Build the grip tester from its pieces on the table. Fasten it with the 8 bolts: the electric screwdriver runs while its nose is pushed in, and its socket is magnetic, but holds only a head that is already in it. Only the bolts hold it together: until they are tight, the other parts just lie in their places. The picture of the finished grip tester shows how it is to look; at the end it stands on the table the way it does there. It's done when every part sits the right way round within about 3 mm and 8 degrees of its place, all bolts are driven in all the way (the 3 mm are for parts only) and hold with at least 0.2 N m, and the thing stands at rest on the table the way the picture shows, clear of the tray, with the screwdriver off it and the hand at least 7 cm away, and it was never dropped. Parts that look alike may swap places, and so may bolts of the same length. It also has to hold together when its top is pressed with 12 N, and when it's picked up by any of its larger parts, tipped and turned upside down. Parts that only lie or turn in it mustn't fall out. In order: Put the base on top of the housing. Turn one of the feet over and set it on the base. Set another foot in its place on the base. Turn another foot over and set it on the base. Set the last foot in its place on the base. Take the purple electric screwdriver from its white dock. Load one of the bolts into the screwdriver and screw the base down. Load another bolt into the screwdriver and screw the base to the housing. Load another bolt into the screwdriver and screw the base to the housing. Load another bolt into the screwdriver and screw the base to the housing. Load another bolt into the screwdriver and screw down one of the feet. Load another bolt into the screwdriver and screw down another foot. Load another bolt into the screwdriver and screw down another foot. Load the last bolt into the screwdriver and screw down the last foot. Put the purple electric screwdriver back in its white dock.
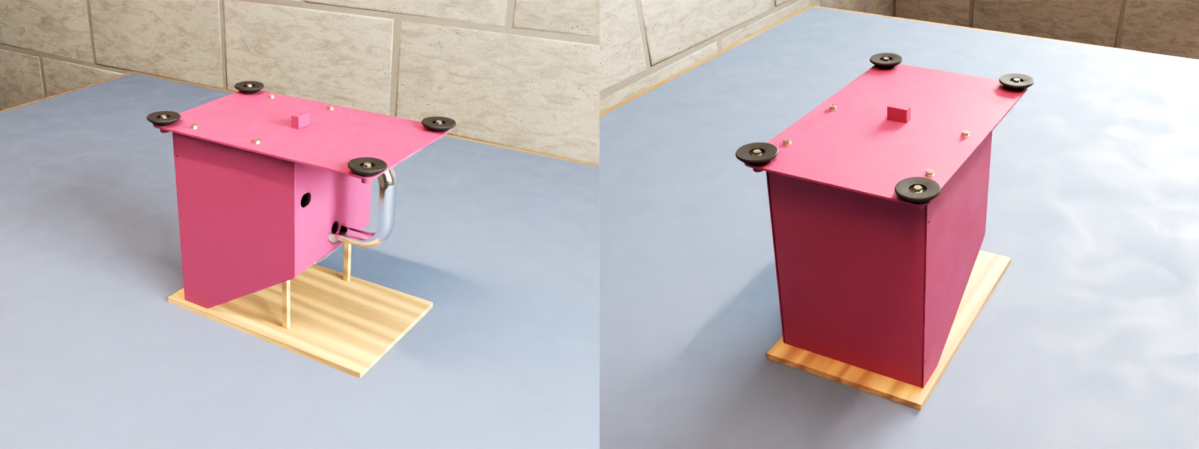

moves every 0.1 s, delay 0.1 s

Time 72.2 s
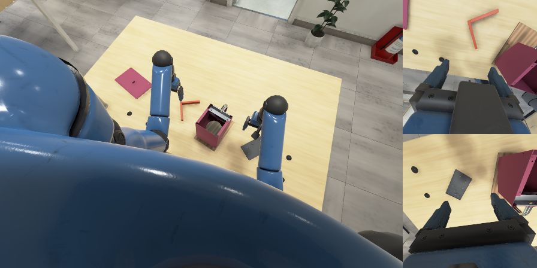C568 R561682328500600499408500539094e555646252 L460682379499600500592501461094e456644301 E523569

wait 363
R502499501501501500500
R507497502502502500500
R514493504504503499500
R523489507507506499500
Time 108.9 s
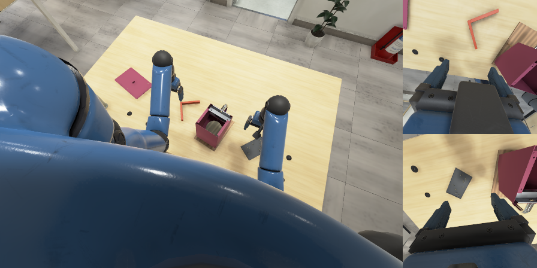C568 R563681329500600502409499541094e555646252 L460682379499600500592501461094e456644301 E523569

R532485508509509499500
R539482509510510498500
R542480508511511497500
R544479506512511496500
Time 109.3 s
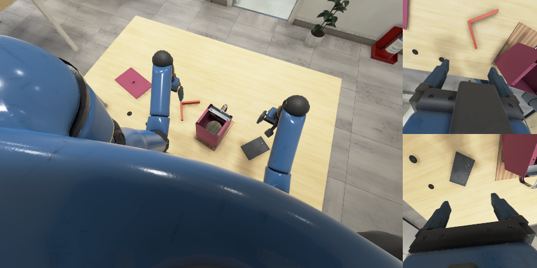C568 R578674332503599516415495553094e558646251 L460682379499600500592501461094e456644301 E523569

R544479502511511496500
R544479499511511495500
R543477497511511495500
R542476494510510495500
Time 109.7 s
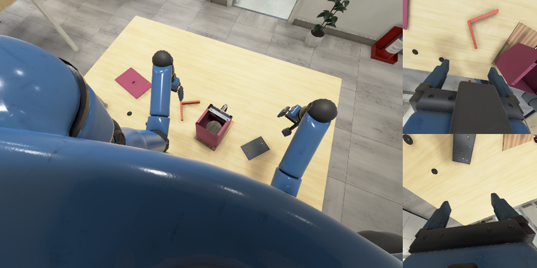C568 R596666333512595529423490564094e561646250 L460682379499600500592501461094e455644301 E523569

R542475492510510494500
R541475491510510494500
R540475489509510494500
R540475487509511493500
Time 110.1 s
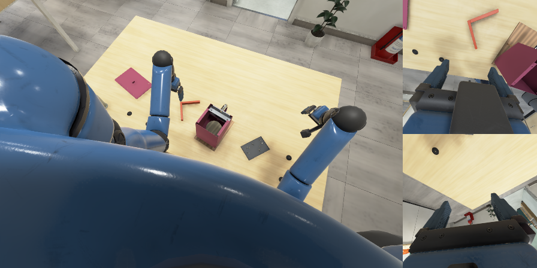C568 R617653330526587542434484574094e564646249 L460682379499600500592501461094e455644301 E523569

R539475483509511493500
R537475480508510493500
R536475477508510492500
R534474474507510492500
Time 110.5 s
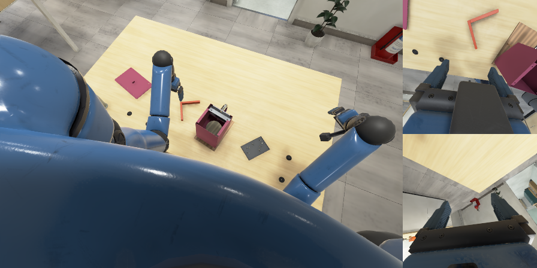C568 R634642322542577548445480581094e567646247 L460682379499600500592501461094e456644301 E523569

R531475474507509493500
R527477477506508493500
R521482481504507494500
R514488487503505496500
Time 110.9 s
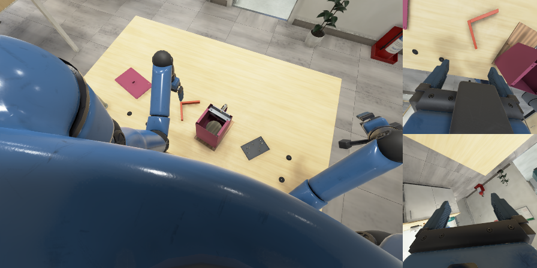C568 R647632311556567549453477585094e569646245 L460682379499600500592501461094e455644301 E523569

R508493493502503498500
hold
hold
hold
hold
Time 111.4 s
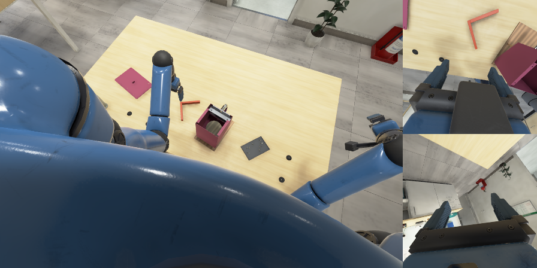C568 R650629309559565548456476587094e570646244 L460682379499600500592501461094e456644301 E523569

R500499499
B501503500
B502509500
R499500501 B504519500
B507528500
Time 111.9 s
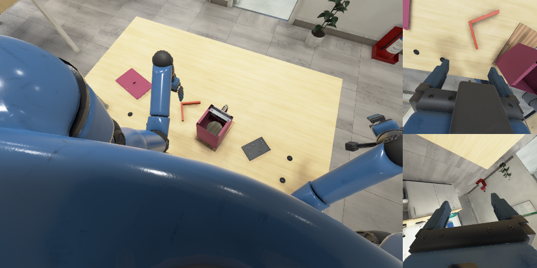C568 R649629309559565548456476587094e569646244 L460681379499600501592501461094e455644302 E523569

B509537500
B511544500
B512551500
B514556500
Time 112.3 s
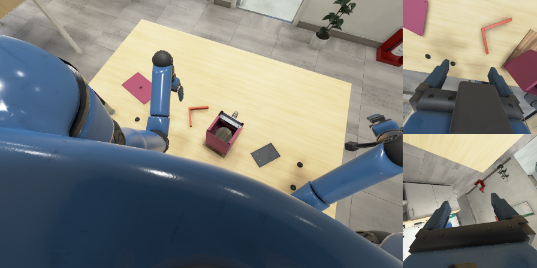C568 R650629309559565548456476587094e572646242 L460682379499600501592501461094e458644300 E523569

B515560500
B515563500
B515565500
B516565500
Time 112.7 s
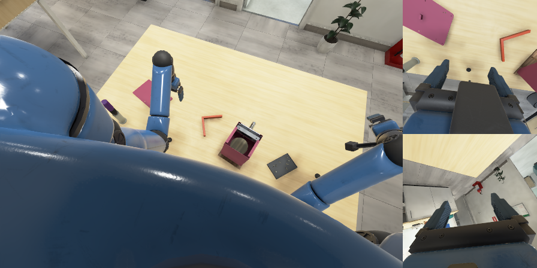C568 R650629309559565548456476587094e572646242 L460682379499600500592501461094e458644299 E523569

B516564500
B515561500
B513557500
B512552500
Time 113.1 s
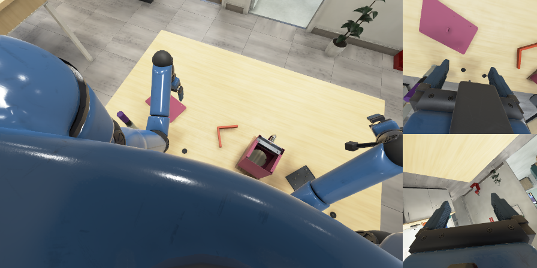C568 R650629308559565548456476587094e573646241 L461682378499600500592501461094e459644299 E523569

B511546500
B510539500
B507530500
B505521500
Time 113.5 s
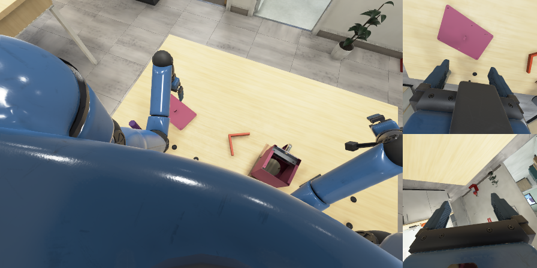C568 R650629308559565548456476587094e572646242 L461682378499600500592501461094e458644300 E523569

B503512500
hold
hold
hold
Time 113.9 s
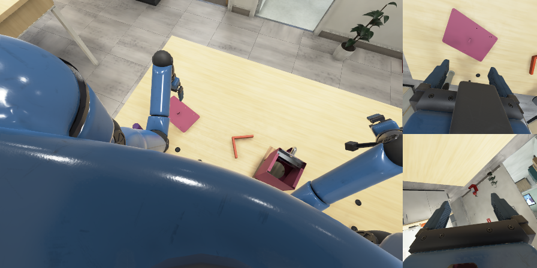C568 R650629308559565548456476587094e570646243 L461682378499600500592501461094e456644301 E523569

hold
hold
hold
hold
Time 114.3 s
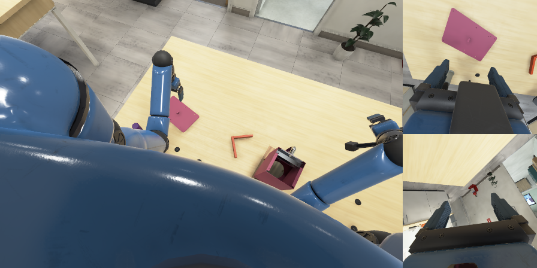C568 R650629309559565548456476587094e569646244 L460682379499600500592501461094e455644301 E523569

hold
hold
hold
hold
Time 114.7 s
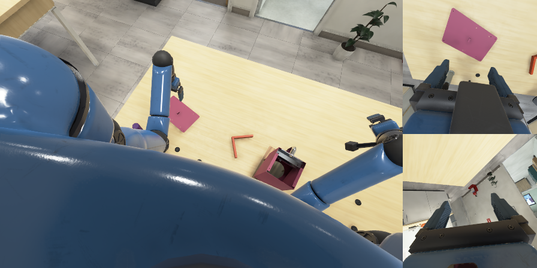C568 R650629309559565548456476587094e569646244 L460682379499600500592501461094e455644301 E523569

E493497
E471489
E442478
E421470
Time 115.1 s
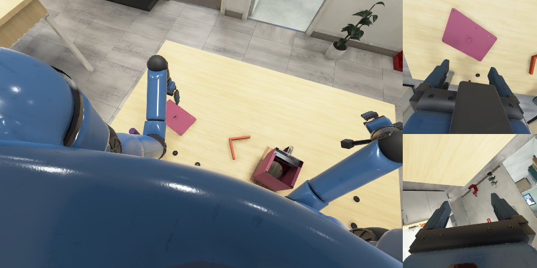C567 R647629314557565550453476585094e569646246 L455682377499600500593501464094e453644299 E521568

E419470
E441478
hold
hold
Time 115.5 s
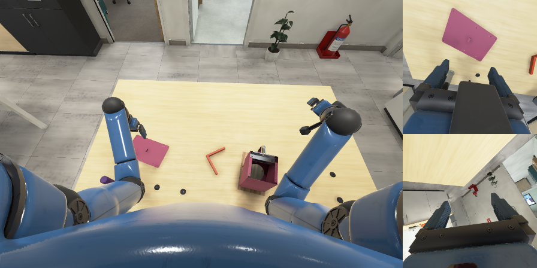C559 R614631357537565566427476564094e563648267 L412683352499600500600501498094e436646278 E502561

hold
hold
hold
hold
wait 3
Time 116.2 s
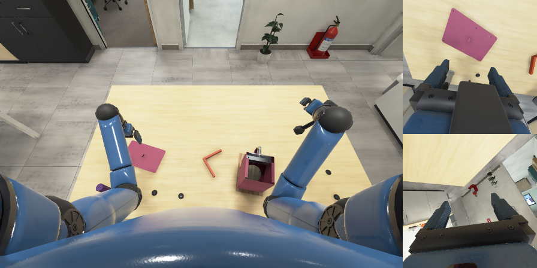C559 R611631360536565567426476562094e562648269 L409683350499600500600501500094e435646277 E500560

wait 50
L500500500500500500492
L500504501500501500500
L499509504500503500500
L499518508500505500492
L499526511500506500492
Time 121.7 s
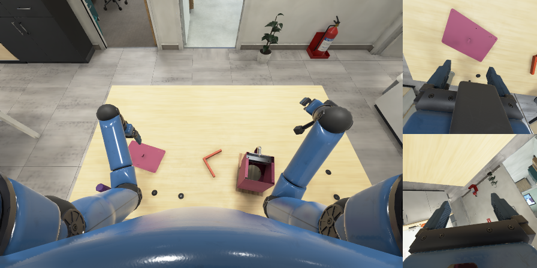C559 R611631360536565567426476562094e562648269 L409685351499600500600501498086e435646277 E500560

L499532512500508500492
L499537512500510500492
L499540511501510500492
L500541510501510500492
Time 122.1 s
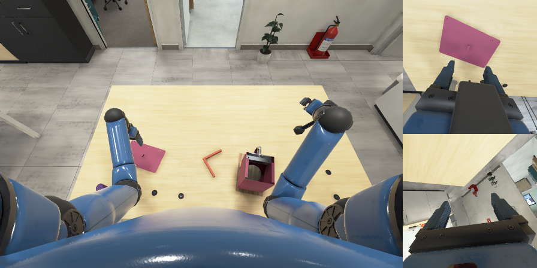C559 R611631360535565567426476562094e562648269 L408700356499600499599501486070e434645280 E500560

L500541509501509500492
L500542507501508500492
L501539505501506501492
L502533502500505501492
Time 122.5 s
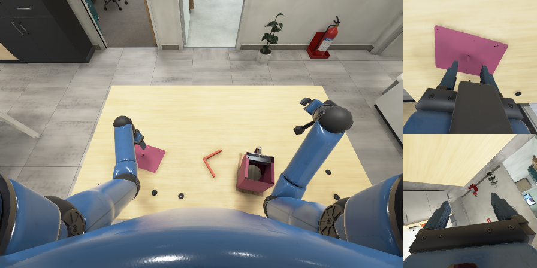C559 R611631360535565567426476562094e562648269 L408718360500600500596500472054e433642285 E500560

L501523501500503500492
L501514500501501500492
L501506500501500500495
L501502499
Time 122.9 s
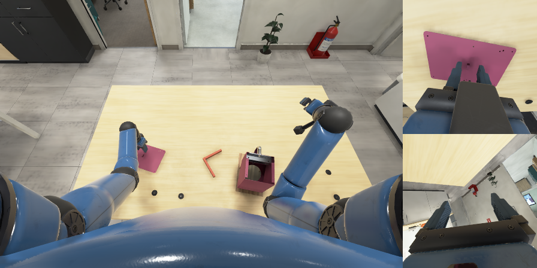C559 R611631360536565567426476562094e562648268 L409730360499600500595501467038e432640289 E500560

hold
hold
hold
hold
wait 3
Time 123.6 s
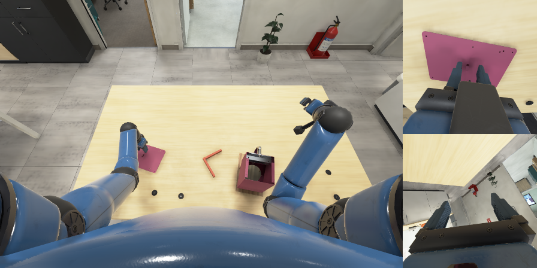C559 R611631360536565567426476562094e562648269 L409730360499600500595501468036e432640290 E500560

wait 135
L499500499
L499502498
L498504495
L497507491
L496510489
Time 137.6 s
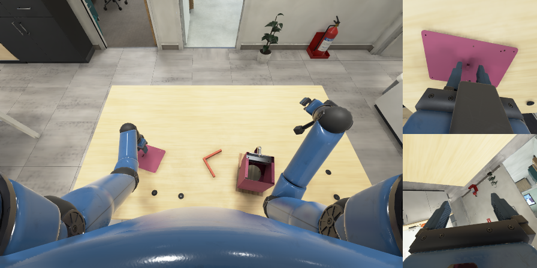C559 R611631360536565567426476562094e562648269 L409731359499600500595501468036e431640289 E500560

L496512491
L497513494
L498512497500499500500
L499510499
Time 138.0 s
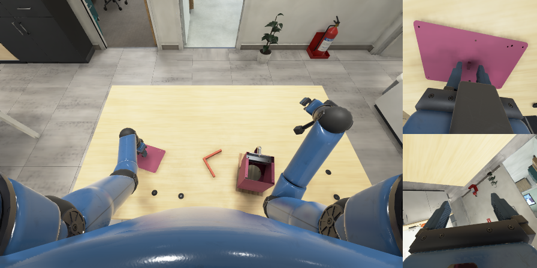C559 R611631360535565567426476562094e562648269 L407736355499600500595501467036e431641288 E500560

L500508500
L500506499
L500503500
L500502500
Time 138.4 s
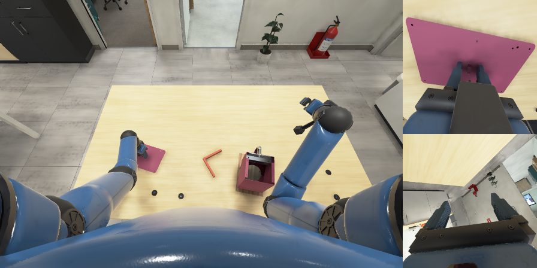C559 R611631360536565567426476562094e562648269 L407740355499600500595501468036e430639290 E500560

hold
hold
L500499500500500500464
hold
hold
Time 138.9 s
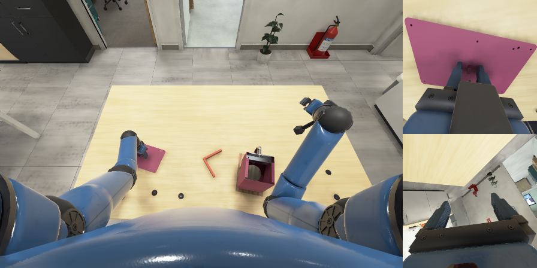C559 R611631360536565567426476562094e562648269 L407741355499600500595501468036e430639291 E500560

hold
hold
hold
hold
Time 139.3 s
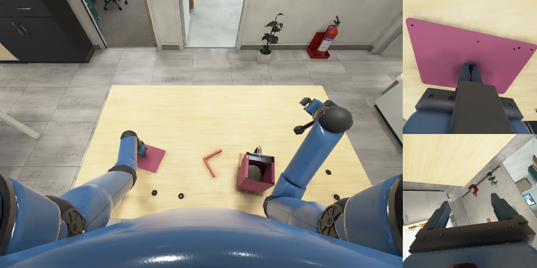C559 R611631360536565567426476562094e562648269 L407741355499600500595501468007e430639291 E500560

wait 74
L501499500
L501497500
L501493500
L500487500
L499481501
L499480500
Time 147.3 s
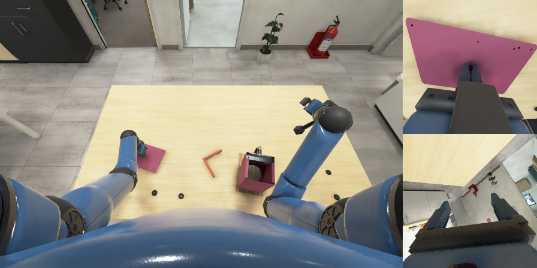C559 R611631360536565567426476562094e563648268 L407739355499600500595501468007e431640288 E500560

L499481501
L499483500
L499483500
L500485499
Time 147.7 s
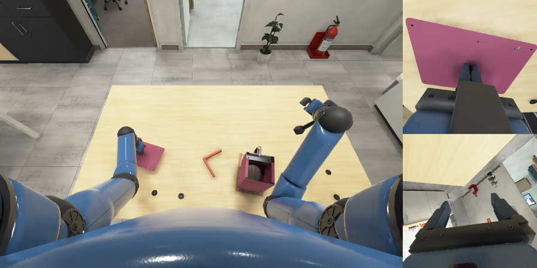C559 R611631360536565567426476562094e563648269 L407731355499600500595501468007e432642285 E500560

L501488499
L501491500
L501494500
hold
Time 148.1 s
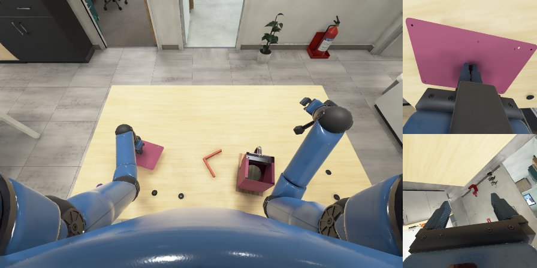C559 R611631360536565567426476562094e563648268 L407726355499600500595501468007e433643282 E500560

L500498500
hold
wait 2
B499498500
B496493500
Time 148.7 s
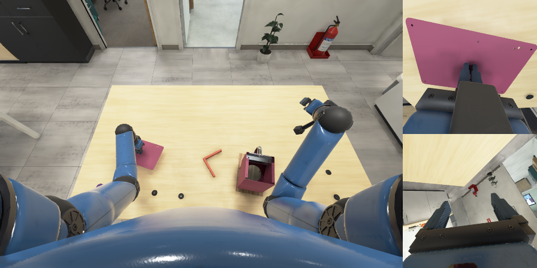C559 R611631360536565567426476562094e563648268 L407726355499600500595501468007e433643282 E500560

B492486500
B488478500
B484471500
B481466500
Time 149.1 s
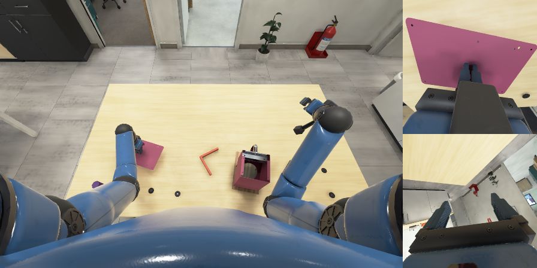C559 R611631359536565567425477562094e562648269 L408726354500600500595500468007e433643283 E500560

B479462500
B478460500
B478459500
B478459500
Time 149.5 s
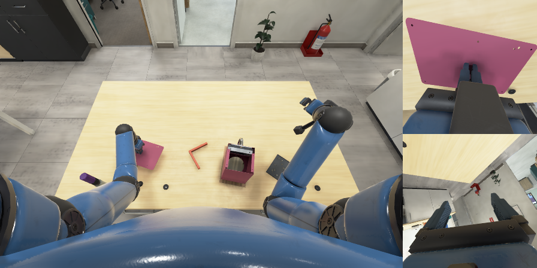C559 R611631360535565567426476562094e560648270 L407726355499600500595501468007e430643284 E500560

B478460500
B480463500
B483468500
B486474500
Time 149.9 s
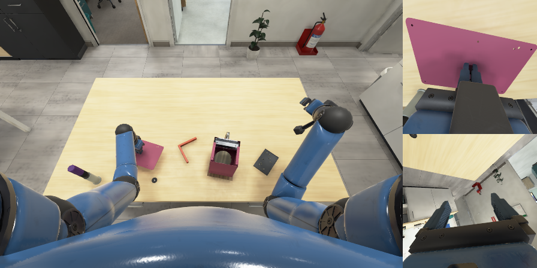C559 R611631360535565567426476562094e560648270 L406726355499600500595501468007e430643284 E500560

B489481500
B493488500
hold
hold
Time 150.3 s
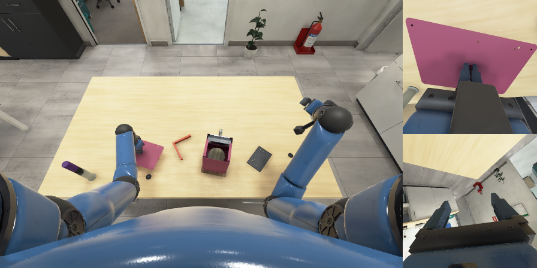C559 R611631360535565567426476562094e561648269 L406726355499600500595501468007e432643283 E500560

hold
hold
hold
hold
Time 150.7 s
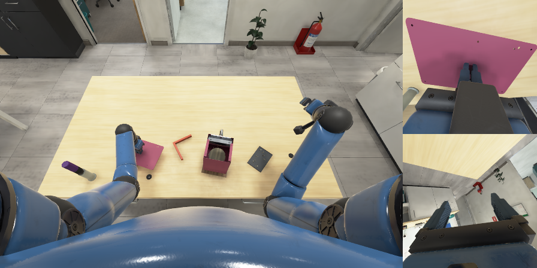C559 R611631359536565567426476562094e563648268 L407726355499600500595501468007e433643282 E500560

hold
hold
hold
hold
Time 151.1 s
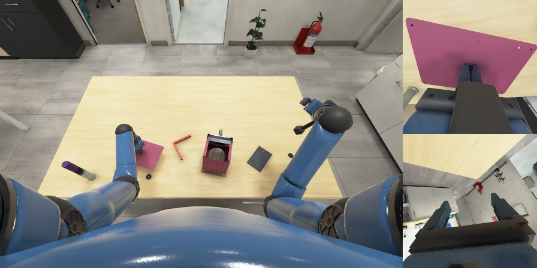C559 R611631360535565567426476562094e562648269 L407726355499600500595501468007e432643283 E500560

hold
hold
hold
hold
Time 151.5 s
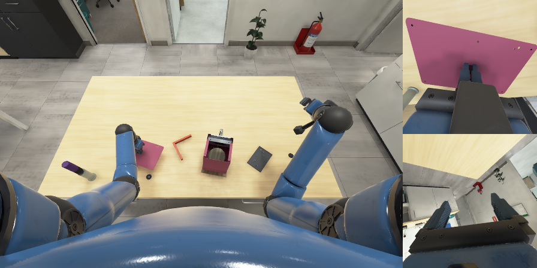C559 R611631360536565567426476562094e563648268 L407726355499600500595501468007e433643282 E500560

hold
hold
hold
hold
hold
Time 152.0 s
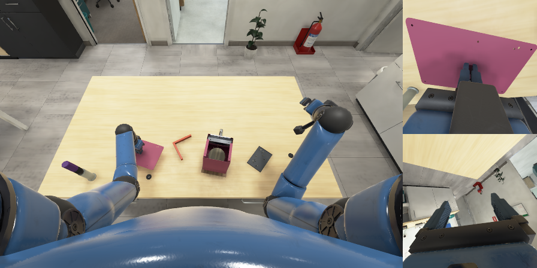C559 R611631360536565567426476562094e563648268 L407726355499600500595501468007e433643282 E500560

hold
hold
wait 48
L502494500500501500500
L504490502
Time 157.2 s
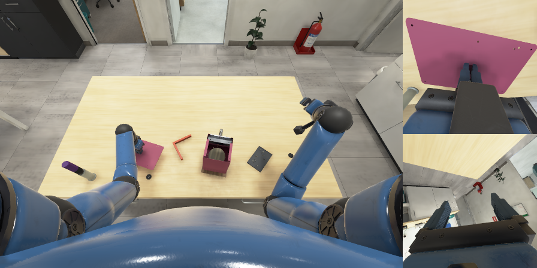C559 R611631360536565567426476562094e563648268 L407726355499600500595501468007e433643282 E500560

L509484505500503500500
L514477509500506500500
L520473512500509500500
L525472514500511500500
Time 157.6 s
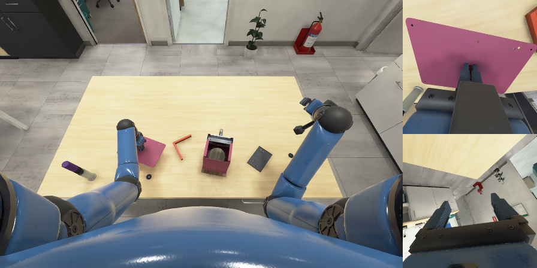C559 R611631360536565567426476562094e563648268 L412718358499600500592501462007e434644282 E500560

L529472515501512500500
L531472514501512500500
L533473512500513500500
L534473511500513500500
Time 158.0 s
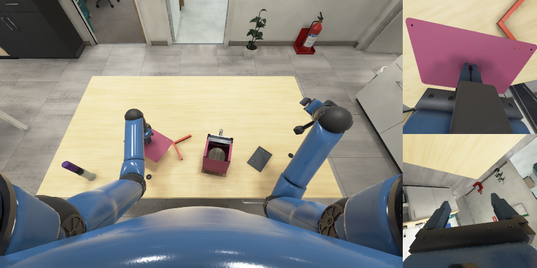C559 R611631360536565567426476562094e562648268 L425707364499600500584501445007e438643284 E500560

L535474510500513499500
L537475507500513499500
L539477506500513500500
L539477505500513500500
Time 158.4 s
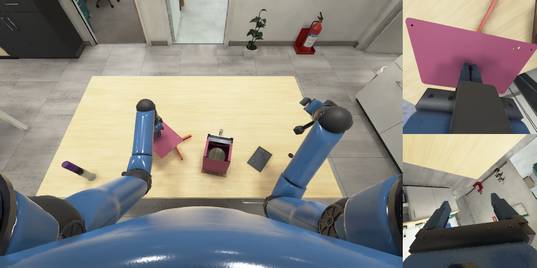C559 R611631360536565567426476562094e563648268 L441696368499600500571501429007e443642287 E500560

L538478502500513500500
L538479500500514499500
L539479499500514499500
L539479498501514500500
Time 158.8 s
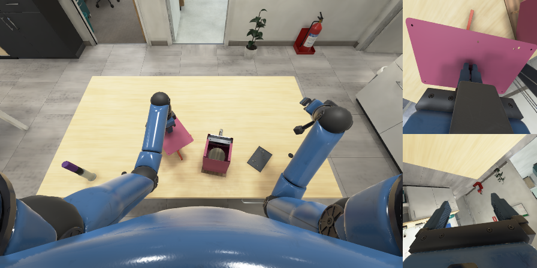C559 R611631360536565567426476562094e562648268 L458687369499600500554500416007e448641290 E500560

L540481496501514500500
L540483495500513500500
L541484493500513500500
L541485492500514499500
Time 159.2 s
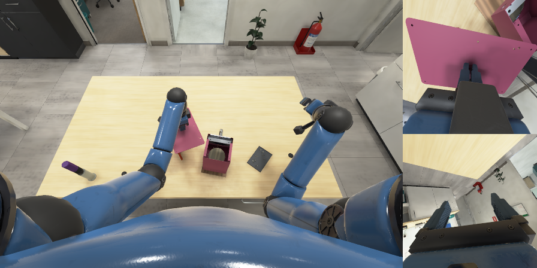C559 R611631360536565567426476562094e562648268 L476680368499600501535501406007e455639292 E500560

L540487490500515499500
L540489488500514500500
L541491487500514500500
L541493487500514499500
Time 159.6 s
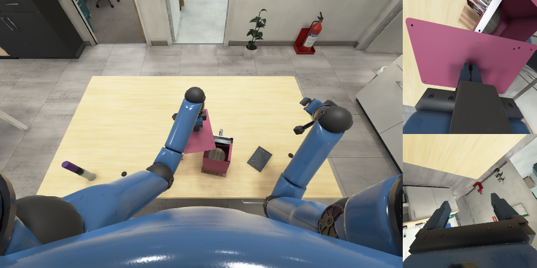C559 R611631360536565567426476562094e562648268 L494676363499600501514501401007e462638292 E500560

L540498486500514499500
L540503486500514500500
L536511488500512500500
L531517490500510500500
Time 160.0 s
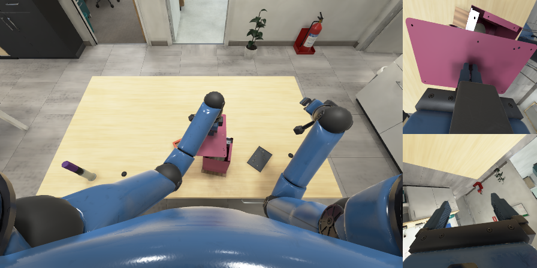C559 R611631360536565567426476562094e562648269 L512677357499600501492501400007e470636291 E500560

L523523492500508499500
L516525495500506499500
L509521497
L503513499500501500500
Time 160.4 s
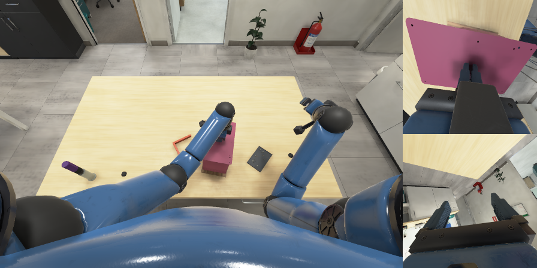C559 R611631360536565567426476562094e562648268 L522688355500600501480501402007e474635290 E500560

L500506499
hold
hold
L500498500
L500498500
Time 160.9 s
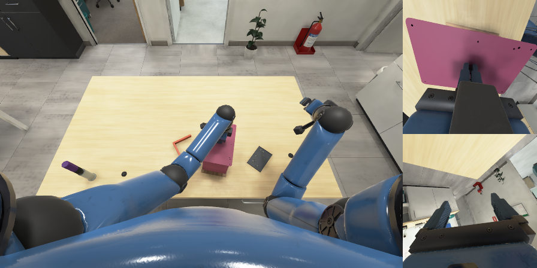C559 R611631360535565567426476562094e562648269 L522691354500600501480500402007e474635290 E500560

hold
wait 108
L500499500
L500501500
L501501499
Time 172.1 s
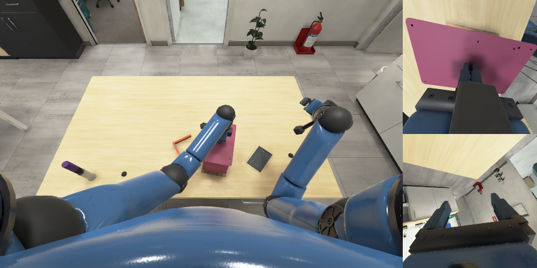C559 R611631360535565567426476562094e562648268 L522691355500600501480500402007e474635290 E500560

L501501499
hold
L500499500
L499500500
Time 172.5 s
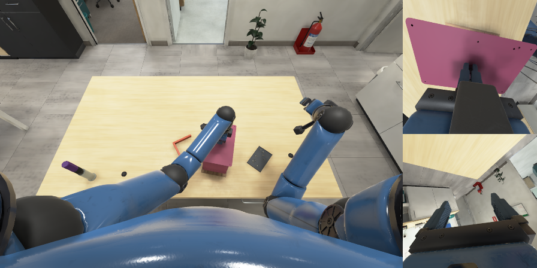C559 R611631360535565567426476562094e562648268 L523693354500600501480500402007e475635290 E500560

hold
L499500499
L500500499
L501500500
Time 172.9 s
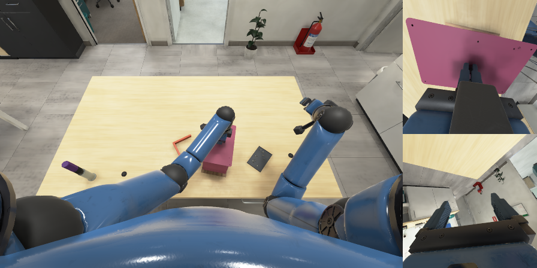C559 R611631360535565567426476562094e562648269 L522693355499600500480500402007e474635290 E500560

L501500500
hold
hold
hold
hold
hold
hold
L501500500
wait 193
L501502500500500500528
hold
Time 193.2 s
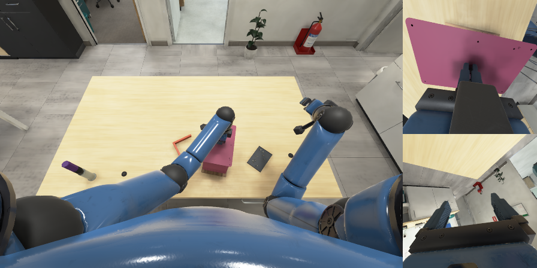C559 R611631360536565567426476562094e563648269 L523693355500600501480500402007e475635290 E500560

hold
hold
hold
hold
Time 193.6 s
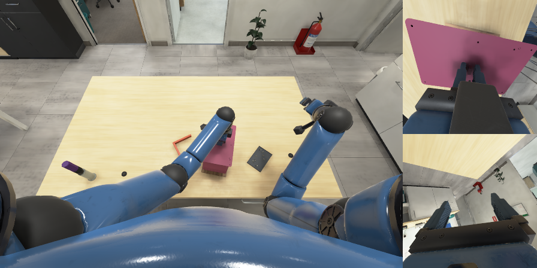C559 R611631360536565567426476562094e562648269 L523694355500600500480500402026e475635290 E500560

R499500500500500500492
R496503502500499502500 L499499499
R491507504500498505500 L499497499
R483514507499497509500 L499492500
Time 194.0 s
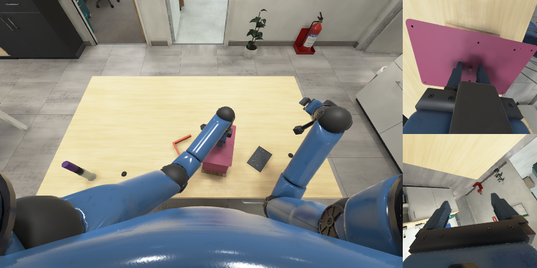C559 R610632360534565568425475562094e562648269 L523694355500600500480500402035e475635290 E500560

R474520511499496513492 L498488501500500500508
R465525513498495517492 L493484503500498500500
R459527512498494520492 L487482505500496500500
R456527509497494521492 L478483508500493500500
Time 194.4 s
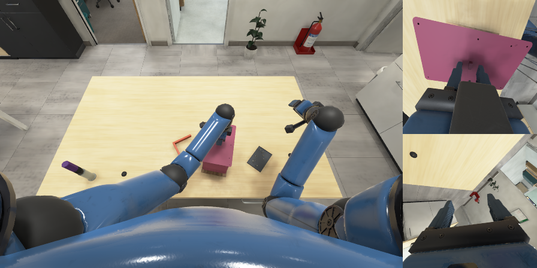C559 R601639364521570568427464559078e561648268 L522690355500600501480501402035e474635290 E500560

R455527507496495522492 L469486511500490500500
R453525504495495522492 L460492513500487500500
R452523501494495522492 L455499513500486500500
R452521498493496523492 L452504512500485501500
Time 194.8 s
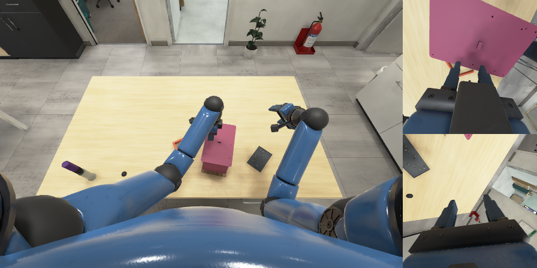C559 R579652368488576563439444556062e559648267 L508683360500600501496501400043e468637291 E500560

R454519496492496523492 L451506511500485501500
R455517493491496522492 L451507509500485500500
R455516491490497522500 L452508507500485500500
R457514489489497522500 L453510504500485500500
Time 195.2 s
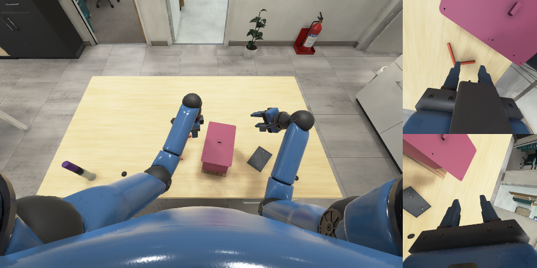C559 R558661366458574553457433561046e558649266 L486685365500600501519501402043e459640290 E500560

R459511489489497521500 L453511501500485501500
R460509489488497520500 L453511499500485501500
R462509488487497520500 L452511498500484500500
R465506486487498520500 L452512496500484500500
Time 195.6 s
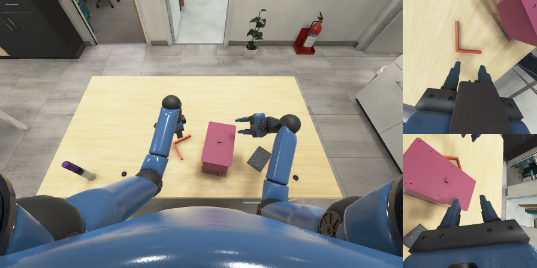C559 R540666361434565538476434572046e557649265 L465690366500600500542501409043e451642287 E500560

R467503485486498519500 L452513493500484501500
R468502484486497519500 L453513491500484501500
R470501484486497519500 L454514490500485500500
R473500483485498518500 L455515489500485500500
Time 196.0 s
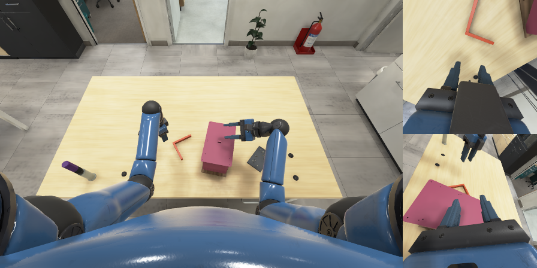C559 R524668355416549523492446584046e556649264 L444695363500600500563500422043e444644283 E500560

R474498483484498517500 L456517487500484501500
R476496483484497517500 L457518484500484501500
R478495484483497517500 L458517482500484501500
R481495485483497516500 L460517480500484501500
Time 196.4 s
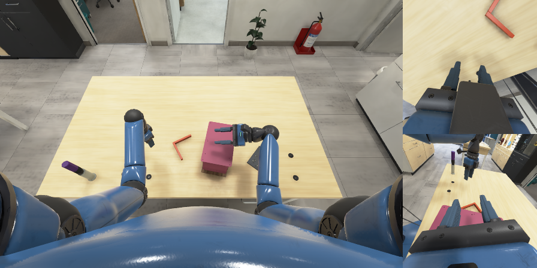C559 R513668347405528510500467594046e555649263 L424703357500600500580500439043e439646278 E500560

R483495486484497516500 L462518479500484500500
R486495488486497514500 L463520477500484500500
R490495490488498511500 L464522474500484501500
R494496493492499507500 L465524472500484501500
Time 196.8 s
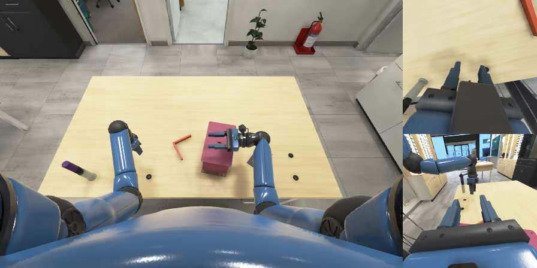C559 R505665341400506501501492600046e554650262 L406711348500600500592500461043e435647273 E500560

R497498496496499503500 L467525472500484501500
R499499499498499501500 L471528473500485500500
L475531475500486500500
L480530479500489501500
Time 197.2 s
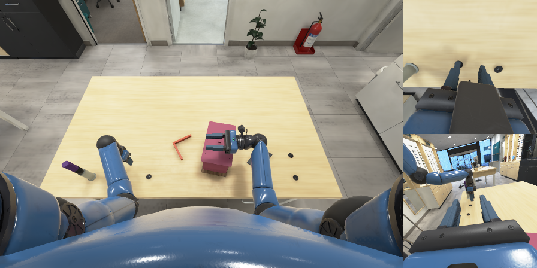C559 R503664340400500499499500600046e554650262 L392723335500600500599500484043e433648269 E500560

L485527483500492501500
L491520489500494501500
L496513494
L499506498500499500500
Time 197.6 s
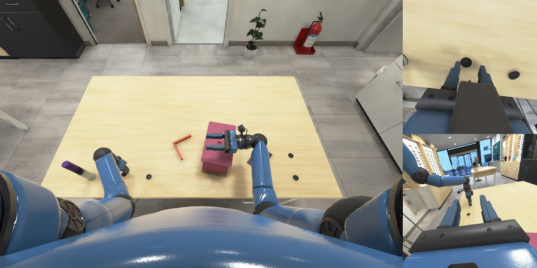C559 R503664340400500499499500600046e554650262 L385735327499600500600501498043e430647268 E500560

L500502499
hold
hold
hold
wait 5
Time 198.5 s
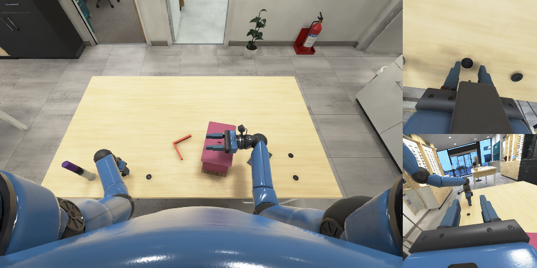C559 R503664340400500499499500600046e554650262 L385737327499600500600501499043e430647268 E500560

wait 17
L498501500
L496503500
L496506499
L496509499
L498510499
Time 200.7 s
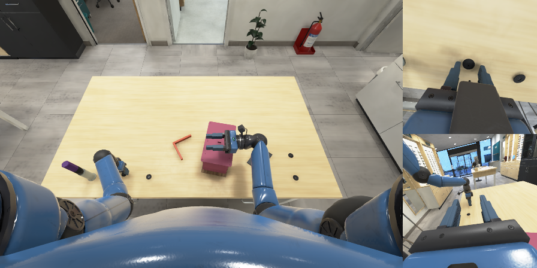C559 R503664340400500499499500600046e554650262 L383739327499600500600501499043e429647269 E500560

L499509500
L500507500
L500504500
L500502500
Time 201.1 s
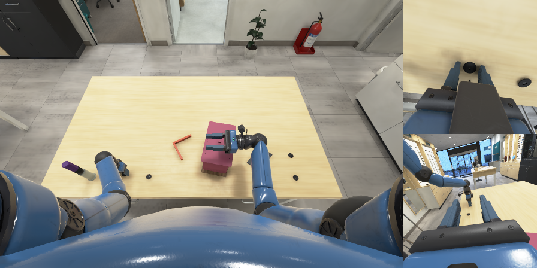C559 R503664340400500499499500600046e554650262 L383743326500600500600500499043e427646271 E500560

L500501500
L500501500
hold
R500500500
hold
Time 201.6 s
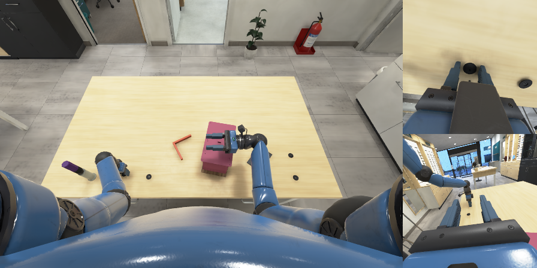C559 R503664340400500499499500600046e553650262 L383743327500600500600500499043e426646272 E500560

hold
hold
hold
L500501500500500500492
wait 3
L500501500500500500492
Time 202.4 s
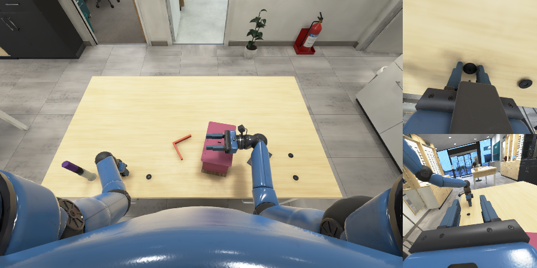C559 R503664340400500499499500600046e553650262 L383743327499600500600501499035e426646272 E500560

hold
L500501499500500500492
hold
L501500499500500500492
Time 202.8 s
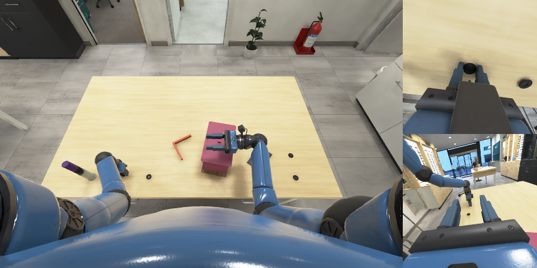C559 R503664340400500499499500600046e553650262 L383743327500600500600500499031e426646272 E500560

L501498499
L502493501
R501499499 L505487503500499499500
L512484506502498496500
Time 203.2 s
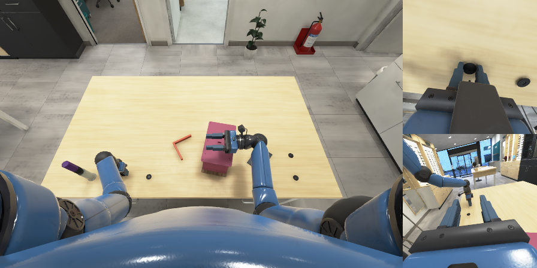C559 R503664340400500499499500600046e554650262 L383741327500600500600500499031e428646271 E500560

L522483510504498493500
L531482514505497490500
L539482518505497487500
L546482520506497484500
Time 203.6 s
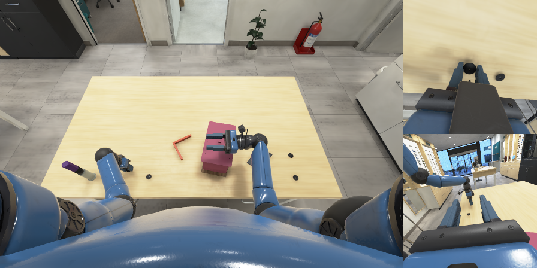C559 R503664339400500499499500600046e554650262 L394733332511599506599489503031e431648268 E500560

L549483520506497483500
L549482519505497483500
L548480518505498482500
L548478516505499482500
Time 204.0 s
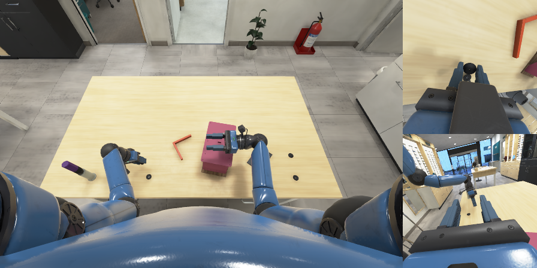C559 R503664339400500499499500600046e554650262 L415726341534593515593465506031e434648266 E500560

L548476514504499482500
L547474512503500482500
L547473510503500481500
L548472507503501481500
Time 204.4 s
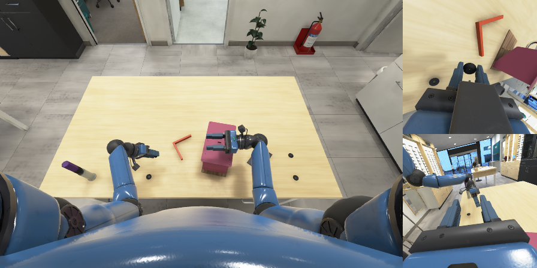C559 R503664339400500499499500600046e554650262 L437715347557580520581441503031e437649265 E500560

L547471505502502481500
L546470503501502481500
L545469502501503481500
L545467500500504481500
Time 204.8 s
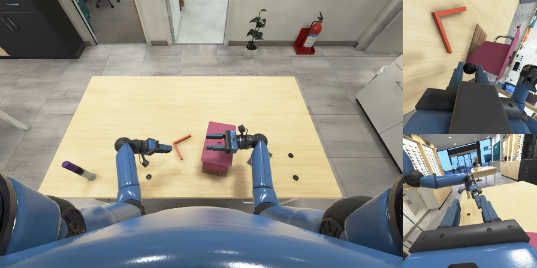C559 R503664339400500499499500600046e554650262 L457702349577560520562421500031e439649264 E500560

L544464497500504480500
L542463495499505480500
L539462493499505480500
L537461491498506481500
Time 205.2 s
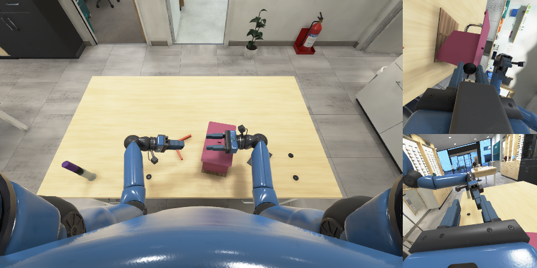C559 R503664339400500499499500600046e554650262 L477687347592536514537407497031e441649263 E500560

L537461488498506481500
L535464488498506482500
L531470489497506485500
L524477491498505489500
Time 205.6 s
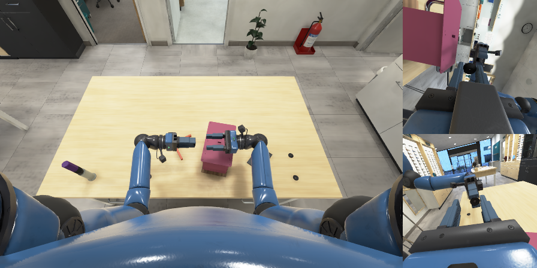C559 R503664339400500499499500600046e554650262 L493671342599510504510401498031e443650261 E500560

L516486494499503493500
L508493496499501496500
L503497498
hold
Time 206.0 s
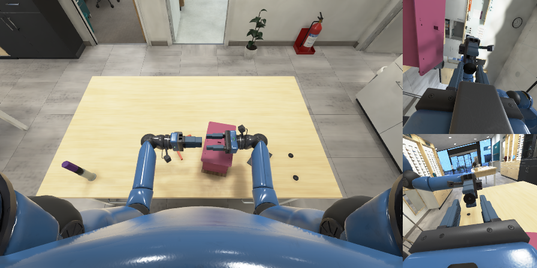C559 R503664339400500499499500600046e554650262 L499665340600501500501400500031e444650261 E500560

hold
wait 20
R499500500
R497501499
R495501499
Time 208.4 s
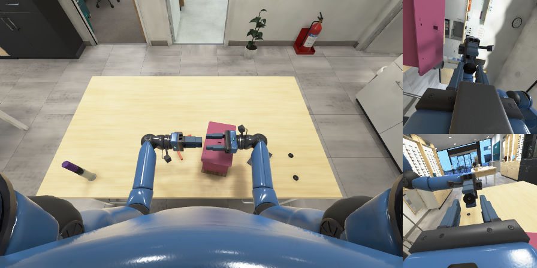C559 R503664339400500499499500600046e554650262 L499665340600501500501400500031e444650261 E500560

R492501499
R490501499
R491500499
R493499500
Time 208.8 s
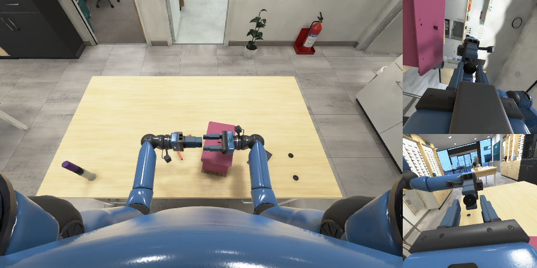C559 R500665339400500499499500600046e553650261 L499665340600501500501400500031e444650261 E500560

R495499500
hold
hold
R500500500500500500492
hold
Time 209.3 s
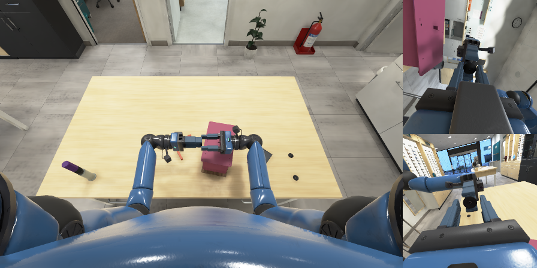C559 R498665339400500499499500600046e553650261 L499665340600501500501400500031e444650261 E500560

hold
R500499500500500500492
R500499500500500500492
R500500500500500500492
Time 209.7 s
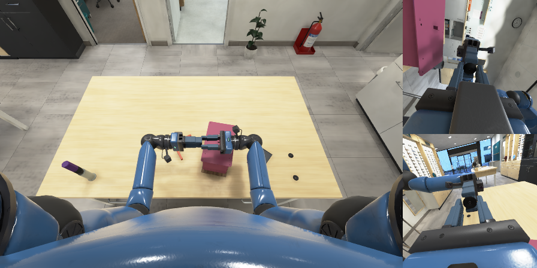C559 R498665339400500499499500600032e553650261 L499665340600501500501400500031e444650261 E500560

hold
hold
R500500499500500500492
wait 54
L500500501500500500515
L500500501500500500513
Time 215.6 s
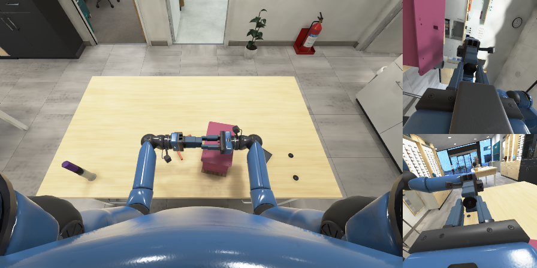C559 R498665339400500500500500600031e553650261 L499665340600501500501400500031e444650261 E500560

hold
L500499500
hold
hold
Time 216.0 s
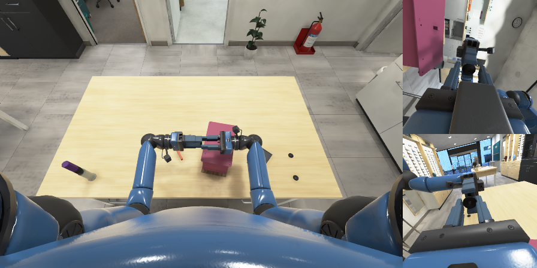C559 R498665339400500499499501600031e553650261 L499665340600501500501400500044e444650261 E500560

hold
R502499500 L498500500
R503498499501499498500 L494501500
R502498496502497495500 L489505500500499502500
R500500492502495491500 L484511499499499506500
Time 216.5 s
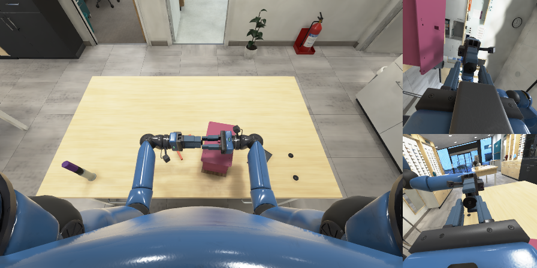C559 R499664338400502498498500600031e553650261 L497666340600502500502400500044e444650261 E500560

R496503488503492487500 L480520498498498511500
R493507487504490483500 L477530498498497515500
R492511487505489480500 L476539497497497519500
R493515488505489479500 L475544497496496522500
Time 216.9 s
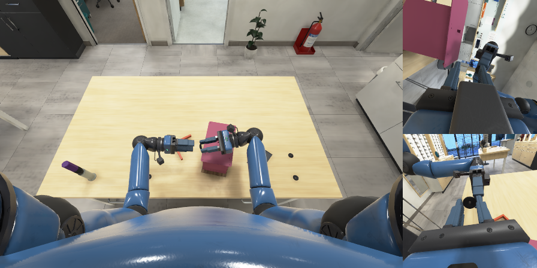C559 R497667333404524486485496599031e553650261 L488676339598520504520402503044e443650260 E500560

R495517489506490479500 L475545496496496523500
R498518491506491479500 L474544495495496523500
R501517493506492479500 L471543495496496524500
R503516495506492479500 L467542494496496524500
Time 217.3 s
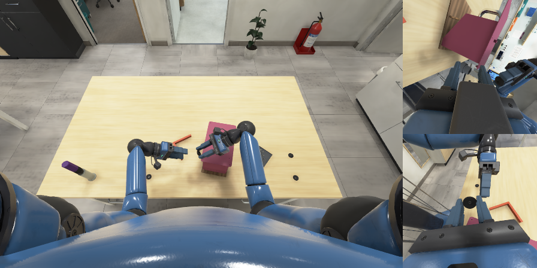C559 R495675329420555477469495595031e551649263 L476696337585552507551415512044e443650257 E500560

R504514497507493478500 L464540493496496523500
R505512498508494478500 L461538492496496524500
R507510500508495478500 L459535489496497524500
R508509502508495478500 L457532488497498524500
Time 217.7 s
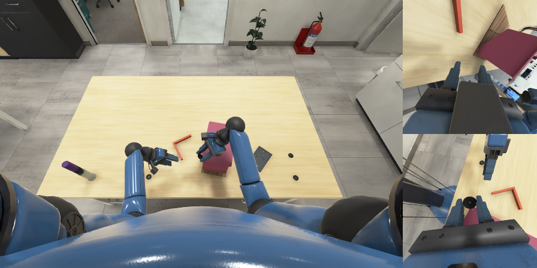C559 R497681328445581477458497591031e549649265 L459714334560579507577439520044e443650254 E500560

R509506504509496479500 L456529486497498524500
R510505506510497479500 L454526485496498524500
R511506507510498479500 L453525486497498524500
R510507507510498481500 L455524487497499523500
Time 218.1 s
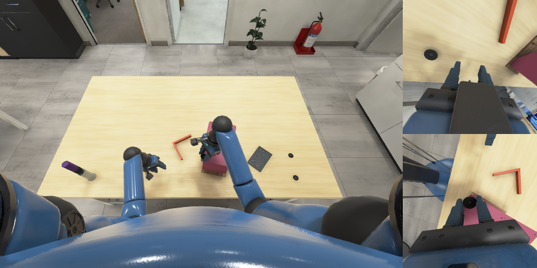C559 R501684330476596488452499588031e546649266 L439726328529596504592471525044e444650251 E500560

R508510506508498484500 L462522489497500520500
R506511504506499488500 L470519492498501516500
R503509502504500493500 L480514494499501510500
R502506500502500496500 L490509496500500506500
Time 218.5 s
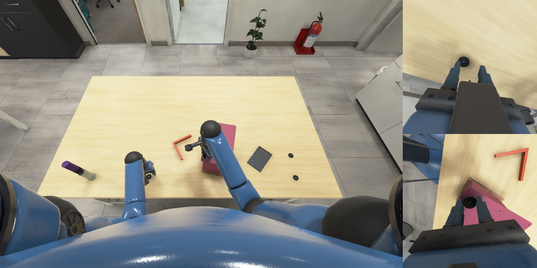C559 R505688332497600499450500587031e544649265 L423735323502600500597498525044e444650251 E500560

R501503500 L496504498500500503500
hold
hold
hold
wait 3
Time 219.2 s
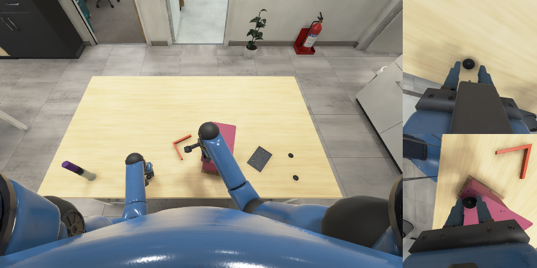C559 R505689332500600500450500587031e544649265 L421737322499600500597501525044e444650251 E500560

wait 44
L500500500
R499500499 L499502500
R497501498 L498505500
R495503497 L498508499
R494504496 L498510499
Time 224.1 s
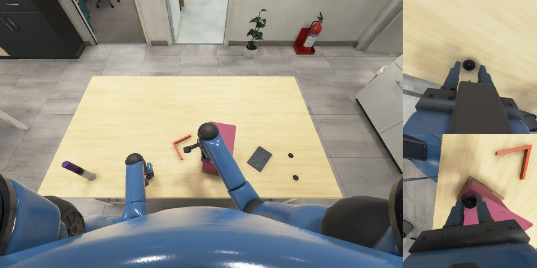C559 R504690332500600500450500587031e544649265 L421738322499600500597501525044e444650251 E500560

R493504495 L499509500
R493503495 L500507500
R495503497 L501505500
R497503498 L500503500
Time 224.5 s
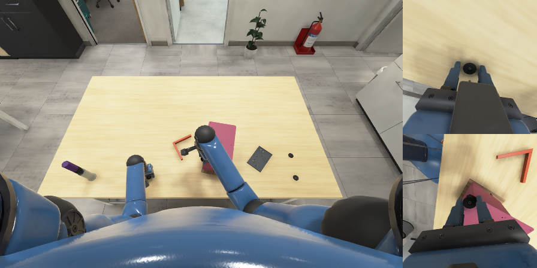C559 R501691330500600500450500587031e543649264 L420742322499600500597501525044e444650253 E500560

R498503499
R499502500
R500501500
hold
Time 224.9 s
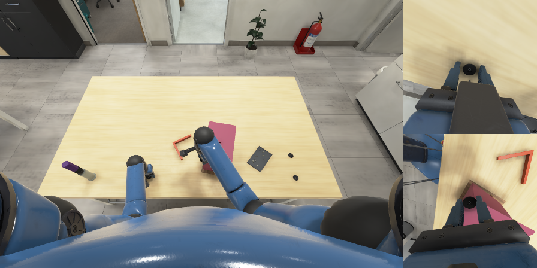C559 R500693330500600500450500587031e543649264 L420743322499600500597501525044e443650253 E500560

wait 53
R500500500500500500515 L501500500500500500492
R500500500500500500511
hold
hold
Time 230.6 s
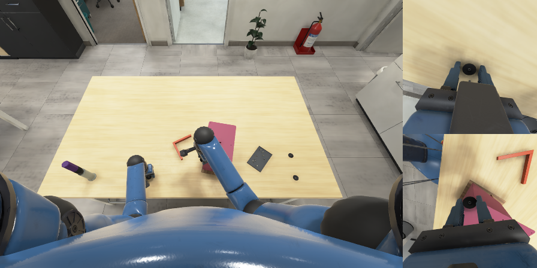C559 R500693330500600500450500587036e543649264 L421743322499600500597501525043e443650253 E500560

L500500499500500500492
hold
L500499500500500500492
hold
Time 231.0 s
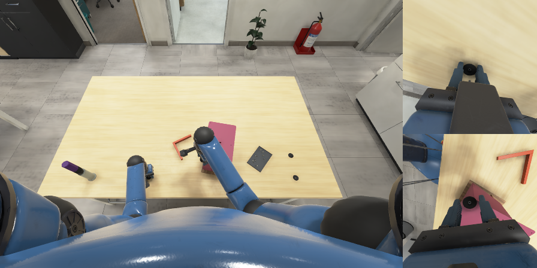C559 R500693330500600500450500587042e543649264 L421743322499600500597501525031e443650253 E500560

L500500500500500500492
R500499500 L500499500
R500497500500500500504 L500496501
R501492501 L501491501
R501486502 L502486502500501500500
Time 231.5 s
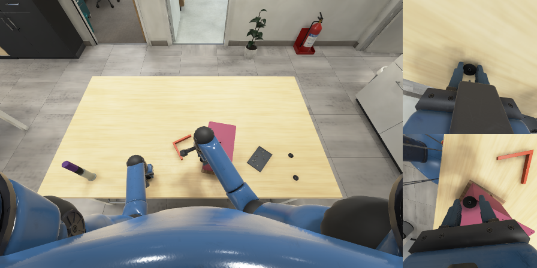C559 R500692330500600500450500587042e543649264 L421742322499600500597501525031e443650253 E500560

R502479508502502502500 L506480507500503500500
R504474515504504503500 L510475513500506500500
R507471523506505503500 L516471518500508500500
R511469529508507504500 L521468522500510500500
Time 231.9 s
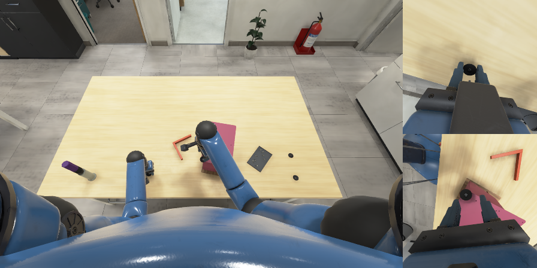C559 R501684333497600503453496588046e543648266 L423734325498600500598502520031e444650252 E500560

R517469532508508504500 L525468524500511499500
R523470532508509503500 L529469524500512499500
R526471532508510503500 L532470522500512500500
R528473531508511503500 L534472519499512500500
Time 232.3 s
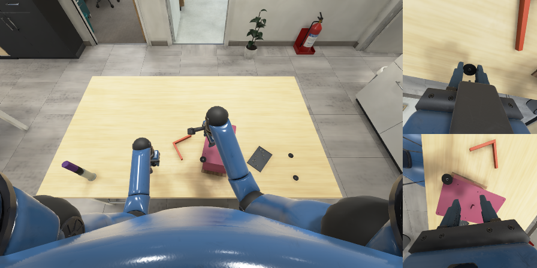C559 R508670347492599515464483592046e542647272 L434720336499600501600501504031e444650256 E500560

R531475532509511503500 L535472517499512499500
R533477533509510503500 L537471516500512499500
R534479531509510502500 L538472513500512500500
R536479529510510501500 L538473511500513500500
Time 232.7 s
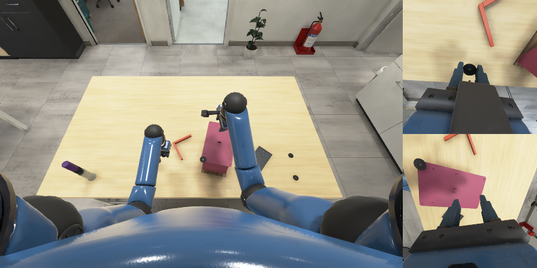C559 R522659361491595529481470593046e545645279 L450707344499600500599501485031e445649263 E500560

R538479528511510501500 L539474507500513499500
R539479526510510501500 L541474504500512499500
R539479524510509501500 L542475501500512500500
R540480523510509500500 L542475499500512500500
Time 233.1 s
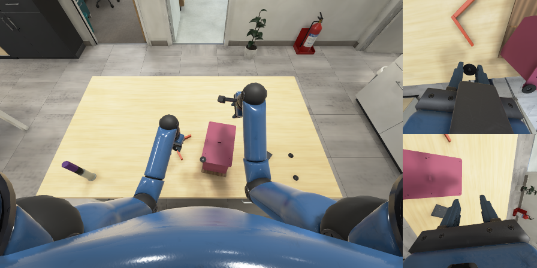C559 R538650374494590544496456590046e549644284 L467695347499600501594501467031e449648270 E500560

R543480520510510500500 L542477498500513499500
R544480517510510500500 L543478498500513499500
R544481514510510499500 L544479497501512499500
R545481513510510499500 L545480495502512498500
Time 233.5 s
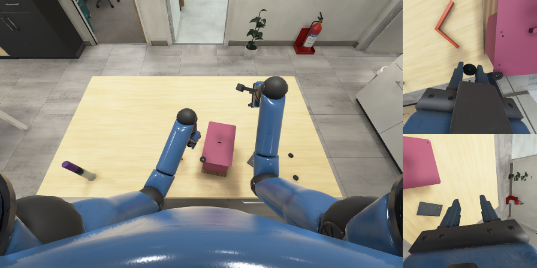C559 R557641383501582557509443582046e554642287 L486685347499600501586502449031e456646275 E500560

R546482510509509499500 L545481493503512498500
R547482508509509498500 L545482491503512498500
R546486506509509498500 L544486488502512498500
R543491504508509498500 L544489485501513498500
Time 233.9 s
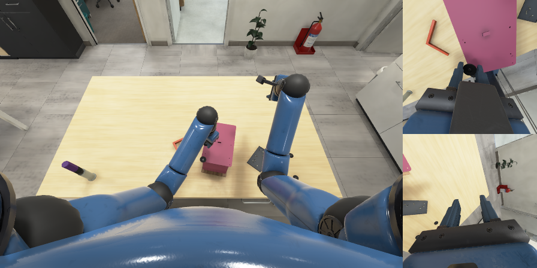C559 R578633389511573568519432571046e560641288 L507676344502600505575502434031e463644278 E500560

R534495503507507498500 L542495481500513499500
R524499502505505498500 L539500477499512501500
R513501501 L535509476498511502500
R505500500501501500500 L530518477497510502500
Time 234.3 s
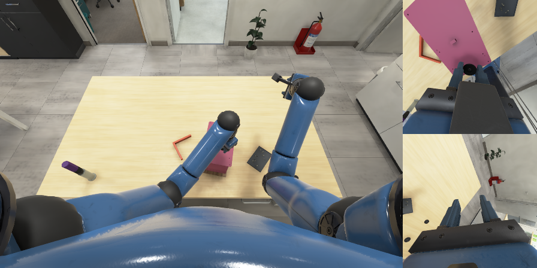C559 R593631390520565573524424561046e563642287 L526674336503600505561502421031e471642278 E500560

L522526482497508502500
L516529488498505502500
R499500500 L510524493499503501500
L505516496
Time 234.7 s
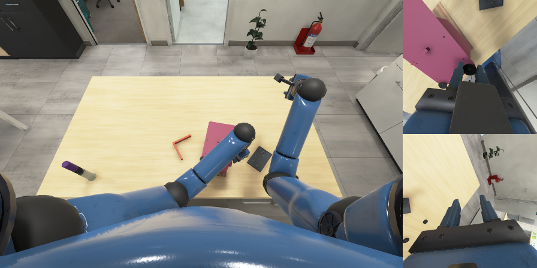C559 R595631390521565573525424560046e564642287 L536685328499600501551501414031e476640277 E500560

L501509498
hold
hold
L500500500
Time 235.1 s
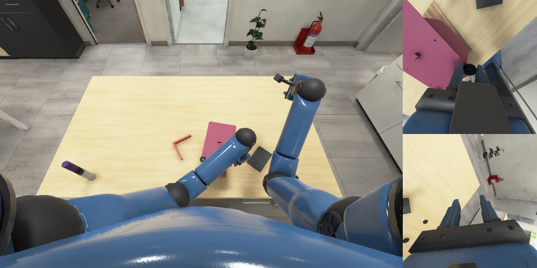C559 R594631390521565573524424560046e564642287 L538689327499600501550501413031e477640276 E500560

hold
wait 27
L499500500
L498501499
L496502497
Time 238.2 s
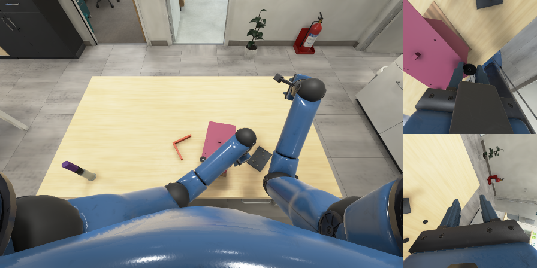C559 R594631390521565573524424560046e564642287 L538689327499600501550501413031e476640276 E500560

L494503495
L493504495
L492505495
L493504496
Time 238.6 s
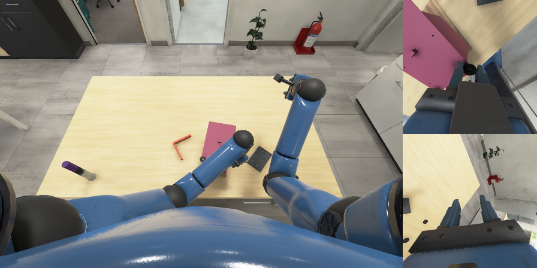C559 R594631390521565573524424560046e564642287 L535691325499600501550501413031e474642274 E500560

L495503498
L497504499
L499504499
hold
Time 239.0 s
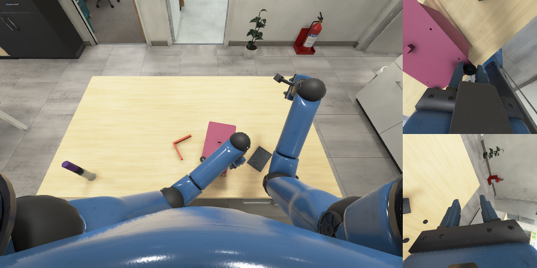C559 R594631390521565573524424560046e564642287 L533692324499600501550501413031e472643273 E500560

L501501500
hold
L500500500
hold
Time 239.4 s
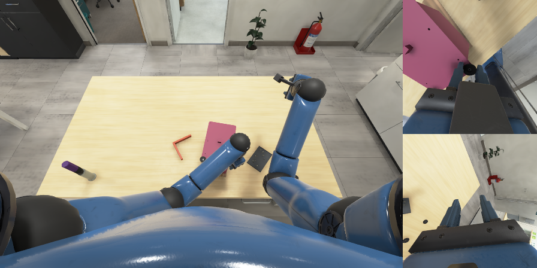C559 R594631390521565573524424560046e564642287 L533694324499600501550501413031e472643273 E500560

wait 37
L500500500500500500515
L500500500500500500511
hold
hold
hold
hold
hold
hold
hold
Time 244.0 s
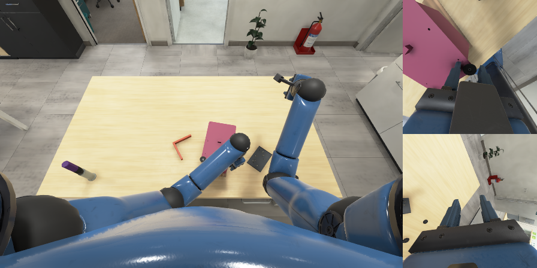C559 R594631390521565573524424560046e564642287 L533694324499600501550501413042e472643273 E500560

hold
L500499499
L500497499
L500494500
L500490500
L500487499
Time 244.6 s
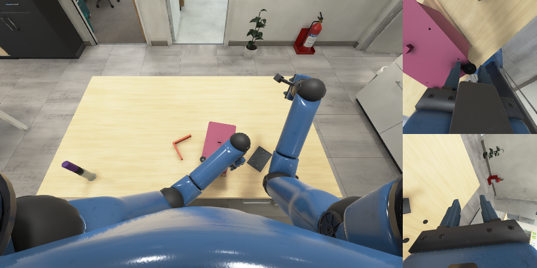C559 R594631390521565573524424560046e564642287 L533692324499600501550501413042e472643273 E500560

L500485499
L500484500
L500485500
L499487500
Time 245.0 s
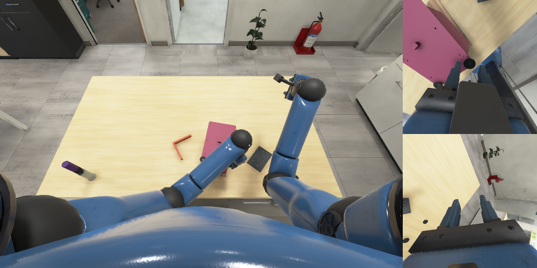C559 R594631390521565573524424560046e564642287 L533686324499600501550501413042e473643273 E500560

L499491500
L500495500
L500497500
hold
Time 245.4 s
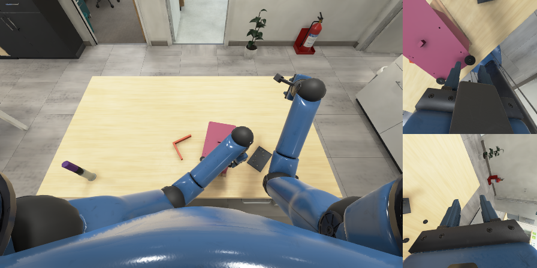C559 R594631390521565573524424560046e564642287 L533682324499600501550501413042e473642274 E500560

L500500500
hold
hold
B502496500
B507486500
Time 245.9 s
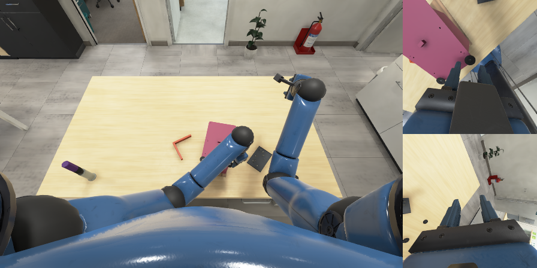C559 R594631390521565573524424560046e564642287 L533682324499600501550501413042e474642274 E500560

B514473499
R506503502500500500500 B520462499
B524455499
B524453499
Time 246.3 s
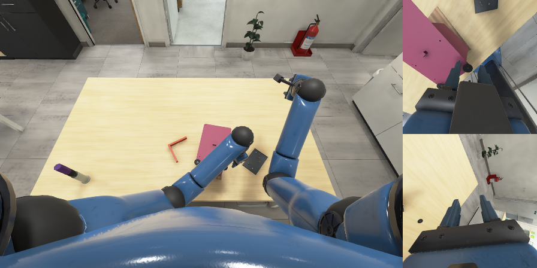C559 R595629391522564574524423560046e569642289 L535681325500600501550501413042e479642277 E500560

L502500501500500500500 B522458499
B517468499
B510481499
hold
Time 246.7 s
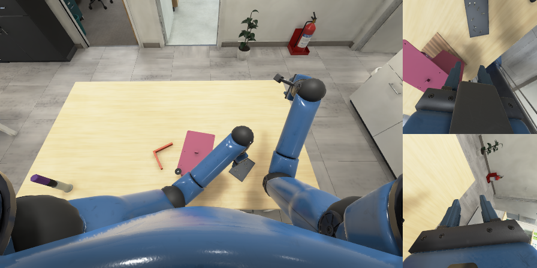C559 R594632390521565573525424560046e560642285 L532682323499600501550501413042e470642272 E500560

hold
L496499498
hold
hold
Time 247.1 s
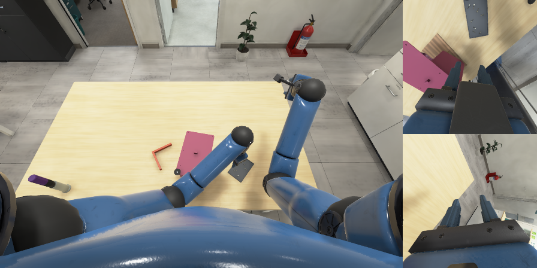C559 R595630391522564574524423560046e565642287 L534681325500600501550501413042e475642274 E500560

hold
hold
hold
hold
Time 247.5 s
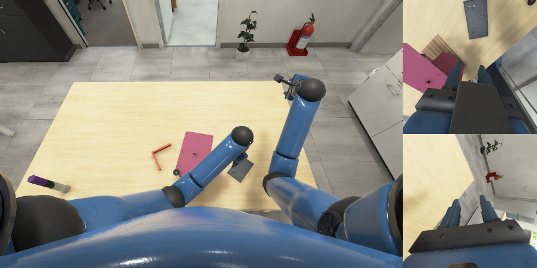C559 R594631390521565573524424560046e562642286 L533682324499600501550501413042e472642273 E500560

R497498499
hold
R502501500
hold
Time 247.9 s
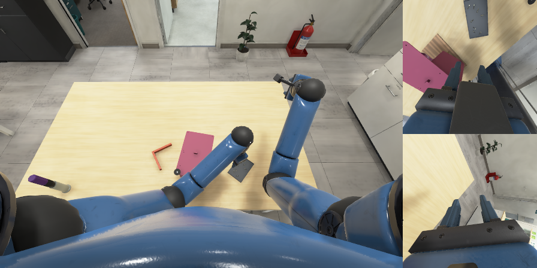C559 R595630391521564574524424560046e564642287 L533682324500600501550501413042e474642274 E500560

R501500500
hold
hold
hold
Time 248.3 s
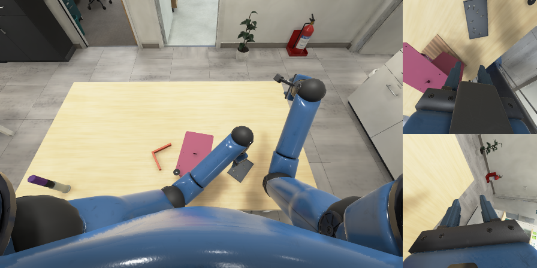C559 R595631390521564573524424560046e563642286 L533682324500600501550501413042e473642273 E500560

hold
hold
hold
hold
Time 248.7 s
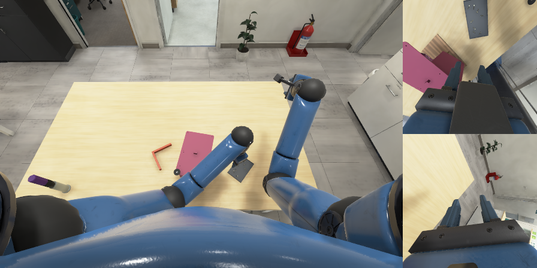C559 R595631390521564573524424560046e564642287 L533682324500600501550501413042e473642274 E500560

hold
hold
hold
hold
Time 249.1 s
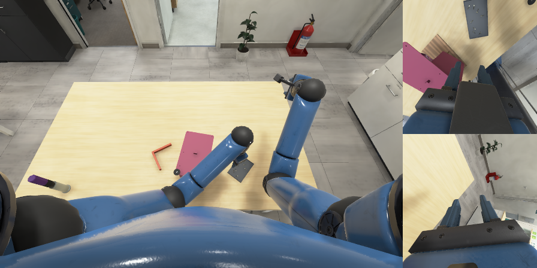C559 R595631390521564573524424560046e564642287 L533682324500600501550501413042e473642274 E500560

hold
hold
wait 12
R501503500499500500503 L499499500499499500504
R503509499498500501503 L498497500498497499500
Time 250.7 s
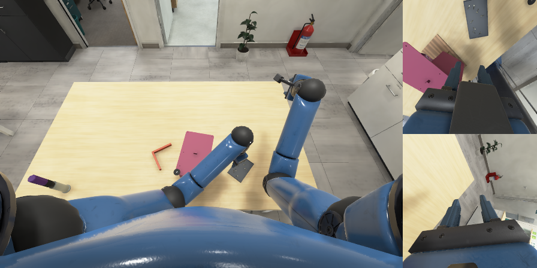C559 R595631390521565573524424560046e563642287 L533682324500600501550501413042e473642274 E500560

R506518497496501501503 L497496501497493497500
R509529495493502501503 L494496502494489495500
R512538492491502502503 L492497501492485494500
R514545489489502503495 L491499501490481493500
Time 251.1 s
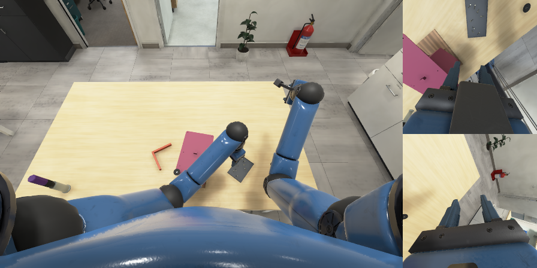C559 R598641389522571567527429566049e564642285 L531680325506600494561492421046e472642275 E500560

R514548486489503503500 L490501501488480493500
R513548485489503504500 L490501501488480493500
R512548484488503504505 L491501501488480493500
R511549483488503504500 L491501501487480493500
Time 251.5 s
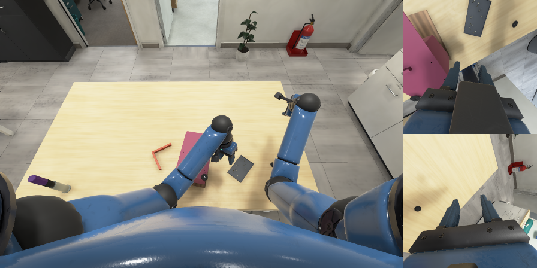C559 R604662383520582553533443575047e565643282 L527681325520596481580473446046e466644276 E500560

R509549481489502504500 L491500501487481493500
R507547479489502504500 L491499501487481494500
R505546478489502504500 L492498501486481494500
R504545476490502504500 L492497501486481494500
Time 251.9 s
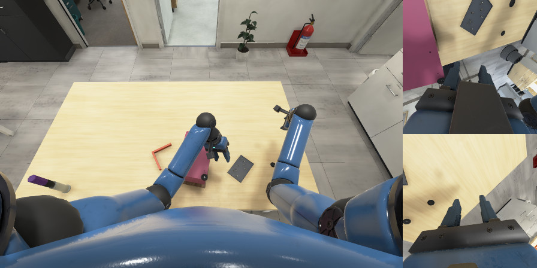C559 R608684374516591537539459583044e566644280 L523681326537588471587456479046e461645275 E500560

R504544474490503504500 L492496502486481494500
R503543472490503504500 L492495502485482493500
R502543470490502505500 L492495503485482493500
R500544469490502505500 L492494503485482493500
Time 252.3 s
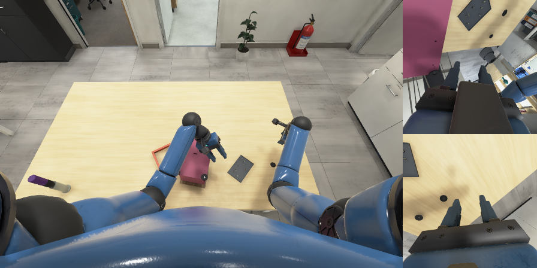C559 R609704362511597522544475586044e567645278 L519679326555576465583447515046e456646274 E500560

R499543469491502505500 L491492503484483493500
R499542468491502504500 L491491505484483493500
R498540470492502504500 L491491506484483493500
R497537475493502504500 L490491505484484493500
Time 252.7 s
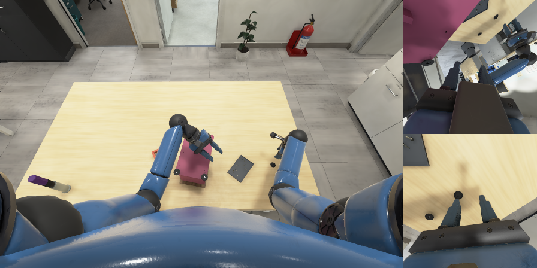C559 R609724348504600508548491587044e568645277 L515676328572561466569446549046e451647272 E500560

R496531481494501503500 L489490506483485492500
R497523488496500502500 L488490507483485492500
R498514494 L487490508483485492500
R499506497 L486489508483485491500
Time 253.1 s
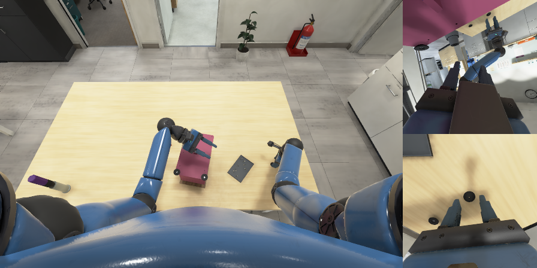C559 R608736341499600500549500587044e570644279 L510671331586543472548456576046e448648269 E500560

R499501498500501500500 L485489508482486490500
L484489509482486490500
L483490510483487489500
L482492510483487489500
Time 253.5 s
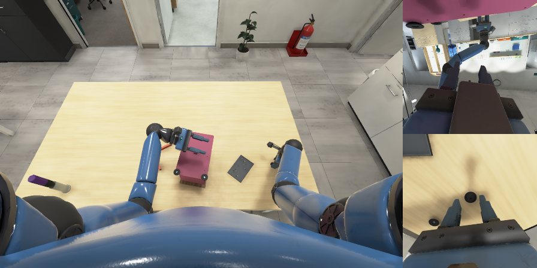C559 R608737341500600500550500587044e570644279 L503667335596523483523474594046e445649266 E500560

L482495509484488489500
L483498508486490490500
L486500507489493492500
L491501505493495495500
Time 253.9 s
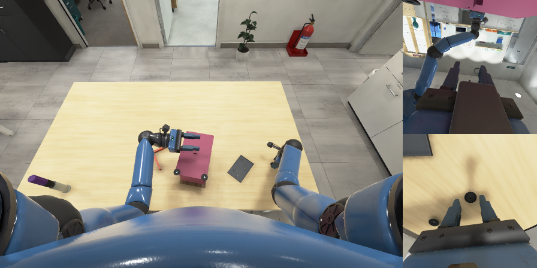C559 R608737340500600500550500587044e570644279 L496665339600505496504495600046e444649262 E500560

L495502503496497498500
hold
hold
hold
hold
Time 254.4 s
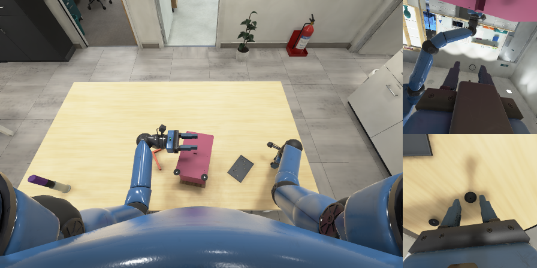C559 R608737341500600500550500587044e570644279 L494665340600501499501500600046e443650262 E500560

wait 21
R501502500
R501504500
R501508501
R500511501
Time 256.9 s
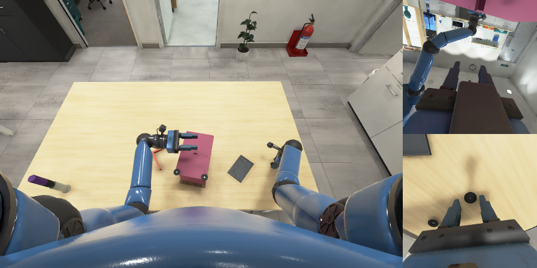C559 R608738341500600500550500587044e571644279 L494665340600501499501500600046e443650262 E500560

R500511501
R500508501
R500505501
R500503500
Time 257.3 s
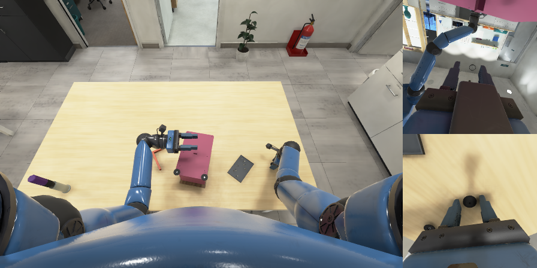C559 R608743341499600500550500587044e572642283 L494665340600502499501500600046e443650262 E500560

R500502499
hold
hold
hold
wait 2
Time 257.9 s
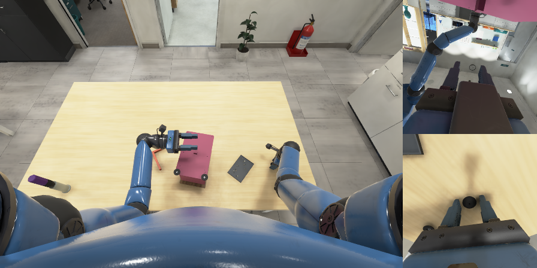C559 R608743341500600500550500587044e573641284 L494665340600501499501500600046e443650262 E500560

hold
hold
R500501499500500500492
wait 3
R501501500500500500492
hold
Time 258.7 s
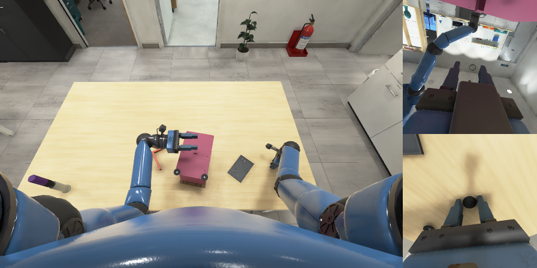C559 R608743341500600500550500586032e573641284 L494665340600501499501500600046e443650262 E500560

R500501500500500500492
hold
R500501500500500500492
R500499500 L500500500
R500496500 L499500499
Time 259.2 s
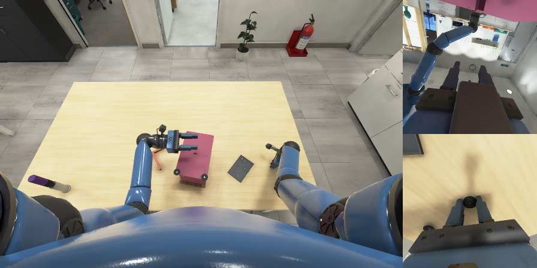C559 R608743341500600500550500586031e573641284 L494665340600501499501500600046e443650262 E500560

R497491501501499501500 L498500499
R493486502502497502500 L498499499
R484481505503494505500
R475479509504491508500
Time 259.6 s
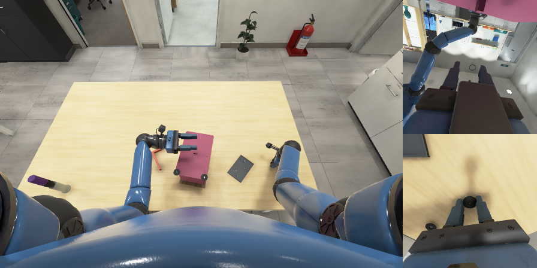C559 R606740341498600502548500588031e571643280 L493665339600502499501500600046e443650261 E500560

R466479512506488511500
R460480514508485513500
R456481514510484513500
R455480514511483513500
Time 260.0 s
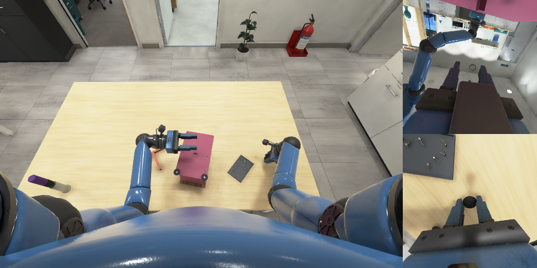C559 R592730346482598509532497595031e566646276 L493665339600501499501500600046e443650262 E500560

R455480513511483514500
R457479513511483513500
R457478510512483512500
R457477508513484512500
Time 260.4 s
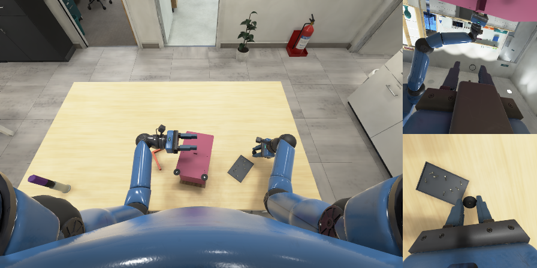C559 R573721352461590517508485599031e563647273 L493665339600501499501500600046e443650262 E500560

R458477506513484512500
R459476504513483512500
R461474502514484512500
R462474500514485512500
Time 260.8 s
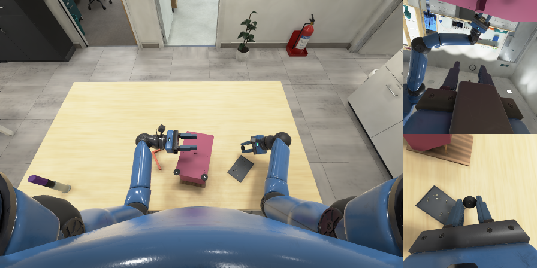C559 R554711355441578521488466593031e560648270 L493665339600501499501500600046e443650262 E500560

R463474499515485511500
R465473498515485511500
R467471497515485511500
R467471495516486511500
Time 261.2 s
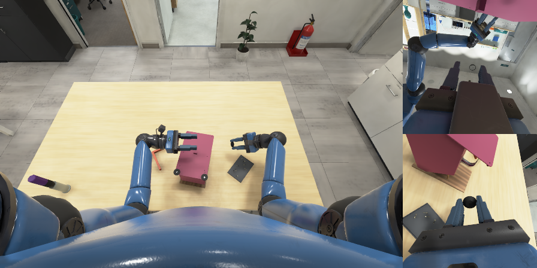C559 R538699355424562521476443578031e558649267 L493665339600501499501500600046e443650262 E500560

R469471493516487512500
R470472491516487512500
R471471490517487511500
R471470489517488512500
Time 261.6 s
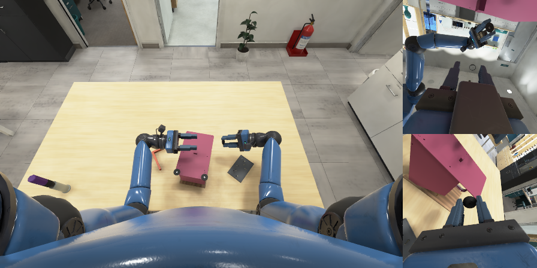C559 R524687352411543517473422556031e556649265 L493665339600501499501500600046e443650262 E500560

R472471487517489513500
R473473486517489513500
R474474486517490512500
R475476486517491512500
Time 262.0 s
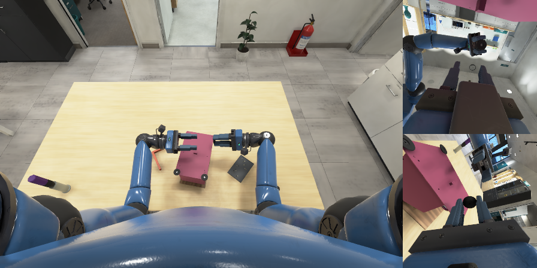C559 R511674346403522509481406529031e555649263 L493665339600501499501500600046e443650262 E500560

R476481487515493512500
R478486489512495510500
R483493493508496507500
R489498496505498504500
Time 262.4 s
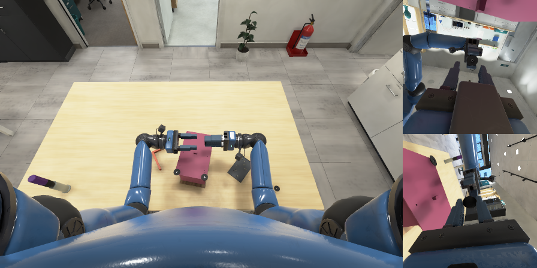C559 R501665341400504501496400505031e553650261 L493665339600501499501500600046e443650262 E500560

R495500498502499502500
hold
hold
hold
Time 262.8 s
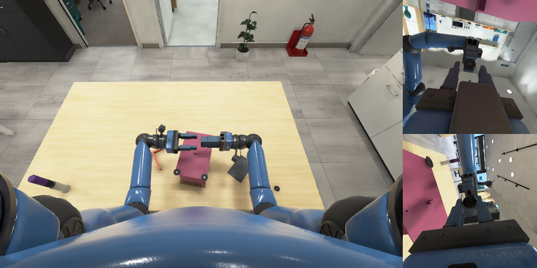C559 R498665340400500499500400500031e553650261 L493665339600501499501500600046e443650262 E500560

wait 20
L502499499
L506499499
L509499500
L510499500
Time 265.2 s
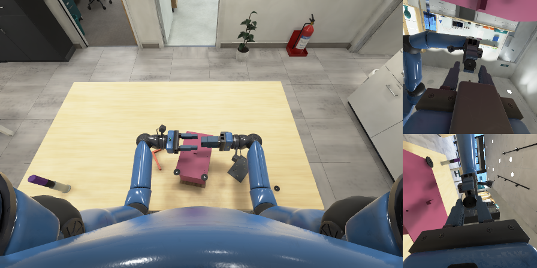C559 R498665340400500499500400501031e553650261 L494665339600501499501500600046e443650261 E500560

L509499500
L508500500
L505500500
L502500500
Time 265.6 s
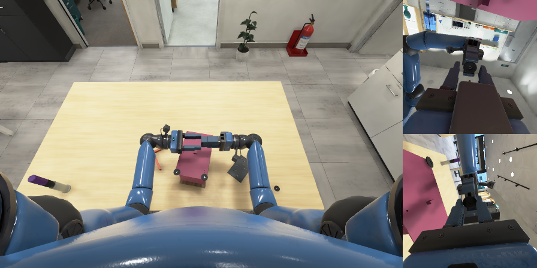C559 R498665340400500499500400501031e553650261 L498665339600502499501500600046e444650261 E500560

hold
L500500500
L500500500500500499492
hold
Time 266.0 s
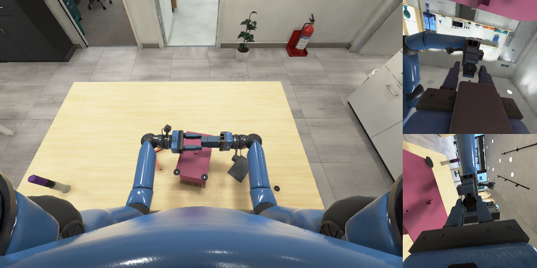C559 R498665340400500499500400501031e553650261 L499665339600501499501500600046e444650261 E500560

L500500500500500500500
L500500500500500500492
L500499500500500500492
L500499500500500500492
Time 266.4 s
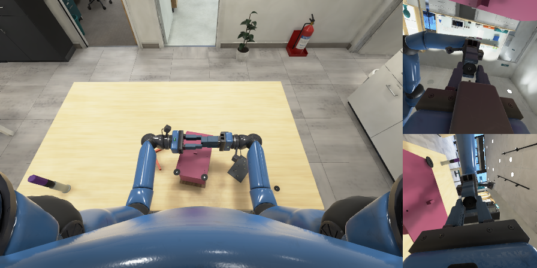C559 R498665340400500499500400501031e553650261 L499665339600501499501500600031e444650261 E500560

hold
hold
L500500500500500500492
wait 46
R500499500500500500514
R500499500500500500513
hold
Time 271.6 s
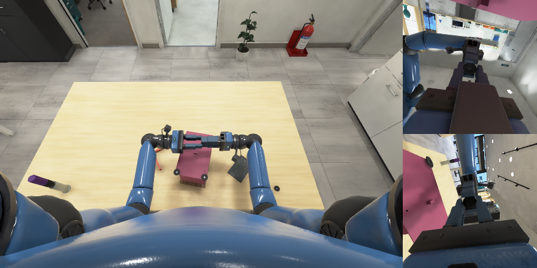C559 R498665340400500499500400501031e553650261 L499665339600501499501500600031e444650261 E500560

hold
hold
hold
R501500499 L499499499
R503500499 L497498499500500501500
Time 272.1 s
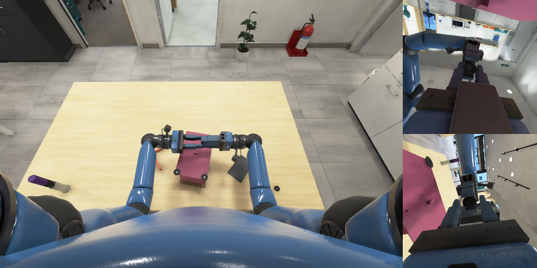C559 R498665340400500499500400501044e553650261 L499665339600501499501500600031e444650261 E500560

R508501500 L496498500501501503500
R515504501500501498500 L496499500501504506500
R521511502499503494500 L498502500502506511500
R528520504498505490500 L501507501503508516500
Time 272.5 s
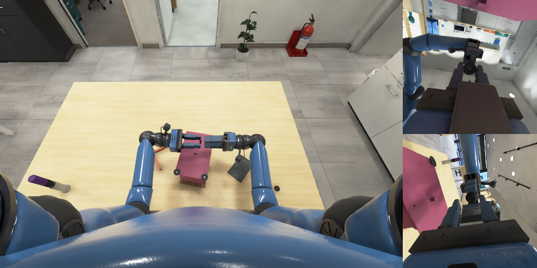C559 R503666340400503501497400501044e553650261 L497665339600508496504499600031e444650262 E500560

R533527505497506487500 L505511502504510520500
R536534505495508484500 L507515504504510522500
R538539503494509481500 L507517507504509522500
R539540500494510480500 L507518508505509523500
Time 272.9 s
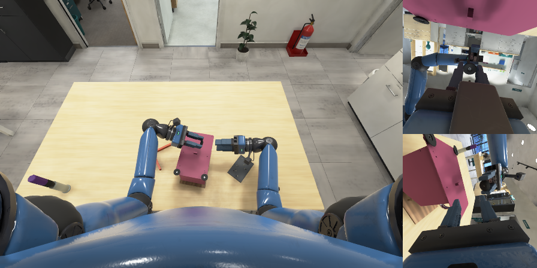C559 R518680342403524510477403508044e555650260 L499671341591538483519497598031e444648269 E500560

R539539498494510480500 L506517509505509523500
R540538497493509481500 L505515511506508523500
R542536496493509481500 L504514513507507523500
R543535493492510481500 L504512516507506523500
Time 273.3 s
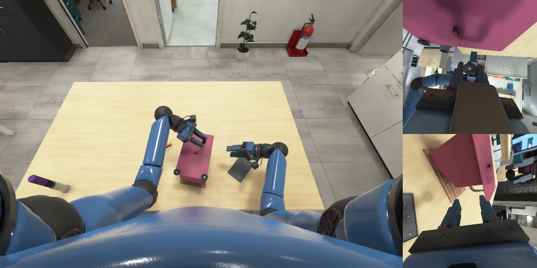C559 R536697341417552520452415522044e555650257 L501678345569568477533498594031e448645279 E500560

R544534490492510481500 L504510517507506523500
R545532488492509482500 L504508519509506523500
R545529486492508482500 L505506520510505522500
R545527483492508482500 L506504520510505522500
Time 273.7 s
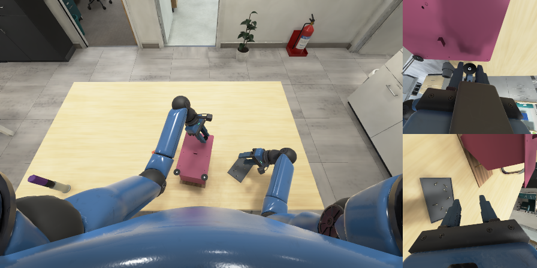C559 R555711336437574522436434540044e555650254 L503682354539590482542500591031e455641288 E500560

R545525479492509482500 L506505520510505522500
R545523477491508483500 L507509520510504520500
R545522475491508483500 L507512517510504516500
R546520473491508483500 L506513512508503511500
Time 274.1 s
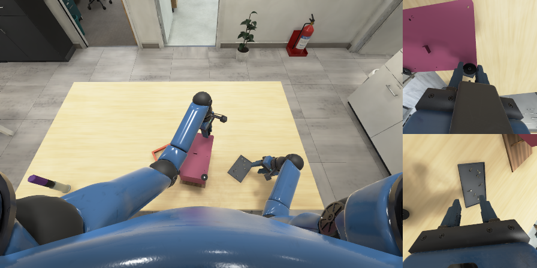C559 R575722327461590518428458555044e554650252 L506685363508599494548501588031e465636294 E500560

R545519470490507483500 L503512507505502507500
R543518468490506483500 L501507503
R539517469491505484500 L500503501
R533517472492504487500 L500501500500500500500
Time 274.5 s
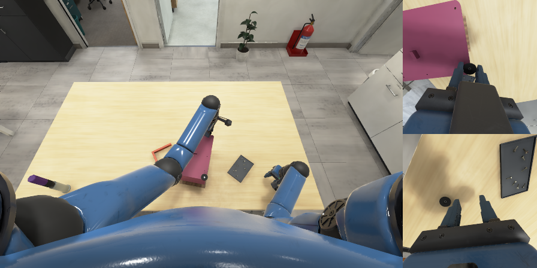C559 R595731313485599507427484567044e553650251 L507689366499600500550501587031e469634295 E500560

R524515479494503490500
R516511487496502493500
R509507493498501496500
R503503497499500498500
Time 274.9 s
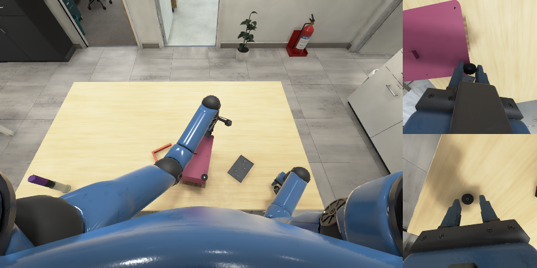C559 R604737305498600500429499571044e553650251 L507690366499600500550501586031e469634295 E500560

hold
hold
hold
hold
hold
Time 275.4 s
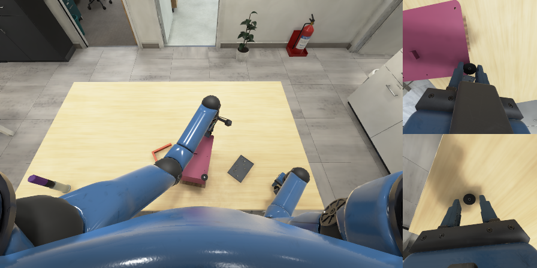C559 R605737305499600499429500570044e553650251 L507690366499600500550501587031e470634295 E500560

hold
R500500500
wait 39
R500500500
R501502500 L501501499
R501506500 L503501498
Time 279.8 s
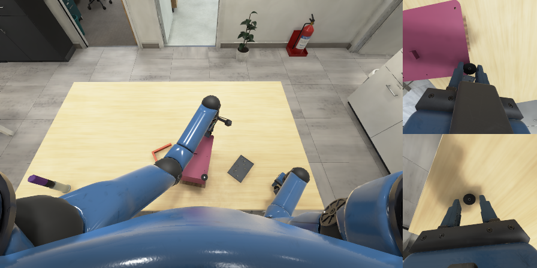C559 R605737305499600499429500570044e553650251 L507690366499600500550501587031e470634295 E500560

R502509500 L505502496
R502510501 L506503495
R501509501 L507504495
R500506500 L507504495
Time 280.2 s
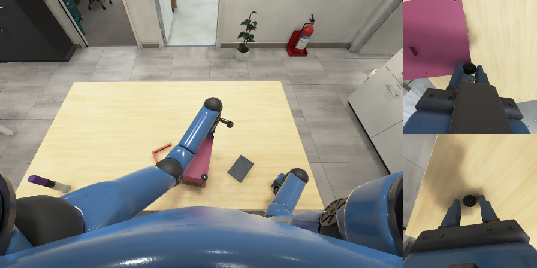C559 R606741305499600499429500570044e555650253 L509691364499600500550501587031e470634295 E500560

R500504500 L505503496
R500502500 L503503497
L502502499
L501502500
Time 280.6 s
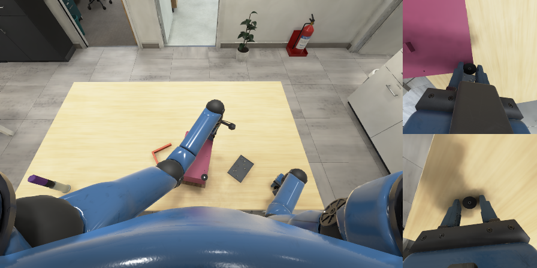C559 R606743305499600499429500570044e556650253 L512693362499600500550501586031e471634294 E500560

L500501500
hold
hold
hold
hold
hold
L500500500
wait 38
R500500499500500500492 L500500500500500500515
L500500500500500500511
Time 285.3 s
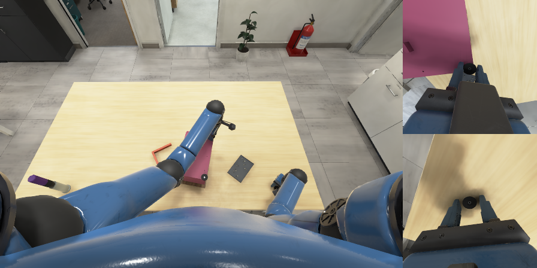C559 R606743305499600499429500570044e556650253 L512693362499600500550501586031e471634294 E500560

hold
hold
R500500500500500500492
hold
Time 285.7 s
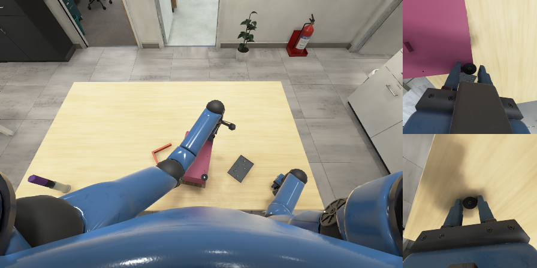C559 R606743305499600499429500570036e556650253 L512693363499600500550501586042e471634294 E500560

R500499500500500500492
hold
R500500500500500500492
R500499500 L499499500
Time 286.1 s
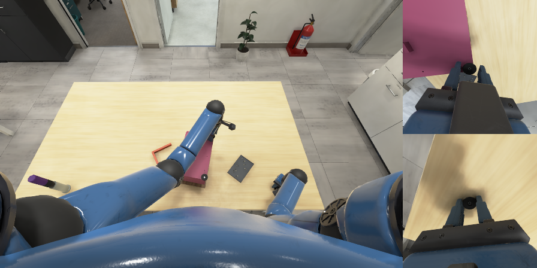C559 R606743305499600499429500570031e556650253 L512693363499600500550501586042e471634294 E500560

R500496500 L500497500500500500504
R499492501 L498492500
R499488504500499500500 L496487502500499500500
R497483511500497500500 L489485505500497500500
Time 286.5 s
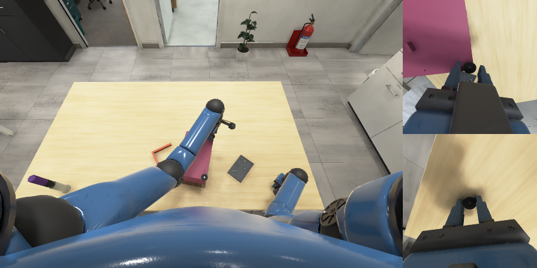C559 R605740306499600499429500570031e555650253 L511691363499600500550501587042e471634294 E500560

R494481520500494500500 L480484510500495500500
R491480529500491500500 L471486514500493500500
R488480537500489500500 L463489519500491500500
R485481542500488500500 L458492520500490500500
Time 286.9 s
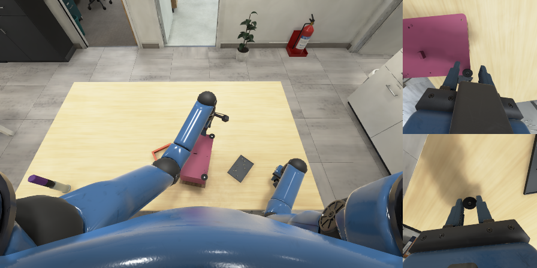C559 R602732316500600499422500562031e556650255 L501684368499600500542500591046e468634296 E500560

R482482543500488501500 L457494519500490500500
R479483541500488501500 L456497517500489500500
R477484540501487501500 L454498516501489500500
R474485538501488501500 L452499514501489501500
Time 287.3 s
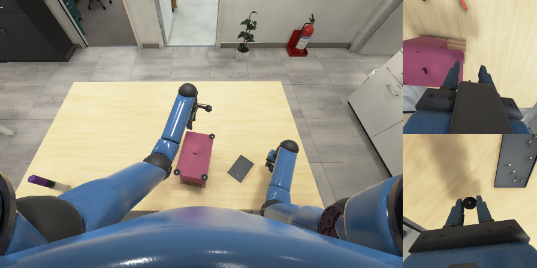C559 R594724335500600499411500546031e559649263 L481682376500600500526500596046e460634299 E500560

R471485536500489500500 L452499511500490501500
R468485534500488500500 L452499510500490500500
R467485532500488501500 L452500509500489500500
R465485531500489501500 L452501507501489500500
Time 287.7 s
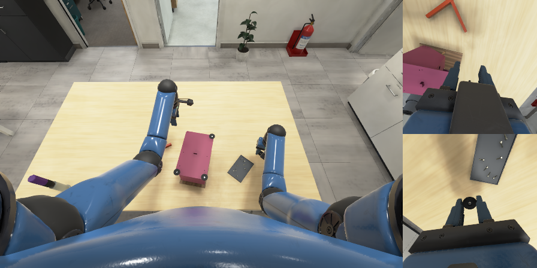C559 R581718350500600499404500529031e559647274 L460682381500600500511500599046e452634302 E500560

R464486530500489500500 L452501505501490501500
R463485527501489500500 L452503502500490501500
R461485524501489501500 L452506500500489500500
R459485522500490501500 L454509499501490500500
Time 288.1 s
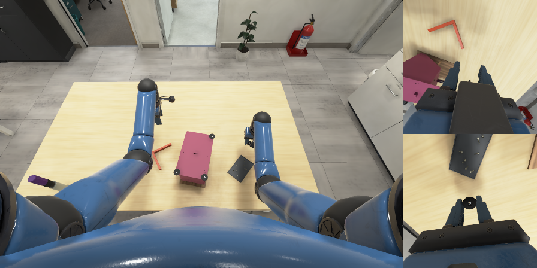C559 R564711363500600499401500512031e556644283 L439683382499600500494500600046e443633302 E500560

R458485520500490500500 L458512498501491501500
R457485518500490500500 L466513497500492501500
R456487515500490500500 L474512497500494500500
R455486514500490501500 L484509499
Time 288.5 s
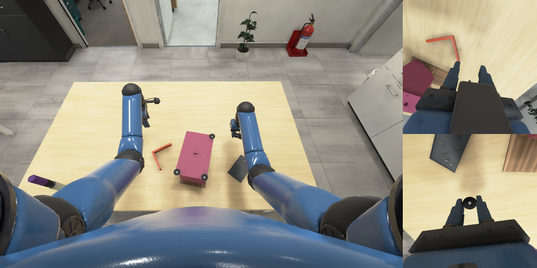C559 R545705372500600499400500497031e551640292 L422689381499600501481499598046e436633302 E500560

R456485513500490501500 L494504499
R456485510500490500500 L498501499
R454486506500490500500
R453487503500490501500
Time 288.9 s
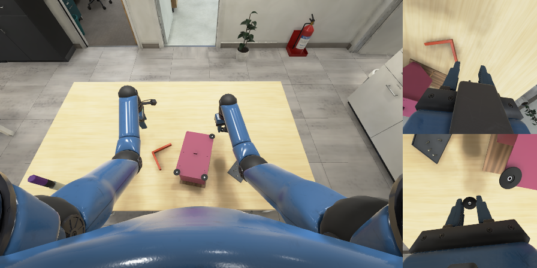C559 R525699377501600499402500481031e543636298 L419691381499600501480499598046e434633302 E500560

R453487501500490501500
R452488500500491500500
R452488500500491500500
R453488498500491501500 L501500500500499500500
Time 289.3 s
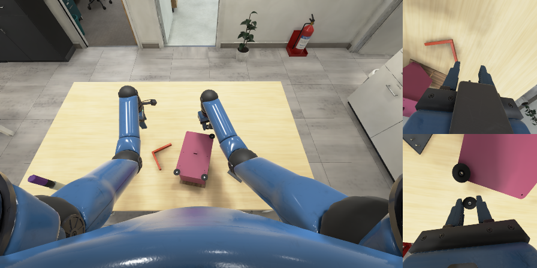C559 R504693377501600499406500467031e533631302 L419691381499600501480499598046e434633302 E500560

R454489494500491501500
R457492492500491500500 L500499500500500500500
R462495493500492500500
R471498495500494501500
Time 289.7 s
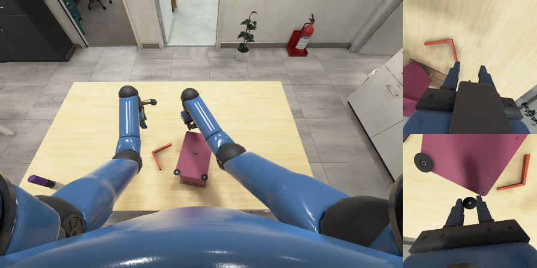C559 R484689375501600499411500454031e523626305 L419691381499600501479499598046e434633302 E500560

R481500496
R491500498500498500500
R498500499500499500500
hold
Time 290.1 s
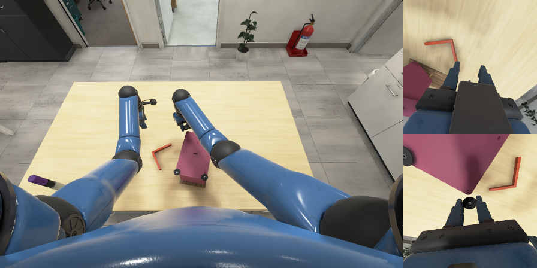C559 R477689374500600499414500450031e518622306 L419691381499600501479499598046e435633302 E500560

hold
hold
hold
hold
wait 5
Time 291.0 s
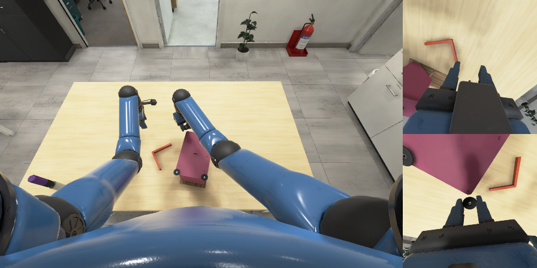C559 R477689374500600499413500450031e518623306 L419691381499600501479499598046e434633302 E500560

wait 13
R500500499
R501501497
R503502495
R504504493
R504505493
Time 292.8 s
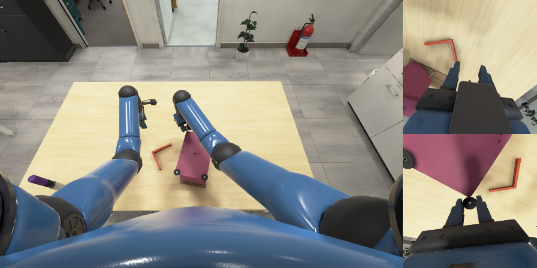C559 R478690372500600499413500450031e519624305 L419691381499600501479499598046e435633302 E500560

R503504493
R503504493
R503504495
R502503497
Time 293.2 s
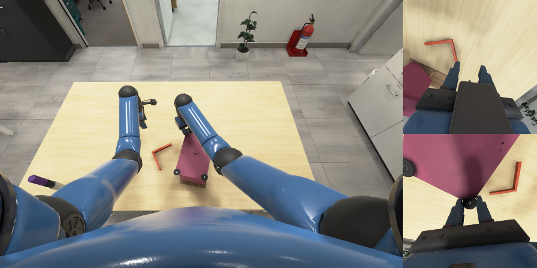C559 R479692369500600499413500450031e521627302 L419691381499600501479499598046e434633302 E500560

R501503499
hold
R500501500
hold
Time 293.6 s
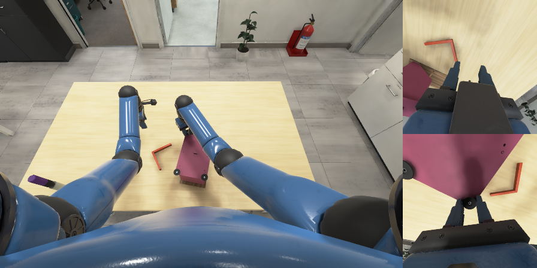C559 R480693369500600499413500450031e521628301 L419691381499600501479499598046e434633302 E500560

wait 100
R500500500500500500514
R500500500500500500511
hold
hold
L499500499500500500520
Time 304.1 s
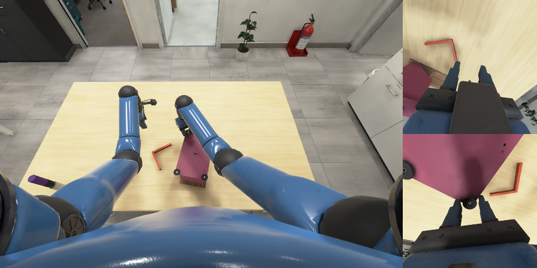C559 R480694369500600499413499450045e521628301 L419691381499600501479499598046e434633302 E500560

R500498499 L494499498500500501500
R500495499 L487499497500499502500
R500491500 L477499496501499503500
R500488500 L466499493501498504500
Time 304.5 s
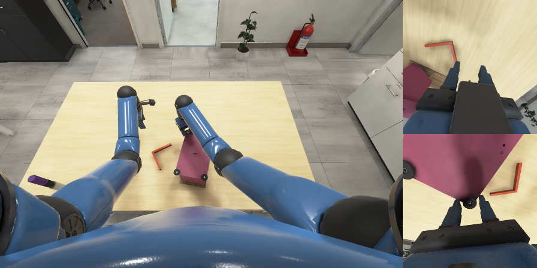C559 R480693369500600499413499450042e521628301 L416691380498600501479499598046e434633301 E500560

R500484500 L456498490501497505500
R500483499 L451497488501498505500
R500485500 L450496485501498506500
R500488500 L451496482500497506500
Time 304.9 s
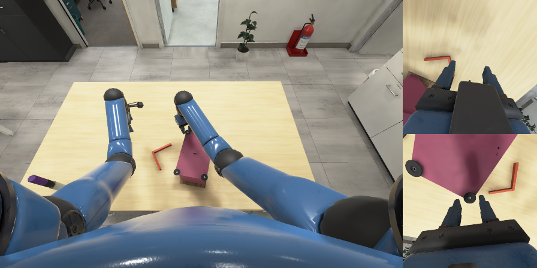C559 R480686369500600499413499450042e521628301 L398690376491600502476496597066e428634299 E500560

R500491500 L452497480500497506500
R500494500 L453497480500497507500
L454498478499497506500
L455498476499497506500
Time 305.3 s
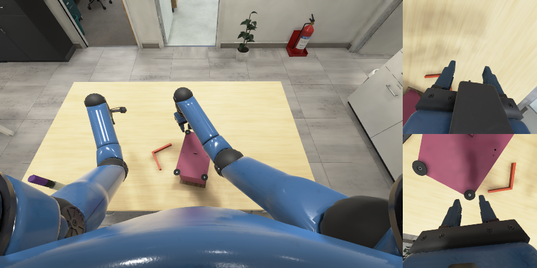C559 R480682369500600499413499450042e521628301 L376688368482598502472493596066e422635295 E500560

L457498474498497506500
L458498472498497506500
R500500500 L458498470498497506500
L460498467498497506500
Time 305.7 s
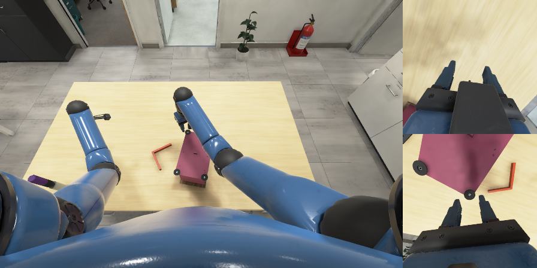C559 R480682369500600499413499450042e521628301 L357688356474596499468493595066e417636291 E500560

L461496466497497506500
L461496466496497506500
L461497466496497506500
L463498465496497505500
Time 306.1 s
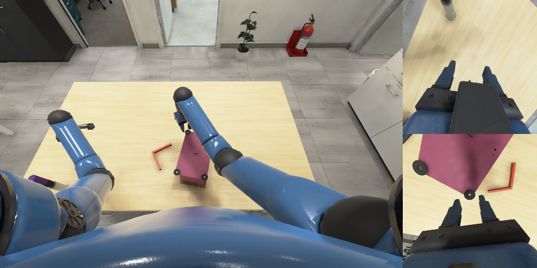C559 R480682369500600499413499450042e521628301 L339686341466594493465494593066e412636286 E500560

L465498464496497505500
L466499462496497505500
L468502460496497505500
L470503460496498504500
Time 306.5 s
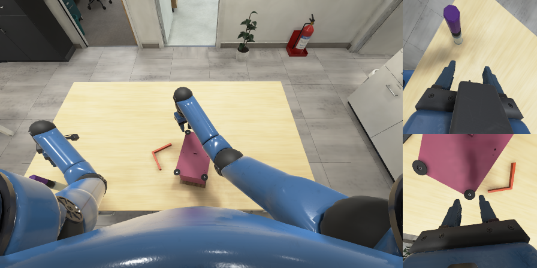C559 R480682369500600499413499450042e521628301 L323686325459590486461497592066e407636281 E500560

L474505464496498504500
L478506470496498503500
L485505479497499502500
L491503488
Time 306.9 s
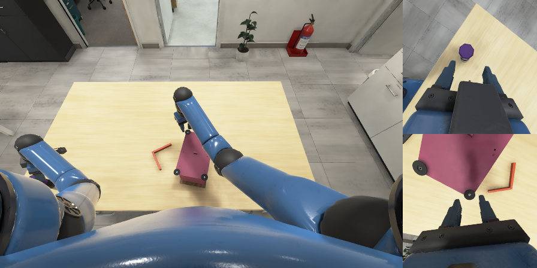C559 R480682369500600499413499450042e521628301 L311688309455587479458500591066e404636277 E500560

L497502495
hold
hold
hold
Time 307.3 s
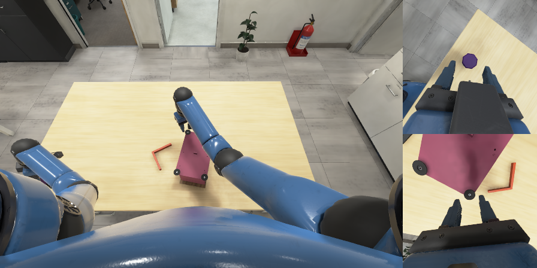C559 R480682369500600499413500450042e521628301 L309689306455586478458501591066e403636276 E500560

hold
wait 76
L499502499500499500500
L497504497
L494508496
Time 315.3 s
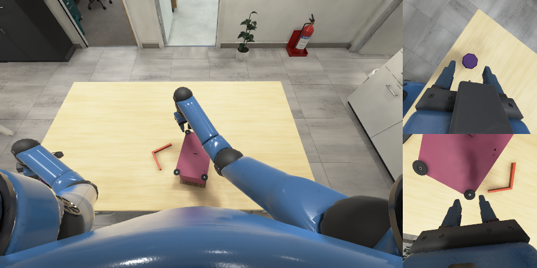C559 R480682369500600499413500450042e521628301 L309690306455586478457501590066e403636276 E500560

L492513495501500499500
L492515494
L492516495501500499500
L492516496
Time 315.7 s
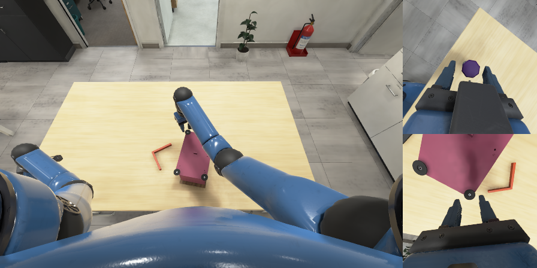C559 R480682369500600499413500450042e521628301 L305696303456587478457501590066e400634276 E500560

L492515496
L493513497
L495510498
L496506498
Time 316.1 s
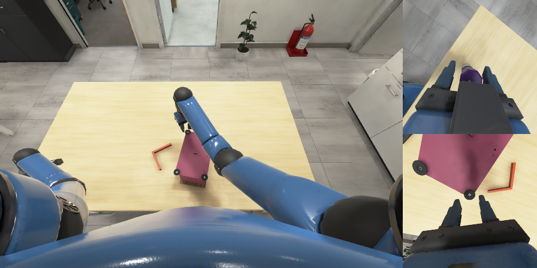C559 R480682369500600499413500450042e521628301 L302702302456587479457501590066e395631277 E500560

L498504498
hold
hold
L500499500500500500460
L500500500500500500460
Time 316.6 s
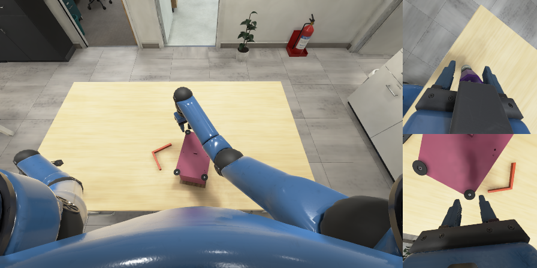C559 R480682369500600499413500450042e521628301 L301704302456587479457501590066e394630277 E500560

L500500500500500500460
hold
hold
L500499500500500500460
L500499500500500500460
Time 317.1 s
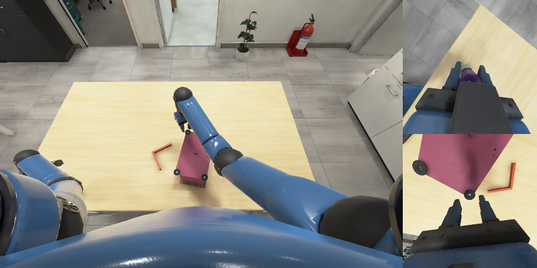C559 R480682369500600499413500450042e521628301 L301704302456587479457501590038e394629277 E500560

hold
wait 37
L500499500
R504500503501501500500 L500495500
R510501507501502500500 L500490500
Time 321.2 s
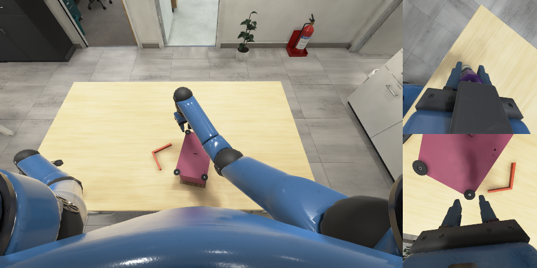C559 R480682369500600499413500450042e521628301 L301704302457587478457501590038e393629278 E500560

R520503512502505501500 L500482500
R529503517503507502500 L501473499
R538504520503508502500 L501466499
R544506520504509502500 L501462499
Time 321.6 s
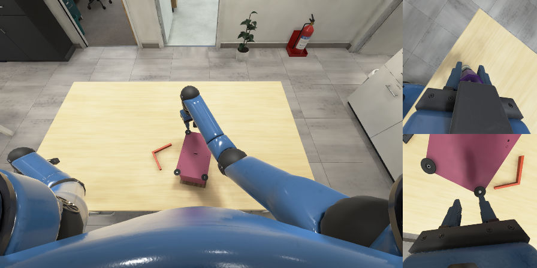C559 R488683374499600502410500456042e526629302 L301697301456587479457500590038e396631276 E500560

R546506519504510501500 L501461500500501500500
R546504519504511501500 L502462502
R547504518504511501500 L505467510500503500500
R549505516504510501500 L509471520500505500500
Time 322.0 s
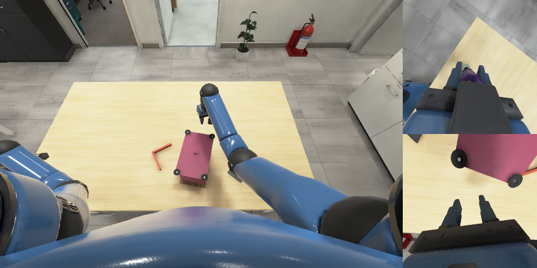C559 R507686383497600508405500470042e534631303 L301681302456588479458500591038e397632276 E500560

R549505515505510501500 L516476530500507500500
R550505512505510501500 L521480538500509501500
R550505508504510500500 L525485542500510500500
R551504506504510500500 L527487544500511500500
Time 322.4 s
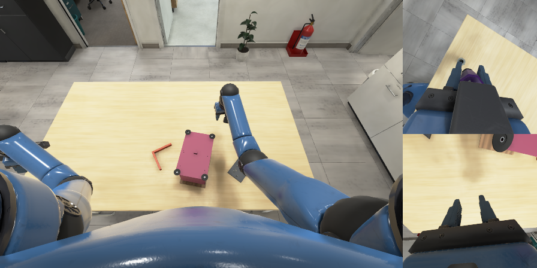C559 R529688390497599515401499485042e544633302 L308670314454587484468500595038e400633280 E500560

R550503504505510500500 L528487543500511500500
R550503503505510500500 L529489541500511500500
R549503501504510500500 L531489539500511500500
R550503499504511499500 L535490538500512500500
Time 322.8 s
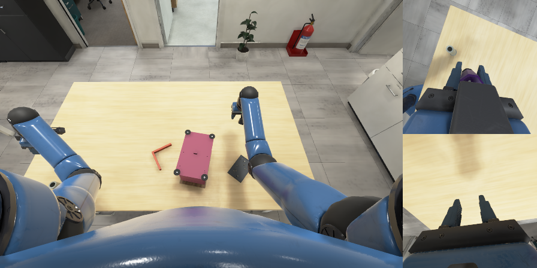C559 R551690392499598522400499501042e552636299 L320666334452587492484500599038e405633286 E500560

R551503496505511499500 L537490537501512500500
R551502493505510499500 L538490535501511500500
R550503491504510499500 L538490533500511499500
R549503492504510499500 L538490533500512499500
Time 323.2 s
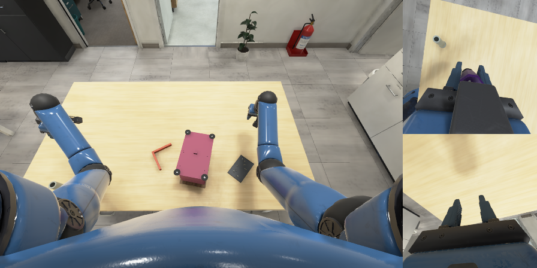C559 R573691391504596528401499517042e559638295 L335662350451587501502500600038e412634290 E500560

R540503492504508499500 L539489531500512500500
R529502493502506499500 L540490528500511500500
R518501495501504499500 L541491526500511500500
R509500498 L542491525500512500500
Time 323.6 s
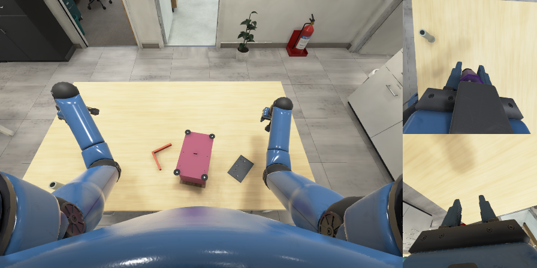C559 R591693388509594532404499529042e564639292 L352658365452587509520500598038e418634294 E500560

R503501499 L544491523500512500500
L546492521500512499500
L547492520500512499500
L547491518501512500500
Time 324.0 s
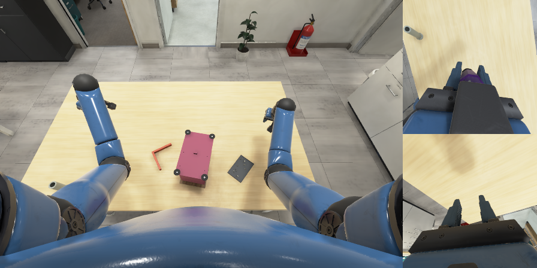C559 R594693387510594532405499530042e565639291 L372655375455588518537501593038e426635297 E500560

L547491515501512500500
L548491512500512500500
L550491511500512500500
L551491511500512500500
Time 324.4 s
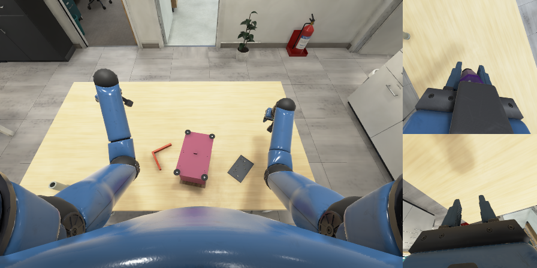C559 R593693387510594532405500530042e565639291 L393651383459587526554500584038e433636298 E500560

L551492509500512500500
L551493508500512499500
L550493505500513499500
L550492503500513500500
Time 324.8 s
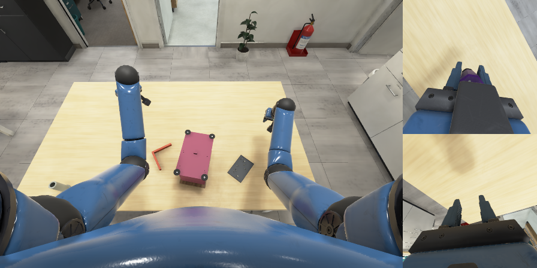C559 R593693387510594532405500530042e565639291 L416648387465587533568500573038e441636298 E500560

L550493499500512500500
R500499499 L550492497500513500500
L550493496500513500500
L550494494500513500500
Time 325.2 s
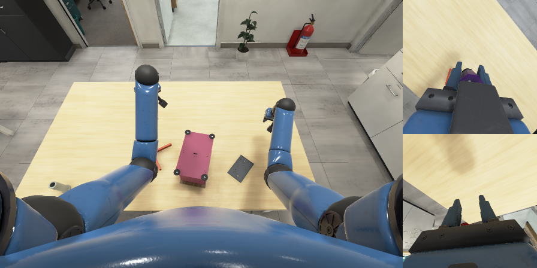C559 R593693387510594532405500530042e565639291 L438646388472587539582500558038e449637297 E500560

L549493490500513500500
L549492487500513500500
L549493485501513500500
L549494483500513499500
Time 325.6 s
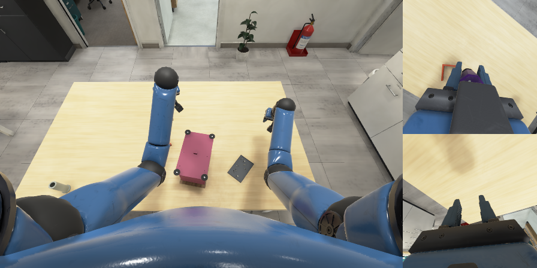C559 R593693387510594532405500530042e565639291 L460643385480587544591501540038e456638294 E500560

L549494482500513499500
L548494481500513500500
L546495479500513500500
L545495476500514500500
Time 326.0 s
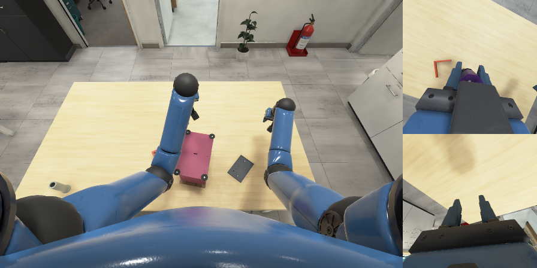C559 R593693387510594532405500530042e565639291 L482641377489587548598501521038e463639291 E500560

L544495474500514500500
L543495474501514500500
L542496472501514500500
L541496470500514500500
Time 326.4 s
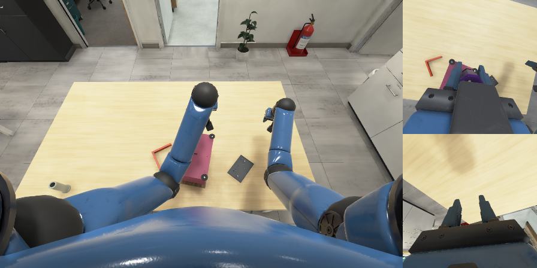C559 R593693387510594532405499530042e565639291 L502639366499587550600501500038e468640285 E500560

L539498468500514500500
L537500467500514500500
L532502468500512500500
L527503472500510499500
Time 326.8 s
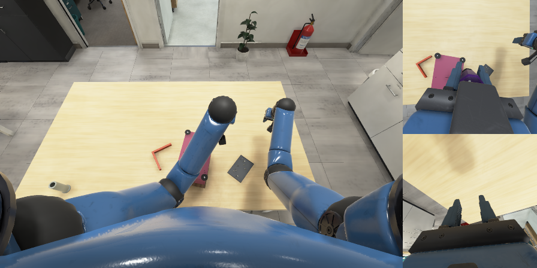C559 R593693387510594532405499530042e565639291 L520639353510586549598501479038e472641279 E500560

L519503479500508499500
L511503487500505500500
L504502494
hold
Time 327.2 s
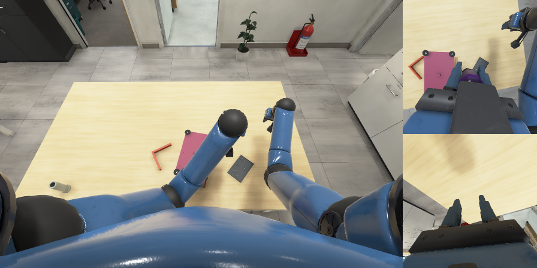C559 R593693387510594532405499530042e565639292 L529641344516586548594501467038e473642275 E500560

hold
hold
L500498499
B500499501
B497496508
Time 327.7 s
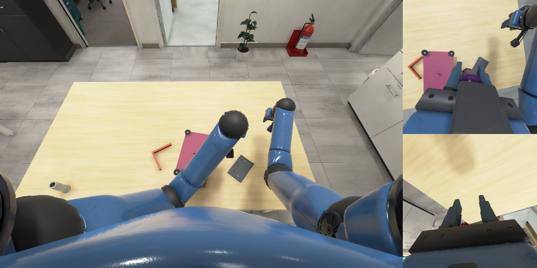C559 R593693387510594532405499530042e565639291 L529641343516586548594501467038e473642274 E500560

B492490522
B487483538
B483477551
B479473560
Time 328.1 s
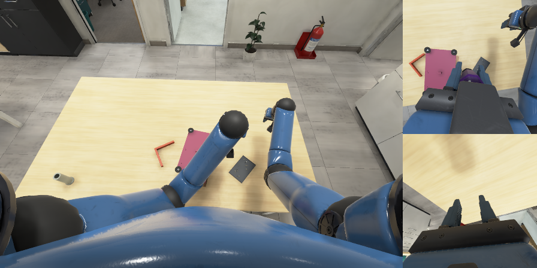C559 R594693387510594532405500530042e566639290 L529641343516586548594501467038e474642273 E500560

B477471566
B478470568
B479470566
B480473561
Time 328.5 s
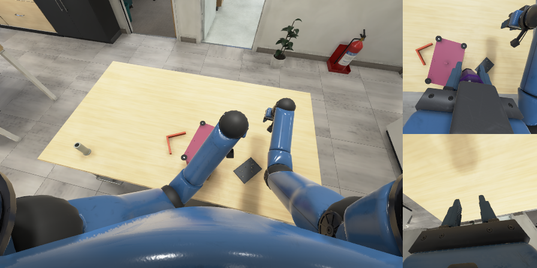C559 R593693388510594532405499530042e565639292 L529641344516586548594501467038e473642275 E500560

B483478551
B488484537
B493491522
hold
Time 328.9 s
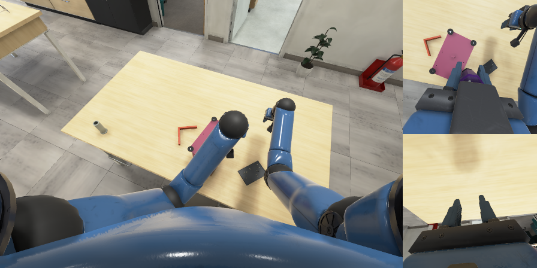C559 R593693387510594532405499530042e564639292 L529641343516586548594501467038e473642275 E500560

hold
hold
hold
hold
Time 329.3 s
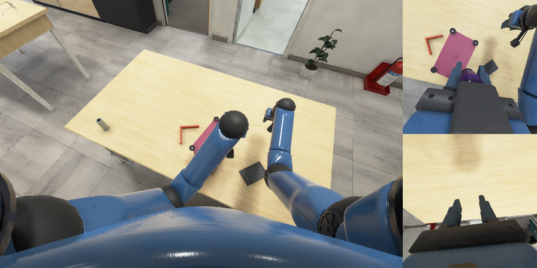C559 R594693387510594532405500530042e565639291 L529641343516586548594501467038e474642274 E500560

hold
hold
hold
hold
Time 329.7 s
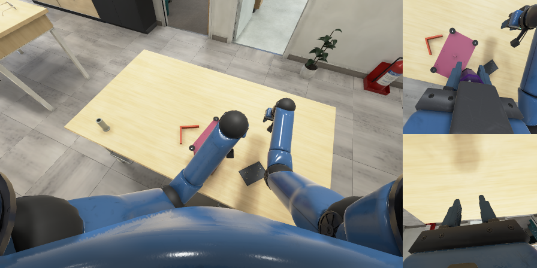C559 R593693387510594532405499530042e564639292 L529641343516586548594501467038e473642275 E500560

hold
hold
hold
hold
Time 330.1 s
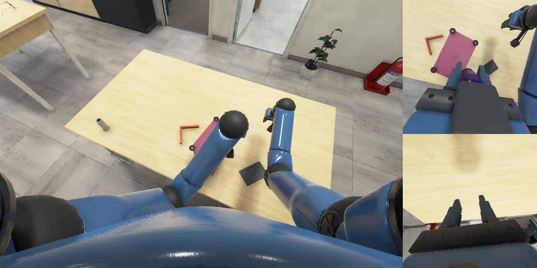C559 R593693387510594532405500530042e565639291 L529641343516586548594501467038e473642274 E500560

hold
hold
hold
hold
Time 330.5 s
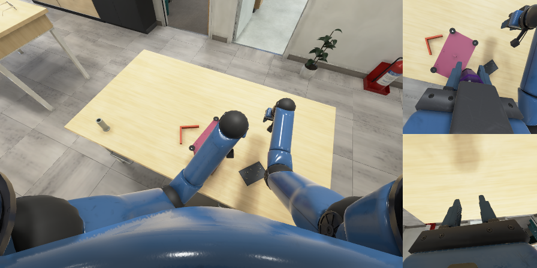C559 R593693387510594532405499530042e565639292 L529641343516586548594501467038e473642275 E500560

hold
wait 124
R500501497500502501492 L501499499500501500500
R500504493499504502500 L502500499500503500500
R500510486498509503500 L504500499499507501500
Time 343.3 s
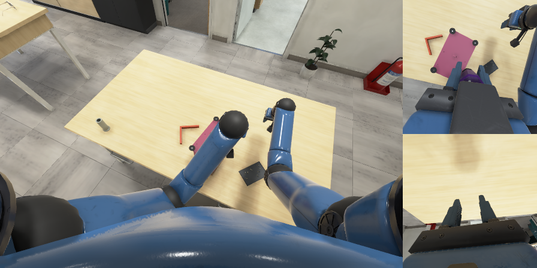C559 R593693387510594532405499531042e565639291 L529641343516586548594501467038e473642274 E500560

R500516477498514505500 L508500498499512501500
R500521469497519506492 L511501498499515501500
R499524465496523507500 L513501497499518501500
R498526462496525508492 L514500497499520501500
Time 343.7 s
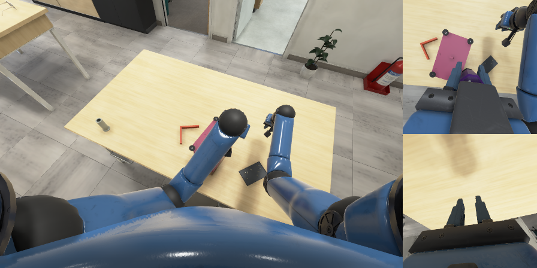C559 R593700377509596526414494550026e564642285 L533642343522587544587502452038e473642275 E500560

R497526462496526508500 L514500497499520500500
R497526461495526507492 L513501497499520499500
R497526460495526506500 L512502497500520499500
R496526460495526506500 L511502497501519499500
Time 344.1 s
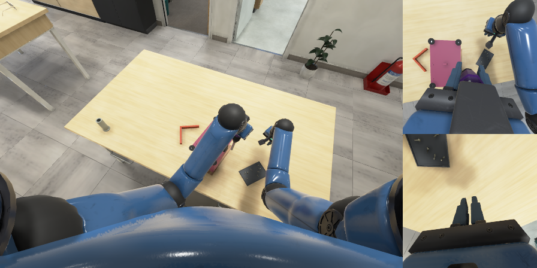C559 R592712361506598517441490580010e562646276 L539643342534588533568501427038e474641278 E500560

R495525460495526505500 L510503496501517498500
R494526460494525505500 L509503496501514498500
R493527462495524504500 L506503497501509499500
R493526466495522503503 L503502499500505500500
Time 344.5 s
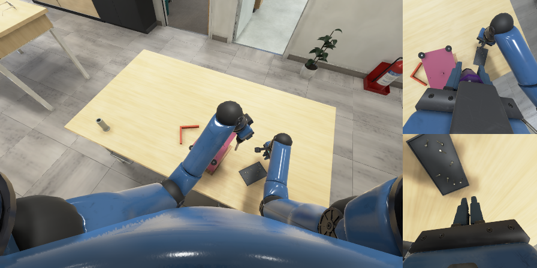C559 R590724343502600507478494597010e559649266 L544645341544587524547501412038e473641279 E500560

R494525472496518502503 L500500500500502500500
R496521480497512502503 L500499500
R497515487498507501503
R499508493499503500496
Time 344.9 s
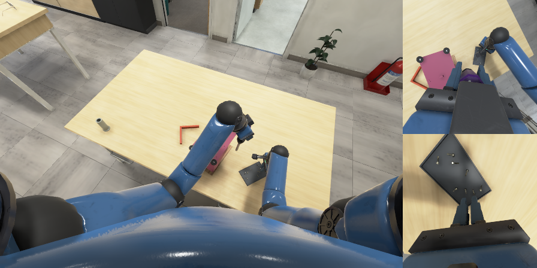C559 R588735330499600500505500600013e557650261 L545646341545586523543501410038e473641279 E500560

R499503497500501500500
hold
hold
hold
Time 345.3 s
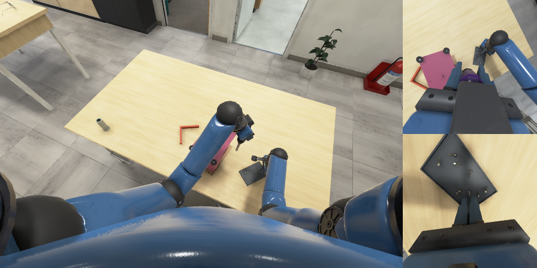C559 R587737329499600500509500600008e557650261 L545646341545586523543501410038e473641279 E500560

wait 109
R500500500
R500501500
R500503500500501500500 L499498499499500501500
R499505500500502500500
R499507500500502500500 L499499499500500501500
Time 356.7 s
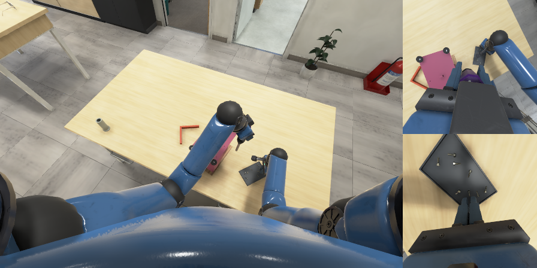C559 R587738329499600500509500600008e557650261 L545646340544587522543501410038e473640280 E500560

R499508500500502500500
R499508500
R500506500500501500500
R500503499
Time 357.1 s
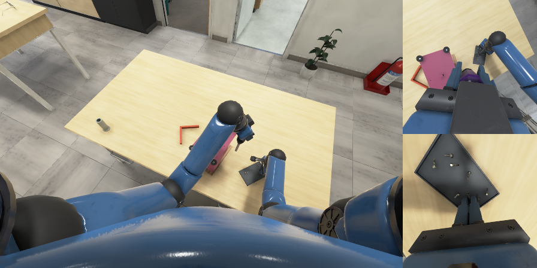C559 R587741329499600500512500599008e558649262 L545646340544587522543501410038e473640279 E500560

R500501499
R499501499
hold
hold
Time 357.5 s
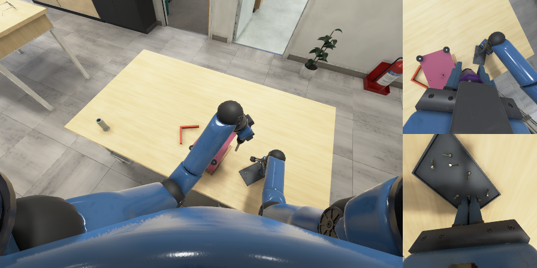C559 R587743329499600500512500599008e558649263 L545646340544587522543501410038e473640279 E500560

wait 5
R500500500500500500493
hold
hold
hold
hold
R500500499
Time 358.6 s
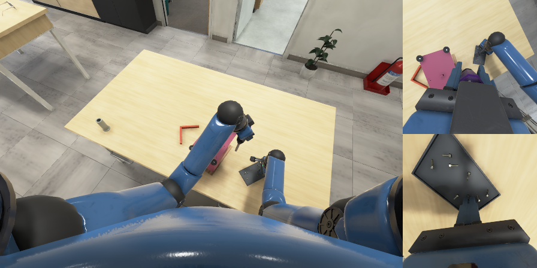C559 R587743329499600500512500599002e558649263 L545646340544587522543501410038e473640279 E500560

R500499499
R500497499
R499494500500500501500
R495490500500501503500
R488486498501502507500
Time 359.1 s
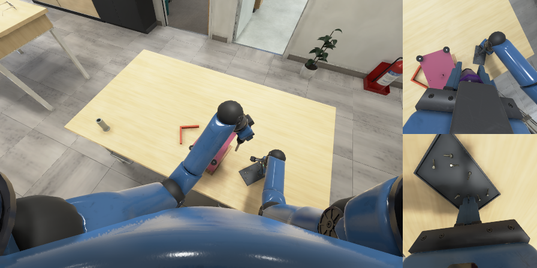C559 R587741329499600499512501599002e558649262 L545646340544587522543501410038e473640279 E500560

R479484496501504513500
R471484495502505518500
R463484497503506523500
R459483499504506527500
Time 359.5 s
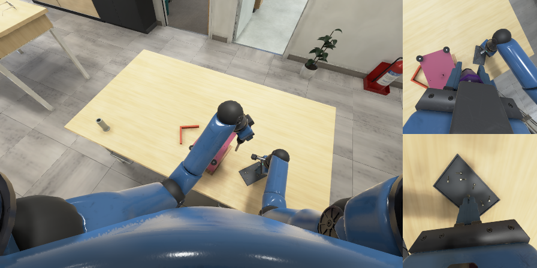C559 R578735327481598502518501598002e556650258 L545646340544587522543501410038e473640279 E500560

R459480501505506528500
R462476503506506528500
R465472505507506528500
R468469507508506528500
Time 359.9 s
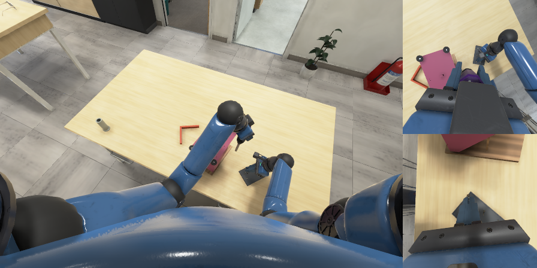C559 R560726328444582512526503597002e556650256 L545646340544587522543501410038e473640279 E500560

R471466508509506527500
R475463509510506526500
R479461510511506526500
R482461510512506525500
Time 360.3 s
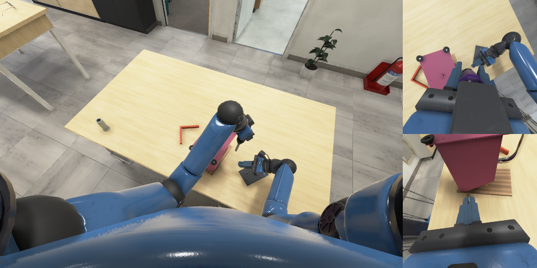C559 R547711331418551527533503594002e555650254 L545646340544587522543501410038e473640279 E500560

R485465509511506522500
R488473509508505517500
R490482507505503511500
R494489505503502507500
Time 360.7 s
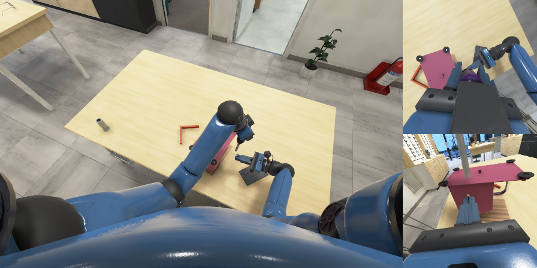C559 R541696336410518540541500591002e554650252 L545646340544587522543501410038e473640280 E500560

hold
hold
hold
R499500500
hold
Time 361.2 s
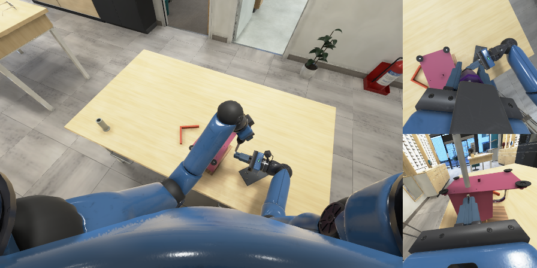C559 R539693337410512542542501591002e554650252 L545646340544587522543501410038e473640279 E500560

hold
hold
hold
R500499499
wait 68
L500500499
L499503498
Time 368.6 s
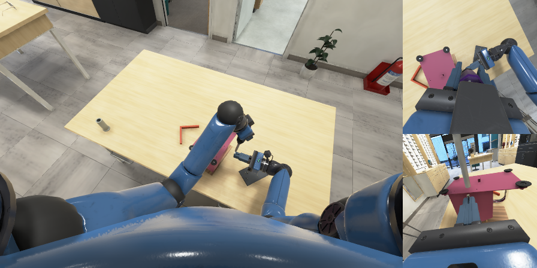C559 R539693337410512542542501591002e554650252 L545646340544587522543501410038e473640279 E500560

L499505497
L499506497
L499506497
R500499500 L499505498
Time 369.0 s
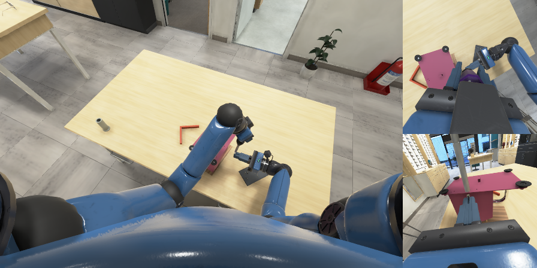C559 R539693337410512542542501591002e554650252 L545649340544587522543501410038e472641278 E500560

L499503499
L499502500
L499503500
L499503500
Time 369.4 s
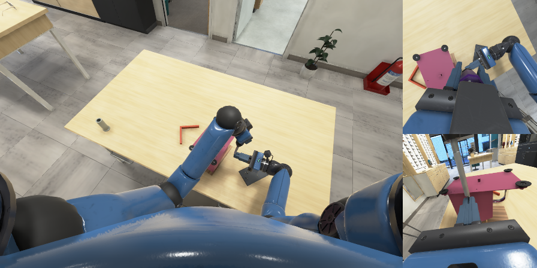C559 R539693337410512542542501591002e554650252 L544651339544587522543501410038e471642277 E500560

L500504500
L500505500
L500505500
R500497499501500501500 L500505499500501500500
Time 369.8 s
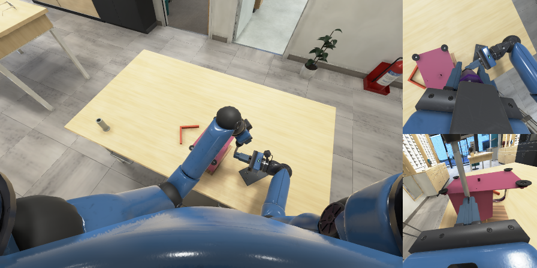C559 R539694337410513542542501591002e554650252 L544652339543587522543501410038e471642277 E500560

L500506499
R500498500 L499506499
hold
hold
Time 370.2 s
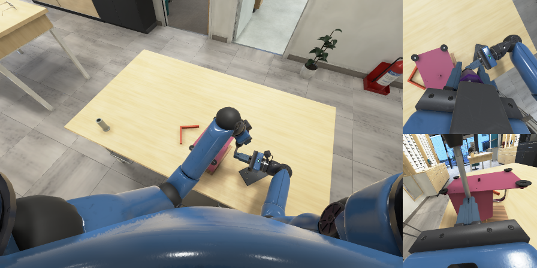C559 R539694337410512542542500591002e554650252 L544653339544587521542501409038e471642277 E500560

hold
hold
L500502499
L500501499
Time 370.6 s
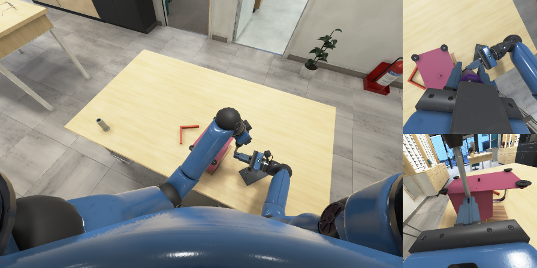C559 R539694337410512542542500591003e554650252 L544653339544587522542501409038e470642277 E500560

L500499499
L500497498
L500497499
L500498499
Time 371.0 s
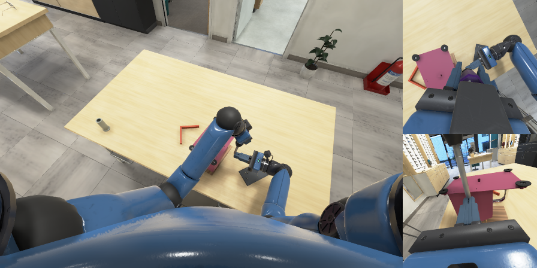C559 R539693337410512542542500591002e554650252 L544652339543587522542502409038e471642277 E500560

hold
hold
hold
hold
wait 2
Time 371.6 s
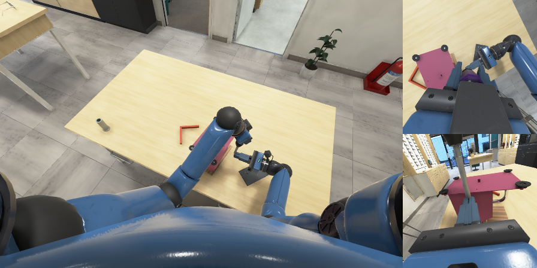C559 R539693337410511542542500591002e554650252 L544652339543587522542502409038e471642277 E500560

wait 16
R499500500500500500515
R499500500500500500511
hold
hold
hold
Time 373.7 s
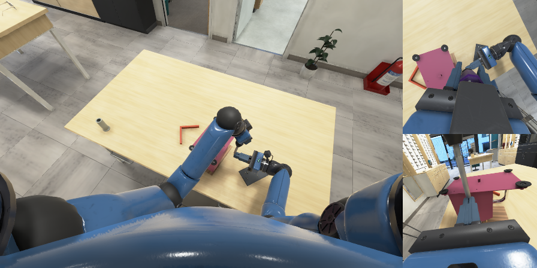C559 R539693337410511542542500591006e554650252 L544652339543587522542501409038e471642277 E500560

hold
R501499499 L499498500
R502499499 L499496500
R503500498500500499496 L499494500
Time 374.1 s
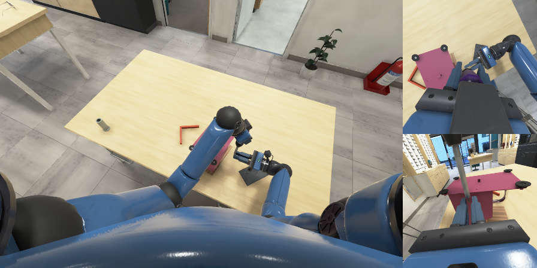C559 R539693337410511542542500591013e554650252 L544652339544587521542501409038e471642277 E500560

R506502496499499498500 L499491500500499500500
R509507493495499496500 L496487503500498500500
R510516490490497492505 L491484509500495501500
R510526487485495486500 L484482516500491501500
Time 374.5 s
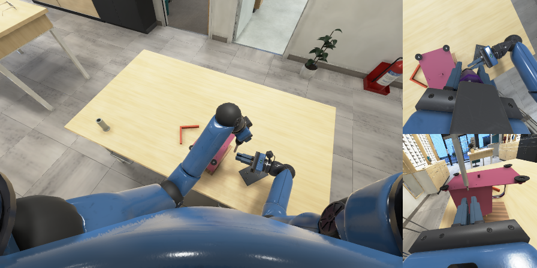C559 R542696335410518540541503591007e554650252 L543648341543588522545501410038e472641278 E500560

R510535487480495480500 L476483523500487500500
R511540487478496476500 L470488529500483500500
R515541488478497473500 L465493532500481500500
R520539490479499471500 L462497533500480500500
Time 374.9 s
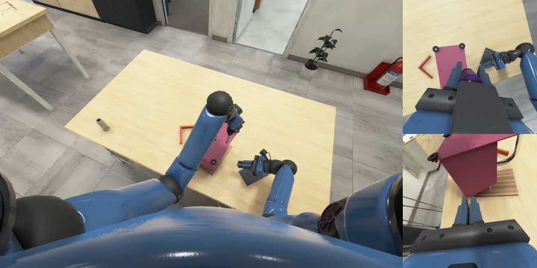C559 R547712329419555523538519591008e554650253 L532642352537588531563501422038e471640283 E500560

R527535493482501469500 L461501531500480500500
R533531496485501467500 L462505529500481500500
R537527500489502465500 L463510525500482500500
R538522505493503466500 L467513521501485501500
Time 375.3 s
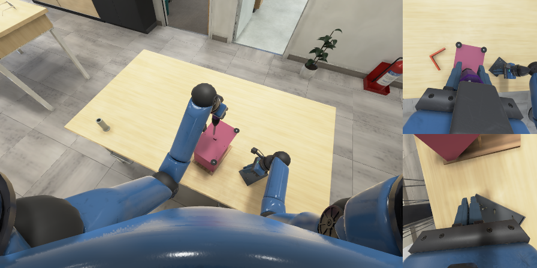C559 R560727327455589504549521585008e555650255 L515644365526588540583500445038e467640286 E500560

R535519507496503471500 L477513515501489501500
R529516508498502476500 L486511508500493500500
R518512506499500484500 L494507503500497500500
R509508504500500491500 L498502501
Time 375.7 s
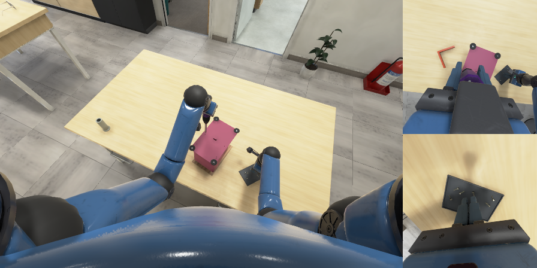C559 R574735330494600500557504582008e555650258 L505649371520588544590501457038e463641285 E500560

R504504501501500496500
hold
hold
L500499499
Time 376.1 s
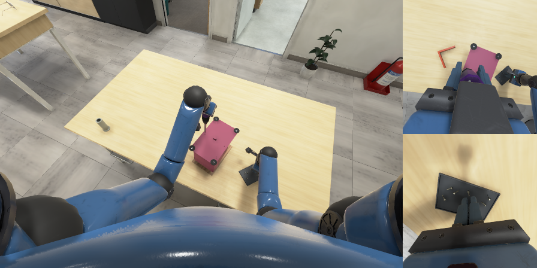C559 R576737331499600500557500582008e555650259 L505650372520588544591501458038e463641285 E500560

hold
hold
hold
L500498499500499500500
hold
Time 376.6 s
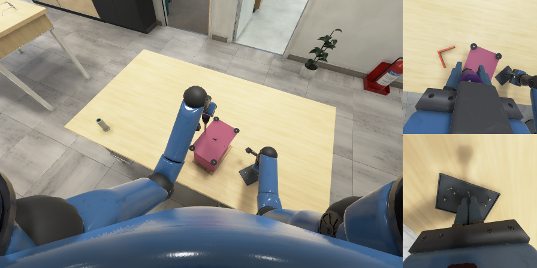C559 R576737331499600500557500582008e555650258 L505650372519588544591501458038e463641285 E500560

hold
hold
hold
hold
hold
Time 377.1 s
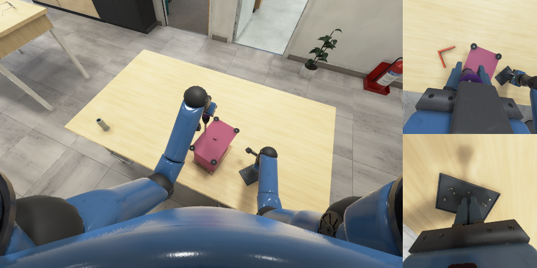C559 R576737331499600500557500582008e555650259 L505650372519588544591501458038e463641285 E500560

hold
hold
hold
hold
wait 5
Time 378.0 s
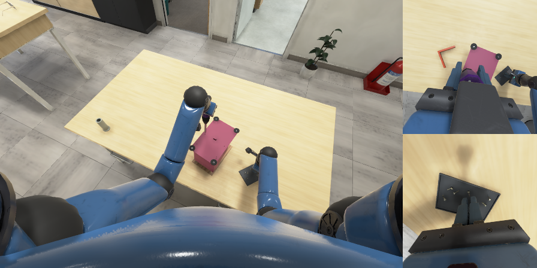C559 R576737331499600500557500582008e555650258 L505650372519588544591501458038e463641285 E500560

hold
hold
hold
hold
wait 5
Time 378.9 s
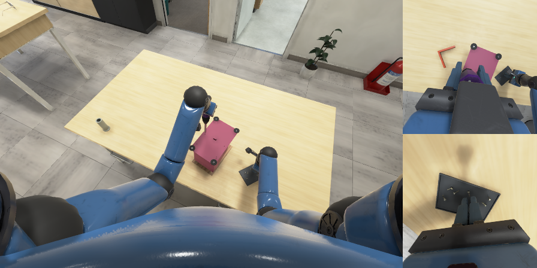C559 R576737331499600500557500582008e555650259 L505650372519588544591501458038e463641285 E500560

hold
hold
hold
hold
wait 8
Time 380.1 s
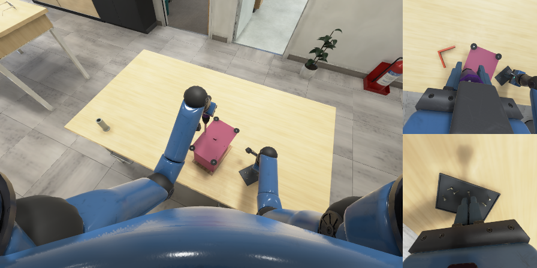C559 R576737331499600500557500582008e555650259 L505650372519588544591501458038e463641285 E500560

hold
hold
hold
hold
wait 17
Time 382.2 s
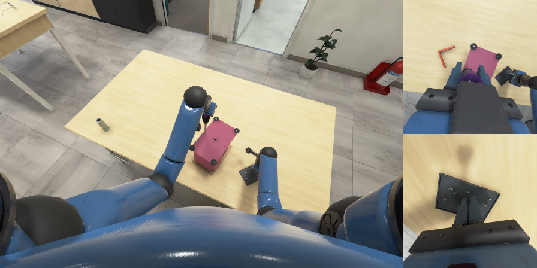C559 R576737331499600500557500582008e555650259 L505650372519588544591501458038e463641285 E500560

hold
hold
hold
hold
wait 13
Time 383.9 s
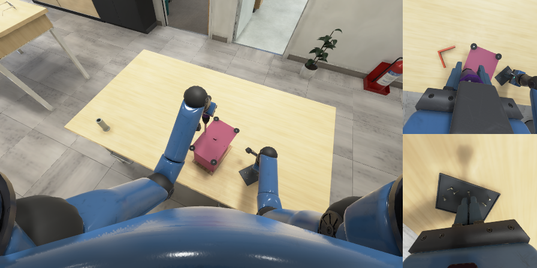C559 R576737331499600500557500582008e555650259 L505650372519588544591501458038e463641285 E500560

hold
hold
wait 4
R500501499 L500499499
R500502499 L500500499
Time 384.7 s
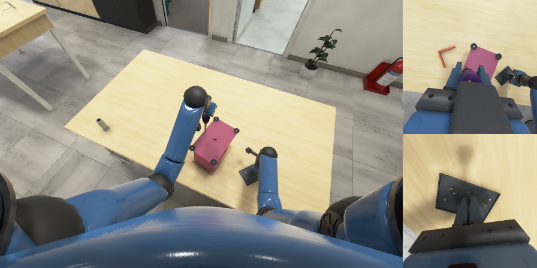C559 R576737331499600500557500582008e555650259 L505650372519588544591501458038e463641285 E500560

R500504500 L500502499
R500507500 L499503499
R500508500 L499503499
R499507501 L500503499
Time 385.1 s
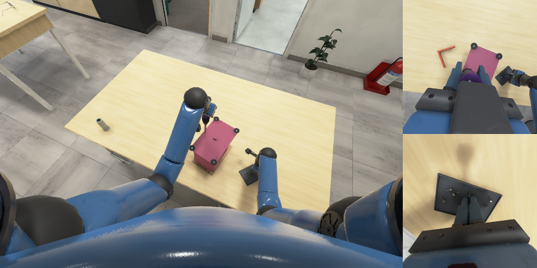C559 R576740330499600500557500582008e555650259 L505651371519588544591501458038e462642284 E500560

R499506501 L500503499
R500505500 L500502499
R500503499 L500501499
L500501499
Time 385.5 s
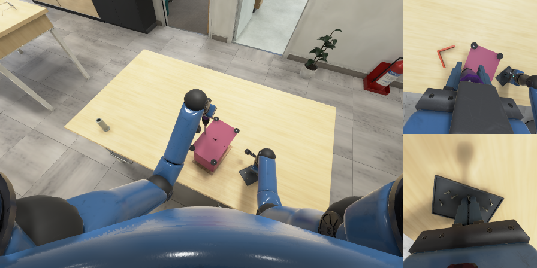C559 R576743331499600500557500582008e556650261 L505653371519587544591501458038e462642283 E500560

L500501499
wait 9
R500500500500500500493
hold
hold
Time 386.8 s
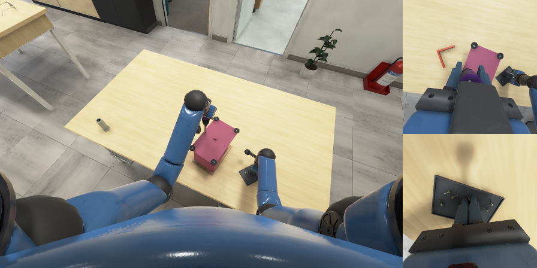C559 R576743331499600500557500582007e556650261 L505654371519587545591501458038e462642283 E500560

hold
hold
R500499499 L500499499
R500496499 L500500499
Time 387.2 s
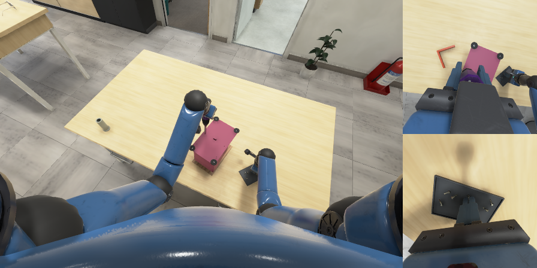C559 R576743331499600500557500582002e556650261 L505654371519587545591501458038e462642283 E500560

R497492498500500502500
R493487496500500506500 L499501499
R485483495500500512500 L499502499
R476481494501499518500 L499502499
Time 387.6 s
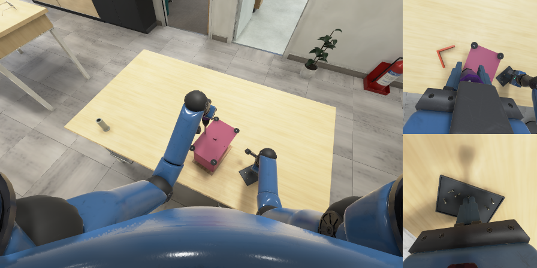C559 R574739330495600500557503582002e555650259 L505655371519587544591501458038e462642283 E500560

R469481493502498524500 L500503499
R465480495504498528500 L500504500
R464478498507498530500 L500505500
R466475502510498530500
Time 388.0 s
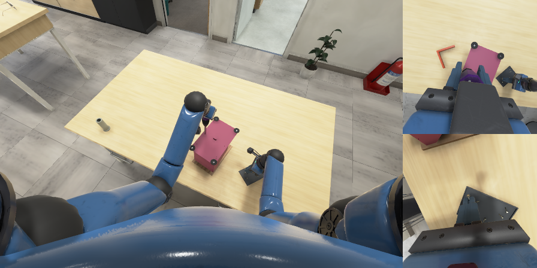C559 R561731328462593503552518584002e555650256 L505655372519587545591501458038e462643283 E500560

R470471506513499528500 L499504499
R474467509515499527500 L500504499
R479464510518500527500
R483462511519502525500
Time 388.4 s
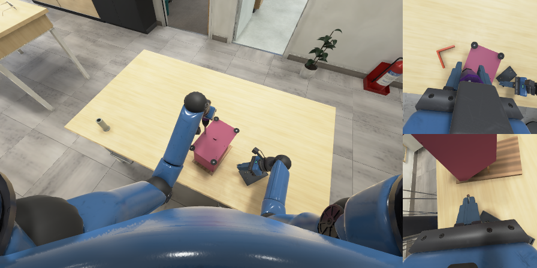C559 R548718329427567517541522589002e554650254 L505656372519587545591501458038e461643282 E500560

R486461511520503523500 L500504500
R489461512521504521500
R491467512518504518500
R493475511513504513500
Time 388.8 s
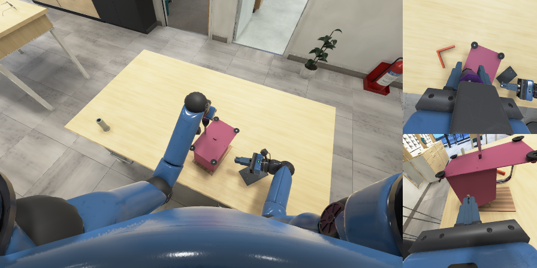C559 R541701334411530535539507592002e554650253 L505656372519587545591502458038e461643283 E500560

R495484508508503508500
R497493504504502504500
R498498502502501502500
L500504499
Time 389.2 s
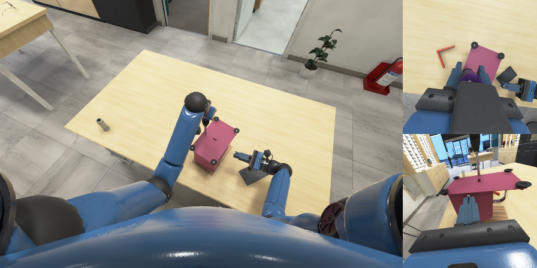C559 R539693338410512542542500591002e554650252 L505656372519587545591501458038e461643283 E500560

hold
hold
hold
hold
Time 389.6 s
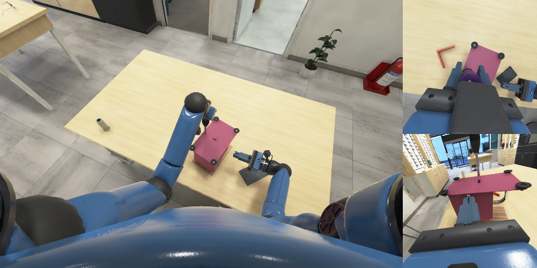C559 R539693338410511542542500591002e554650252 L505656372519587545591502458038e461643282 E500560

hold
L500504500
hold
hold
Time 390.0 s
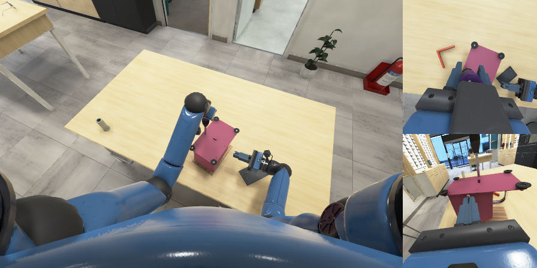C559 R539693338410511542542500591002e554650252 L505656372519587545591502458038e461643282 E500560

hold
L500504499
R500500500
hold
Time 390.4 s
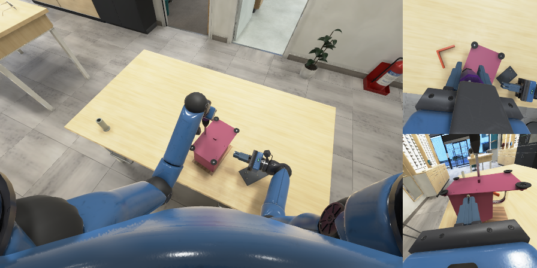C559 R539693338410511542542500591002e554650252 L505656372519587545591502458038e461643282 E500560

hold
L500504500
hold
hold
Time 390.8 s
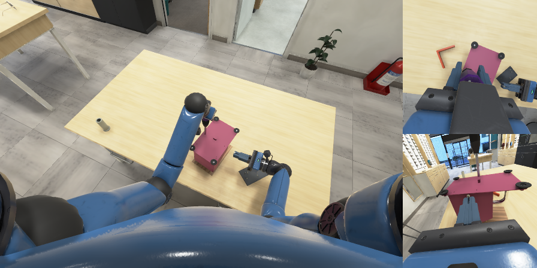C559 R539693338410511542542500591002e554650252 L505656372519587545591502458038e461643282 E500560

hold
L500504500
hold
L500504500
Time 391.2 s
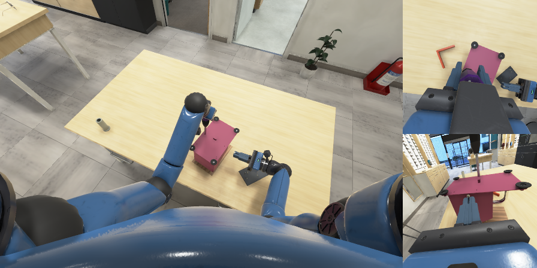C559 R539693338410511542542500591002e554650252 L505656372519587545591502458038e461643282 E500560

hold
hold
hold
hold
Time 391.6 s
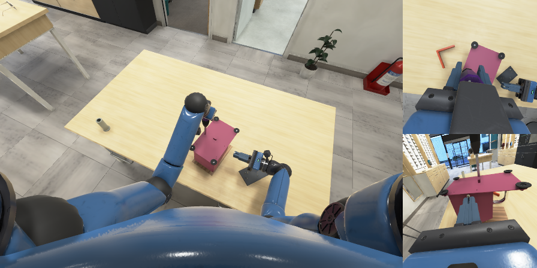C559 R539693338410511542542500591002e554650252 L505657372519587545591501458038e461643282 E500560

hold
hold
hold
hold
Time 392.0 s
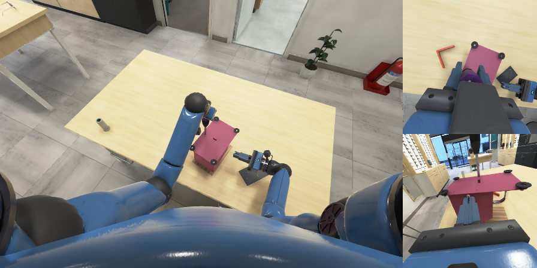C559 R539693338410511542542500591002e554650252 L505657372519587545591501458038e461643282 E500560

hold
hold
hold
hold
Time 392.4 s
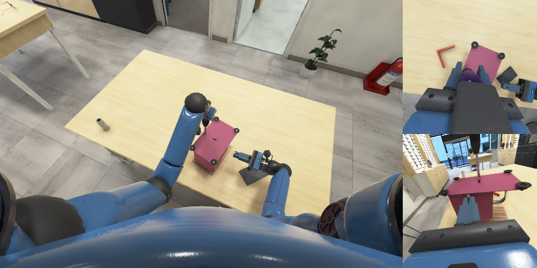C559 R539693338410511542542500591002e554650252 L505657372519587545591501458038e461643282 E500560

hold
hold
hold
hold
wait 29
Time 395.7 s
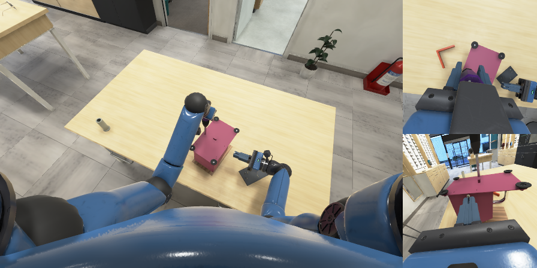C559 R539693338410511542542500591002e554650252 L505657372519587545591501458038e461643282 E500560

hold
hold
L500502500
L500501500
L500498500
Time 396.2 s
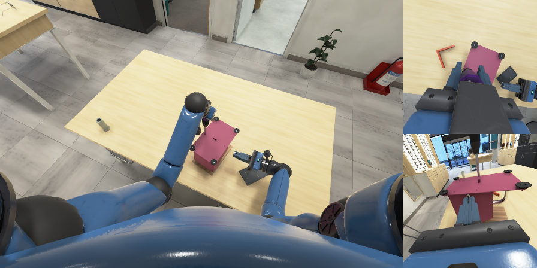C559 R539693338410511542542500591002e554650252 L505656372519587545591501458038e461643282 E500560

L500494500
L503488498499502500500
L507480495500503500500
L515477489500506500500
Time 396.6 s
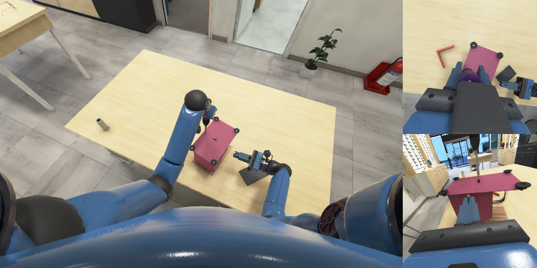C559 R539693337410512542542500591002e554650252 L506653371520588544590501457038e462642283 E500560

L524476484500510500500
L533478479500514500500
L539481476499517500500
L540485473499519500500
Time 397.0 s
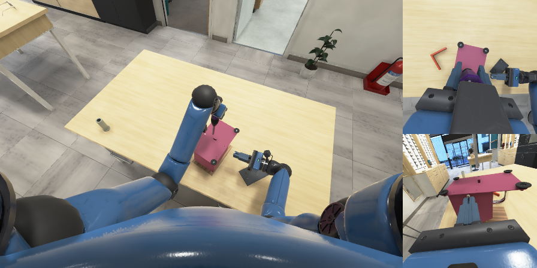C559 R539693337410511542542500591002e554650252 L518644364527588539581501442038e467640286 E500560

L538490470500520500500
L536495467500520499500
L533500465500520499500
L528506468500518500500
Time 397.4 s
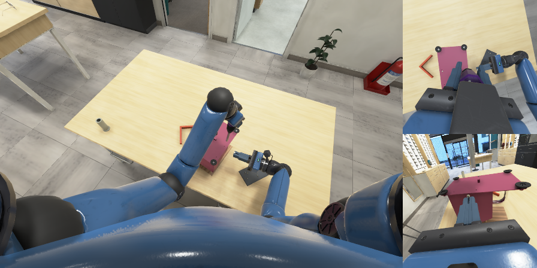C559 R539693337410511542542500591002e554650252 L535641350538588529560501420038e472639285 E500560

L524509474500515500500
L517509483500510500500
L509507491500505499500
L503504496500502499500
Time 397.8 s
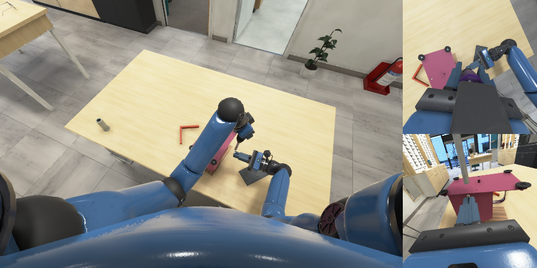C559 R539693338410511542542500591002e554650252 L545645341543588522544501410038e474639281 E500560

L500501498500501500500
hold
hold
hold
hold
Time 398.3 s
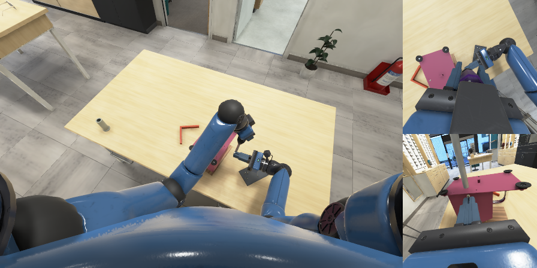C559 R539693337410511542542500591002e554650252 L545646340543588521542501409038e474640280 E500560

hold
hold
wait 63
L499499500
L499502500
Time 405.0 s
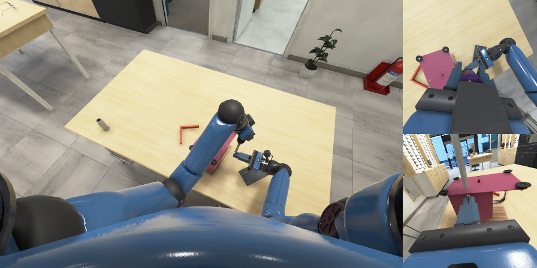C559 R539693337410511542542500591002e554650252 L545646340543588521542501409038e474640280 E500560

L499504499
L498506499
L498507499
L498506500
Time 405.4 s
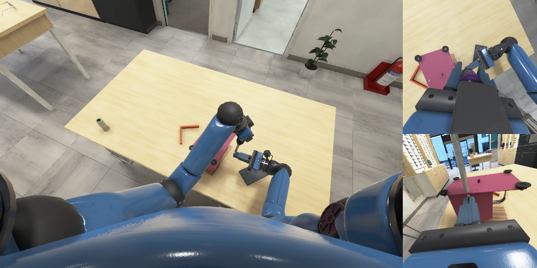C559 R539693337410511542542500591002e554650252 L545648340543588521542501409038e473641279 E500560

L498504500
R500499500 L499503499
L500502499
L500502499
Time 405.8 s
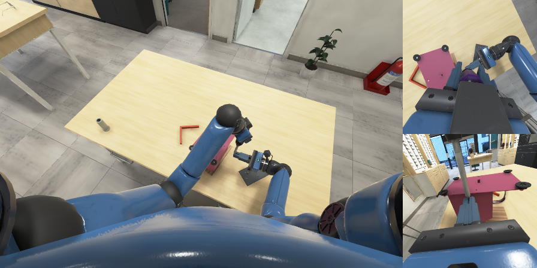C559 R539693337410512542542500591002e554650252 L544651340543588521542501409038e472641278 E500560

L500503499
L500503499
L500504500
L500505500
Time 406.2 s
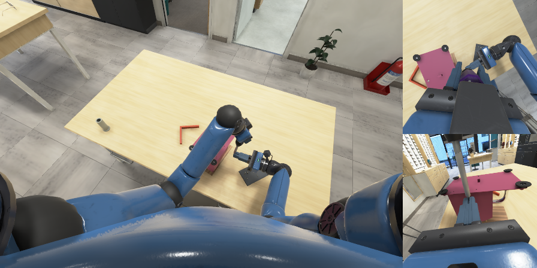C559 R539693337410512542542500591002e554650252 L544651340543588521542501409038e471642278 E500560

L499505500
L499505499
L500505499
hold
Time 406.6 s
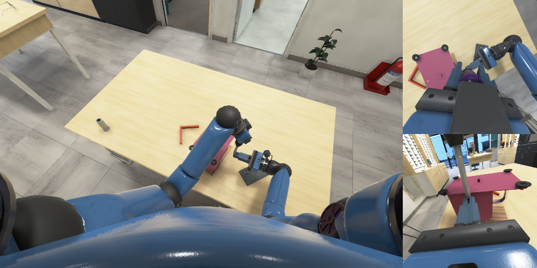C559 R539693337410512542543500590002e554650252 L544653340543588521542501409038e471642277 E500560

L500502500
hold
hold
L500501499
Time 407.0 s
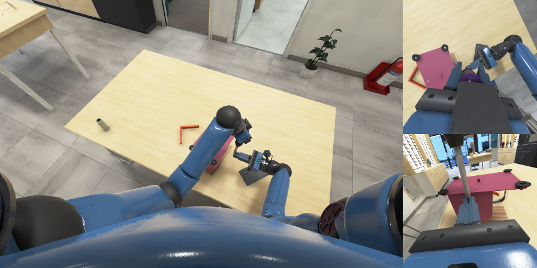C559 R539693338410512542543500590003e554650252 L544653340543588521542501409038e471642278 E500560

L500500499
L500499499
L499497499
L499497499
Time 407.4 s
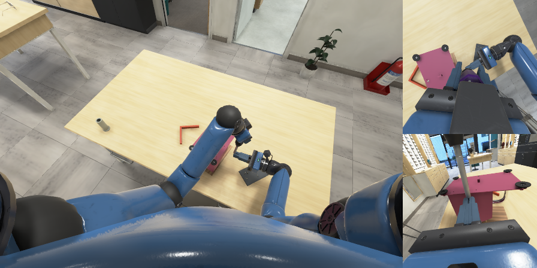C559 R539693338410512542542500591002e554650252 L544652340543588521542501409038e471642278 E500560

L500498499
hold
hold
hold
hold
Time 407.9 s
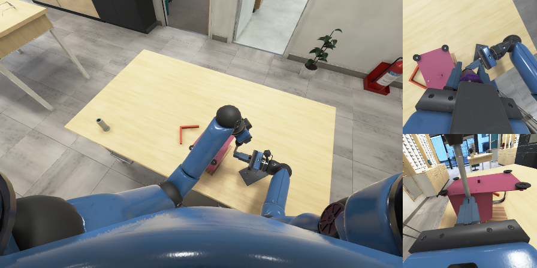C559 R539693337410511542542500591002e554650252 L544652340543588521542501409038e471642278 E500560

hold
hold
hold
hold
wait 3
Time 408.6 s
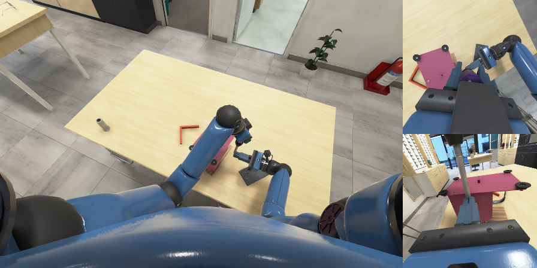C559 R539693337410511542542500591002e554650252 L544652340543588521542501409038e471642278 E500560

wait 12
R500500499500500500514
R500500499500500500510
hold
hold
hold
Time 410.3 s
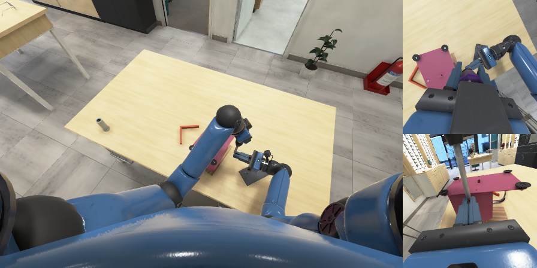C559 R539693337410511542542500591012e554650252 L544652340543588521542501409038e471642278 E500560

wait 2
R501500499 L499497499
R503500498500500499497 L499495499
R506500497501499498506 L499491499
R509502495504498496500 L496487499500498500500
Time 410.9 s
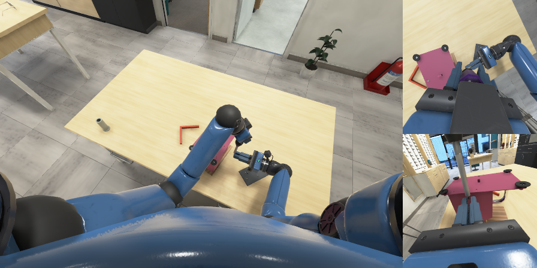C559 R540693337410512542542500591008e554650252 L544651340543588521542501409038e471642278 E500560

R511506493509496491500 L490483499500495500500
R510511492513493486500 L482481500500492501500
R508515492517490481500 L471483499500488501500
R506518493521488477500 L463489497501485500500
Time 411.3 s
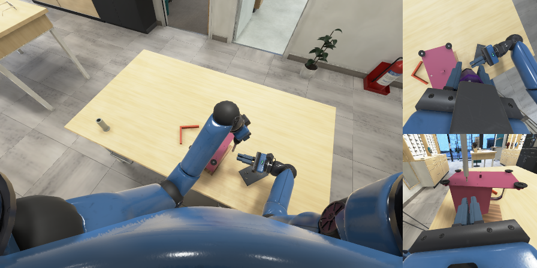C559 R544696334410519538536483592008e555650253 L539644340541588524549501413038e471641279 E500560

R505520495522486476500 L463502496501485500500
R504520495522484477500 L468513496500486500500
R505519495522482477500 L478519497499490500500
R507519496522481478500 L488518497500494500500
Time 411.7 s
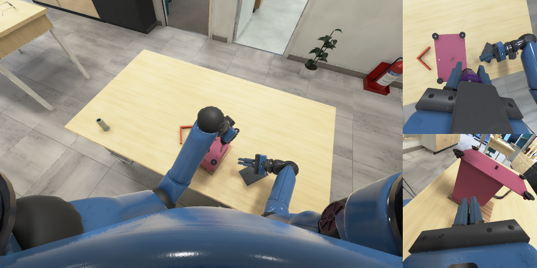C559 R547705332413539529504446584008e556650255 L524645339535587533567501426038e464645273 E500560

R509519497521480479500 L494512499
R509518497520479480500 L498505499
R510517496520478480500
R510516496520477481500
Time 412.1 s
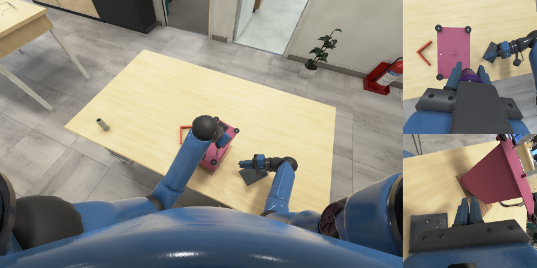C559 R550713330421558519461428557008e556650256 L521650338533587535571501429038e460647268 E500560

R511515497519475482500
R513514498517474482500
R514514498517473482500
R515513499516473483500
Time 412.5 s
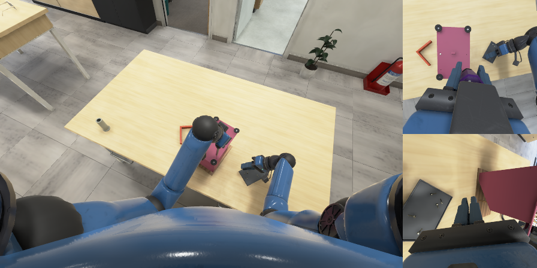C559 R555720329432572512430431520008e557650257 L521650338533587535571501429038e460647268 E500560

R515512500515472484500
R515511500514470484500
R516510500512470485500
R517509501511470485500
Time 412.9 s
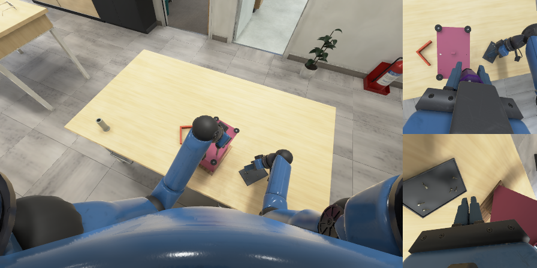C559 R562726329451587505418455465008e556650258 L521650338533587535571501429038e460647268 E500560

R517509501510469486500
R517508502510468486500
R517506503508468486500
R518506504507468486500
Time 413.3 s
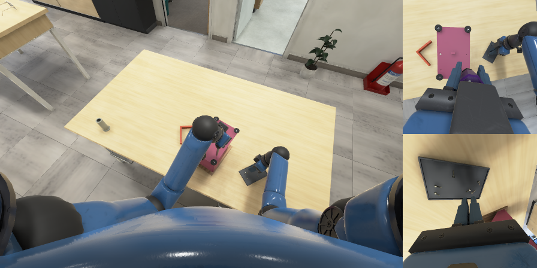C559 R570730330470595501438481424008e557650260 L521650338533587535571501429038e460647268 E500560

R518507506506467487500
R517507506504468488500
R515508505503471489500
R513509505502476491500
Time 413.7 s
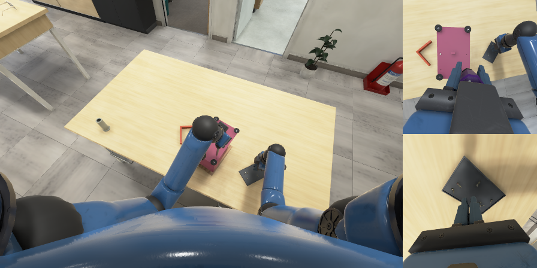C559 R578734332489599499481497402008e557649262 L521650338533587535571501429038e460647268 E500560

R509507504502484493500
R505504502501491496500
R502503500500496498500
hold
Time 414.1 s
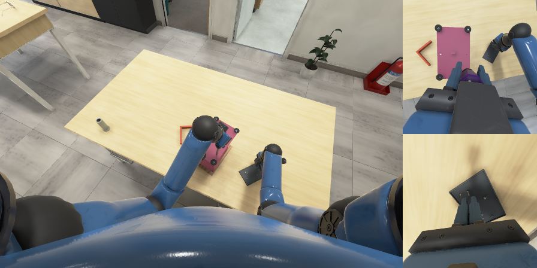C559 R582737334500600500508500400008e557649263 L521651338533587535571501429038e460647268 E500560

hold
hold
hold
hold
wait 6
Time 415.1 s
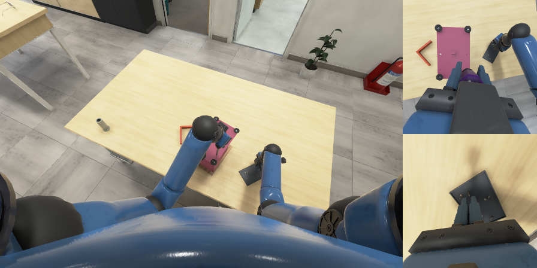C559 R582737334500600500508500400008e557649264 L521650338533587535571501429038e460647268 E500560

hold
hold
hold
hold
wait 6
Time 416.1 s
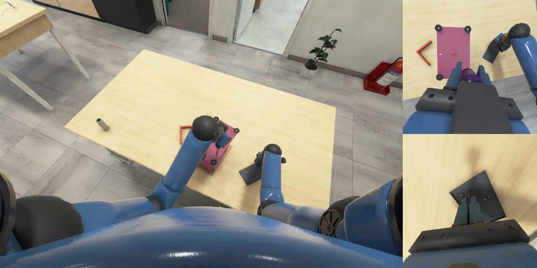C559 R582737334500600500508500400008e557649264 L521650338533587535571501429038e460647268 E500560

hold
hold
hold
hold
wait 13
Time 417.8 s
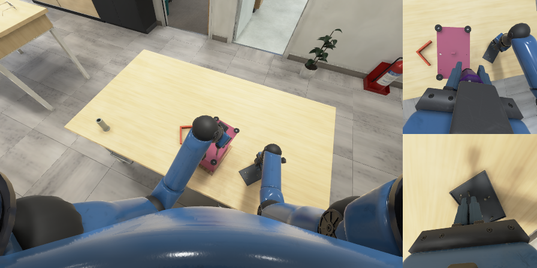C559 R582737334500600500508500400008e557649264 L521650338533587535571501429038e460647268 E500560

hold
hold
hold
hold
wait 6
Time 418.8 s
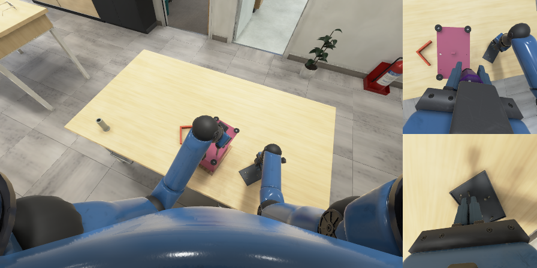C559 R582737334500600500508500400008e557649264 L521650338533587535571501429038e460647268 E500560

hold
hold
hold
hold
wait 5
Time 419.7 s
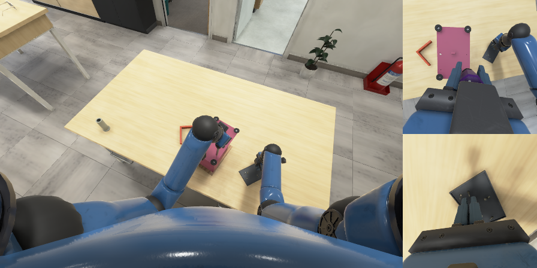C559 R582737334500600500508500400008e557649264 L521650338533587535571501429038e460647268 E500560

hold
hold
hold
hold
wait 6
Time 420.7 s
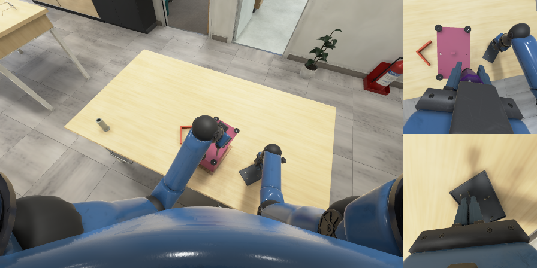C559 R582737334500600500508500400008e557649264 L521650338533587535571501429038e460647268 E500560

hold
hold
hold
hold
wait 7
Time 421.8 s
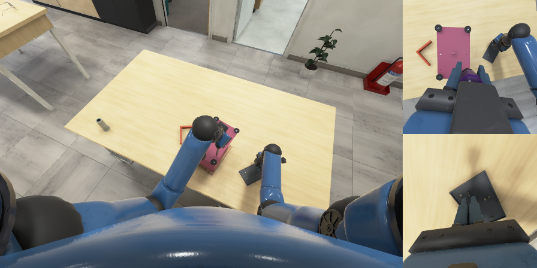C559 R582737334500600500508500400008e557649264 L521650338533587535571501429038e460647268 E500560

hold
hold
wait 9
R500501499
R500502499 L500499499
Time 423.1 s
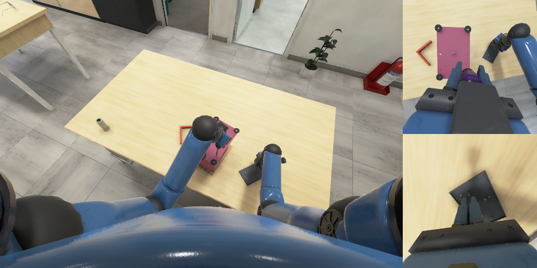C559 R582737334500600500508500400008e557649264 L521650338533587535571501429038e460647268 E500560

R500505499 L500501499
R500507500 L500502498
R501508500 L499503498
R501508500 L499503498
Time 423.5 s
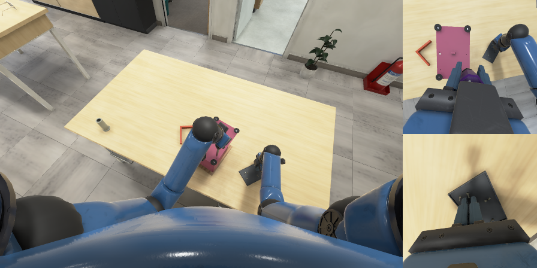C559 R582740334500600500508500400008e557649265 L521651338533587535571501429038e459647267 E500560

R500506500 L500503498
R500504500 L500502499
R500502500 L500501499
L500500499
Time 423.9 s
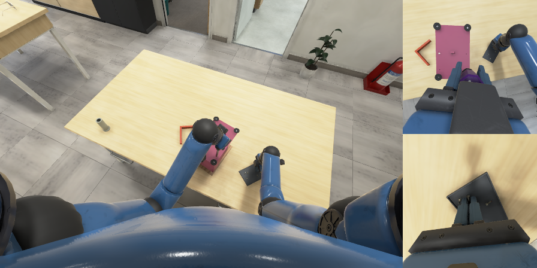C559 R582743334500600500508500400008e558649266 L521653337533587535571502429038e459648266 E500560

L500500499
L499500500499500500500
hold
hold
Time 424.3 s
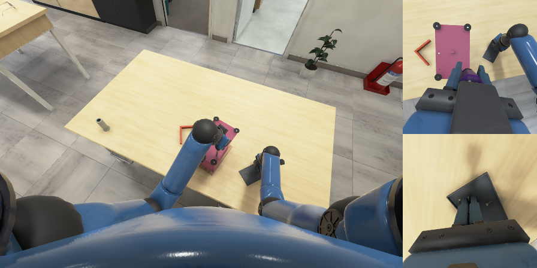C559 R582743334500600500508500400008e558649266 L521654337533587535571501429038e458648266 E500560

L500499499
hold
hold
hold
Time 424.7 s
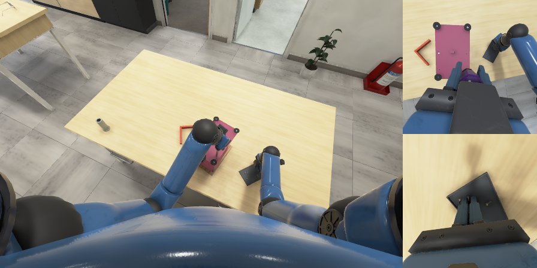C559 R582743334500600500508500400008e558649266 L521654337533588535571501429038e458648266 E500560

hold
hold
R500500500500500500492
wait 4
R500498499
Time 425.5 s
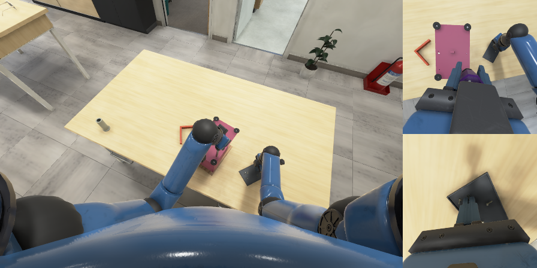C559 R582743334500600500508500400002e558649266 L521654337533588535571501429038e458648266 E500560

R499494499500501501500 L500500499
R498490499500504502500 L500501499
R496487498500508503500 L500501499
R492487497499515506500 L500501499
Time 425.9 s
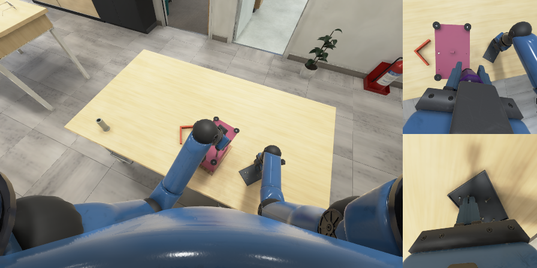C559 R582740334498600500504500400002e558649265 L521655337533588535571501429038e458648266 E500560

R488488496498521508500 L499502499
R486491495498525509500 L500503499
R484493495497527511500 L500504499
R484494495496528512500 L500504500
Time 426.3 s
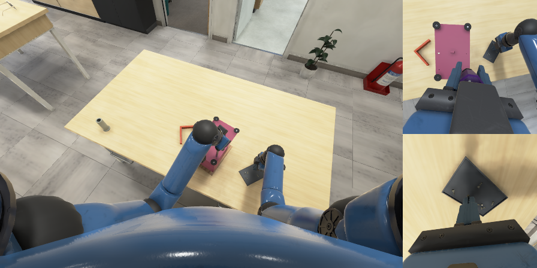C559 R576735332486599500471496404002e557649262 L521655338533587535571502429038e458648266 E500560

R484495496495528512500 L500505500
R484495497494528512500
R484494498493528512500
R484494498492527512500
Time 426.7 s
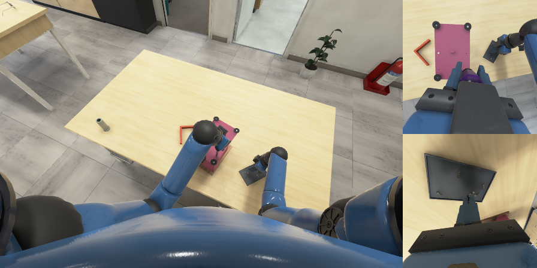C559 R569732331469595502435480426002e557650261 L521656338533587535571502429038e458648266 E500560

R484494498491527512500 L499503499
R484492499491527513500
R484491500490526513500
R485490501489525513500
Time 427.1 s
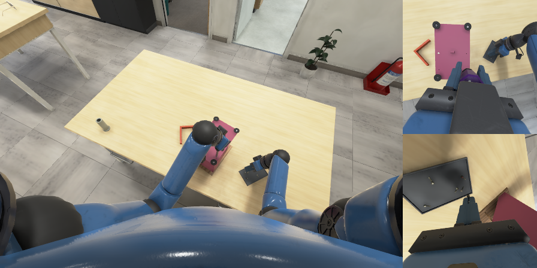C559 R563730330455589505418461457002e557650259 L521656337534587535571502429038e458648265 E500560

R486490501488525514500
R486489500487524514500 L500504500
R487487500487524515500
R488486501486523515500
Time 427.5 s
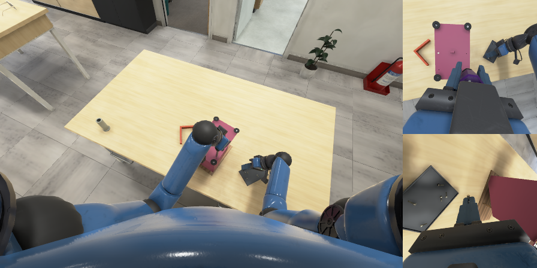C559 R556725330440579510420440499002e556650258 L521656338534587535571501429038e458648265 E500560

R489486502486522515500 L500503499
R488486503485522516500
R488485503484521517500
R490484503483520517500 L500504500
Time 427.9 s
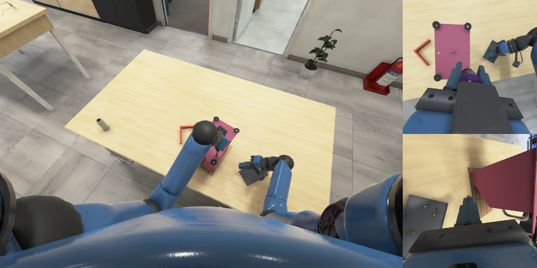C559 R551719331427567517443428538002e556650256 L521656337533587535571502429038e458648265 E500560

R491484503483519517500
R491483503483518518500
R492482503482517518500
R493482504482516519500 L500504499
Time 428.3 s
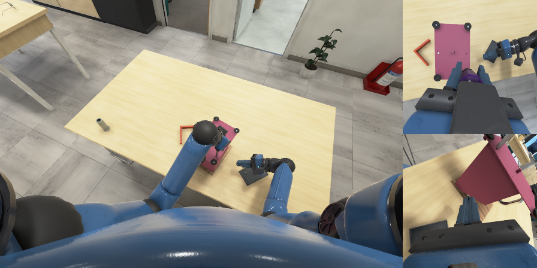C559 R546711332417550525482434573002e556650255 L521656338533587535571502429038e458648265 E500560

R494482504482515520500
R495482504481514520500
R495482505480513520500
R495481506481512521500
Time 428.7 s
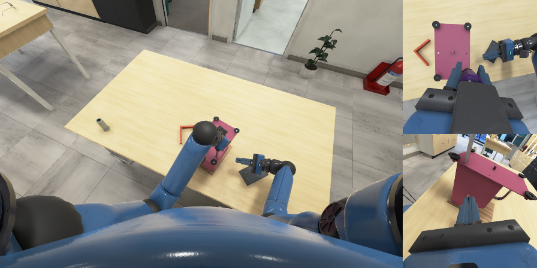C559 R543702334411532533518458589002e555650254 L521656337533587535571502429038e458648265 E500560

R494482506482511520500
R493485506484509518500
R493487506487506515500
R495492504491504510500 L500504499
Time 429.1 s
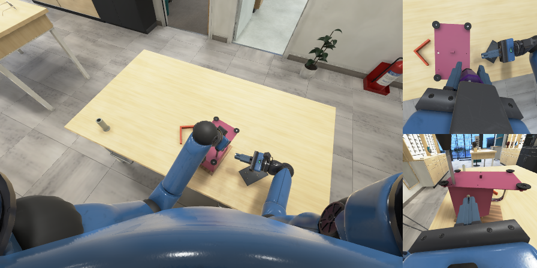C559 R540695337410516540539491592002e554650253 L521656337533587535571502429038e458648265 E500560

R497496503495502506500
R498499501498501503500
hold
hold
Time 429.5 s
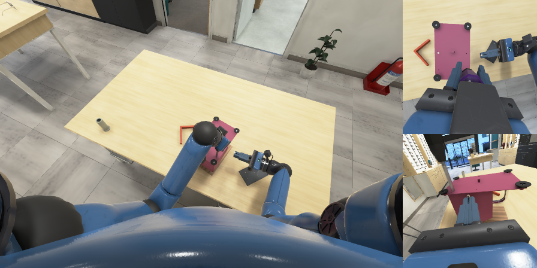C559 R539693337410511542542500591002e554650253 L521656337533587536571502429038e457648265 E500560

L499504499
hold
L500504499
hold
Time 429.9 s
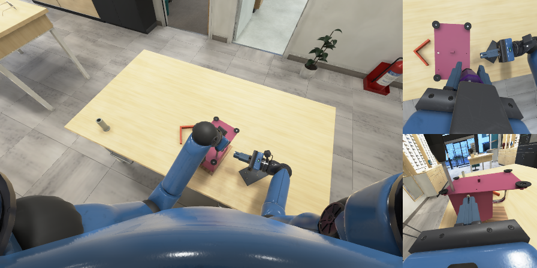C559 R539693337410511542542500591002e554650253 L521657337534587536571502429038e457648265 E500560

hold
hold
hold
hold
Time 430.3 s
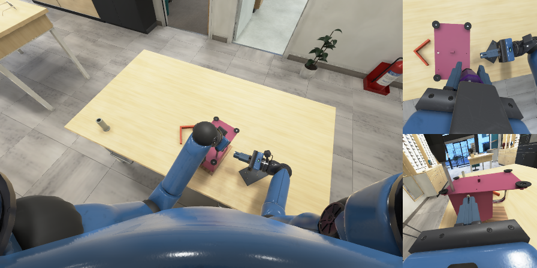C559 R539693337410511542542500591002e554650253 L521657337533587536571502429038e457648265 E500560

hold
hold
hold
hold
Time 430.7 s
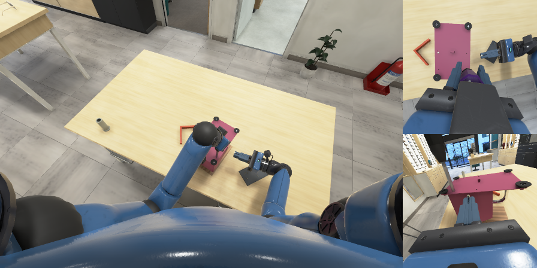C559 R539693337410511542542500591002e554650253 L521657337533587536571502430038e457648265 E500560

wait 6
L500503499
L500501499
L500498499
L500494499
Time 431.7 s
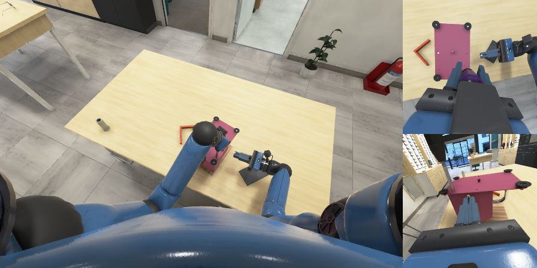C559 R539693337410511542542500591002e554650253 L521656337533587536571502429038e457648265 E500560

L503488500499501500500
L508479501499503500500
L516474501499506500500
L524471502500509500500
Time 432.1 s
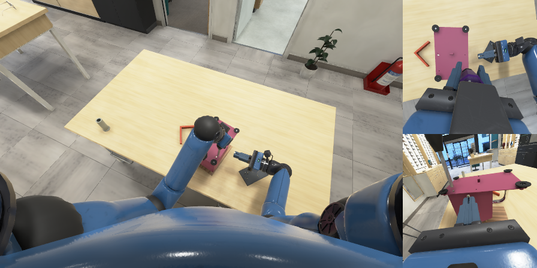C559 R539693337410511542542500591002e554650253 L523650338535588533568501427038e460647268 E500560

L532474503500513500500
L537482503500516500500
L535494503500515500500
L529504502500512500500
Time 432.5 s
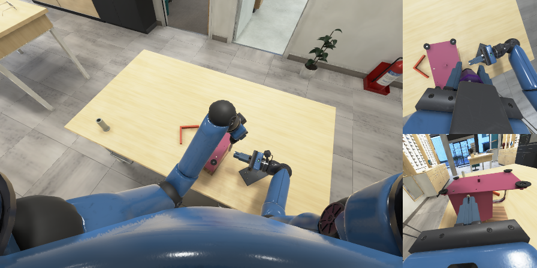C559 R539694337410511542542500591002e554650252 L538641339540588525552501415038e471642278 E500560

L519509501500508499500
L509511500500504499500
L502507499
L499502499501501500500
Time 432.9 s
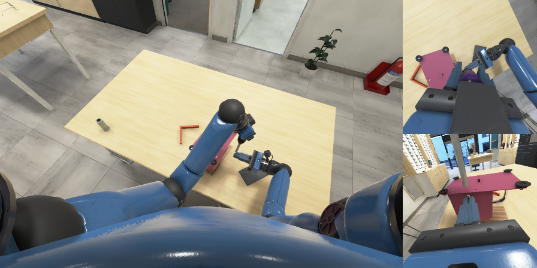C559 R539693337410511542542500591002e554650253 L545646340543588521543500410038e474640280 E500560

hold
hold
hold
hold
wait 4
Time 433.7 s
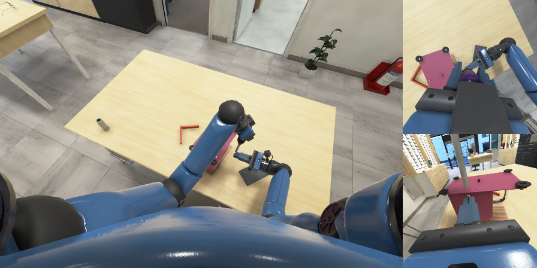C559 R539694337410511542542500591002e554650253 L545646340543588521542501409038e474640280 E500560

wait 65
L500500499
L499502500
L499505500
L498507499
L498507499
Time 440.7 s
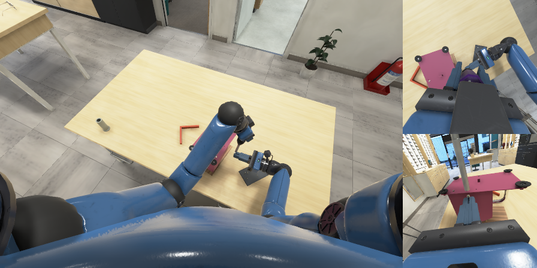C559 R539694337410511542542500591002e554650253 L545648340543588521542501409038e473640279 E500560

R500499500 L499505499
L499504499
L499503499
L499502500
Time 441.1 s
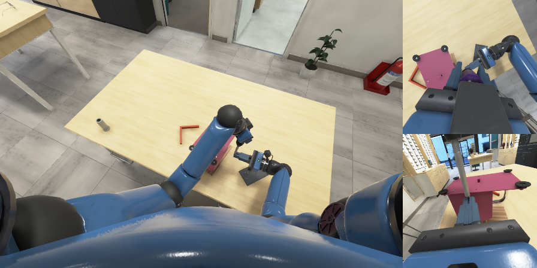C559 R539693337410512542542500591002e554650253 L545651340543588521542501409038e472641278 E500560

L499503500
L500504500
L500504500
L499504500
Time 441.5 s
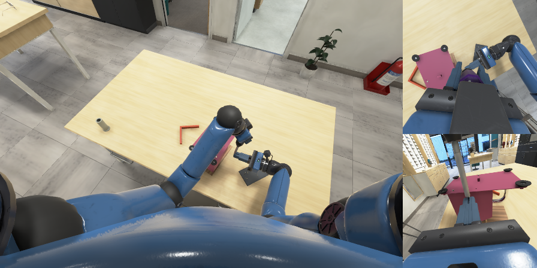C559 R539694337410512542542500591002e554650253 L545652340543588521542501409038e471642278 E500560

L499505499
L500505499
L500504499
L500504499
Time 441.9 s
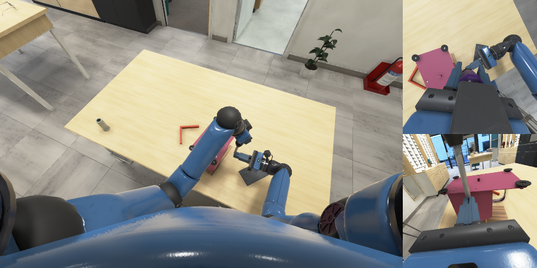C559 R539694337410512542542500591002e554650253 L545653340543588521542501409038e471642277 E500560

hold
hold
hold
L500502499
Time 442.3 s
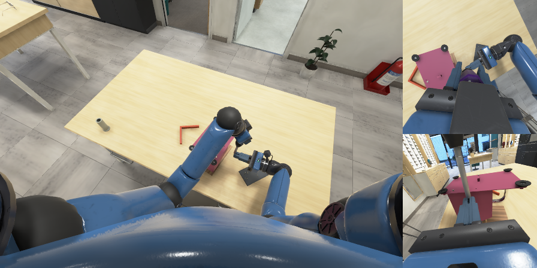C559 R539694337410512542542500591003e554650253 L545653340543588522542501409038e471642277 E500560

L500501499
L500499498
L500498498
L500498499
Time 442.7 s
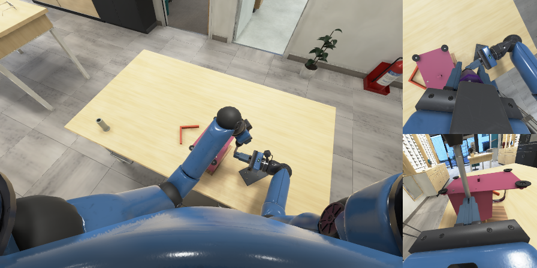C559 R539694337410512542542500591002e554650253 L545652340543588522542502409038e471642277 E500560

L500498499
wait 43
R500500500500500500514
R500500500500500500510
hold
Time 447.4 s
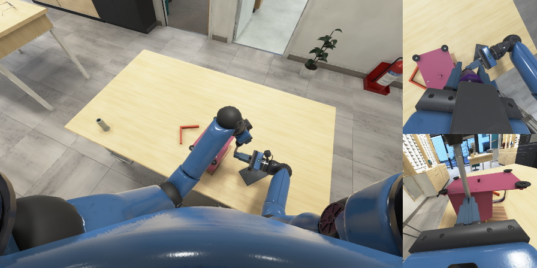C559 R539694337410511542542500591002e554650253 L545652340543588522542502409038e471642277 E500560

R499499499
R499499499
hold
L499498500
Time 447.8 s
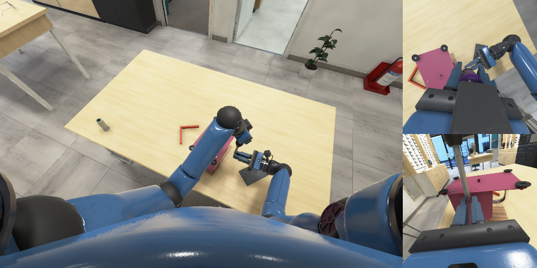C559 R539693337410511542542500591012e554650253 L545652340543588521542501409038e471642277 E500560

R501499499 L499497500
R502499498 L499496500
R504500497499500499500 L499493500
R507502495498500499500 L499489501500499500500
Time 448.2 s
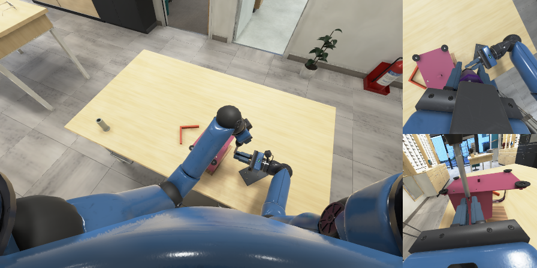C559 R540693337410512542542500591012e554650252 L544651340543588521542501409038e471642278 E500560

R510508492494499496500 L496485504500498500500
R511516489488498492500 L491482509500496500500
R511524486482499488500 L485484515500494500500
R511532484476499485500 L480489519500492500500
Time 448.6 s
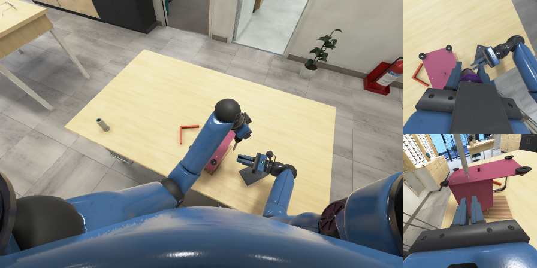C559 R544699333411525538541509591012e554650252 L542645343542588523546501411038e472640280 E500560

R512536484474500482500 L479499520500491500500
R515537485474502479500 L482509518500492500500
R519535485476505477500 L489515512500495501500
R524532486478507476500 L495513505
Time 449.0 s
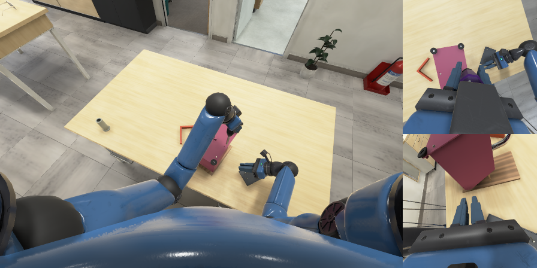C559 R551715326424561522549531582012e553650251 L534647351539588528557501418038e470640282 E500560

R529529487479508475500 L498508501500499500500
R534526489482509474500
R538523491485511472500 L500500499
R540520493488511471500
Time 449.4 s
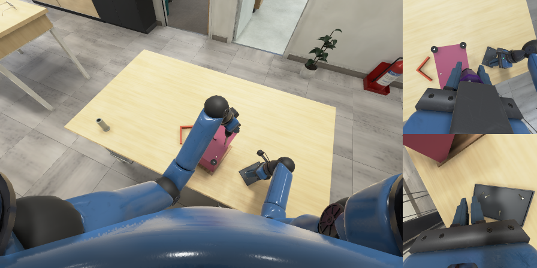C559 R564728321456589508571529564012e553650250 L533650352539588528558501418038e469641281 E500560

R538517495492510473500
R533515498495509476500
R524513499497506483500
R515510501499503490500
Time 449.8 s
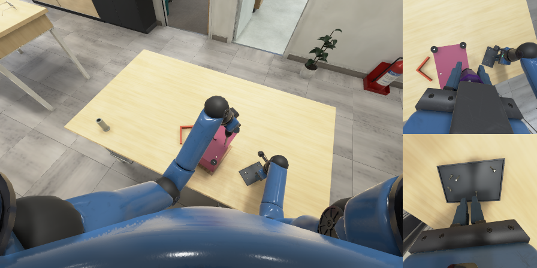C559 R580735320493600501586506550012e553650250 L533650352539588528558501418038e469641281 E500560

R507506501500501495500
hold
hold
hold
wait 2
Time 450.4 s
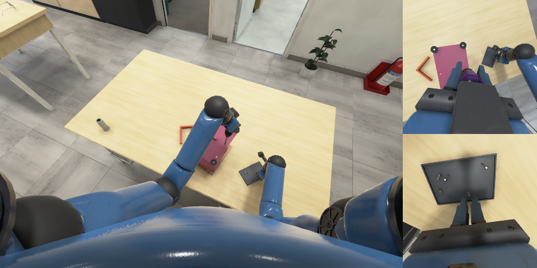C559 R583737320499600500587500549012e553650251 L533650352539588528558501418038e469641281 E500560

hold
hold
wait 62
R499500500
R499501501 L499500500
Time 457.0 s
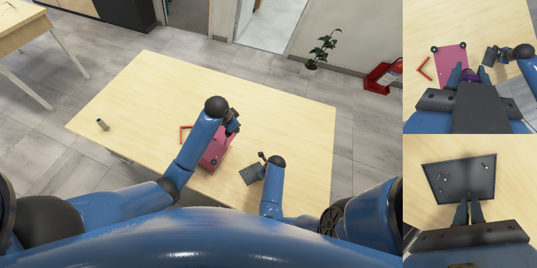C559 R583737320499600500587501549012e553650251 L533650352539588528558501418038e469641281 E500560

R498503503 L499501500
R497504505 L499502500
R497505505 L499503499
R498507504499501500500 L499503499
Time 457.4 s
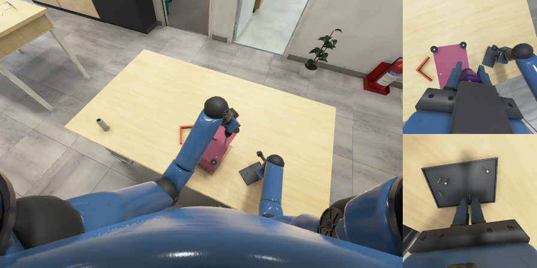C559 R582739322499600500587500549012e553650252 L533652352539588528558501418038e468641281 E500560

R499507502 L500503499
R499505501 L500502499
R499503500 L500501499
R499502500 L500501499
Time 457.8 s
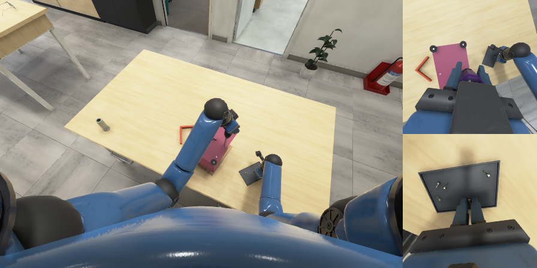C559 R581742323499600499588501548012e554650255 L532653352539588528558501418038e468642280 E500560

R500501500 L500500499
L500500499
hold
hold
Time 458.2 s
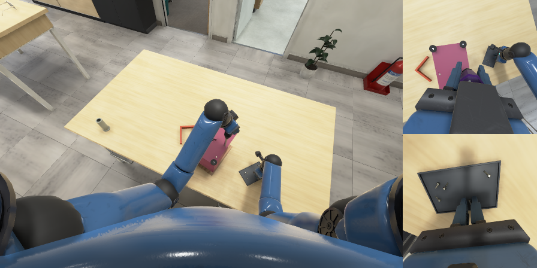C559 R581742323499600499588501548012e555650255 L533654352538588528558501418038e468642280 E500560

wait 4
R500500500501500500488
hold
hold
hold
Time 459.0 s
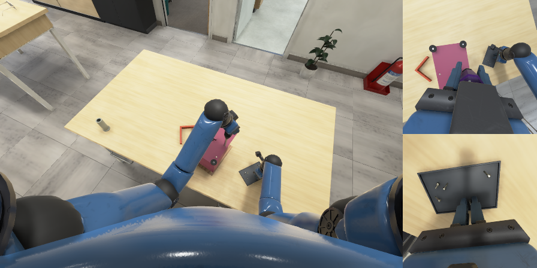C559 R581743323499600500588501548012e554650255 L533654352538588528558501418038e467642280 E500560

hold
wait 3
R499499500
R498499502
R497499504
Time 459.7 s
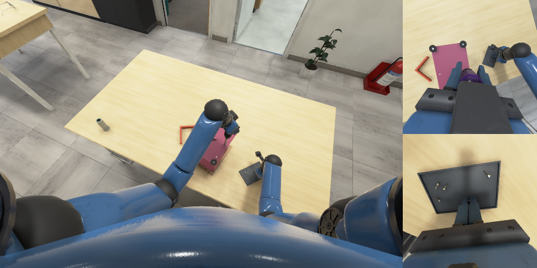C559 R581742323499600500588501548006e554650255 L533654352538588528558501418038e467642280 E500560

R497500505
R497500505
R498500504
R499500502500500500514
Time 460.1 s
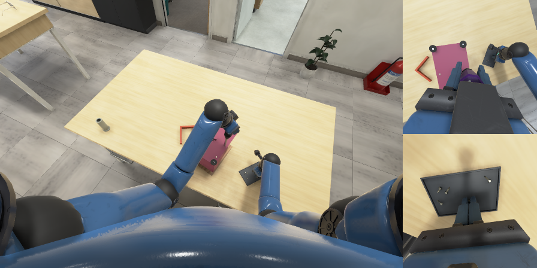C559 R580742325499600500588500548006e555650257 L533654352538588528558501418038e467642280 E500560

R500500501500500500505
hold
hold
hold
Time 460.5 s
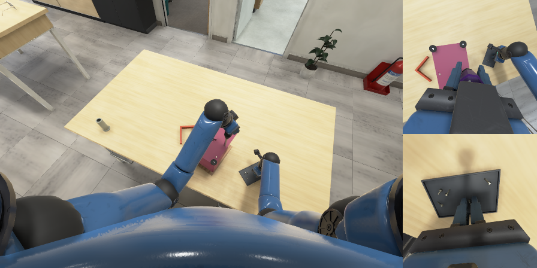C559 R580743326499600500588501548011e555650257 L533654352538588528558501418038e468642280 E500560

R500499500
R500497500
R500495499
R500494499500500500503
R501493498500500500503
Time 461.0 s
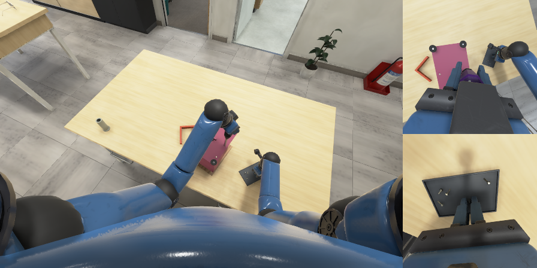C559 R580741326499600500588501548011e555650257 L533654352538588528558501418038e467642280 E500560

R502493496500500500503
R503495494500500500503
R503497495500500500494
R502499497
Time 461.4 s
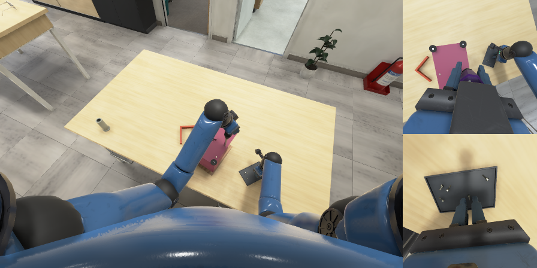C559 R580739324499600500588500548014e554650255 L533654352538588528558501418038e468642280 E500560

hold
hold
hold
hold
R500499499
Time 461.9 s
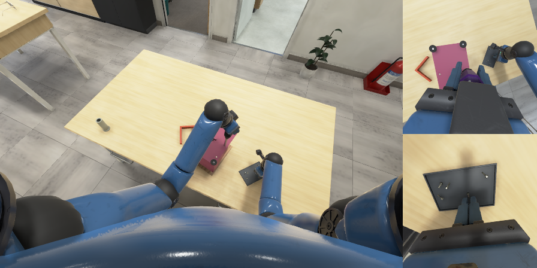C559 R581739324499600500588501548007e554650254 L533654352538588528558501418038e467642280 E500560

hold
hold
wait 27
R500501500
R500503500 L500499500
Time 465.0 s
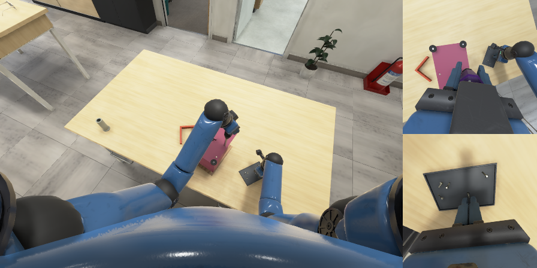C559 R581739323499600500588501548007e554650254 L533654352538588528558501418038e467642280 E500560

R500505499 L500501500
R500507499 L499501500
R500507500 L499501499
R499505500 L500502499
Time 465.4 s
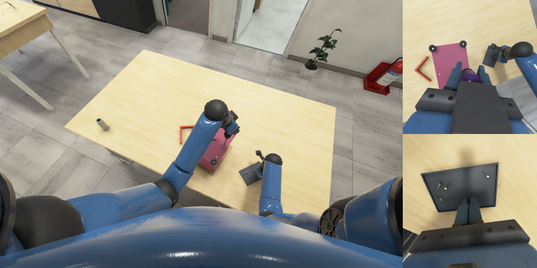C559 R581741323499600500588501548007e554650255 L532655352538588528558501418038e467642280 E500560

R499503499 L500503499
L500504499
L500505500
R500500500
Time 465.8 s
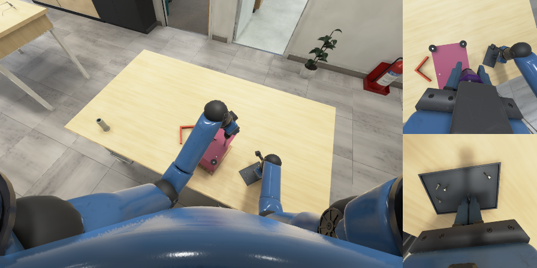C559 R581743324499600500588500548007e555650256 L533655352539588529558501418038e467642280 E500560

L500504500
hold
L500504500
hold
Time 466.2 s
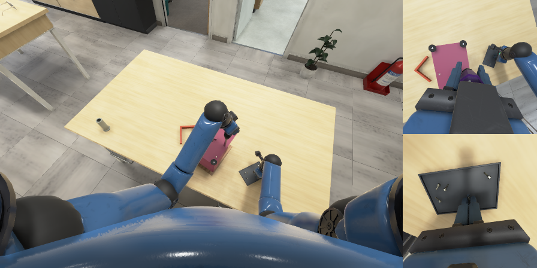C559 R581743324499600500588500548007e555650256 L533656352538588528558501418038e467642280 E500560

hold
hold
L499504500
hold
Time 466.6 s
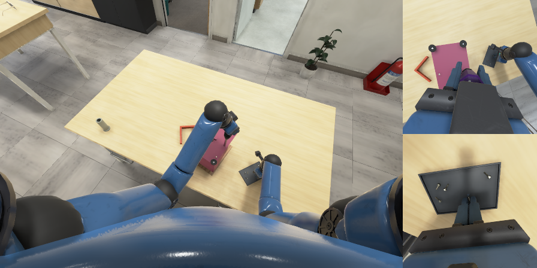C559 R581743323499600500588500548007e555650256 L533656352538588528558501418038e467642280 E500560

hold
L500504500
hold
L500504500
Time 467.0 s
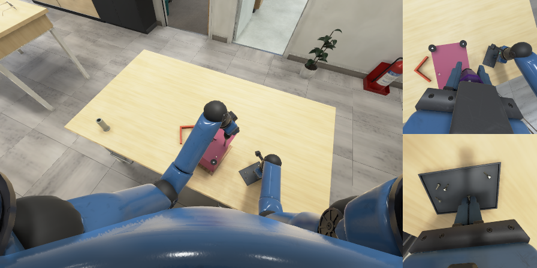C559 R581743323499600500588500548007e555650256 L532656352539588528558501418038e467642280 E500560

hold
hold
L500504500
hold
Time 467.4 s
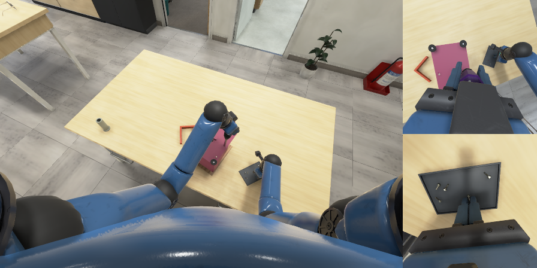C559 R581743323499600500588500548007e555650256 L532656352539588528558501418038e467642280 E500560

L500504500
hold
hold
L500505500
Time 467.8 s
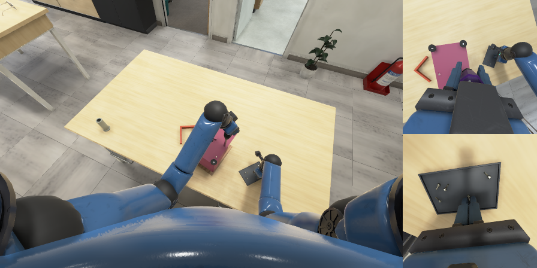C559 R581742323499600500588500548007e555650256 L532656352539588528558501418038e467642280 E500560

hold
L499504500
hold
hold
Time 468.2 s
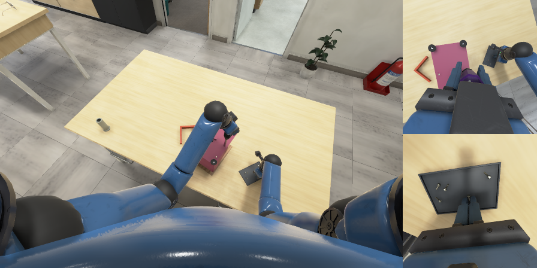C559 R581742324499600500588500548007e555650256 L532656352539588528558501418038e467643279 E500560

L500504500
hold
hold
hold
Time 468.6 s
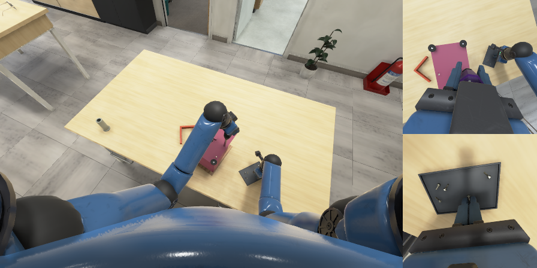C559 R581742323499600500588500548007e555650256 L532656352539588528558501418038e467643279 E500560

L500504500
hold
hold
L500504500
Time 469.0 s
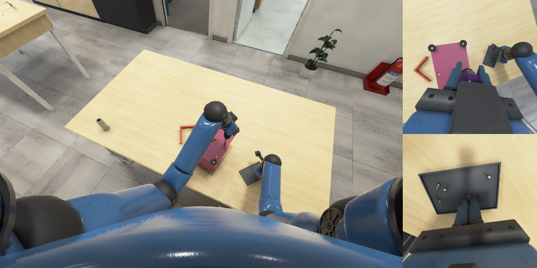C559 R581742323499600500588500548007e555650256 L532656352539588528558501418038e467643279 E500560

hold
hold
L500504500
hold
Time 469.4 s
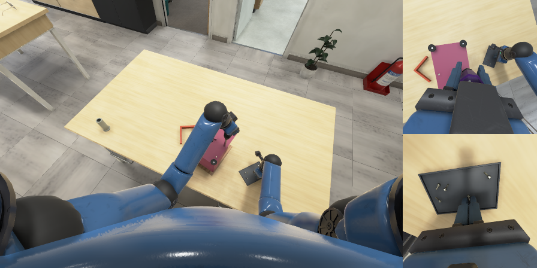C559 R581742323499600500588500548007e555650256 L532657352539588528558501418038e467643279 E500560

hold
hold
L500504499
hold
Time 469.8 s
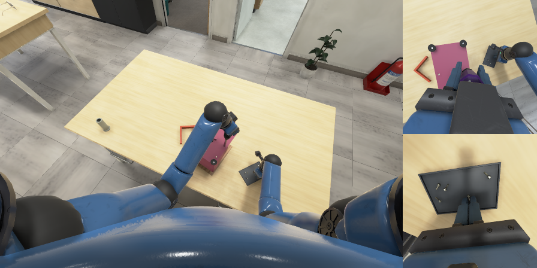C559 R581742323499600500588500548007e555650256 L532657352539588528558501418038e467643279 E500560

L500504500
hold
L500504500
hold
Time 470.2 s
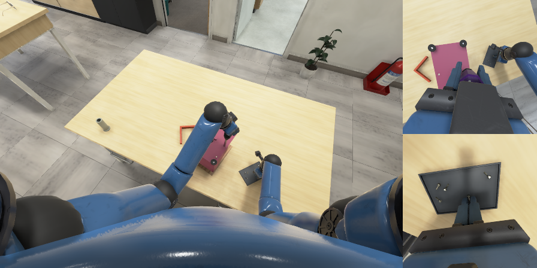C559 R581742324499600500588500548007e555650256 L532657352539588528558501418038e467643279 E500560

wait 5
R500500500500500500493
hold
hold
hold
hold
R500499501 L500503500
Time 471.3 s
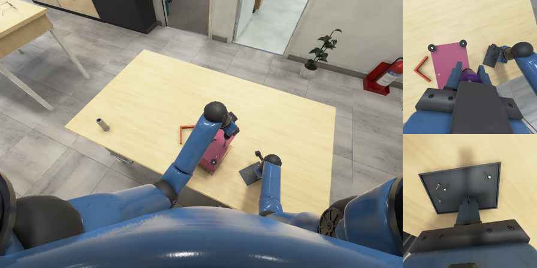C559 R581742323499600500588500548002e555650256 L532657352539588528558501418038e467643279 E500560

R500496501 L500501499
R496491500500499502500 L500498500
R490487499500498506500 L500494500
R482484498501496512500 L502487498500501500500
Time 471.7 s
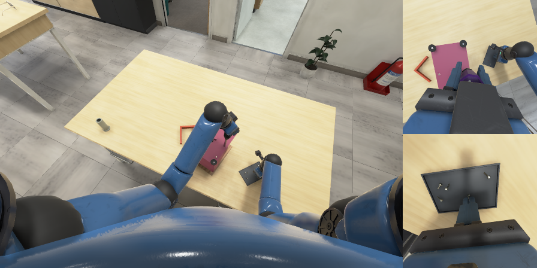C559 R580740323498600500587501549002e554650255 L532656352539588528558501418038e467642279 E500560

R473482497503493518500 L505477495500502500500
R466482498506491523500 L511472488500504500500
R463482501508490526500 L517471482500507500500
R463480504511490527500 L520479479500508500500
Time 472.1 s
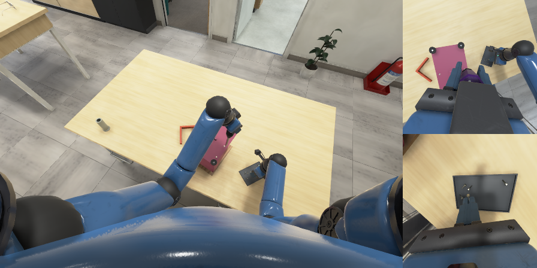C559 R569733322473596504579520557002e553650251 L535648350539588527555501416038e470641281 E500560

R464478507514490527500 L521490479500508499500
R467475509517491526500 L517500483500507499500
R471471511519492524500 L510507489500505500500
R476468512521494522500 L504508494500503500500
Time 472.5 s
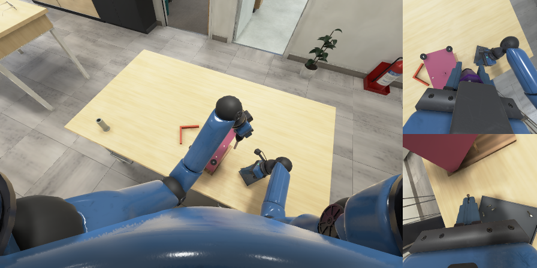C559 R553723325437576515558534574002e553650251 L543643341543588522545501411038e474639281 E500560

R480465512523496521500 L500504498
R484463513525497520500
R487462514525499519500
R489465514523501516500 L500499499
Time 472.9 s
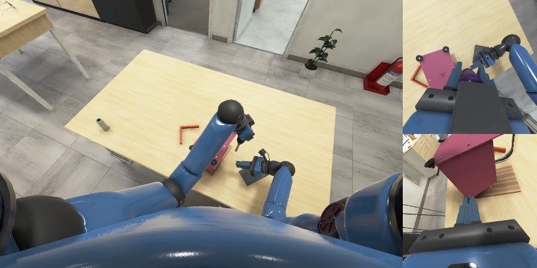C559 R544708331416544530543521588002e553650251 L545646340543588521542501409038e474640280 E500560

R491469513520502513500
R493478510515501510500
R495487507510501506500
R497494503505501503500
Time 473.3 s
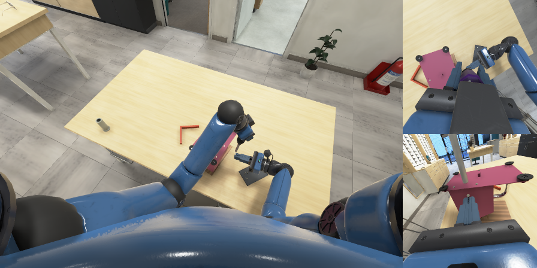C559 R540694336410516541542503591002e554650252 L545646340543588521542501409038e473640280 E500560

R498498500
hold
hold
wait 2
R500500500
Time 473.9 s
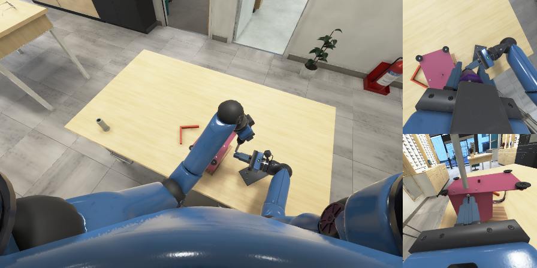C559 R539693337410512542542500591002e554650252 L545646340543588521542501409038e474640280 E500560

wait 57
L499501500
L499503500
L499505500
L498506499
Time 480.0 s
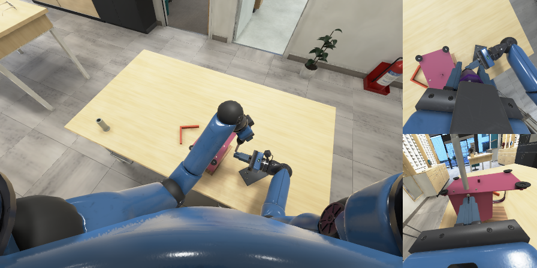C559 R539693337410512542542500591002e554650252 L545647340543588521542501409038e473640279 E500560

L499506499
L500504500
L499503500
L499502500
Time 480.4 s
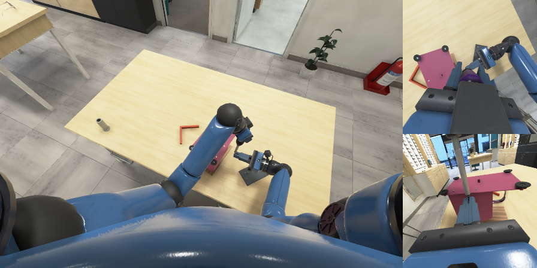C559 R539693337410512542542500591002e554650252 L545650340543588521542501409038e472641278 E500560

L499502499
L500502499
L500503499
L500504499
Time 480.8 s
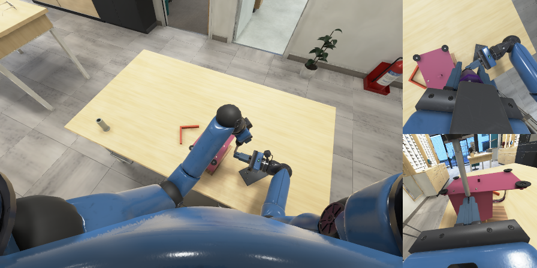C559 R539693337410512542542500591002e554650252 L544651340543588521542501409038e472641278 E500560

L500505499
R500497500 L500505499
L500505499
L499505500500500500500
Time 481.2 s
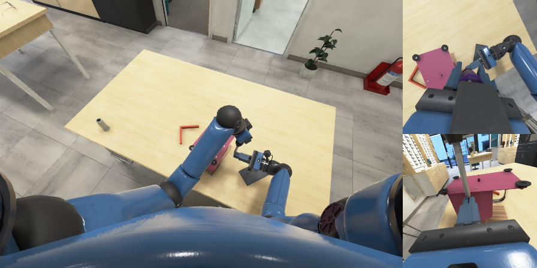C559 R539693337410513542542500591002e554650252 L544652340543588521543501409038e471642278 E500560

hold
hold
hold
hold
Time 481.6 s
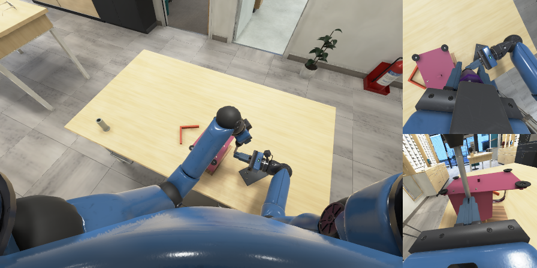C559 R539693337410513542542500591002e554650252 L544653340543588521543501410038e471642277 E500560

L500502499
L500501499
L500500499
L500498499
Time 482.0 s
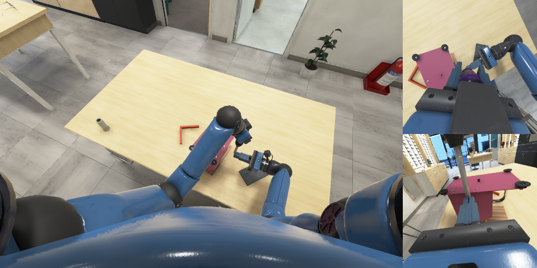C559 R539693337410512542543500591001e554650252 L544652340543588521543501410038e471642278 E500560

L500497499
L500498499
L500498499
hold
hold
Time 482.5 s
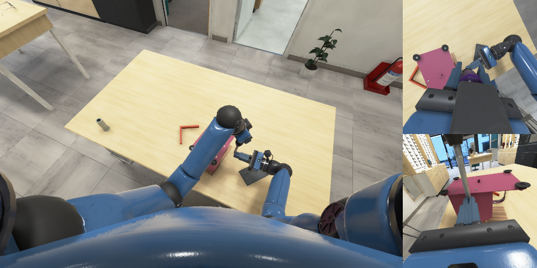C559 R539693337410512542542500591002e554650252 L544652340543588521543501409038e471642278 E500560

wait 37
R499500500500500500514
R499500500500500500510
R500500499
hold
hold
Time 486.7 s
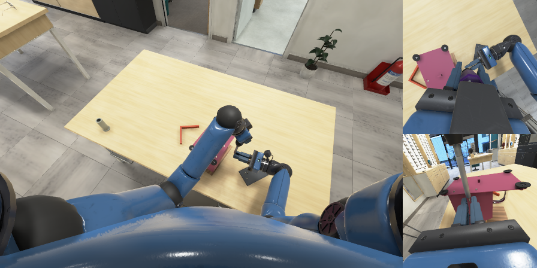C559 R539693337410512542542500591012e554650252 L544652340543588521542501409038e471642278 E500560

L499499500
hold
R501500499 L500497500
R503500498500500500488 L500495500
R506502496499499498500 L499492500
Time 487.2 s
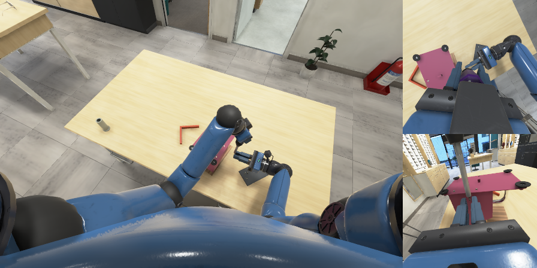C559 R540693337410512542542500591006e554650252 L544651340543588521543501409038e472642278 E500560

R507506492498498495500 L496488502501498500500
R507515487497495489500 L489484505500494500500
R504526481495491483500 L481483510500490501500
R504536479493489475500 L471484515500486501500
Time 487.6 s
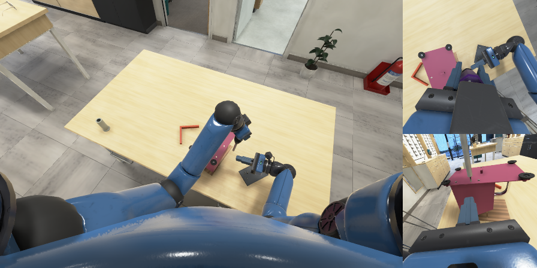C559 R542698332410524536537499593000e553650252 L541646342542588524548501412038e472641279 E500560

R505542478492487470500 L463486519500482501500
R509542479493485467500 L458491519500480501500
R515539481494485466500 L456496516500479500500
R522535483496486466500 L455500514500478500500
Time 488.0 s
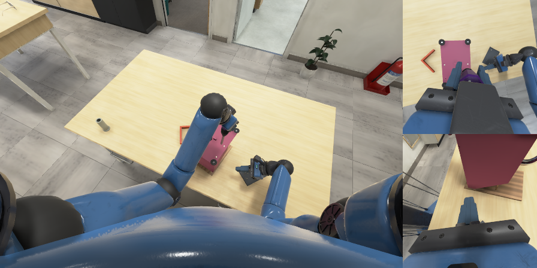C559 R546716323426566514516497599000e552650250 L524641350532588534570502429038e469641281 E500560

R527530486498485466500 L456503512500478500500
R531525491499484466500 L457507510500478500500
R533521496501485467500 L458510509500479500500
R532518500502486471500 L464513507501482500500
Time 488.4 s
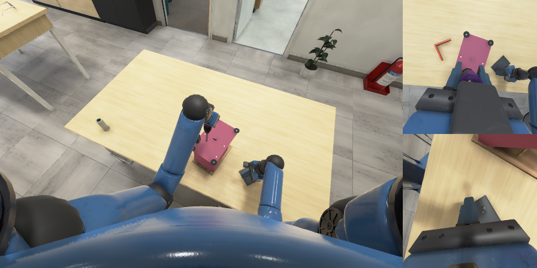C559 R558729318466594499491497600000e551650247 L505644355520588543590501456038e462644278 E500560

R527516502502488476500 L472515505501486500500
R518512503502492484500 L482512503500491500500
R510509503501495491500 L491508501500495500500
R505505502501497495500 L497503499
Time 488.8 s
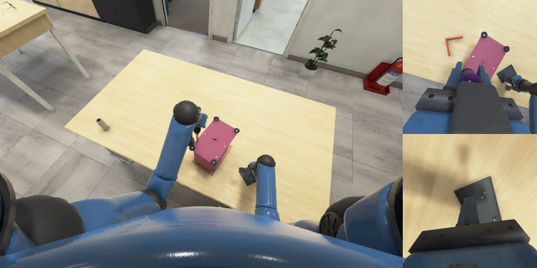C559 R569736319497600499475500597000e552650246 L494650357512588547596501474038e457646273 E500560

hold
L500499499
R500500499
hold
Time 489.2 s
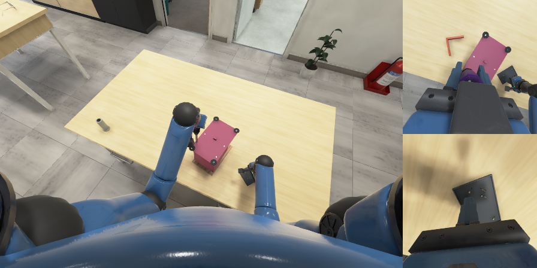C559 R569737320500600500473500596000e551650247 L493650357511587547597501474038e456647272 E500560

hold
hold
hold
hold
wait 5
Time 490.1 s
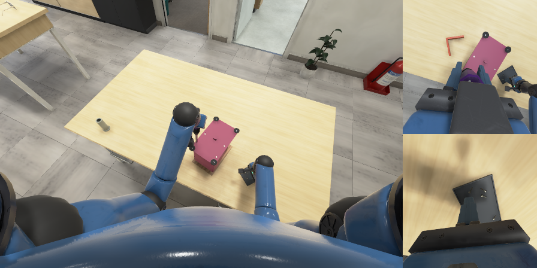C559 R569737319500600500473500596000e551650246 L493651357511587547597501474038e456647272 E500560

hold
hold
hold
hold
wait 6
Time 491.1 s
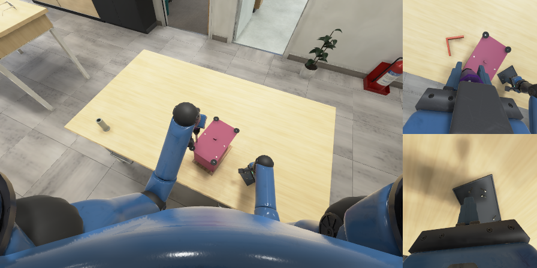C559 R569737319500600500473500596000e551650246 L493651357511587547597501474038e456647272 E500560

hold
hold
hold
hold
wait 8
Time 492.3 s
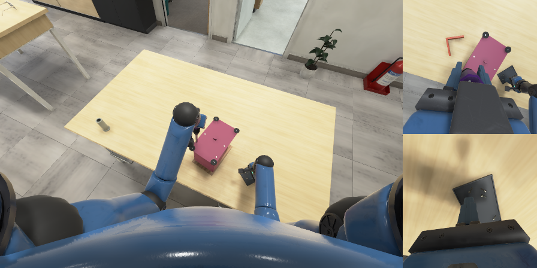C559 R569737319500600500473500596000e551650246 L493651357511587547597501474038e456647272 E500560

hold
hold
hold
hold
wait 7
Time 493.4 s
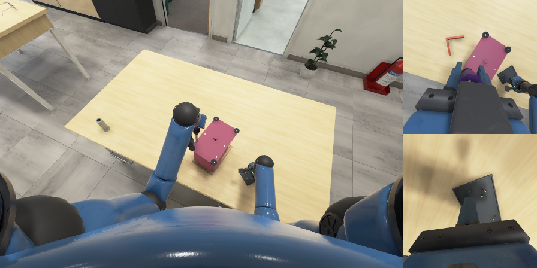C559 R569737319500600500473500596000e551650246 L493651357511587547597501474038e456647272 E500560

hold
hold
hold
hold
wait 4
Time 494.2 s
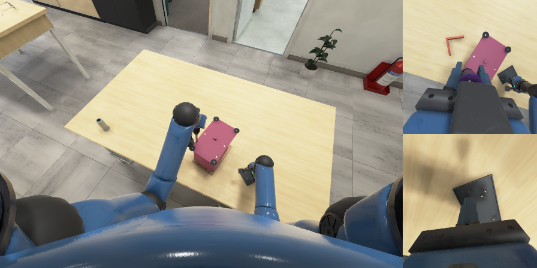C559 R569737319500600500473500596000e551650246 L493651357511587547597501474038e456647272 E500560

hold
hold
hold
hold
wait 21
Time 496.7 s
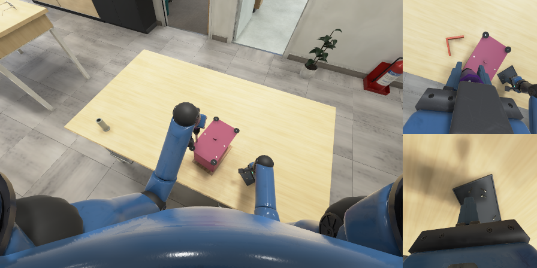C559 R569737319500600500473500596000e551650246 L493651357511587547597501474038e456647272 E500560

hold
hold
hold
hold
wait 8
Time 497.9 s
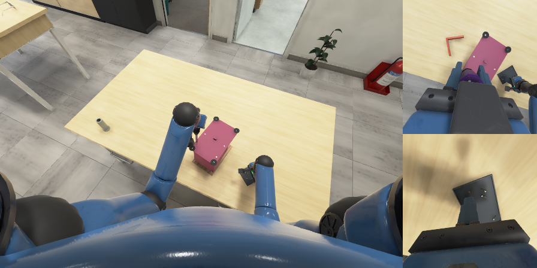C559 R569737319500600500473500596000e551650246 L493651357511587547597501474038e456647272 E500560

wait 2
R500499500500499500514
R499499500500495500512 L500499499
R498498500500489500500 L500500499
R497497500500482500500 L500502498
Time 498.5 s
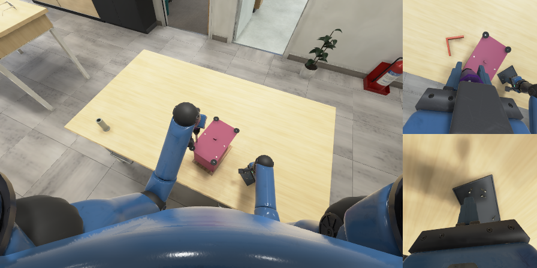C559 R569737320500600500470500595000e551650246 L493651357511587547597501474038e456647272 E500560

R497496500500475500500 L500503498
R497495499500469500500 L500503499
R496494499500466500500 L500503499
R496494500500465500500 L500503498
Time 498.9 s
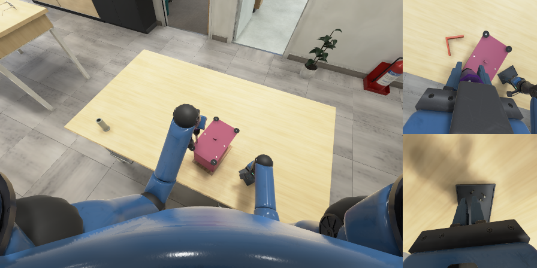C559 R568735320500600500438500578012e551650246 L493652357511587547597501474038e456647271 E500560

R496494500499464500500 L500502499
R496495499499465500500 L500501499
R496495500500465500500 L500501499
R496496500500465500500
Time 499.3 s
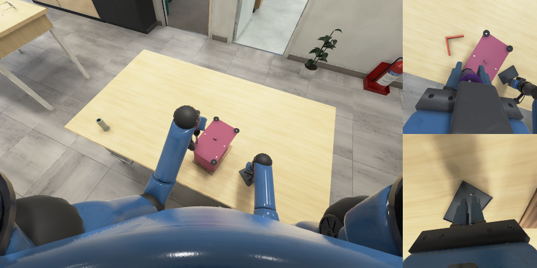C559 R566733320500600499406500534012e551650245 L493654357511587547597501474038e455647270 E500560

R495496500500465500500
R495496499500465500500
R496497499500465500500 L500499500
R496498500500464500500
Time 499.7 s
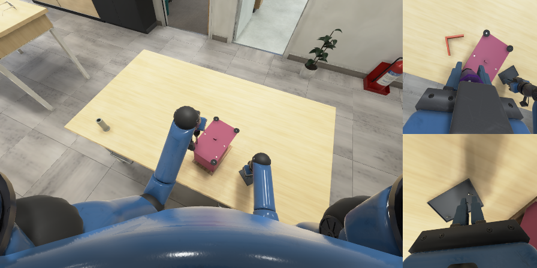C559 R564731320500600499402500481012e551650244 L493654357511587547597501474038e455647270 E500560

R496498501500464500500
R496499500500465500500
R496501500500465500500
R496504500500465500500
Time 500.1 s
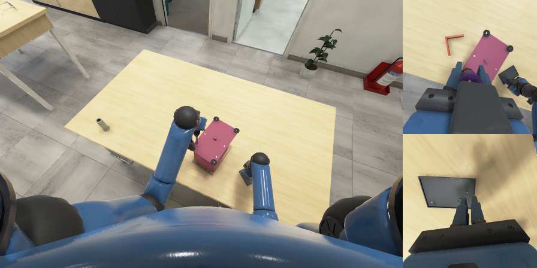C559 R562730320500600500426500432012e551650243 L493654357511587547597501474038e455647270 E500560

R497507500500467500500
R497510500500471500500
R497511500500477500500
R498510500500485500500
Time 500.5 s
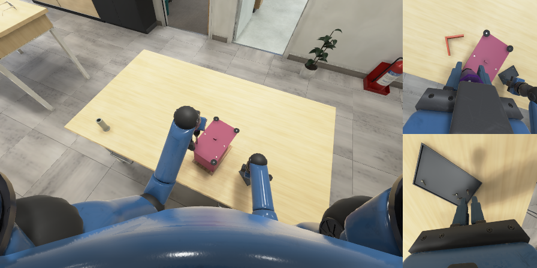C559 R561734320501600500468500405012e552650244 L493654357511587547597501474038e455647270 E500560

R500508500500492500500
hold
R500500499
hold
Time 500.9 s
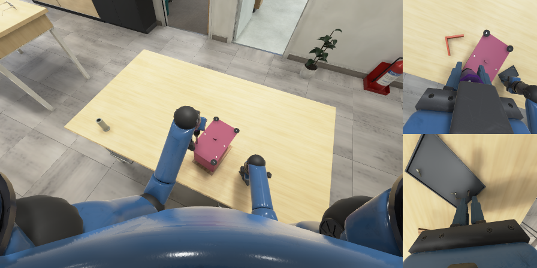C559 R561737320501600500483500402012e552650246 L493654357511588547597501474038e455647270 E500560

hold
hold
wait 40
R501500500
R502501499 L500499499
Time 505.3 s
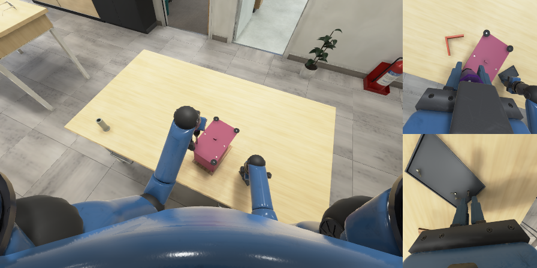C559 R560737320501600500482500402012e552650245 L493654357511587547597501474038e455647270 E500560

R505502499 L500500499
R508503498 L500501499
R509503498 L500501499
R510505498 L500502499
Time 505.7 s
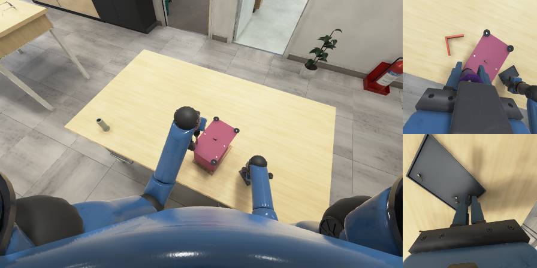C559 R563738320500600500482500402012e552650246 L493655357511587547597501474038e455647270 E500560

R509507498 L500503499
R505507499 L500504500
R502507500500500500500 L500505500
R501505501
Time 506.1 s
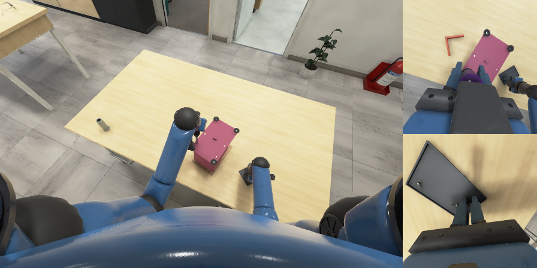C559 R566741319500600500482500402012e552650247 L493655357511587548597501474038e455648269 E500560

R500504501 L500504500
R500502500 L500504500
hold
hold
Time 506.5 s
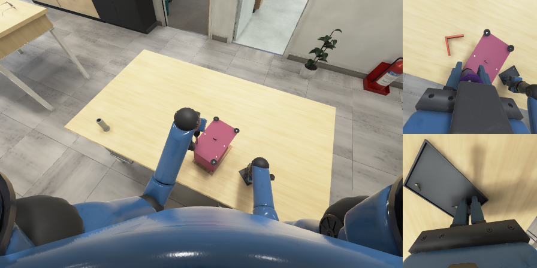C559 R566743319500600500482500402012e552650248 L493656357511587548597501474038e455648269 E500560

L500504500
hold
hold
hold
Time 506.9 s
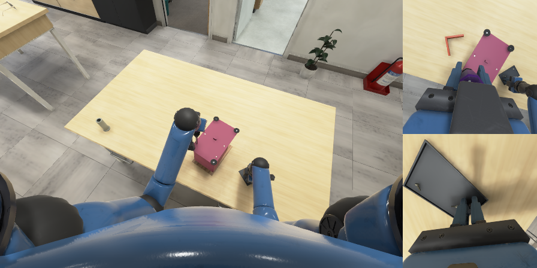C559 R566743319500600500482500402012e552650248 L493656357511587548597501474038e455648269 E500560

L500504500
hold
L500504501
hold
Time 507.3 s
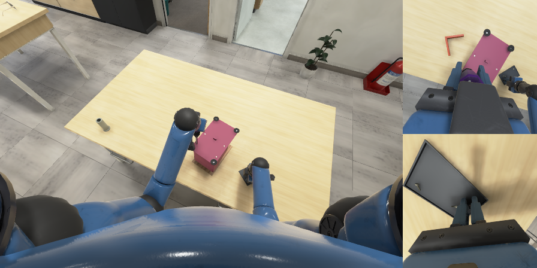C559 R566742319500600500482500402012e552650248 L493656357511587548597501474038e455648269 E500560

L500504500
hold
hold
hold
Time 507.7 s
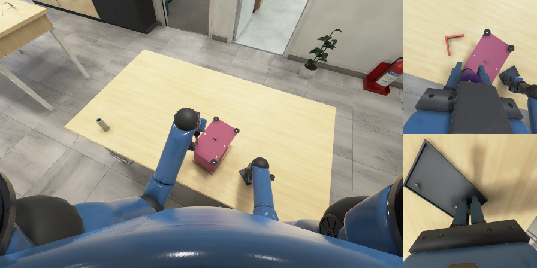C559 R566742319500600500482500402012e552650248 L493656357511587548597501474038e455648269 E500560

hold
hold
hold
L500504500
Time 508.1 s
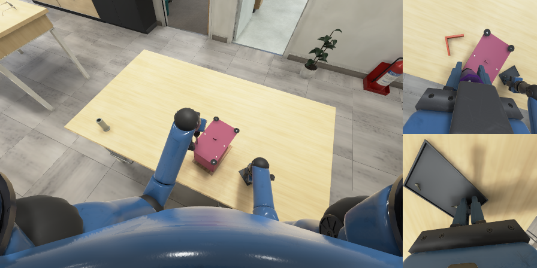C559 R566742319500600500482500402012e552650248 L493656357511587548597501474038e455648269 E500560

hold
hold
L500504500
hold
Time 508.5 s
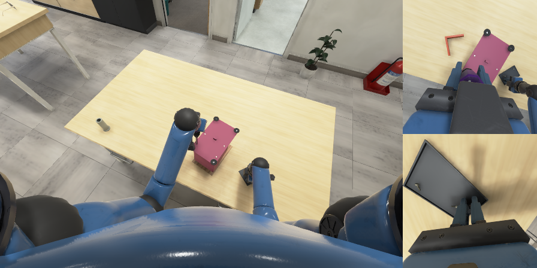C559 R566742319500600500482500402012e552650248 L493656357511587548597501474038e455648269 E500560

hold
L500505500
hold
L500504500
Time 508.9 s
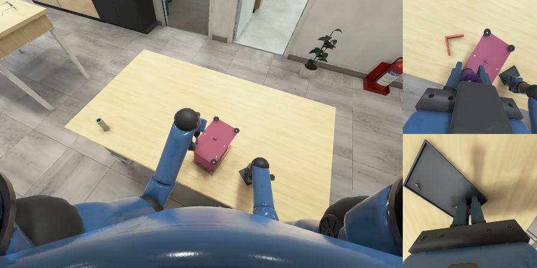C559 R566742319500600500482500402012e552650248 L493657357511587548597501474038e455648269 E500560

hold
hold
hold
hold
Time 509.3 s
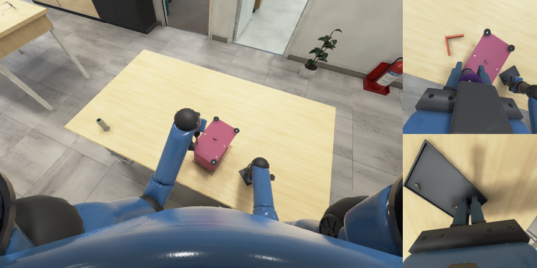C559 R566742319500600500482500402012e552650248 L493657357511587548597501474038e455648269 E500560

L500504500
hold
hold
hold
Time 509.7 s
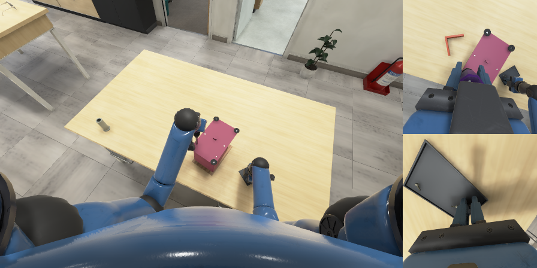C559 R566742319500600500482500402012e552650248 L493657357511587548597501474038e455648269 E500560

hold
hold
L500504500
hold
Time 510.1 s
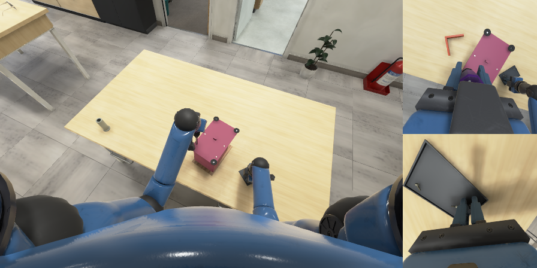C559 R566742319500600500482500402012e552650248 L493657357511587548597501474038e455648269 E500560

hold
hold
hold
hold
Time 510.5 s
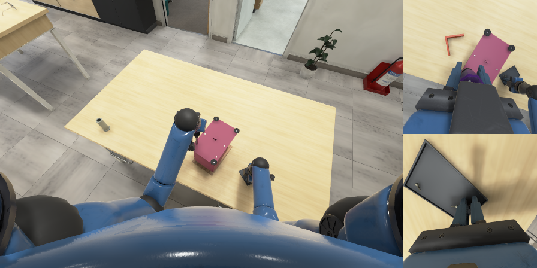C559 R566742319500600500482500402012e552650248 L493657357511587548597501475038e455648269 E500560

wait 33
R500500500500500500488
hold
hold
hold
hold
hold
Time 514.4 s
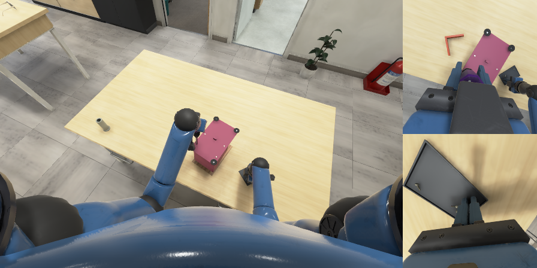C559 R566742319500600500482500402007e552650248 L493657357511587548597501474038e455648269 E500560

hold
R501500501
R503500501
R504500501
R506500501
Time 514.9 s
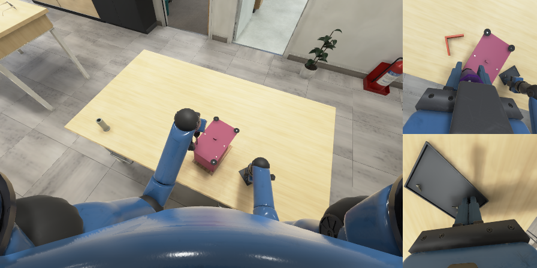C559 R567742320500600500482500402006e552650248 L493657357511587548597501474038e455648269 E500560

R508500501
R508500501
R508500501
R507500501
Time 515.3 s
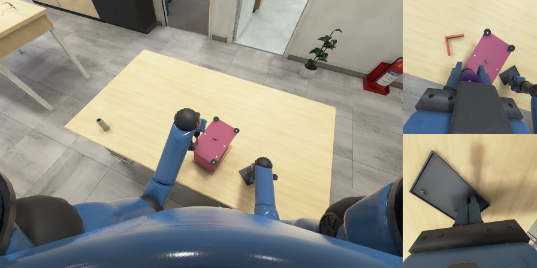C559 R570742320500600500482500402006e552650249 L493657357511587548597501474038e455648269 E500560

R505500501
R503500501500500500514
R501500501500500500505
hold
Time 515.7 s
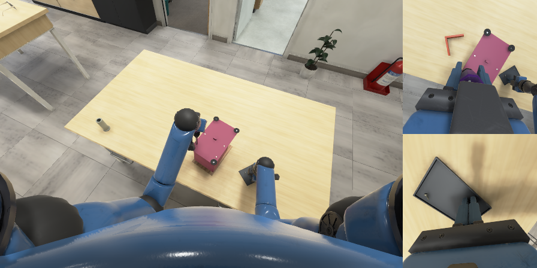C559 R572742320500600500482500402006e552650250 L493657357511587548597501474038e455648269 E500560

hold
hold
R500499500
R500497500
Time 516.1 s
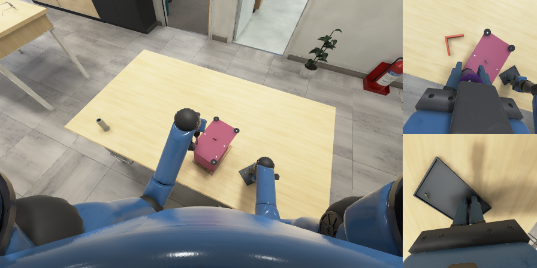C559 R572742320500600500482500402011e552650250 L493657357511587547597501474038e455648269 E500560

R499495500
R498494500500501500500
R495494501500502500500
R492495501500503500500
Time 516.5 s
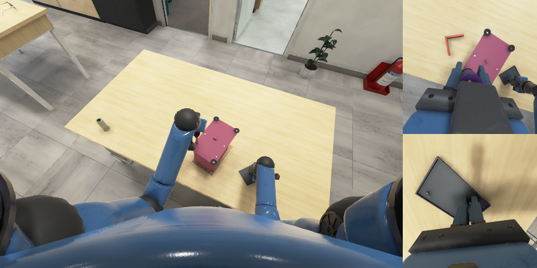C559 R572740320500600500481500402011e552650249 L493657357511587548597501474038e455648269 E500560

R491497502500504500500
R491498503500505500500
R492498502500504501500
R495499501500502501500
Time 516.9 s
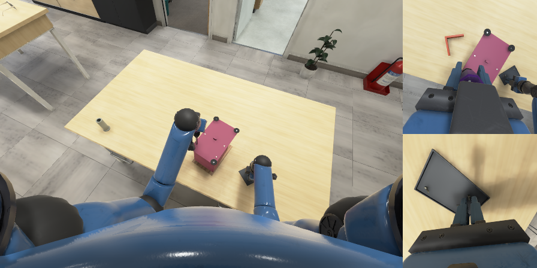C559 R568739321500600500475500403011e552650248 L493657357511587548597501474038e455648269 E500560

R498500501
hold
R500500500
hold
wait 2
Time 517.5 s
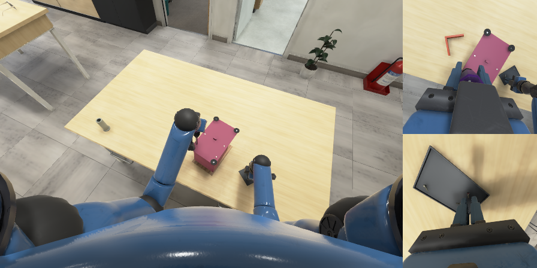C559 R567739321500600500474500403011e552650248 L493657357511587548597501474038e455648269 E500560

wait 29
R500502500 L500503500
R500504500499499500500 L500500500
R500506501499498500500 L500497500
R501506501500498500500 L501493500
R501506500 L504487499499502500500
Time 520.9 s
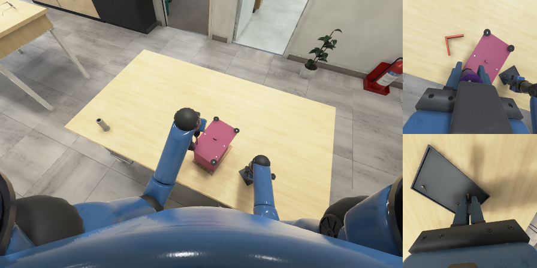C559 R567740321500600499476499403011e552650249 L493656357511587547597501474038e455648269 E500560

R500505500501499500500 L510480498500505500500
L518479496500509500500
R500501499 L527480494499513500500
L536482492499516500500
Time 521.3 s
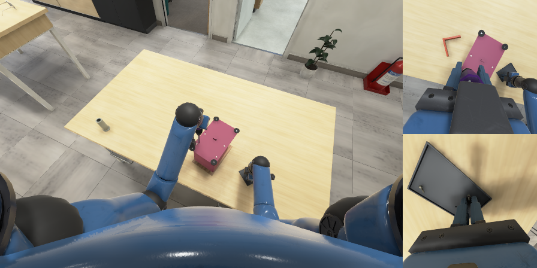C559 R567742321500600500477500403011e552650249 L498649356515588546594501467038e458646273 E500560

L540484491499519500500
L540487489500520500500
L540490487500520500500
L540492485500520500500
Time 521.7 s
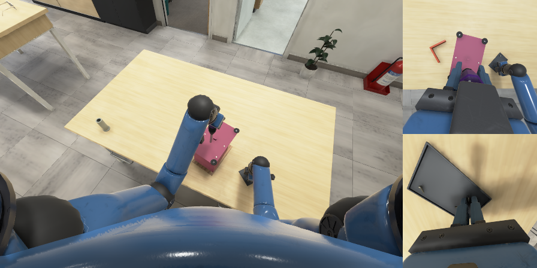C559 R567743321500600500477500403011e552650249 L515643352526588539582501443038e465643279 E500560

L539494485500520500500
L539498483500520499500
L537503483500519499500
L531507485501516499500
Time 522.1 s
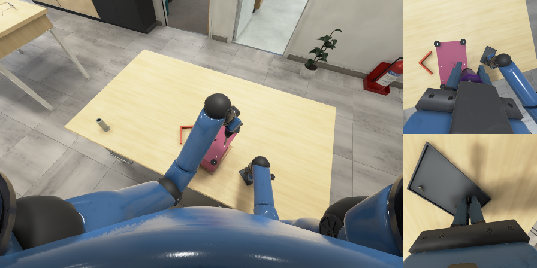C559 R567743321500600500477500403011e552650249 L533641346537588529560501420038e471640281 E500560

L524509487501513499500
L514508491500508500500
L506506495500504500500
L502502498
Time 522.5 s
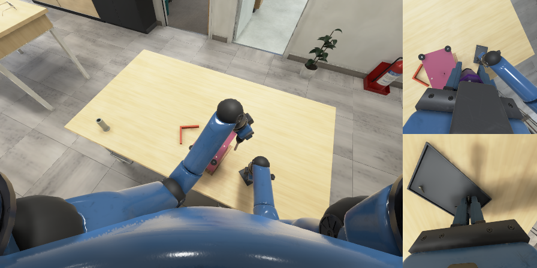C559 R567743321500600500477500403011e552650249 L544645340542588522544501410038e474640280 E500560

hold
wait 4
R500500500500500500489
hold
hold
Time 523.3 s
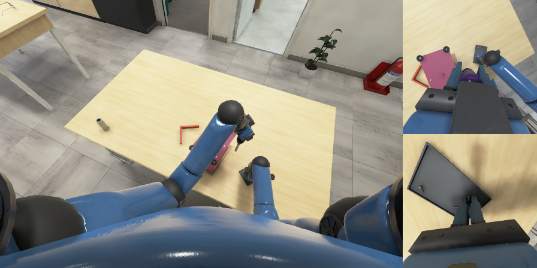C559 R567743321500600500477500403011e552650249 L545646340543588522542502409038e474640280 E500560

hold
hold
R499499499
R499497499
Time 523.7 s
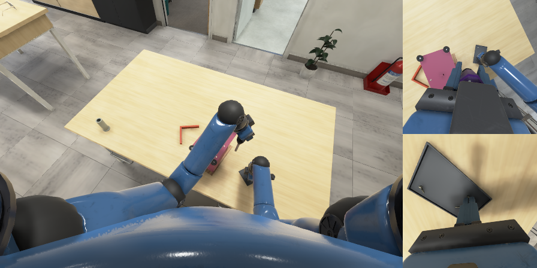C559 R567743321500600500477500403002e552650249 L545646340543588522542502409038e474640280 E500560

R499492500499502500500
R497488499499505502500
R494486498499511505500
R492487497498517507500
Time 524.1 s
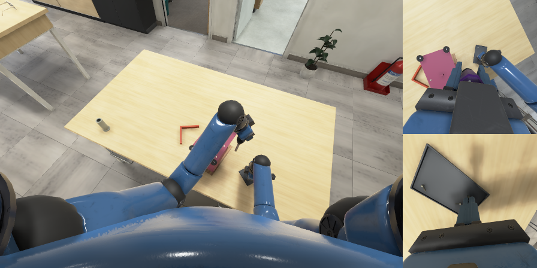C559 R566739321497600499471498404002e552650248 L545646340543588522542502409038e474640280 E500560

R489489496497522509500
R486492496496526510500
R486494498495527511500
R486494499495527511500
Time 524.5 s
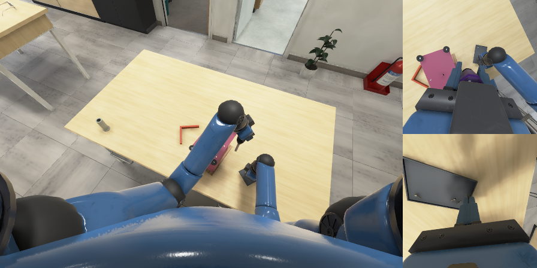C559 R561734319483599497441488421002e552650247 L545646340543588522542502409038e474640280 E500560

R486494499494527512500
R486495500493527512500
R487494501492527512500
R488492501491526512500
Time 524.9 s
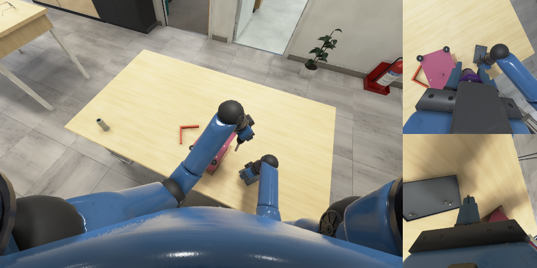C559 R555732319465594499417469453002e552650248 L545646340543588522542502409038e474640280 E500560

R488491502490525512500
R487490503490525513500
R488489504490525513500
R488489504489525513500
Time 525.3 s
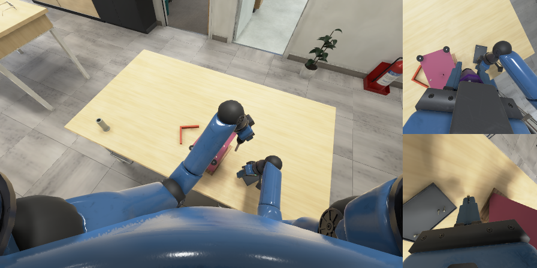C559 R549728320448585502415448494002e552650249 L545646340543588522542502409038e474640280 E500560

R489488504488524514500
R491487505487523514500
R492485506486522515500
R492484506486522515500
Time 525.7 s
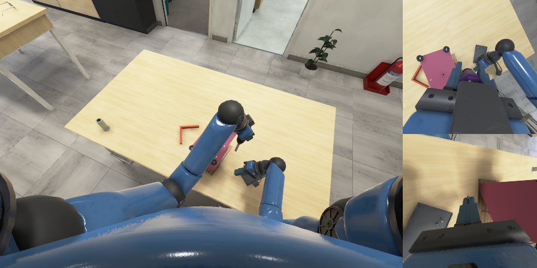C559 R544722323433574509432435534002e552650249 L545646340543588522542502409038e474640280 E500560

R492484506485521515500
R493484507485520516500
R495483508485520517500
R495482507484519517500
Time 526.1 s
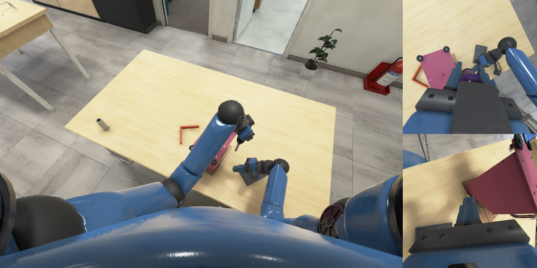C559 R541715326421559517465434567002e552650250 L545646340543588522542502409038e474640280 E500560

R496481508483518518500
R498480509483517519500
R500480509483516519500
R500480509483515519500
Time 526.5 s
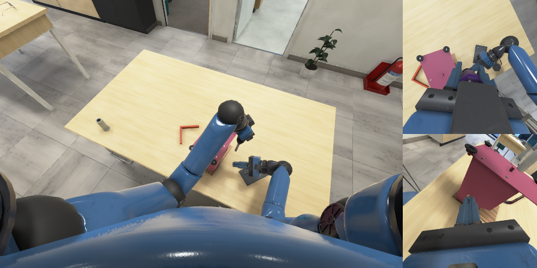C559 R540707329413541526503451587002e553650251 L545646340543588522542502409038e474640280 E500560

R500480509483514520500
R500480510483513520500
R499481510484511519500
R497484510486509517500
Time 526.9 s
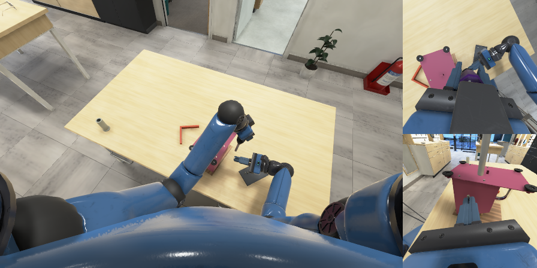C559 R540698334410523536532480593002e554650252 L545646340543588522542502409038e474640280 E500560

R497488508490507513500
R497492505494504509500
R498496502497502505500
hold
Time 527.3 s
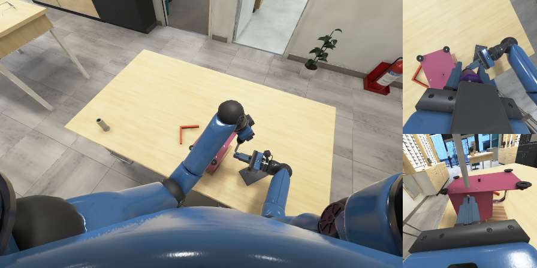C559 R539693337410512542542500591002e554650252 L545646340543588522542502409038e474640280 E500560

hold
hold
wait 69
R499500500501500501500
R499500500501500502500
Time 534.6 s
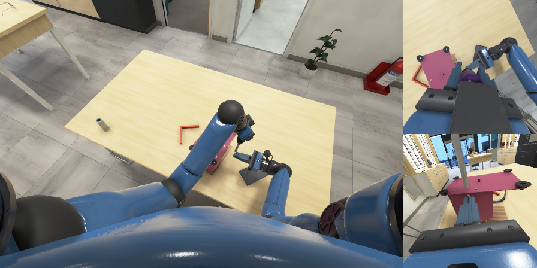C559 R539693337410512542542500591002e554650252 L545646340543588522542502409038e474640280 E500560

R500499500501500503500
R500499500502500504500
R500500500502500503500 L500498500
R500500500501500502500
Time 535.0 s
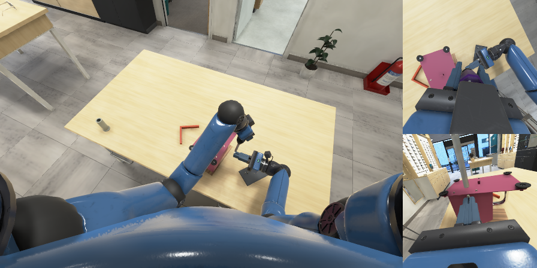C559 R539693337410506542542500591002e555650253 L545646340543588522542502409038e474640280 E500560

hold
L500499499
hold
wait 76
L500500499
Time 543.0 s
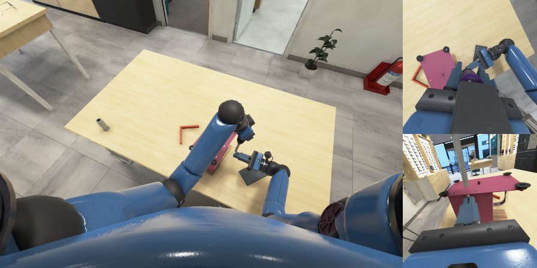C559 R539693338410505542542500591002e555650254 L545646340543588522542502409038e474640280 E500560

L500502499
L499505499
L498507499
L498507499
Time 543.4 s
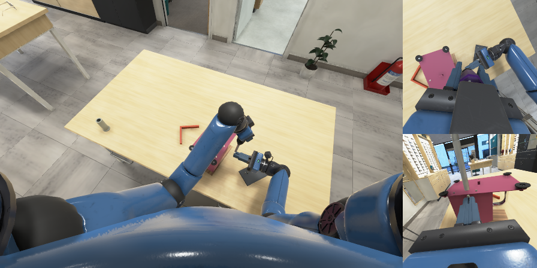C559 R539693338410505542542500591002e555650254 L545648340543588522542502409038e473640279 E500560

L499505499
L500504499
L500503499
L500502499
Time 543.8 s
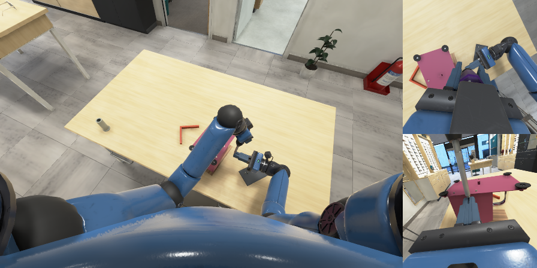C559 R539693338410505542542500591002e555650254 L545651340543588522542502409038e472641278 E500560

L499502499
L499503500
L499504500
L500504499
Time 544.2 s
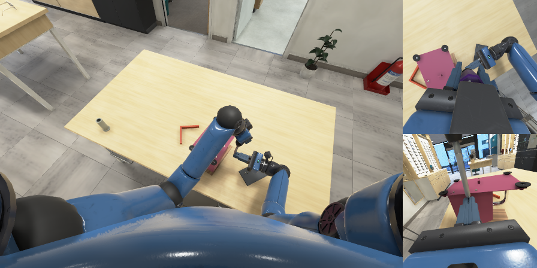C559 R539694338410506542543500591002e555650254 L545652340543588522542502409038e471642277 E500560

L500505499
hold
L500504500
R500497499 L499504500
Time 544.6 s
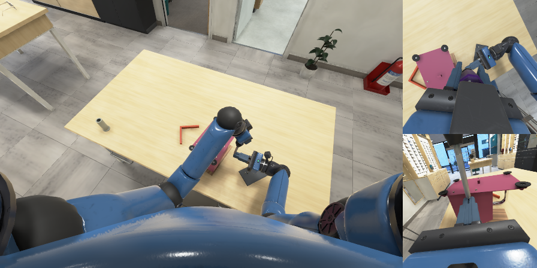C559 R539694338410506542543500590002e555650254 L545653340543588522542502409037e471642277 E500560

hold
hold
L500502499500500500500
hold
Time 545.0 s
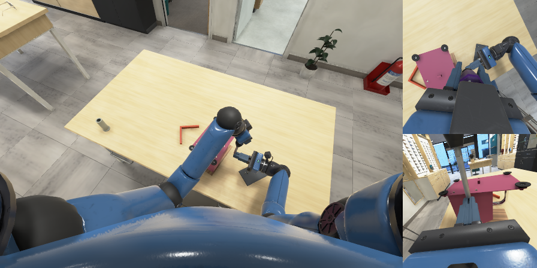C559 R539694337410506543543500590002e555650254 L545653340543588522543501410038e471642277 E500560

L500501499
L500499499
L500498499
L500498499
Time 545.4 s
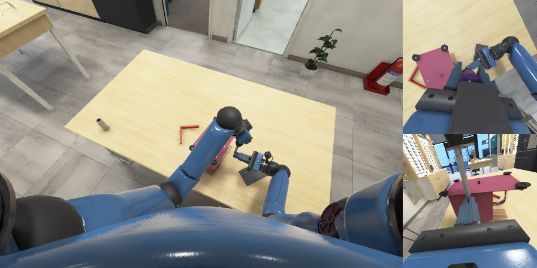C559 R539693337410505542543500590002e555650254 L545652340543588522543502410038e471642277 E500560

L500498499
L500498500
hold
hold
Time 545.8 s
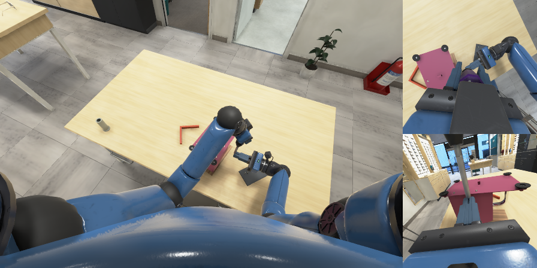C559 R539693337410505542542500591002e555650254 L545652340543588522543501410038e471642277 E500560

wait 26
R500500500500500500515
R500500500500500500510
L499498499
hold
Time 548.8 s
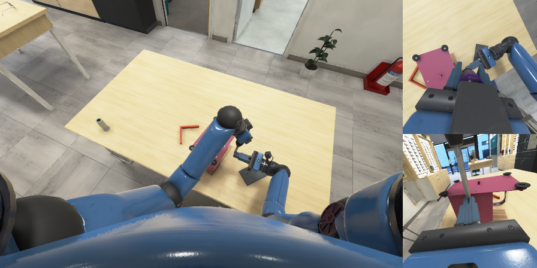C559 R539693338410505542543500591003e555650254 L545652340543588522543501410038e471642277 E500560

hold
R501500499 L500498499
R502500498500500500488 L500496499
R505501497500499498500 L500491501
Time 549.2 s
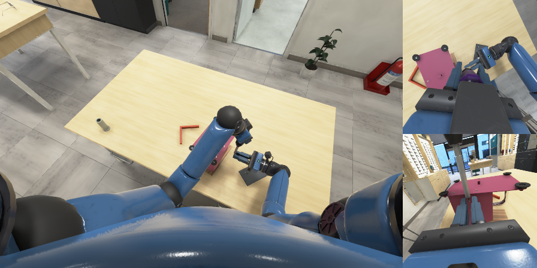C559 R539693337410505542542500591012e555650254 L545652340543588521543501410038e471642277 E500560

R509504495501498496500 L499488503
R512512494503496490500 L497484510500497501500
R512520493504493483500 L496482519500494500500
R513528493506489476500 L493483531500492500500
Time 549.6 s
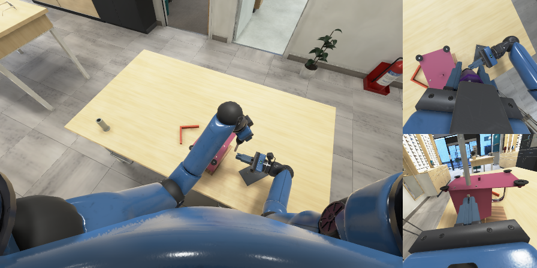C559 R543696336409511540539495592002e556650255 L544647342542588522544501410038e473640280 E500560

R514534494508486471500 L490486539499490500500
R515536496508483470500 L488489545500488500500
R516535498508482470500 L486493547500488500500
R519533499508481470500 L483497547500487500500
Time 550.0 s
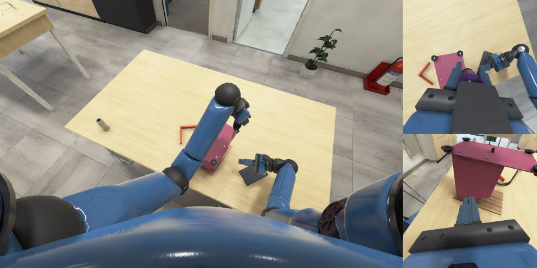C559 R549710333413544524513473595002e559650259 L540641358539588528557501418038e476635290 E500560

R522529499508480470500 L482499545501487500500
R526525501509478471500 L480501544501488500500
R529522503508477473500 L478503543500488500500
R532519506507477473500 L478508539500489500500
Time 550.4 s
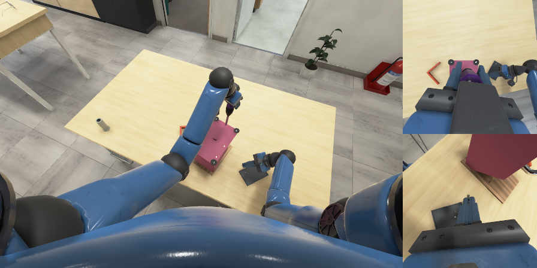C559 R559724333436576508469464588002e560649263 L532642379533588535572501430038e476629299 E500560

R533516510507476473500 L481512532501491500500
R533513512506475474500 L485512523501493500500
R533511513505475476500 L489509514501495500500
R530510513504477479500 L494505506
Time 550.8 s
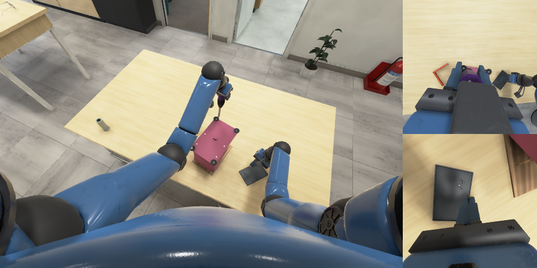C559 R574732337470595499427477565002e561648268 L524647394528588539581501441038e473626304 E500560

R526509513503480482500 L498502501
R518508510502486487500
R511506506501492492500
R505503502
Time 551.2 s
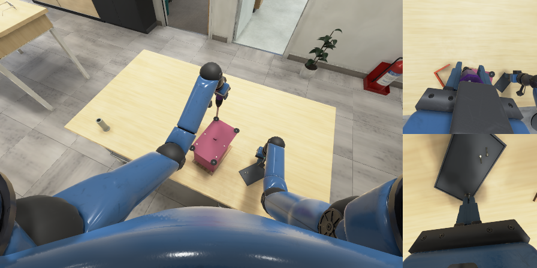C559 R585736343496600499408497539002e561647274 L522649396527587540582501443038e473626305 E500560

R501501500501499499500
hold
L500498498
hold
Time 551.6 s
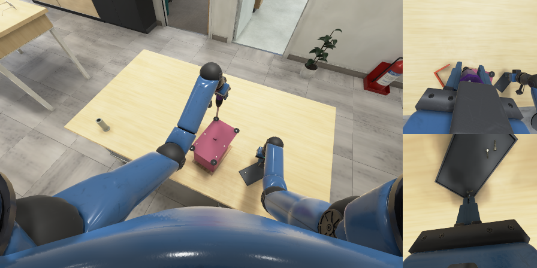C559 R586737343500600500407500536002e561646274 L522649396527587540582501443038e473626305 E500560

hold
hold
R500499500
hold
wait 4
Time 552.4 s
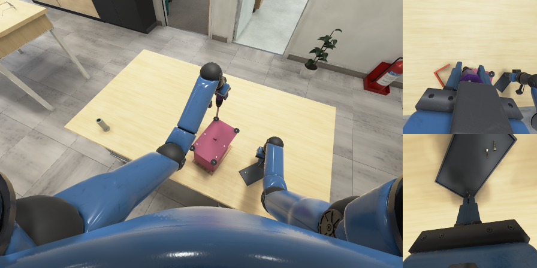C559 R586737344500600500407500536002e561646274 L523649396527587540582501442038e473626305 E500560

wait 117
R500499499
R500497499500501500500 L500497499
R497495498500502502500 L501493497
R493492495499505505500 L503488493500501500500
R487490491499510508500 L507485487500503500500
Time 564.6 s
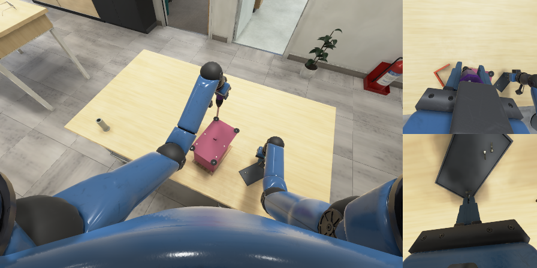C559 R585736343497600500408498538002e561647274 L523647395527588540582501442038e473626305 E500560

R480489489498515513500 L514482478500506500500
R474490487497518517500 L519482470499508500500
R471492487497520520500 L522485463499510500500
R470492489497521521500 L523490457500512500500
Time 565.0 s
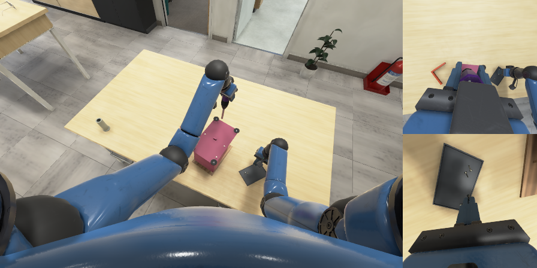C559 R576731338476597499422482559002e560648269 L530640385531588537576501435038e475627303 E500560

R470491491496521522500 L522494453500513500500
R470489493495520522500 L520497452500513500500
R471487494494519522500 L517500452500513500500
R472484495494519523500 L516503452500512500500
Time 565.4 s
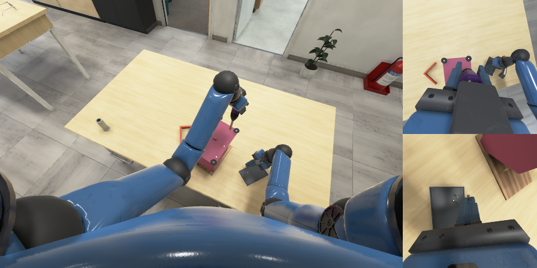C559 R562727335447584505453466582002e560649265 L539638364537588530562501421038e477631295 E500560

R473481497494518523500 L514507453500512500500
R476479499493517523500 L510511458500512500500
R478477500493517524500 L506513466499510500500
R481474501493516525500 L502512476499507500500
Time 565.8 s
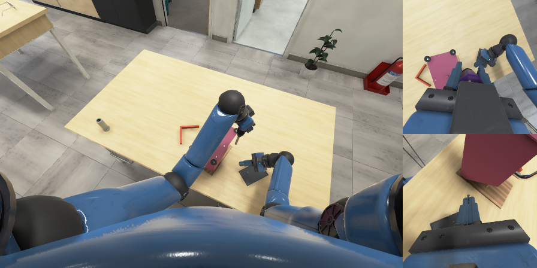C559 R551718334423562516491465593002e559649262 L545642345542588524547501412038e476637285 E500560

R483472502493515525500 L500509486
R486470503492514525500 L500505494500501500500
R488469504492514526500
R490469504493512525500
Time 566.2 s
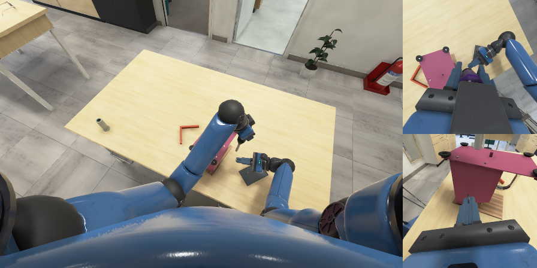C559 R544705335410532529524480595002e558650258 L545646340543588521543501410038e474640280 E500560

R491473504495510522500
R492479504496508518500
R493486503497505513500
R494492502498503507500
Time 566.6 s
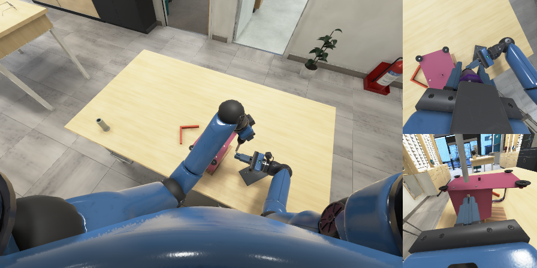C559 R540695337409507541541498591002e556650255 L545646340543588521543501410038e474640280 E500560

hold
hold
hold
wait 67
L499500499
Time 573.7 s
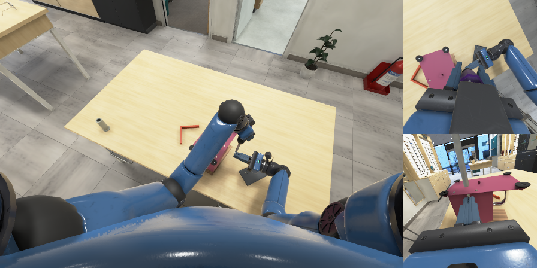C559 R539693337409504542542500591002e555650254 L545646340543588521543501410038e474640280 E500560

L499503499
L499505500
L498507500
L498507499
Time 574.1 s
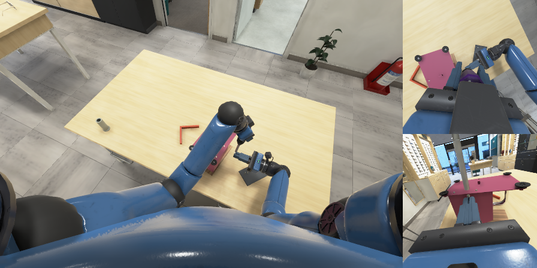C559 R539693337409504542542500591002e555650254 L545648340543588521543501410038e473640279 E500560

L499505499
L499504499
L500503499
L500502500
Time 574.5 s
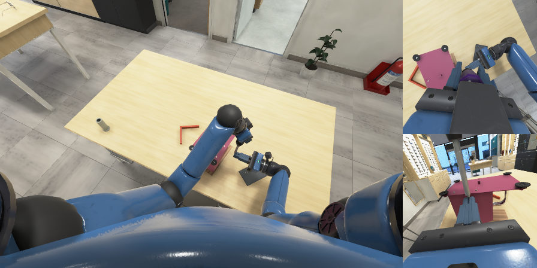C559 R539694337409504542542500591002e555650254 L545651340543588521543501410038e472641278 E500560

L500502500
L499503500
L499504500
L499505500
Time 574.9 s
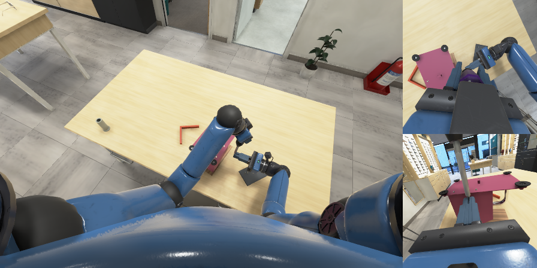C559 R539694337410505542542501591002e555650254 L545652340543588521543500410038e472641278 E500560

L499506500
L500506499
L500505499
L500504499
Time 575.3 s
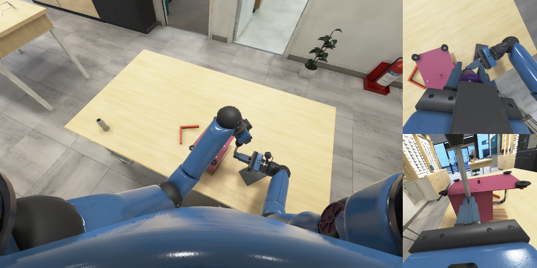C559 R539694337410505542542501591002e555650254 L545653340543588521543501410037e471642277 E500560

hold
hold
hold
hold
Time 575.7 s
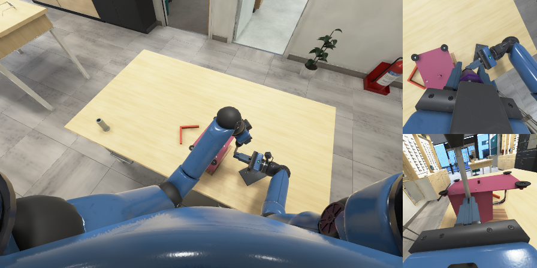C559 R539694337410505542543500591003e555650254 L545653340543588521543501410038e471642277 E500560

L500501499
L500499499
L500498499
L499497499
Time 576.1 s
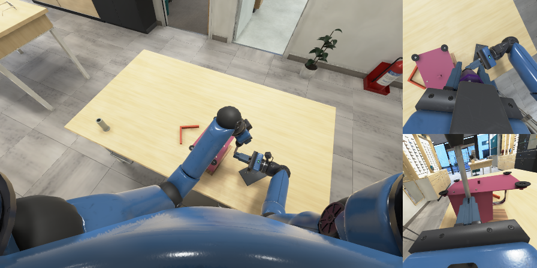C559 R539694337410505542542500591002e555650254 L545653340543588521543501410038e471642277 E500560

hold
R500499500500500501500 L500498500
hold
hold
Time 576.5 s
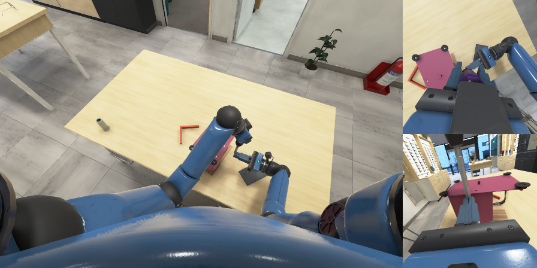C559 R539693338409504542542501591002e555650255 L545652340543588521543501410038e471642278 E500560

L499499499
hold
hold
hold
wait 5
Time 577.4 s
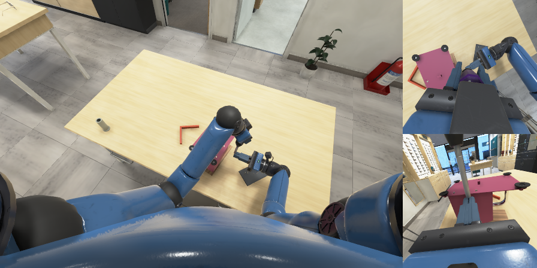C559 R539693337409504542542501591002e555650255 L545652340544587521543501410038e471642277 E500560

hold
hold
hold
L500499499500500501500
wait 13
R500499499500500500514
R500499499500500500511
hold
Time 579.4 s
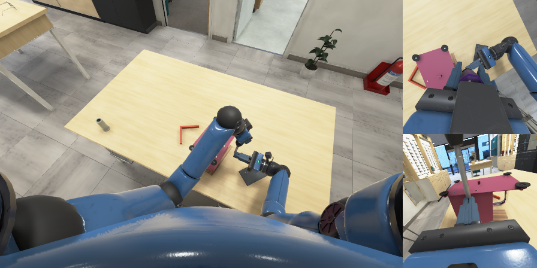C559 R539693337409504542542501591002e555650255 L545652340543588521543501410038e471642277 E500560

hold
hold
hold
R500500499 L500498500
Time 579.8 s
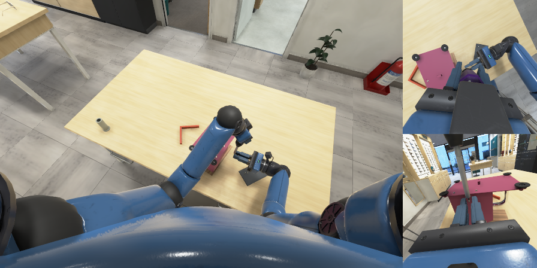C559 R539693337409504542542501591013e555650255 L545652340543588521543501410038e471642278 E500560

R501500499 L499496499
R504501497501500499500 L499493500
R507503495501499497500 L499489501
R510508494502497492500 L499486506500498500500
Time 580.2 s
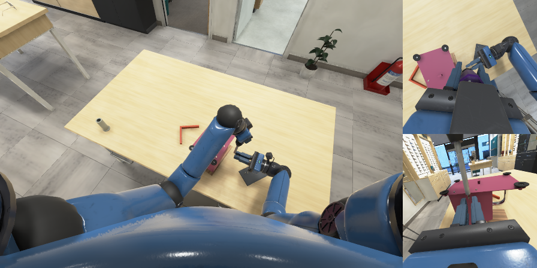C559 R541694336409504542542499591013e556650255 L544651340543588521543501410038e472641278 E500560

R512516493503494486500 L497483515500496500500
R512524493505490479500 L495483526500493500500
R512531494507487473500 L492485537500490500500
R514535496508484470488 L490488544500489500500
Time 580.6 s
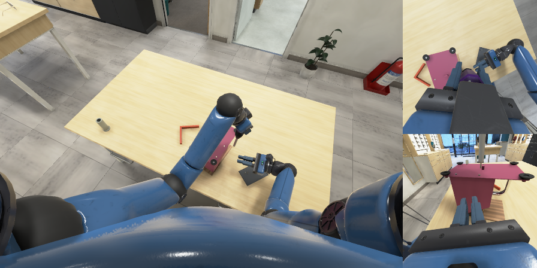C559 R546702334409525533529484594013e557650257 L543644349541588525550501413038e474638283 E500560

R515536497508482469500 L488491548500488500500
R519533499509481470500 L485494549500487500500
R523530500509480471500 L482497547501487500500
R527527501508479471500 L479500544501488500500
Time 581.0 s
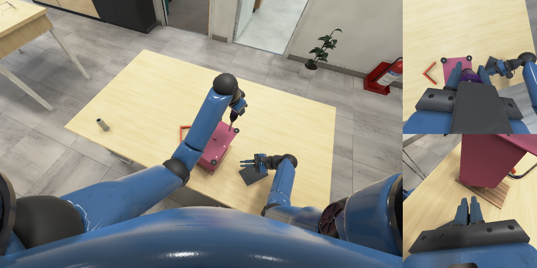C559 R553718332422561515491466594002e560649261 L537641370536588531565501424038e477632294 E500560

R529524503508478472500 L478503543500488500500
R531521506508477472500 L478506540500488500500
R532518507507477473500 L480510535501490500500
R533515509506476474500 L483512526501492500500
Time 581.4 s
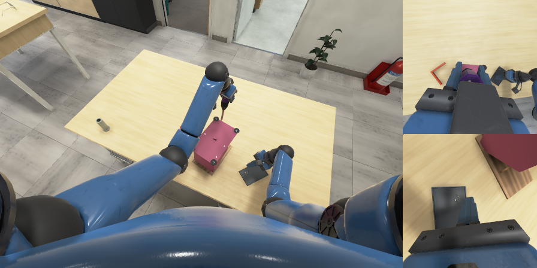C559 R567729335452588502446468578000e561648266 L527644389529588537578501437038e475627303 E500560

R533512512505475475500 L487511517501495500500
R531510513505476477500 L492507509500497500500
R528510513504478480500 L496502502
R521509511502484485500
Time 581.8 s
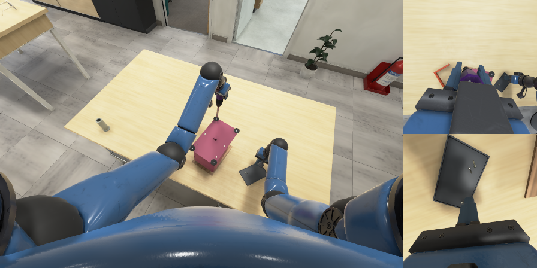C559 R581734340486599498414489549000e561647271 L522649396527588540582501443038e473625305 E500560

R513507508501490490500 L500499498
R507504504501494495500
R502502501501498498500 L500499499
hold
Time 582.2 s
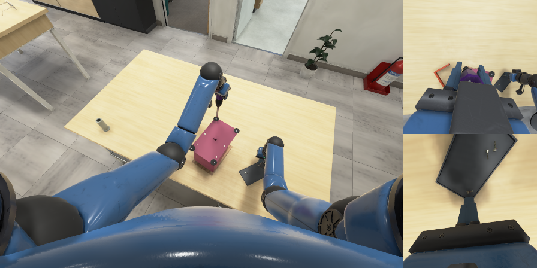C559 R587737343499600499407500536000e561646275 L522649396527588540582501443038e473625305 E500560

hold
hold
hold
hold
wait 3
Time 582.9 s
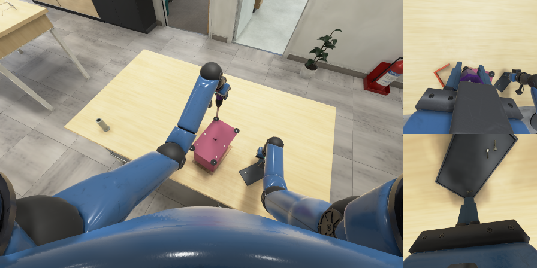C559 R586737343500600499407500536000e561646275 L522649396527588540582501443038e473626305 E500560

hold
hold
hold
hold
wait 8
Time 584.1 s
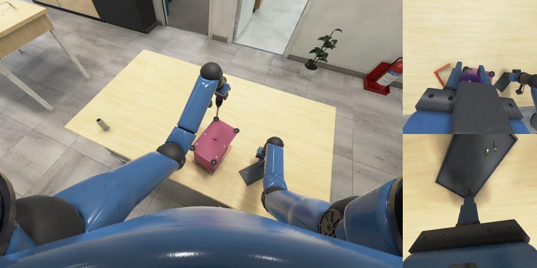C559 R586737343500600499407500536000e561646275 L522649396527588540582501443038e473626305 E500560

hold
hold
hold
hold
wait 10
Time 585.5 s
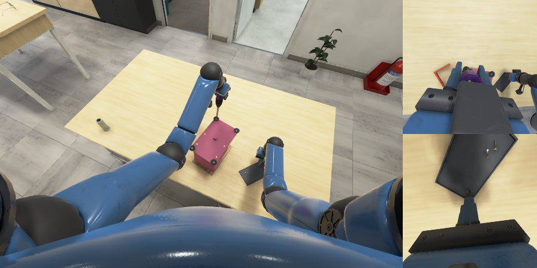C559 R586737343500600499407500536000e561646275 L522649396527588540582501443038e473626305 E500560

hold
hold
hold
hold
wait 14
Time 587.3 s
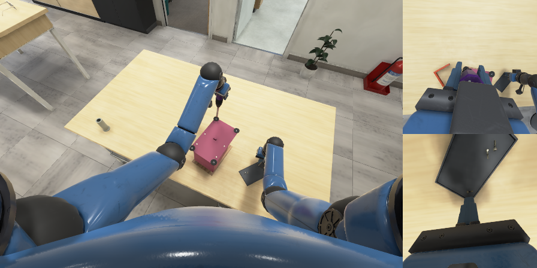C559 R586737343500600499407500536000e561646275 L522649396527588540582501443038e473626305 E500560

hold
hold
hold
hold
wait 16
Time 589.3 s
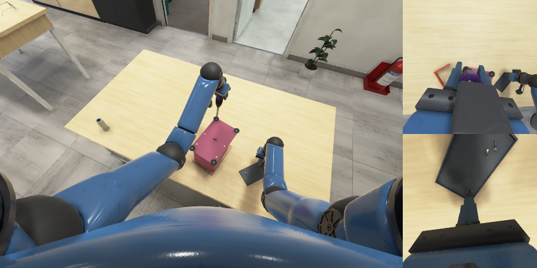C559 R586737343500600499407500536000e561646275 L522649396527588540582501443038e473626305 E500560

hold
hold
hold
hold
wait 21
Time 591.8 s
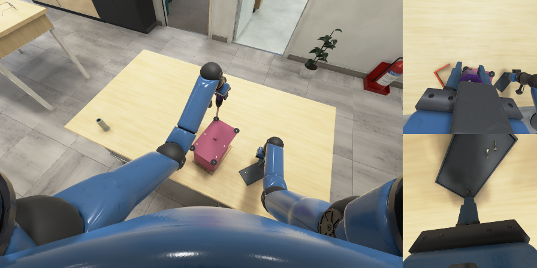C559 R586737343500600499407500536000e561646275 L522649396527588540582501443038e473626305 E500560

hold
hold
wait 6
R500500498 L500499499
R499501496 L500501499
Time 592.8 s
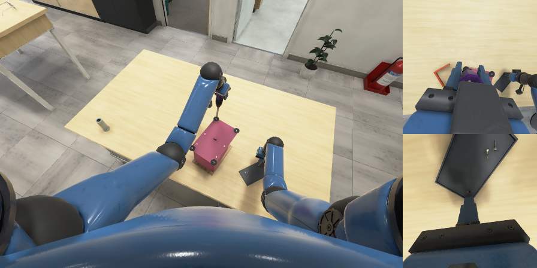C559 R586737343500600499407500536000e561646275 L522649396527588540582501443038e473626305 E500560

R498503495 L499503499
R498505495 L499503499
R498506495 L498503499
R499505497 L499503499
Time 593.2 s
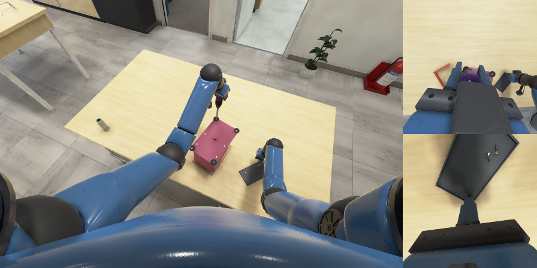C559 R586739342500600499407500536000e561647273 L522651396527588540582501443038e472626305 E500560

R500504499 L499502499
R500503500 L500501499
R500502499 L500501499
L500502499
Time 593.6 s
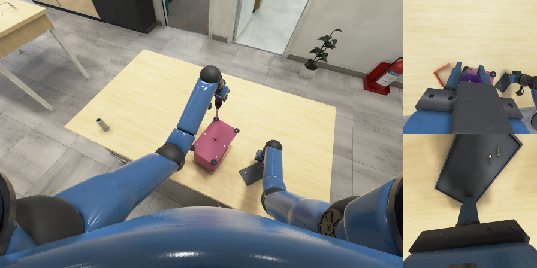C559 R586741341500600499407500536000e561647274 L522652396527588540582501443038e472627304 E500560

R500501499
L500500500
L500500500
hold
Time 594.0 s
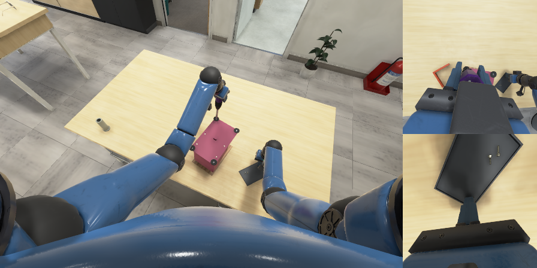C559 R586741341500600499407500536000e561647274 L522653396527588540582501443038e472627304 E500560

L500499499
hold
hold
hold
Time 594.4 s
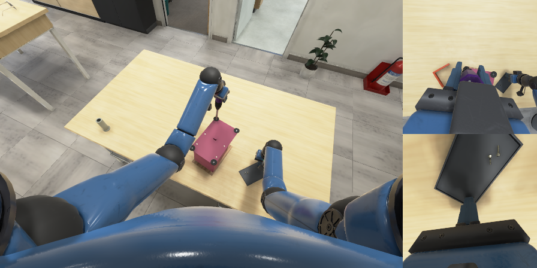C559 R586741341500600499407500536000e561647274 L522654396527588540582501443038e472627304 E500560

hold
hold
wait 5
R499501497
R498501495
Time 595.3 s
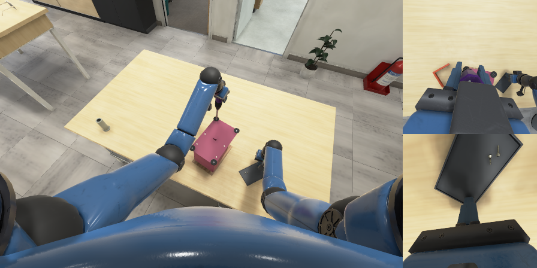C559 R586741341500600499407500536000e561647274 L522654396527588540582501443038e472627304 E500560

R498501493
R498502493
R497502492
R497502491
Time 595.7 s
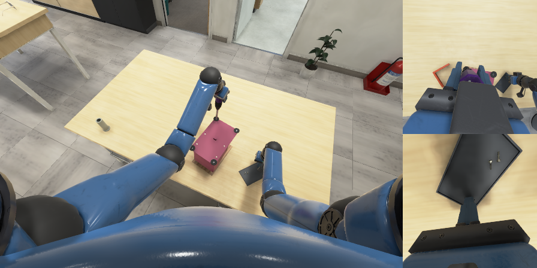C559 R585741339500600500407500536000e560647272 L522654396527588540582501443038e472627304 E500560

R497502491
R497502492
R496502492
R497501492
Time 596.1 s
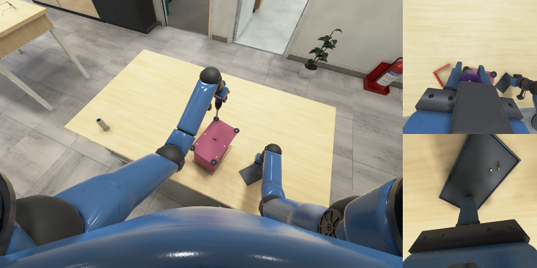C559 R584741336500600500407500536000e559648268 L522654396527588540582501443038e472627304 E500560

R498499493500500500514
R499497496500498500500
R499495499500495500500
R499494502500488500500
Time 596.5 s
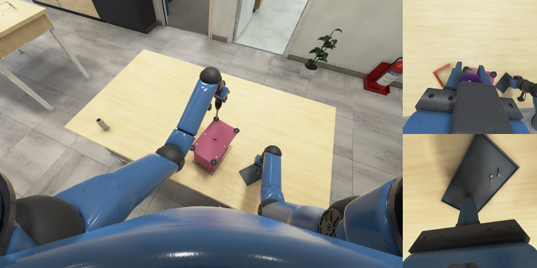C559 R583740333500600500406500534001e558649265 L522654396527588540582501443038e472627304 E500560

R498495503500480500500
R498497504500473500500
R498498505500469500500
R498497506500468500500
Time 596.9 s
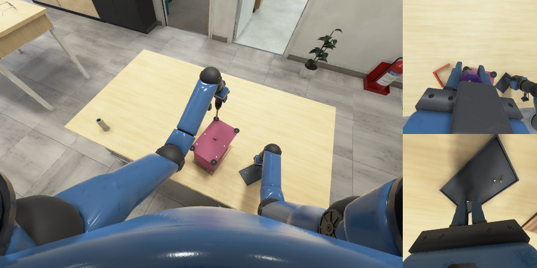C559 R582739335500600500400500501014e558649265 L522654396527588540582501443038e472627304 E500560

R497497506500468500500
R497498505500468500500
R497498505500470500500
R498498504500477500500
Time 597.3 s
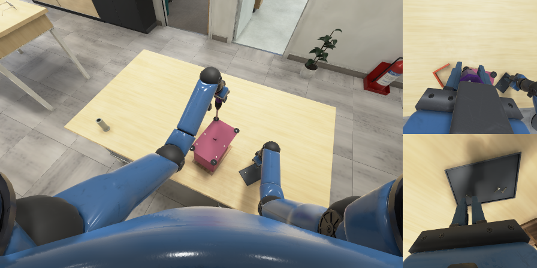C559 R581738338500600500412500453014e558648267 L522654396527588540582501443038e472627304 E500560

R499499502500486500500
R499499501500493500500
hold
hold
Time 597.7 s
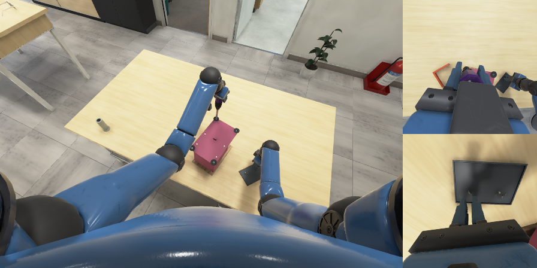C559 R580737339500600499422500437014e558648268 L522654396527588540582501443038e472627304 E500560

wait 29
R500500499
R501501498500498500500
R501502497500497500500 L500499499
R502503495500495500500 L500500500
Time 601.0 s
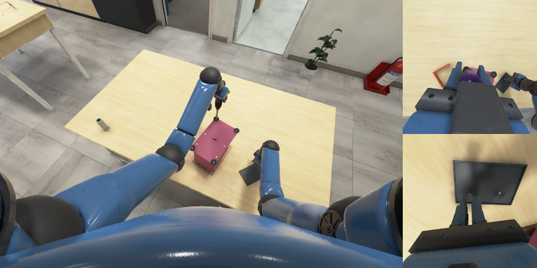C559 R581738339500600499423500437014e558648268 L522654396527588540582501443038e472627304 E500560

R503505494500494500500 L500501500
R503507496500495500500 L499502499
R503507497500496500500 L499504499
R502507499
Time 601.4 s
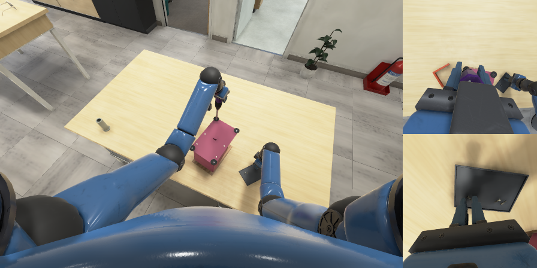C559 R582740337500600499428499431014e558648268 L522654396527588540582501443038e472627304 E500560

R500506500 L500504500
R499504501 L500505500
hold
hold
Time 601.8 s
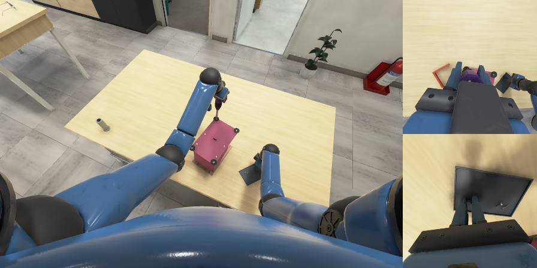C559 R582743337500600499429499430014e559648269 L522654396527588540582501443038e472627304 E500560

L500504500
hold
hold
hold
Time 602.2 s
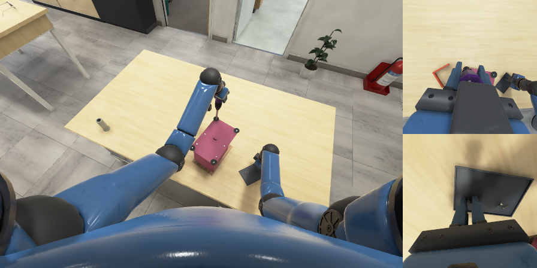C559 R582743337500600499429500430014e559648270 L522654396527588540582501443038e472627304 E500560

L500505499
hold
hold
L500505500500500500500
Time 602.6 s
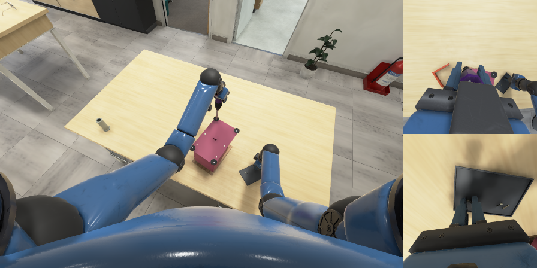C559 R582743337500600499429500430014e559648269 L522655396527588540582501443038e472627304 E500560

hold
hold
hold
hold
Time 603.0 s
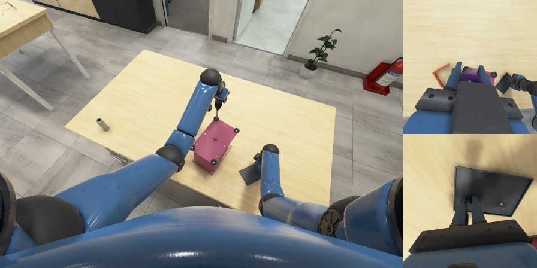C559 R582743337500600499429500430014e559648270 L522655396527588540582501443038e472627304 E500560

hold
hold
hold
hold
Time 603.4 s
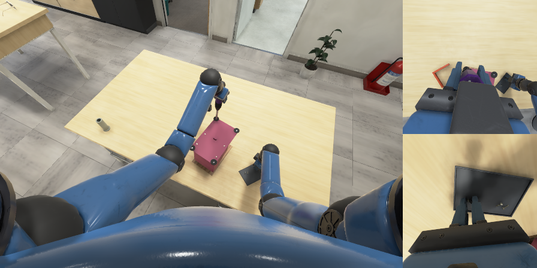C559 R582743337500600499429500430014e559648269 L522655396527588540582501443038e472627304 E500560

hold
hold
L500505501
hold
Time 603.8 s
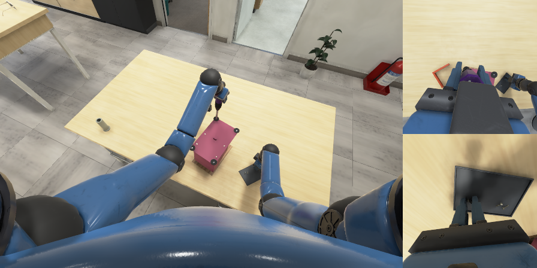C559 R582743337500600499429500430014e559648269 L522655396527588540582501443038e472627304 E500560

hold
hold
hold
hold
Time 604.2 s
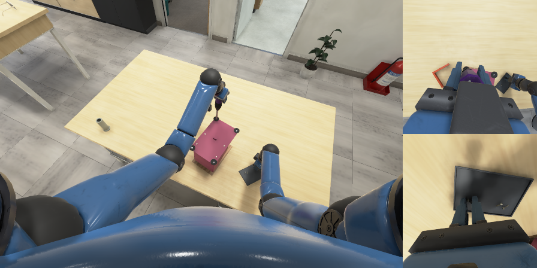C559 R582743337500600499429500430014e559648270 L522655396527588540582501443038e472627304 E500560

L500505500
hold
hold
hold
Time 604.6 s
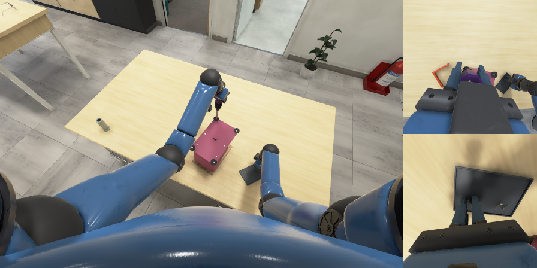C559 R582743337500600499429500430014e559648270 L522655396527588540582501443038e472627304 E500560

hold
hold
hold
hold
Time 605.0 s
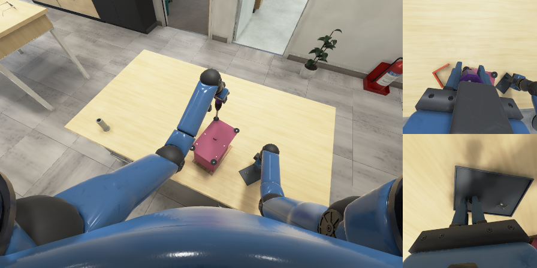C559 R582743337500600499429500430014e559648269 L522655396527588540582501443038e472627304 E500560

hold
hold
hold
L499505500
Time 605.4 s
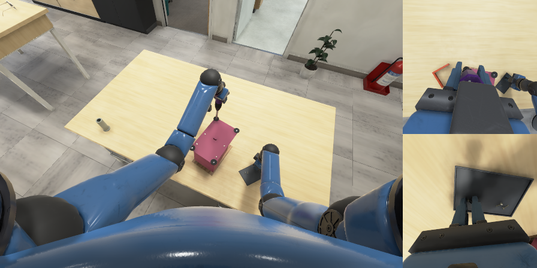C559 R582743337500600499429500430014e559648269 L522655396527588540582501443038e472627304 E500560

hold
hold
hold
hold
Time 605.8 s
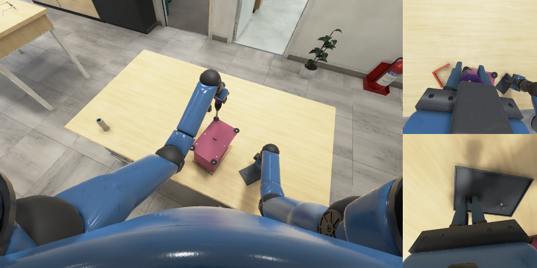C559 R582743337500600499429500430014e559648270 L522656396527588540582501443038e472627304 E500560

hold
hold
hold
hold
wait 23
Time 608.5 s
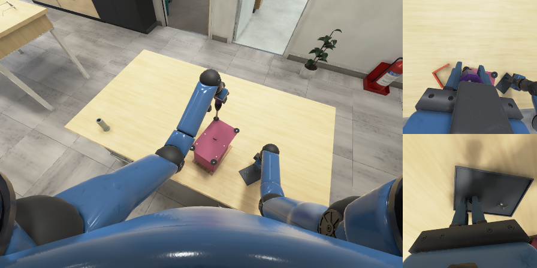C559 R582743337500600499429500430014e559648269 L522656396527588540582501443038e472627304 E500560

hold
hold
hold
hold
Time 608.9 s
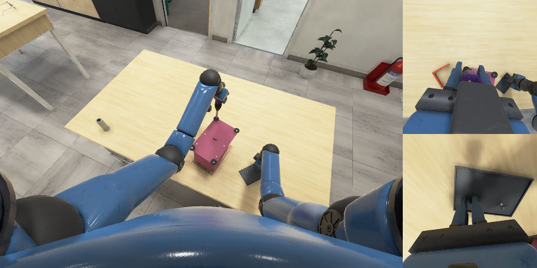C559 R582743337500600499429500430014e559648269 L522656396527588540582501443038e472627304 E500560

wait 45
R500500500500500500486
hold
hold
hold
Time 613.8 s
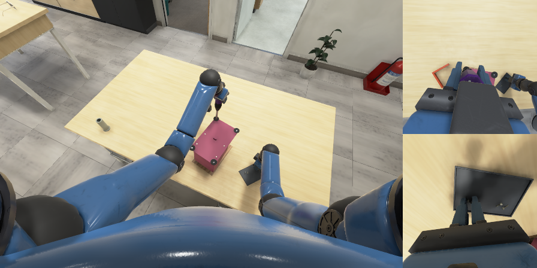C559 R582743337500600499429500430007e559648269 L522656396527588540582501443038e472627304 E500560

hold
R501500500
R501500499
R502500498
R502500498
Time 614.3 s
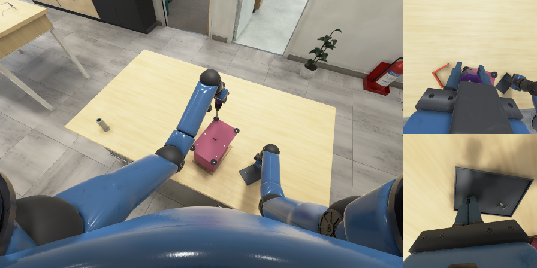C559 R582742337500600500429500430006e559648269 L522656396527588540582501443038e472627304 E500560

R502501499
R501501499500500500514
R501501500500500500505
hold
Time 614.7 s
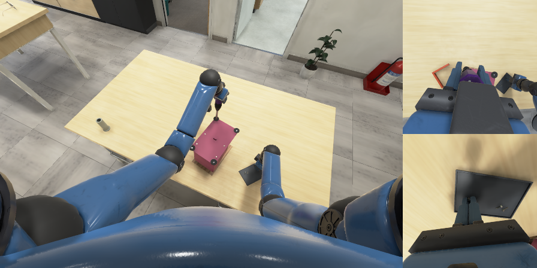C559 R583743336500600500429500430006e559648268 L522656396527588540582501443038e472627304 E500560

hold
hold
R500500501
hold
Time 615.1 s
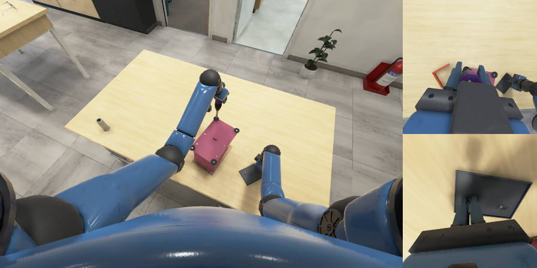C559 R583743336500600500429500430011e559648269 L522656396527587540582501443038e472628304 E500560

R500499501
R500497501500499500500
R500495500500498500500
R499494500500495500500
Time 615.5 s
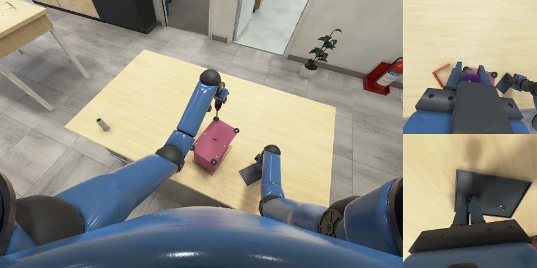C559 R583742336500600500429500429011e559648268 L522656396527588540582501443038e472627304 E500560

R498494500500488500500
R497496500500481500500
R497498500500475500500
R497499500500472500500
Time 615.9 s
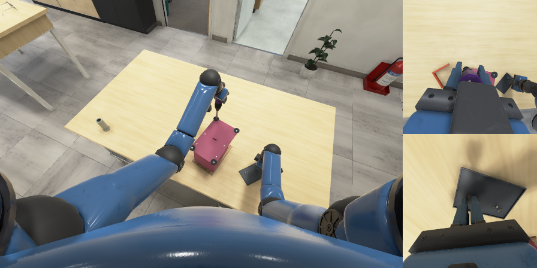C559 R582739336500600500443500418011e558649267 L522656396527588540582501443038e472627304 E500560

R496499500500473500500
R496499499500476500500
R498499500500482500500
R499499501500488500500
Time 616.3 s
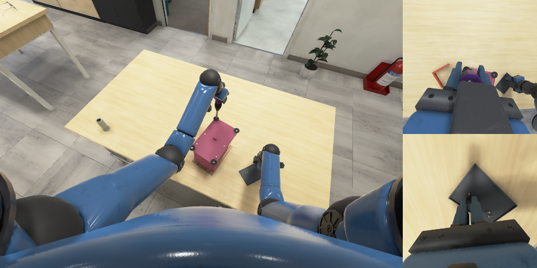C559 R581739335500600500480500402011e557649265 L522656396527588540582501443038e472627304 E500560

hold
hold
hold
hold
hold
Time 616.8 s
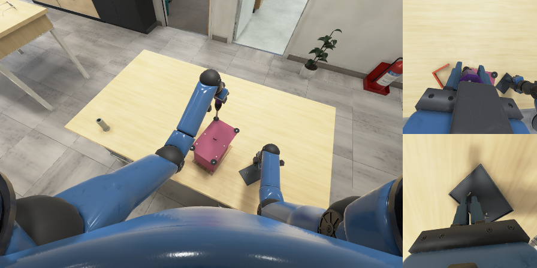C559 R580739335500600500491500400011e557649265 L522656396527588540582501443038e472627304 E500560

hold
hold
hold
hold
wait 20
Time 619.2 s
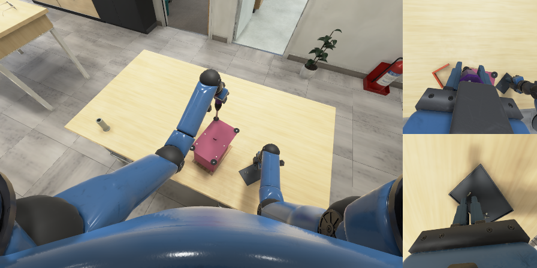C559 R580739336500600500491500400011e557649265 L522656396527588540582501443038e472627304 E500560

hold
hold
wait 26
R500498500500501500503
R500494500500503500500 L500502500
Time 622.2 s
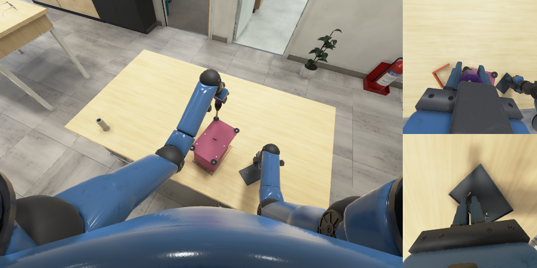C559 R580739335500600500490500400011e557649265 L522656396527588540582501443038e472627304 E500560

R500490501500509500500 L500499500
R500488502499517500500 L500496501
R501490502499524500503 L501492499
R502495503500531500503 L503484496500501500500
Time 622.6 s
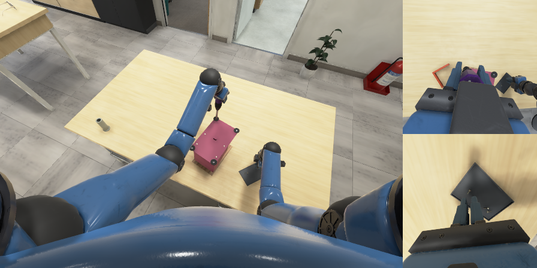C559 R580734336500600500471500404011e557649264 L522655396527588540582501443038e472627304 E500560

R502500502500534500495 L508477488500504500500
R502505501500533500500 L513477478500506500500
R502508502500528500500 L517479469500507500500
R502507502500521500500 L520482463500510500500
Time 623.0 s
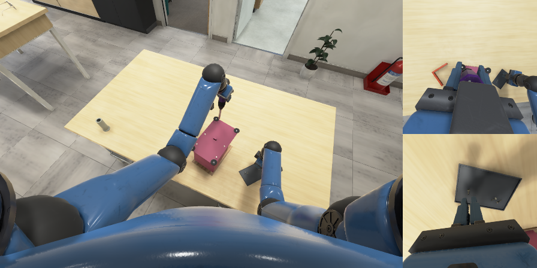C559 R581735336500600499433500426009e557649265 L525647391529588539579501439038e473627303 E500560

R501504501500513500500 L521485459500511500500
R500502500500506500500 L522488456500512500500
R500501500500502500500 L520492454499513500500
L517494452499513500500
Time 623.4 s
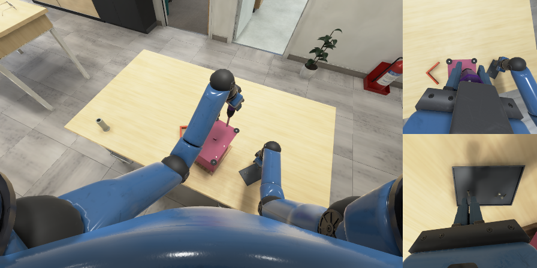C559 R582737337500600499418499443009e558649267 L536640371535588533566501425038e476631296 E500560

L515498452500512500500
L513503453500512500500
L511507458500512500500
L508511464500510500500
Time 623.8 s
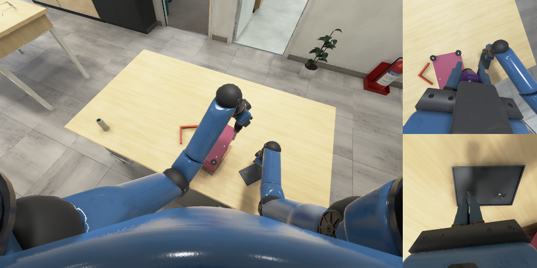C559 R582737337500600499418499443009e558648267 L542640351541588526552501414038e476636288 E500560

L506511473500508500500
L503509483500505500500
L501506491
hold
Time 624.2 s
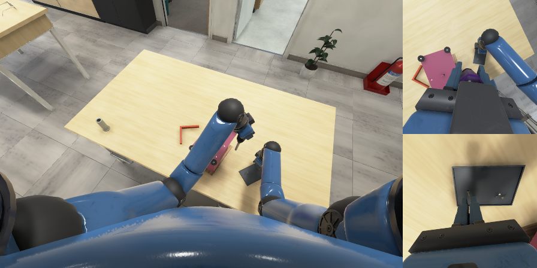C559 R582737337500600499418499443009e558648267 L545645341543588522543501410038e474640281 E500560

hold
hold
hold
L500499499
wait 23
R500501499
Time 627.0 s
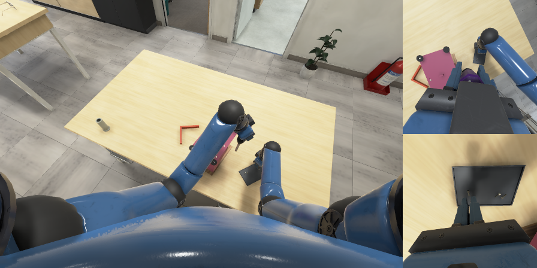C559 R582737337500600499418499443009e558648267 L545646340543588522543501410038e474640280 E500560

R500502499501501500500
R501504500501502500500
R501506500500502500500
R501507500500502500500
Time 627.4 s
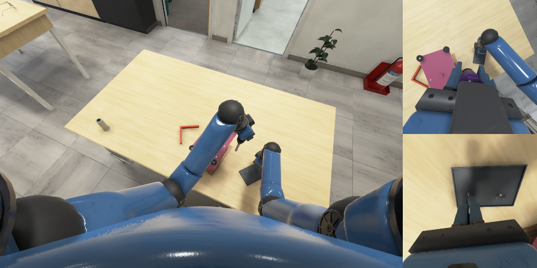C559 R582739337500600500417500444009e558648267 L545646340543588522543501410038e474640280 E500560

R500507499
R500507499500501500500
R500505499
R500503499
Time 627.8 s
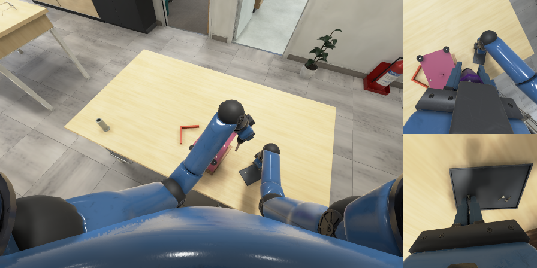C559 R582742337500600500416499446009e559648269 L545646340543588522543501410038e474640280 E500560

hold
R500501500
hold
hold
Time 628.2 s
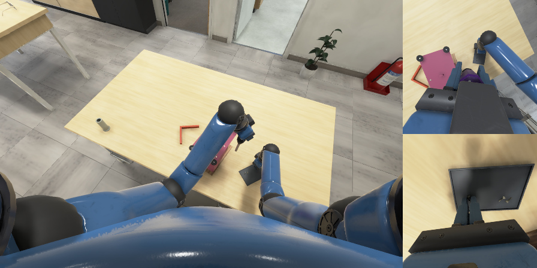C559 R582743337500600500416500446008e559648270 L545646340543588522543501410038e474640280 E500560

hold
hold
hold
hold
R500501500500500500492
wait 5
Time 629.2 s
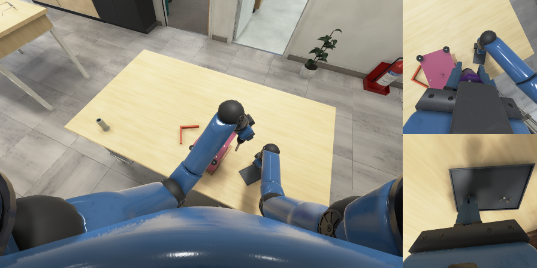C559 R583743337500600500416500446002e559648270 L545646340543588522543501410038e474640280 E500560

R499500499
R499499499
R498496499500501500500
R497490498500503502500
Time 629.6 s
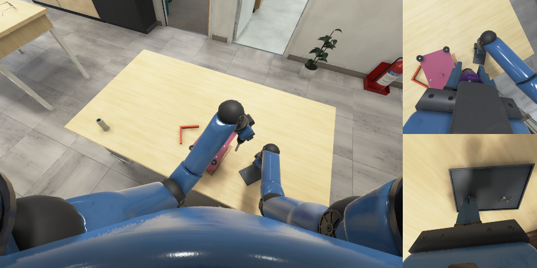C559 R582743337500600500416500446002e559648269 L545646340543588522543501410038e474640280 E500560

R494487497500507504500
R490486495499513507500
R485486494498519510500
R482489493497523512500
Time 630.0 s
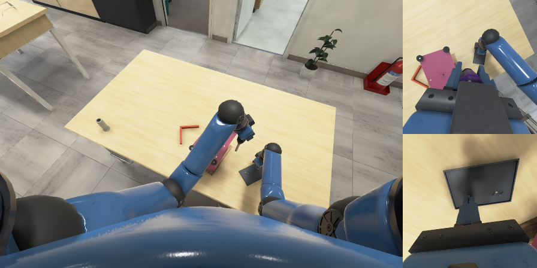C559 R580738336494600499410494456002e558649266 L545646340543588522543501410038e474640280 E500560

R480492494497525514500
R479492494496527515500
R478492494495527516500
R479491495494525516500
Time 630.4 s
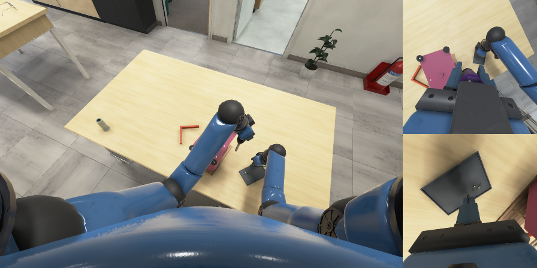C559 R571733333474596501404474493002e558649263 L545646340543588522543501410038e474640280 E500560

R480489497493525516500
R479488498492525516500
R479488499492524517500
R480487499491523518500
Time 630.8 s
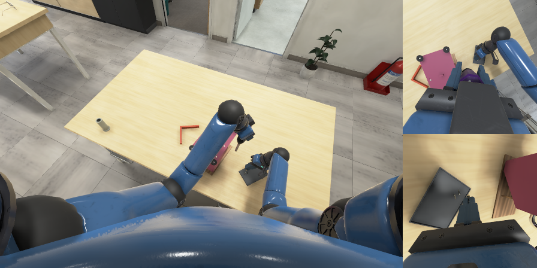C559 R562729332452588505418453533002e557650260 L545646340543588522543501410038e474640280 E500560

R482485499490523518500
R483483500489522518500
R484482501488521519500
R485481501488520519500
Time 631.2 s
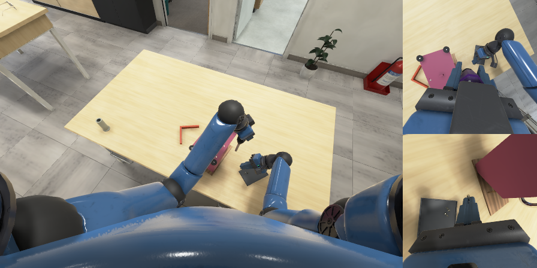C559 R553722331433573513450443565002e557650258 L545646340543588522543501410038e474640280 E500560

R486480501487520520500
R488478503487519521500
R489477504487517521500
R490476504486516522500
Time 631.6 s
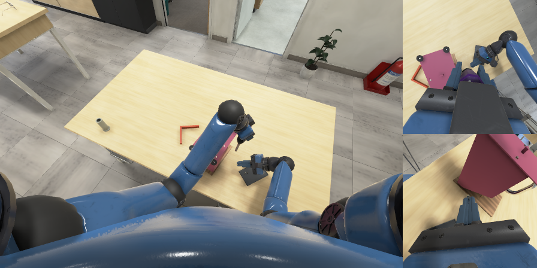C559 R547713332419554523491449586002e556650256 L545646340543588522543501410038e474640280 E500560

R491476504485515522500
R491475504485514523500
R492475504486513523500
R493478505487510521500
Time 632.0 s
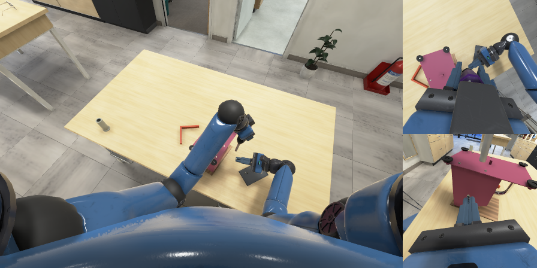C559 R543702334411532533525473593002e555650254 L545646340543588522543501410038e474640280 E500560

R492482506489508518500
R493488506493506512500
R495493504496503507500
R497496501
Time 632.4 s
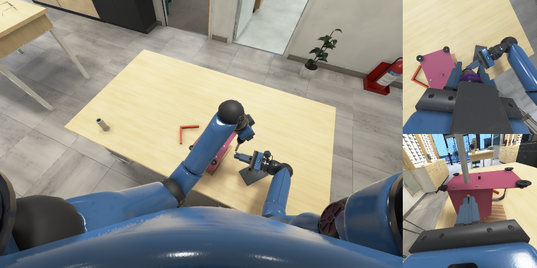C559 R540695337410514541541498591002e554650253 L545646340543588522543501410038e474640280 E500560

R499498500500500501500
hold
hold
hold
hold
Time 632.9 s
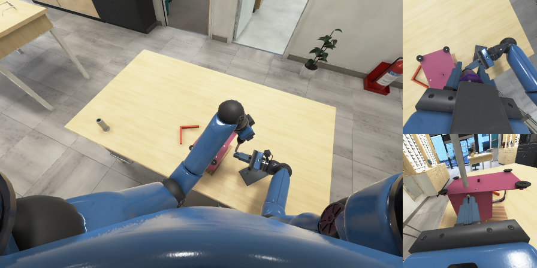C559 R539693338410512542542500591002e554650253 L545646340543588522543501410038e474640280 E500560

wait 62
R500500499500500501500
R500500500501500502500
R499499500502501503500 L499499500500501500500
R499499500502500503500
R500500499501500503500
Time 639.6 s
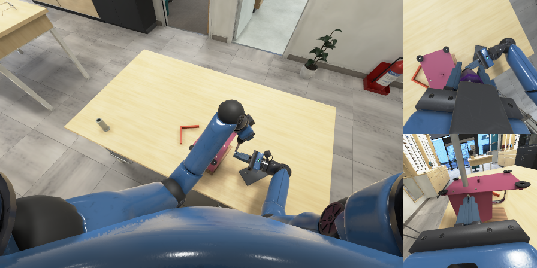C559 R539693338410509542542500591002e554650253 L545646340543588521542501409038e474640280 E500560

R500499500501500503500
hold
hold
hold
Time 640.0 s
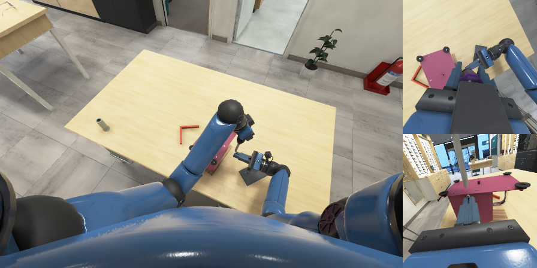C559 R539693338409505542542500591002e555650254 L545646340543588521542501409038e474640280 E500560

R500500499
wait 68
L500500499
L500502499
L500504498
L499507498
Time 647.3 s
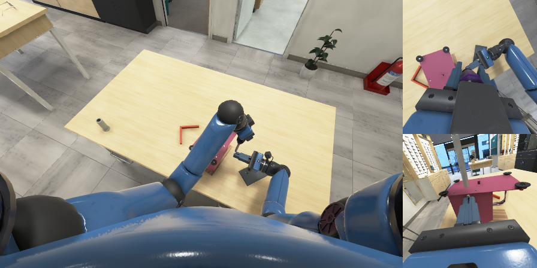C559 R539693337409505542542500591002e555650254 L545647340543588521542501409038e473640280 E500560

L499508499
L499506500
R500499500 L499504499
L500503499
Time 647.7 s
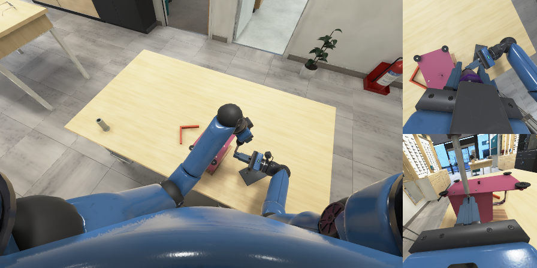C559 R539693338409505542542500591002e555650254 L545650340543588521542501409038e472641278 E500560

L500502499
L500503499
L500504499
L500504499
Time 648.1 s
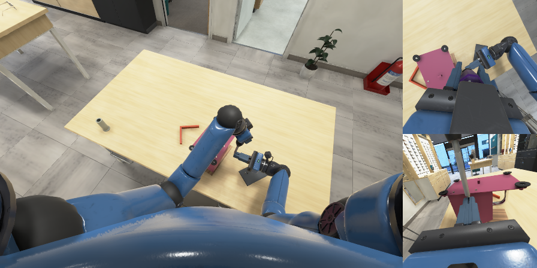C559 R539694338410505542542501591002e555650254 L545651340543588521542501409038e472642278 E500560

L500504499
L500505499
L501505499
L500505499
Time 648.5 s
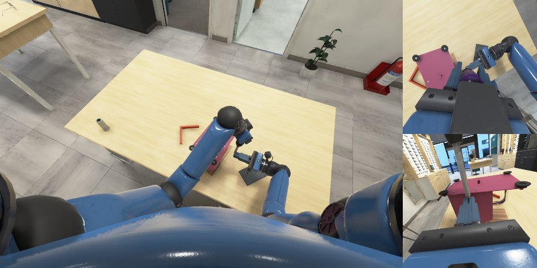C559 R539694338410506542542501591002e555650254 L545652340543588522542502409038e471642277 E500560

L500504499
hold
hold
hold
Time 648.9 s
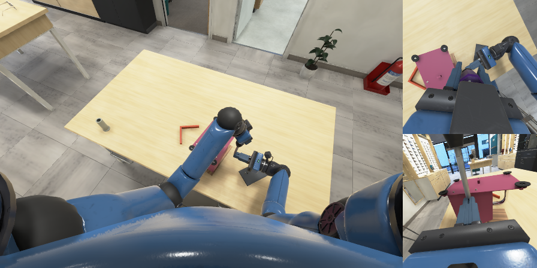C559 R539694338410506542542500591002e555650254 L545653340543588522542502409038e471642277 E500560

L499502499
hold
L499500499
L500498499
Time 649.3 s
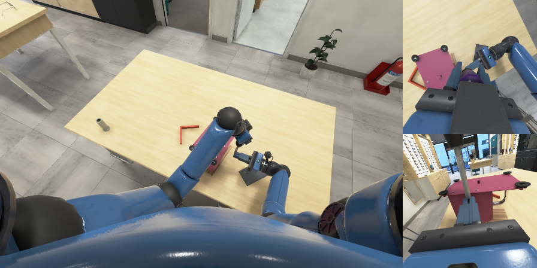C559 R539694338410506542542500591003e555650254 L545653340543587522542501409038e471642277 E500560

L500498499
L500498499
hold
hold
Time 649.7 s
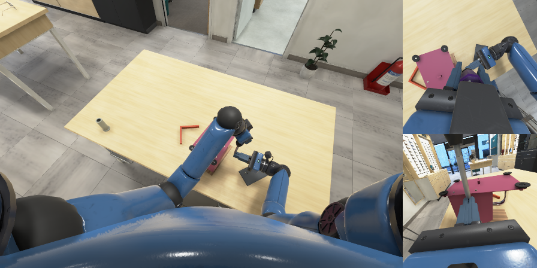C559 R539693338409505542542500591002e555650254 L545652340543587522542502409038e471642277 E500560

hold
hold
hold
hold
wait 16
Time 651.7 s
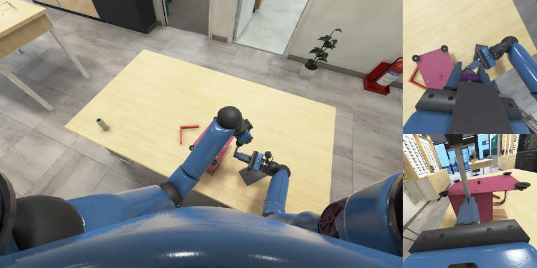C559 R539693338409505542542500591002e555650254 L545652340543588522542502409038e471642277 E500560

hold
hold
hold
hold
R500500500500500500514
R500500500500500500511
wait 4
L500498500
hold
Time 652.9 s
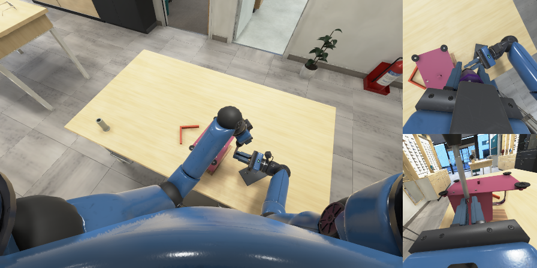C559 R539693338409505542542500591013e555650255 L545652339543588521542501409038e471642277 E500560

hold
R500499499 L499497499
R502499498 L499496499
R504501496499500499500 L500492501
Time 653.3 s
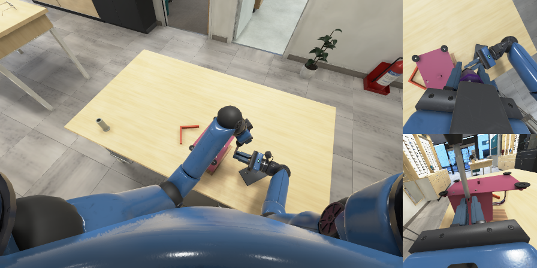C559 R539693338409505542542500591013e555650254 L545652340543588521542501409038e471642277 E500560

R506504494497499499500 L501489502500499500500
R506510491491497496500 L502485508500497500500
R505518487485496492500 L504481516500495500500
R503527483478496488500 L507481527500492500500
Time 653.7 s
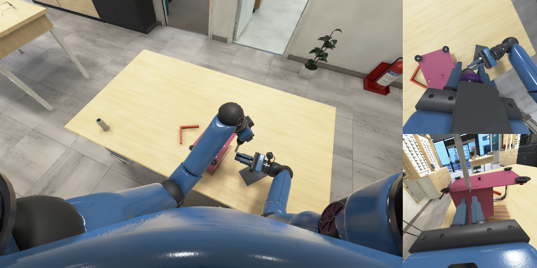C559 R542696335409510540540505591013e556650254 L545648341543588522544501410038e474640280 E500560

R501533482472495485488 L508485538500489500500
R501536483470497482500 L507490545500488500500
R503537484471500479500 L506497548500487500500
R508535484473503477500 L504505544501487499500
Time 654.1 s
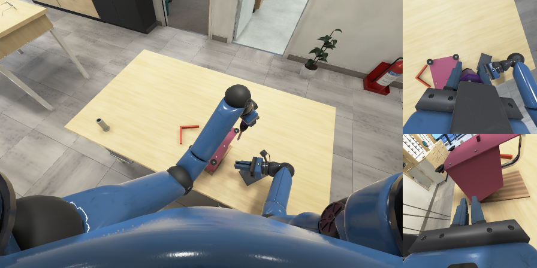C559 R542710328413543524539532586013e554650253 L549642357539588528557501418038e480633290 E500560

R513532485475505474500 L502511537501489499500
R519528487478507472500 L500513525501492500500
R523524490482510471500 L500511515501495500500
R528521494486512469500 L500507506500498500500
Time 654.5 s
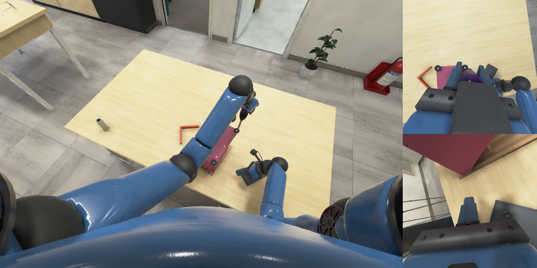C559 R548724321438578505560543567000e552650250 L550647374534588534569501428038e483627296 E500560

R532519499490513468500 L499502501
R532516503494512471500
R528514505498511475500 L500499499
R520511506500508481500
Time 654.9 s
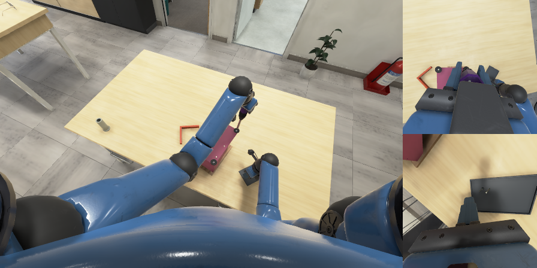C559 R561733321479598499586519548000e552650249 L550649376534588535571501429038e483627297 E500560

R512508504501505488500
R506505502501502494500
hold
hold
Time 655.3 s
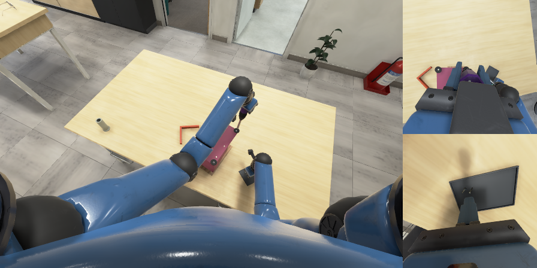C559 R568737323499600500592501540000e552650249 L550649376534588535571501429038e483627297 E500560

hold
hold
hold
hold
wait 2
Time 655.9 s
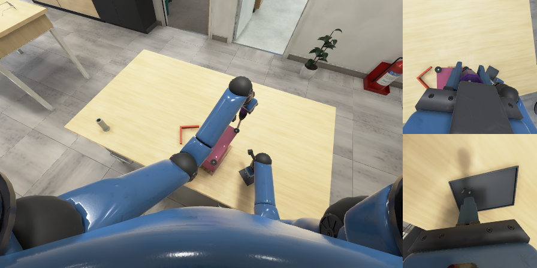C559 R568737323500600500592500540000e552650249 L550649376534588535571501429038e483627297 E500560

hold
hold
hold
hold
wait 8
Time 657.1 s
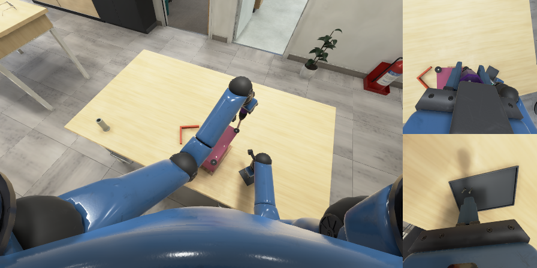C559 R568737323500600500592500540000e552650249 L550649376534588535571501429038e483627297 E500560

hold
hold
hold
hold
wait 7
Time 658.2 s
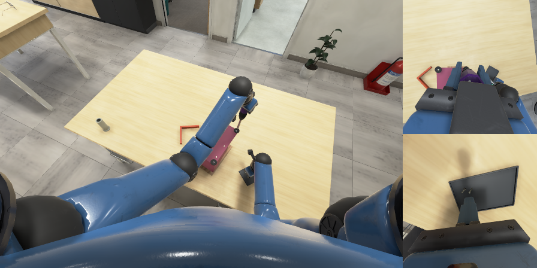C559 R568737323500600500592500540000e552650249 L550649376534588535571501429038e483627297 E500560

hold
hold
hold
hold
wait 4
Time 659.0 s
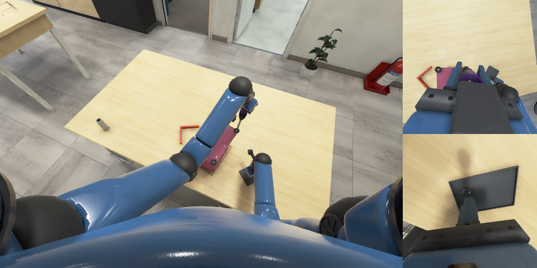C559 R568737323500600500592500540000e552650249 L550649376534588535571501429038e483627297 E500560

hold
hold
hold
hold
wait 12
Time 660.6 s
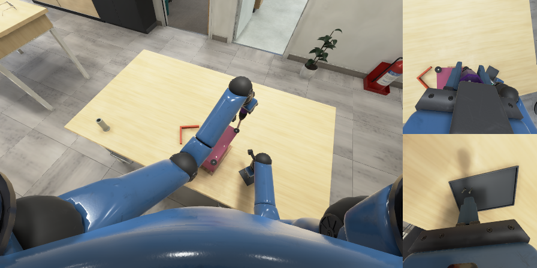C559 R568737323500600500592500540000e552650249 L550649376534588535571501429038e483627297 E500560

hold
hold
hold
hold
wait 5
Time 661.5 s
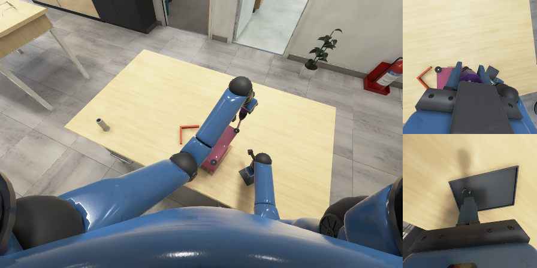C559 R568737323500600500592500540000e552650249 L550649376534588535571501429038e483627297 E500560

hold
hold
hold
hold
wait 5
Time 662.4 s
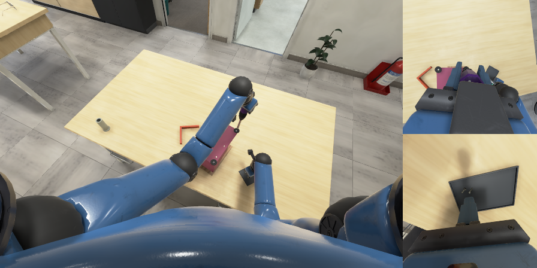C559 R568737323500600500592500540000e552650249 L550649376534588535571501429038e483627297 E500560

hold
hold
hold
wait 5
L499499499
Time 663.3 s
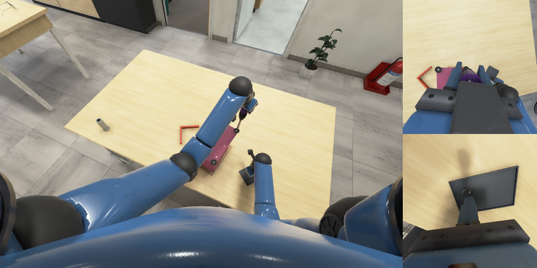C559 R568737323500600500592500540000e552650249 L550649376534588535571501429038e483627297 E500560

R499500502 L499500499
R498501505 L499502499
R497501507 L500503499
R497502508 L500503499
R497504508 L499504499
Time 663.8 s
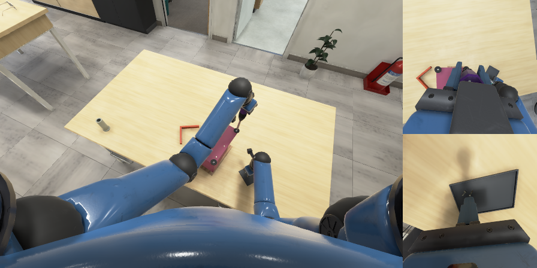C559 R567738325500600500592500540000e553650251 L550650375534588535571501429038e483627297 E500560

R497505506 L499504499
R498505502 L500502499
R499503501 L500500499
R499503500 L500500499
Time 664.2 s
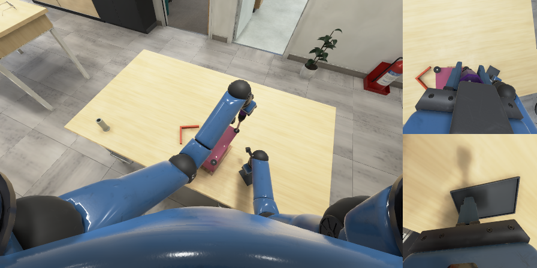C559 R566740327500600500592500540000e553650254 L550652375534588535571501429038e482628296 E500560

R500502500 L500501499
L500501499
R500501499
L500500500
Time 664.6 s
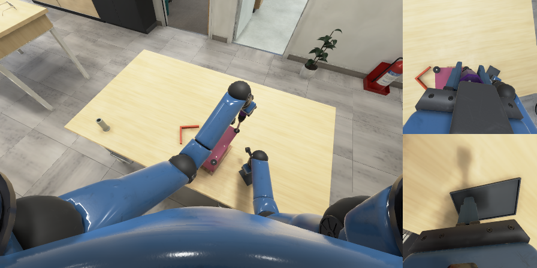C559 R566741328500600500592500540000e553650255 L550653375534587535571501429038e482628296 E500560

hold
hold
hold
hold
hold
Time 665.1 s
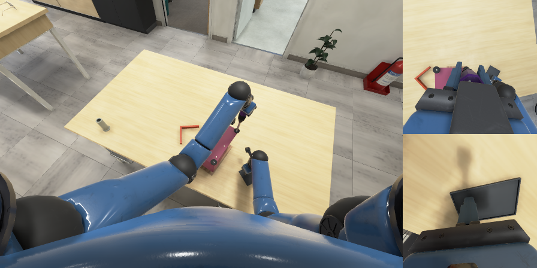C559 R566741328500600500592500540000e553650255 L550654375534587535571501429038e482628296 E500560

hold
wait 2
R501501498
R502501496
R502501494
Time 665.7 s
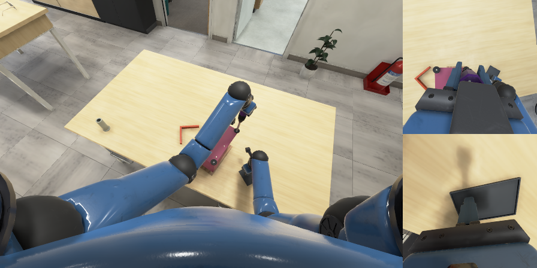C559 R566741327500600500592500540000e553650255 L550654375534587535571501429038e482628296 E500560

R502501493
R502501492
R503501491
R503501491
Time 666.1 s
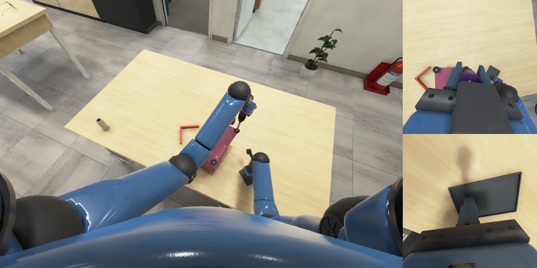C559 R567741325500600500592500540000e553650253 L550653375534588535571501429038e482628296 E500560

R503500492
R502498495
R501495497500497500514
R500494500500490500509
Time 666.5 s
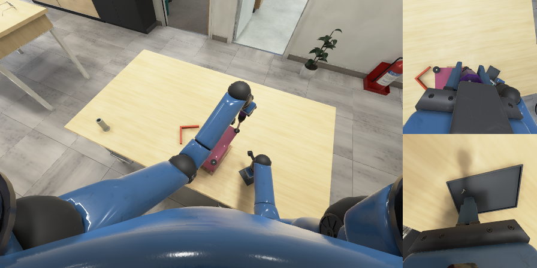C559 R568740322499600500591500541000e552650250 L550653375534588535571501429038e482628296 E500560

R500495501500482500500
R500497503500473500500
R500498503500467500500
R500498502500464500500
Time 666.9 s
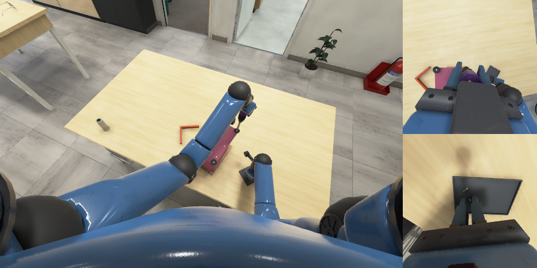C559 R568739323499600500573500568008e552650250 L550653375534588535571501429038e482628296 E500560

R500499502500464500500
R501499503500464500500
R501499503500464500500
R500499503500464500500
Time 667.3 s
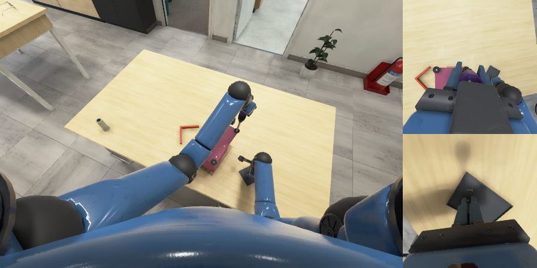C559 R568738324499600500526500597008e552650251 L550654375534588535571501429038e482628296 E500560

R500498503500464500500
R500498503500464500500
R500499502500464500500
R501499502500464500500
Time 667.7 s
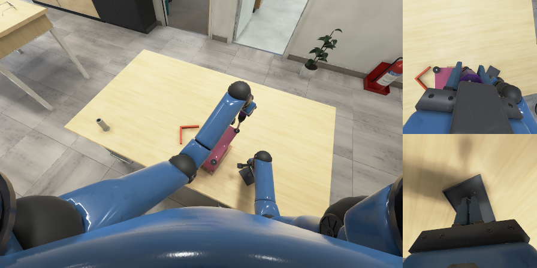C559 R569738325499600500471500596008e553650252 L550654375534588535571501429038e482628296 E500560

R501499502500464500500
R500499502500464500500
R500498502500464500500
R500498503500466500500
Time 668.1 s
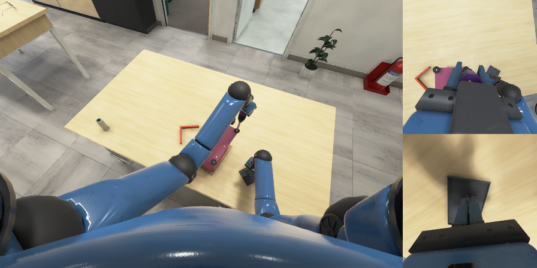C559 R569737326499600499425500566008e553650253 L550654375534588535571501429038e482628296 E500560

R500499503500470500500
R500499501500479500500
R500499500500487500500
hold
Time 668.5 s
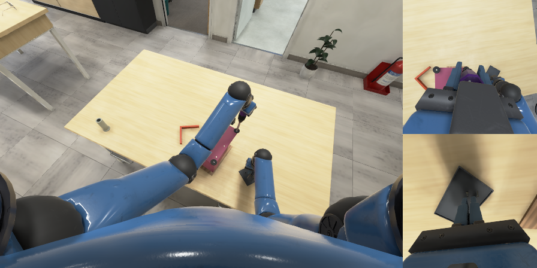C559 R569737327500600499405500532008e553650254 L550654375534588535571501429038e482628296 E500560

hold
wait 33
R500500500500501500500
R501501500500503500500 L499499500
R501502499501506500500 L499500500
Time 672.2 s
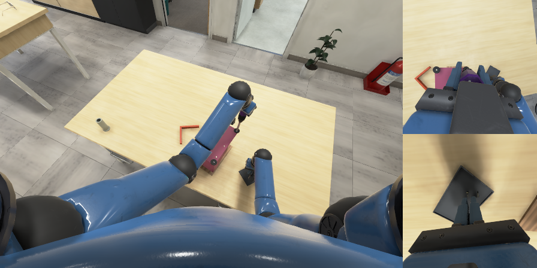C559 R569737327500600499405500530008e553650254 L550653375534588535571501429038e482628296 E500560

R501504499501508500500 L499501500
R502507499500509500500 L500502499
R502508498500508500500 L500504499
R501507499500506500500 L500505500
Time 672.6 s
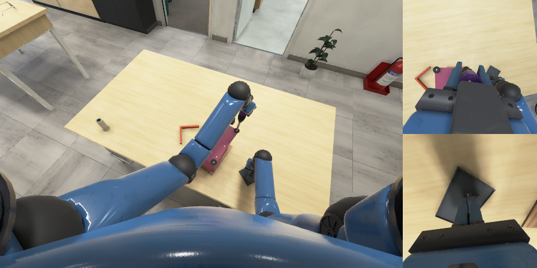C559 R570739327500600500409500541008e554650255 L550654376534587535571501429038e482628296 E500560

R500506500
R501504501 L500504500
R500503500 L500505500
R500502500
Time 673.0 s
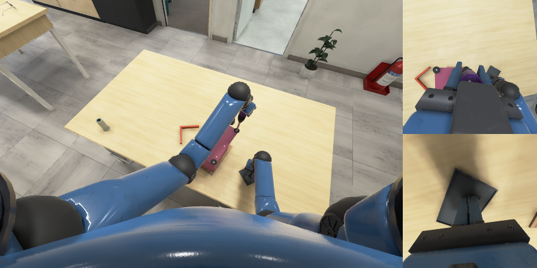C559 R570742327499600500411500546008e554650256 L550654376534587535571501429038e482628296 E500560

hold
hold
hold
L499505500
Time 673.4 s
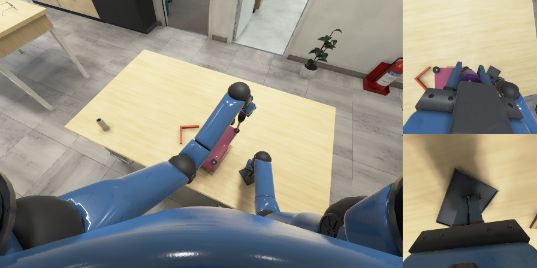C559 R570742327500600500411500546008e554650257 L550655376534587535571501429038e482628296 E500560

hold
hold
hold
hold
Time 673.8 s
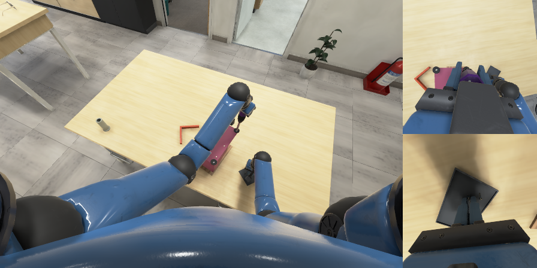C559 R570742327500600500411500546008e554650256 L550655376534587535571501429038e482628296 E500560

hold
hold
L500504499
hold
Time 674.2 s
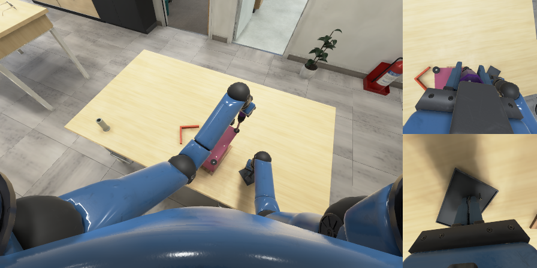C559 R570742327500600500411500546008e554650256 L550655376534587535571501429038e482628296 E500560

L500505500
hold
hold
hold
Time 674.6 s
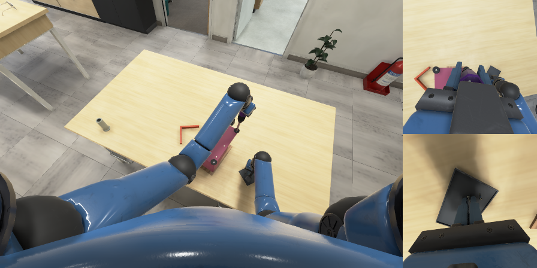C559 R570742327500600500411500546008e554650256 L550655376534587535571501429038e482628296 E500560

hold
hold
hold
L500504500
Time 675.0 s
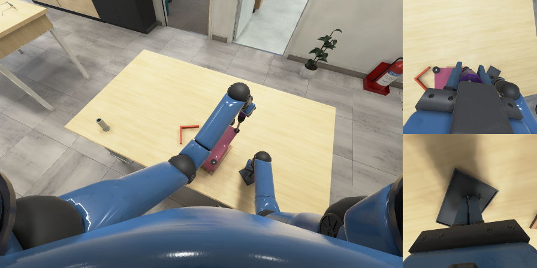C559 R570742327500600500411500546008e554650256 L550655376534587535571501429038e482628296 E500560

L500505500
hold
hold
hold
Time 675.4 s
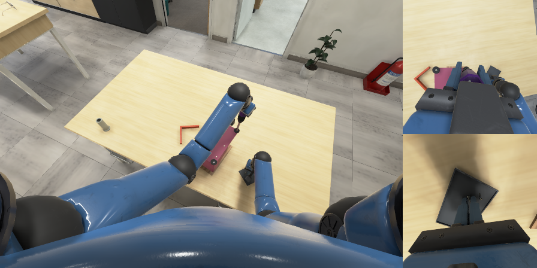C559 R570742327500600500411500546008e554650256 L550655376534587535571501429038e482628296 E500560

hold
hold
hold
hold
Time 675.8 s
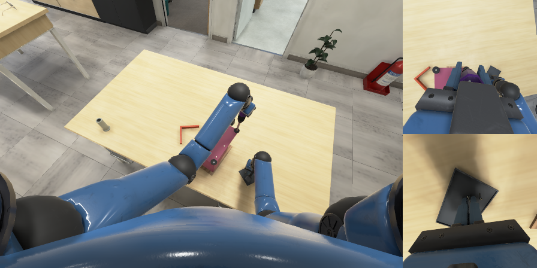C559 R570742327500600500411500546008e554650256 L550655376534587535571501429038e482628296 E500560

hold
L500505499
hold
hold
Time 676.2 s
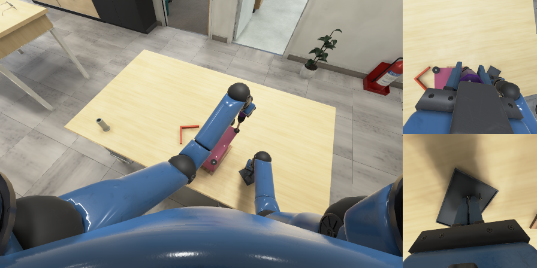C559 R570742327500600500411500546008e554650256 L550655376534587535571501429038e482628296 E500560

L500504500
hold
hold
hold
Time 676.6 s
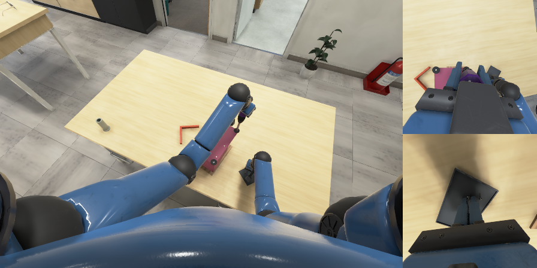C559 R570742327500600500411500546008e554650256 L550656376534587535571501429038e482628296 E500560

L500505500
hold
L500504500
hold
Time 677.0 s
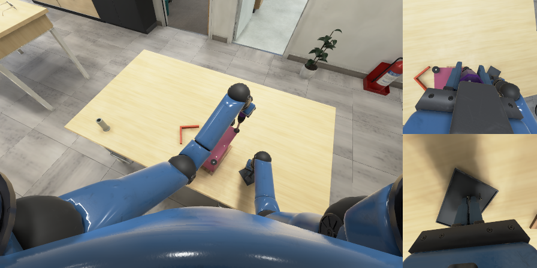C559 R570742327500600500411500546008e554650256 L550656376533587535571501430038e482628296 E500560

hold
hold
hold
hold
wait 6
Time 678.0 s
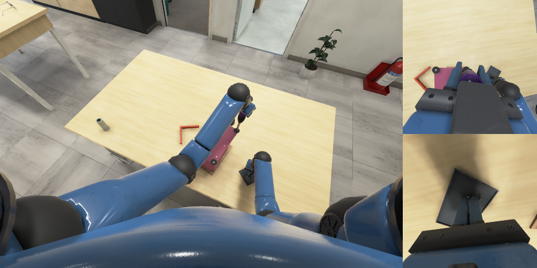C559 R570742327500600500411500546008e554650256 L550656376534587535571501429038e482628296 E500560

hold
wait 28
R500500501500500500492
hold
hold
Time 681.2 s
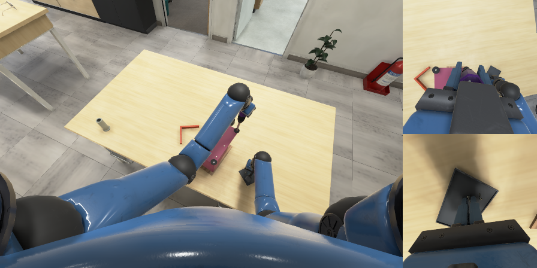C559 R570742327500600500411500546008e554650257 L550656376534587535571501429038e482628296 E500560

hold
hold
hold
hold
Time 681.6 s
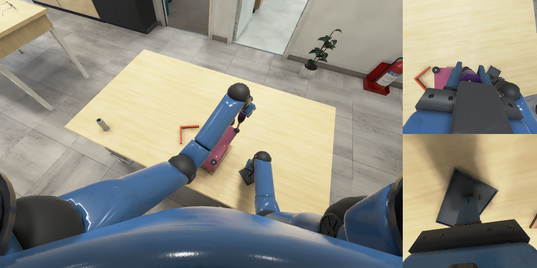C559 R570742327500600500411500546002e554650257 L550656376534587535571501429038e482628296 E500560

R501498500 L500503500
R500494500500501501500 L500500500
R497490499499503503500 L500496500
R493487497499507506500 L500491498
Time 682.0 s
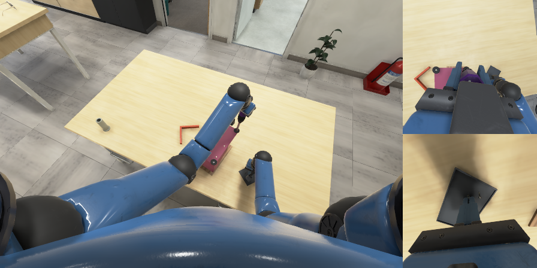C559 R570740327498600500412499547002e554650256 L550655376534588535571501429038e482628296 E500560

R488485495498512509500 L501484495500501500500
R483486493497516513500 L500477488500503500500
R478487493497519517500 L498475479500506500500
R476488495496520520500 L497477470500508500500
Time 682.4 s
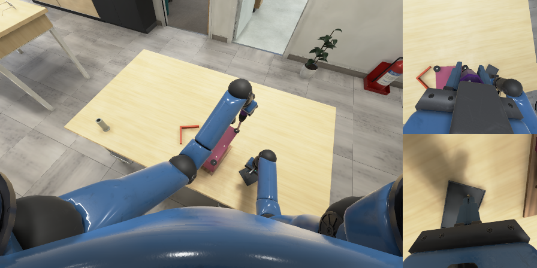C559 R564734324482598498424487564002e553650253 L550648372535588534568501427038e482628295 E500560

R477488497496521521500 L497481461500510500500
R478487500495521521500 L495488455499512500500
R478484501495520521500 L492496453499514500500
R479481503495519521500 L491502457500513500500
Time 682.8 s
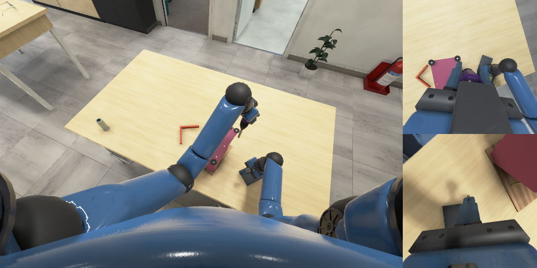C559 R553729324452588502455473585002e553650252 L548641355540588527556501417038e480633290 E500560

R480479504495519522500 L491508464500510500500
R482477507495518523500 L493510473500507500500
R486475508494517523500 L496509484500505500500
R489473509494517523500 L498506493
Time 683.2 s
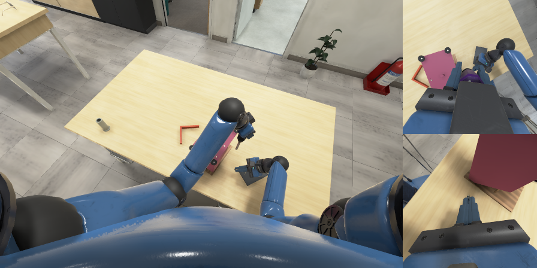C559 R545719326427568513491471595002e554650252 L545645341543587522544501410038e475639281 E500560

R491472510494517524500
R493470511495515525500
R496467512495514525500
R497468513495513524500
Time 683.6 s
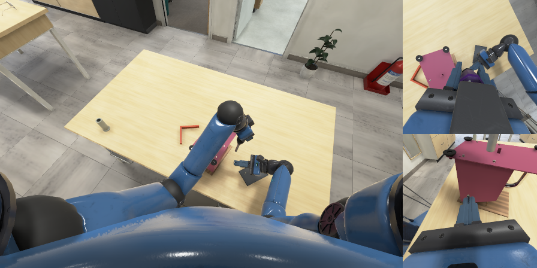C559 R541706331412539528523483596002e554650252 L545646340544587521543501410038e473640279 E500560

R496472512496511521500
R496478510497509517500
R496486507499506511500
R497493505499503506500
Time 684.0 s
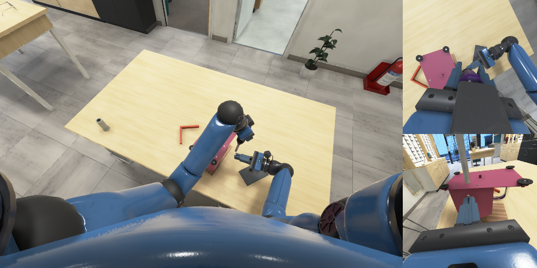C559 R540694336410515541541499591002e554650252 L545646340544587521543501410038e473640279 E500560

hold
hold
R500500499501500500500
hold
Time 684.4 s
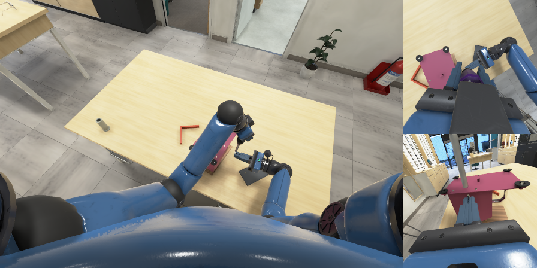C559 R540693337410512542542500591002e554650252 L545646340544587521543501410038e473640279 E500560

R499499500500500500500
R499499500
hold
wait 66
L500501499
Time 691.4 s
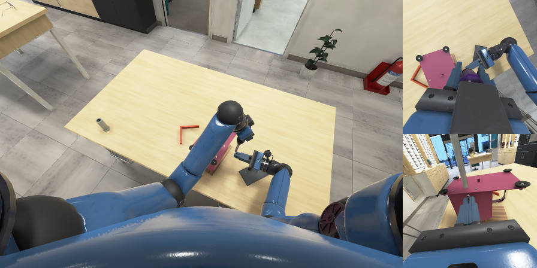C559 R539693337410512542542500591002e554650252 L545646340544587521543501410038e473640279 E500560

L500503499
L499505499
L499507499
L499507500
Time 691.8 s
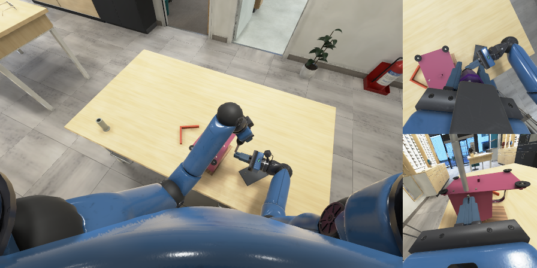C559 R539693337410512542542500591002e554650252 L545648340543587521543501410038e473641279 E500560

L499505500
L500503500
L500502500
L500502499
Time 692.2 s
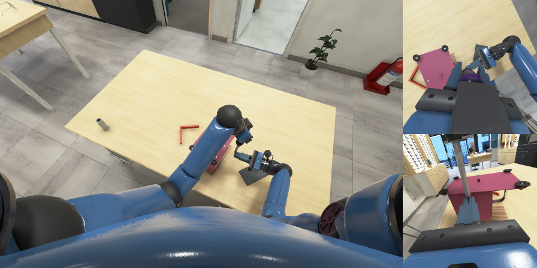C559 R539693337410512542542500591002e554650252 L545651340543588521543501410038e472641278 E500560

L500502499
L500503499
L500504499
L500505499
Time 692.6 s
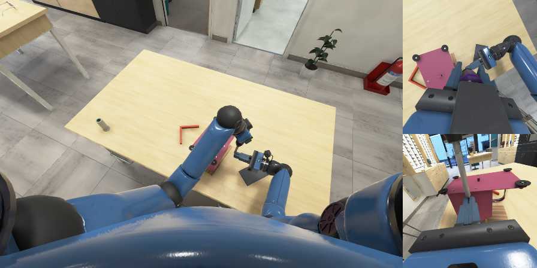C559 R539694337410513542542500591002e554650252 L545652340543588522543501410038e471642278 E500560

L500505499
L500505499
L499505499
hold
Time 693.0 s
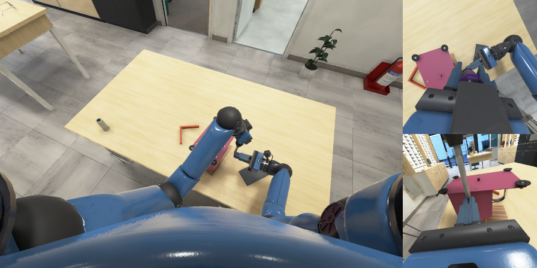C559 R539694337410513542543500591002e554650252 L545653340543588522543501410038e471642277 E500560

hold
hold
hold
L500501499
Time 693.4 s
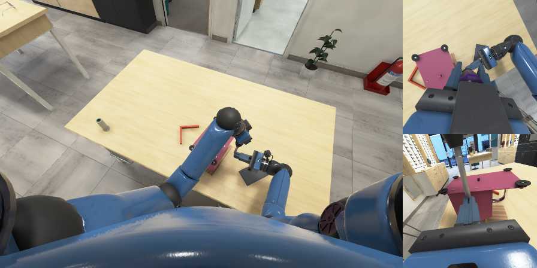C559 R539694337410513542543500591003e554650252 L544653340543587522543501410038e471642277 E500560

hold
L500499499
L500498499
L500498499
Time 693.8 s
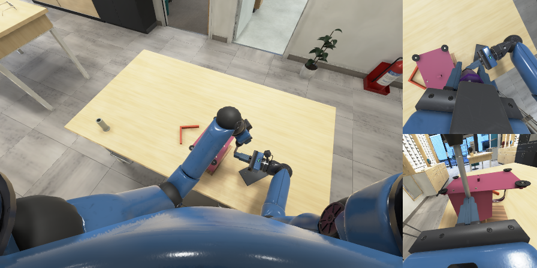C559 R539693337410513542543500591000e554650252 L545652340543587522543501410038e471642277 E500560

L500498499
hold
R500500500500500500500 L500499499500500500500
hold
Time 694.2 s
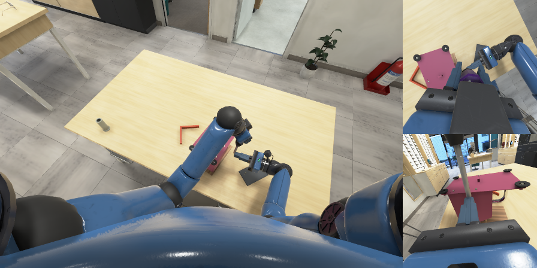C559 R540693337410512542542500591000e554650252 L544652340543588522543502410038e471642277 E500560

hold
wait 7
R499499499500500500514
R499499499500500500512
hold
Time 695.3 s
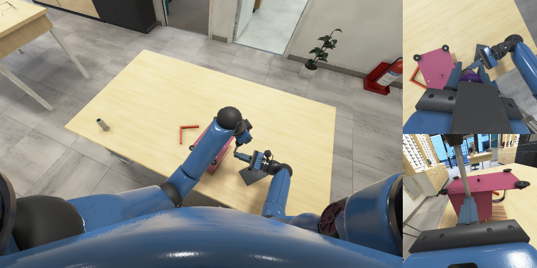C559 R540693337410512542542500591000e554650252 L544652340543588523543503410038e471642277 E500560

R500500500
hold
hold
L499498500
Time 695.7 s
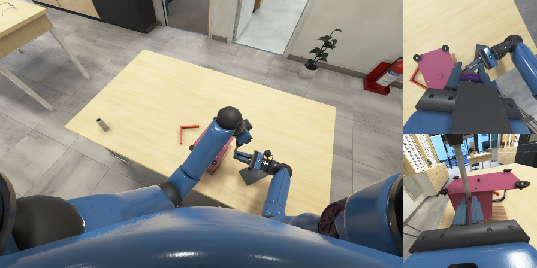C559 R540693337410512542542500591012e554650252 L545652340543587522543502410038e471642277 E500560

R501499499 L499497500
R502499498 L499495500
R505500496502499498500 L498492500
R507501494504498496500 L496488501500499500500
R507504493509496492500 L490484503500496500500
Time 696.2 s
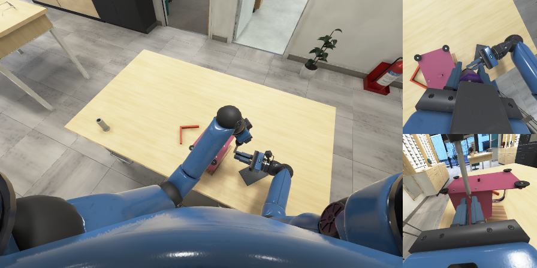C559 R541693336410513542542499591012e554650252 L544651340543587522543502410038e472642278 E500560

R505508491514493487500 L481482506500493500500
R502513490519490482500 L470484510500489500500
R499516490523487479500 L461487513500486500500
R497517491525485479500 L455490514500484500500
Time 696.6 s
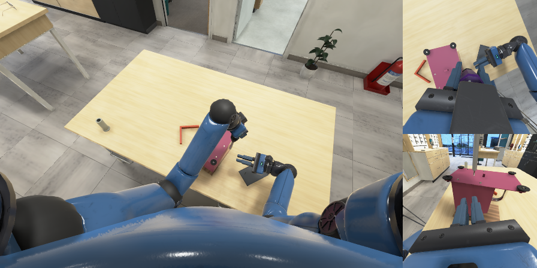C559 R543697333409522536530473591012e554650252 L536644343540587527552502415038e470641279 E500560

R497518491525484479503 L452494513500483500500
R497517492525483480500 L451497511500482500500
R497516492524482480500 L450499509500482500500
R499515492524481481500 L450503506500482500500
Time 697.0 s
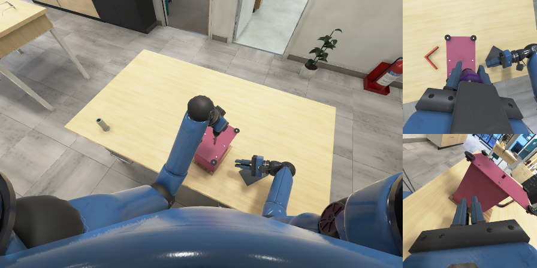C559 R542705329411539526494435576012e554650252 L515641349533587536572502431038e463644278 E500560

R500515492524479482503 L452507503500482500500
R501515493524478483496 L460511501500485500500
R502514493523477484500 L468514500500488500500
R503514493522476484500 L480512499500492500500
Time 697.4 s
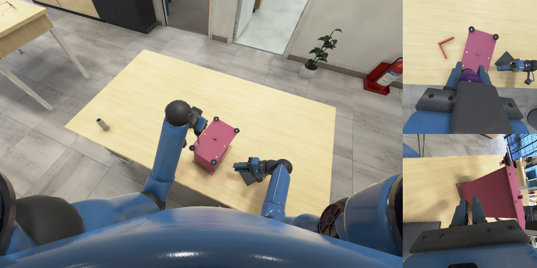C559 R542712326418555517455420540015e553650251 L495644351523587543587501451038e455647272 E500560

R503514494522476485506 L490508499500496500500
R504513495522475486500 L496504500
R505512495521474486500
R505511495520473486500
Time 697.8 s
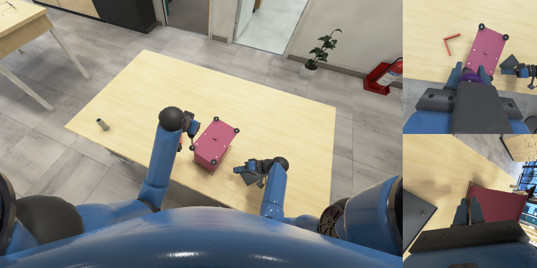C559 R543718323427568508431428491011e553650251 L489649350520587545591501458038e452648267 E500560

R506511495519472487500
R507510496518471488500
R508510496517470488500
R508509497517469489500
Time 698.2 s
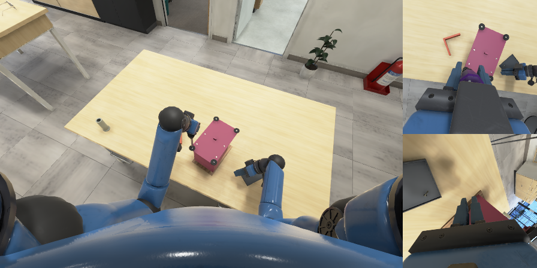C559 R546723321440580502434452443011e552650250 L489649351520587545591501458038e452648267 E500560

R507508497516469489500
R508507498515469489500
R509507498514468490500
R509506499513468490500
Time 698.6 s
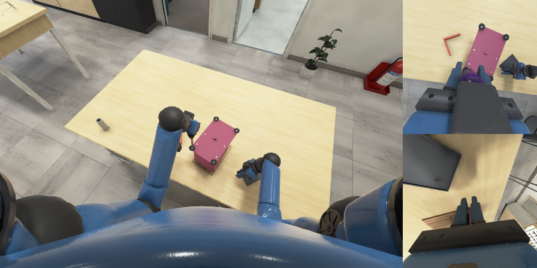C559 R550727320455589498464479409011e552650249 L489649351520587545591501458038e452648267 E500560

R509506500512467490500
R510505501511467490500
R511505502510467490500
R511505502509466490500
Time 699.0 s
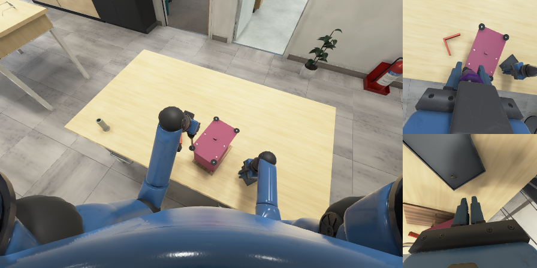C559 R554730320470595496512499401011e552650249 L489649351520587545591501458038e452648267 E500560

R511505502508466491500
R510505504507466491500
R510506504506466490500
R509508505504470491500
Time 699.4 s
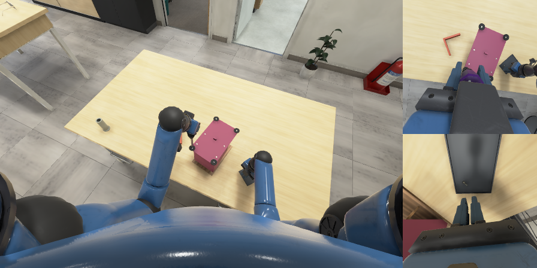C559 R559733322486599497561506421011e552650249 L489649351520587545591501458038e452648267 E500560

R507509504503475493500
R505507503502482495500
R503505501501489497500
R501502501501495499500
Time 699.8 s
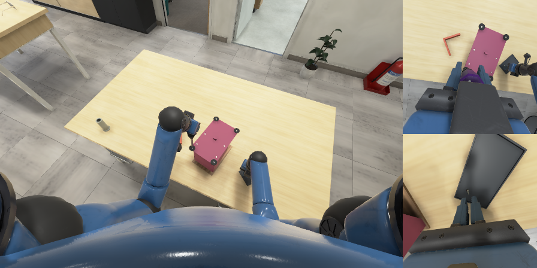C559 R562736323499600499587501451011e552650250 L489649351520587545591501458038e452648267 E500560

hold
R500500499
hold
hold
hold
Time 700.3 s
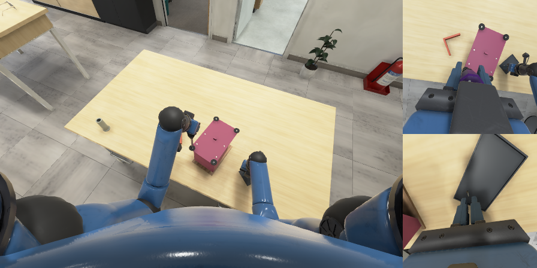C559 R562737324499600499589500455011e552650250 L489649351520587545591501458038e452648267 E500560

hold
hold
hold
hold
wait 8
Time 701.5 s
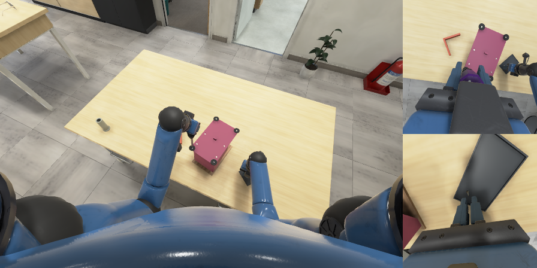C559 R562737324499600499589500454011e552650250 L489649351520587545591501458038e452648267 E500560

hold
hold
hold
hold
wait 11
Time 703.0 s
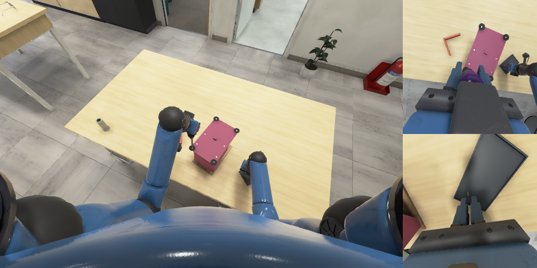C559 R562737324499600499589500454011e552650250 L489649351520587545591501458038e452648267 E500560

hold
hold
hold
hold
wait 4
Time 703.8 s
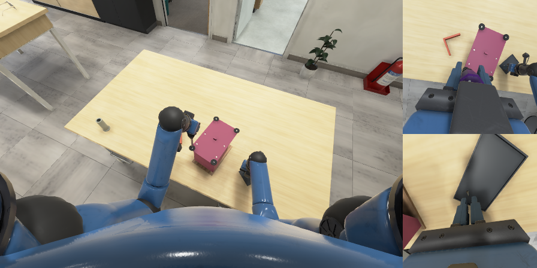C559 R562737324499600499589500454011e552650250 L489649351520587545591501458038e452648267 E500560

hold
hold
hold
hold
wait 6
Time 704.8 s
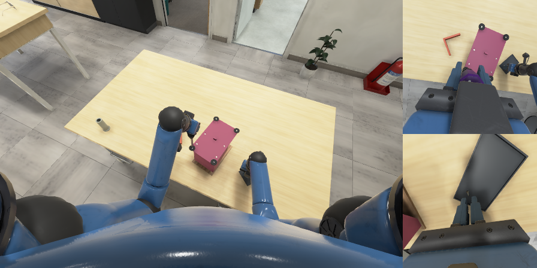C559 R562737324499600499589500454011e552650250 L489649351520587545591501458038e452648267 E500560

hold
hold
hold
hold
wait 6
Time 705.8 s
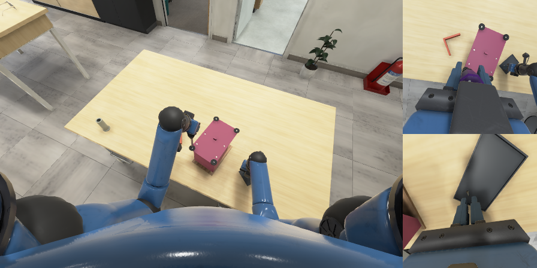C559 R562737324499600499589500454011e552650250 L489649351520587545591501458038e452648267 E500560

hold
hold
hold
hold
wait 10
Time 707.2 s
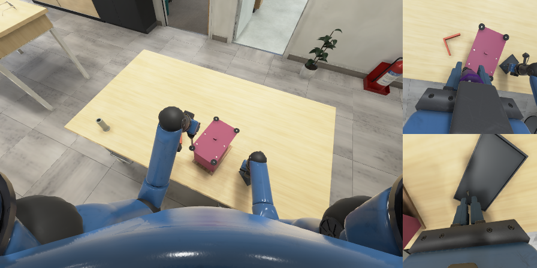C559 R562737324499600499589500454011e552650250 L489649351520587545591501458038e452648267 E500560

hold
hold
hold
hold
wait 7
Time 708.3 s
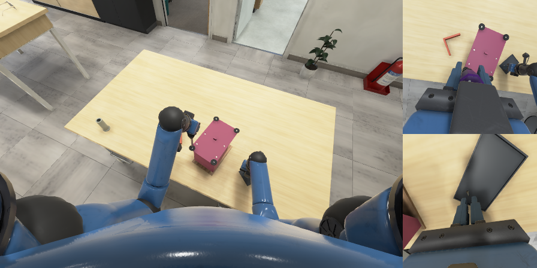C559 R562737324499600499589500454011e552650250 L489649351520587545591501458038e452648267 E500560

hold
hold
hold
hold
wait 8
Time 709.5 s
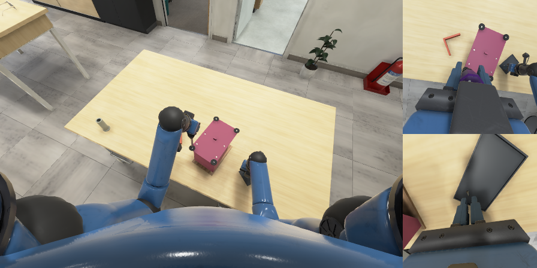C559 R562737324499600499589500454011e552650250 L489649351520587545591501458038e452648267 E500560

R500500501 L500499499
R501501502 L500500499
R501503504 L499502499
R502505505 L498503499
R502506505 L498503498
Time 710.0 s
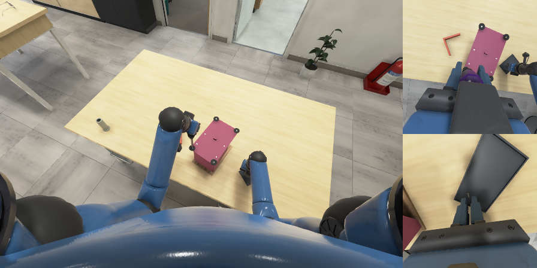C559 R562738325499600499589500454011e552650251 L489649350520587545591501458038e452648266 E500560

R502507504 L499503498
R501507502 L499503499
R500506501 L500503499
R500504500 L501502499
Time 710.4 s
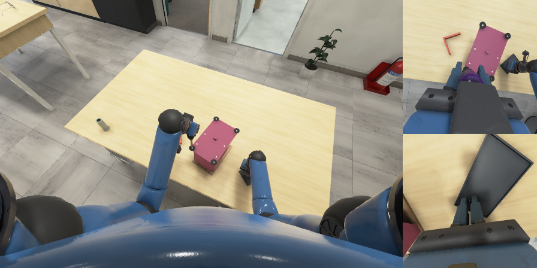C559 R563741327499600499589500454011e553650254 L488651350520587545591501458038e451649265 E500560

R500503500 L500501500
L500501500
L500501500
L500501500
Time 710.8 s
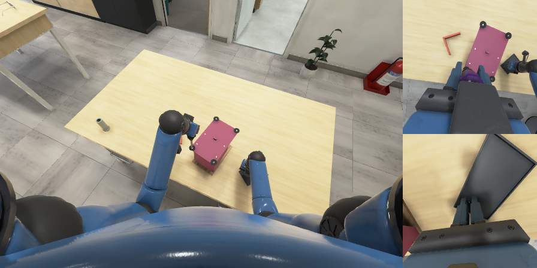C559 R563743327499600499589500454011e553650255 L488653350520587545591501458038e451649264 E500560

L500501500
hold
L500499499
R500500499
hold
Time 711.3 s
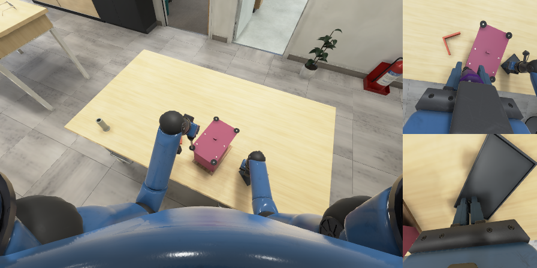C559 R563743327499600499589500454011e553650255 L488653350520587545591501458038e451649264 E500560

hold
hold
hold
hold
R500500500500500500489
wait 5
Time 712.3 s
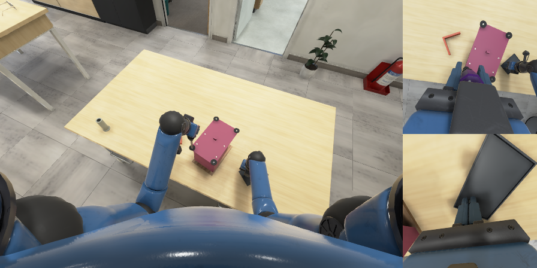C559 R563743327500600499589500454007e553650255 L488653350520587545591501458038e451649264 E500560

hold
R501500500
R502500501
R504500502
R505500503
R504500503
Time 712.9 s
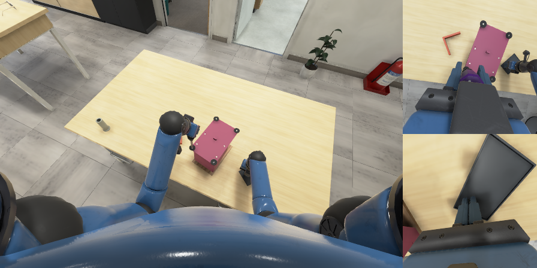C559 R564743327499600500589500454006e553650256 L488654350520587545591501458038e451649264 E500560

R502500502500500499515
R501500500500500500505
hold
hold
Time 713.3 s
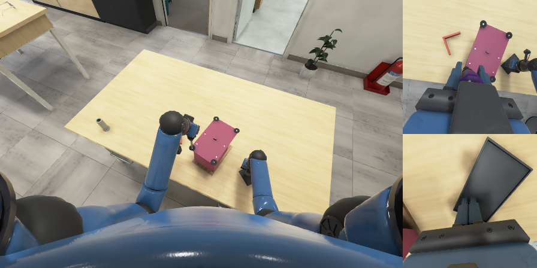C559 R565743328500600499589500454009e553650257 L488654350520587545591501458038e451649264 E500560

hold
R500498500
R499497500
R499495499
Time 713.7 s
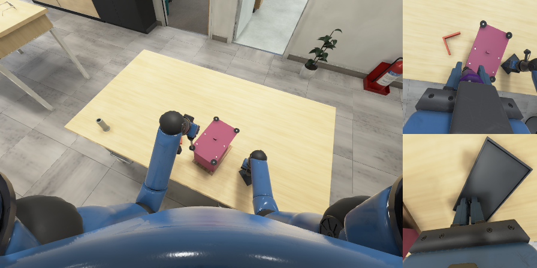C559 R565742328499600499589500454011e553650257 L488654350520587545591501458038e451649264 E500560

R499493498
R499493496
R498494495501500500503
R498496495
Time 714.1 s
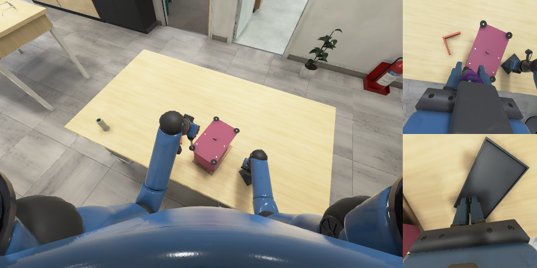C559 R565740327499600499589500454011e553650254 L488654350520587545591501458038e451649264 E500560

R498497496
hold
R500499500499500500495
R500500500
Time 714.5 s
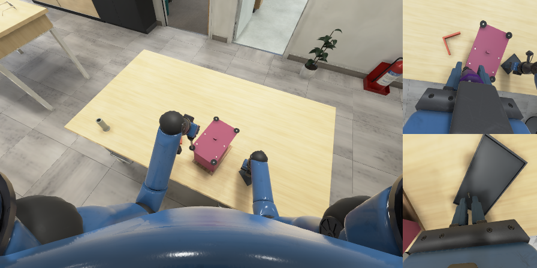C559 R564738326499600500589501454014e553650252 L488654350520587545591501458038e451649264 E500560

hold
hold
hold
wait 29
R500501500 L500499499
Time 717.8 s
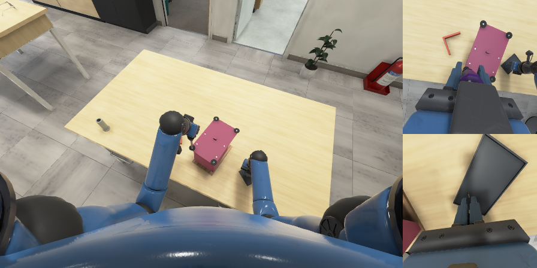C559 R564739326499600499589500454009e553650252 L488654350520587545591501458038e451649264 E500560

R500503500501501500500 L500500499
R500505500501502500500 L500501499
R500507499500502500500
R500506500 L500503499
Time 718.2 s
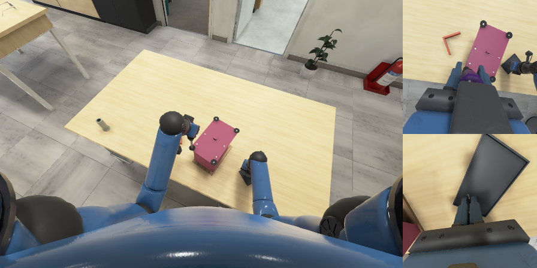C559 R564740326499600500588501453009e553650253 L488654350520587545591501458038e451649264 E500560

R500505500500501499500 L500504500
R500504500 L500504500
L500504500
L500504500
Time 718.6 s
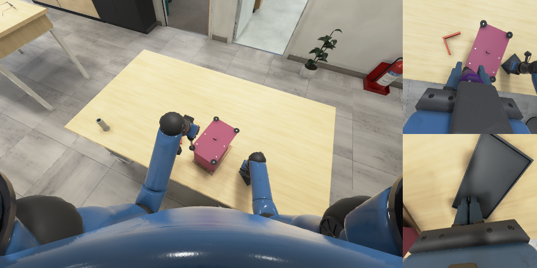C559 R564743326500600500588500452009e553650254 L488654350520587545591501458038e450649263 E500560

hold
L500504500
hold
hold
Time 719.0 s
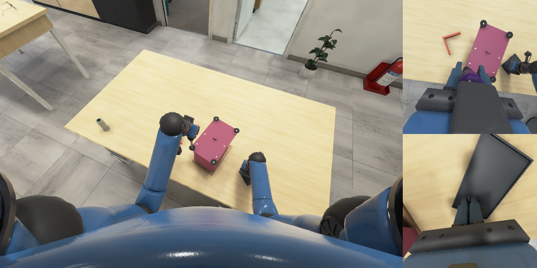C559 R564743326500600500588500452009e553650254 L488655350520587546591501458038e450649263 E500560

hold
hold
hold
hold
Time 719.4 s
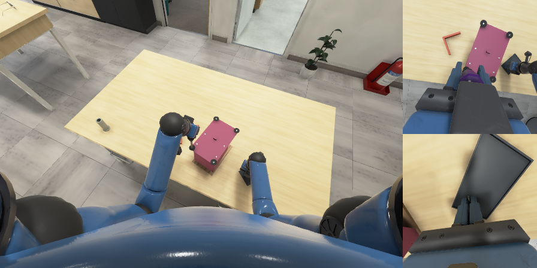C559 R564742326500600500588500452009e553650254 L488655350520587546591501458038e450649263 E500560

hold
L500504500
hold
hold
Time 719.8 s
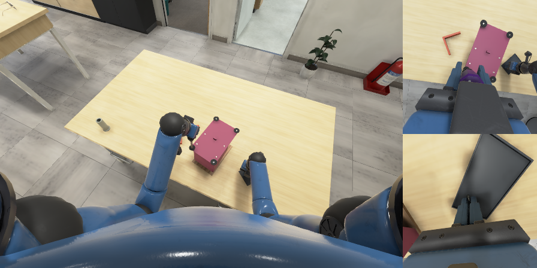C559 R564742326500600500588500452009e553650254 L488655350520587545591501458038e450649263 E500560

hold
L500504500
hold
hold
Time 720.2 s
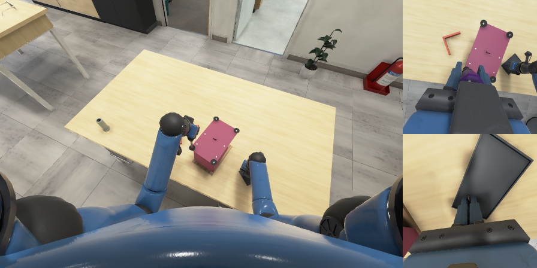C559 R564742326500600500588500452009e553650254 L488655350520587546591501458038e450649263 E500560

hold
L500504500
hold
hold
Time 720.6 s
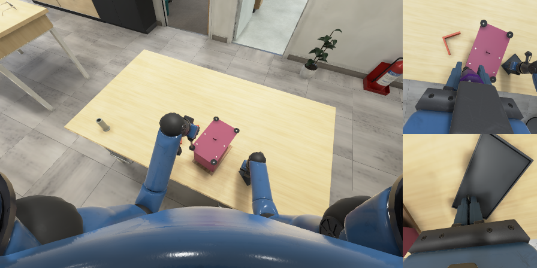C559 R564742326500600500588500452009e553650254 L488655350520587546591501458038e450649263 E500560

hold
L500504501
hold
hold
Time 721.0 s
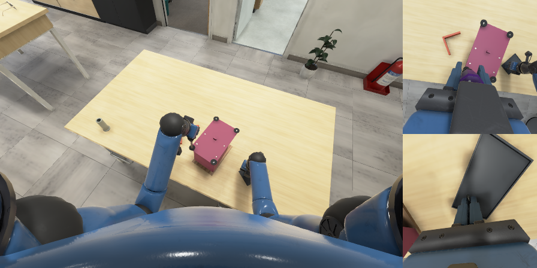C559 R564742326500600500588500452009e553650254 L488655350520587545591501458038e450649263 E500560

hold
L500504500
hold
hold
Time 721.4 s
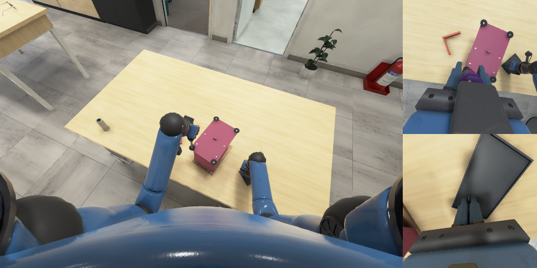C559 R564742326500600500588500452009e553650254 L488655350520587545591501458038e450649263 E500560

L500504501499500500500
hold
L500504500
hold
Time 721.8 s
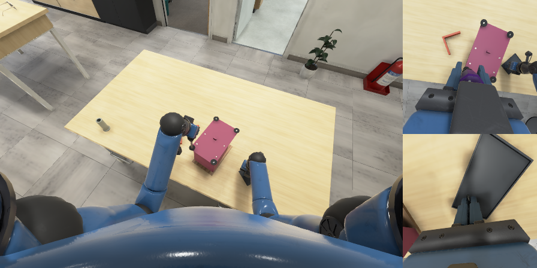C559 R564742326500600500588500452009e553650254 L488656351520587545591501458038e450649263 E500560

hold
hold
hold
hold
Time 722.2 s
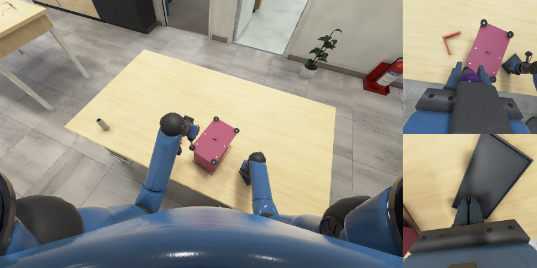C559 R564742326500600500588500452009e553650254 L488656351520587545591501458038e450649263 E500560

L500504499
L500504500
hold
hold
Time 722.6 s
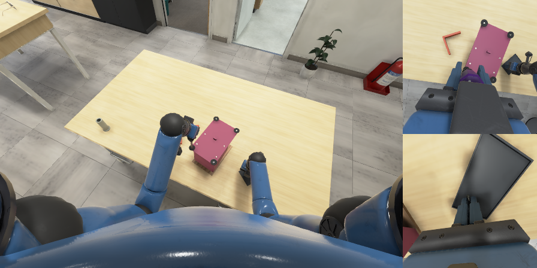C559 R564742326500600500588500452009e553650254 L488656351520587545591501459038e450649263 E500560

hold
hold
hold
hold
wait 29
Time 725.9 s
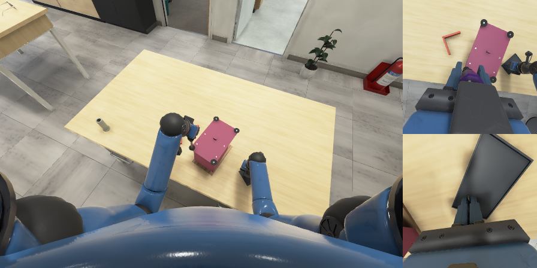C559 R564742326500600500588500452009e553650254 L488656350520587545591501458038e450649263 E500560

hold
hold
hold
hold
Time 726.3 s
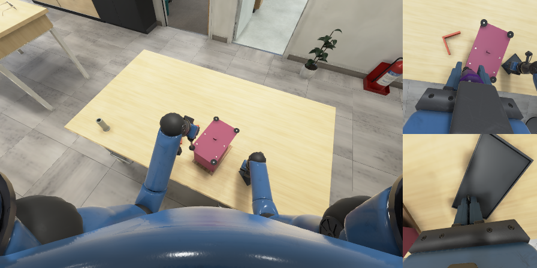C559 R564742326500600500588500452009e553650254 L488656350520587545591501458038e450649263 E500560

hold
hold
hold
R499500500500500500492
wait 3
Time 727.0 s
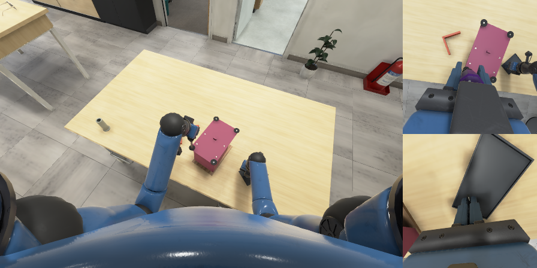C559 R564742326500600500588500452009e553650254 L488656350520587545591501458038e450649263 E500560

hold
hold
L500503500
R500498500 L500502499
R500495500500501501500 L500499499
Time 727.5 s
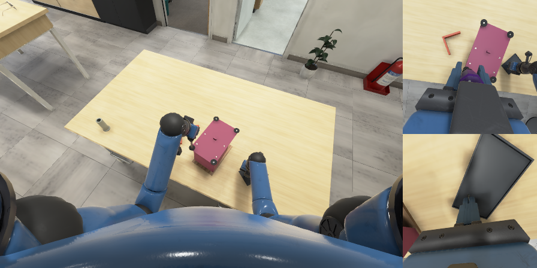C559 R564742326500600500588500452002e553650254 L488656350520587545591501458038e450649263 E500560

R499491499499504502500 L500496500
R498489498499509502500 L502493500
R496488497499515504500 L506486500499502500500
R494488496498520506500 L513479499500505500500
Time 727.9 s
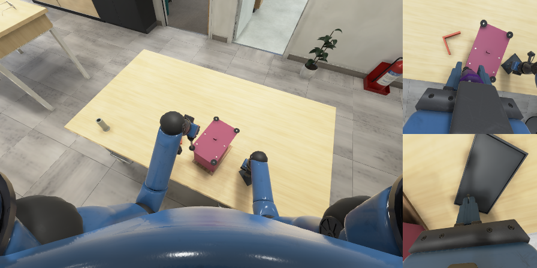C559 R563738325497600499582502443002e553650252 L489653350520587544591501457038e451649263 E500560

R492491496496525507500 L523478499500508500500
R491495496496528508500 L534480498500511500500
R491496497495529509500 L543484497500515500500
R491496497494528509500 L548487496500517500500
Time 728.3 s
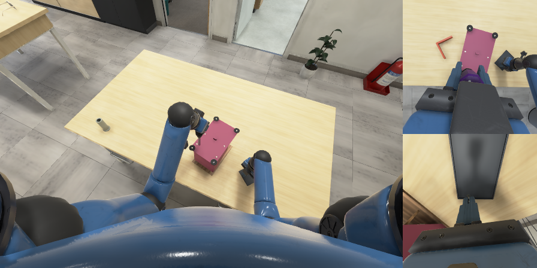C559 R559735324485599498553506416002e553650251 L501645350526587541584501445038e456647272 E500560

R490495497494528508500 L548489494500518500500
R490495497493528508500 L547491491500518500500
R490496498493528508500 L547494489500517499500
R490496499492528508500 L547498487500517499500
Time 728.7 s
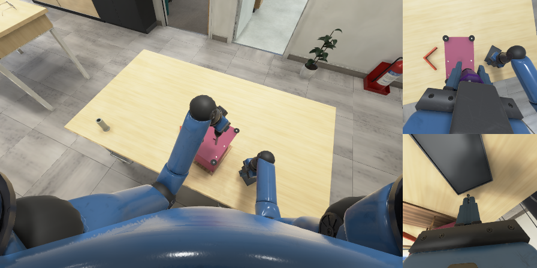C559 R555733323472596497512500401002e552650251 L522641347536588533566501425038e465643278 E500560

R490495499491527509500 L544503486500516499500
R491494500490527509500 L538507486500514499500
R491494500490527509500 L528509488500510500500
R491493500489526509500 L518508492500507500500
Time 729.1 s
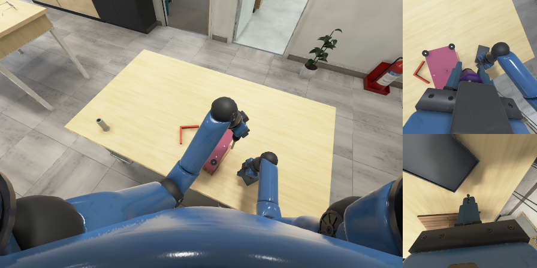C559 R551731322458591498471485406002e553650251 L541644341543587523547501412038e472641280 E500560

R491492500488526509500 L508505496
R491492501488526509500 L502502499500501499500
R492492501487525510500 L500500499
R493492502486524510500
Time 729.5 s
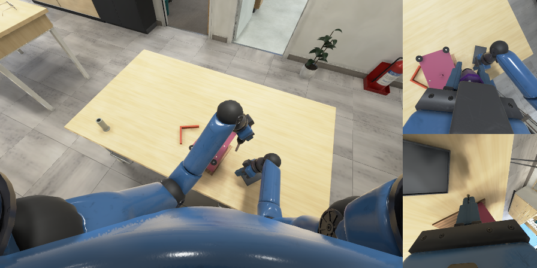C559 R547727323446584501440463429002e553650251 L545646340544587521543500410038e473640280 E500560

R493491503486524510500
R493490503485524511500
R493489503485524511500
R493489504484523511500
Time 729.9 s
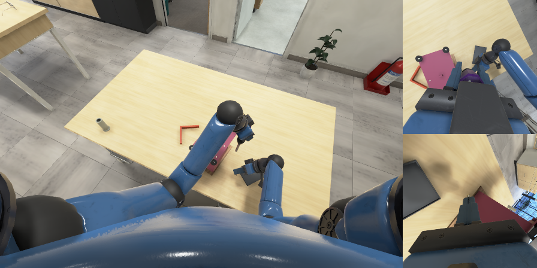C559 R544723324434575506428440465002e553650252 L545646340544587521543500410038e473640279 E500560

R493489504483522512500
R494488504483522512500
R496488504483521512500
R496487504483520513500
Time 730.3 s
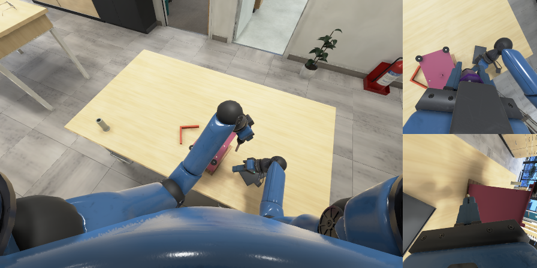C559 R541718326425565512435424508002e553650252 L545646340544587521543500410038e473640279 E500560

R497487505482520514500
R497487505481519514500
R498486505481518514500
R499486505481517514500
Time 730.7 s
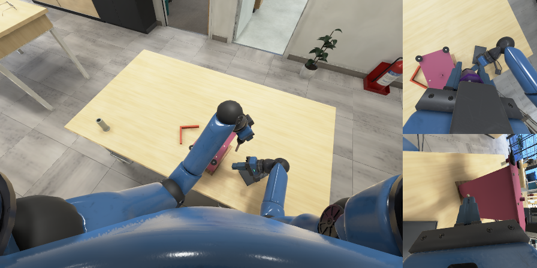C559 R540712328417553519460421546002e553650252 L545646340544587521543500410038e473640280 E500560

R499486505480517515500
R499485505480516516500
R500485505480515517500
R500486506480515517500
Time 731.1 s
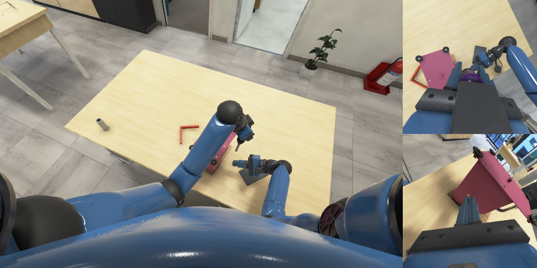C559 R540706330412539526493434575002e554650252 L545646340544587521543500410038e473640279 E500560

R500486506479514517500
R501485506479513518500
R501484507480512518500
R501485507480510518500
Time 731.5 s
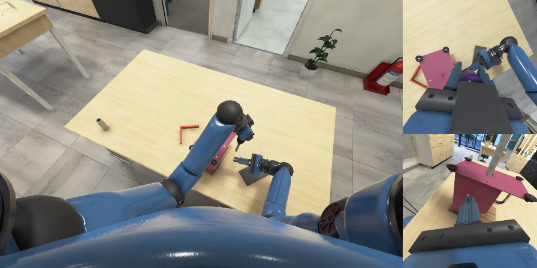C559 R540699334410525535525464590002e554650252 L545646340544587521543500410038e473640279 E500560

R499487506482509517500
R498489506486507514500
R497493505490505510500
R498496504494503506500
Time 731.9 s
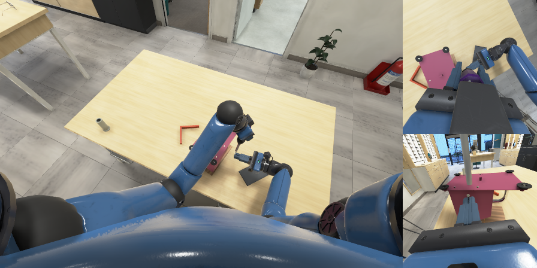C559 R540695336410514540540493592002e554650252 L545646340544587521543500410038e473640279 E500560

R498498501
hold
R500499500500500500500
hold
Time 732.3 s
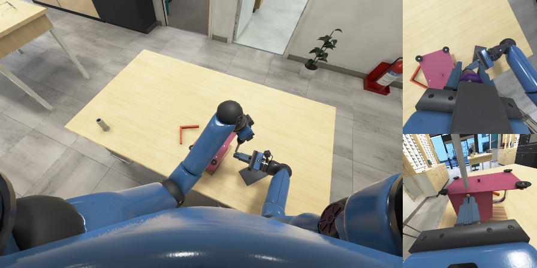C559 R539693337410512542542500591002e554650252 L545646340544587521543500410038e473640279 E500560

hold
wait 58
L499501500
L499504500
L498506500
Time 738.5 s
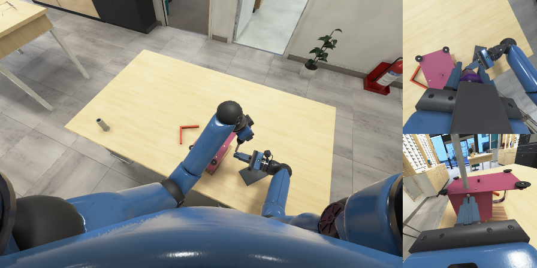C559 R539693337410512542542500591002e554650252 L545647340544587521543500410038e473640279 E500560

L498507500
L499506499
L499504499
L500503499
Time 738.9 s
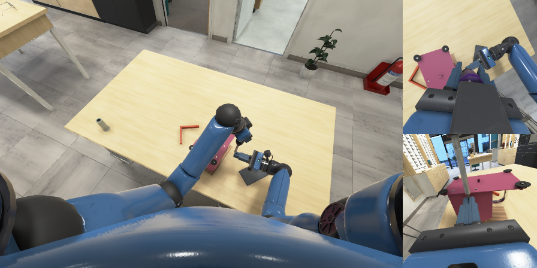C559 R539693337410512542542500591002e554650252 L544650340544587521543500410038e472641278 E500560

L500502499
L500502499
L499502500
L499503500
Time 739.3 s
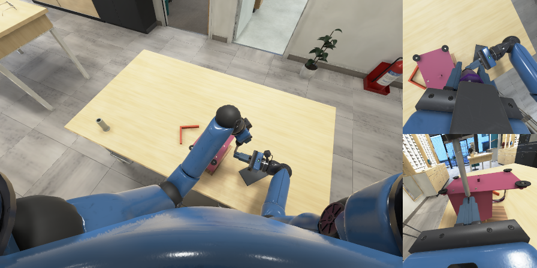C559 R539694337410512542542500591002e554650252 L544651340544587521543501410038e471642278 E500560

L499504499
L500505499
L500505500
L500505500
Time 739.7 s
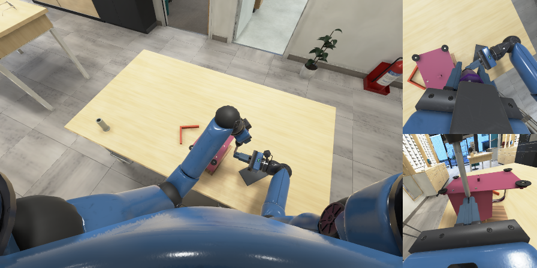C559 R539694337410512542542500591002e554650252 L544652340544587521543500410038e471642277 E500560

L500506500
hold
L500502499
hold
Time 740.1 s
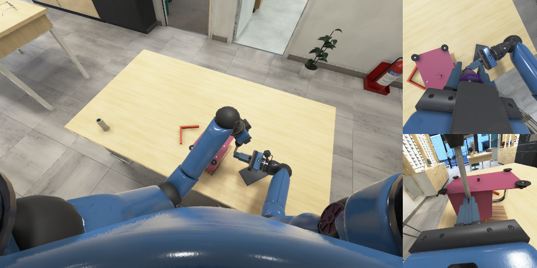C559 R539694337410512542542500591002e554650252 L544653340544587521543500410038e470642277 E500560

hold
hold
L500500499
L500498499
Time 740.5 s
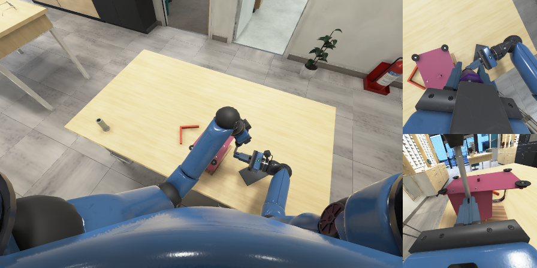C559 R539694337410512542542500591003e554650252 L544653340544587522543501410038e470642277 E500560

L500497499
L501498499
L501498499500500500500
hold
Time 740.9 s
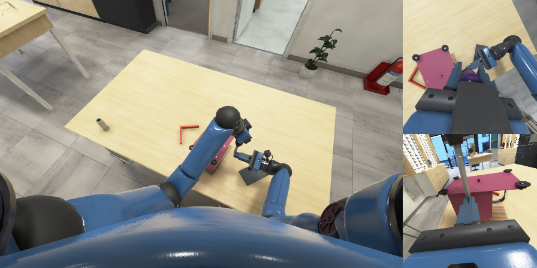C559 R539693337410512542542500591002e554650252 L544652340544587522543501410038e471642277 E500560

hold
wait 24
R499500499500500500514
R499500499500500500510
hold
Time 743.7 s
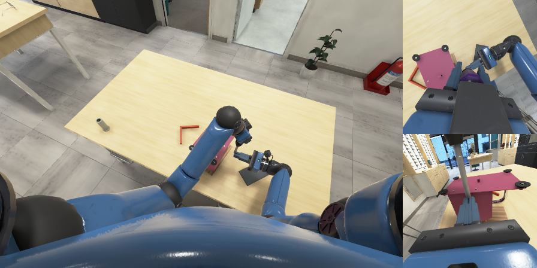C559 R539693337410511542542500591002e554650252 L544652340543587522543501410038e471642277 E500560

hold
hold
hold
hold
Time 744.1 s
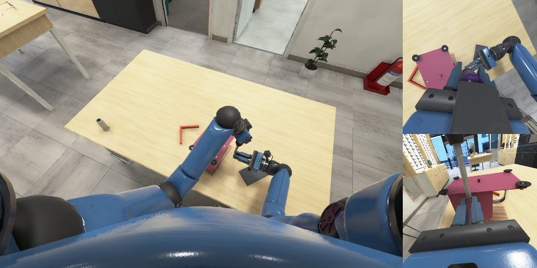C559 R539693337410511542542500591012e554650252 L544652340544587522543501410038e471642277 E500560

R501499499 L499498500
R503499499500500500532 L499496500
R506499497 L499492500
R509498495 L499490499
R516495492 L494487497500498500500
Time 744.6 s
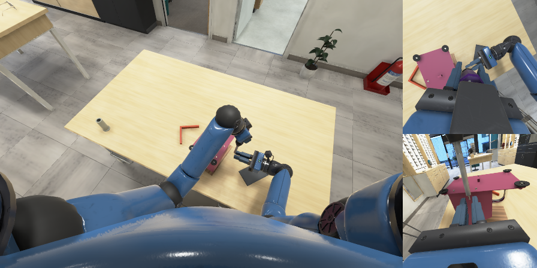C559 R540693337410511542542500591021e554650252 L544651340544587522543501410038e471642278 E500560

R522493489 L488485495500495501500
R527490487 L478485492500492501500
R530488486 L470487489500489500500
R526489488 L464493487500487500500
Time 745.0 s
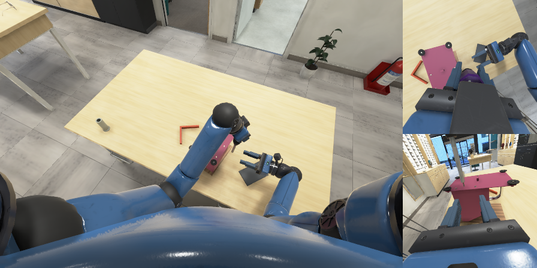C559 R550690332410511542543500590044e555650252 L539645338542587525549501413038e470642277 E500560

R519491491 L461501485500486500500
R511495494 L465507486500487500500
R505498497 L472511489500490500500
L481511493500493500500
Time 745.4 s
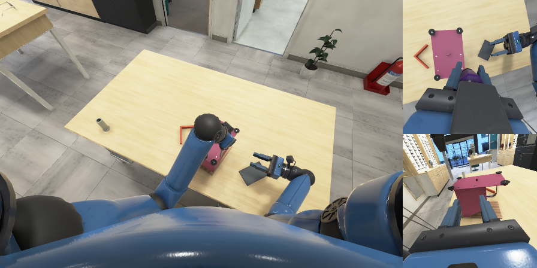C559 R559687328410511542542500591044e557650254 L523645332537587533566501425038e461647268 E500560

L489508496500496501500
L496504498500498501500
hold
L500499499
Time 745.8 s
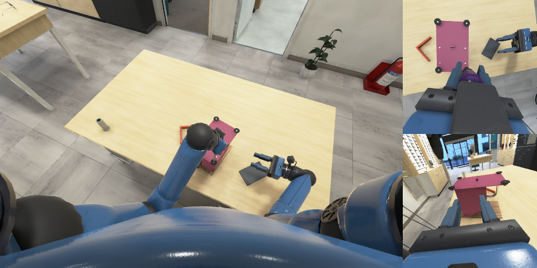C559 R559687328410511542542500591044e557650254 L517649330534587536571501430038e457649263 E500560

hold
hold
hold
hold
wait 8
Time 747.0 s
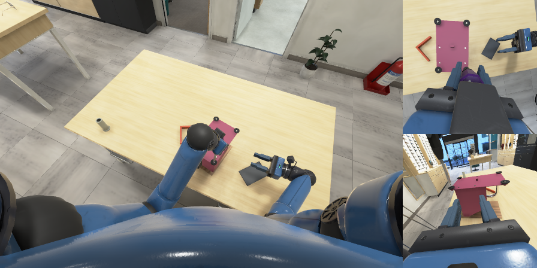C559 R559687328410511542542500591044e557650254 L517649330533587536571501430038e457649263 E500560

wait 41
L500499499
L500500499
L499502499
L499503498
L500503498
L500503499
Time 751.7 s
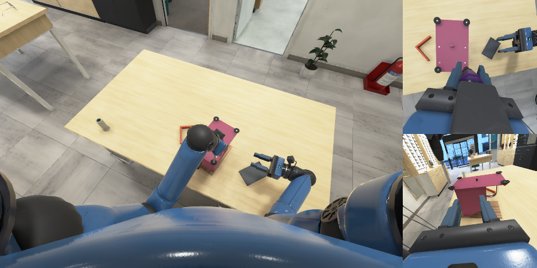C559 R559687328410511542542500591044e557650254 L517650330533587535571501430038e456649262 E500560

L500503499
L500502499
L500502500
hold
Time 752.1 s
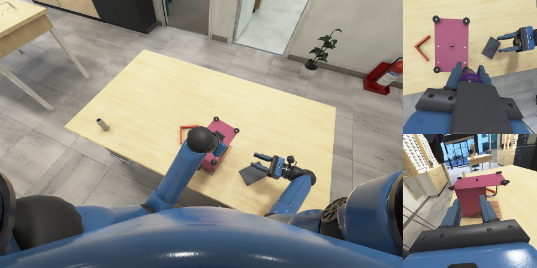C559 R559687328410511542542500591044e557650254 L517652330533587536571501430038e455649261 E500560

L499502500
L499503500
L500503500
L500503500
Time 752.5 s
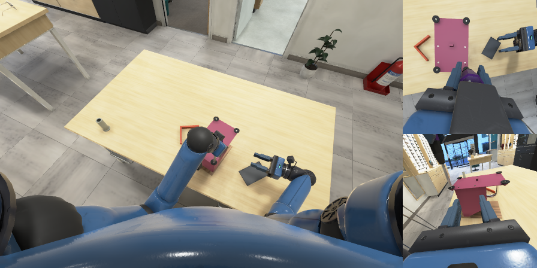C559 R559687328410511542542500591044e557650254 L517652330534587536571501430038e455649261 E500560

hold
hold
hold
R500499500
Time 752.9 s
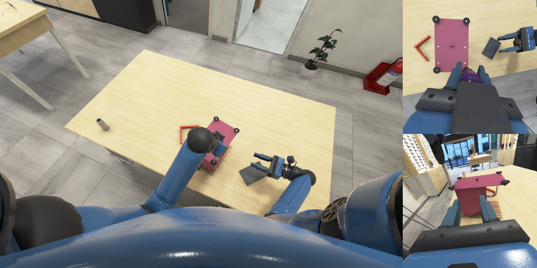C559 R559687328410511542542500591044e557650254 L518652330534587536571502430038e454649261 E500560

hold
hold
hold
hold
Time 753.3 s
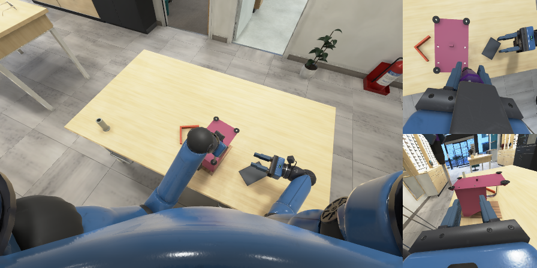C559 R559687328410511542542500591044e557650254 L517652330534587536571502430038e454649261 E500560

hold
L499502499
L498502499
L498501499
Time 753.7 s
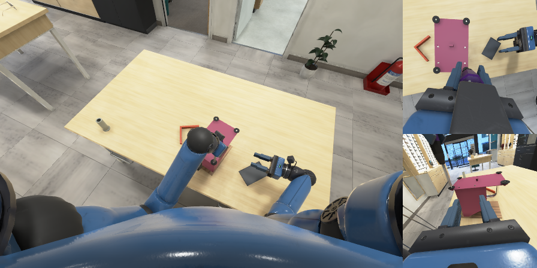C559 R559687328410511542542500591044e557650254 L517652330534587536571501430038e454649261 E500560

L498501499
L498501499
L499500499
L500500498
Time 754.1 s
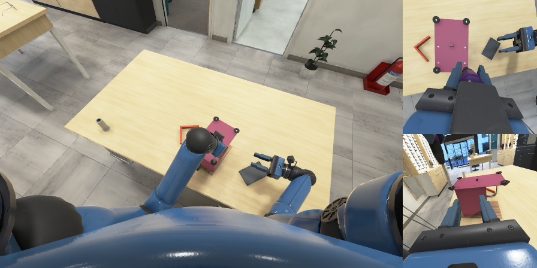C559 R559687328410511542542500591044e557650254 L517652330534587536571501430038e454649260 E500560

L501501499
hold
L500501500
L500501501
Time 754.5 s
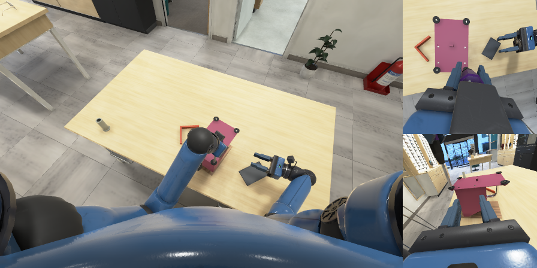C559 R559687328410511542542500591044e557650254 L518652330534587536571502430038e455649261 E500560

L499501501
L498501500
L497501499
hold
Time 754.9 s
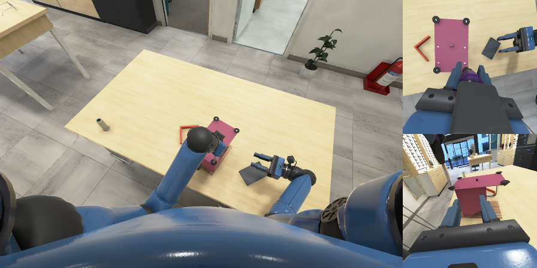C559 R559687328410511542542500591044e557650254 L517652330534587536571501430038e455649261 E500560

L498501498
L500501498
L501501498
L501501499
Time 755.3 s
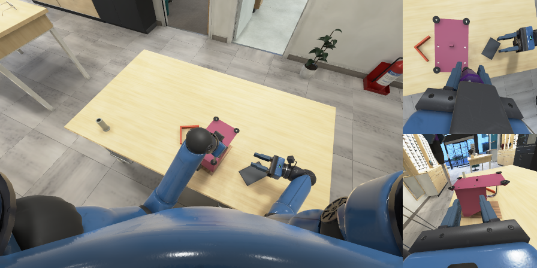C559 R559687328410511542542500591044e557650254 L517652330534587536571502430038e454649260 E500560

hold
L500501500
hold
L499501500
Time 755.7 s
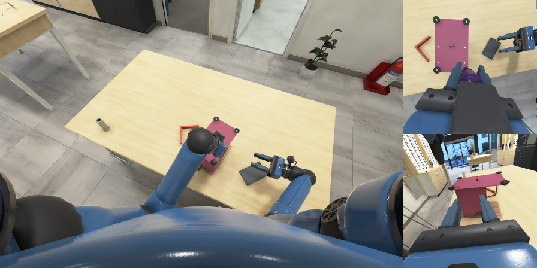C559 R559687328410511542542500591044e557650254 L518652330534587536571502430038e454649261 E500560

L498501499
hold
L499502499
L499503500
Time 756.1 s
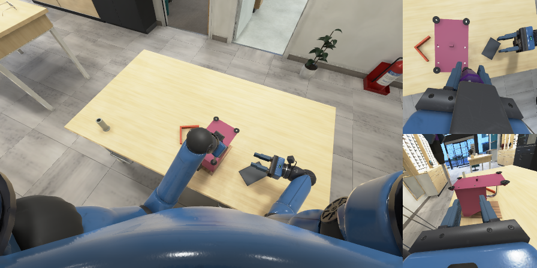C559 R559687328410511542542500591044e557650254 L517652330534587536571502430038e454649260 E500560

hold
hold
L499503499
hold
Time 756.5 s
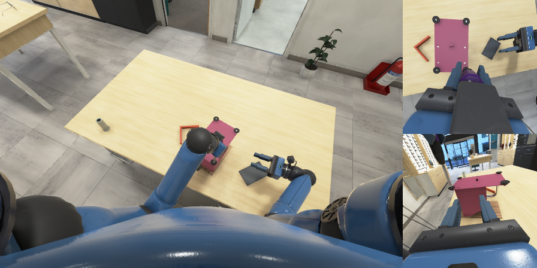C559 R559687328410511542542500591044e557650254 L517652330534587536571501430038e454649261 E500560

hold
hold
hold
hold
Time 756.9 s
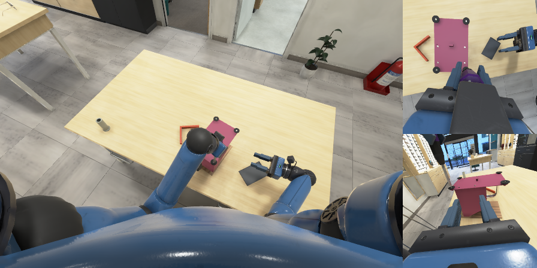C559 R559687328410511542542500591044e557650254 L517652330534587536571501430038e454649260 E500560

hold
hold
hold
hold
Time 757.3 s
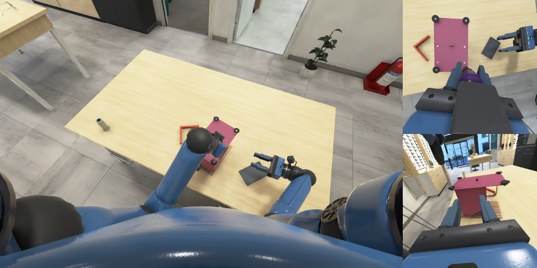C559 R559687328410511542542500591044e557650254 L517653330534587536571501430038e454649261 E500560

L499502501
L498501501
L498500502
hold
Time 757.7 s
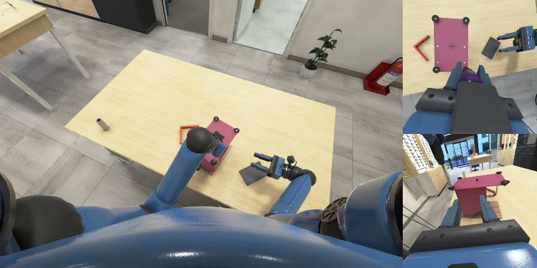C559 R559687328410511542542500591044e557650254 L517652330534587535571501430038e454649261 E500560

L498500501
hold
L498501500
L499501499
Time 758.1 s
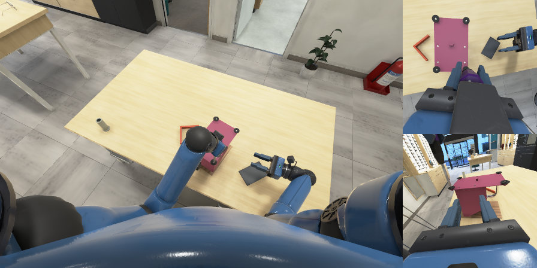C559 R559687328410511542542500591044e557650254 L517652330534587535571500430038e454649261 E500560

L500501498
L501501499
L501501500
hold
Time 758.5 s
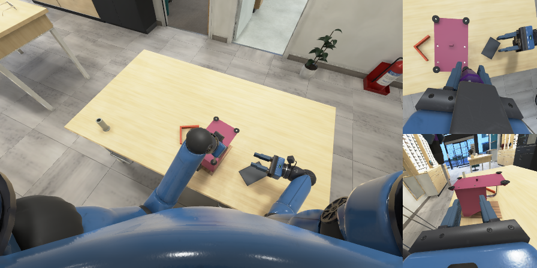C559 R559687328410511542542500591044e557650254 L517652329534587536571501430038e454649260 E500560

L501501501
L500501502
L499501503
hold
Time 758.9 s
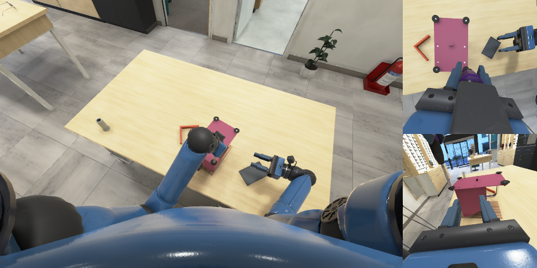C559 R559687328410511542542500591044e557650254 L518652330534587535571501430038e455649261 E500560

L498501502
L497501501
hold
L498501500
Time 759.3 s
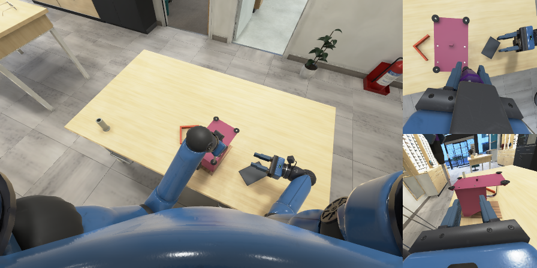C559 R559687328410511542542500591044e557650254 L517652330534587535571500430038e454649261 E500560

L499501499
L500501498
hold
L500501500
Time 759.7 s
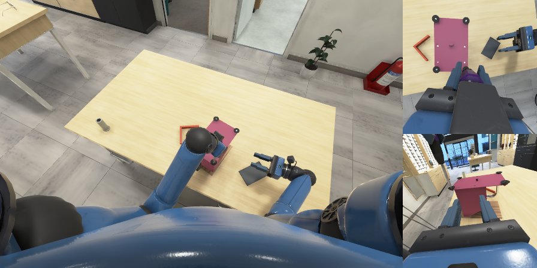C559 R559687328410511542542500591044e557650254 L517652329534587536571501430038e454649260 E500560

L500501501
hold
L499500501
L499501501
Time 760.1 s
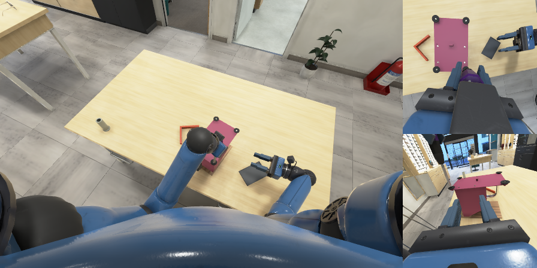C559 R559687328410511542542500591044e557650254 L517652329534587536571501430038e454649261 E500560

hold
L499502501
L499503501
hold
hold
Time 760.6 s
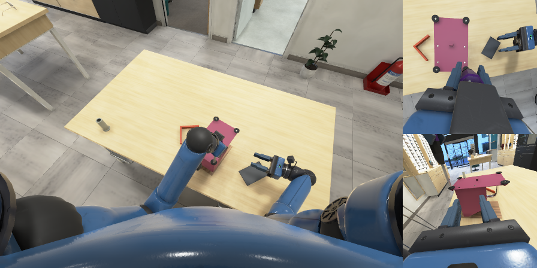C559 R559687328410511542542500591044e557650254 L517652330534587535571501430038e454649261 E500560

L499503500
hold
hold
L499502501
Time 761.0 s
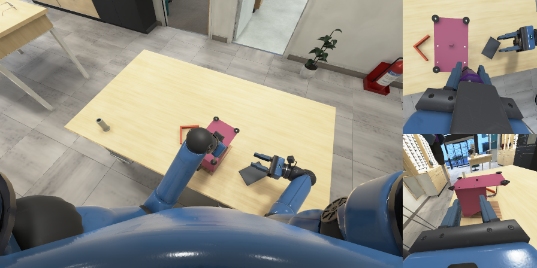C559 R559687328410511542542500591044e557650254 L517653330534587536571501430038e454649261 E500560

hold
hold
hold
hold
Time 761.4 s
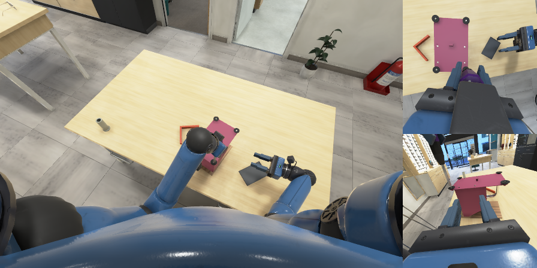C559 R559687328410511542542500591044e557650254 L517653330534587535571501430038e454649261 E500560

L499501501
L499500501
L499498501
L499495501
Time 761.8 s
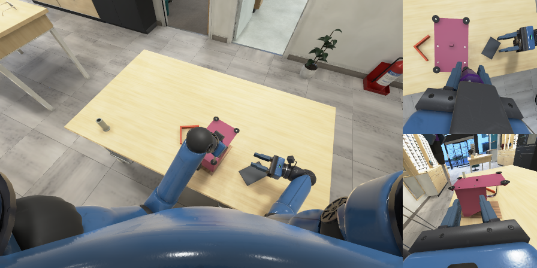C559 R559687328410511542542500591044e557650254 L517652330534587536571501430038e454649261 E500560

L499493501
L501490501
L501492500
L500494500
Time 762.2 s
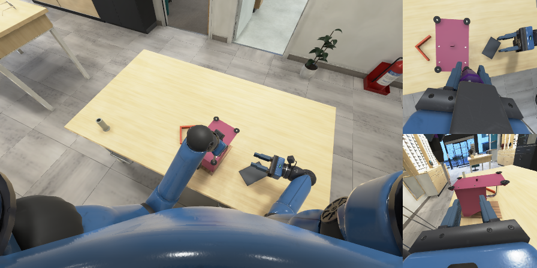C559 R559687328410511542542500591044e557650254 L517650330533587535571501430038e456649262 E500560

hold
L500498500
hold
hold
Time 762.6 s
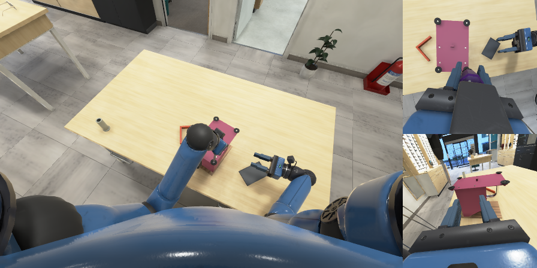C559 R559687328410511542542500591044e557650254 L517649330533587536571501430038e456649263 E500560

hold
hold
hold
hold
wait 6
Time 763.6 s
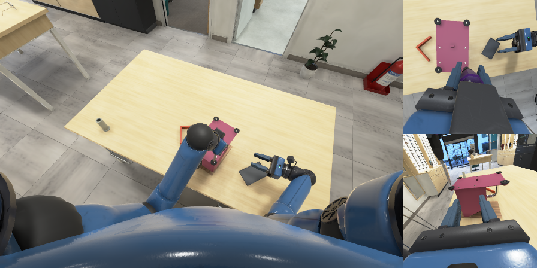C559 R559687328410511542542500591044e557650254 L517649330533587536571501430038e456649263 E500560

hold
hold
hold
hold
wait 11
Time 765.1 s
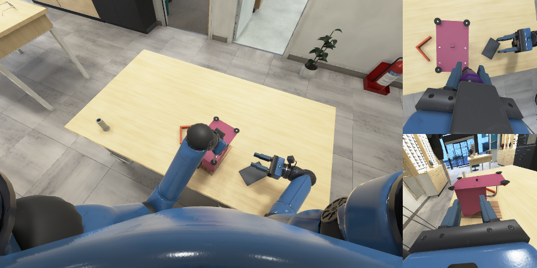C559 R559687328410511542542500591044e557650254 L517649330533587536571501430038e456649263 E500560

hold
hold
hold
hold
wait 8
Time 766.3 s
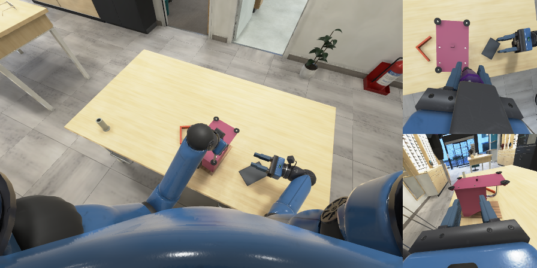C559 R559687328410511542542500591044e557650254 L517649330533587536571501430038e456649263 E500560

hold
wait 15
L499499499
L499500499
L500502499
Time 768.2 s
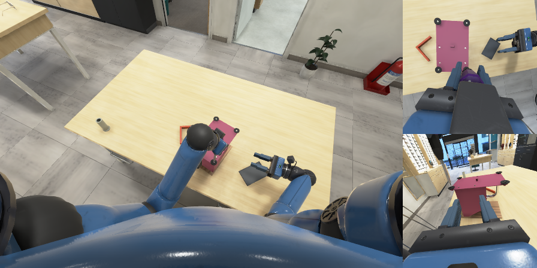C559 R559687328410511542542500591044e557650254 L517649330533587536571501430038e456649263 E500560

L500503498
L499504498
L499504499
L500503500
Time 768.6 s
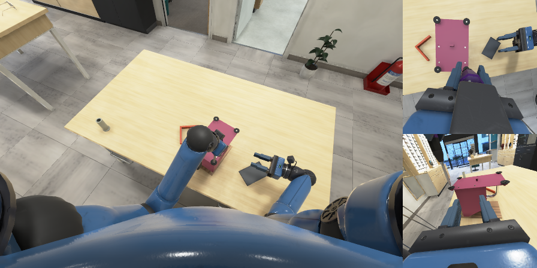C559 R559687328410511542542500591044e557650254 L517651330533587536571501430038e455649262 E500560

L500502500
L500501499
L500501499
L500501499
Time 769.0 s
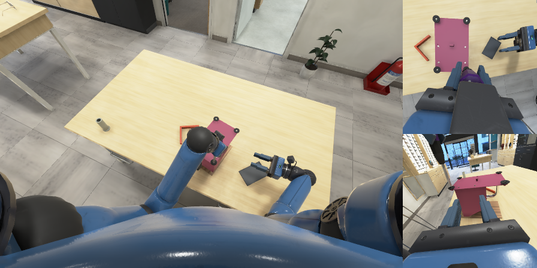C559 R559687328410511542542500591044e557650254 L517652330533587536571501430038e455649261 E500560

L499501499
hold
hold
L500499500
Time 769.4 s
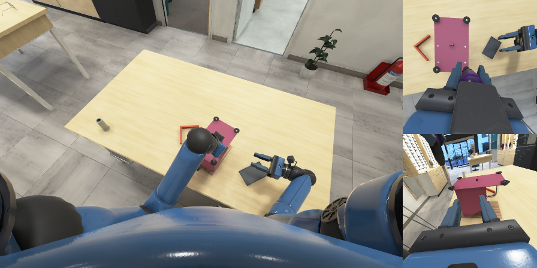C559 R559687328410511542542500591044e557650254 L517653330533587536571501430038e454649260 E500560

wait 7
L500499499
hold
L500500499
L500501500
L500502500
L499503500
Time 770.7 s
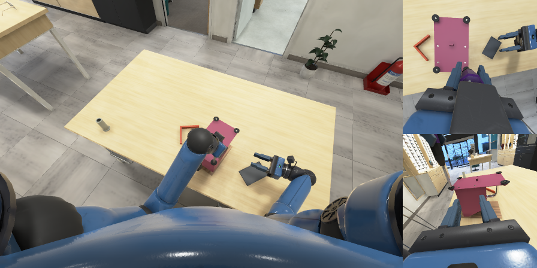C559 R559687328410511542542500591044e557650254 L517654330533587536571502430038e454649260 E500560

L499504499
L499505500
hold
L500504500
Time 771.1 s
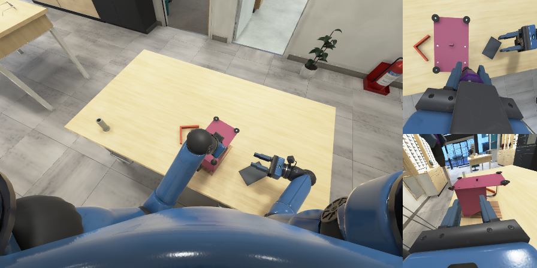C559 R559687328410511542542500591044e557650254 L517654330534587536571501430038e453649260 E500560

hold
hold
hold
L499504501
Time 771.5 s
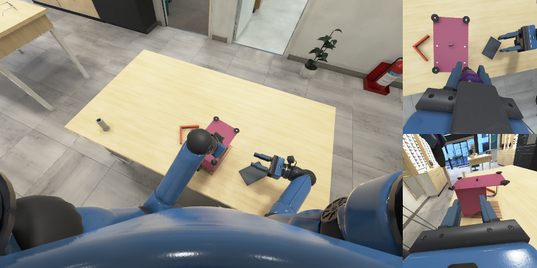C559 R559687328410511542542500591044e557650254 L517654330534587536571501430037e453649260 E500560

hold
hold
L499504500
hold
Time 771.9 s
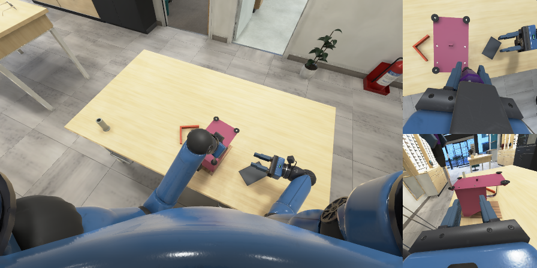C559 R559687328410511542542500591044e557650254 L517655330534587536571501430038e453649260 E500560

hold
hold
hold
L500504501
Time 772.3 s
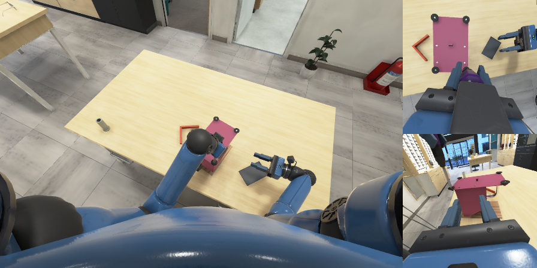C559 R559687328410511542542500591044e557650254 L517655330534587535571501430038e453649260 E500560

hold
L499504499
hold
hold
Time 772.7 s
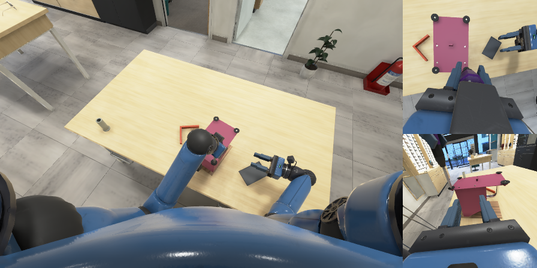C559 R559687328410511542542500591044e557650254 L517655330534587536571501430037e453649260 E500560

L499504500
hold
hold
hold
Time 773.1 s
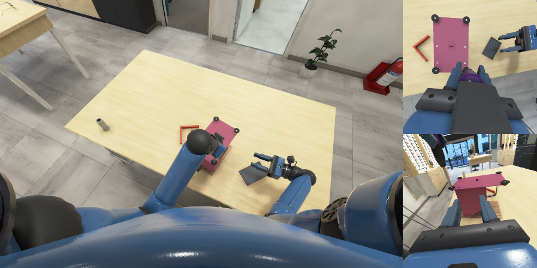C559 R559687328410511542542500591044e557650254 L517655330534587536571501430038e453649259 E500560

hold
L499505499
hold
hold
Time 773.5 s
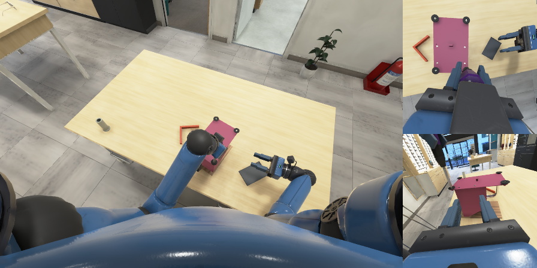C559 R559687328410511542542500591044e557650254 L517655330534587536571501430038e453649259 E500560

L499505501
hold
hold
hold
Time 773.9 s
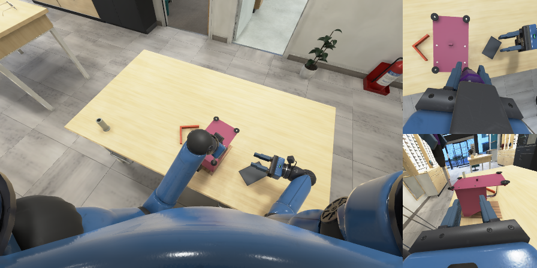C559 R559687328410511542542500591044e557650254 L517655330534587536571501430038e453649260 E500560

hold
hold
L499504499
hold
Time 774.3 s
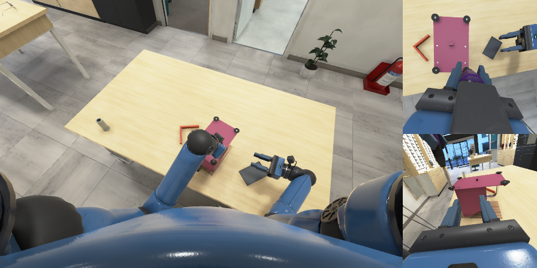C559 R559687328410511542542500591044e557650254 L517655330534587536571502430038e453649259 E500560

hold
hold
hold
L500504499
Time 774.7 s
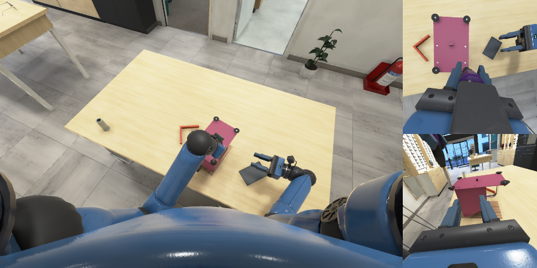C559 R559687328410511542542500591044e557650254 L517656330534587536571502430038e453650259 E500560

hold
hold
hold
hold
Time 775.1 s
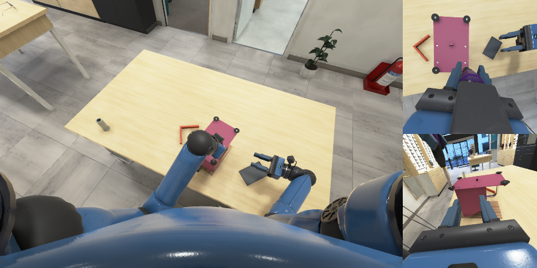C559 R559687328410511542542500591044e557650254 L517656330534587536571502430038e453650259 E500560

hold
hold
hold
hold
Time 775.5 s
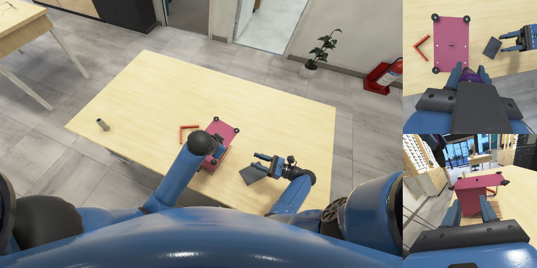C559 R559687328410511542542500591044e557650254 L517656330534587536571502430038e453650259 E500560

hold
hold
hold
hold
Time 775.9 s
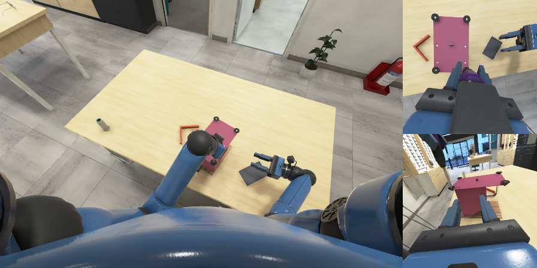C559 R559687328410511542542500591044e557650254 L517656330534587536571502430038e453650259 E500560

hold
hold
hold
L500503500
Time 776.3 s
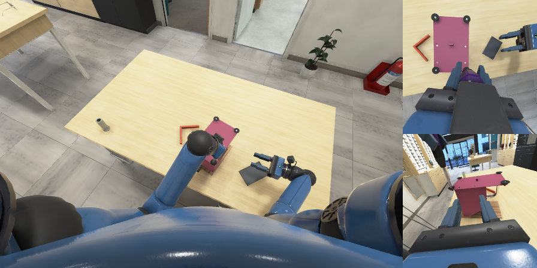C559 R559687328410511542542500591044e557650254 L517656330534587536571502430038e453650259 E500560

hold
L500503499
L499503499
L499503499
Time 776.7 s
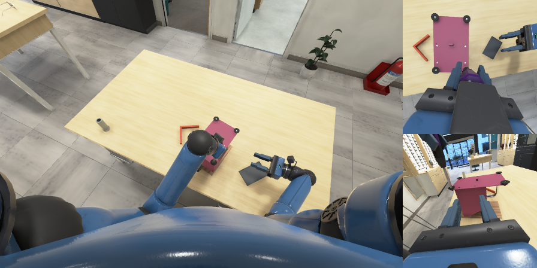C559 R559687328410511542542500591044e557650254 L517656330533587536571502430038e453650259 E500560

hold
hold
hold
hold
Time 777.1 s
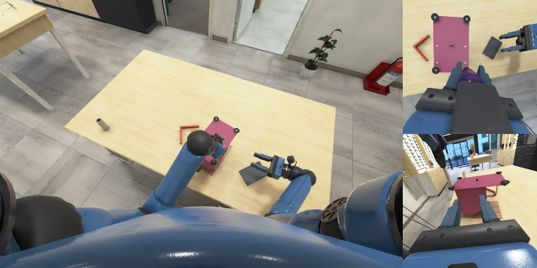C559 R559687328410511542542500591044e557650254 L517656330534587536571502430038e453650259 E500560

hold
hold
hold
hold
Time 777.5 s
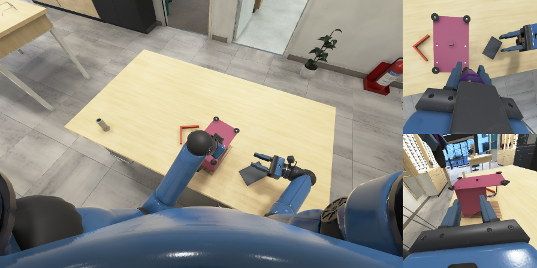C559 R559687328410511542542500591044e557650254 L517656330534587536571502430038e453650259 E500560

L500503499
hold
hold
hold
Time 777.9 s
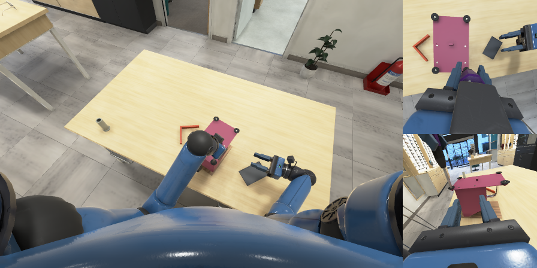C559 R559687328410511542542500591044e557650254 L517656330534587536571502430038e453650259 E500560

hold
hold
hold
hold
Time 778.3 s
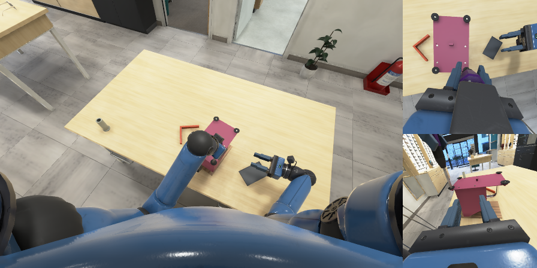C559 R559687328410511542542500591044e557650254 L517656330534587536571502430038e453650259 E500560

hold
hold
hold
hold
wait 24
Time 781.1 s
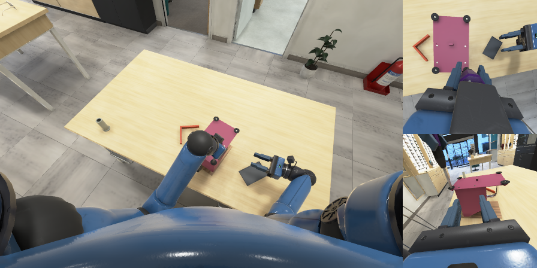C559 R559687328410511542542500591044e557650254 L517656330534587536571502430038e453650259 E500560

hold
hold
hold
hold
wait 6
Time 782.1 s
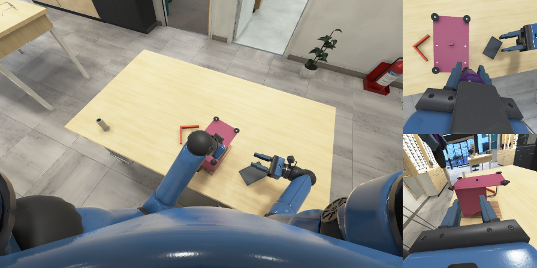C559 R559687328410511542542500591044e557650254 L517656330534587536571502430038e453650259 E500560

hold
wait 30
R501501500500500499500
R503503501499500497500 L500500500
R506506502497500494500 L500497500
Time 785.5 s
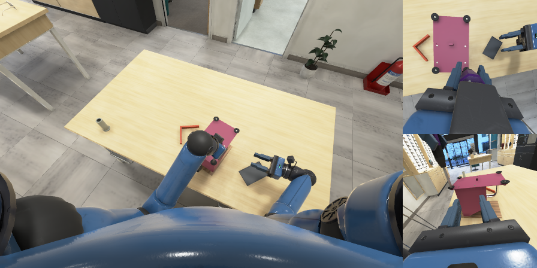C559 R559687328410512542542500591044e557650254 L517656330534587536571502430038e453650259 E500560

R510511504496501491500 L499494499
R515514506495502488500 L498489501
R519516506494502485500 L497482505499498500500
R522517505493502484500 L494480513500495500500
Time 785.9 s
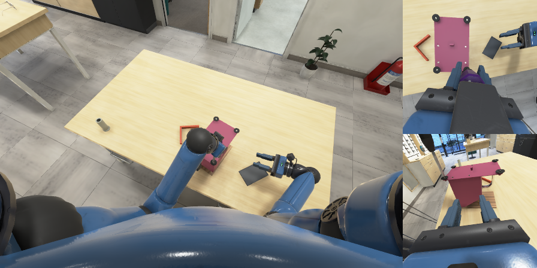C559 R565692330414529542544499590044e558650255 L517653330533587536571501430038e454649260 E500560

R525517505493502483500 L489481522500492500500
R527516505494502483500 L483484531500489500500
R528514505494502483500 L476489539500487500500
R529512505494503483500 L471494542500486500500
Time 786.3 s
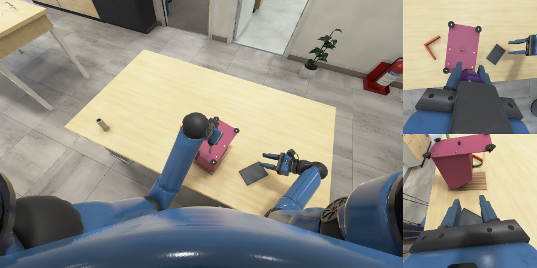C559 R576700333426553540546497589044e561650257 L511646342528587539580501440038e458647268 E500560

R530511504495503482500 L467497541500485499500
R532509502495503482500 L465499538500485499500
R534506502495503483500 L464499536500485500500
R536505501495503483500 L463500535500485500500
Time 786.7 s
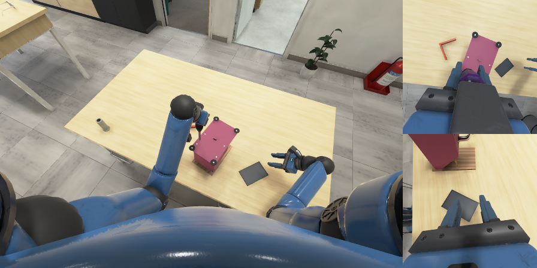C559 R590704334445574538548491587044e563649259 L496645360520588544592500460038e458645276 E500560

R537503500495503482500 L462501533500486500500
R538500500495503482500 L459502532500486500500
R538497500496503483500 L457502529500486500500
R538495499496504483500 L456503526500486501500
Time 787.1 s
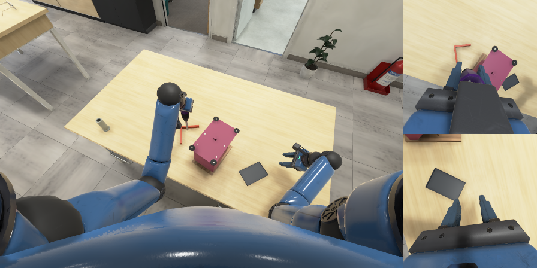C559 R607705334468588534549485586044e565649261 L478646374510588547598499481038e455643284 E500560

R539493498496504482500 L455503524500486501500
R540490497496503482500 L455504522501487500500
R541488496496503482500 L454505520501487500500
R540485496496504483500 L452505518500487500500
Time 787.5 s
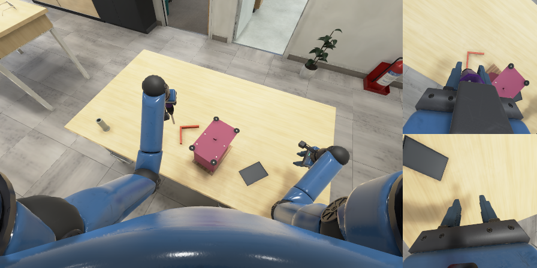C559 R625702334494595530548477584044e568648263 L458649385500588548600499501038e450641289 E500560

R538483496496504483500 L451505516500487500500
R534482496497503485500 L451505513500487501500
R527485496497502488500 L450504510500488501500
R518490497498502491500 L450504508500488500500
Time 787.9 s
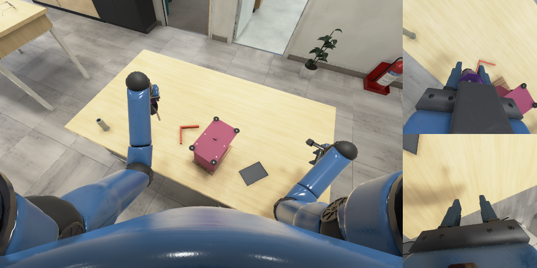C559 R641695332518595524546470583044e570647265 L436652392490588547598500521038e444639293 E500560

R510495499499501495500 L451505505501488500500
R504498499 L451504503501488501500
L451504501500488501500
L451505500500488500500
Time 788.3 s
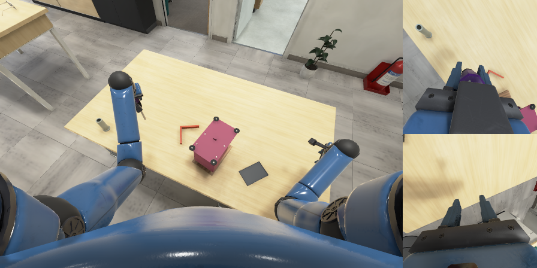C559 R645693332525594522545468583044e571647266 L414654394482588545592500538038e437637296 E500560

L450506498500489500500
L449505495500489501500
L449506492500489501500
L450506490500489501500
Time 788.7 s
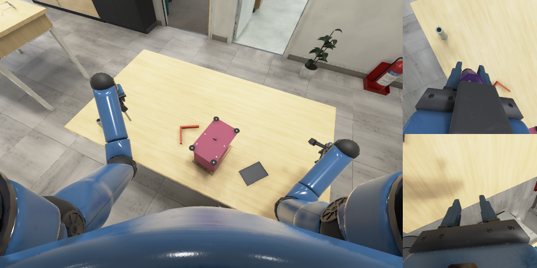C559 R645693332525594523545468583044e571647266 L391658393474588540584500554038e430635297 E500560

L451505488500489500500
L451505486500489500500
L453506484500489501500
L457506485500490501500
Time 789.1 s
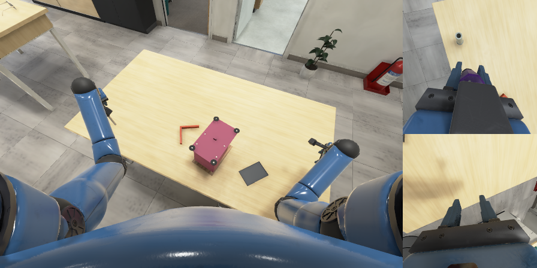C559 R645693332525594523545468583044e571647266 L369661387467588535574501567038e422633298 E500560

L461505485500491501500
L469503487500493500500
L481501491500495500500
L490499495
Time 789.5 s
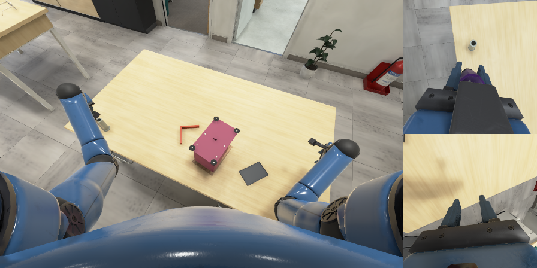C559 R645693332525594523545468583044e571647266 L353664381463587531565501576038e416632297 E500560

L497499498
L500498499
hold
hold
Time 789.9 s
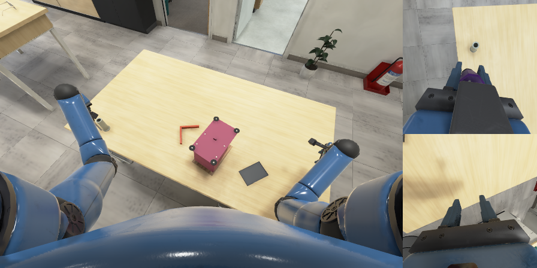C559 R645693332525594523545468583044e571647266 L351664381462587531564501577038e415631297 E500560

hold
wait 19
B503502500
B509506500
B516512499
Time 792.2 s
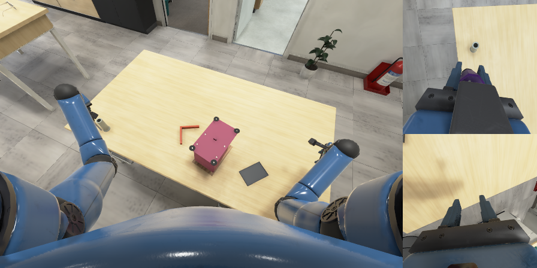C559 R645693332525594523545468583044e571647266 L351664381462587531564501577038e415631297 E500560

B521517499
B526520499
R497499502500500499500 B530522500
B531523499
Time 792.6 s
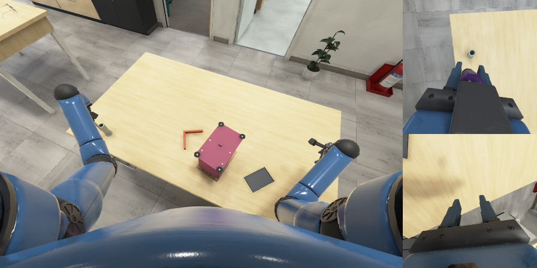C559 R645693332525594523545468583044e572647264 L351664381462587531564501577038e416631295 E500560

B530522499
B527520499
B523517500
R502500498 B518513499
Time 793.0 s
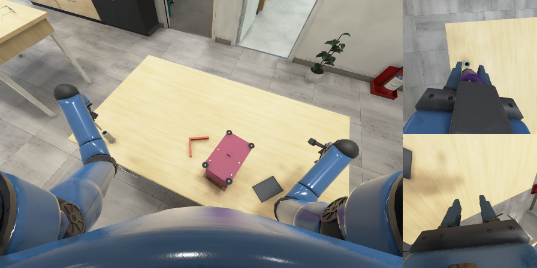C559 R645693331525594523545468583044e572647264 L351665381462587530564501577038e416631295 E500560

B512509499
hold
hold
hold
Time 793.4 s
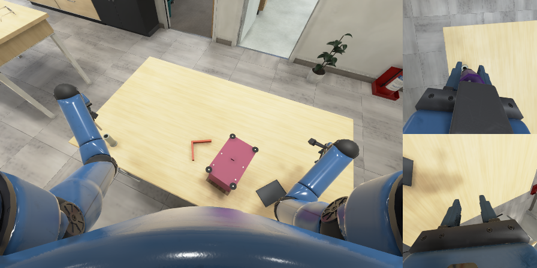C559 R645693331525594522545468583044e571647264 L352665380462587530564501577038e416631296 E500560

hold
hold
hold
hold
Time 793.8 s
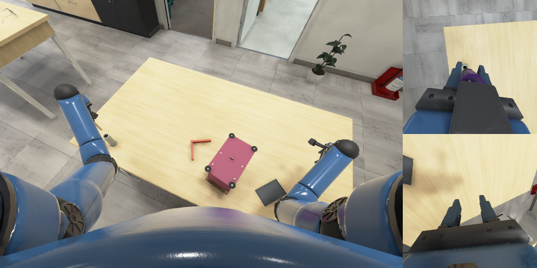C559 R645693332525594523545468583044e570647266 L351664381462587531564501577038e415631297 E500560

hold
hold
hold
hold
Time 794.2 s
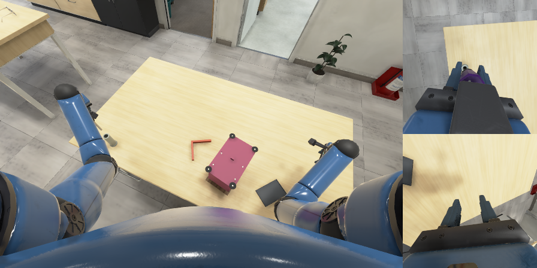C559 R645693332525594523545468583044e571647266 L351664381462587531564501577038e415631296 E500560

hold
hold
hold
hold
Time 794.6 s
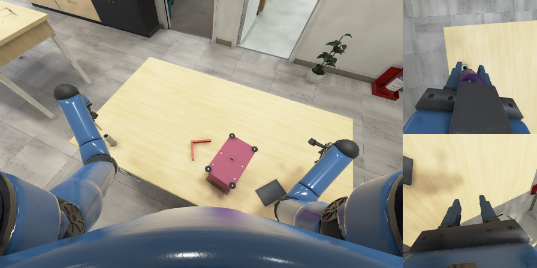C559 R645693332525594523545468583044e571647266 L351664381462587531564501577038e415631297 E500560

hold
hold
hold
hold
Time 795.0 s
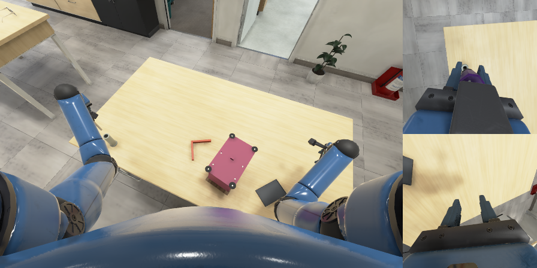C559 R645693332525594523545468583044e571647266 L351664381462587531564501577038e415631297 E500560

hold
hold
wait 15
L500499499
L500501499
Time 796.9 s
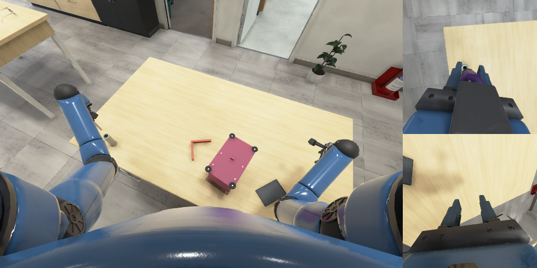C559 R645693332525594523545468583044e571647266 L351664381462587531564501577038e415631297 E500560

L499506499
L499512499
L499516499
L500517499
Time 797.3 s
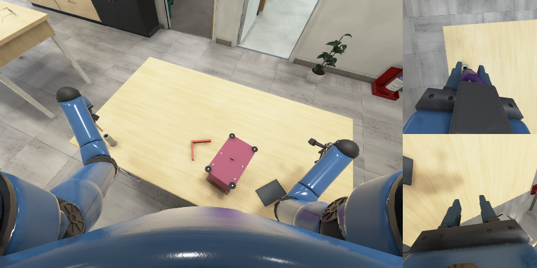C559 R645693332525594523545468583044e571647266 L351669381462587531564501577038e415632296 E500560

L500514499
L501509499
L501504499
hold
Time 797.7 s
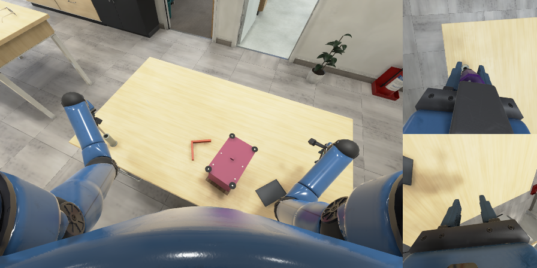C559 R645693332525594523545468583044e571647266 L351675381462587531564501577038e416632295 E500560

hold
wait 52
L500499499
L500501499
L499504499
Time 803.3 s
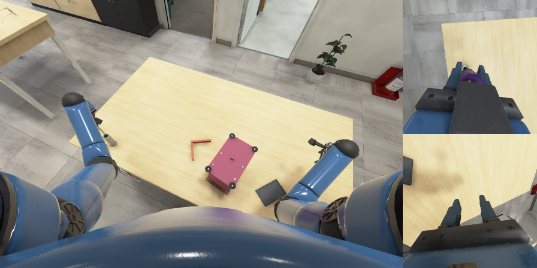C559 R645693332525594523545468583044e571647266 L350675381462587531564501577038e415632295 E500560

L498509498
L498513498
L499518498
L499521499
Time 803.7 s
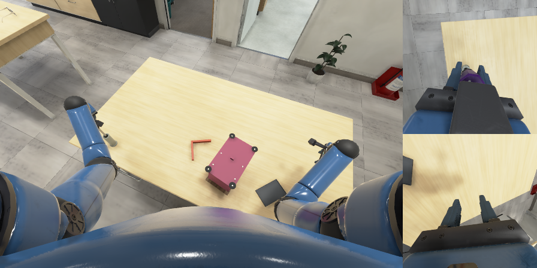C559 R645693332525594523545468583044e571647266 L350681380462587531564501577038e415633295 E500560

L500523499
L501524500
L502524499
L502521499
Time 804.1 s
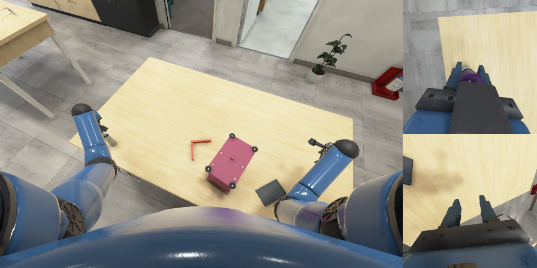C559 R645693332525594523545468583044e571647266 L349692380462587531564501576038e415632295 E500560

L501519499
L501515500
L501510499
L500506499
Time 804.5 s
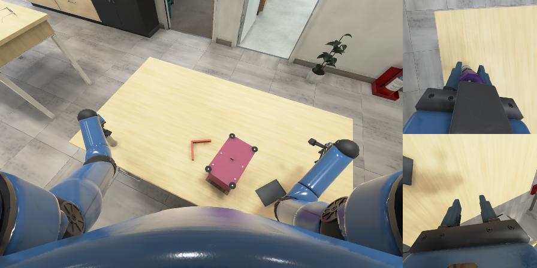C559 R645693332525594523545468583044e571647266 L350701380462587531564501576038e414631296 E500560

L500505500
L500504500
L501504499
L500503499
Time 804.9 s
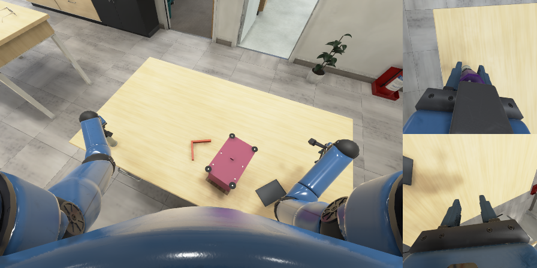C559 R645693332525594523545468583044e571647266 L350704380462587531565501576038e414630297 E500560

L500502500
L500500500
hold
hold
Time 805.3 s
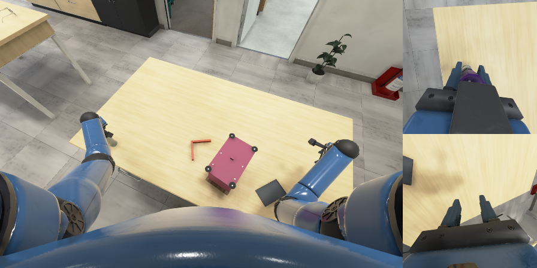C559 R645693332525594523545468583044e570647266 L350705380462587530565501576038e413630298 E500560

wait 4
L500500501501500500528
hold
hold
hold
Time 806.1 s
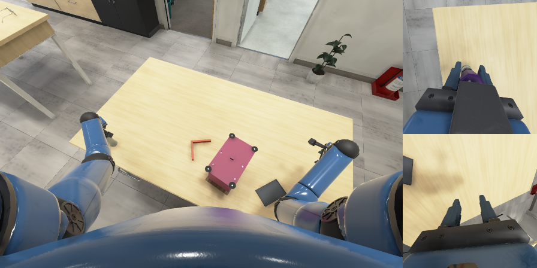C559 R645693332525594523545468583044e570647266 L349705380462587531565501576048e413630298 E500560

hold
hold
L501498498
L502495498
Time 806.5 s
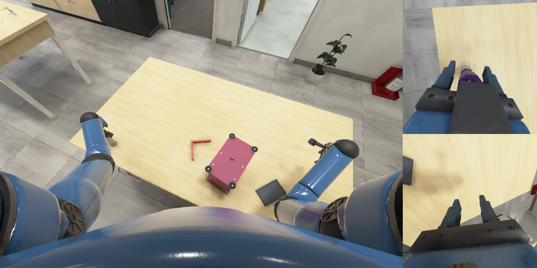C559 R645693332525594523545468583044e570647266 L350705380462587531565501576066e413630298 E500560

L504491497
L507485495
L509480492
L511477491
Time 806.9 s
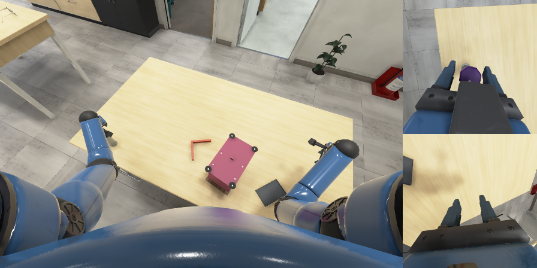C559 R645693332525594523545468583044e571647266 L352700378462587531564501576066e416633294 E500560

L511477491
L509479492
L506484494
L503490496
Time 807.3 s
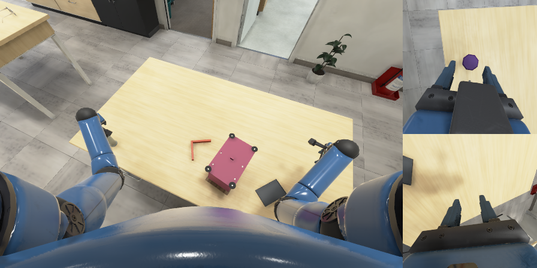C559 R645693332525594523545468583044e570647266 L356690375462587531564501576066e420638289 E500560

L501494498
L501498499
hold
hold
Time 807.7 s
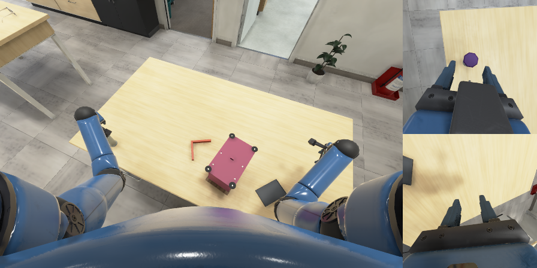C559 R645693332525594523545468583044e571647266 L357688374462587531564501576066e421639287 E500560

hold
hold
hold
hold
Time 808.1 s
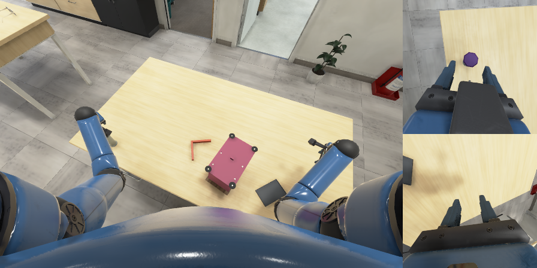C559 R645693332525594523545468583044e570647266 L357688374462587531564501576066e421639288 E500560

hold
hold
hold
hold
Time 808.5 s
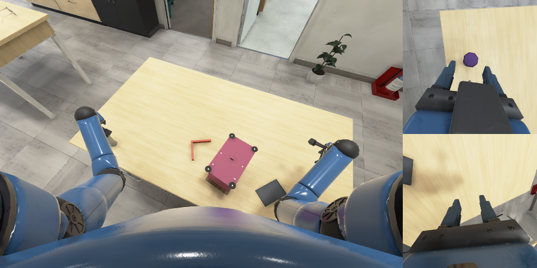C559 R645693332525594523545468583044e570647266 L357688374462587531564501576066e421639287 E500560

done
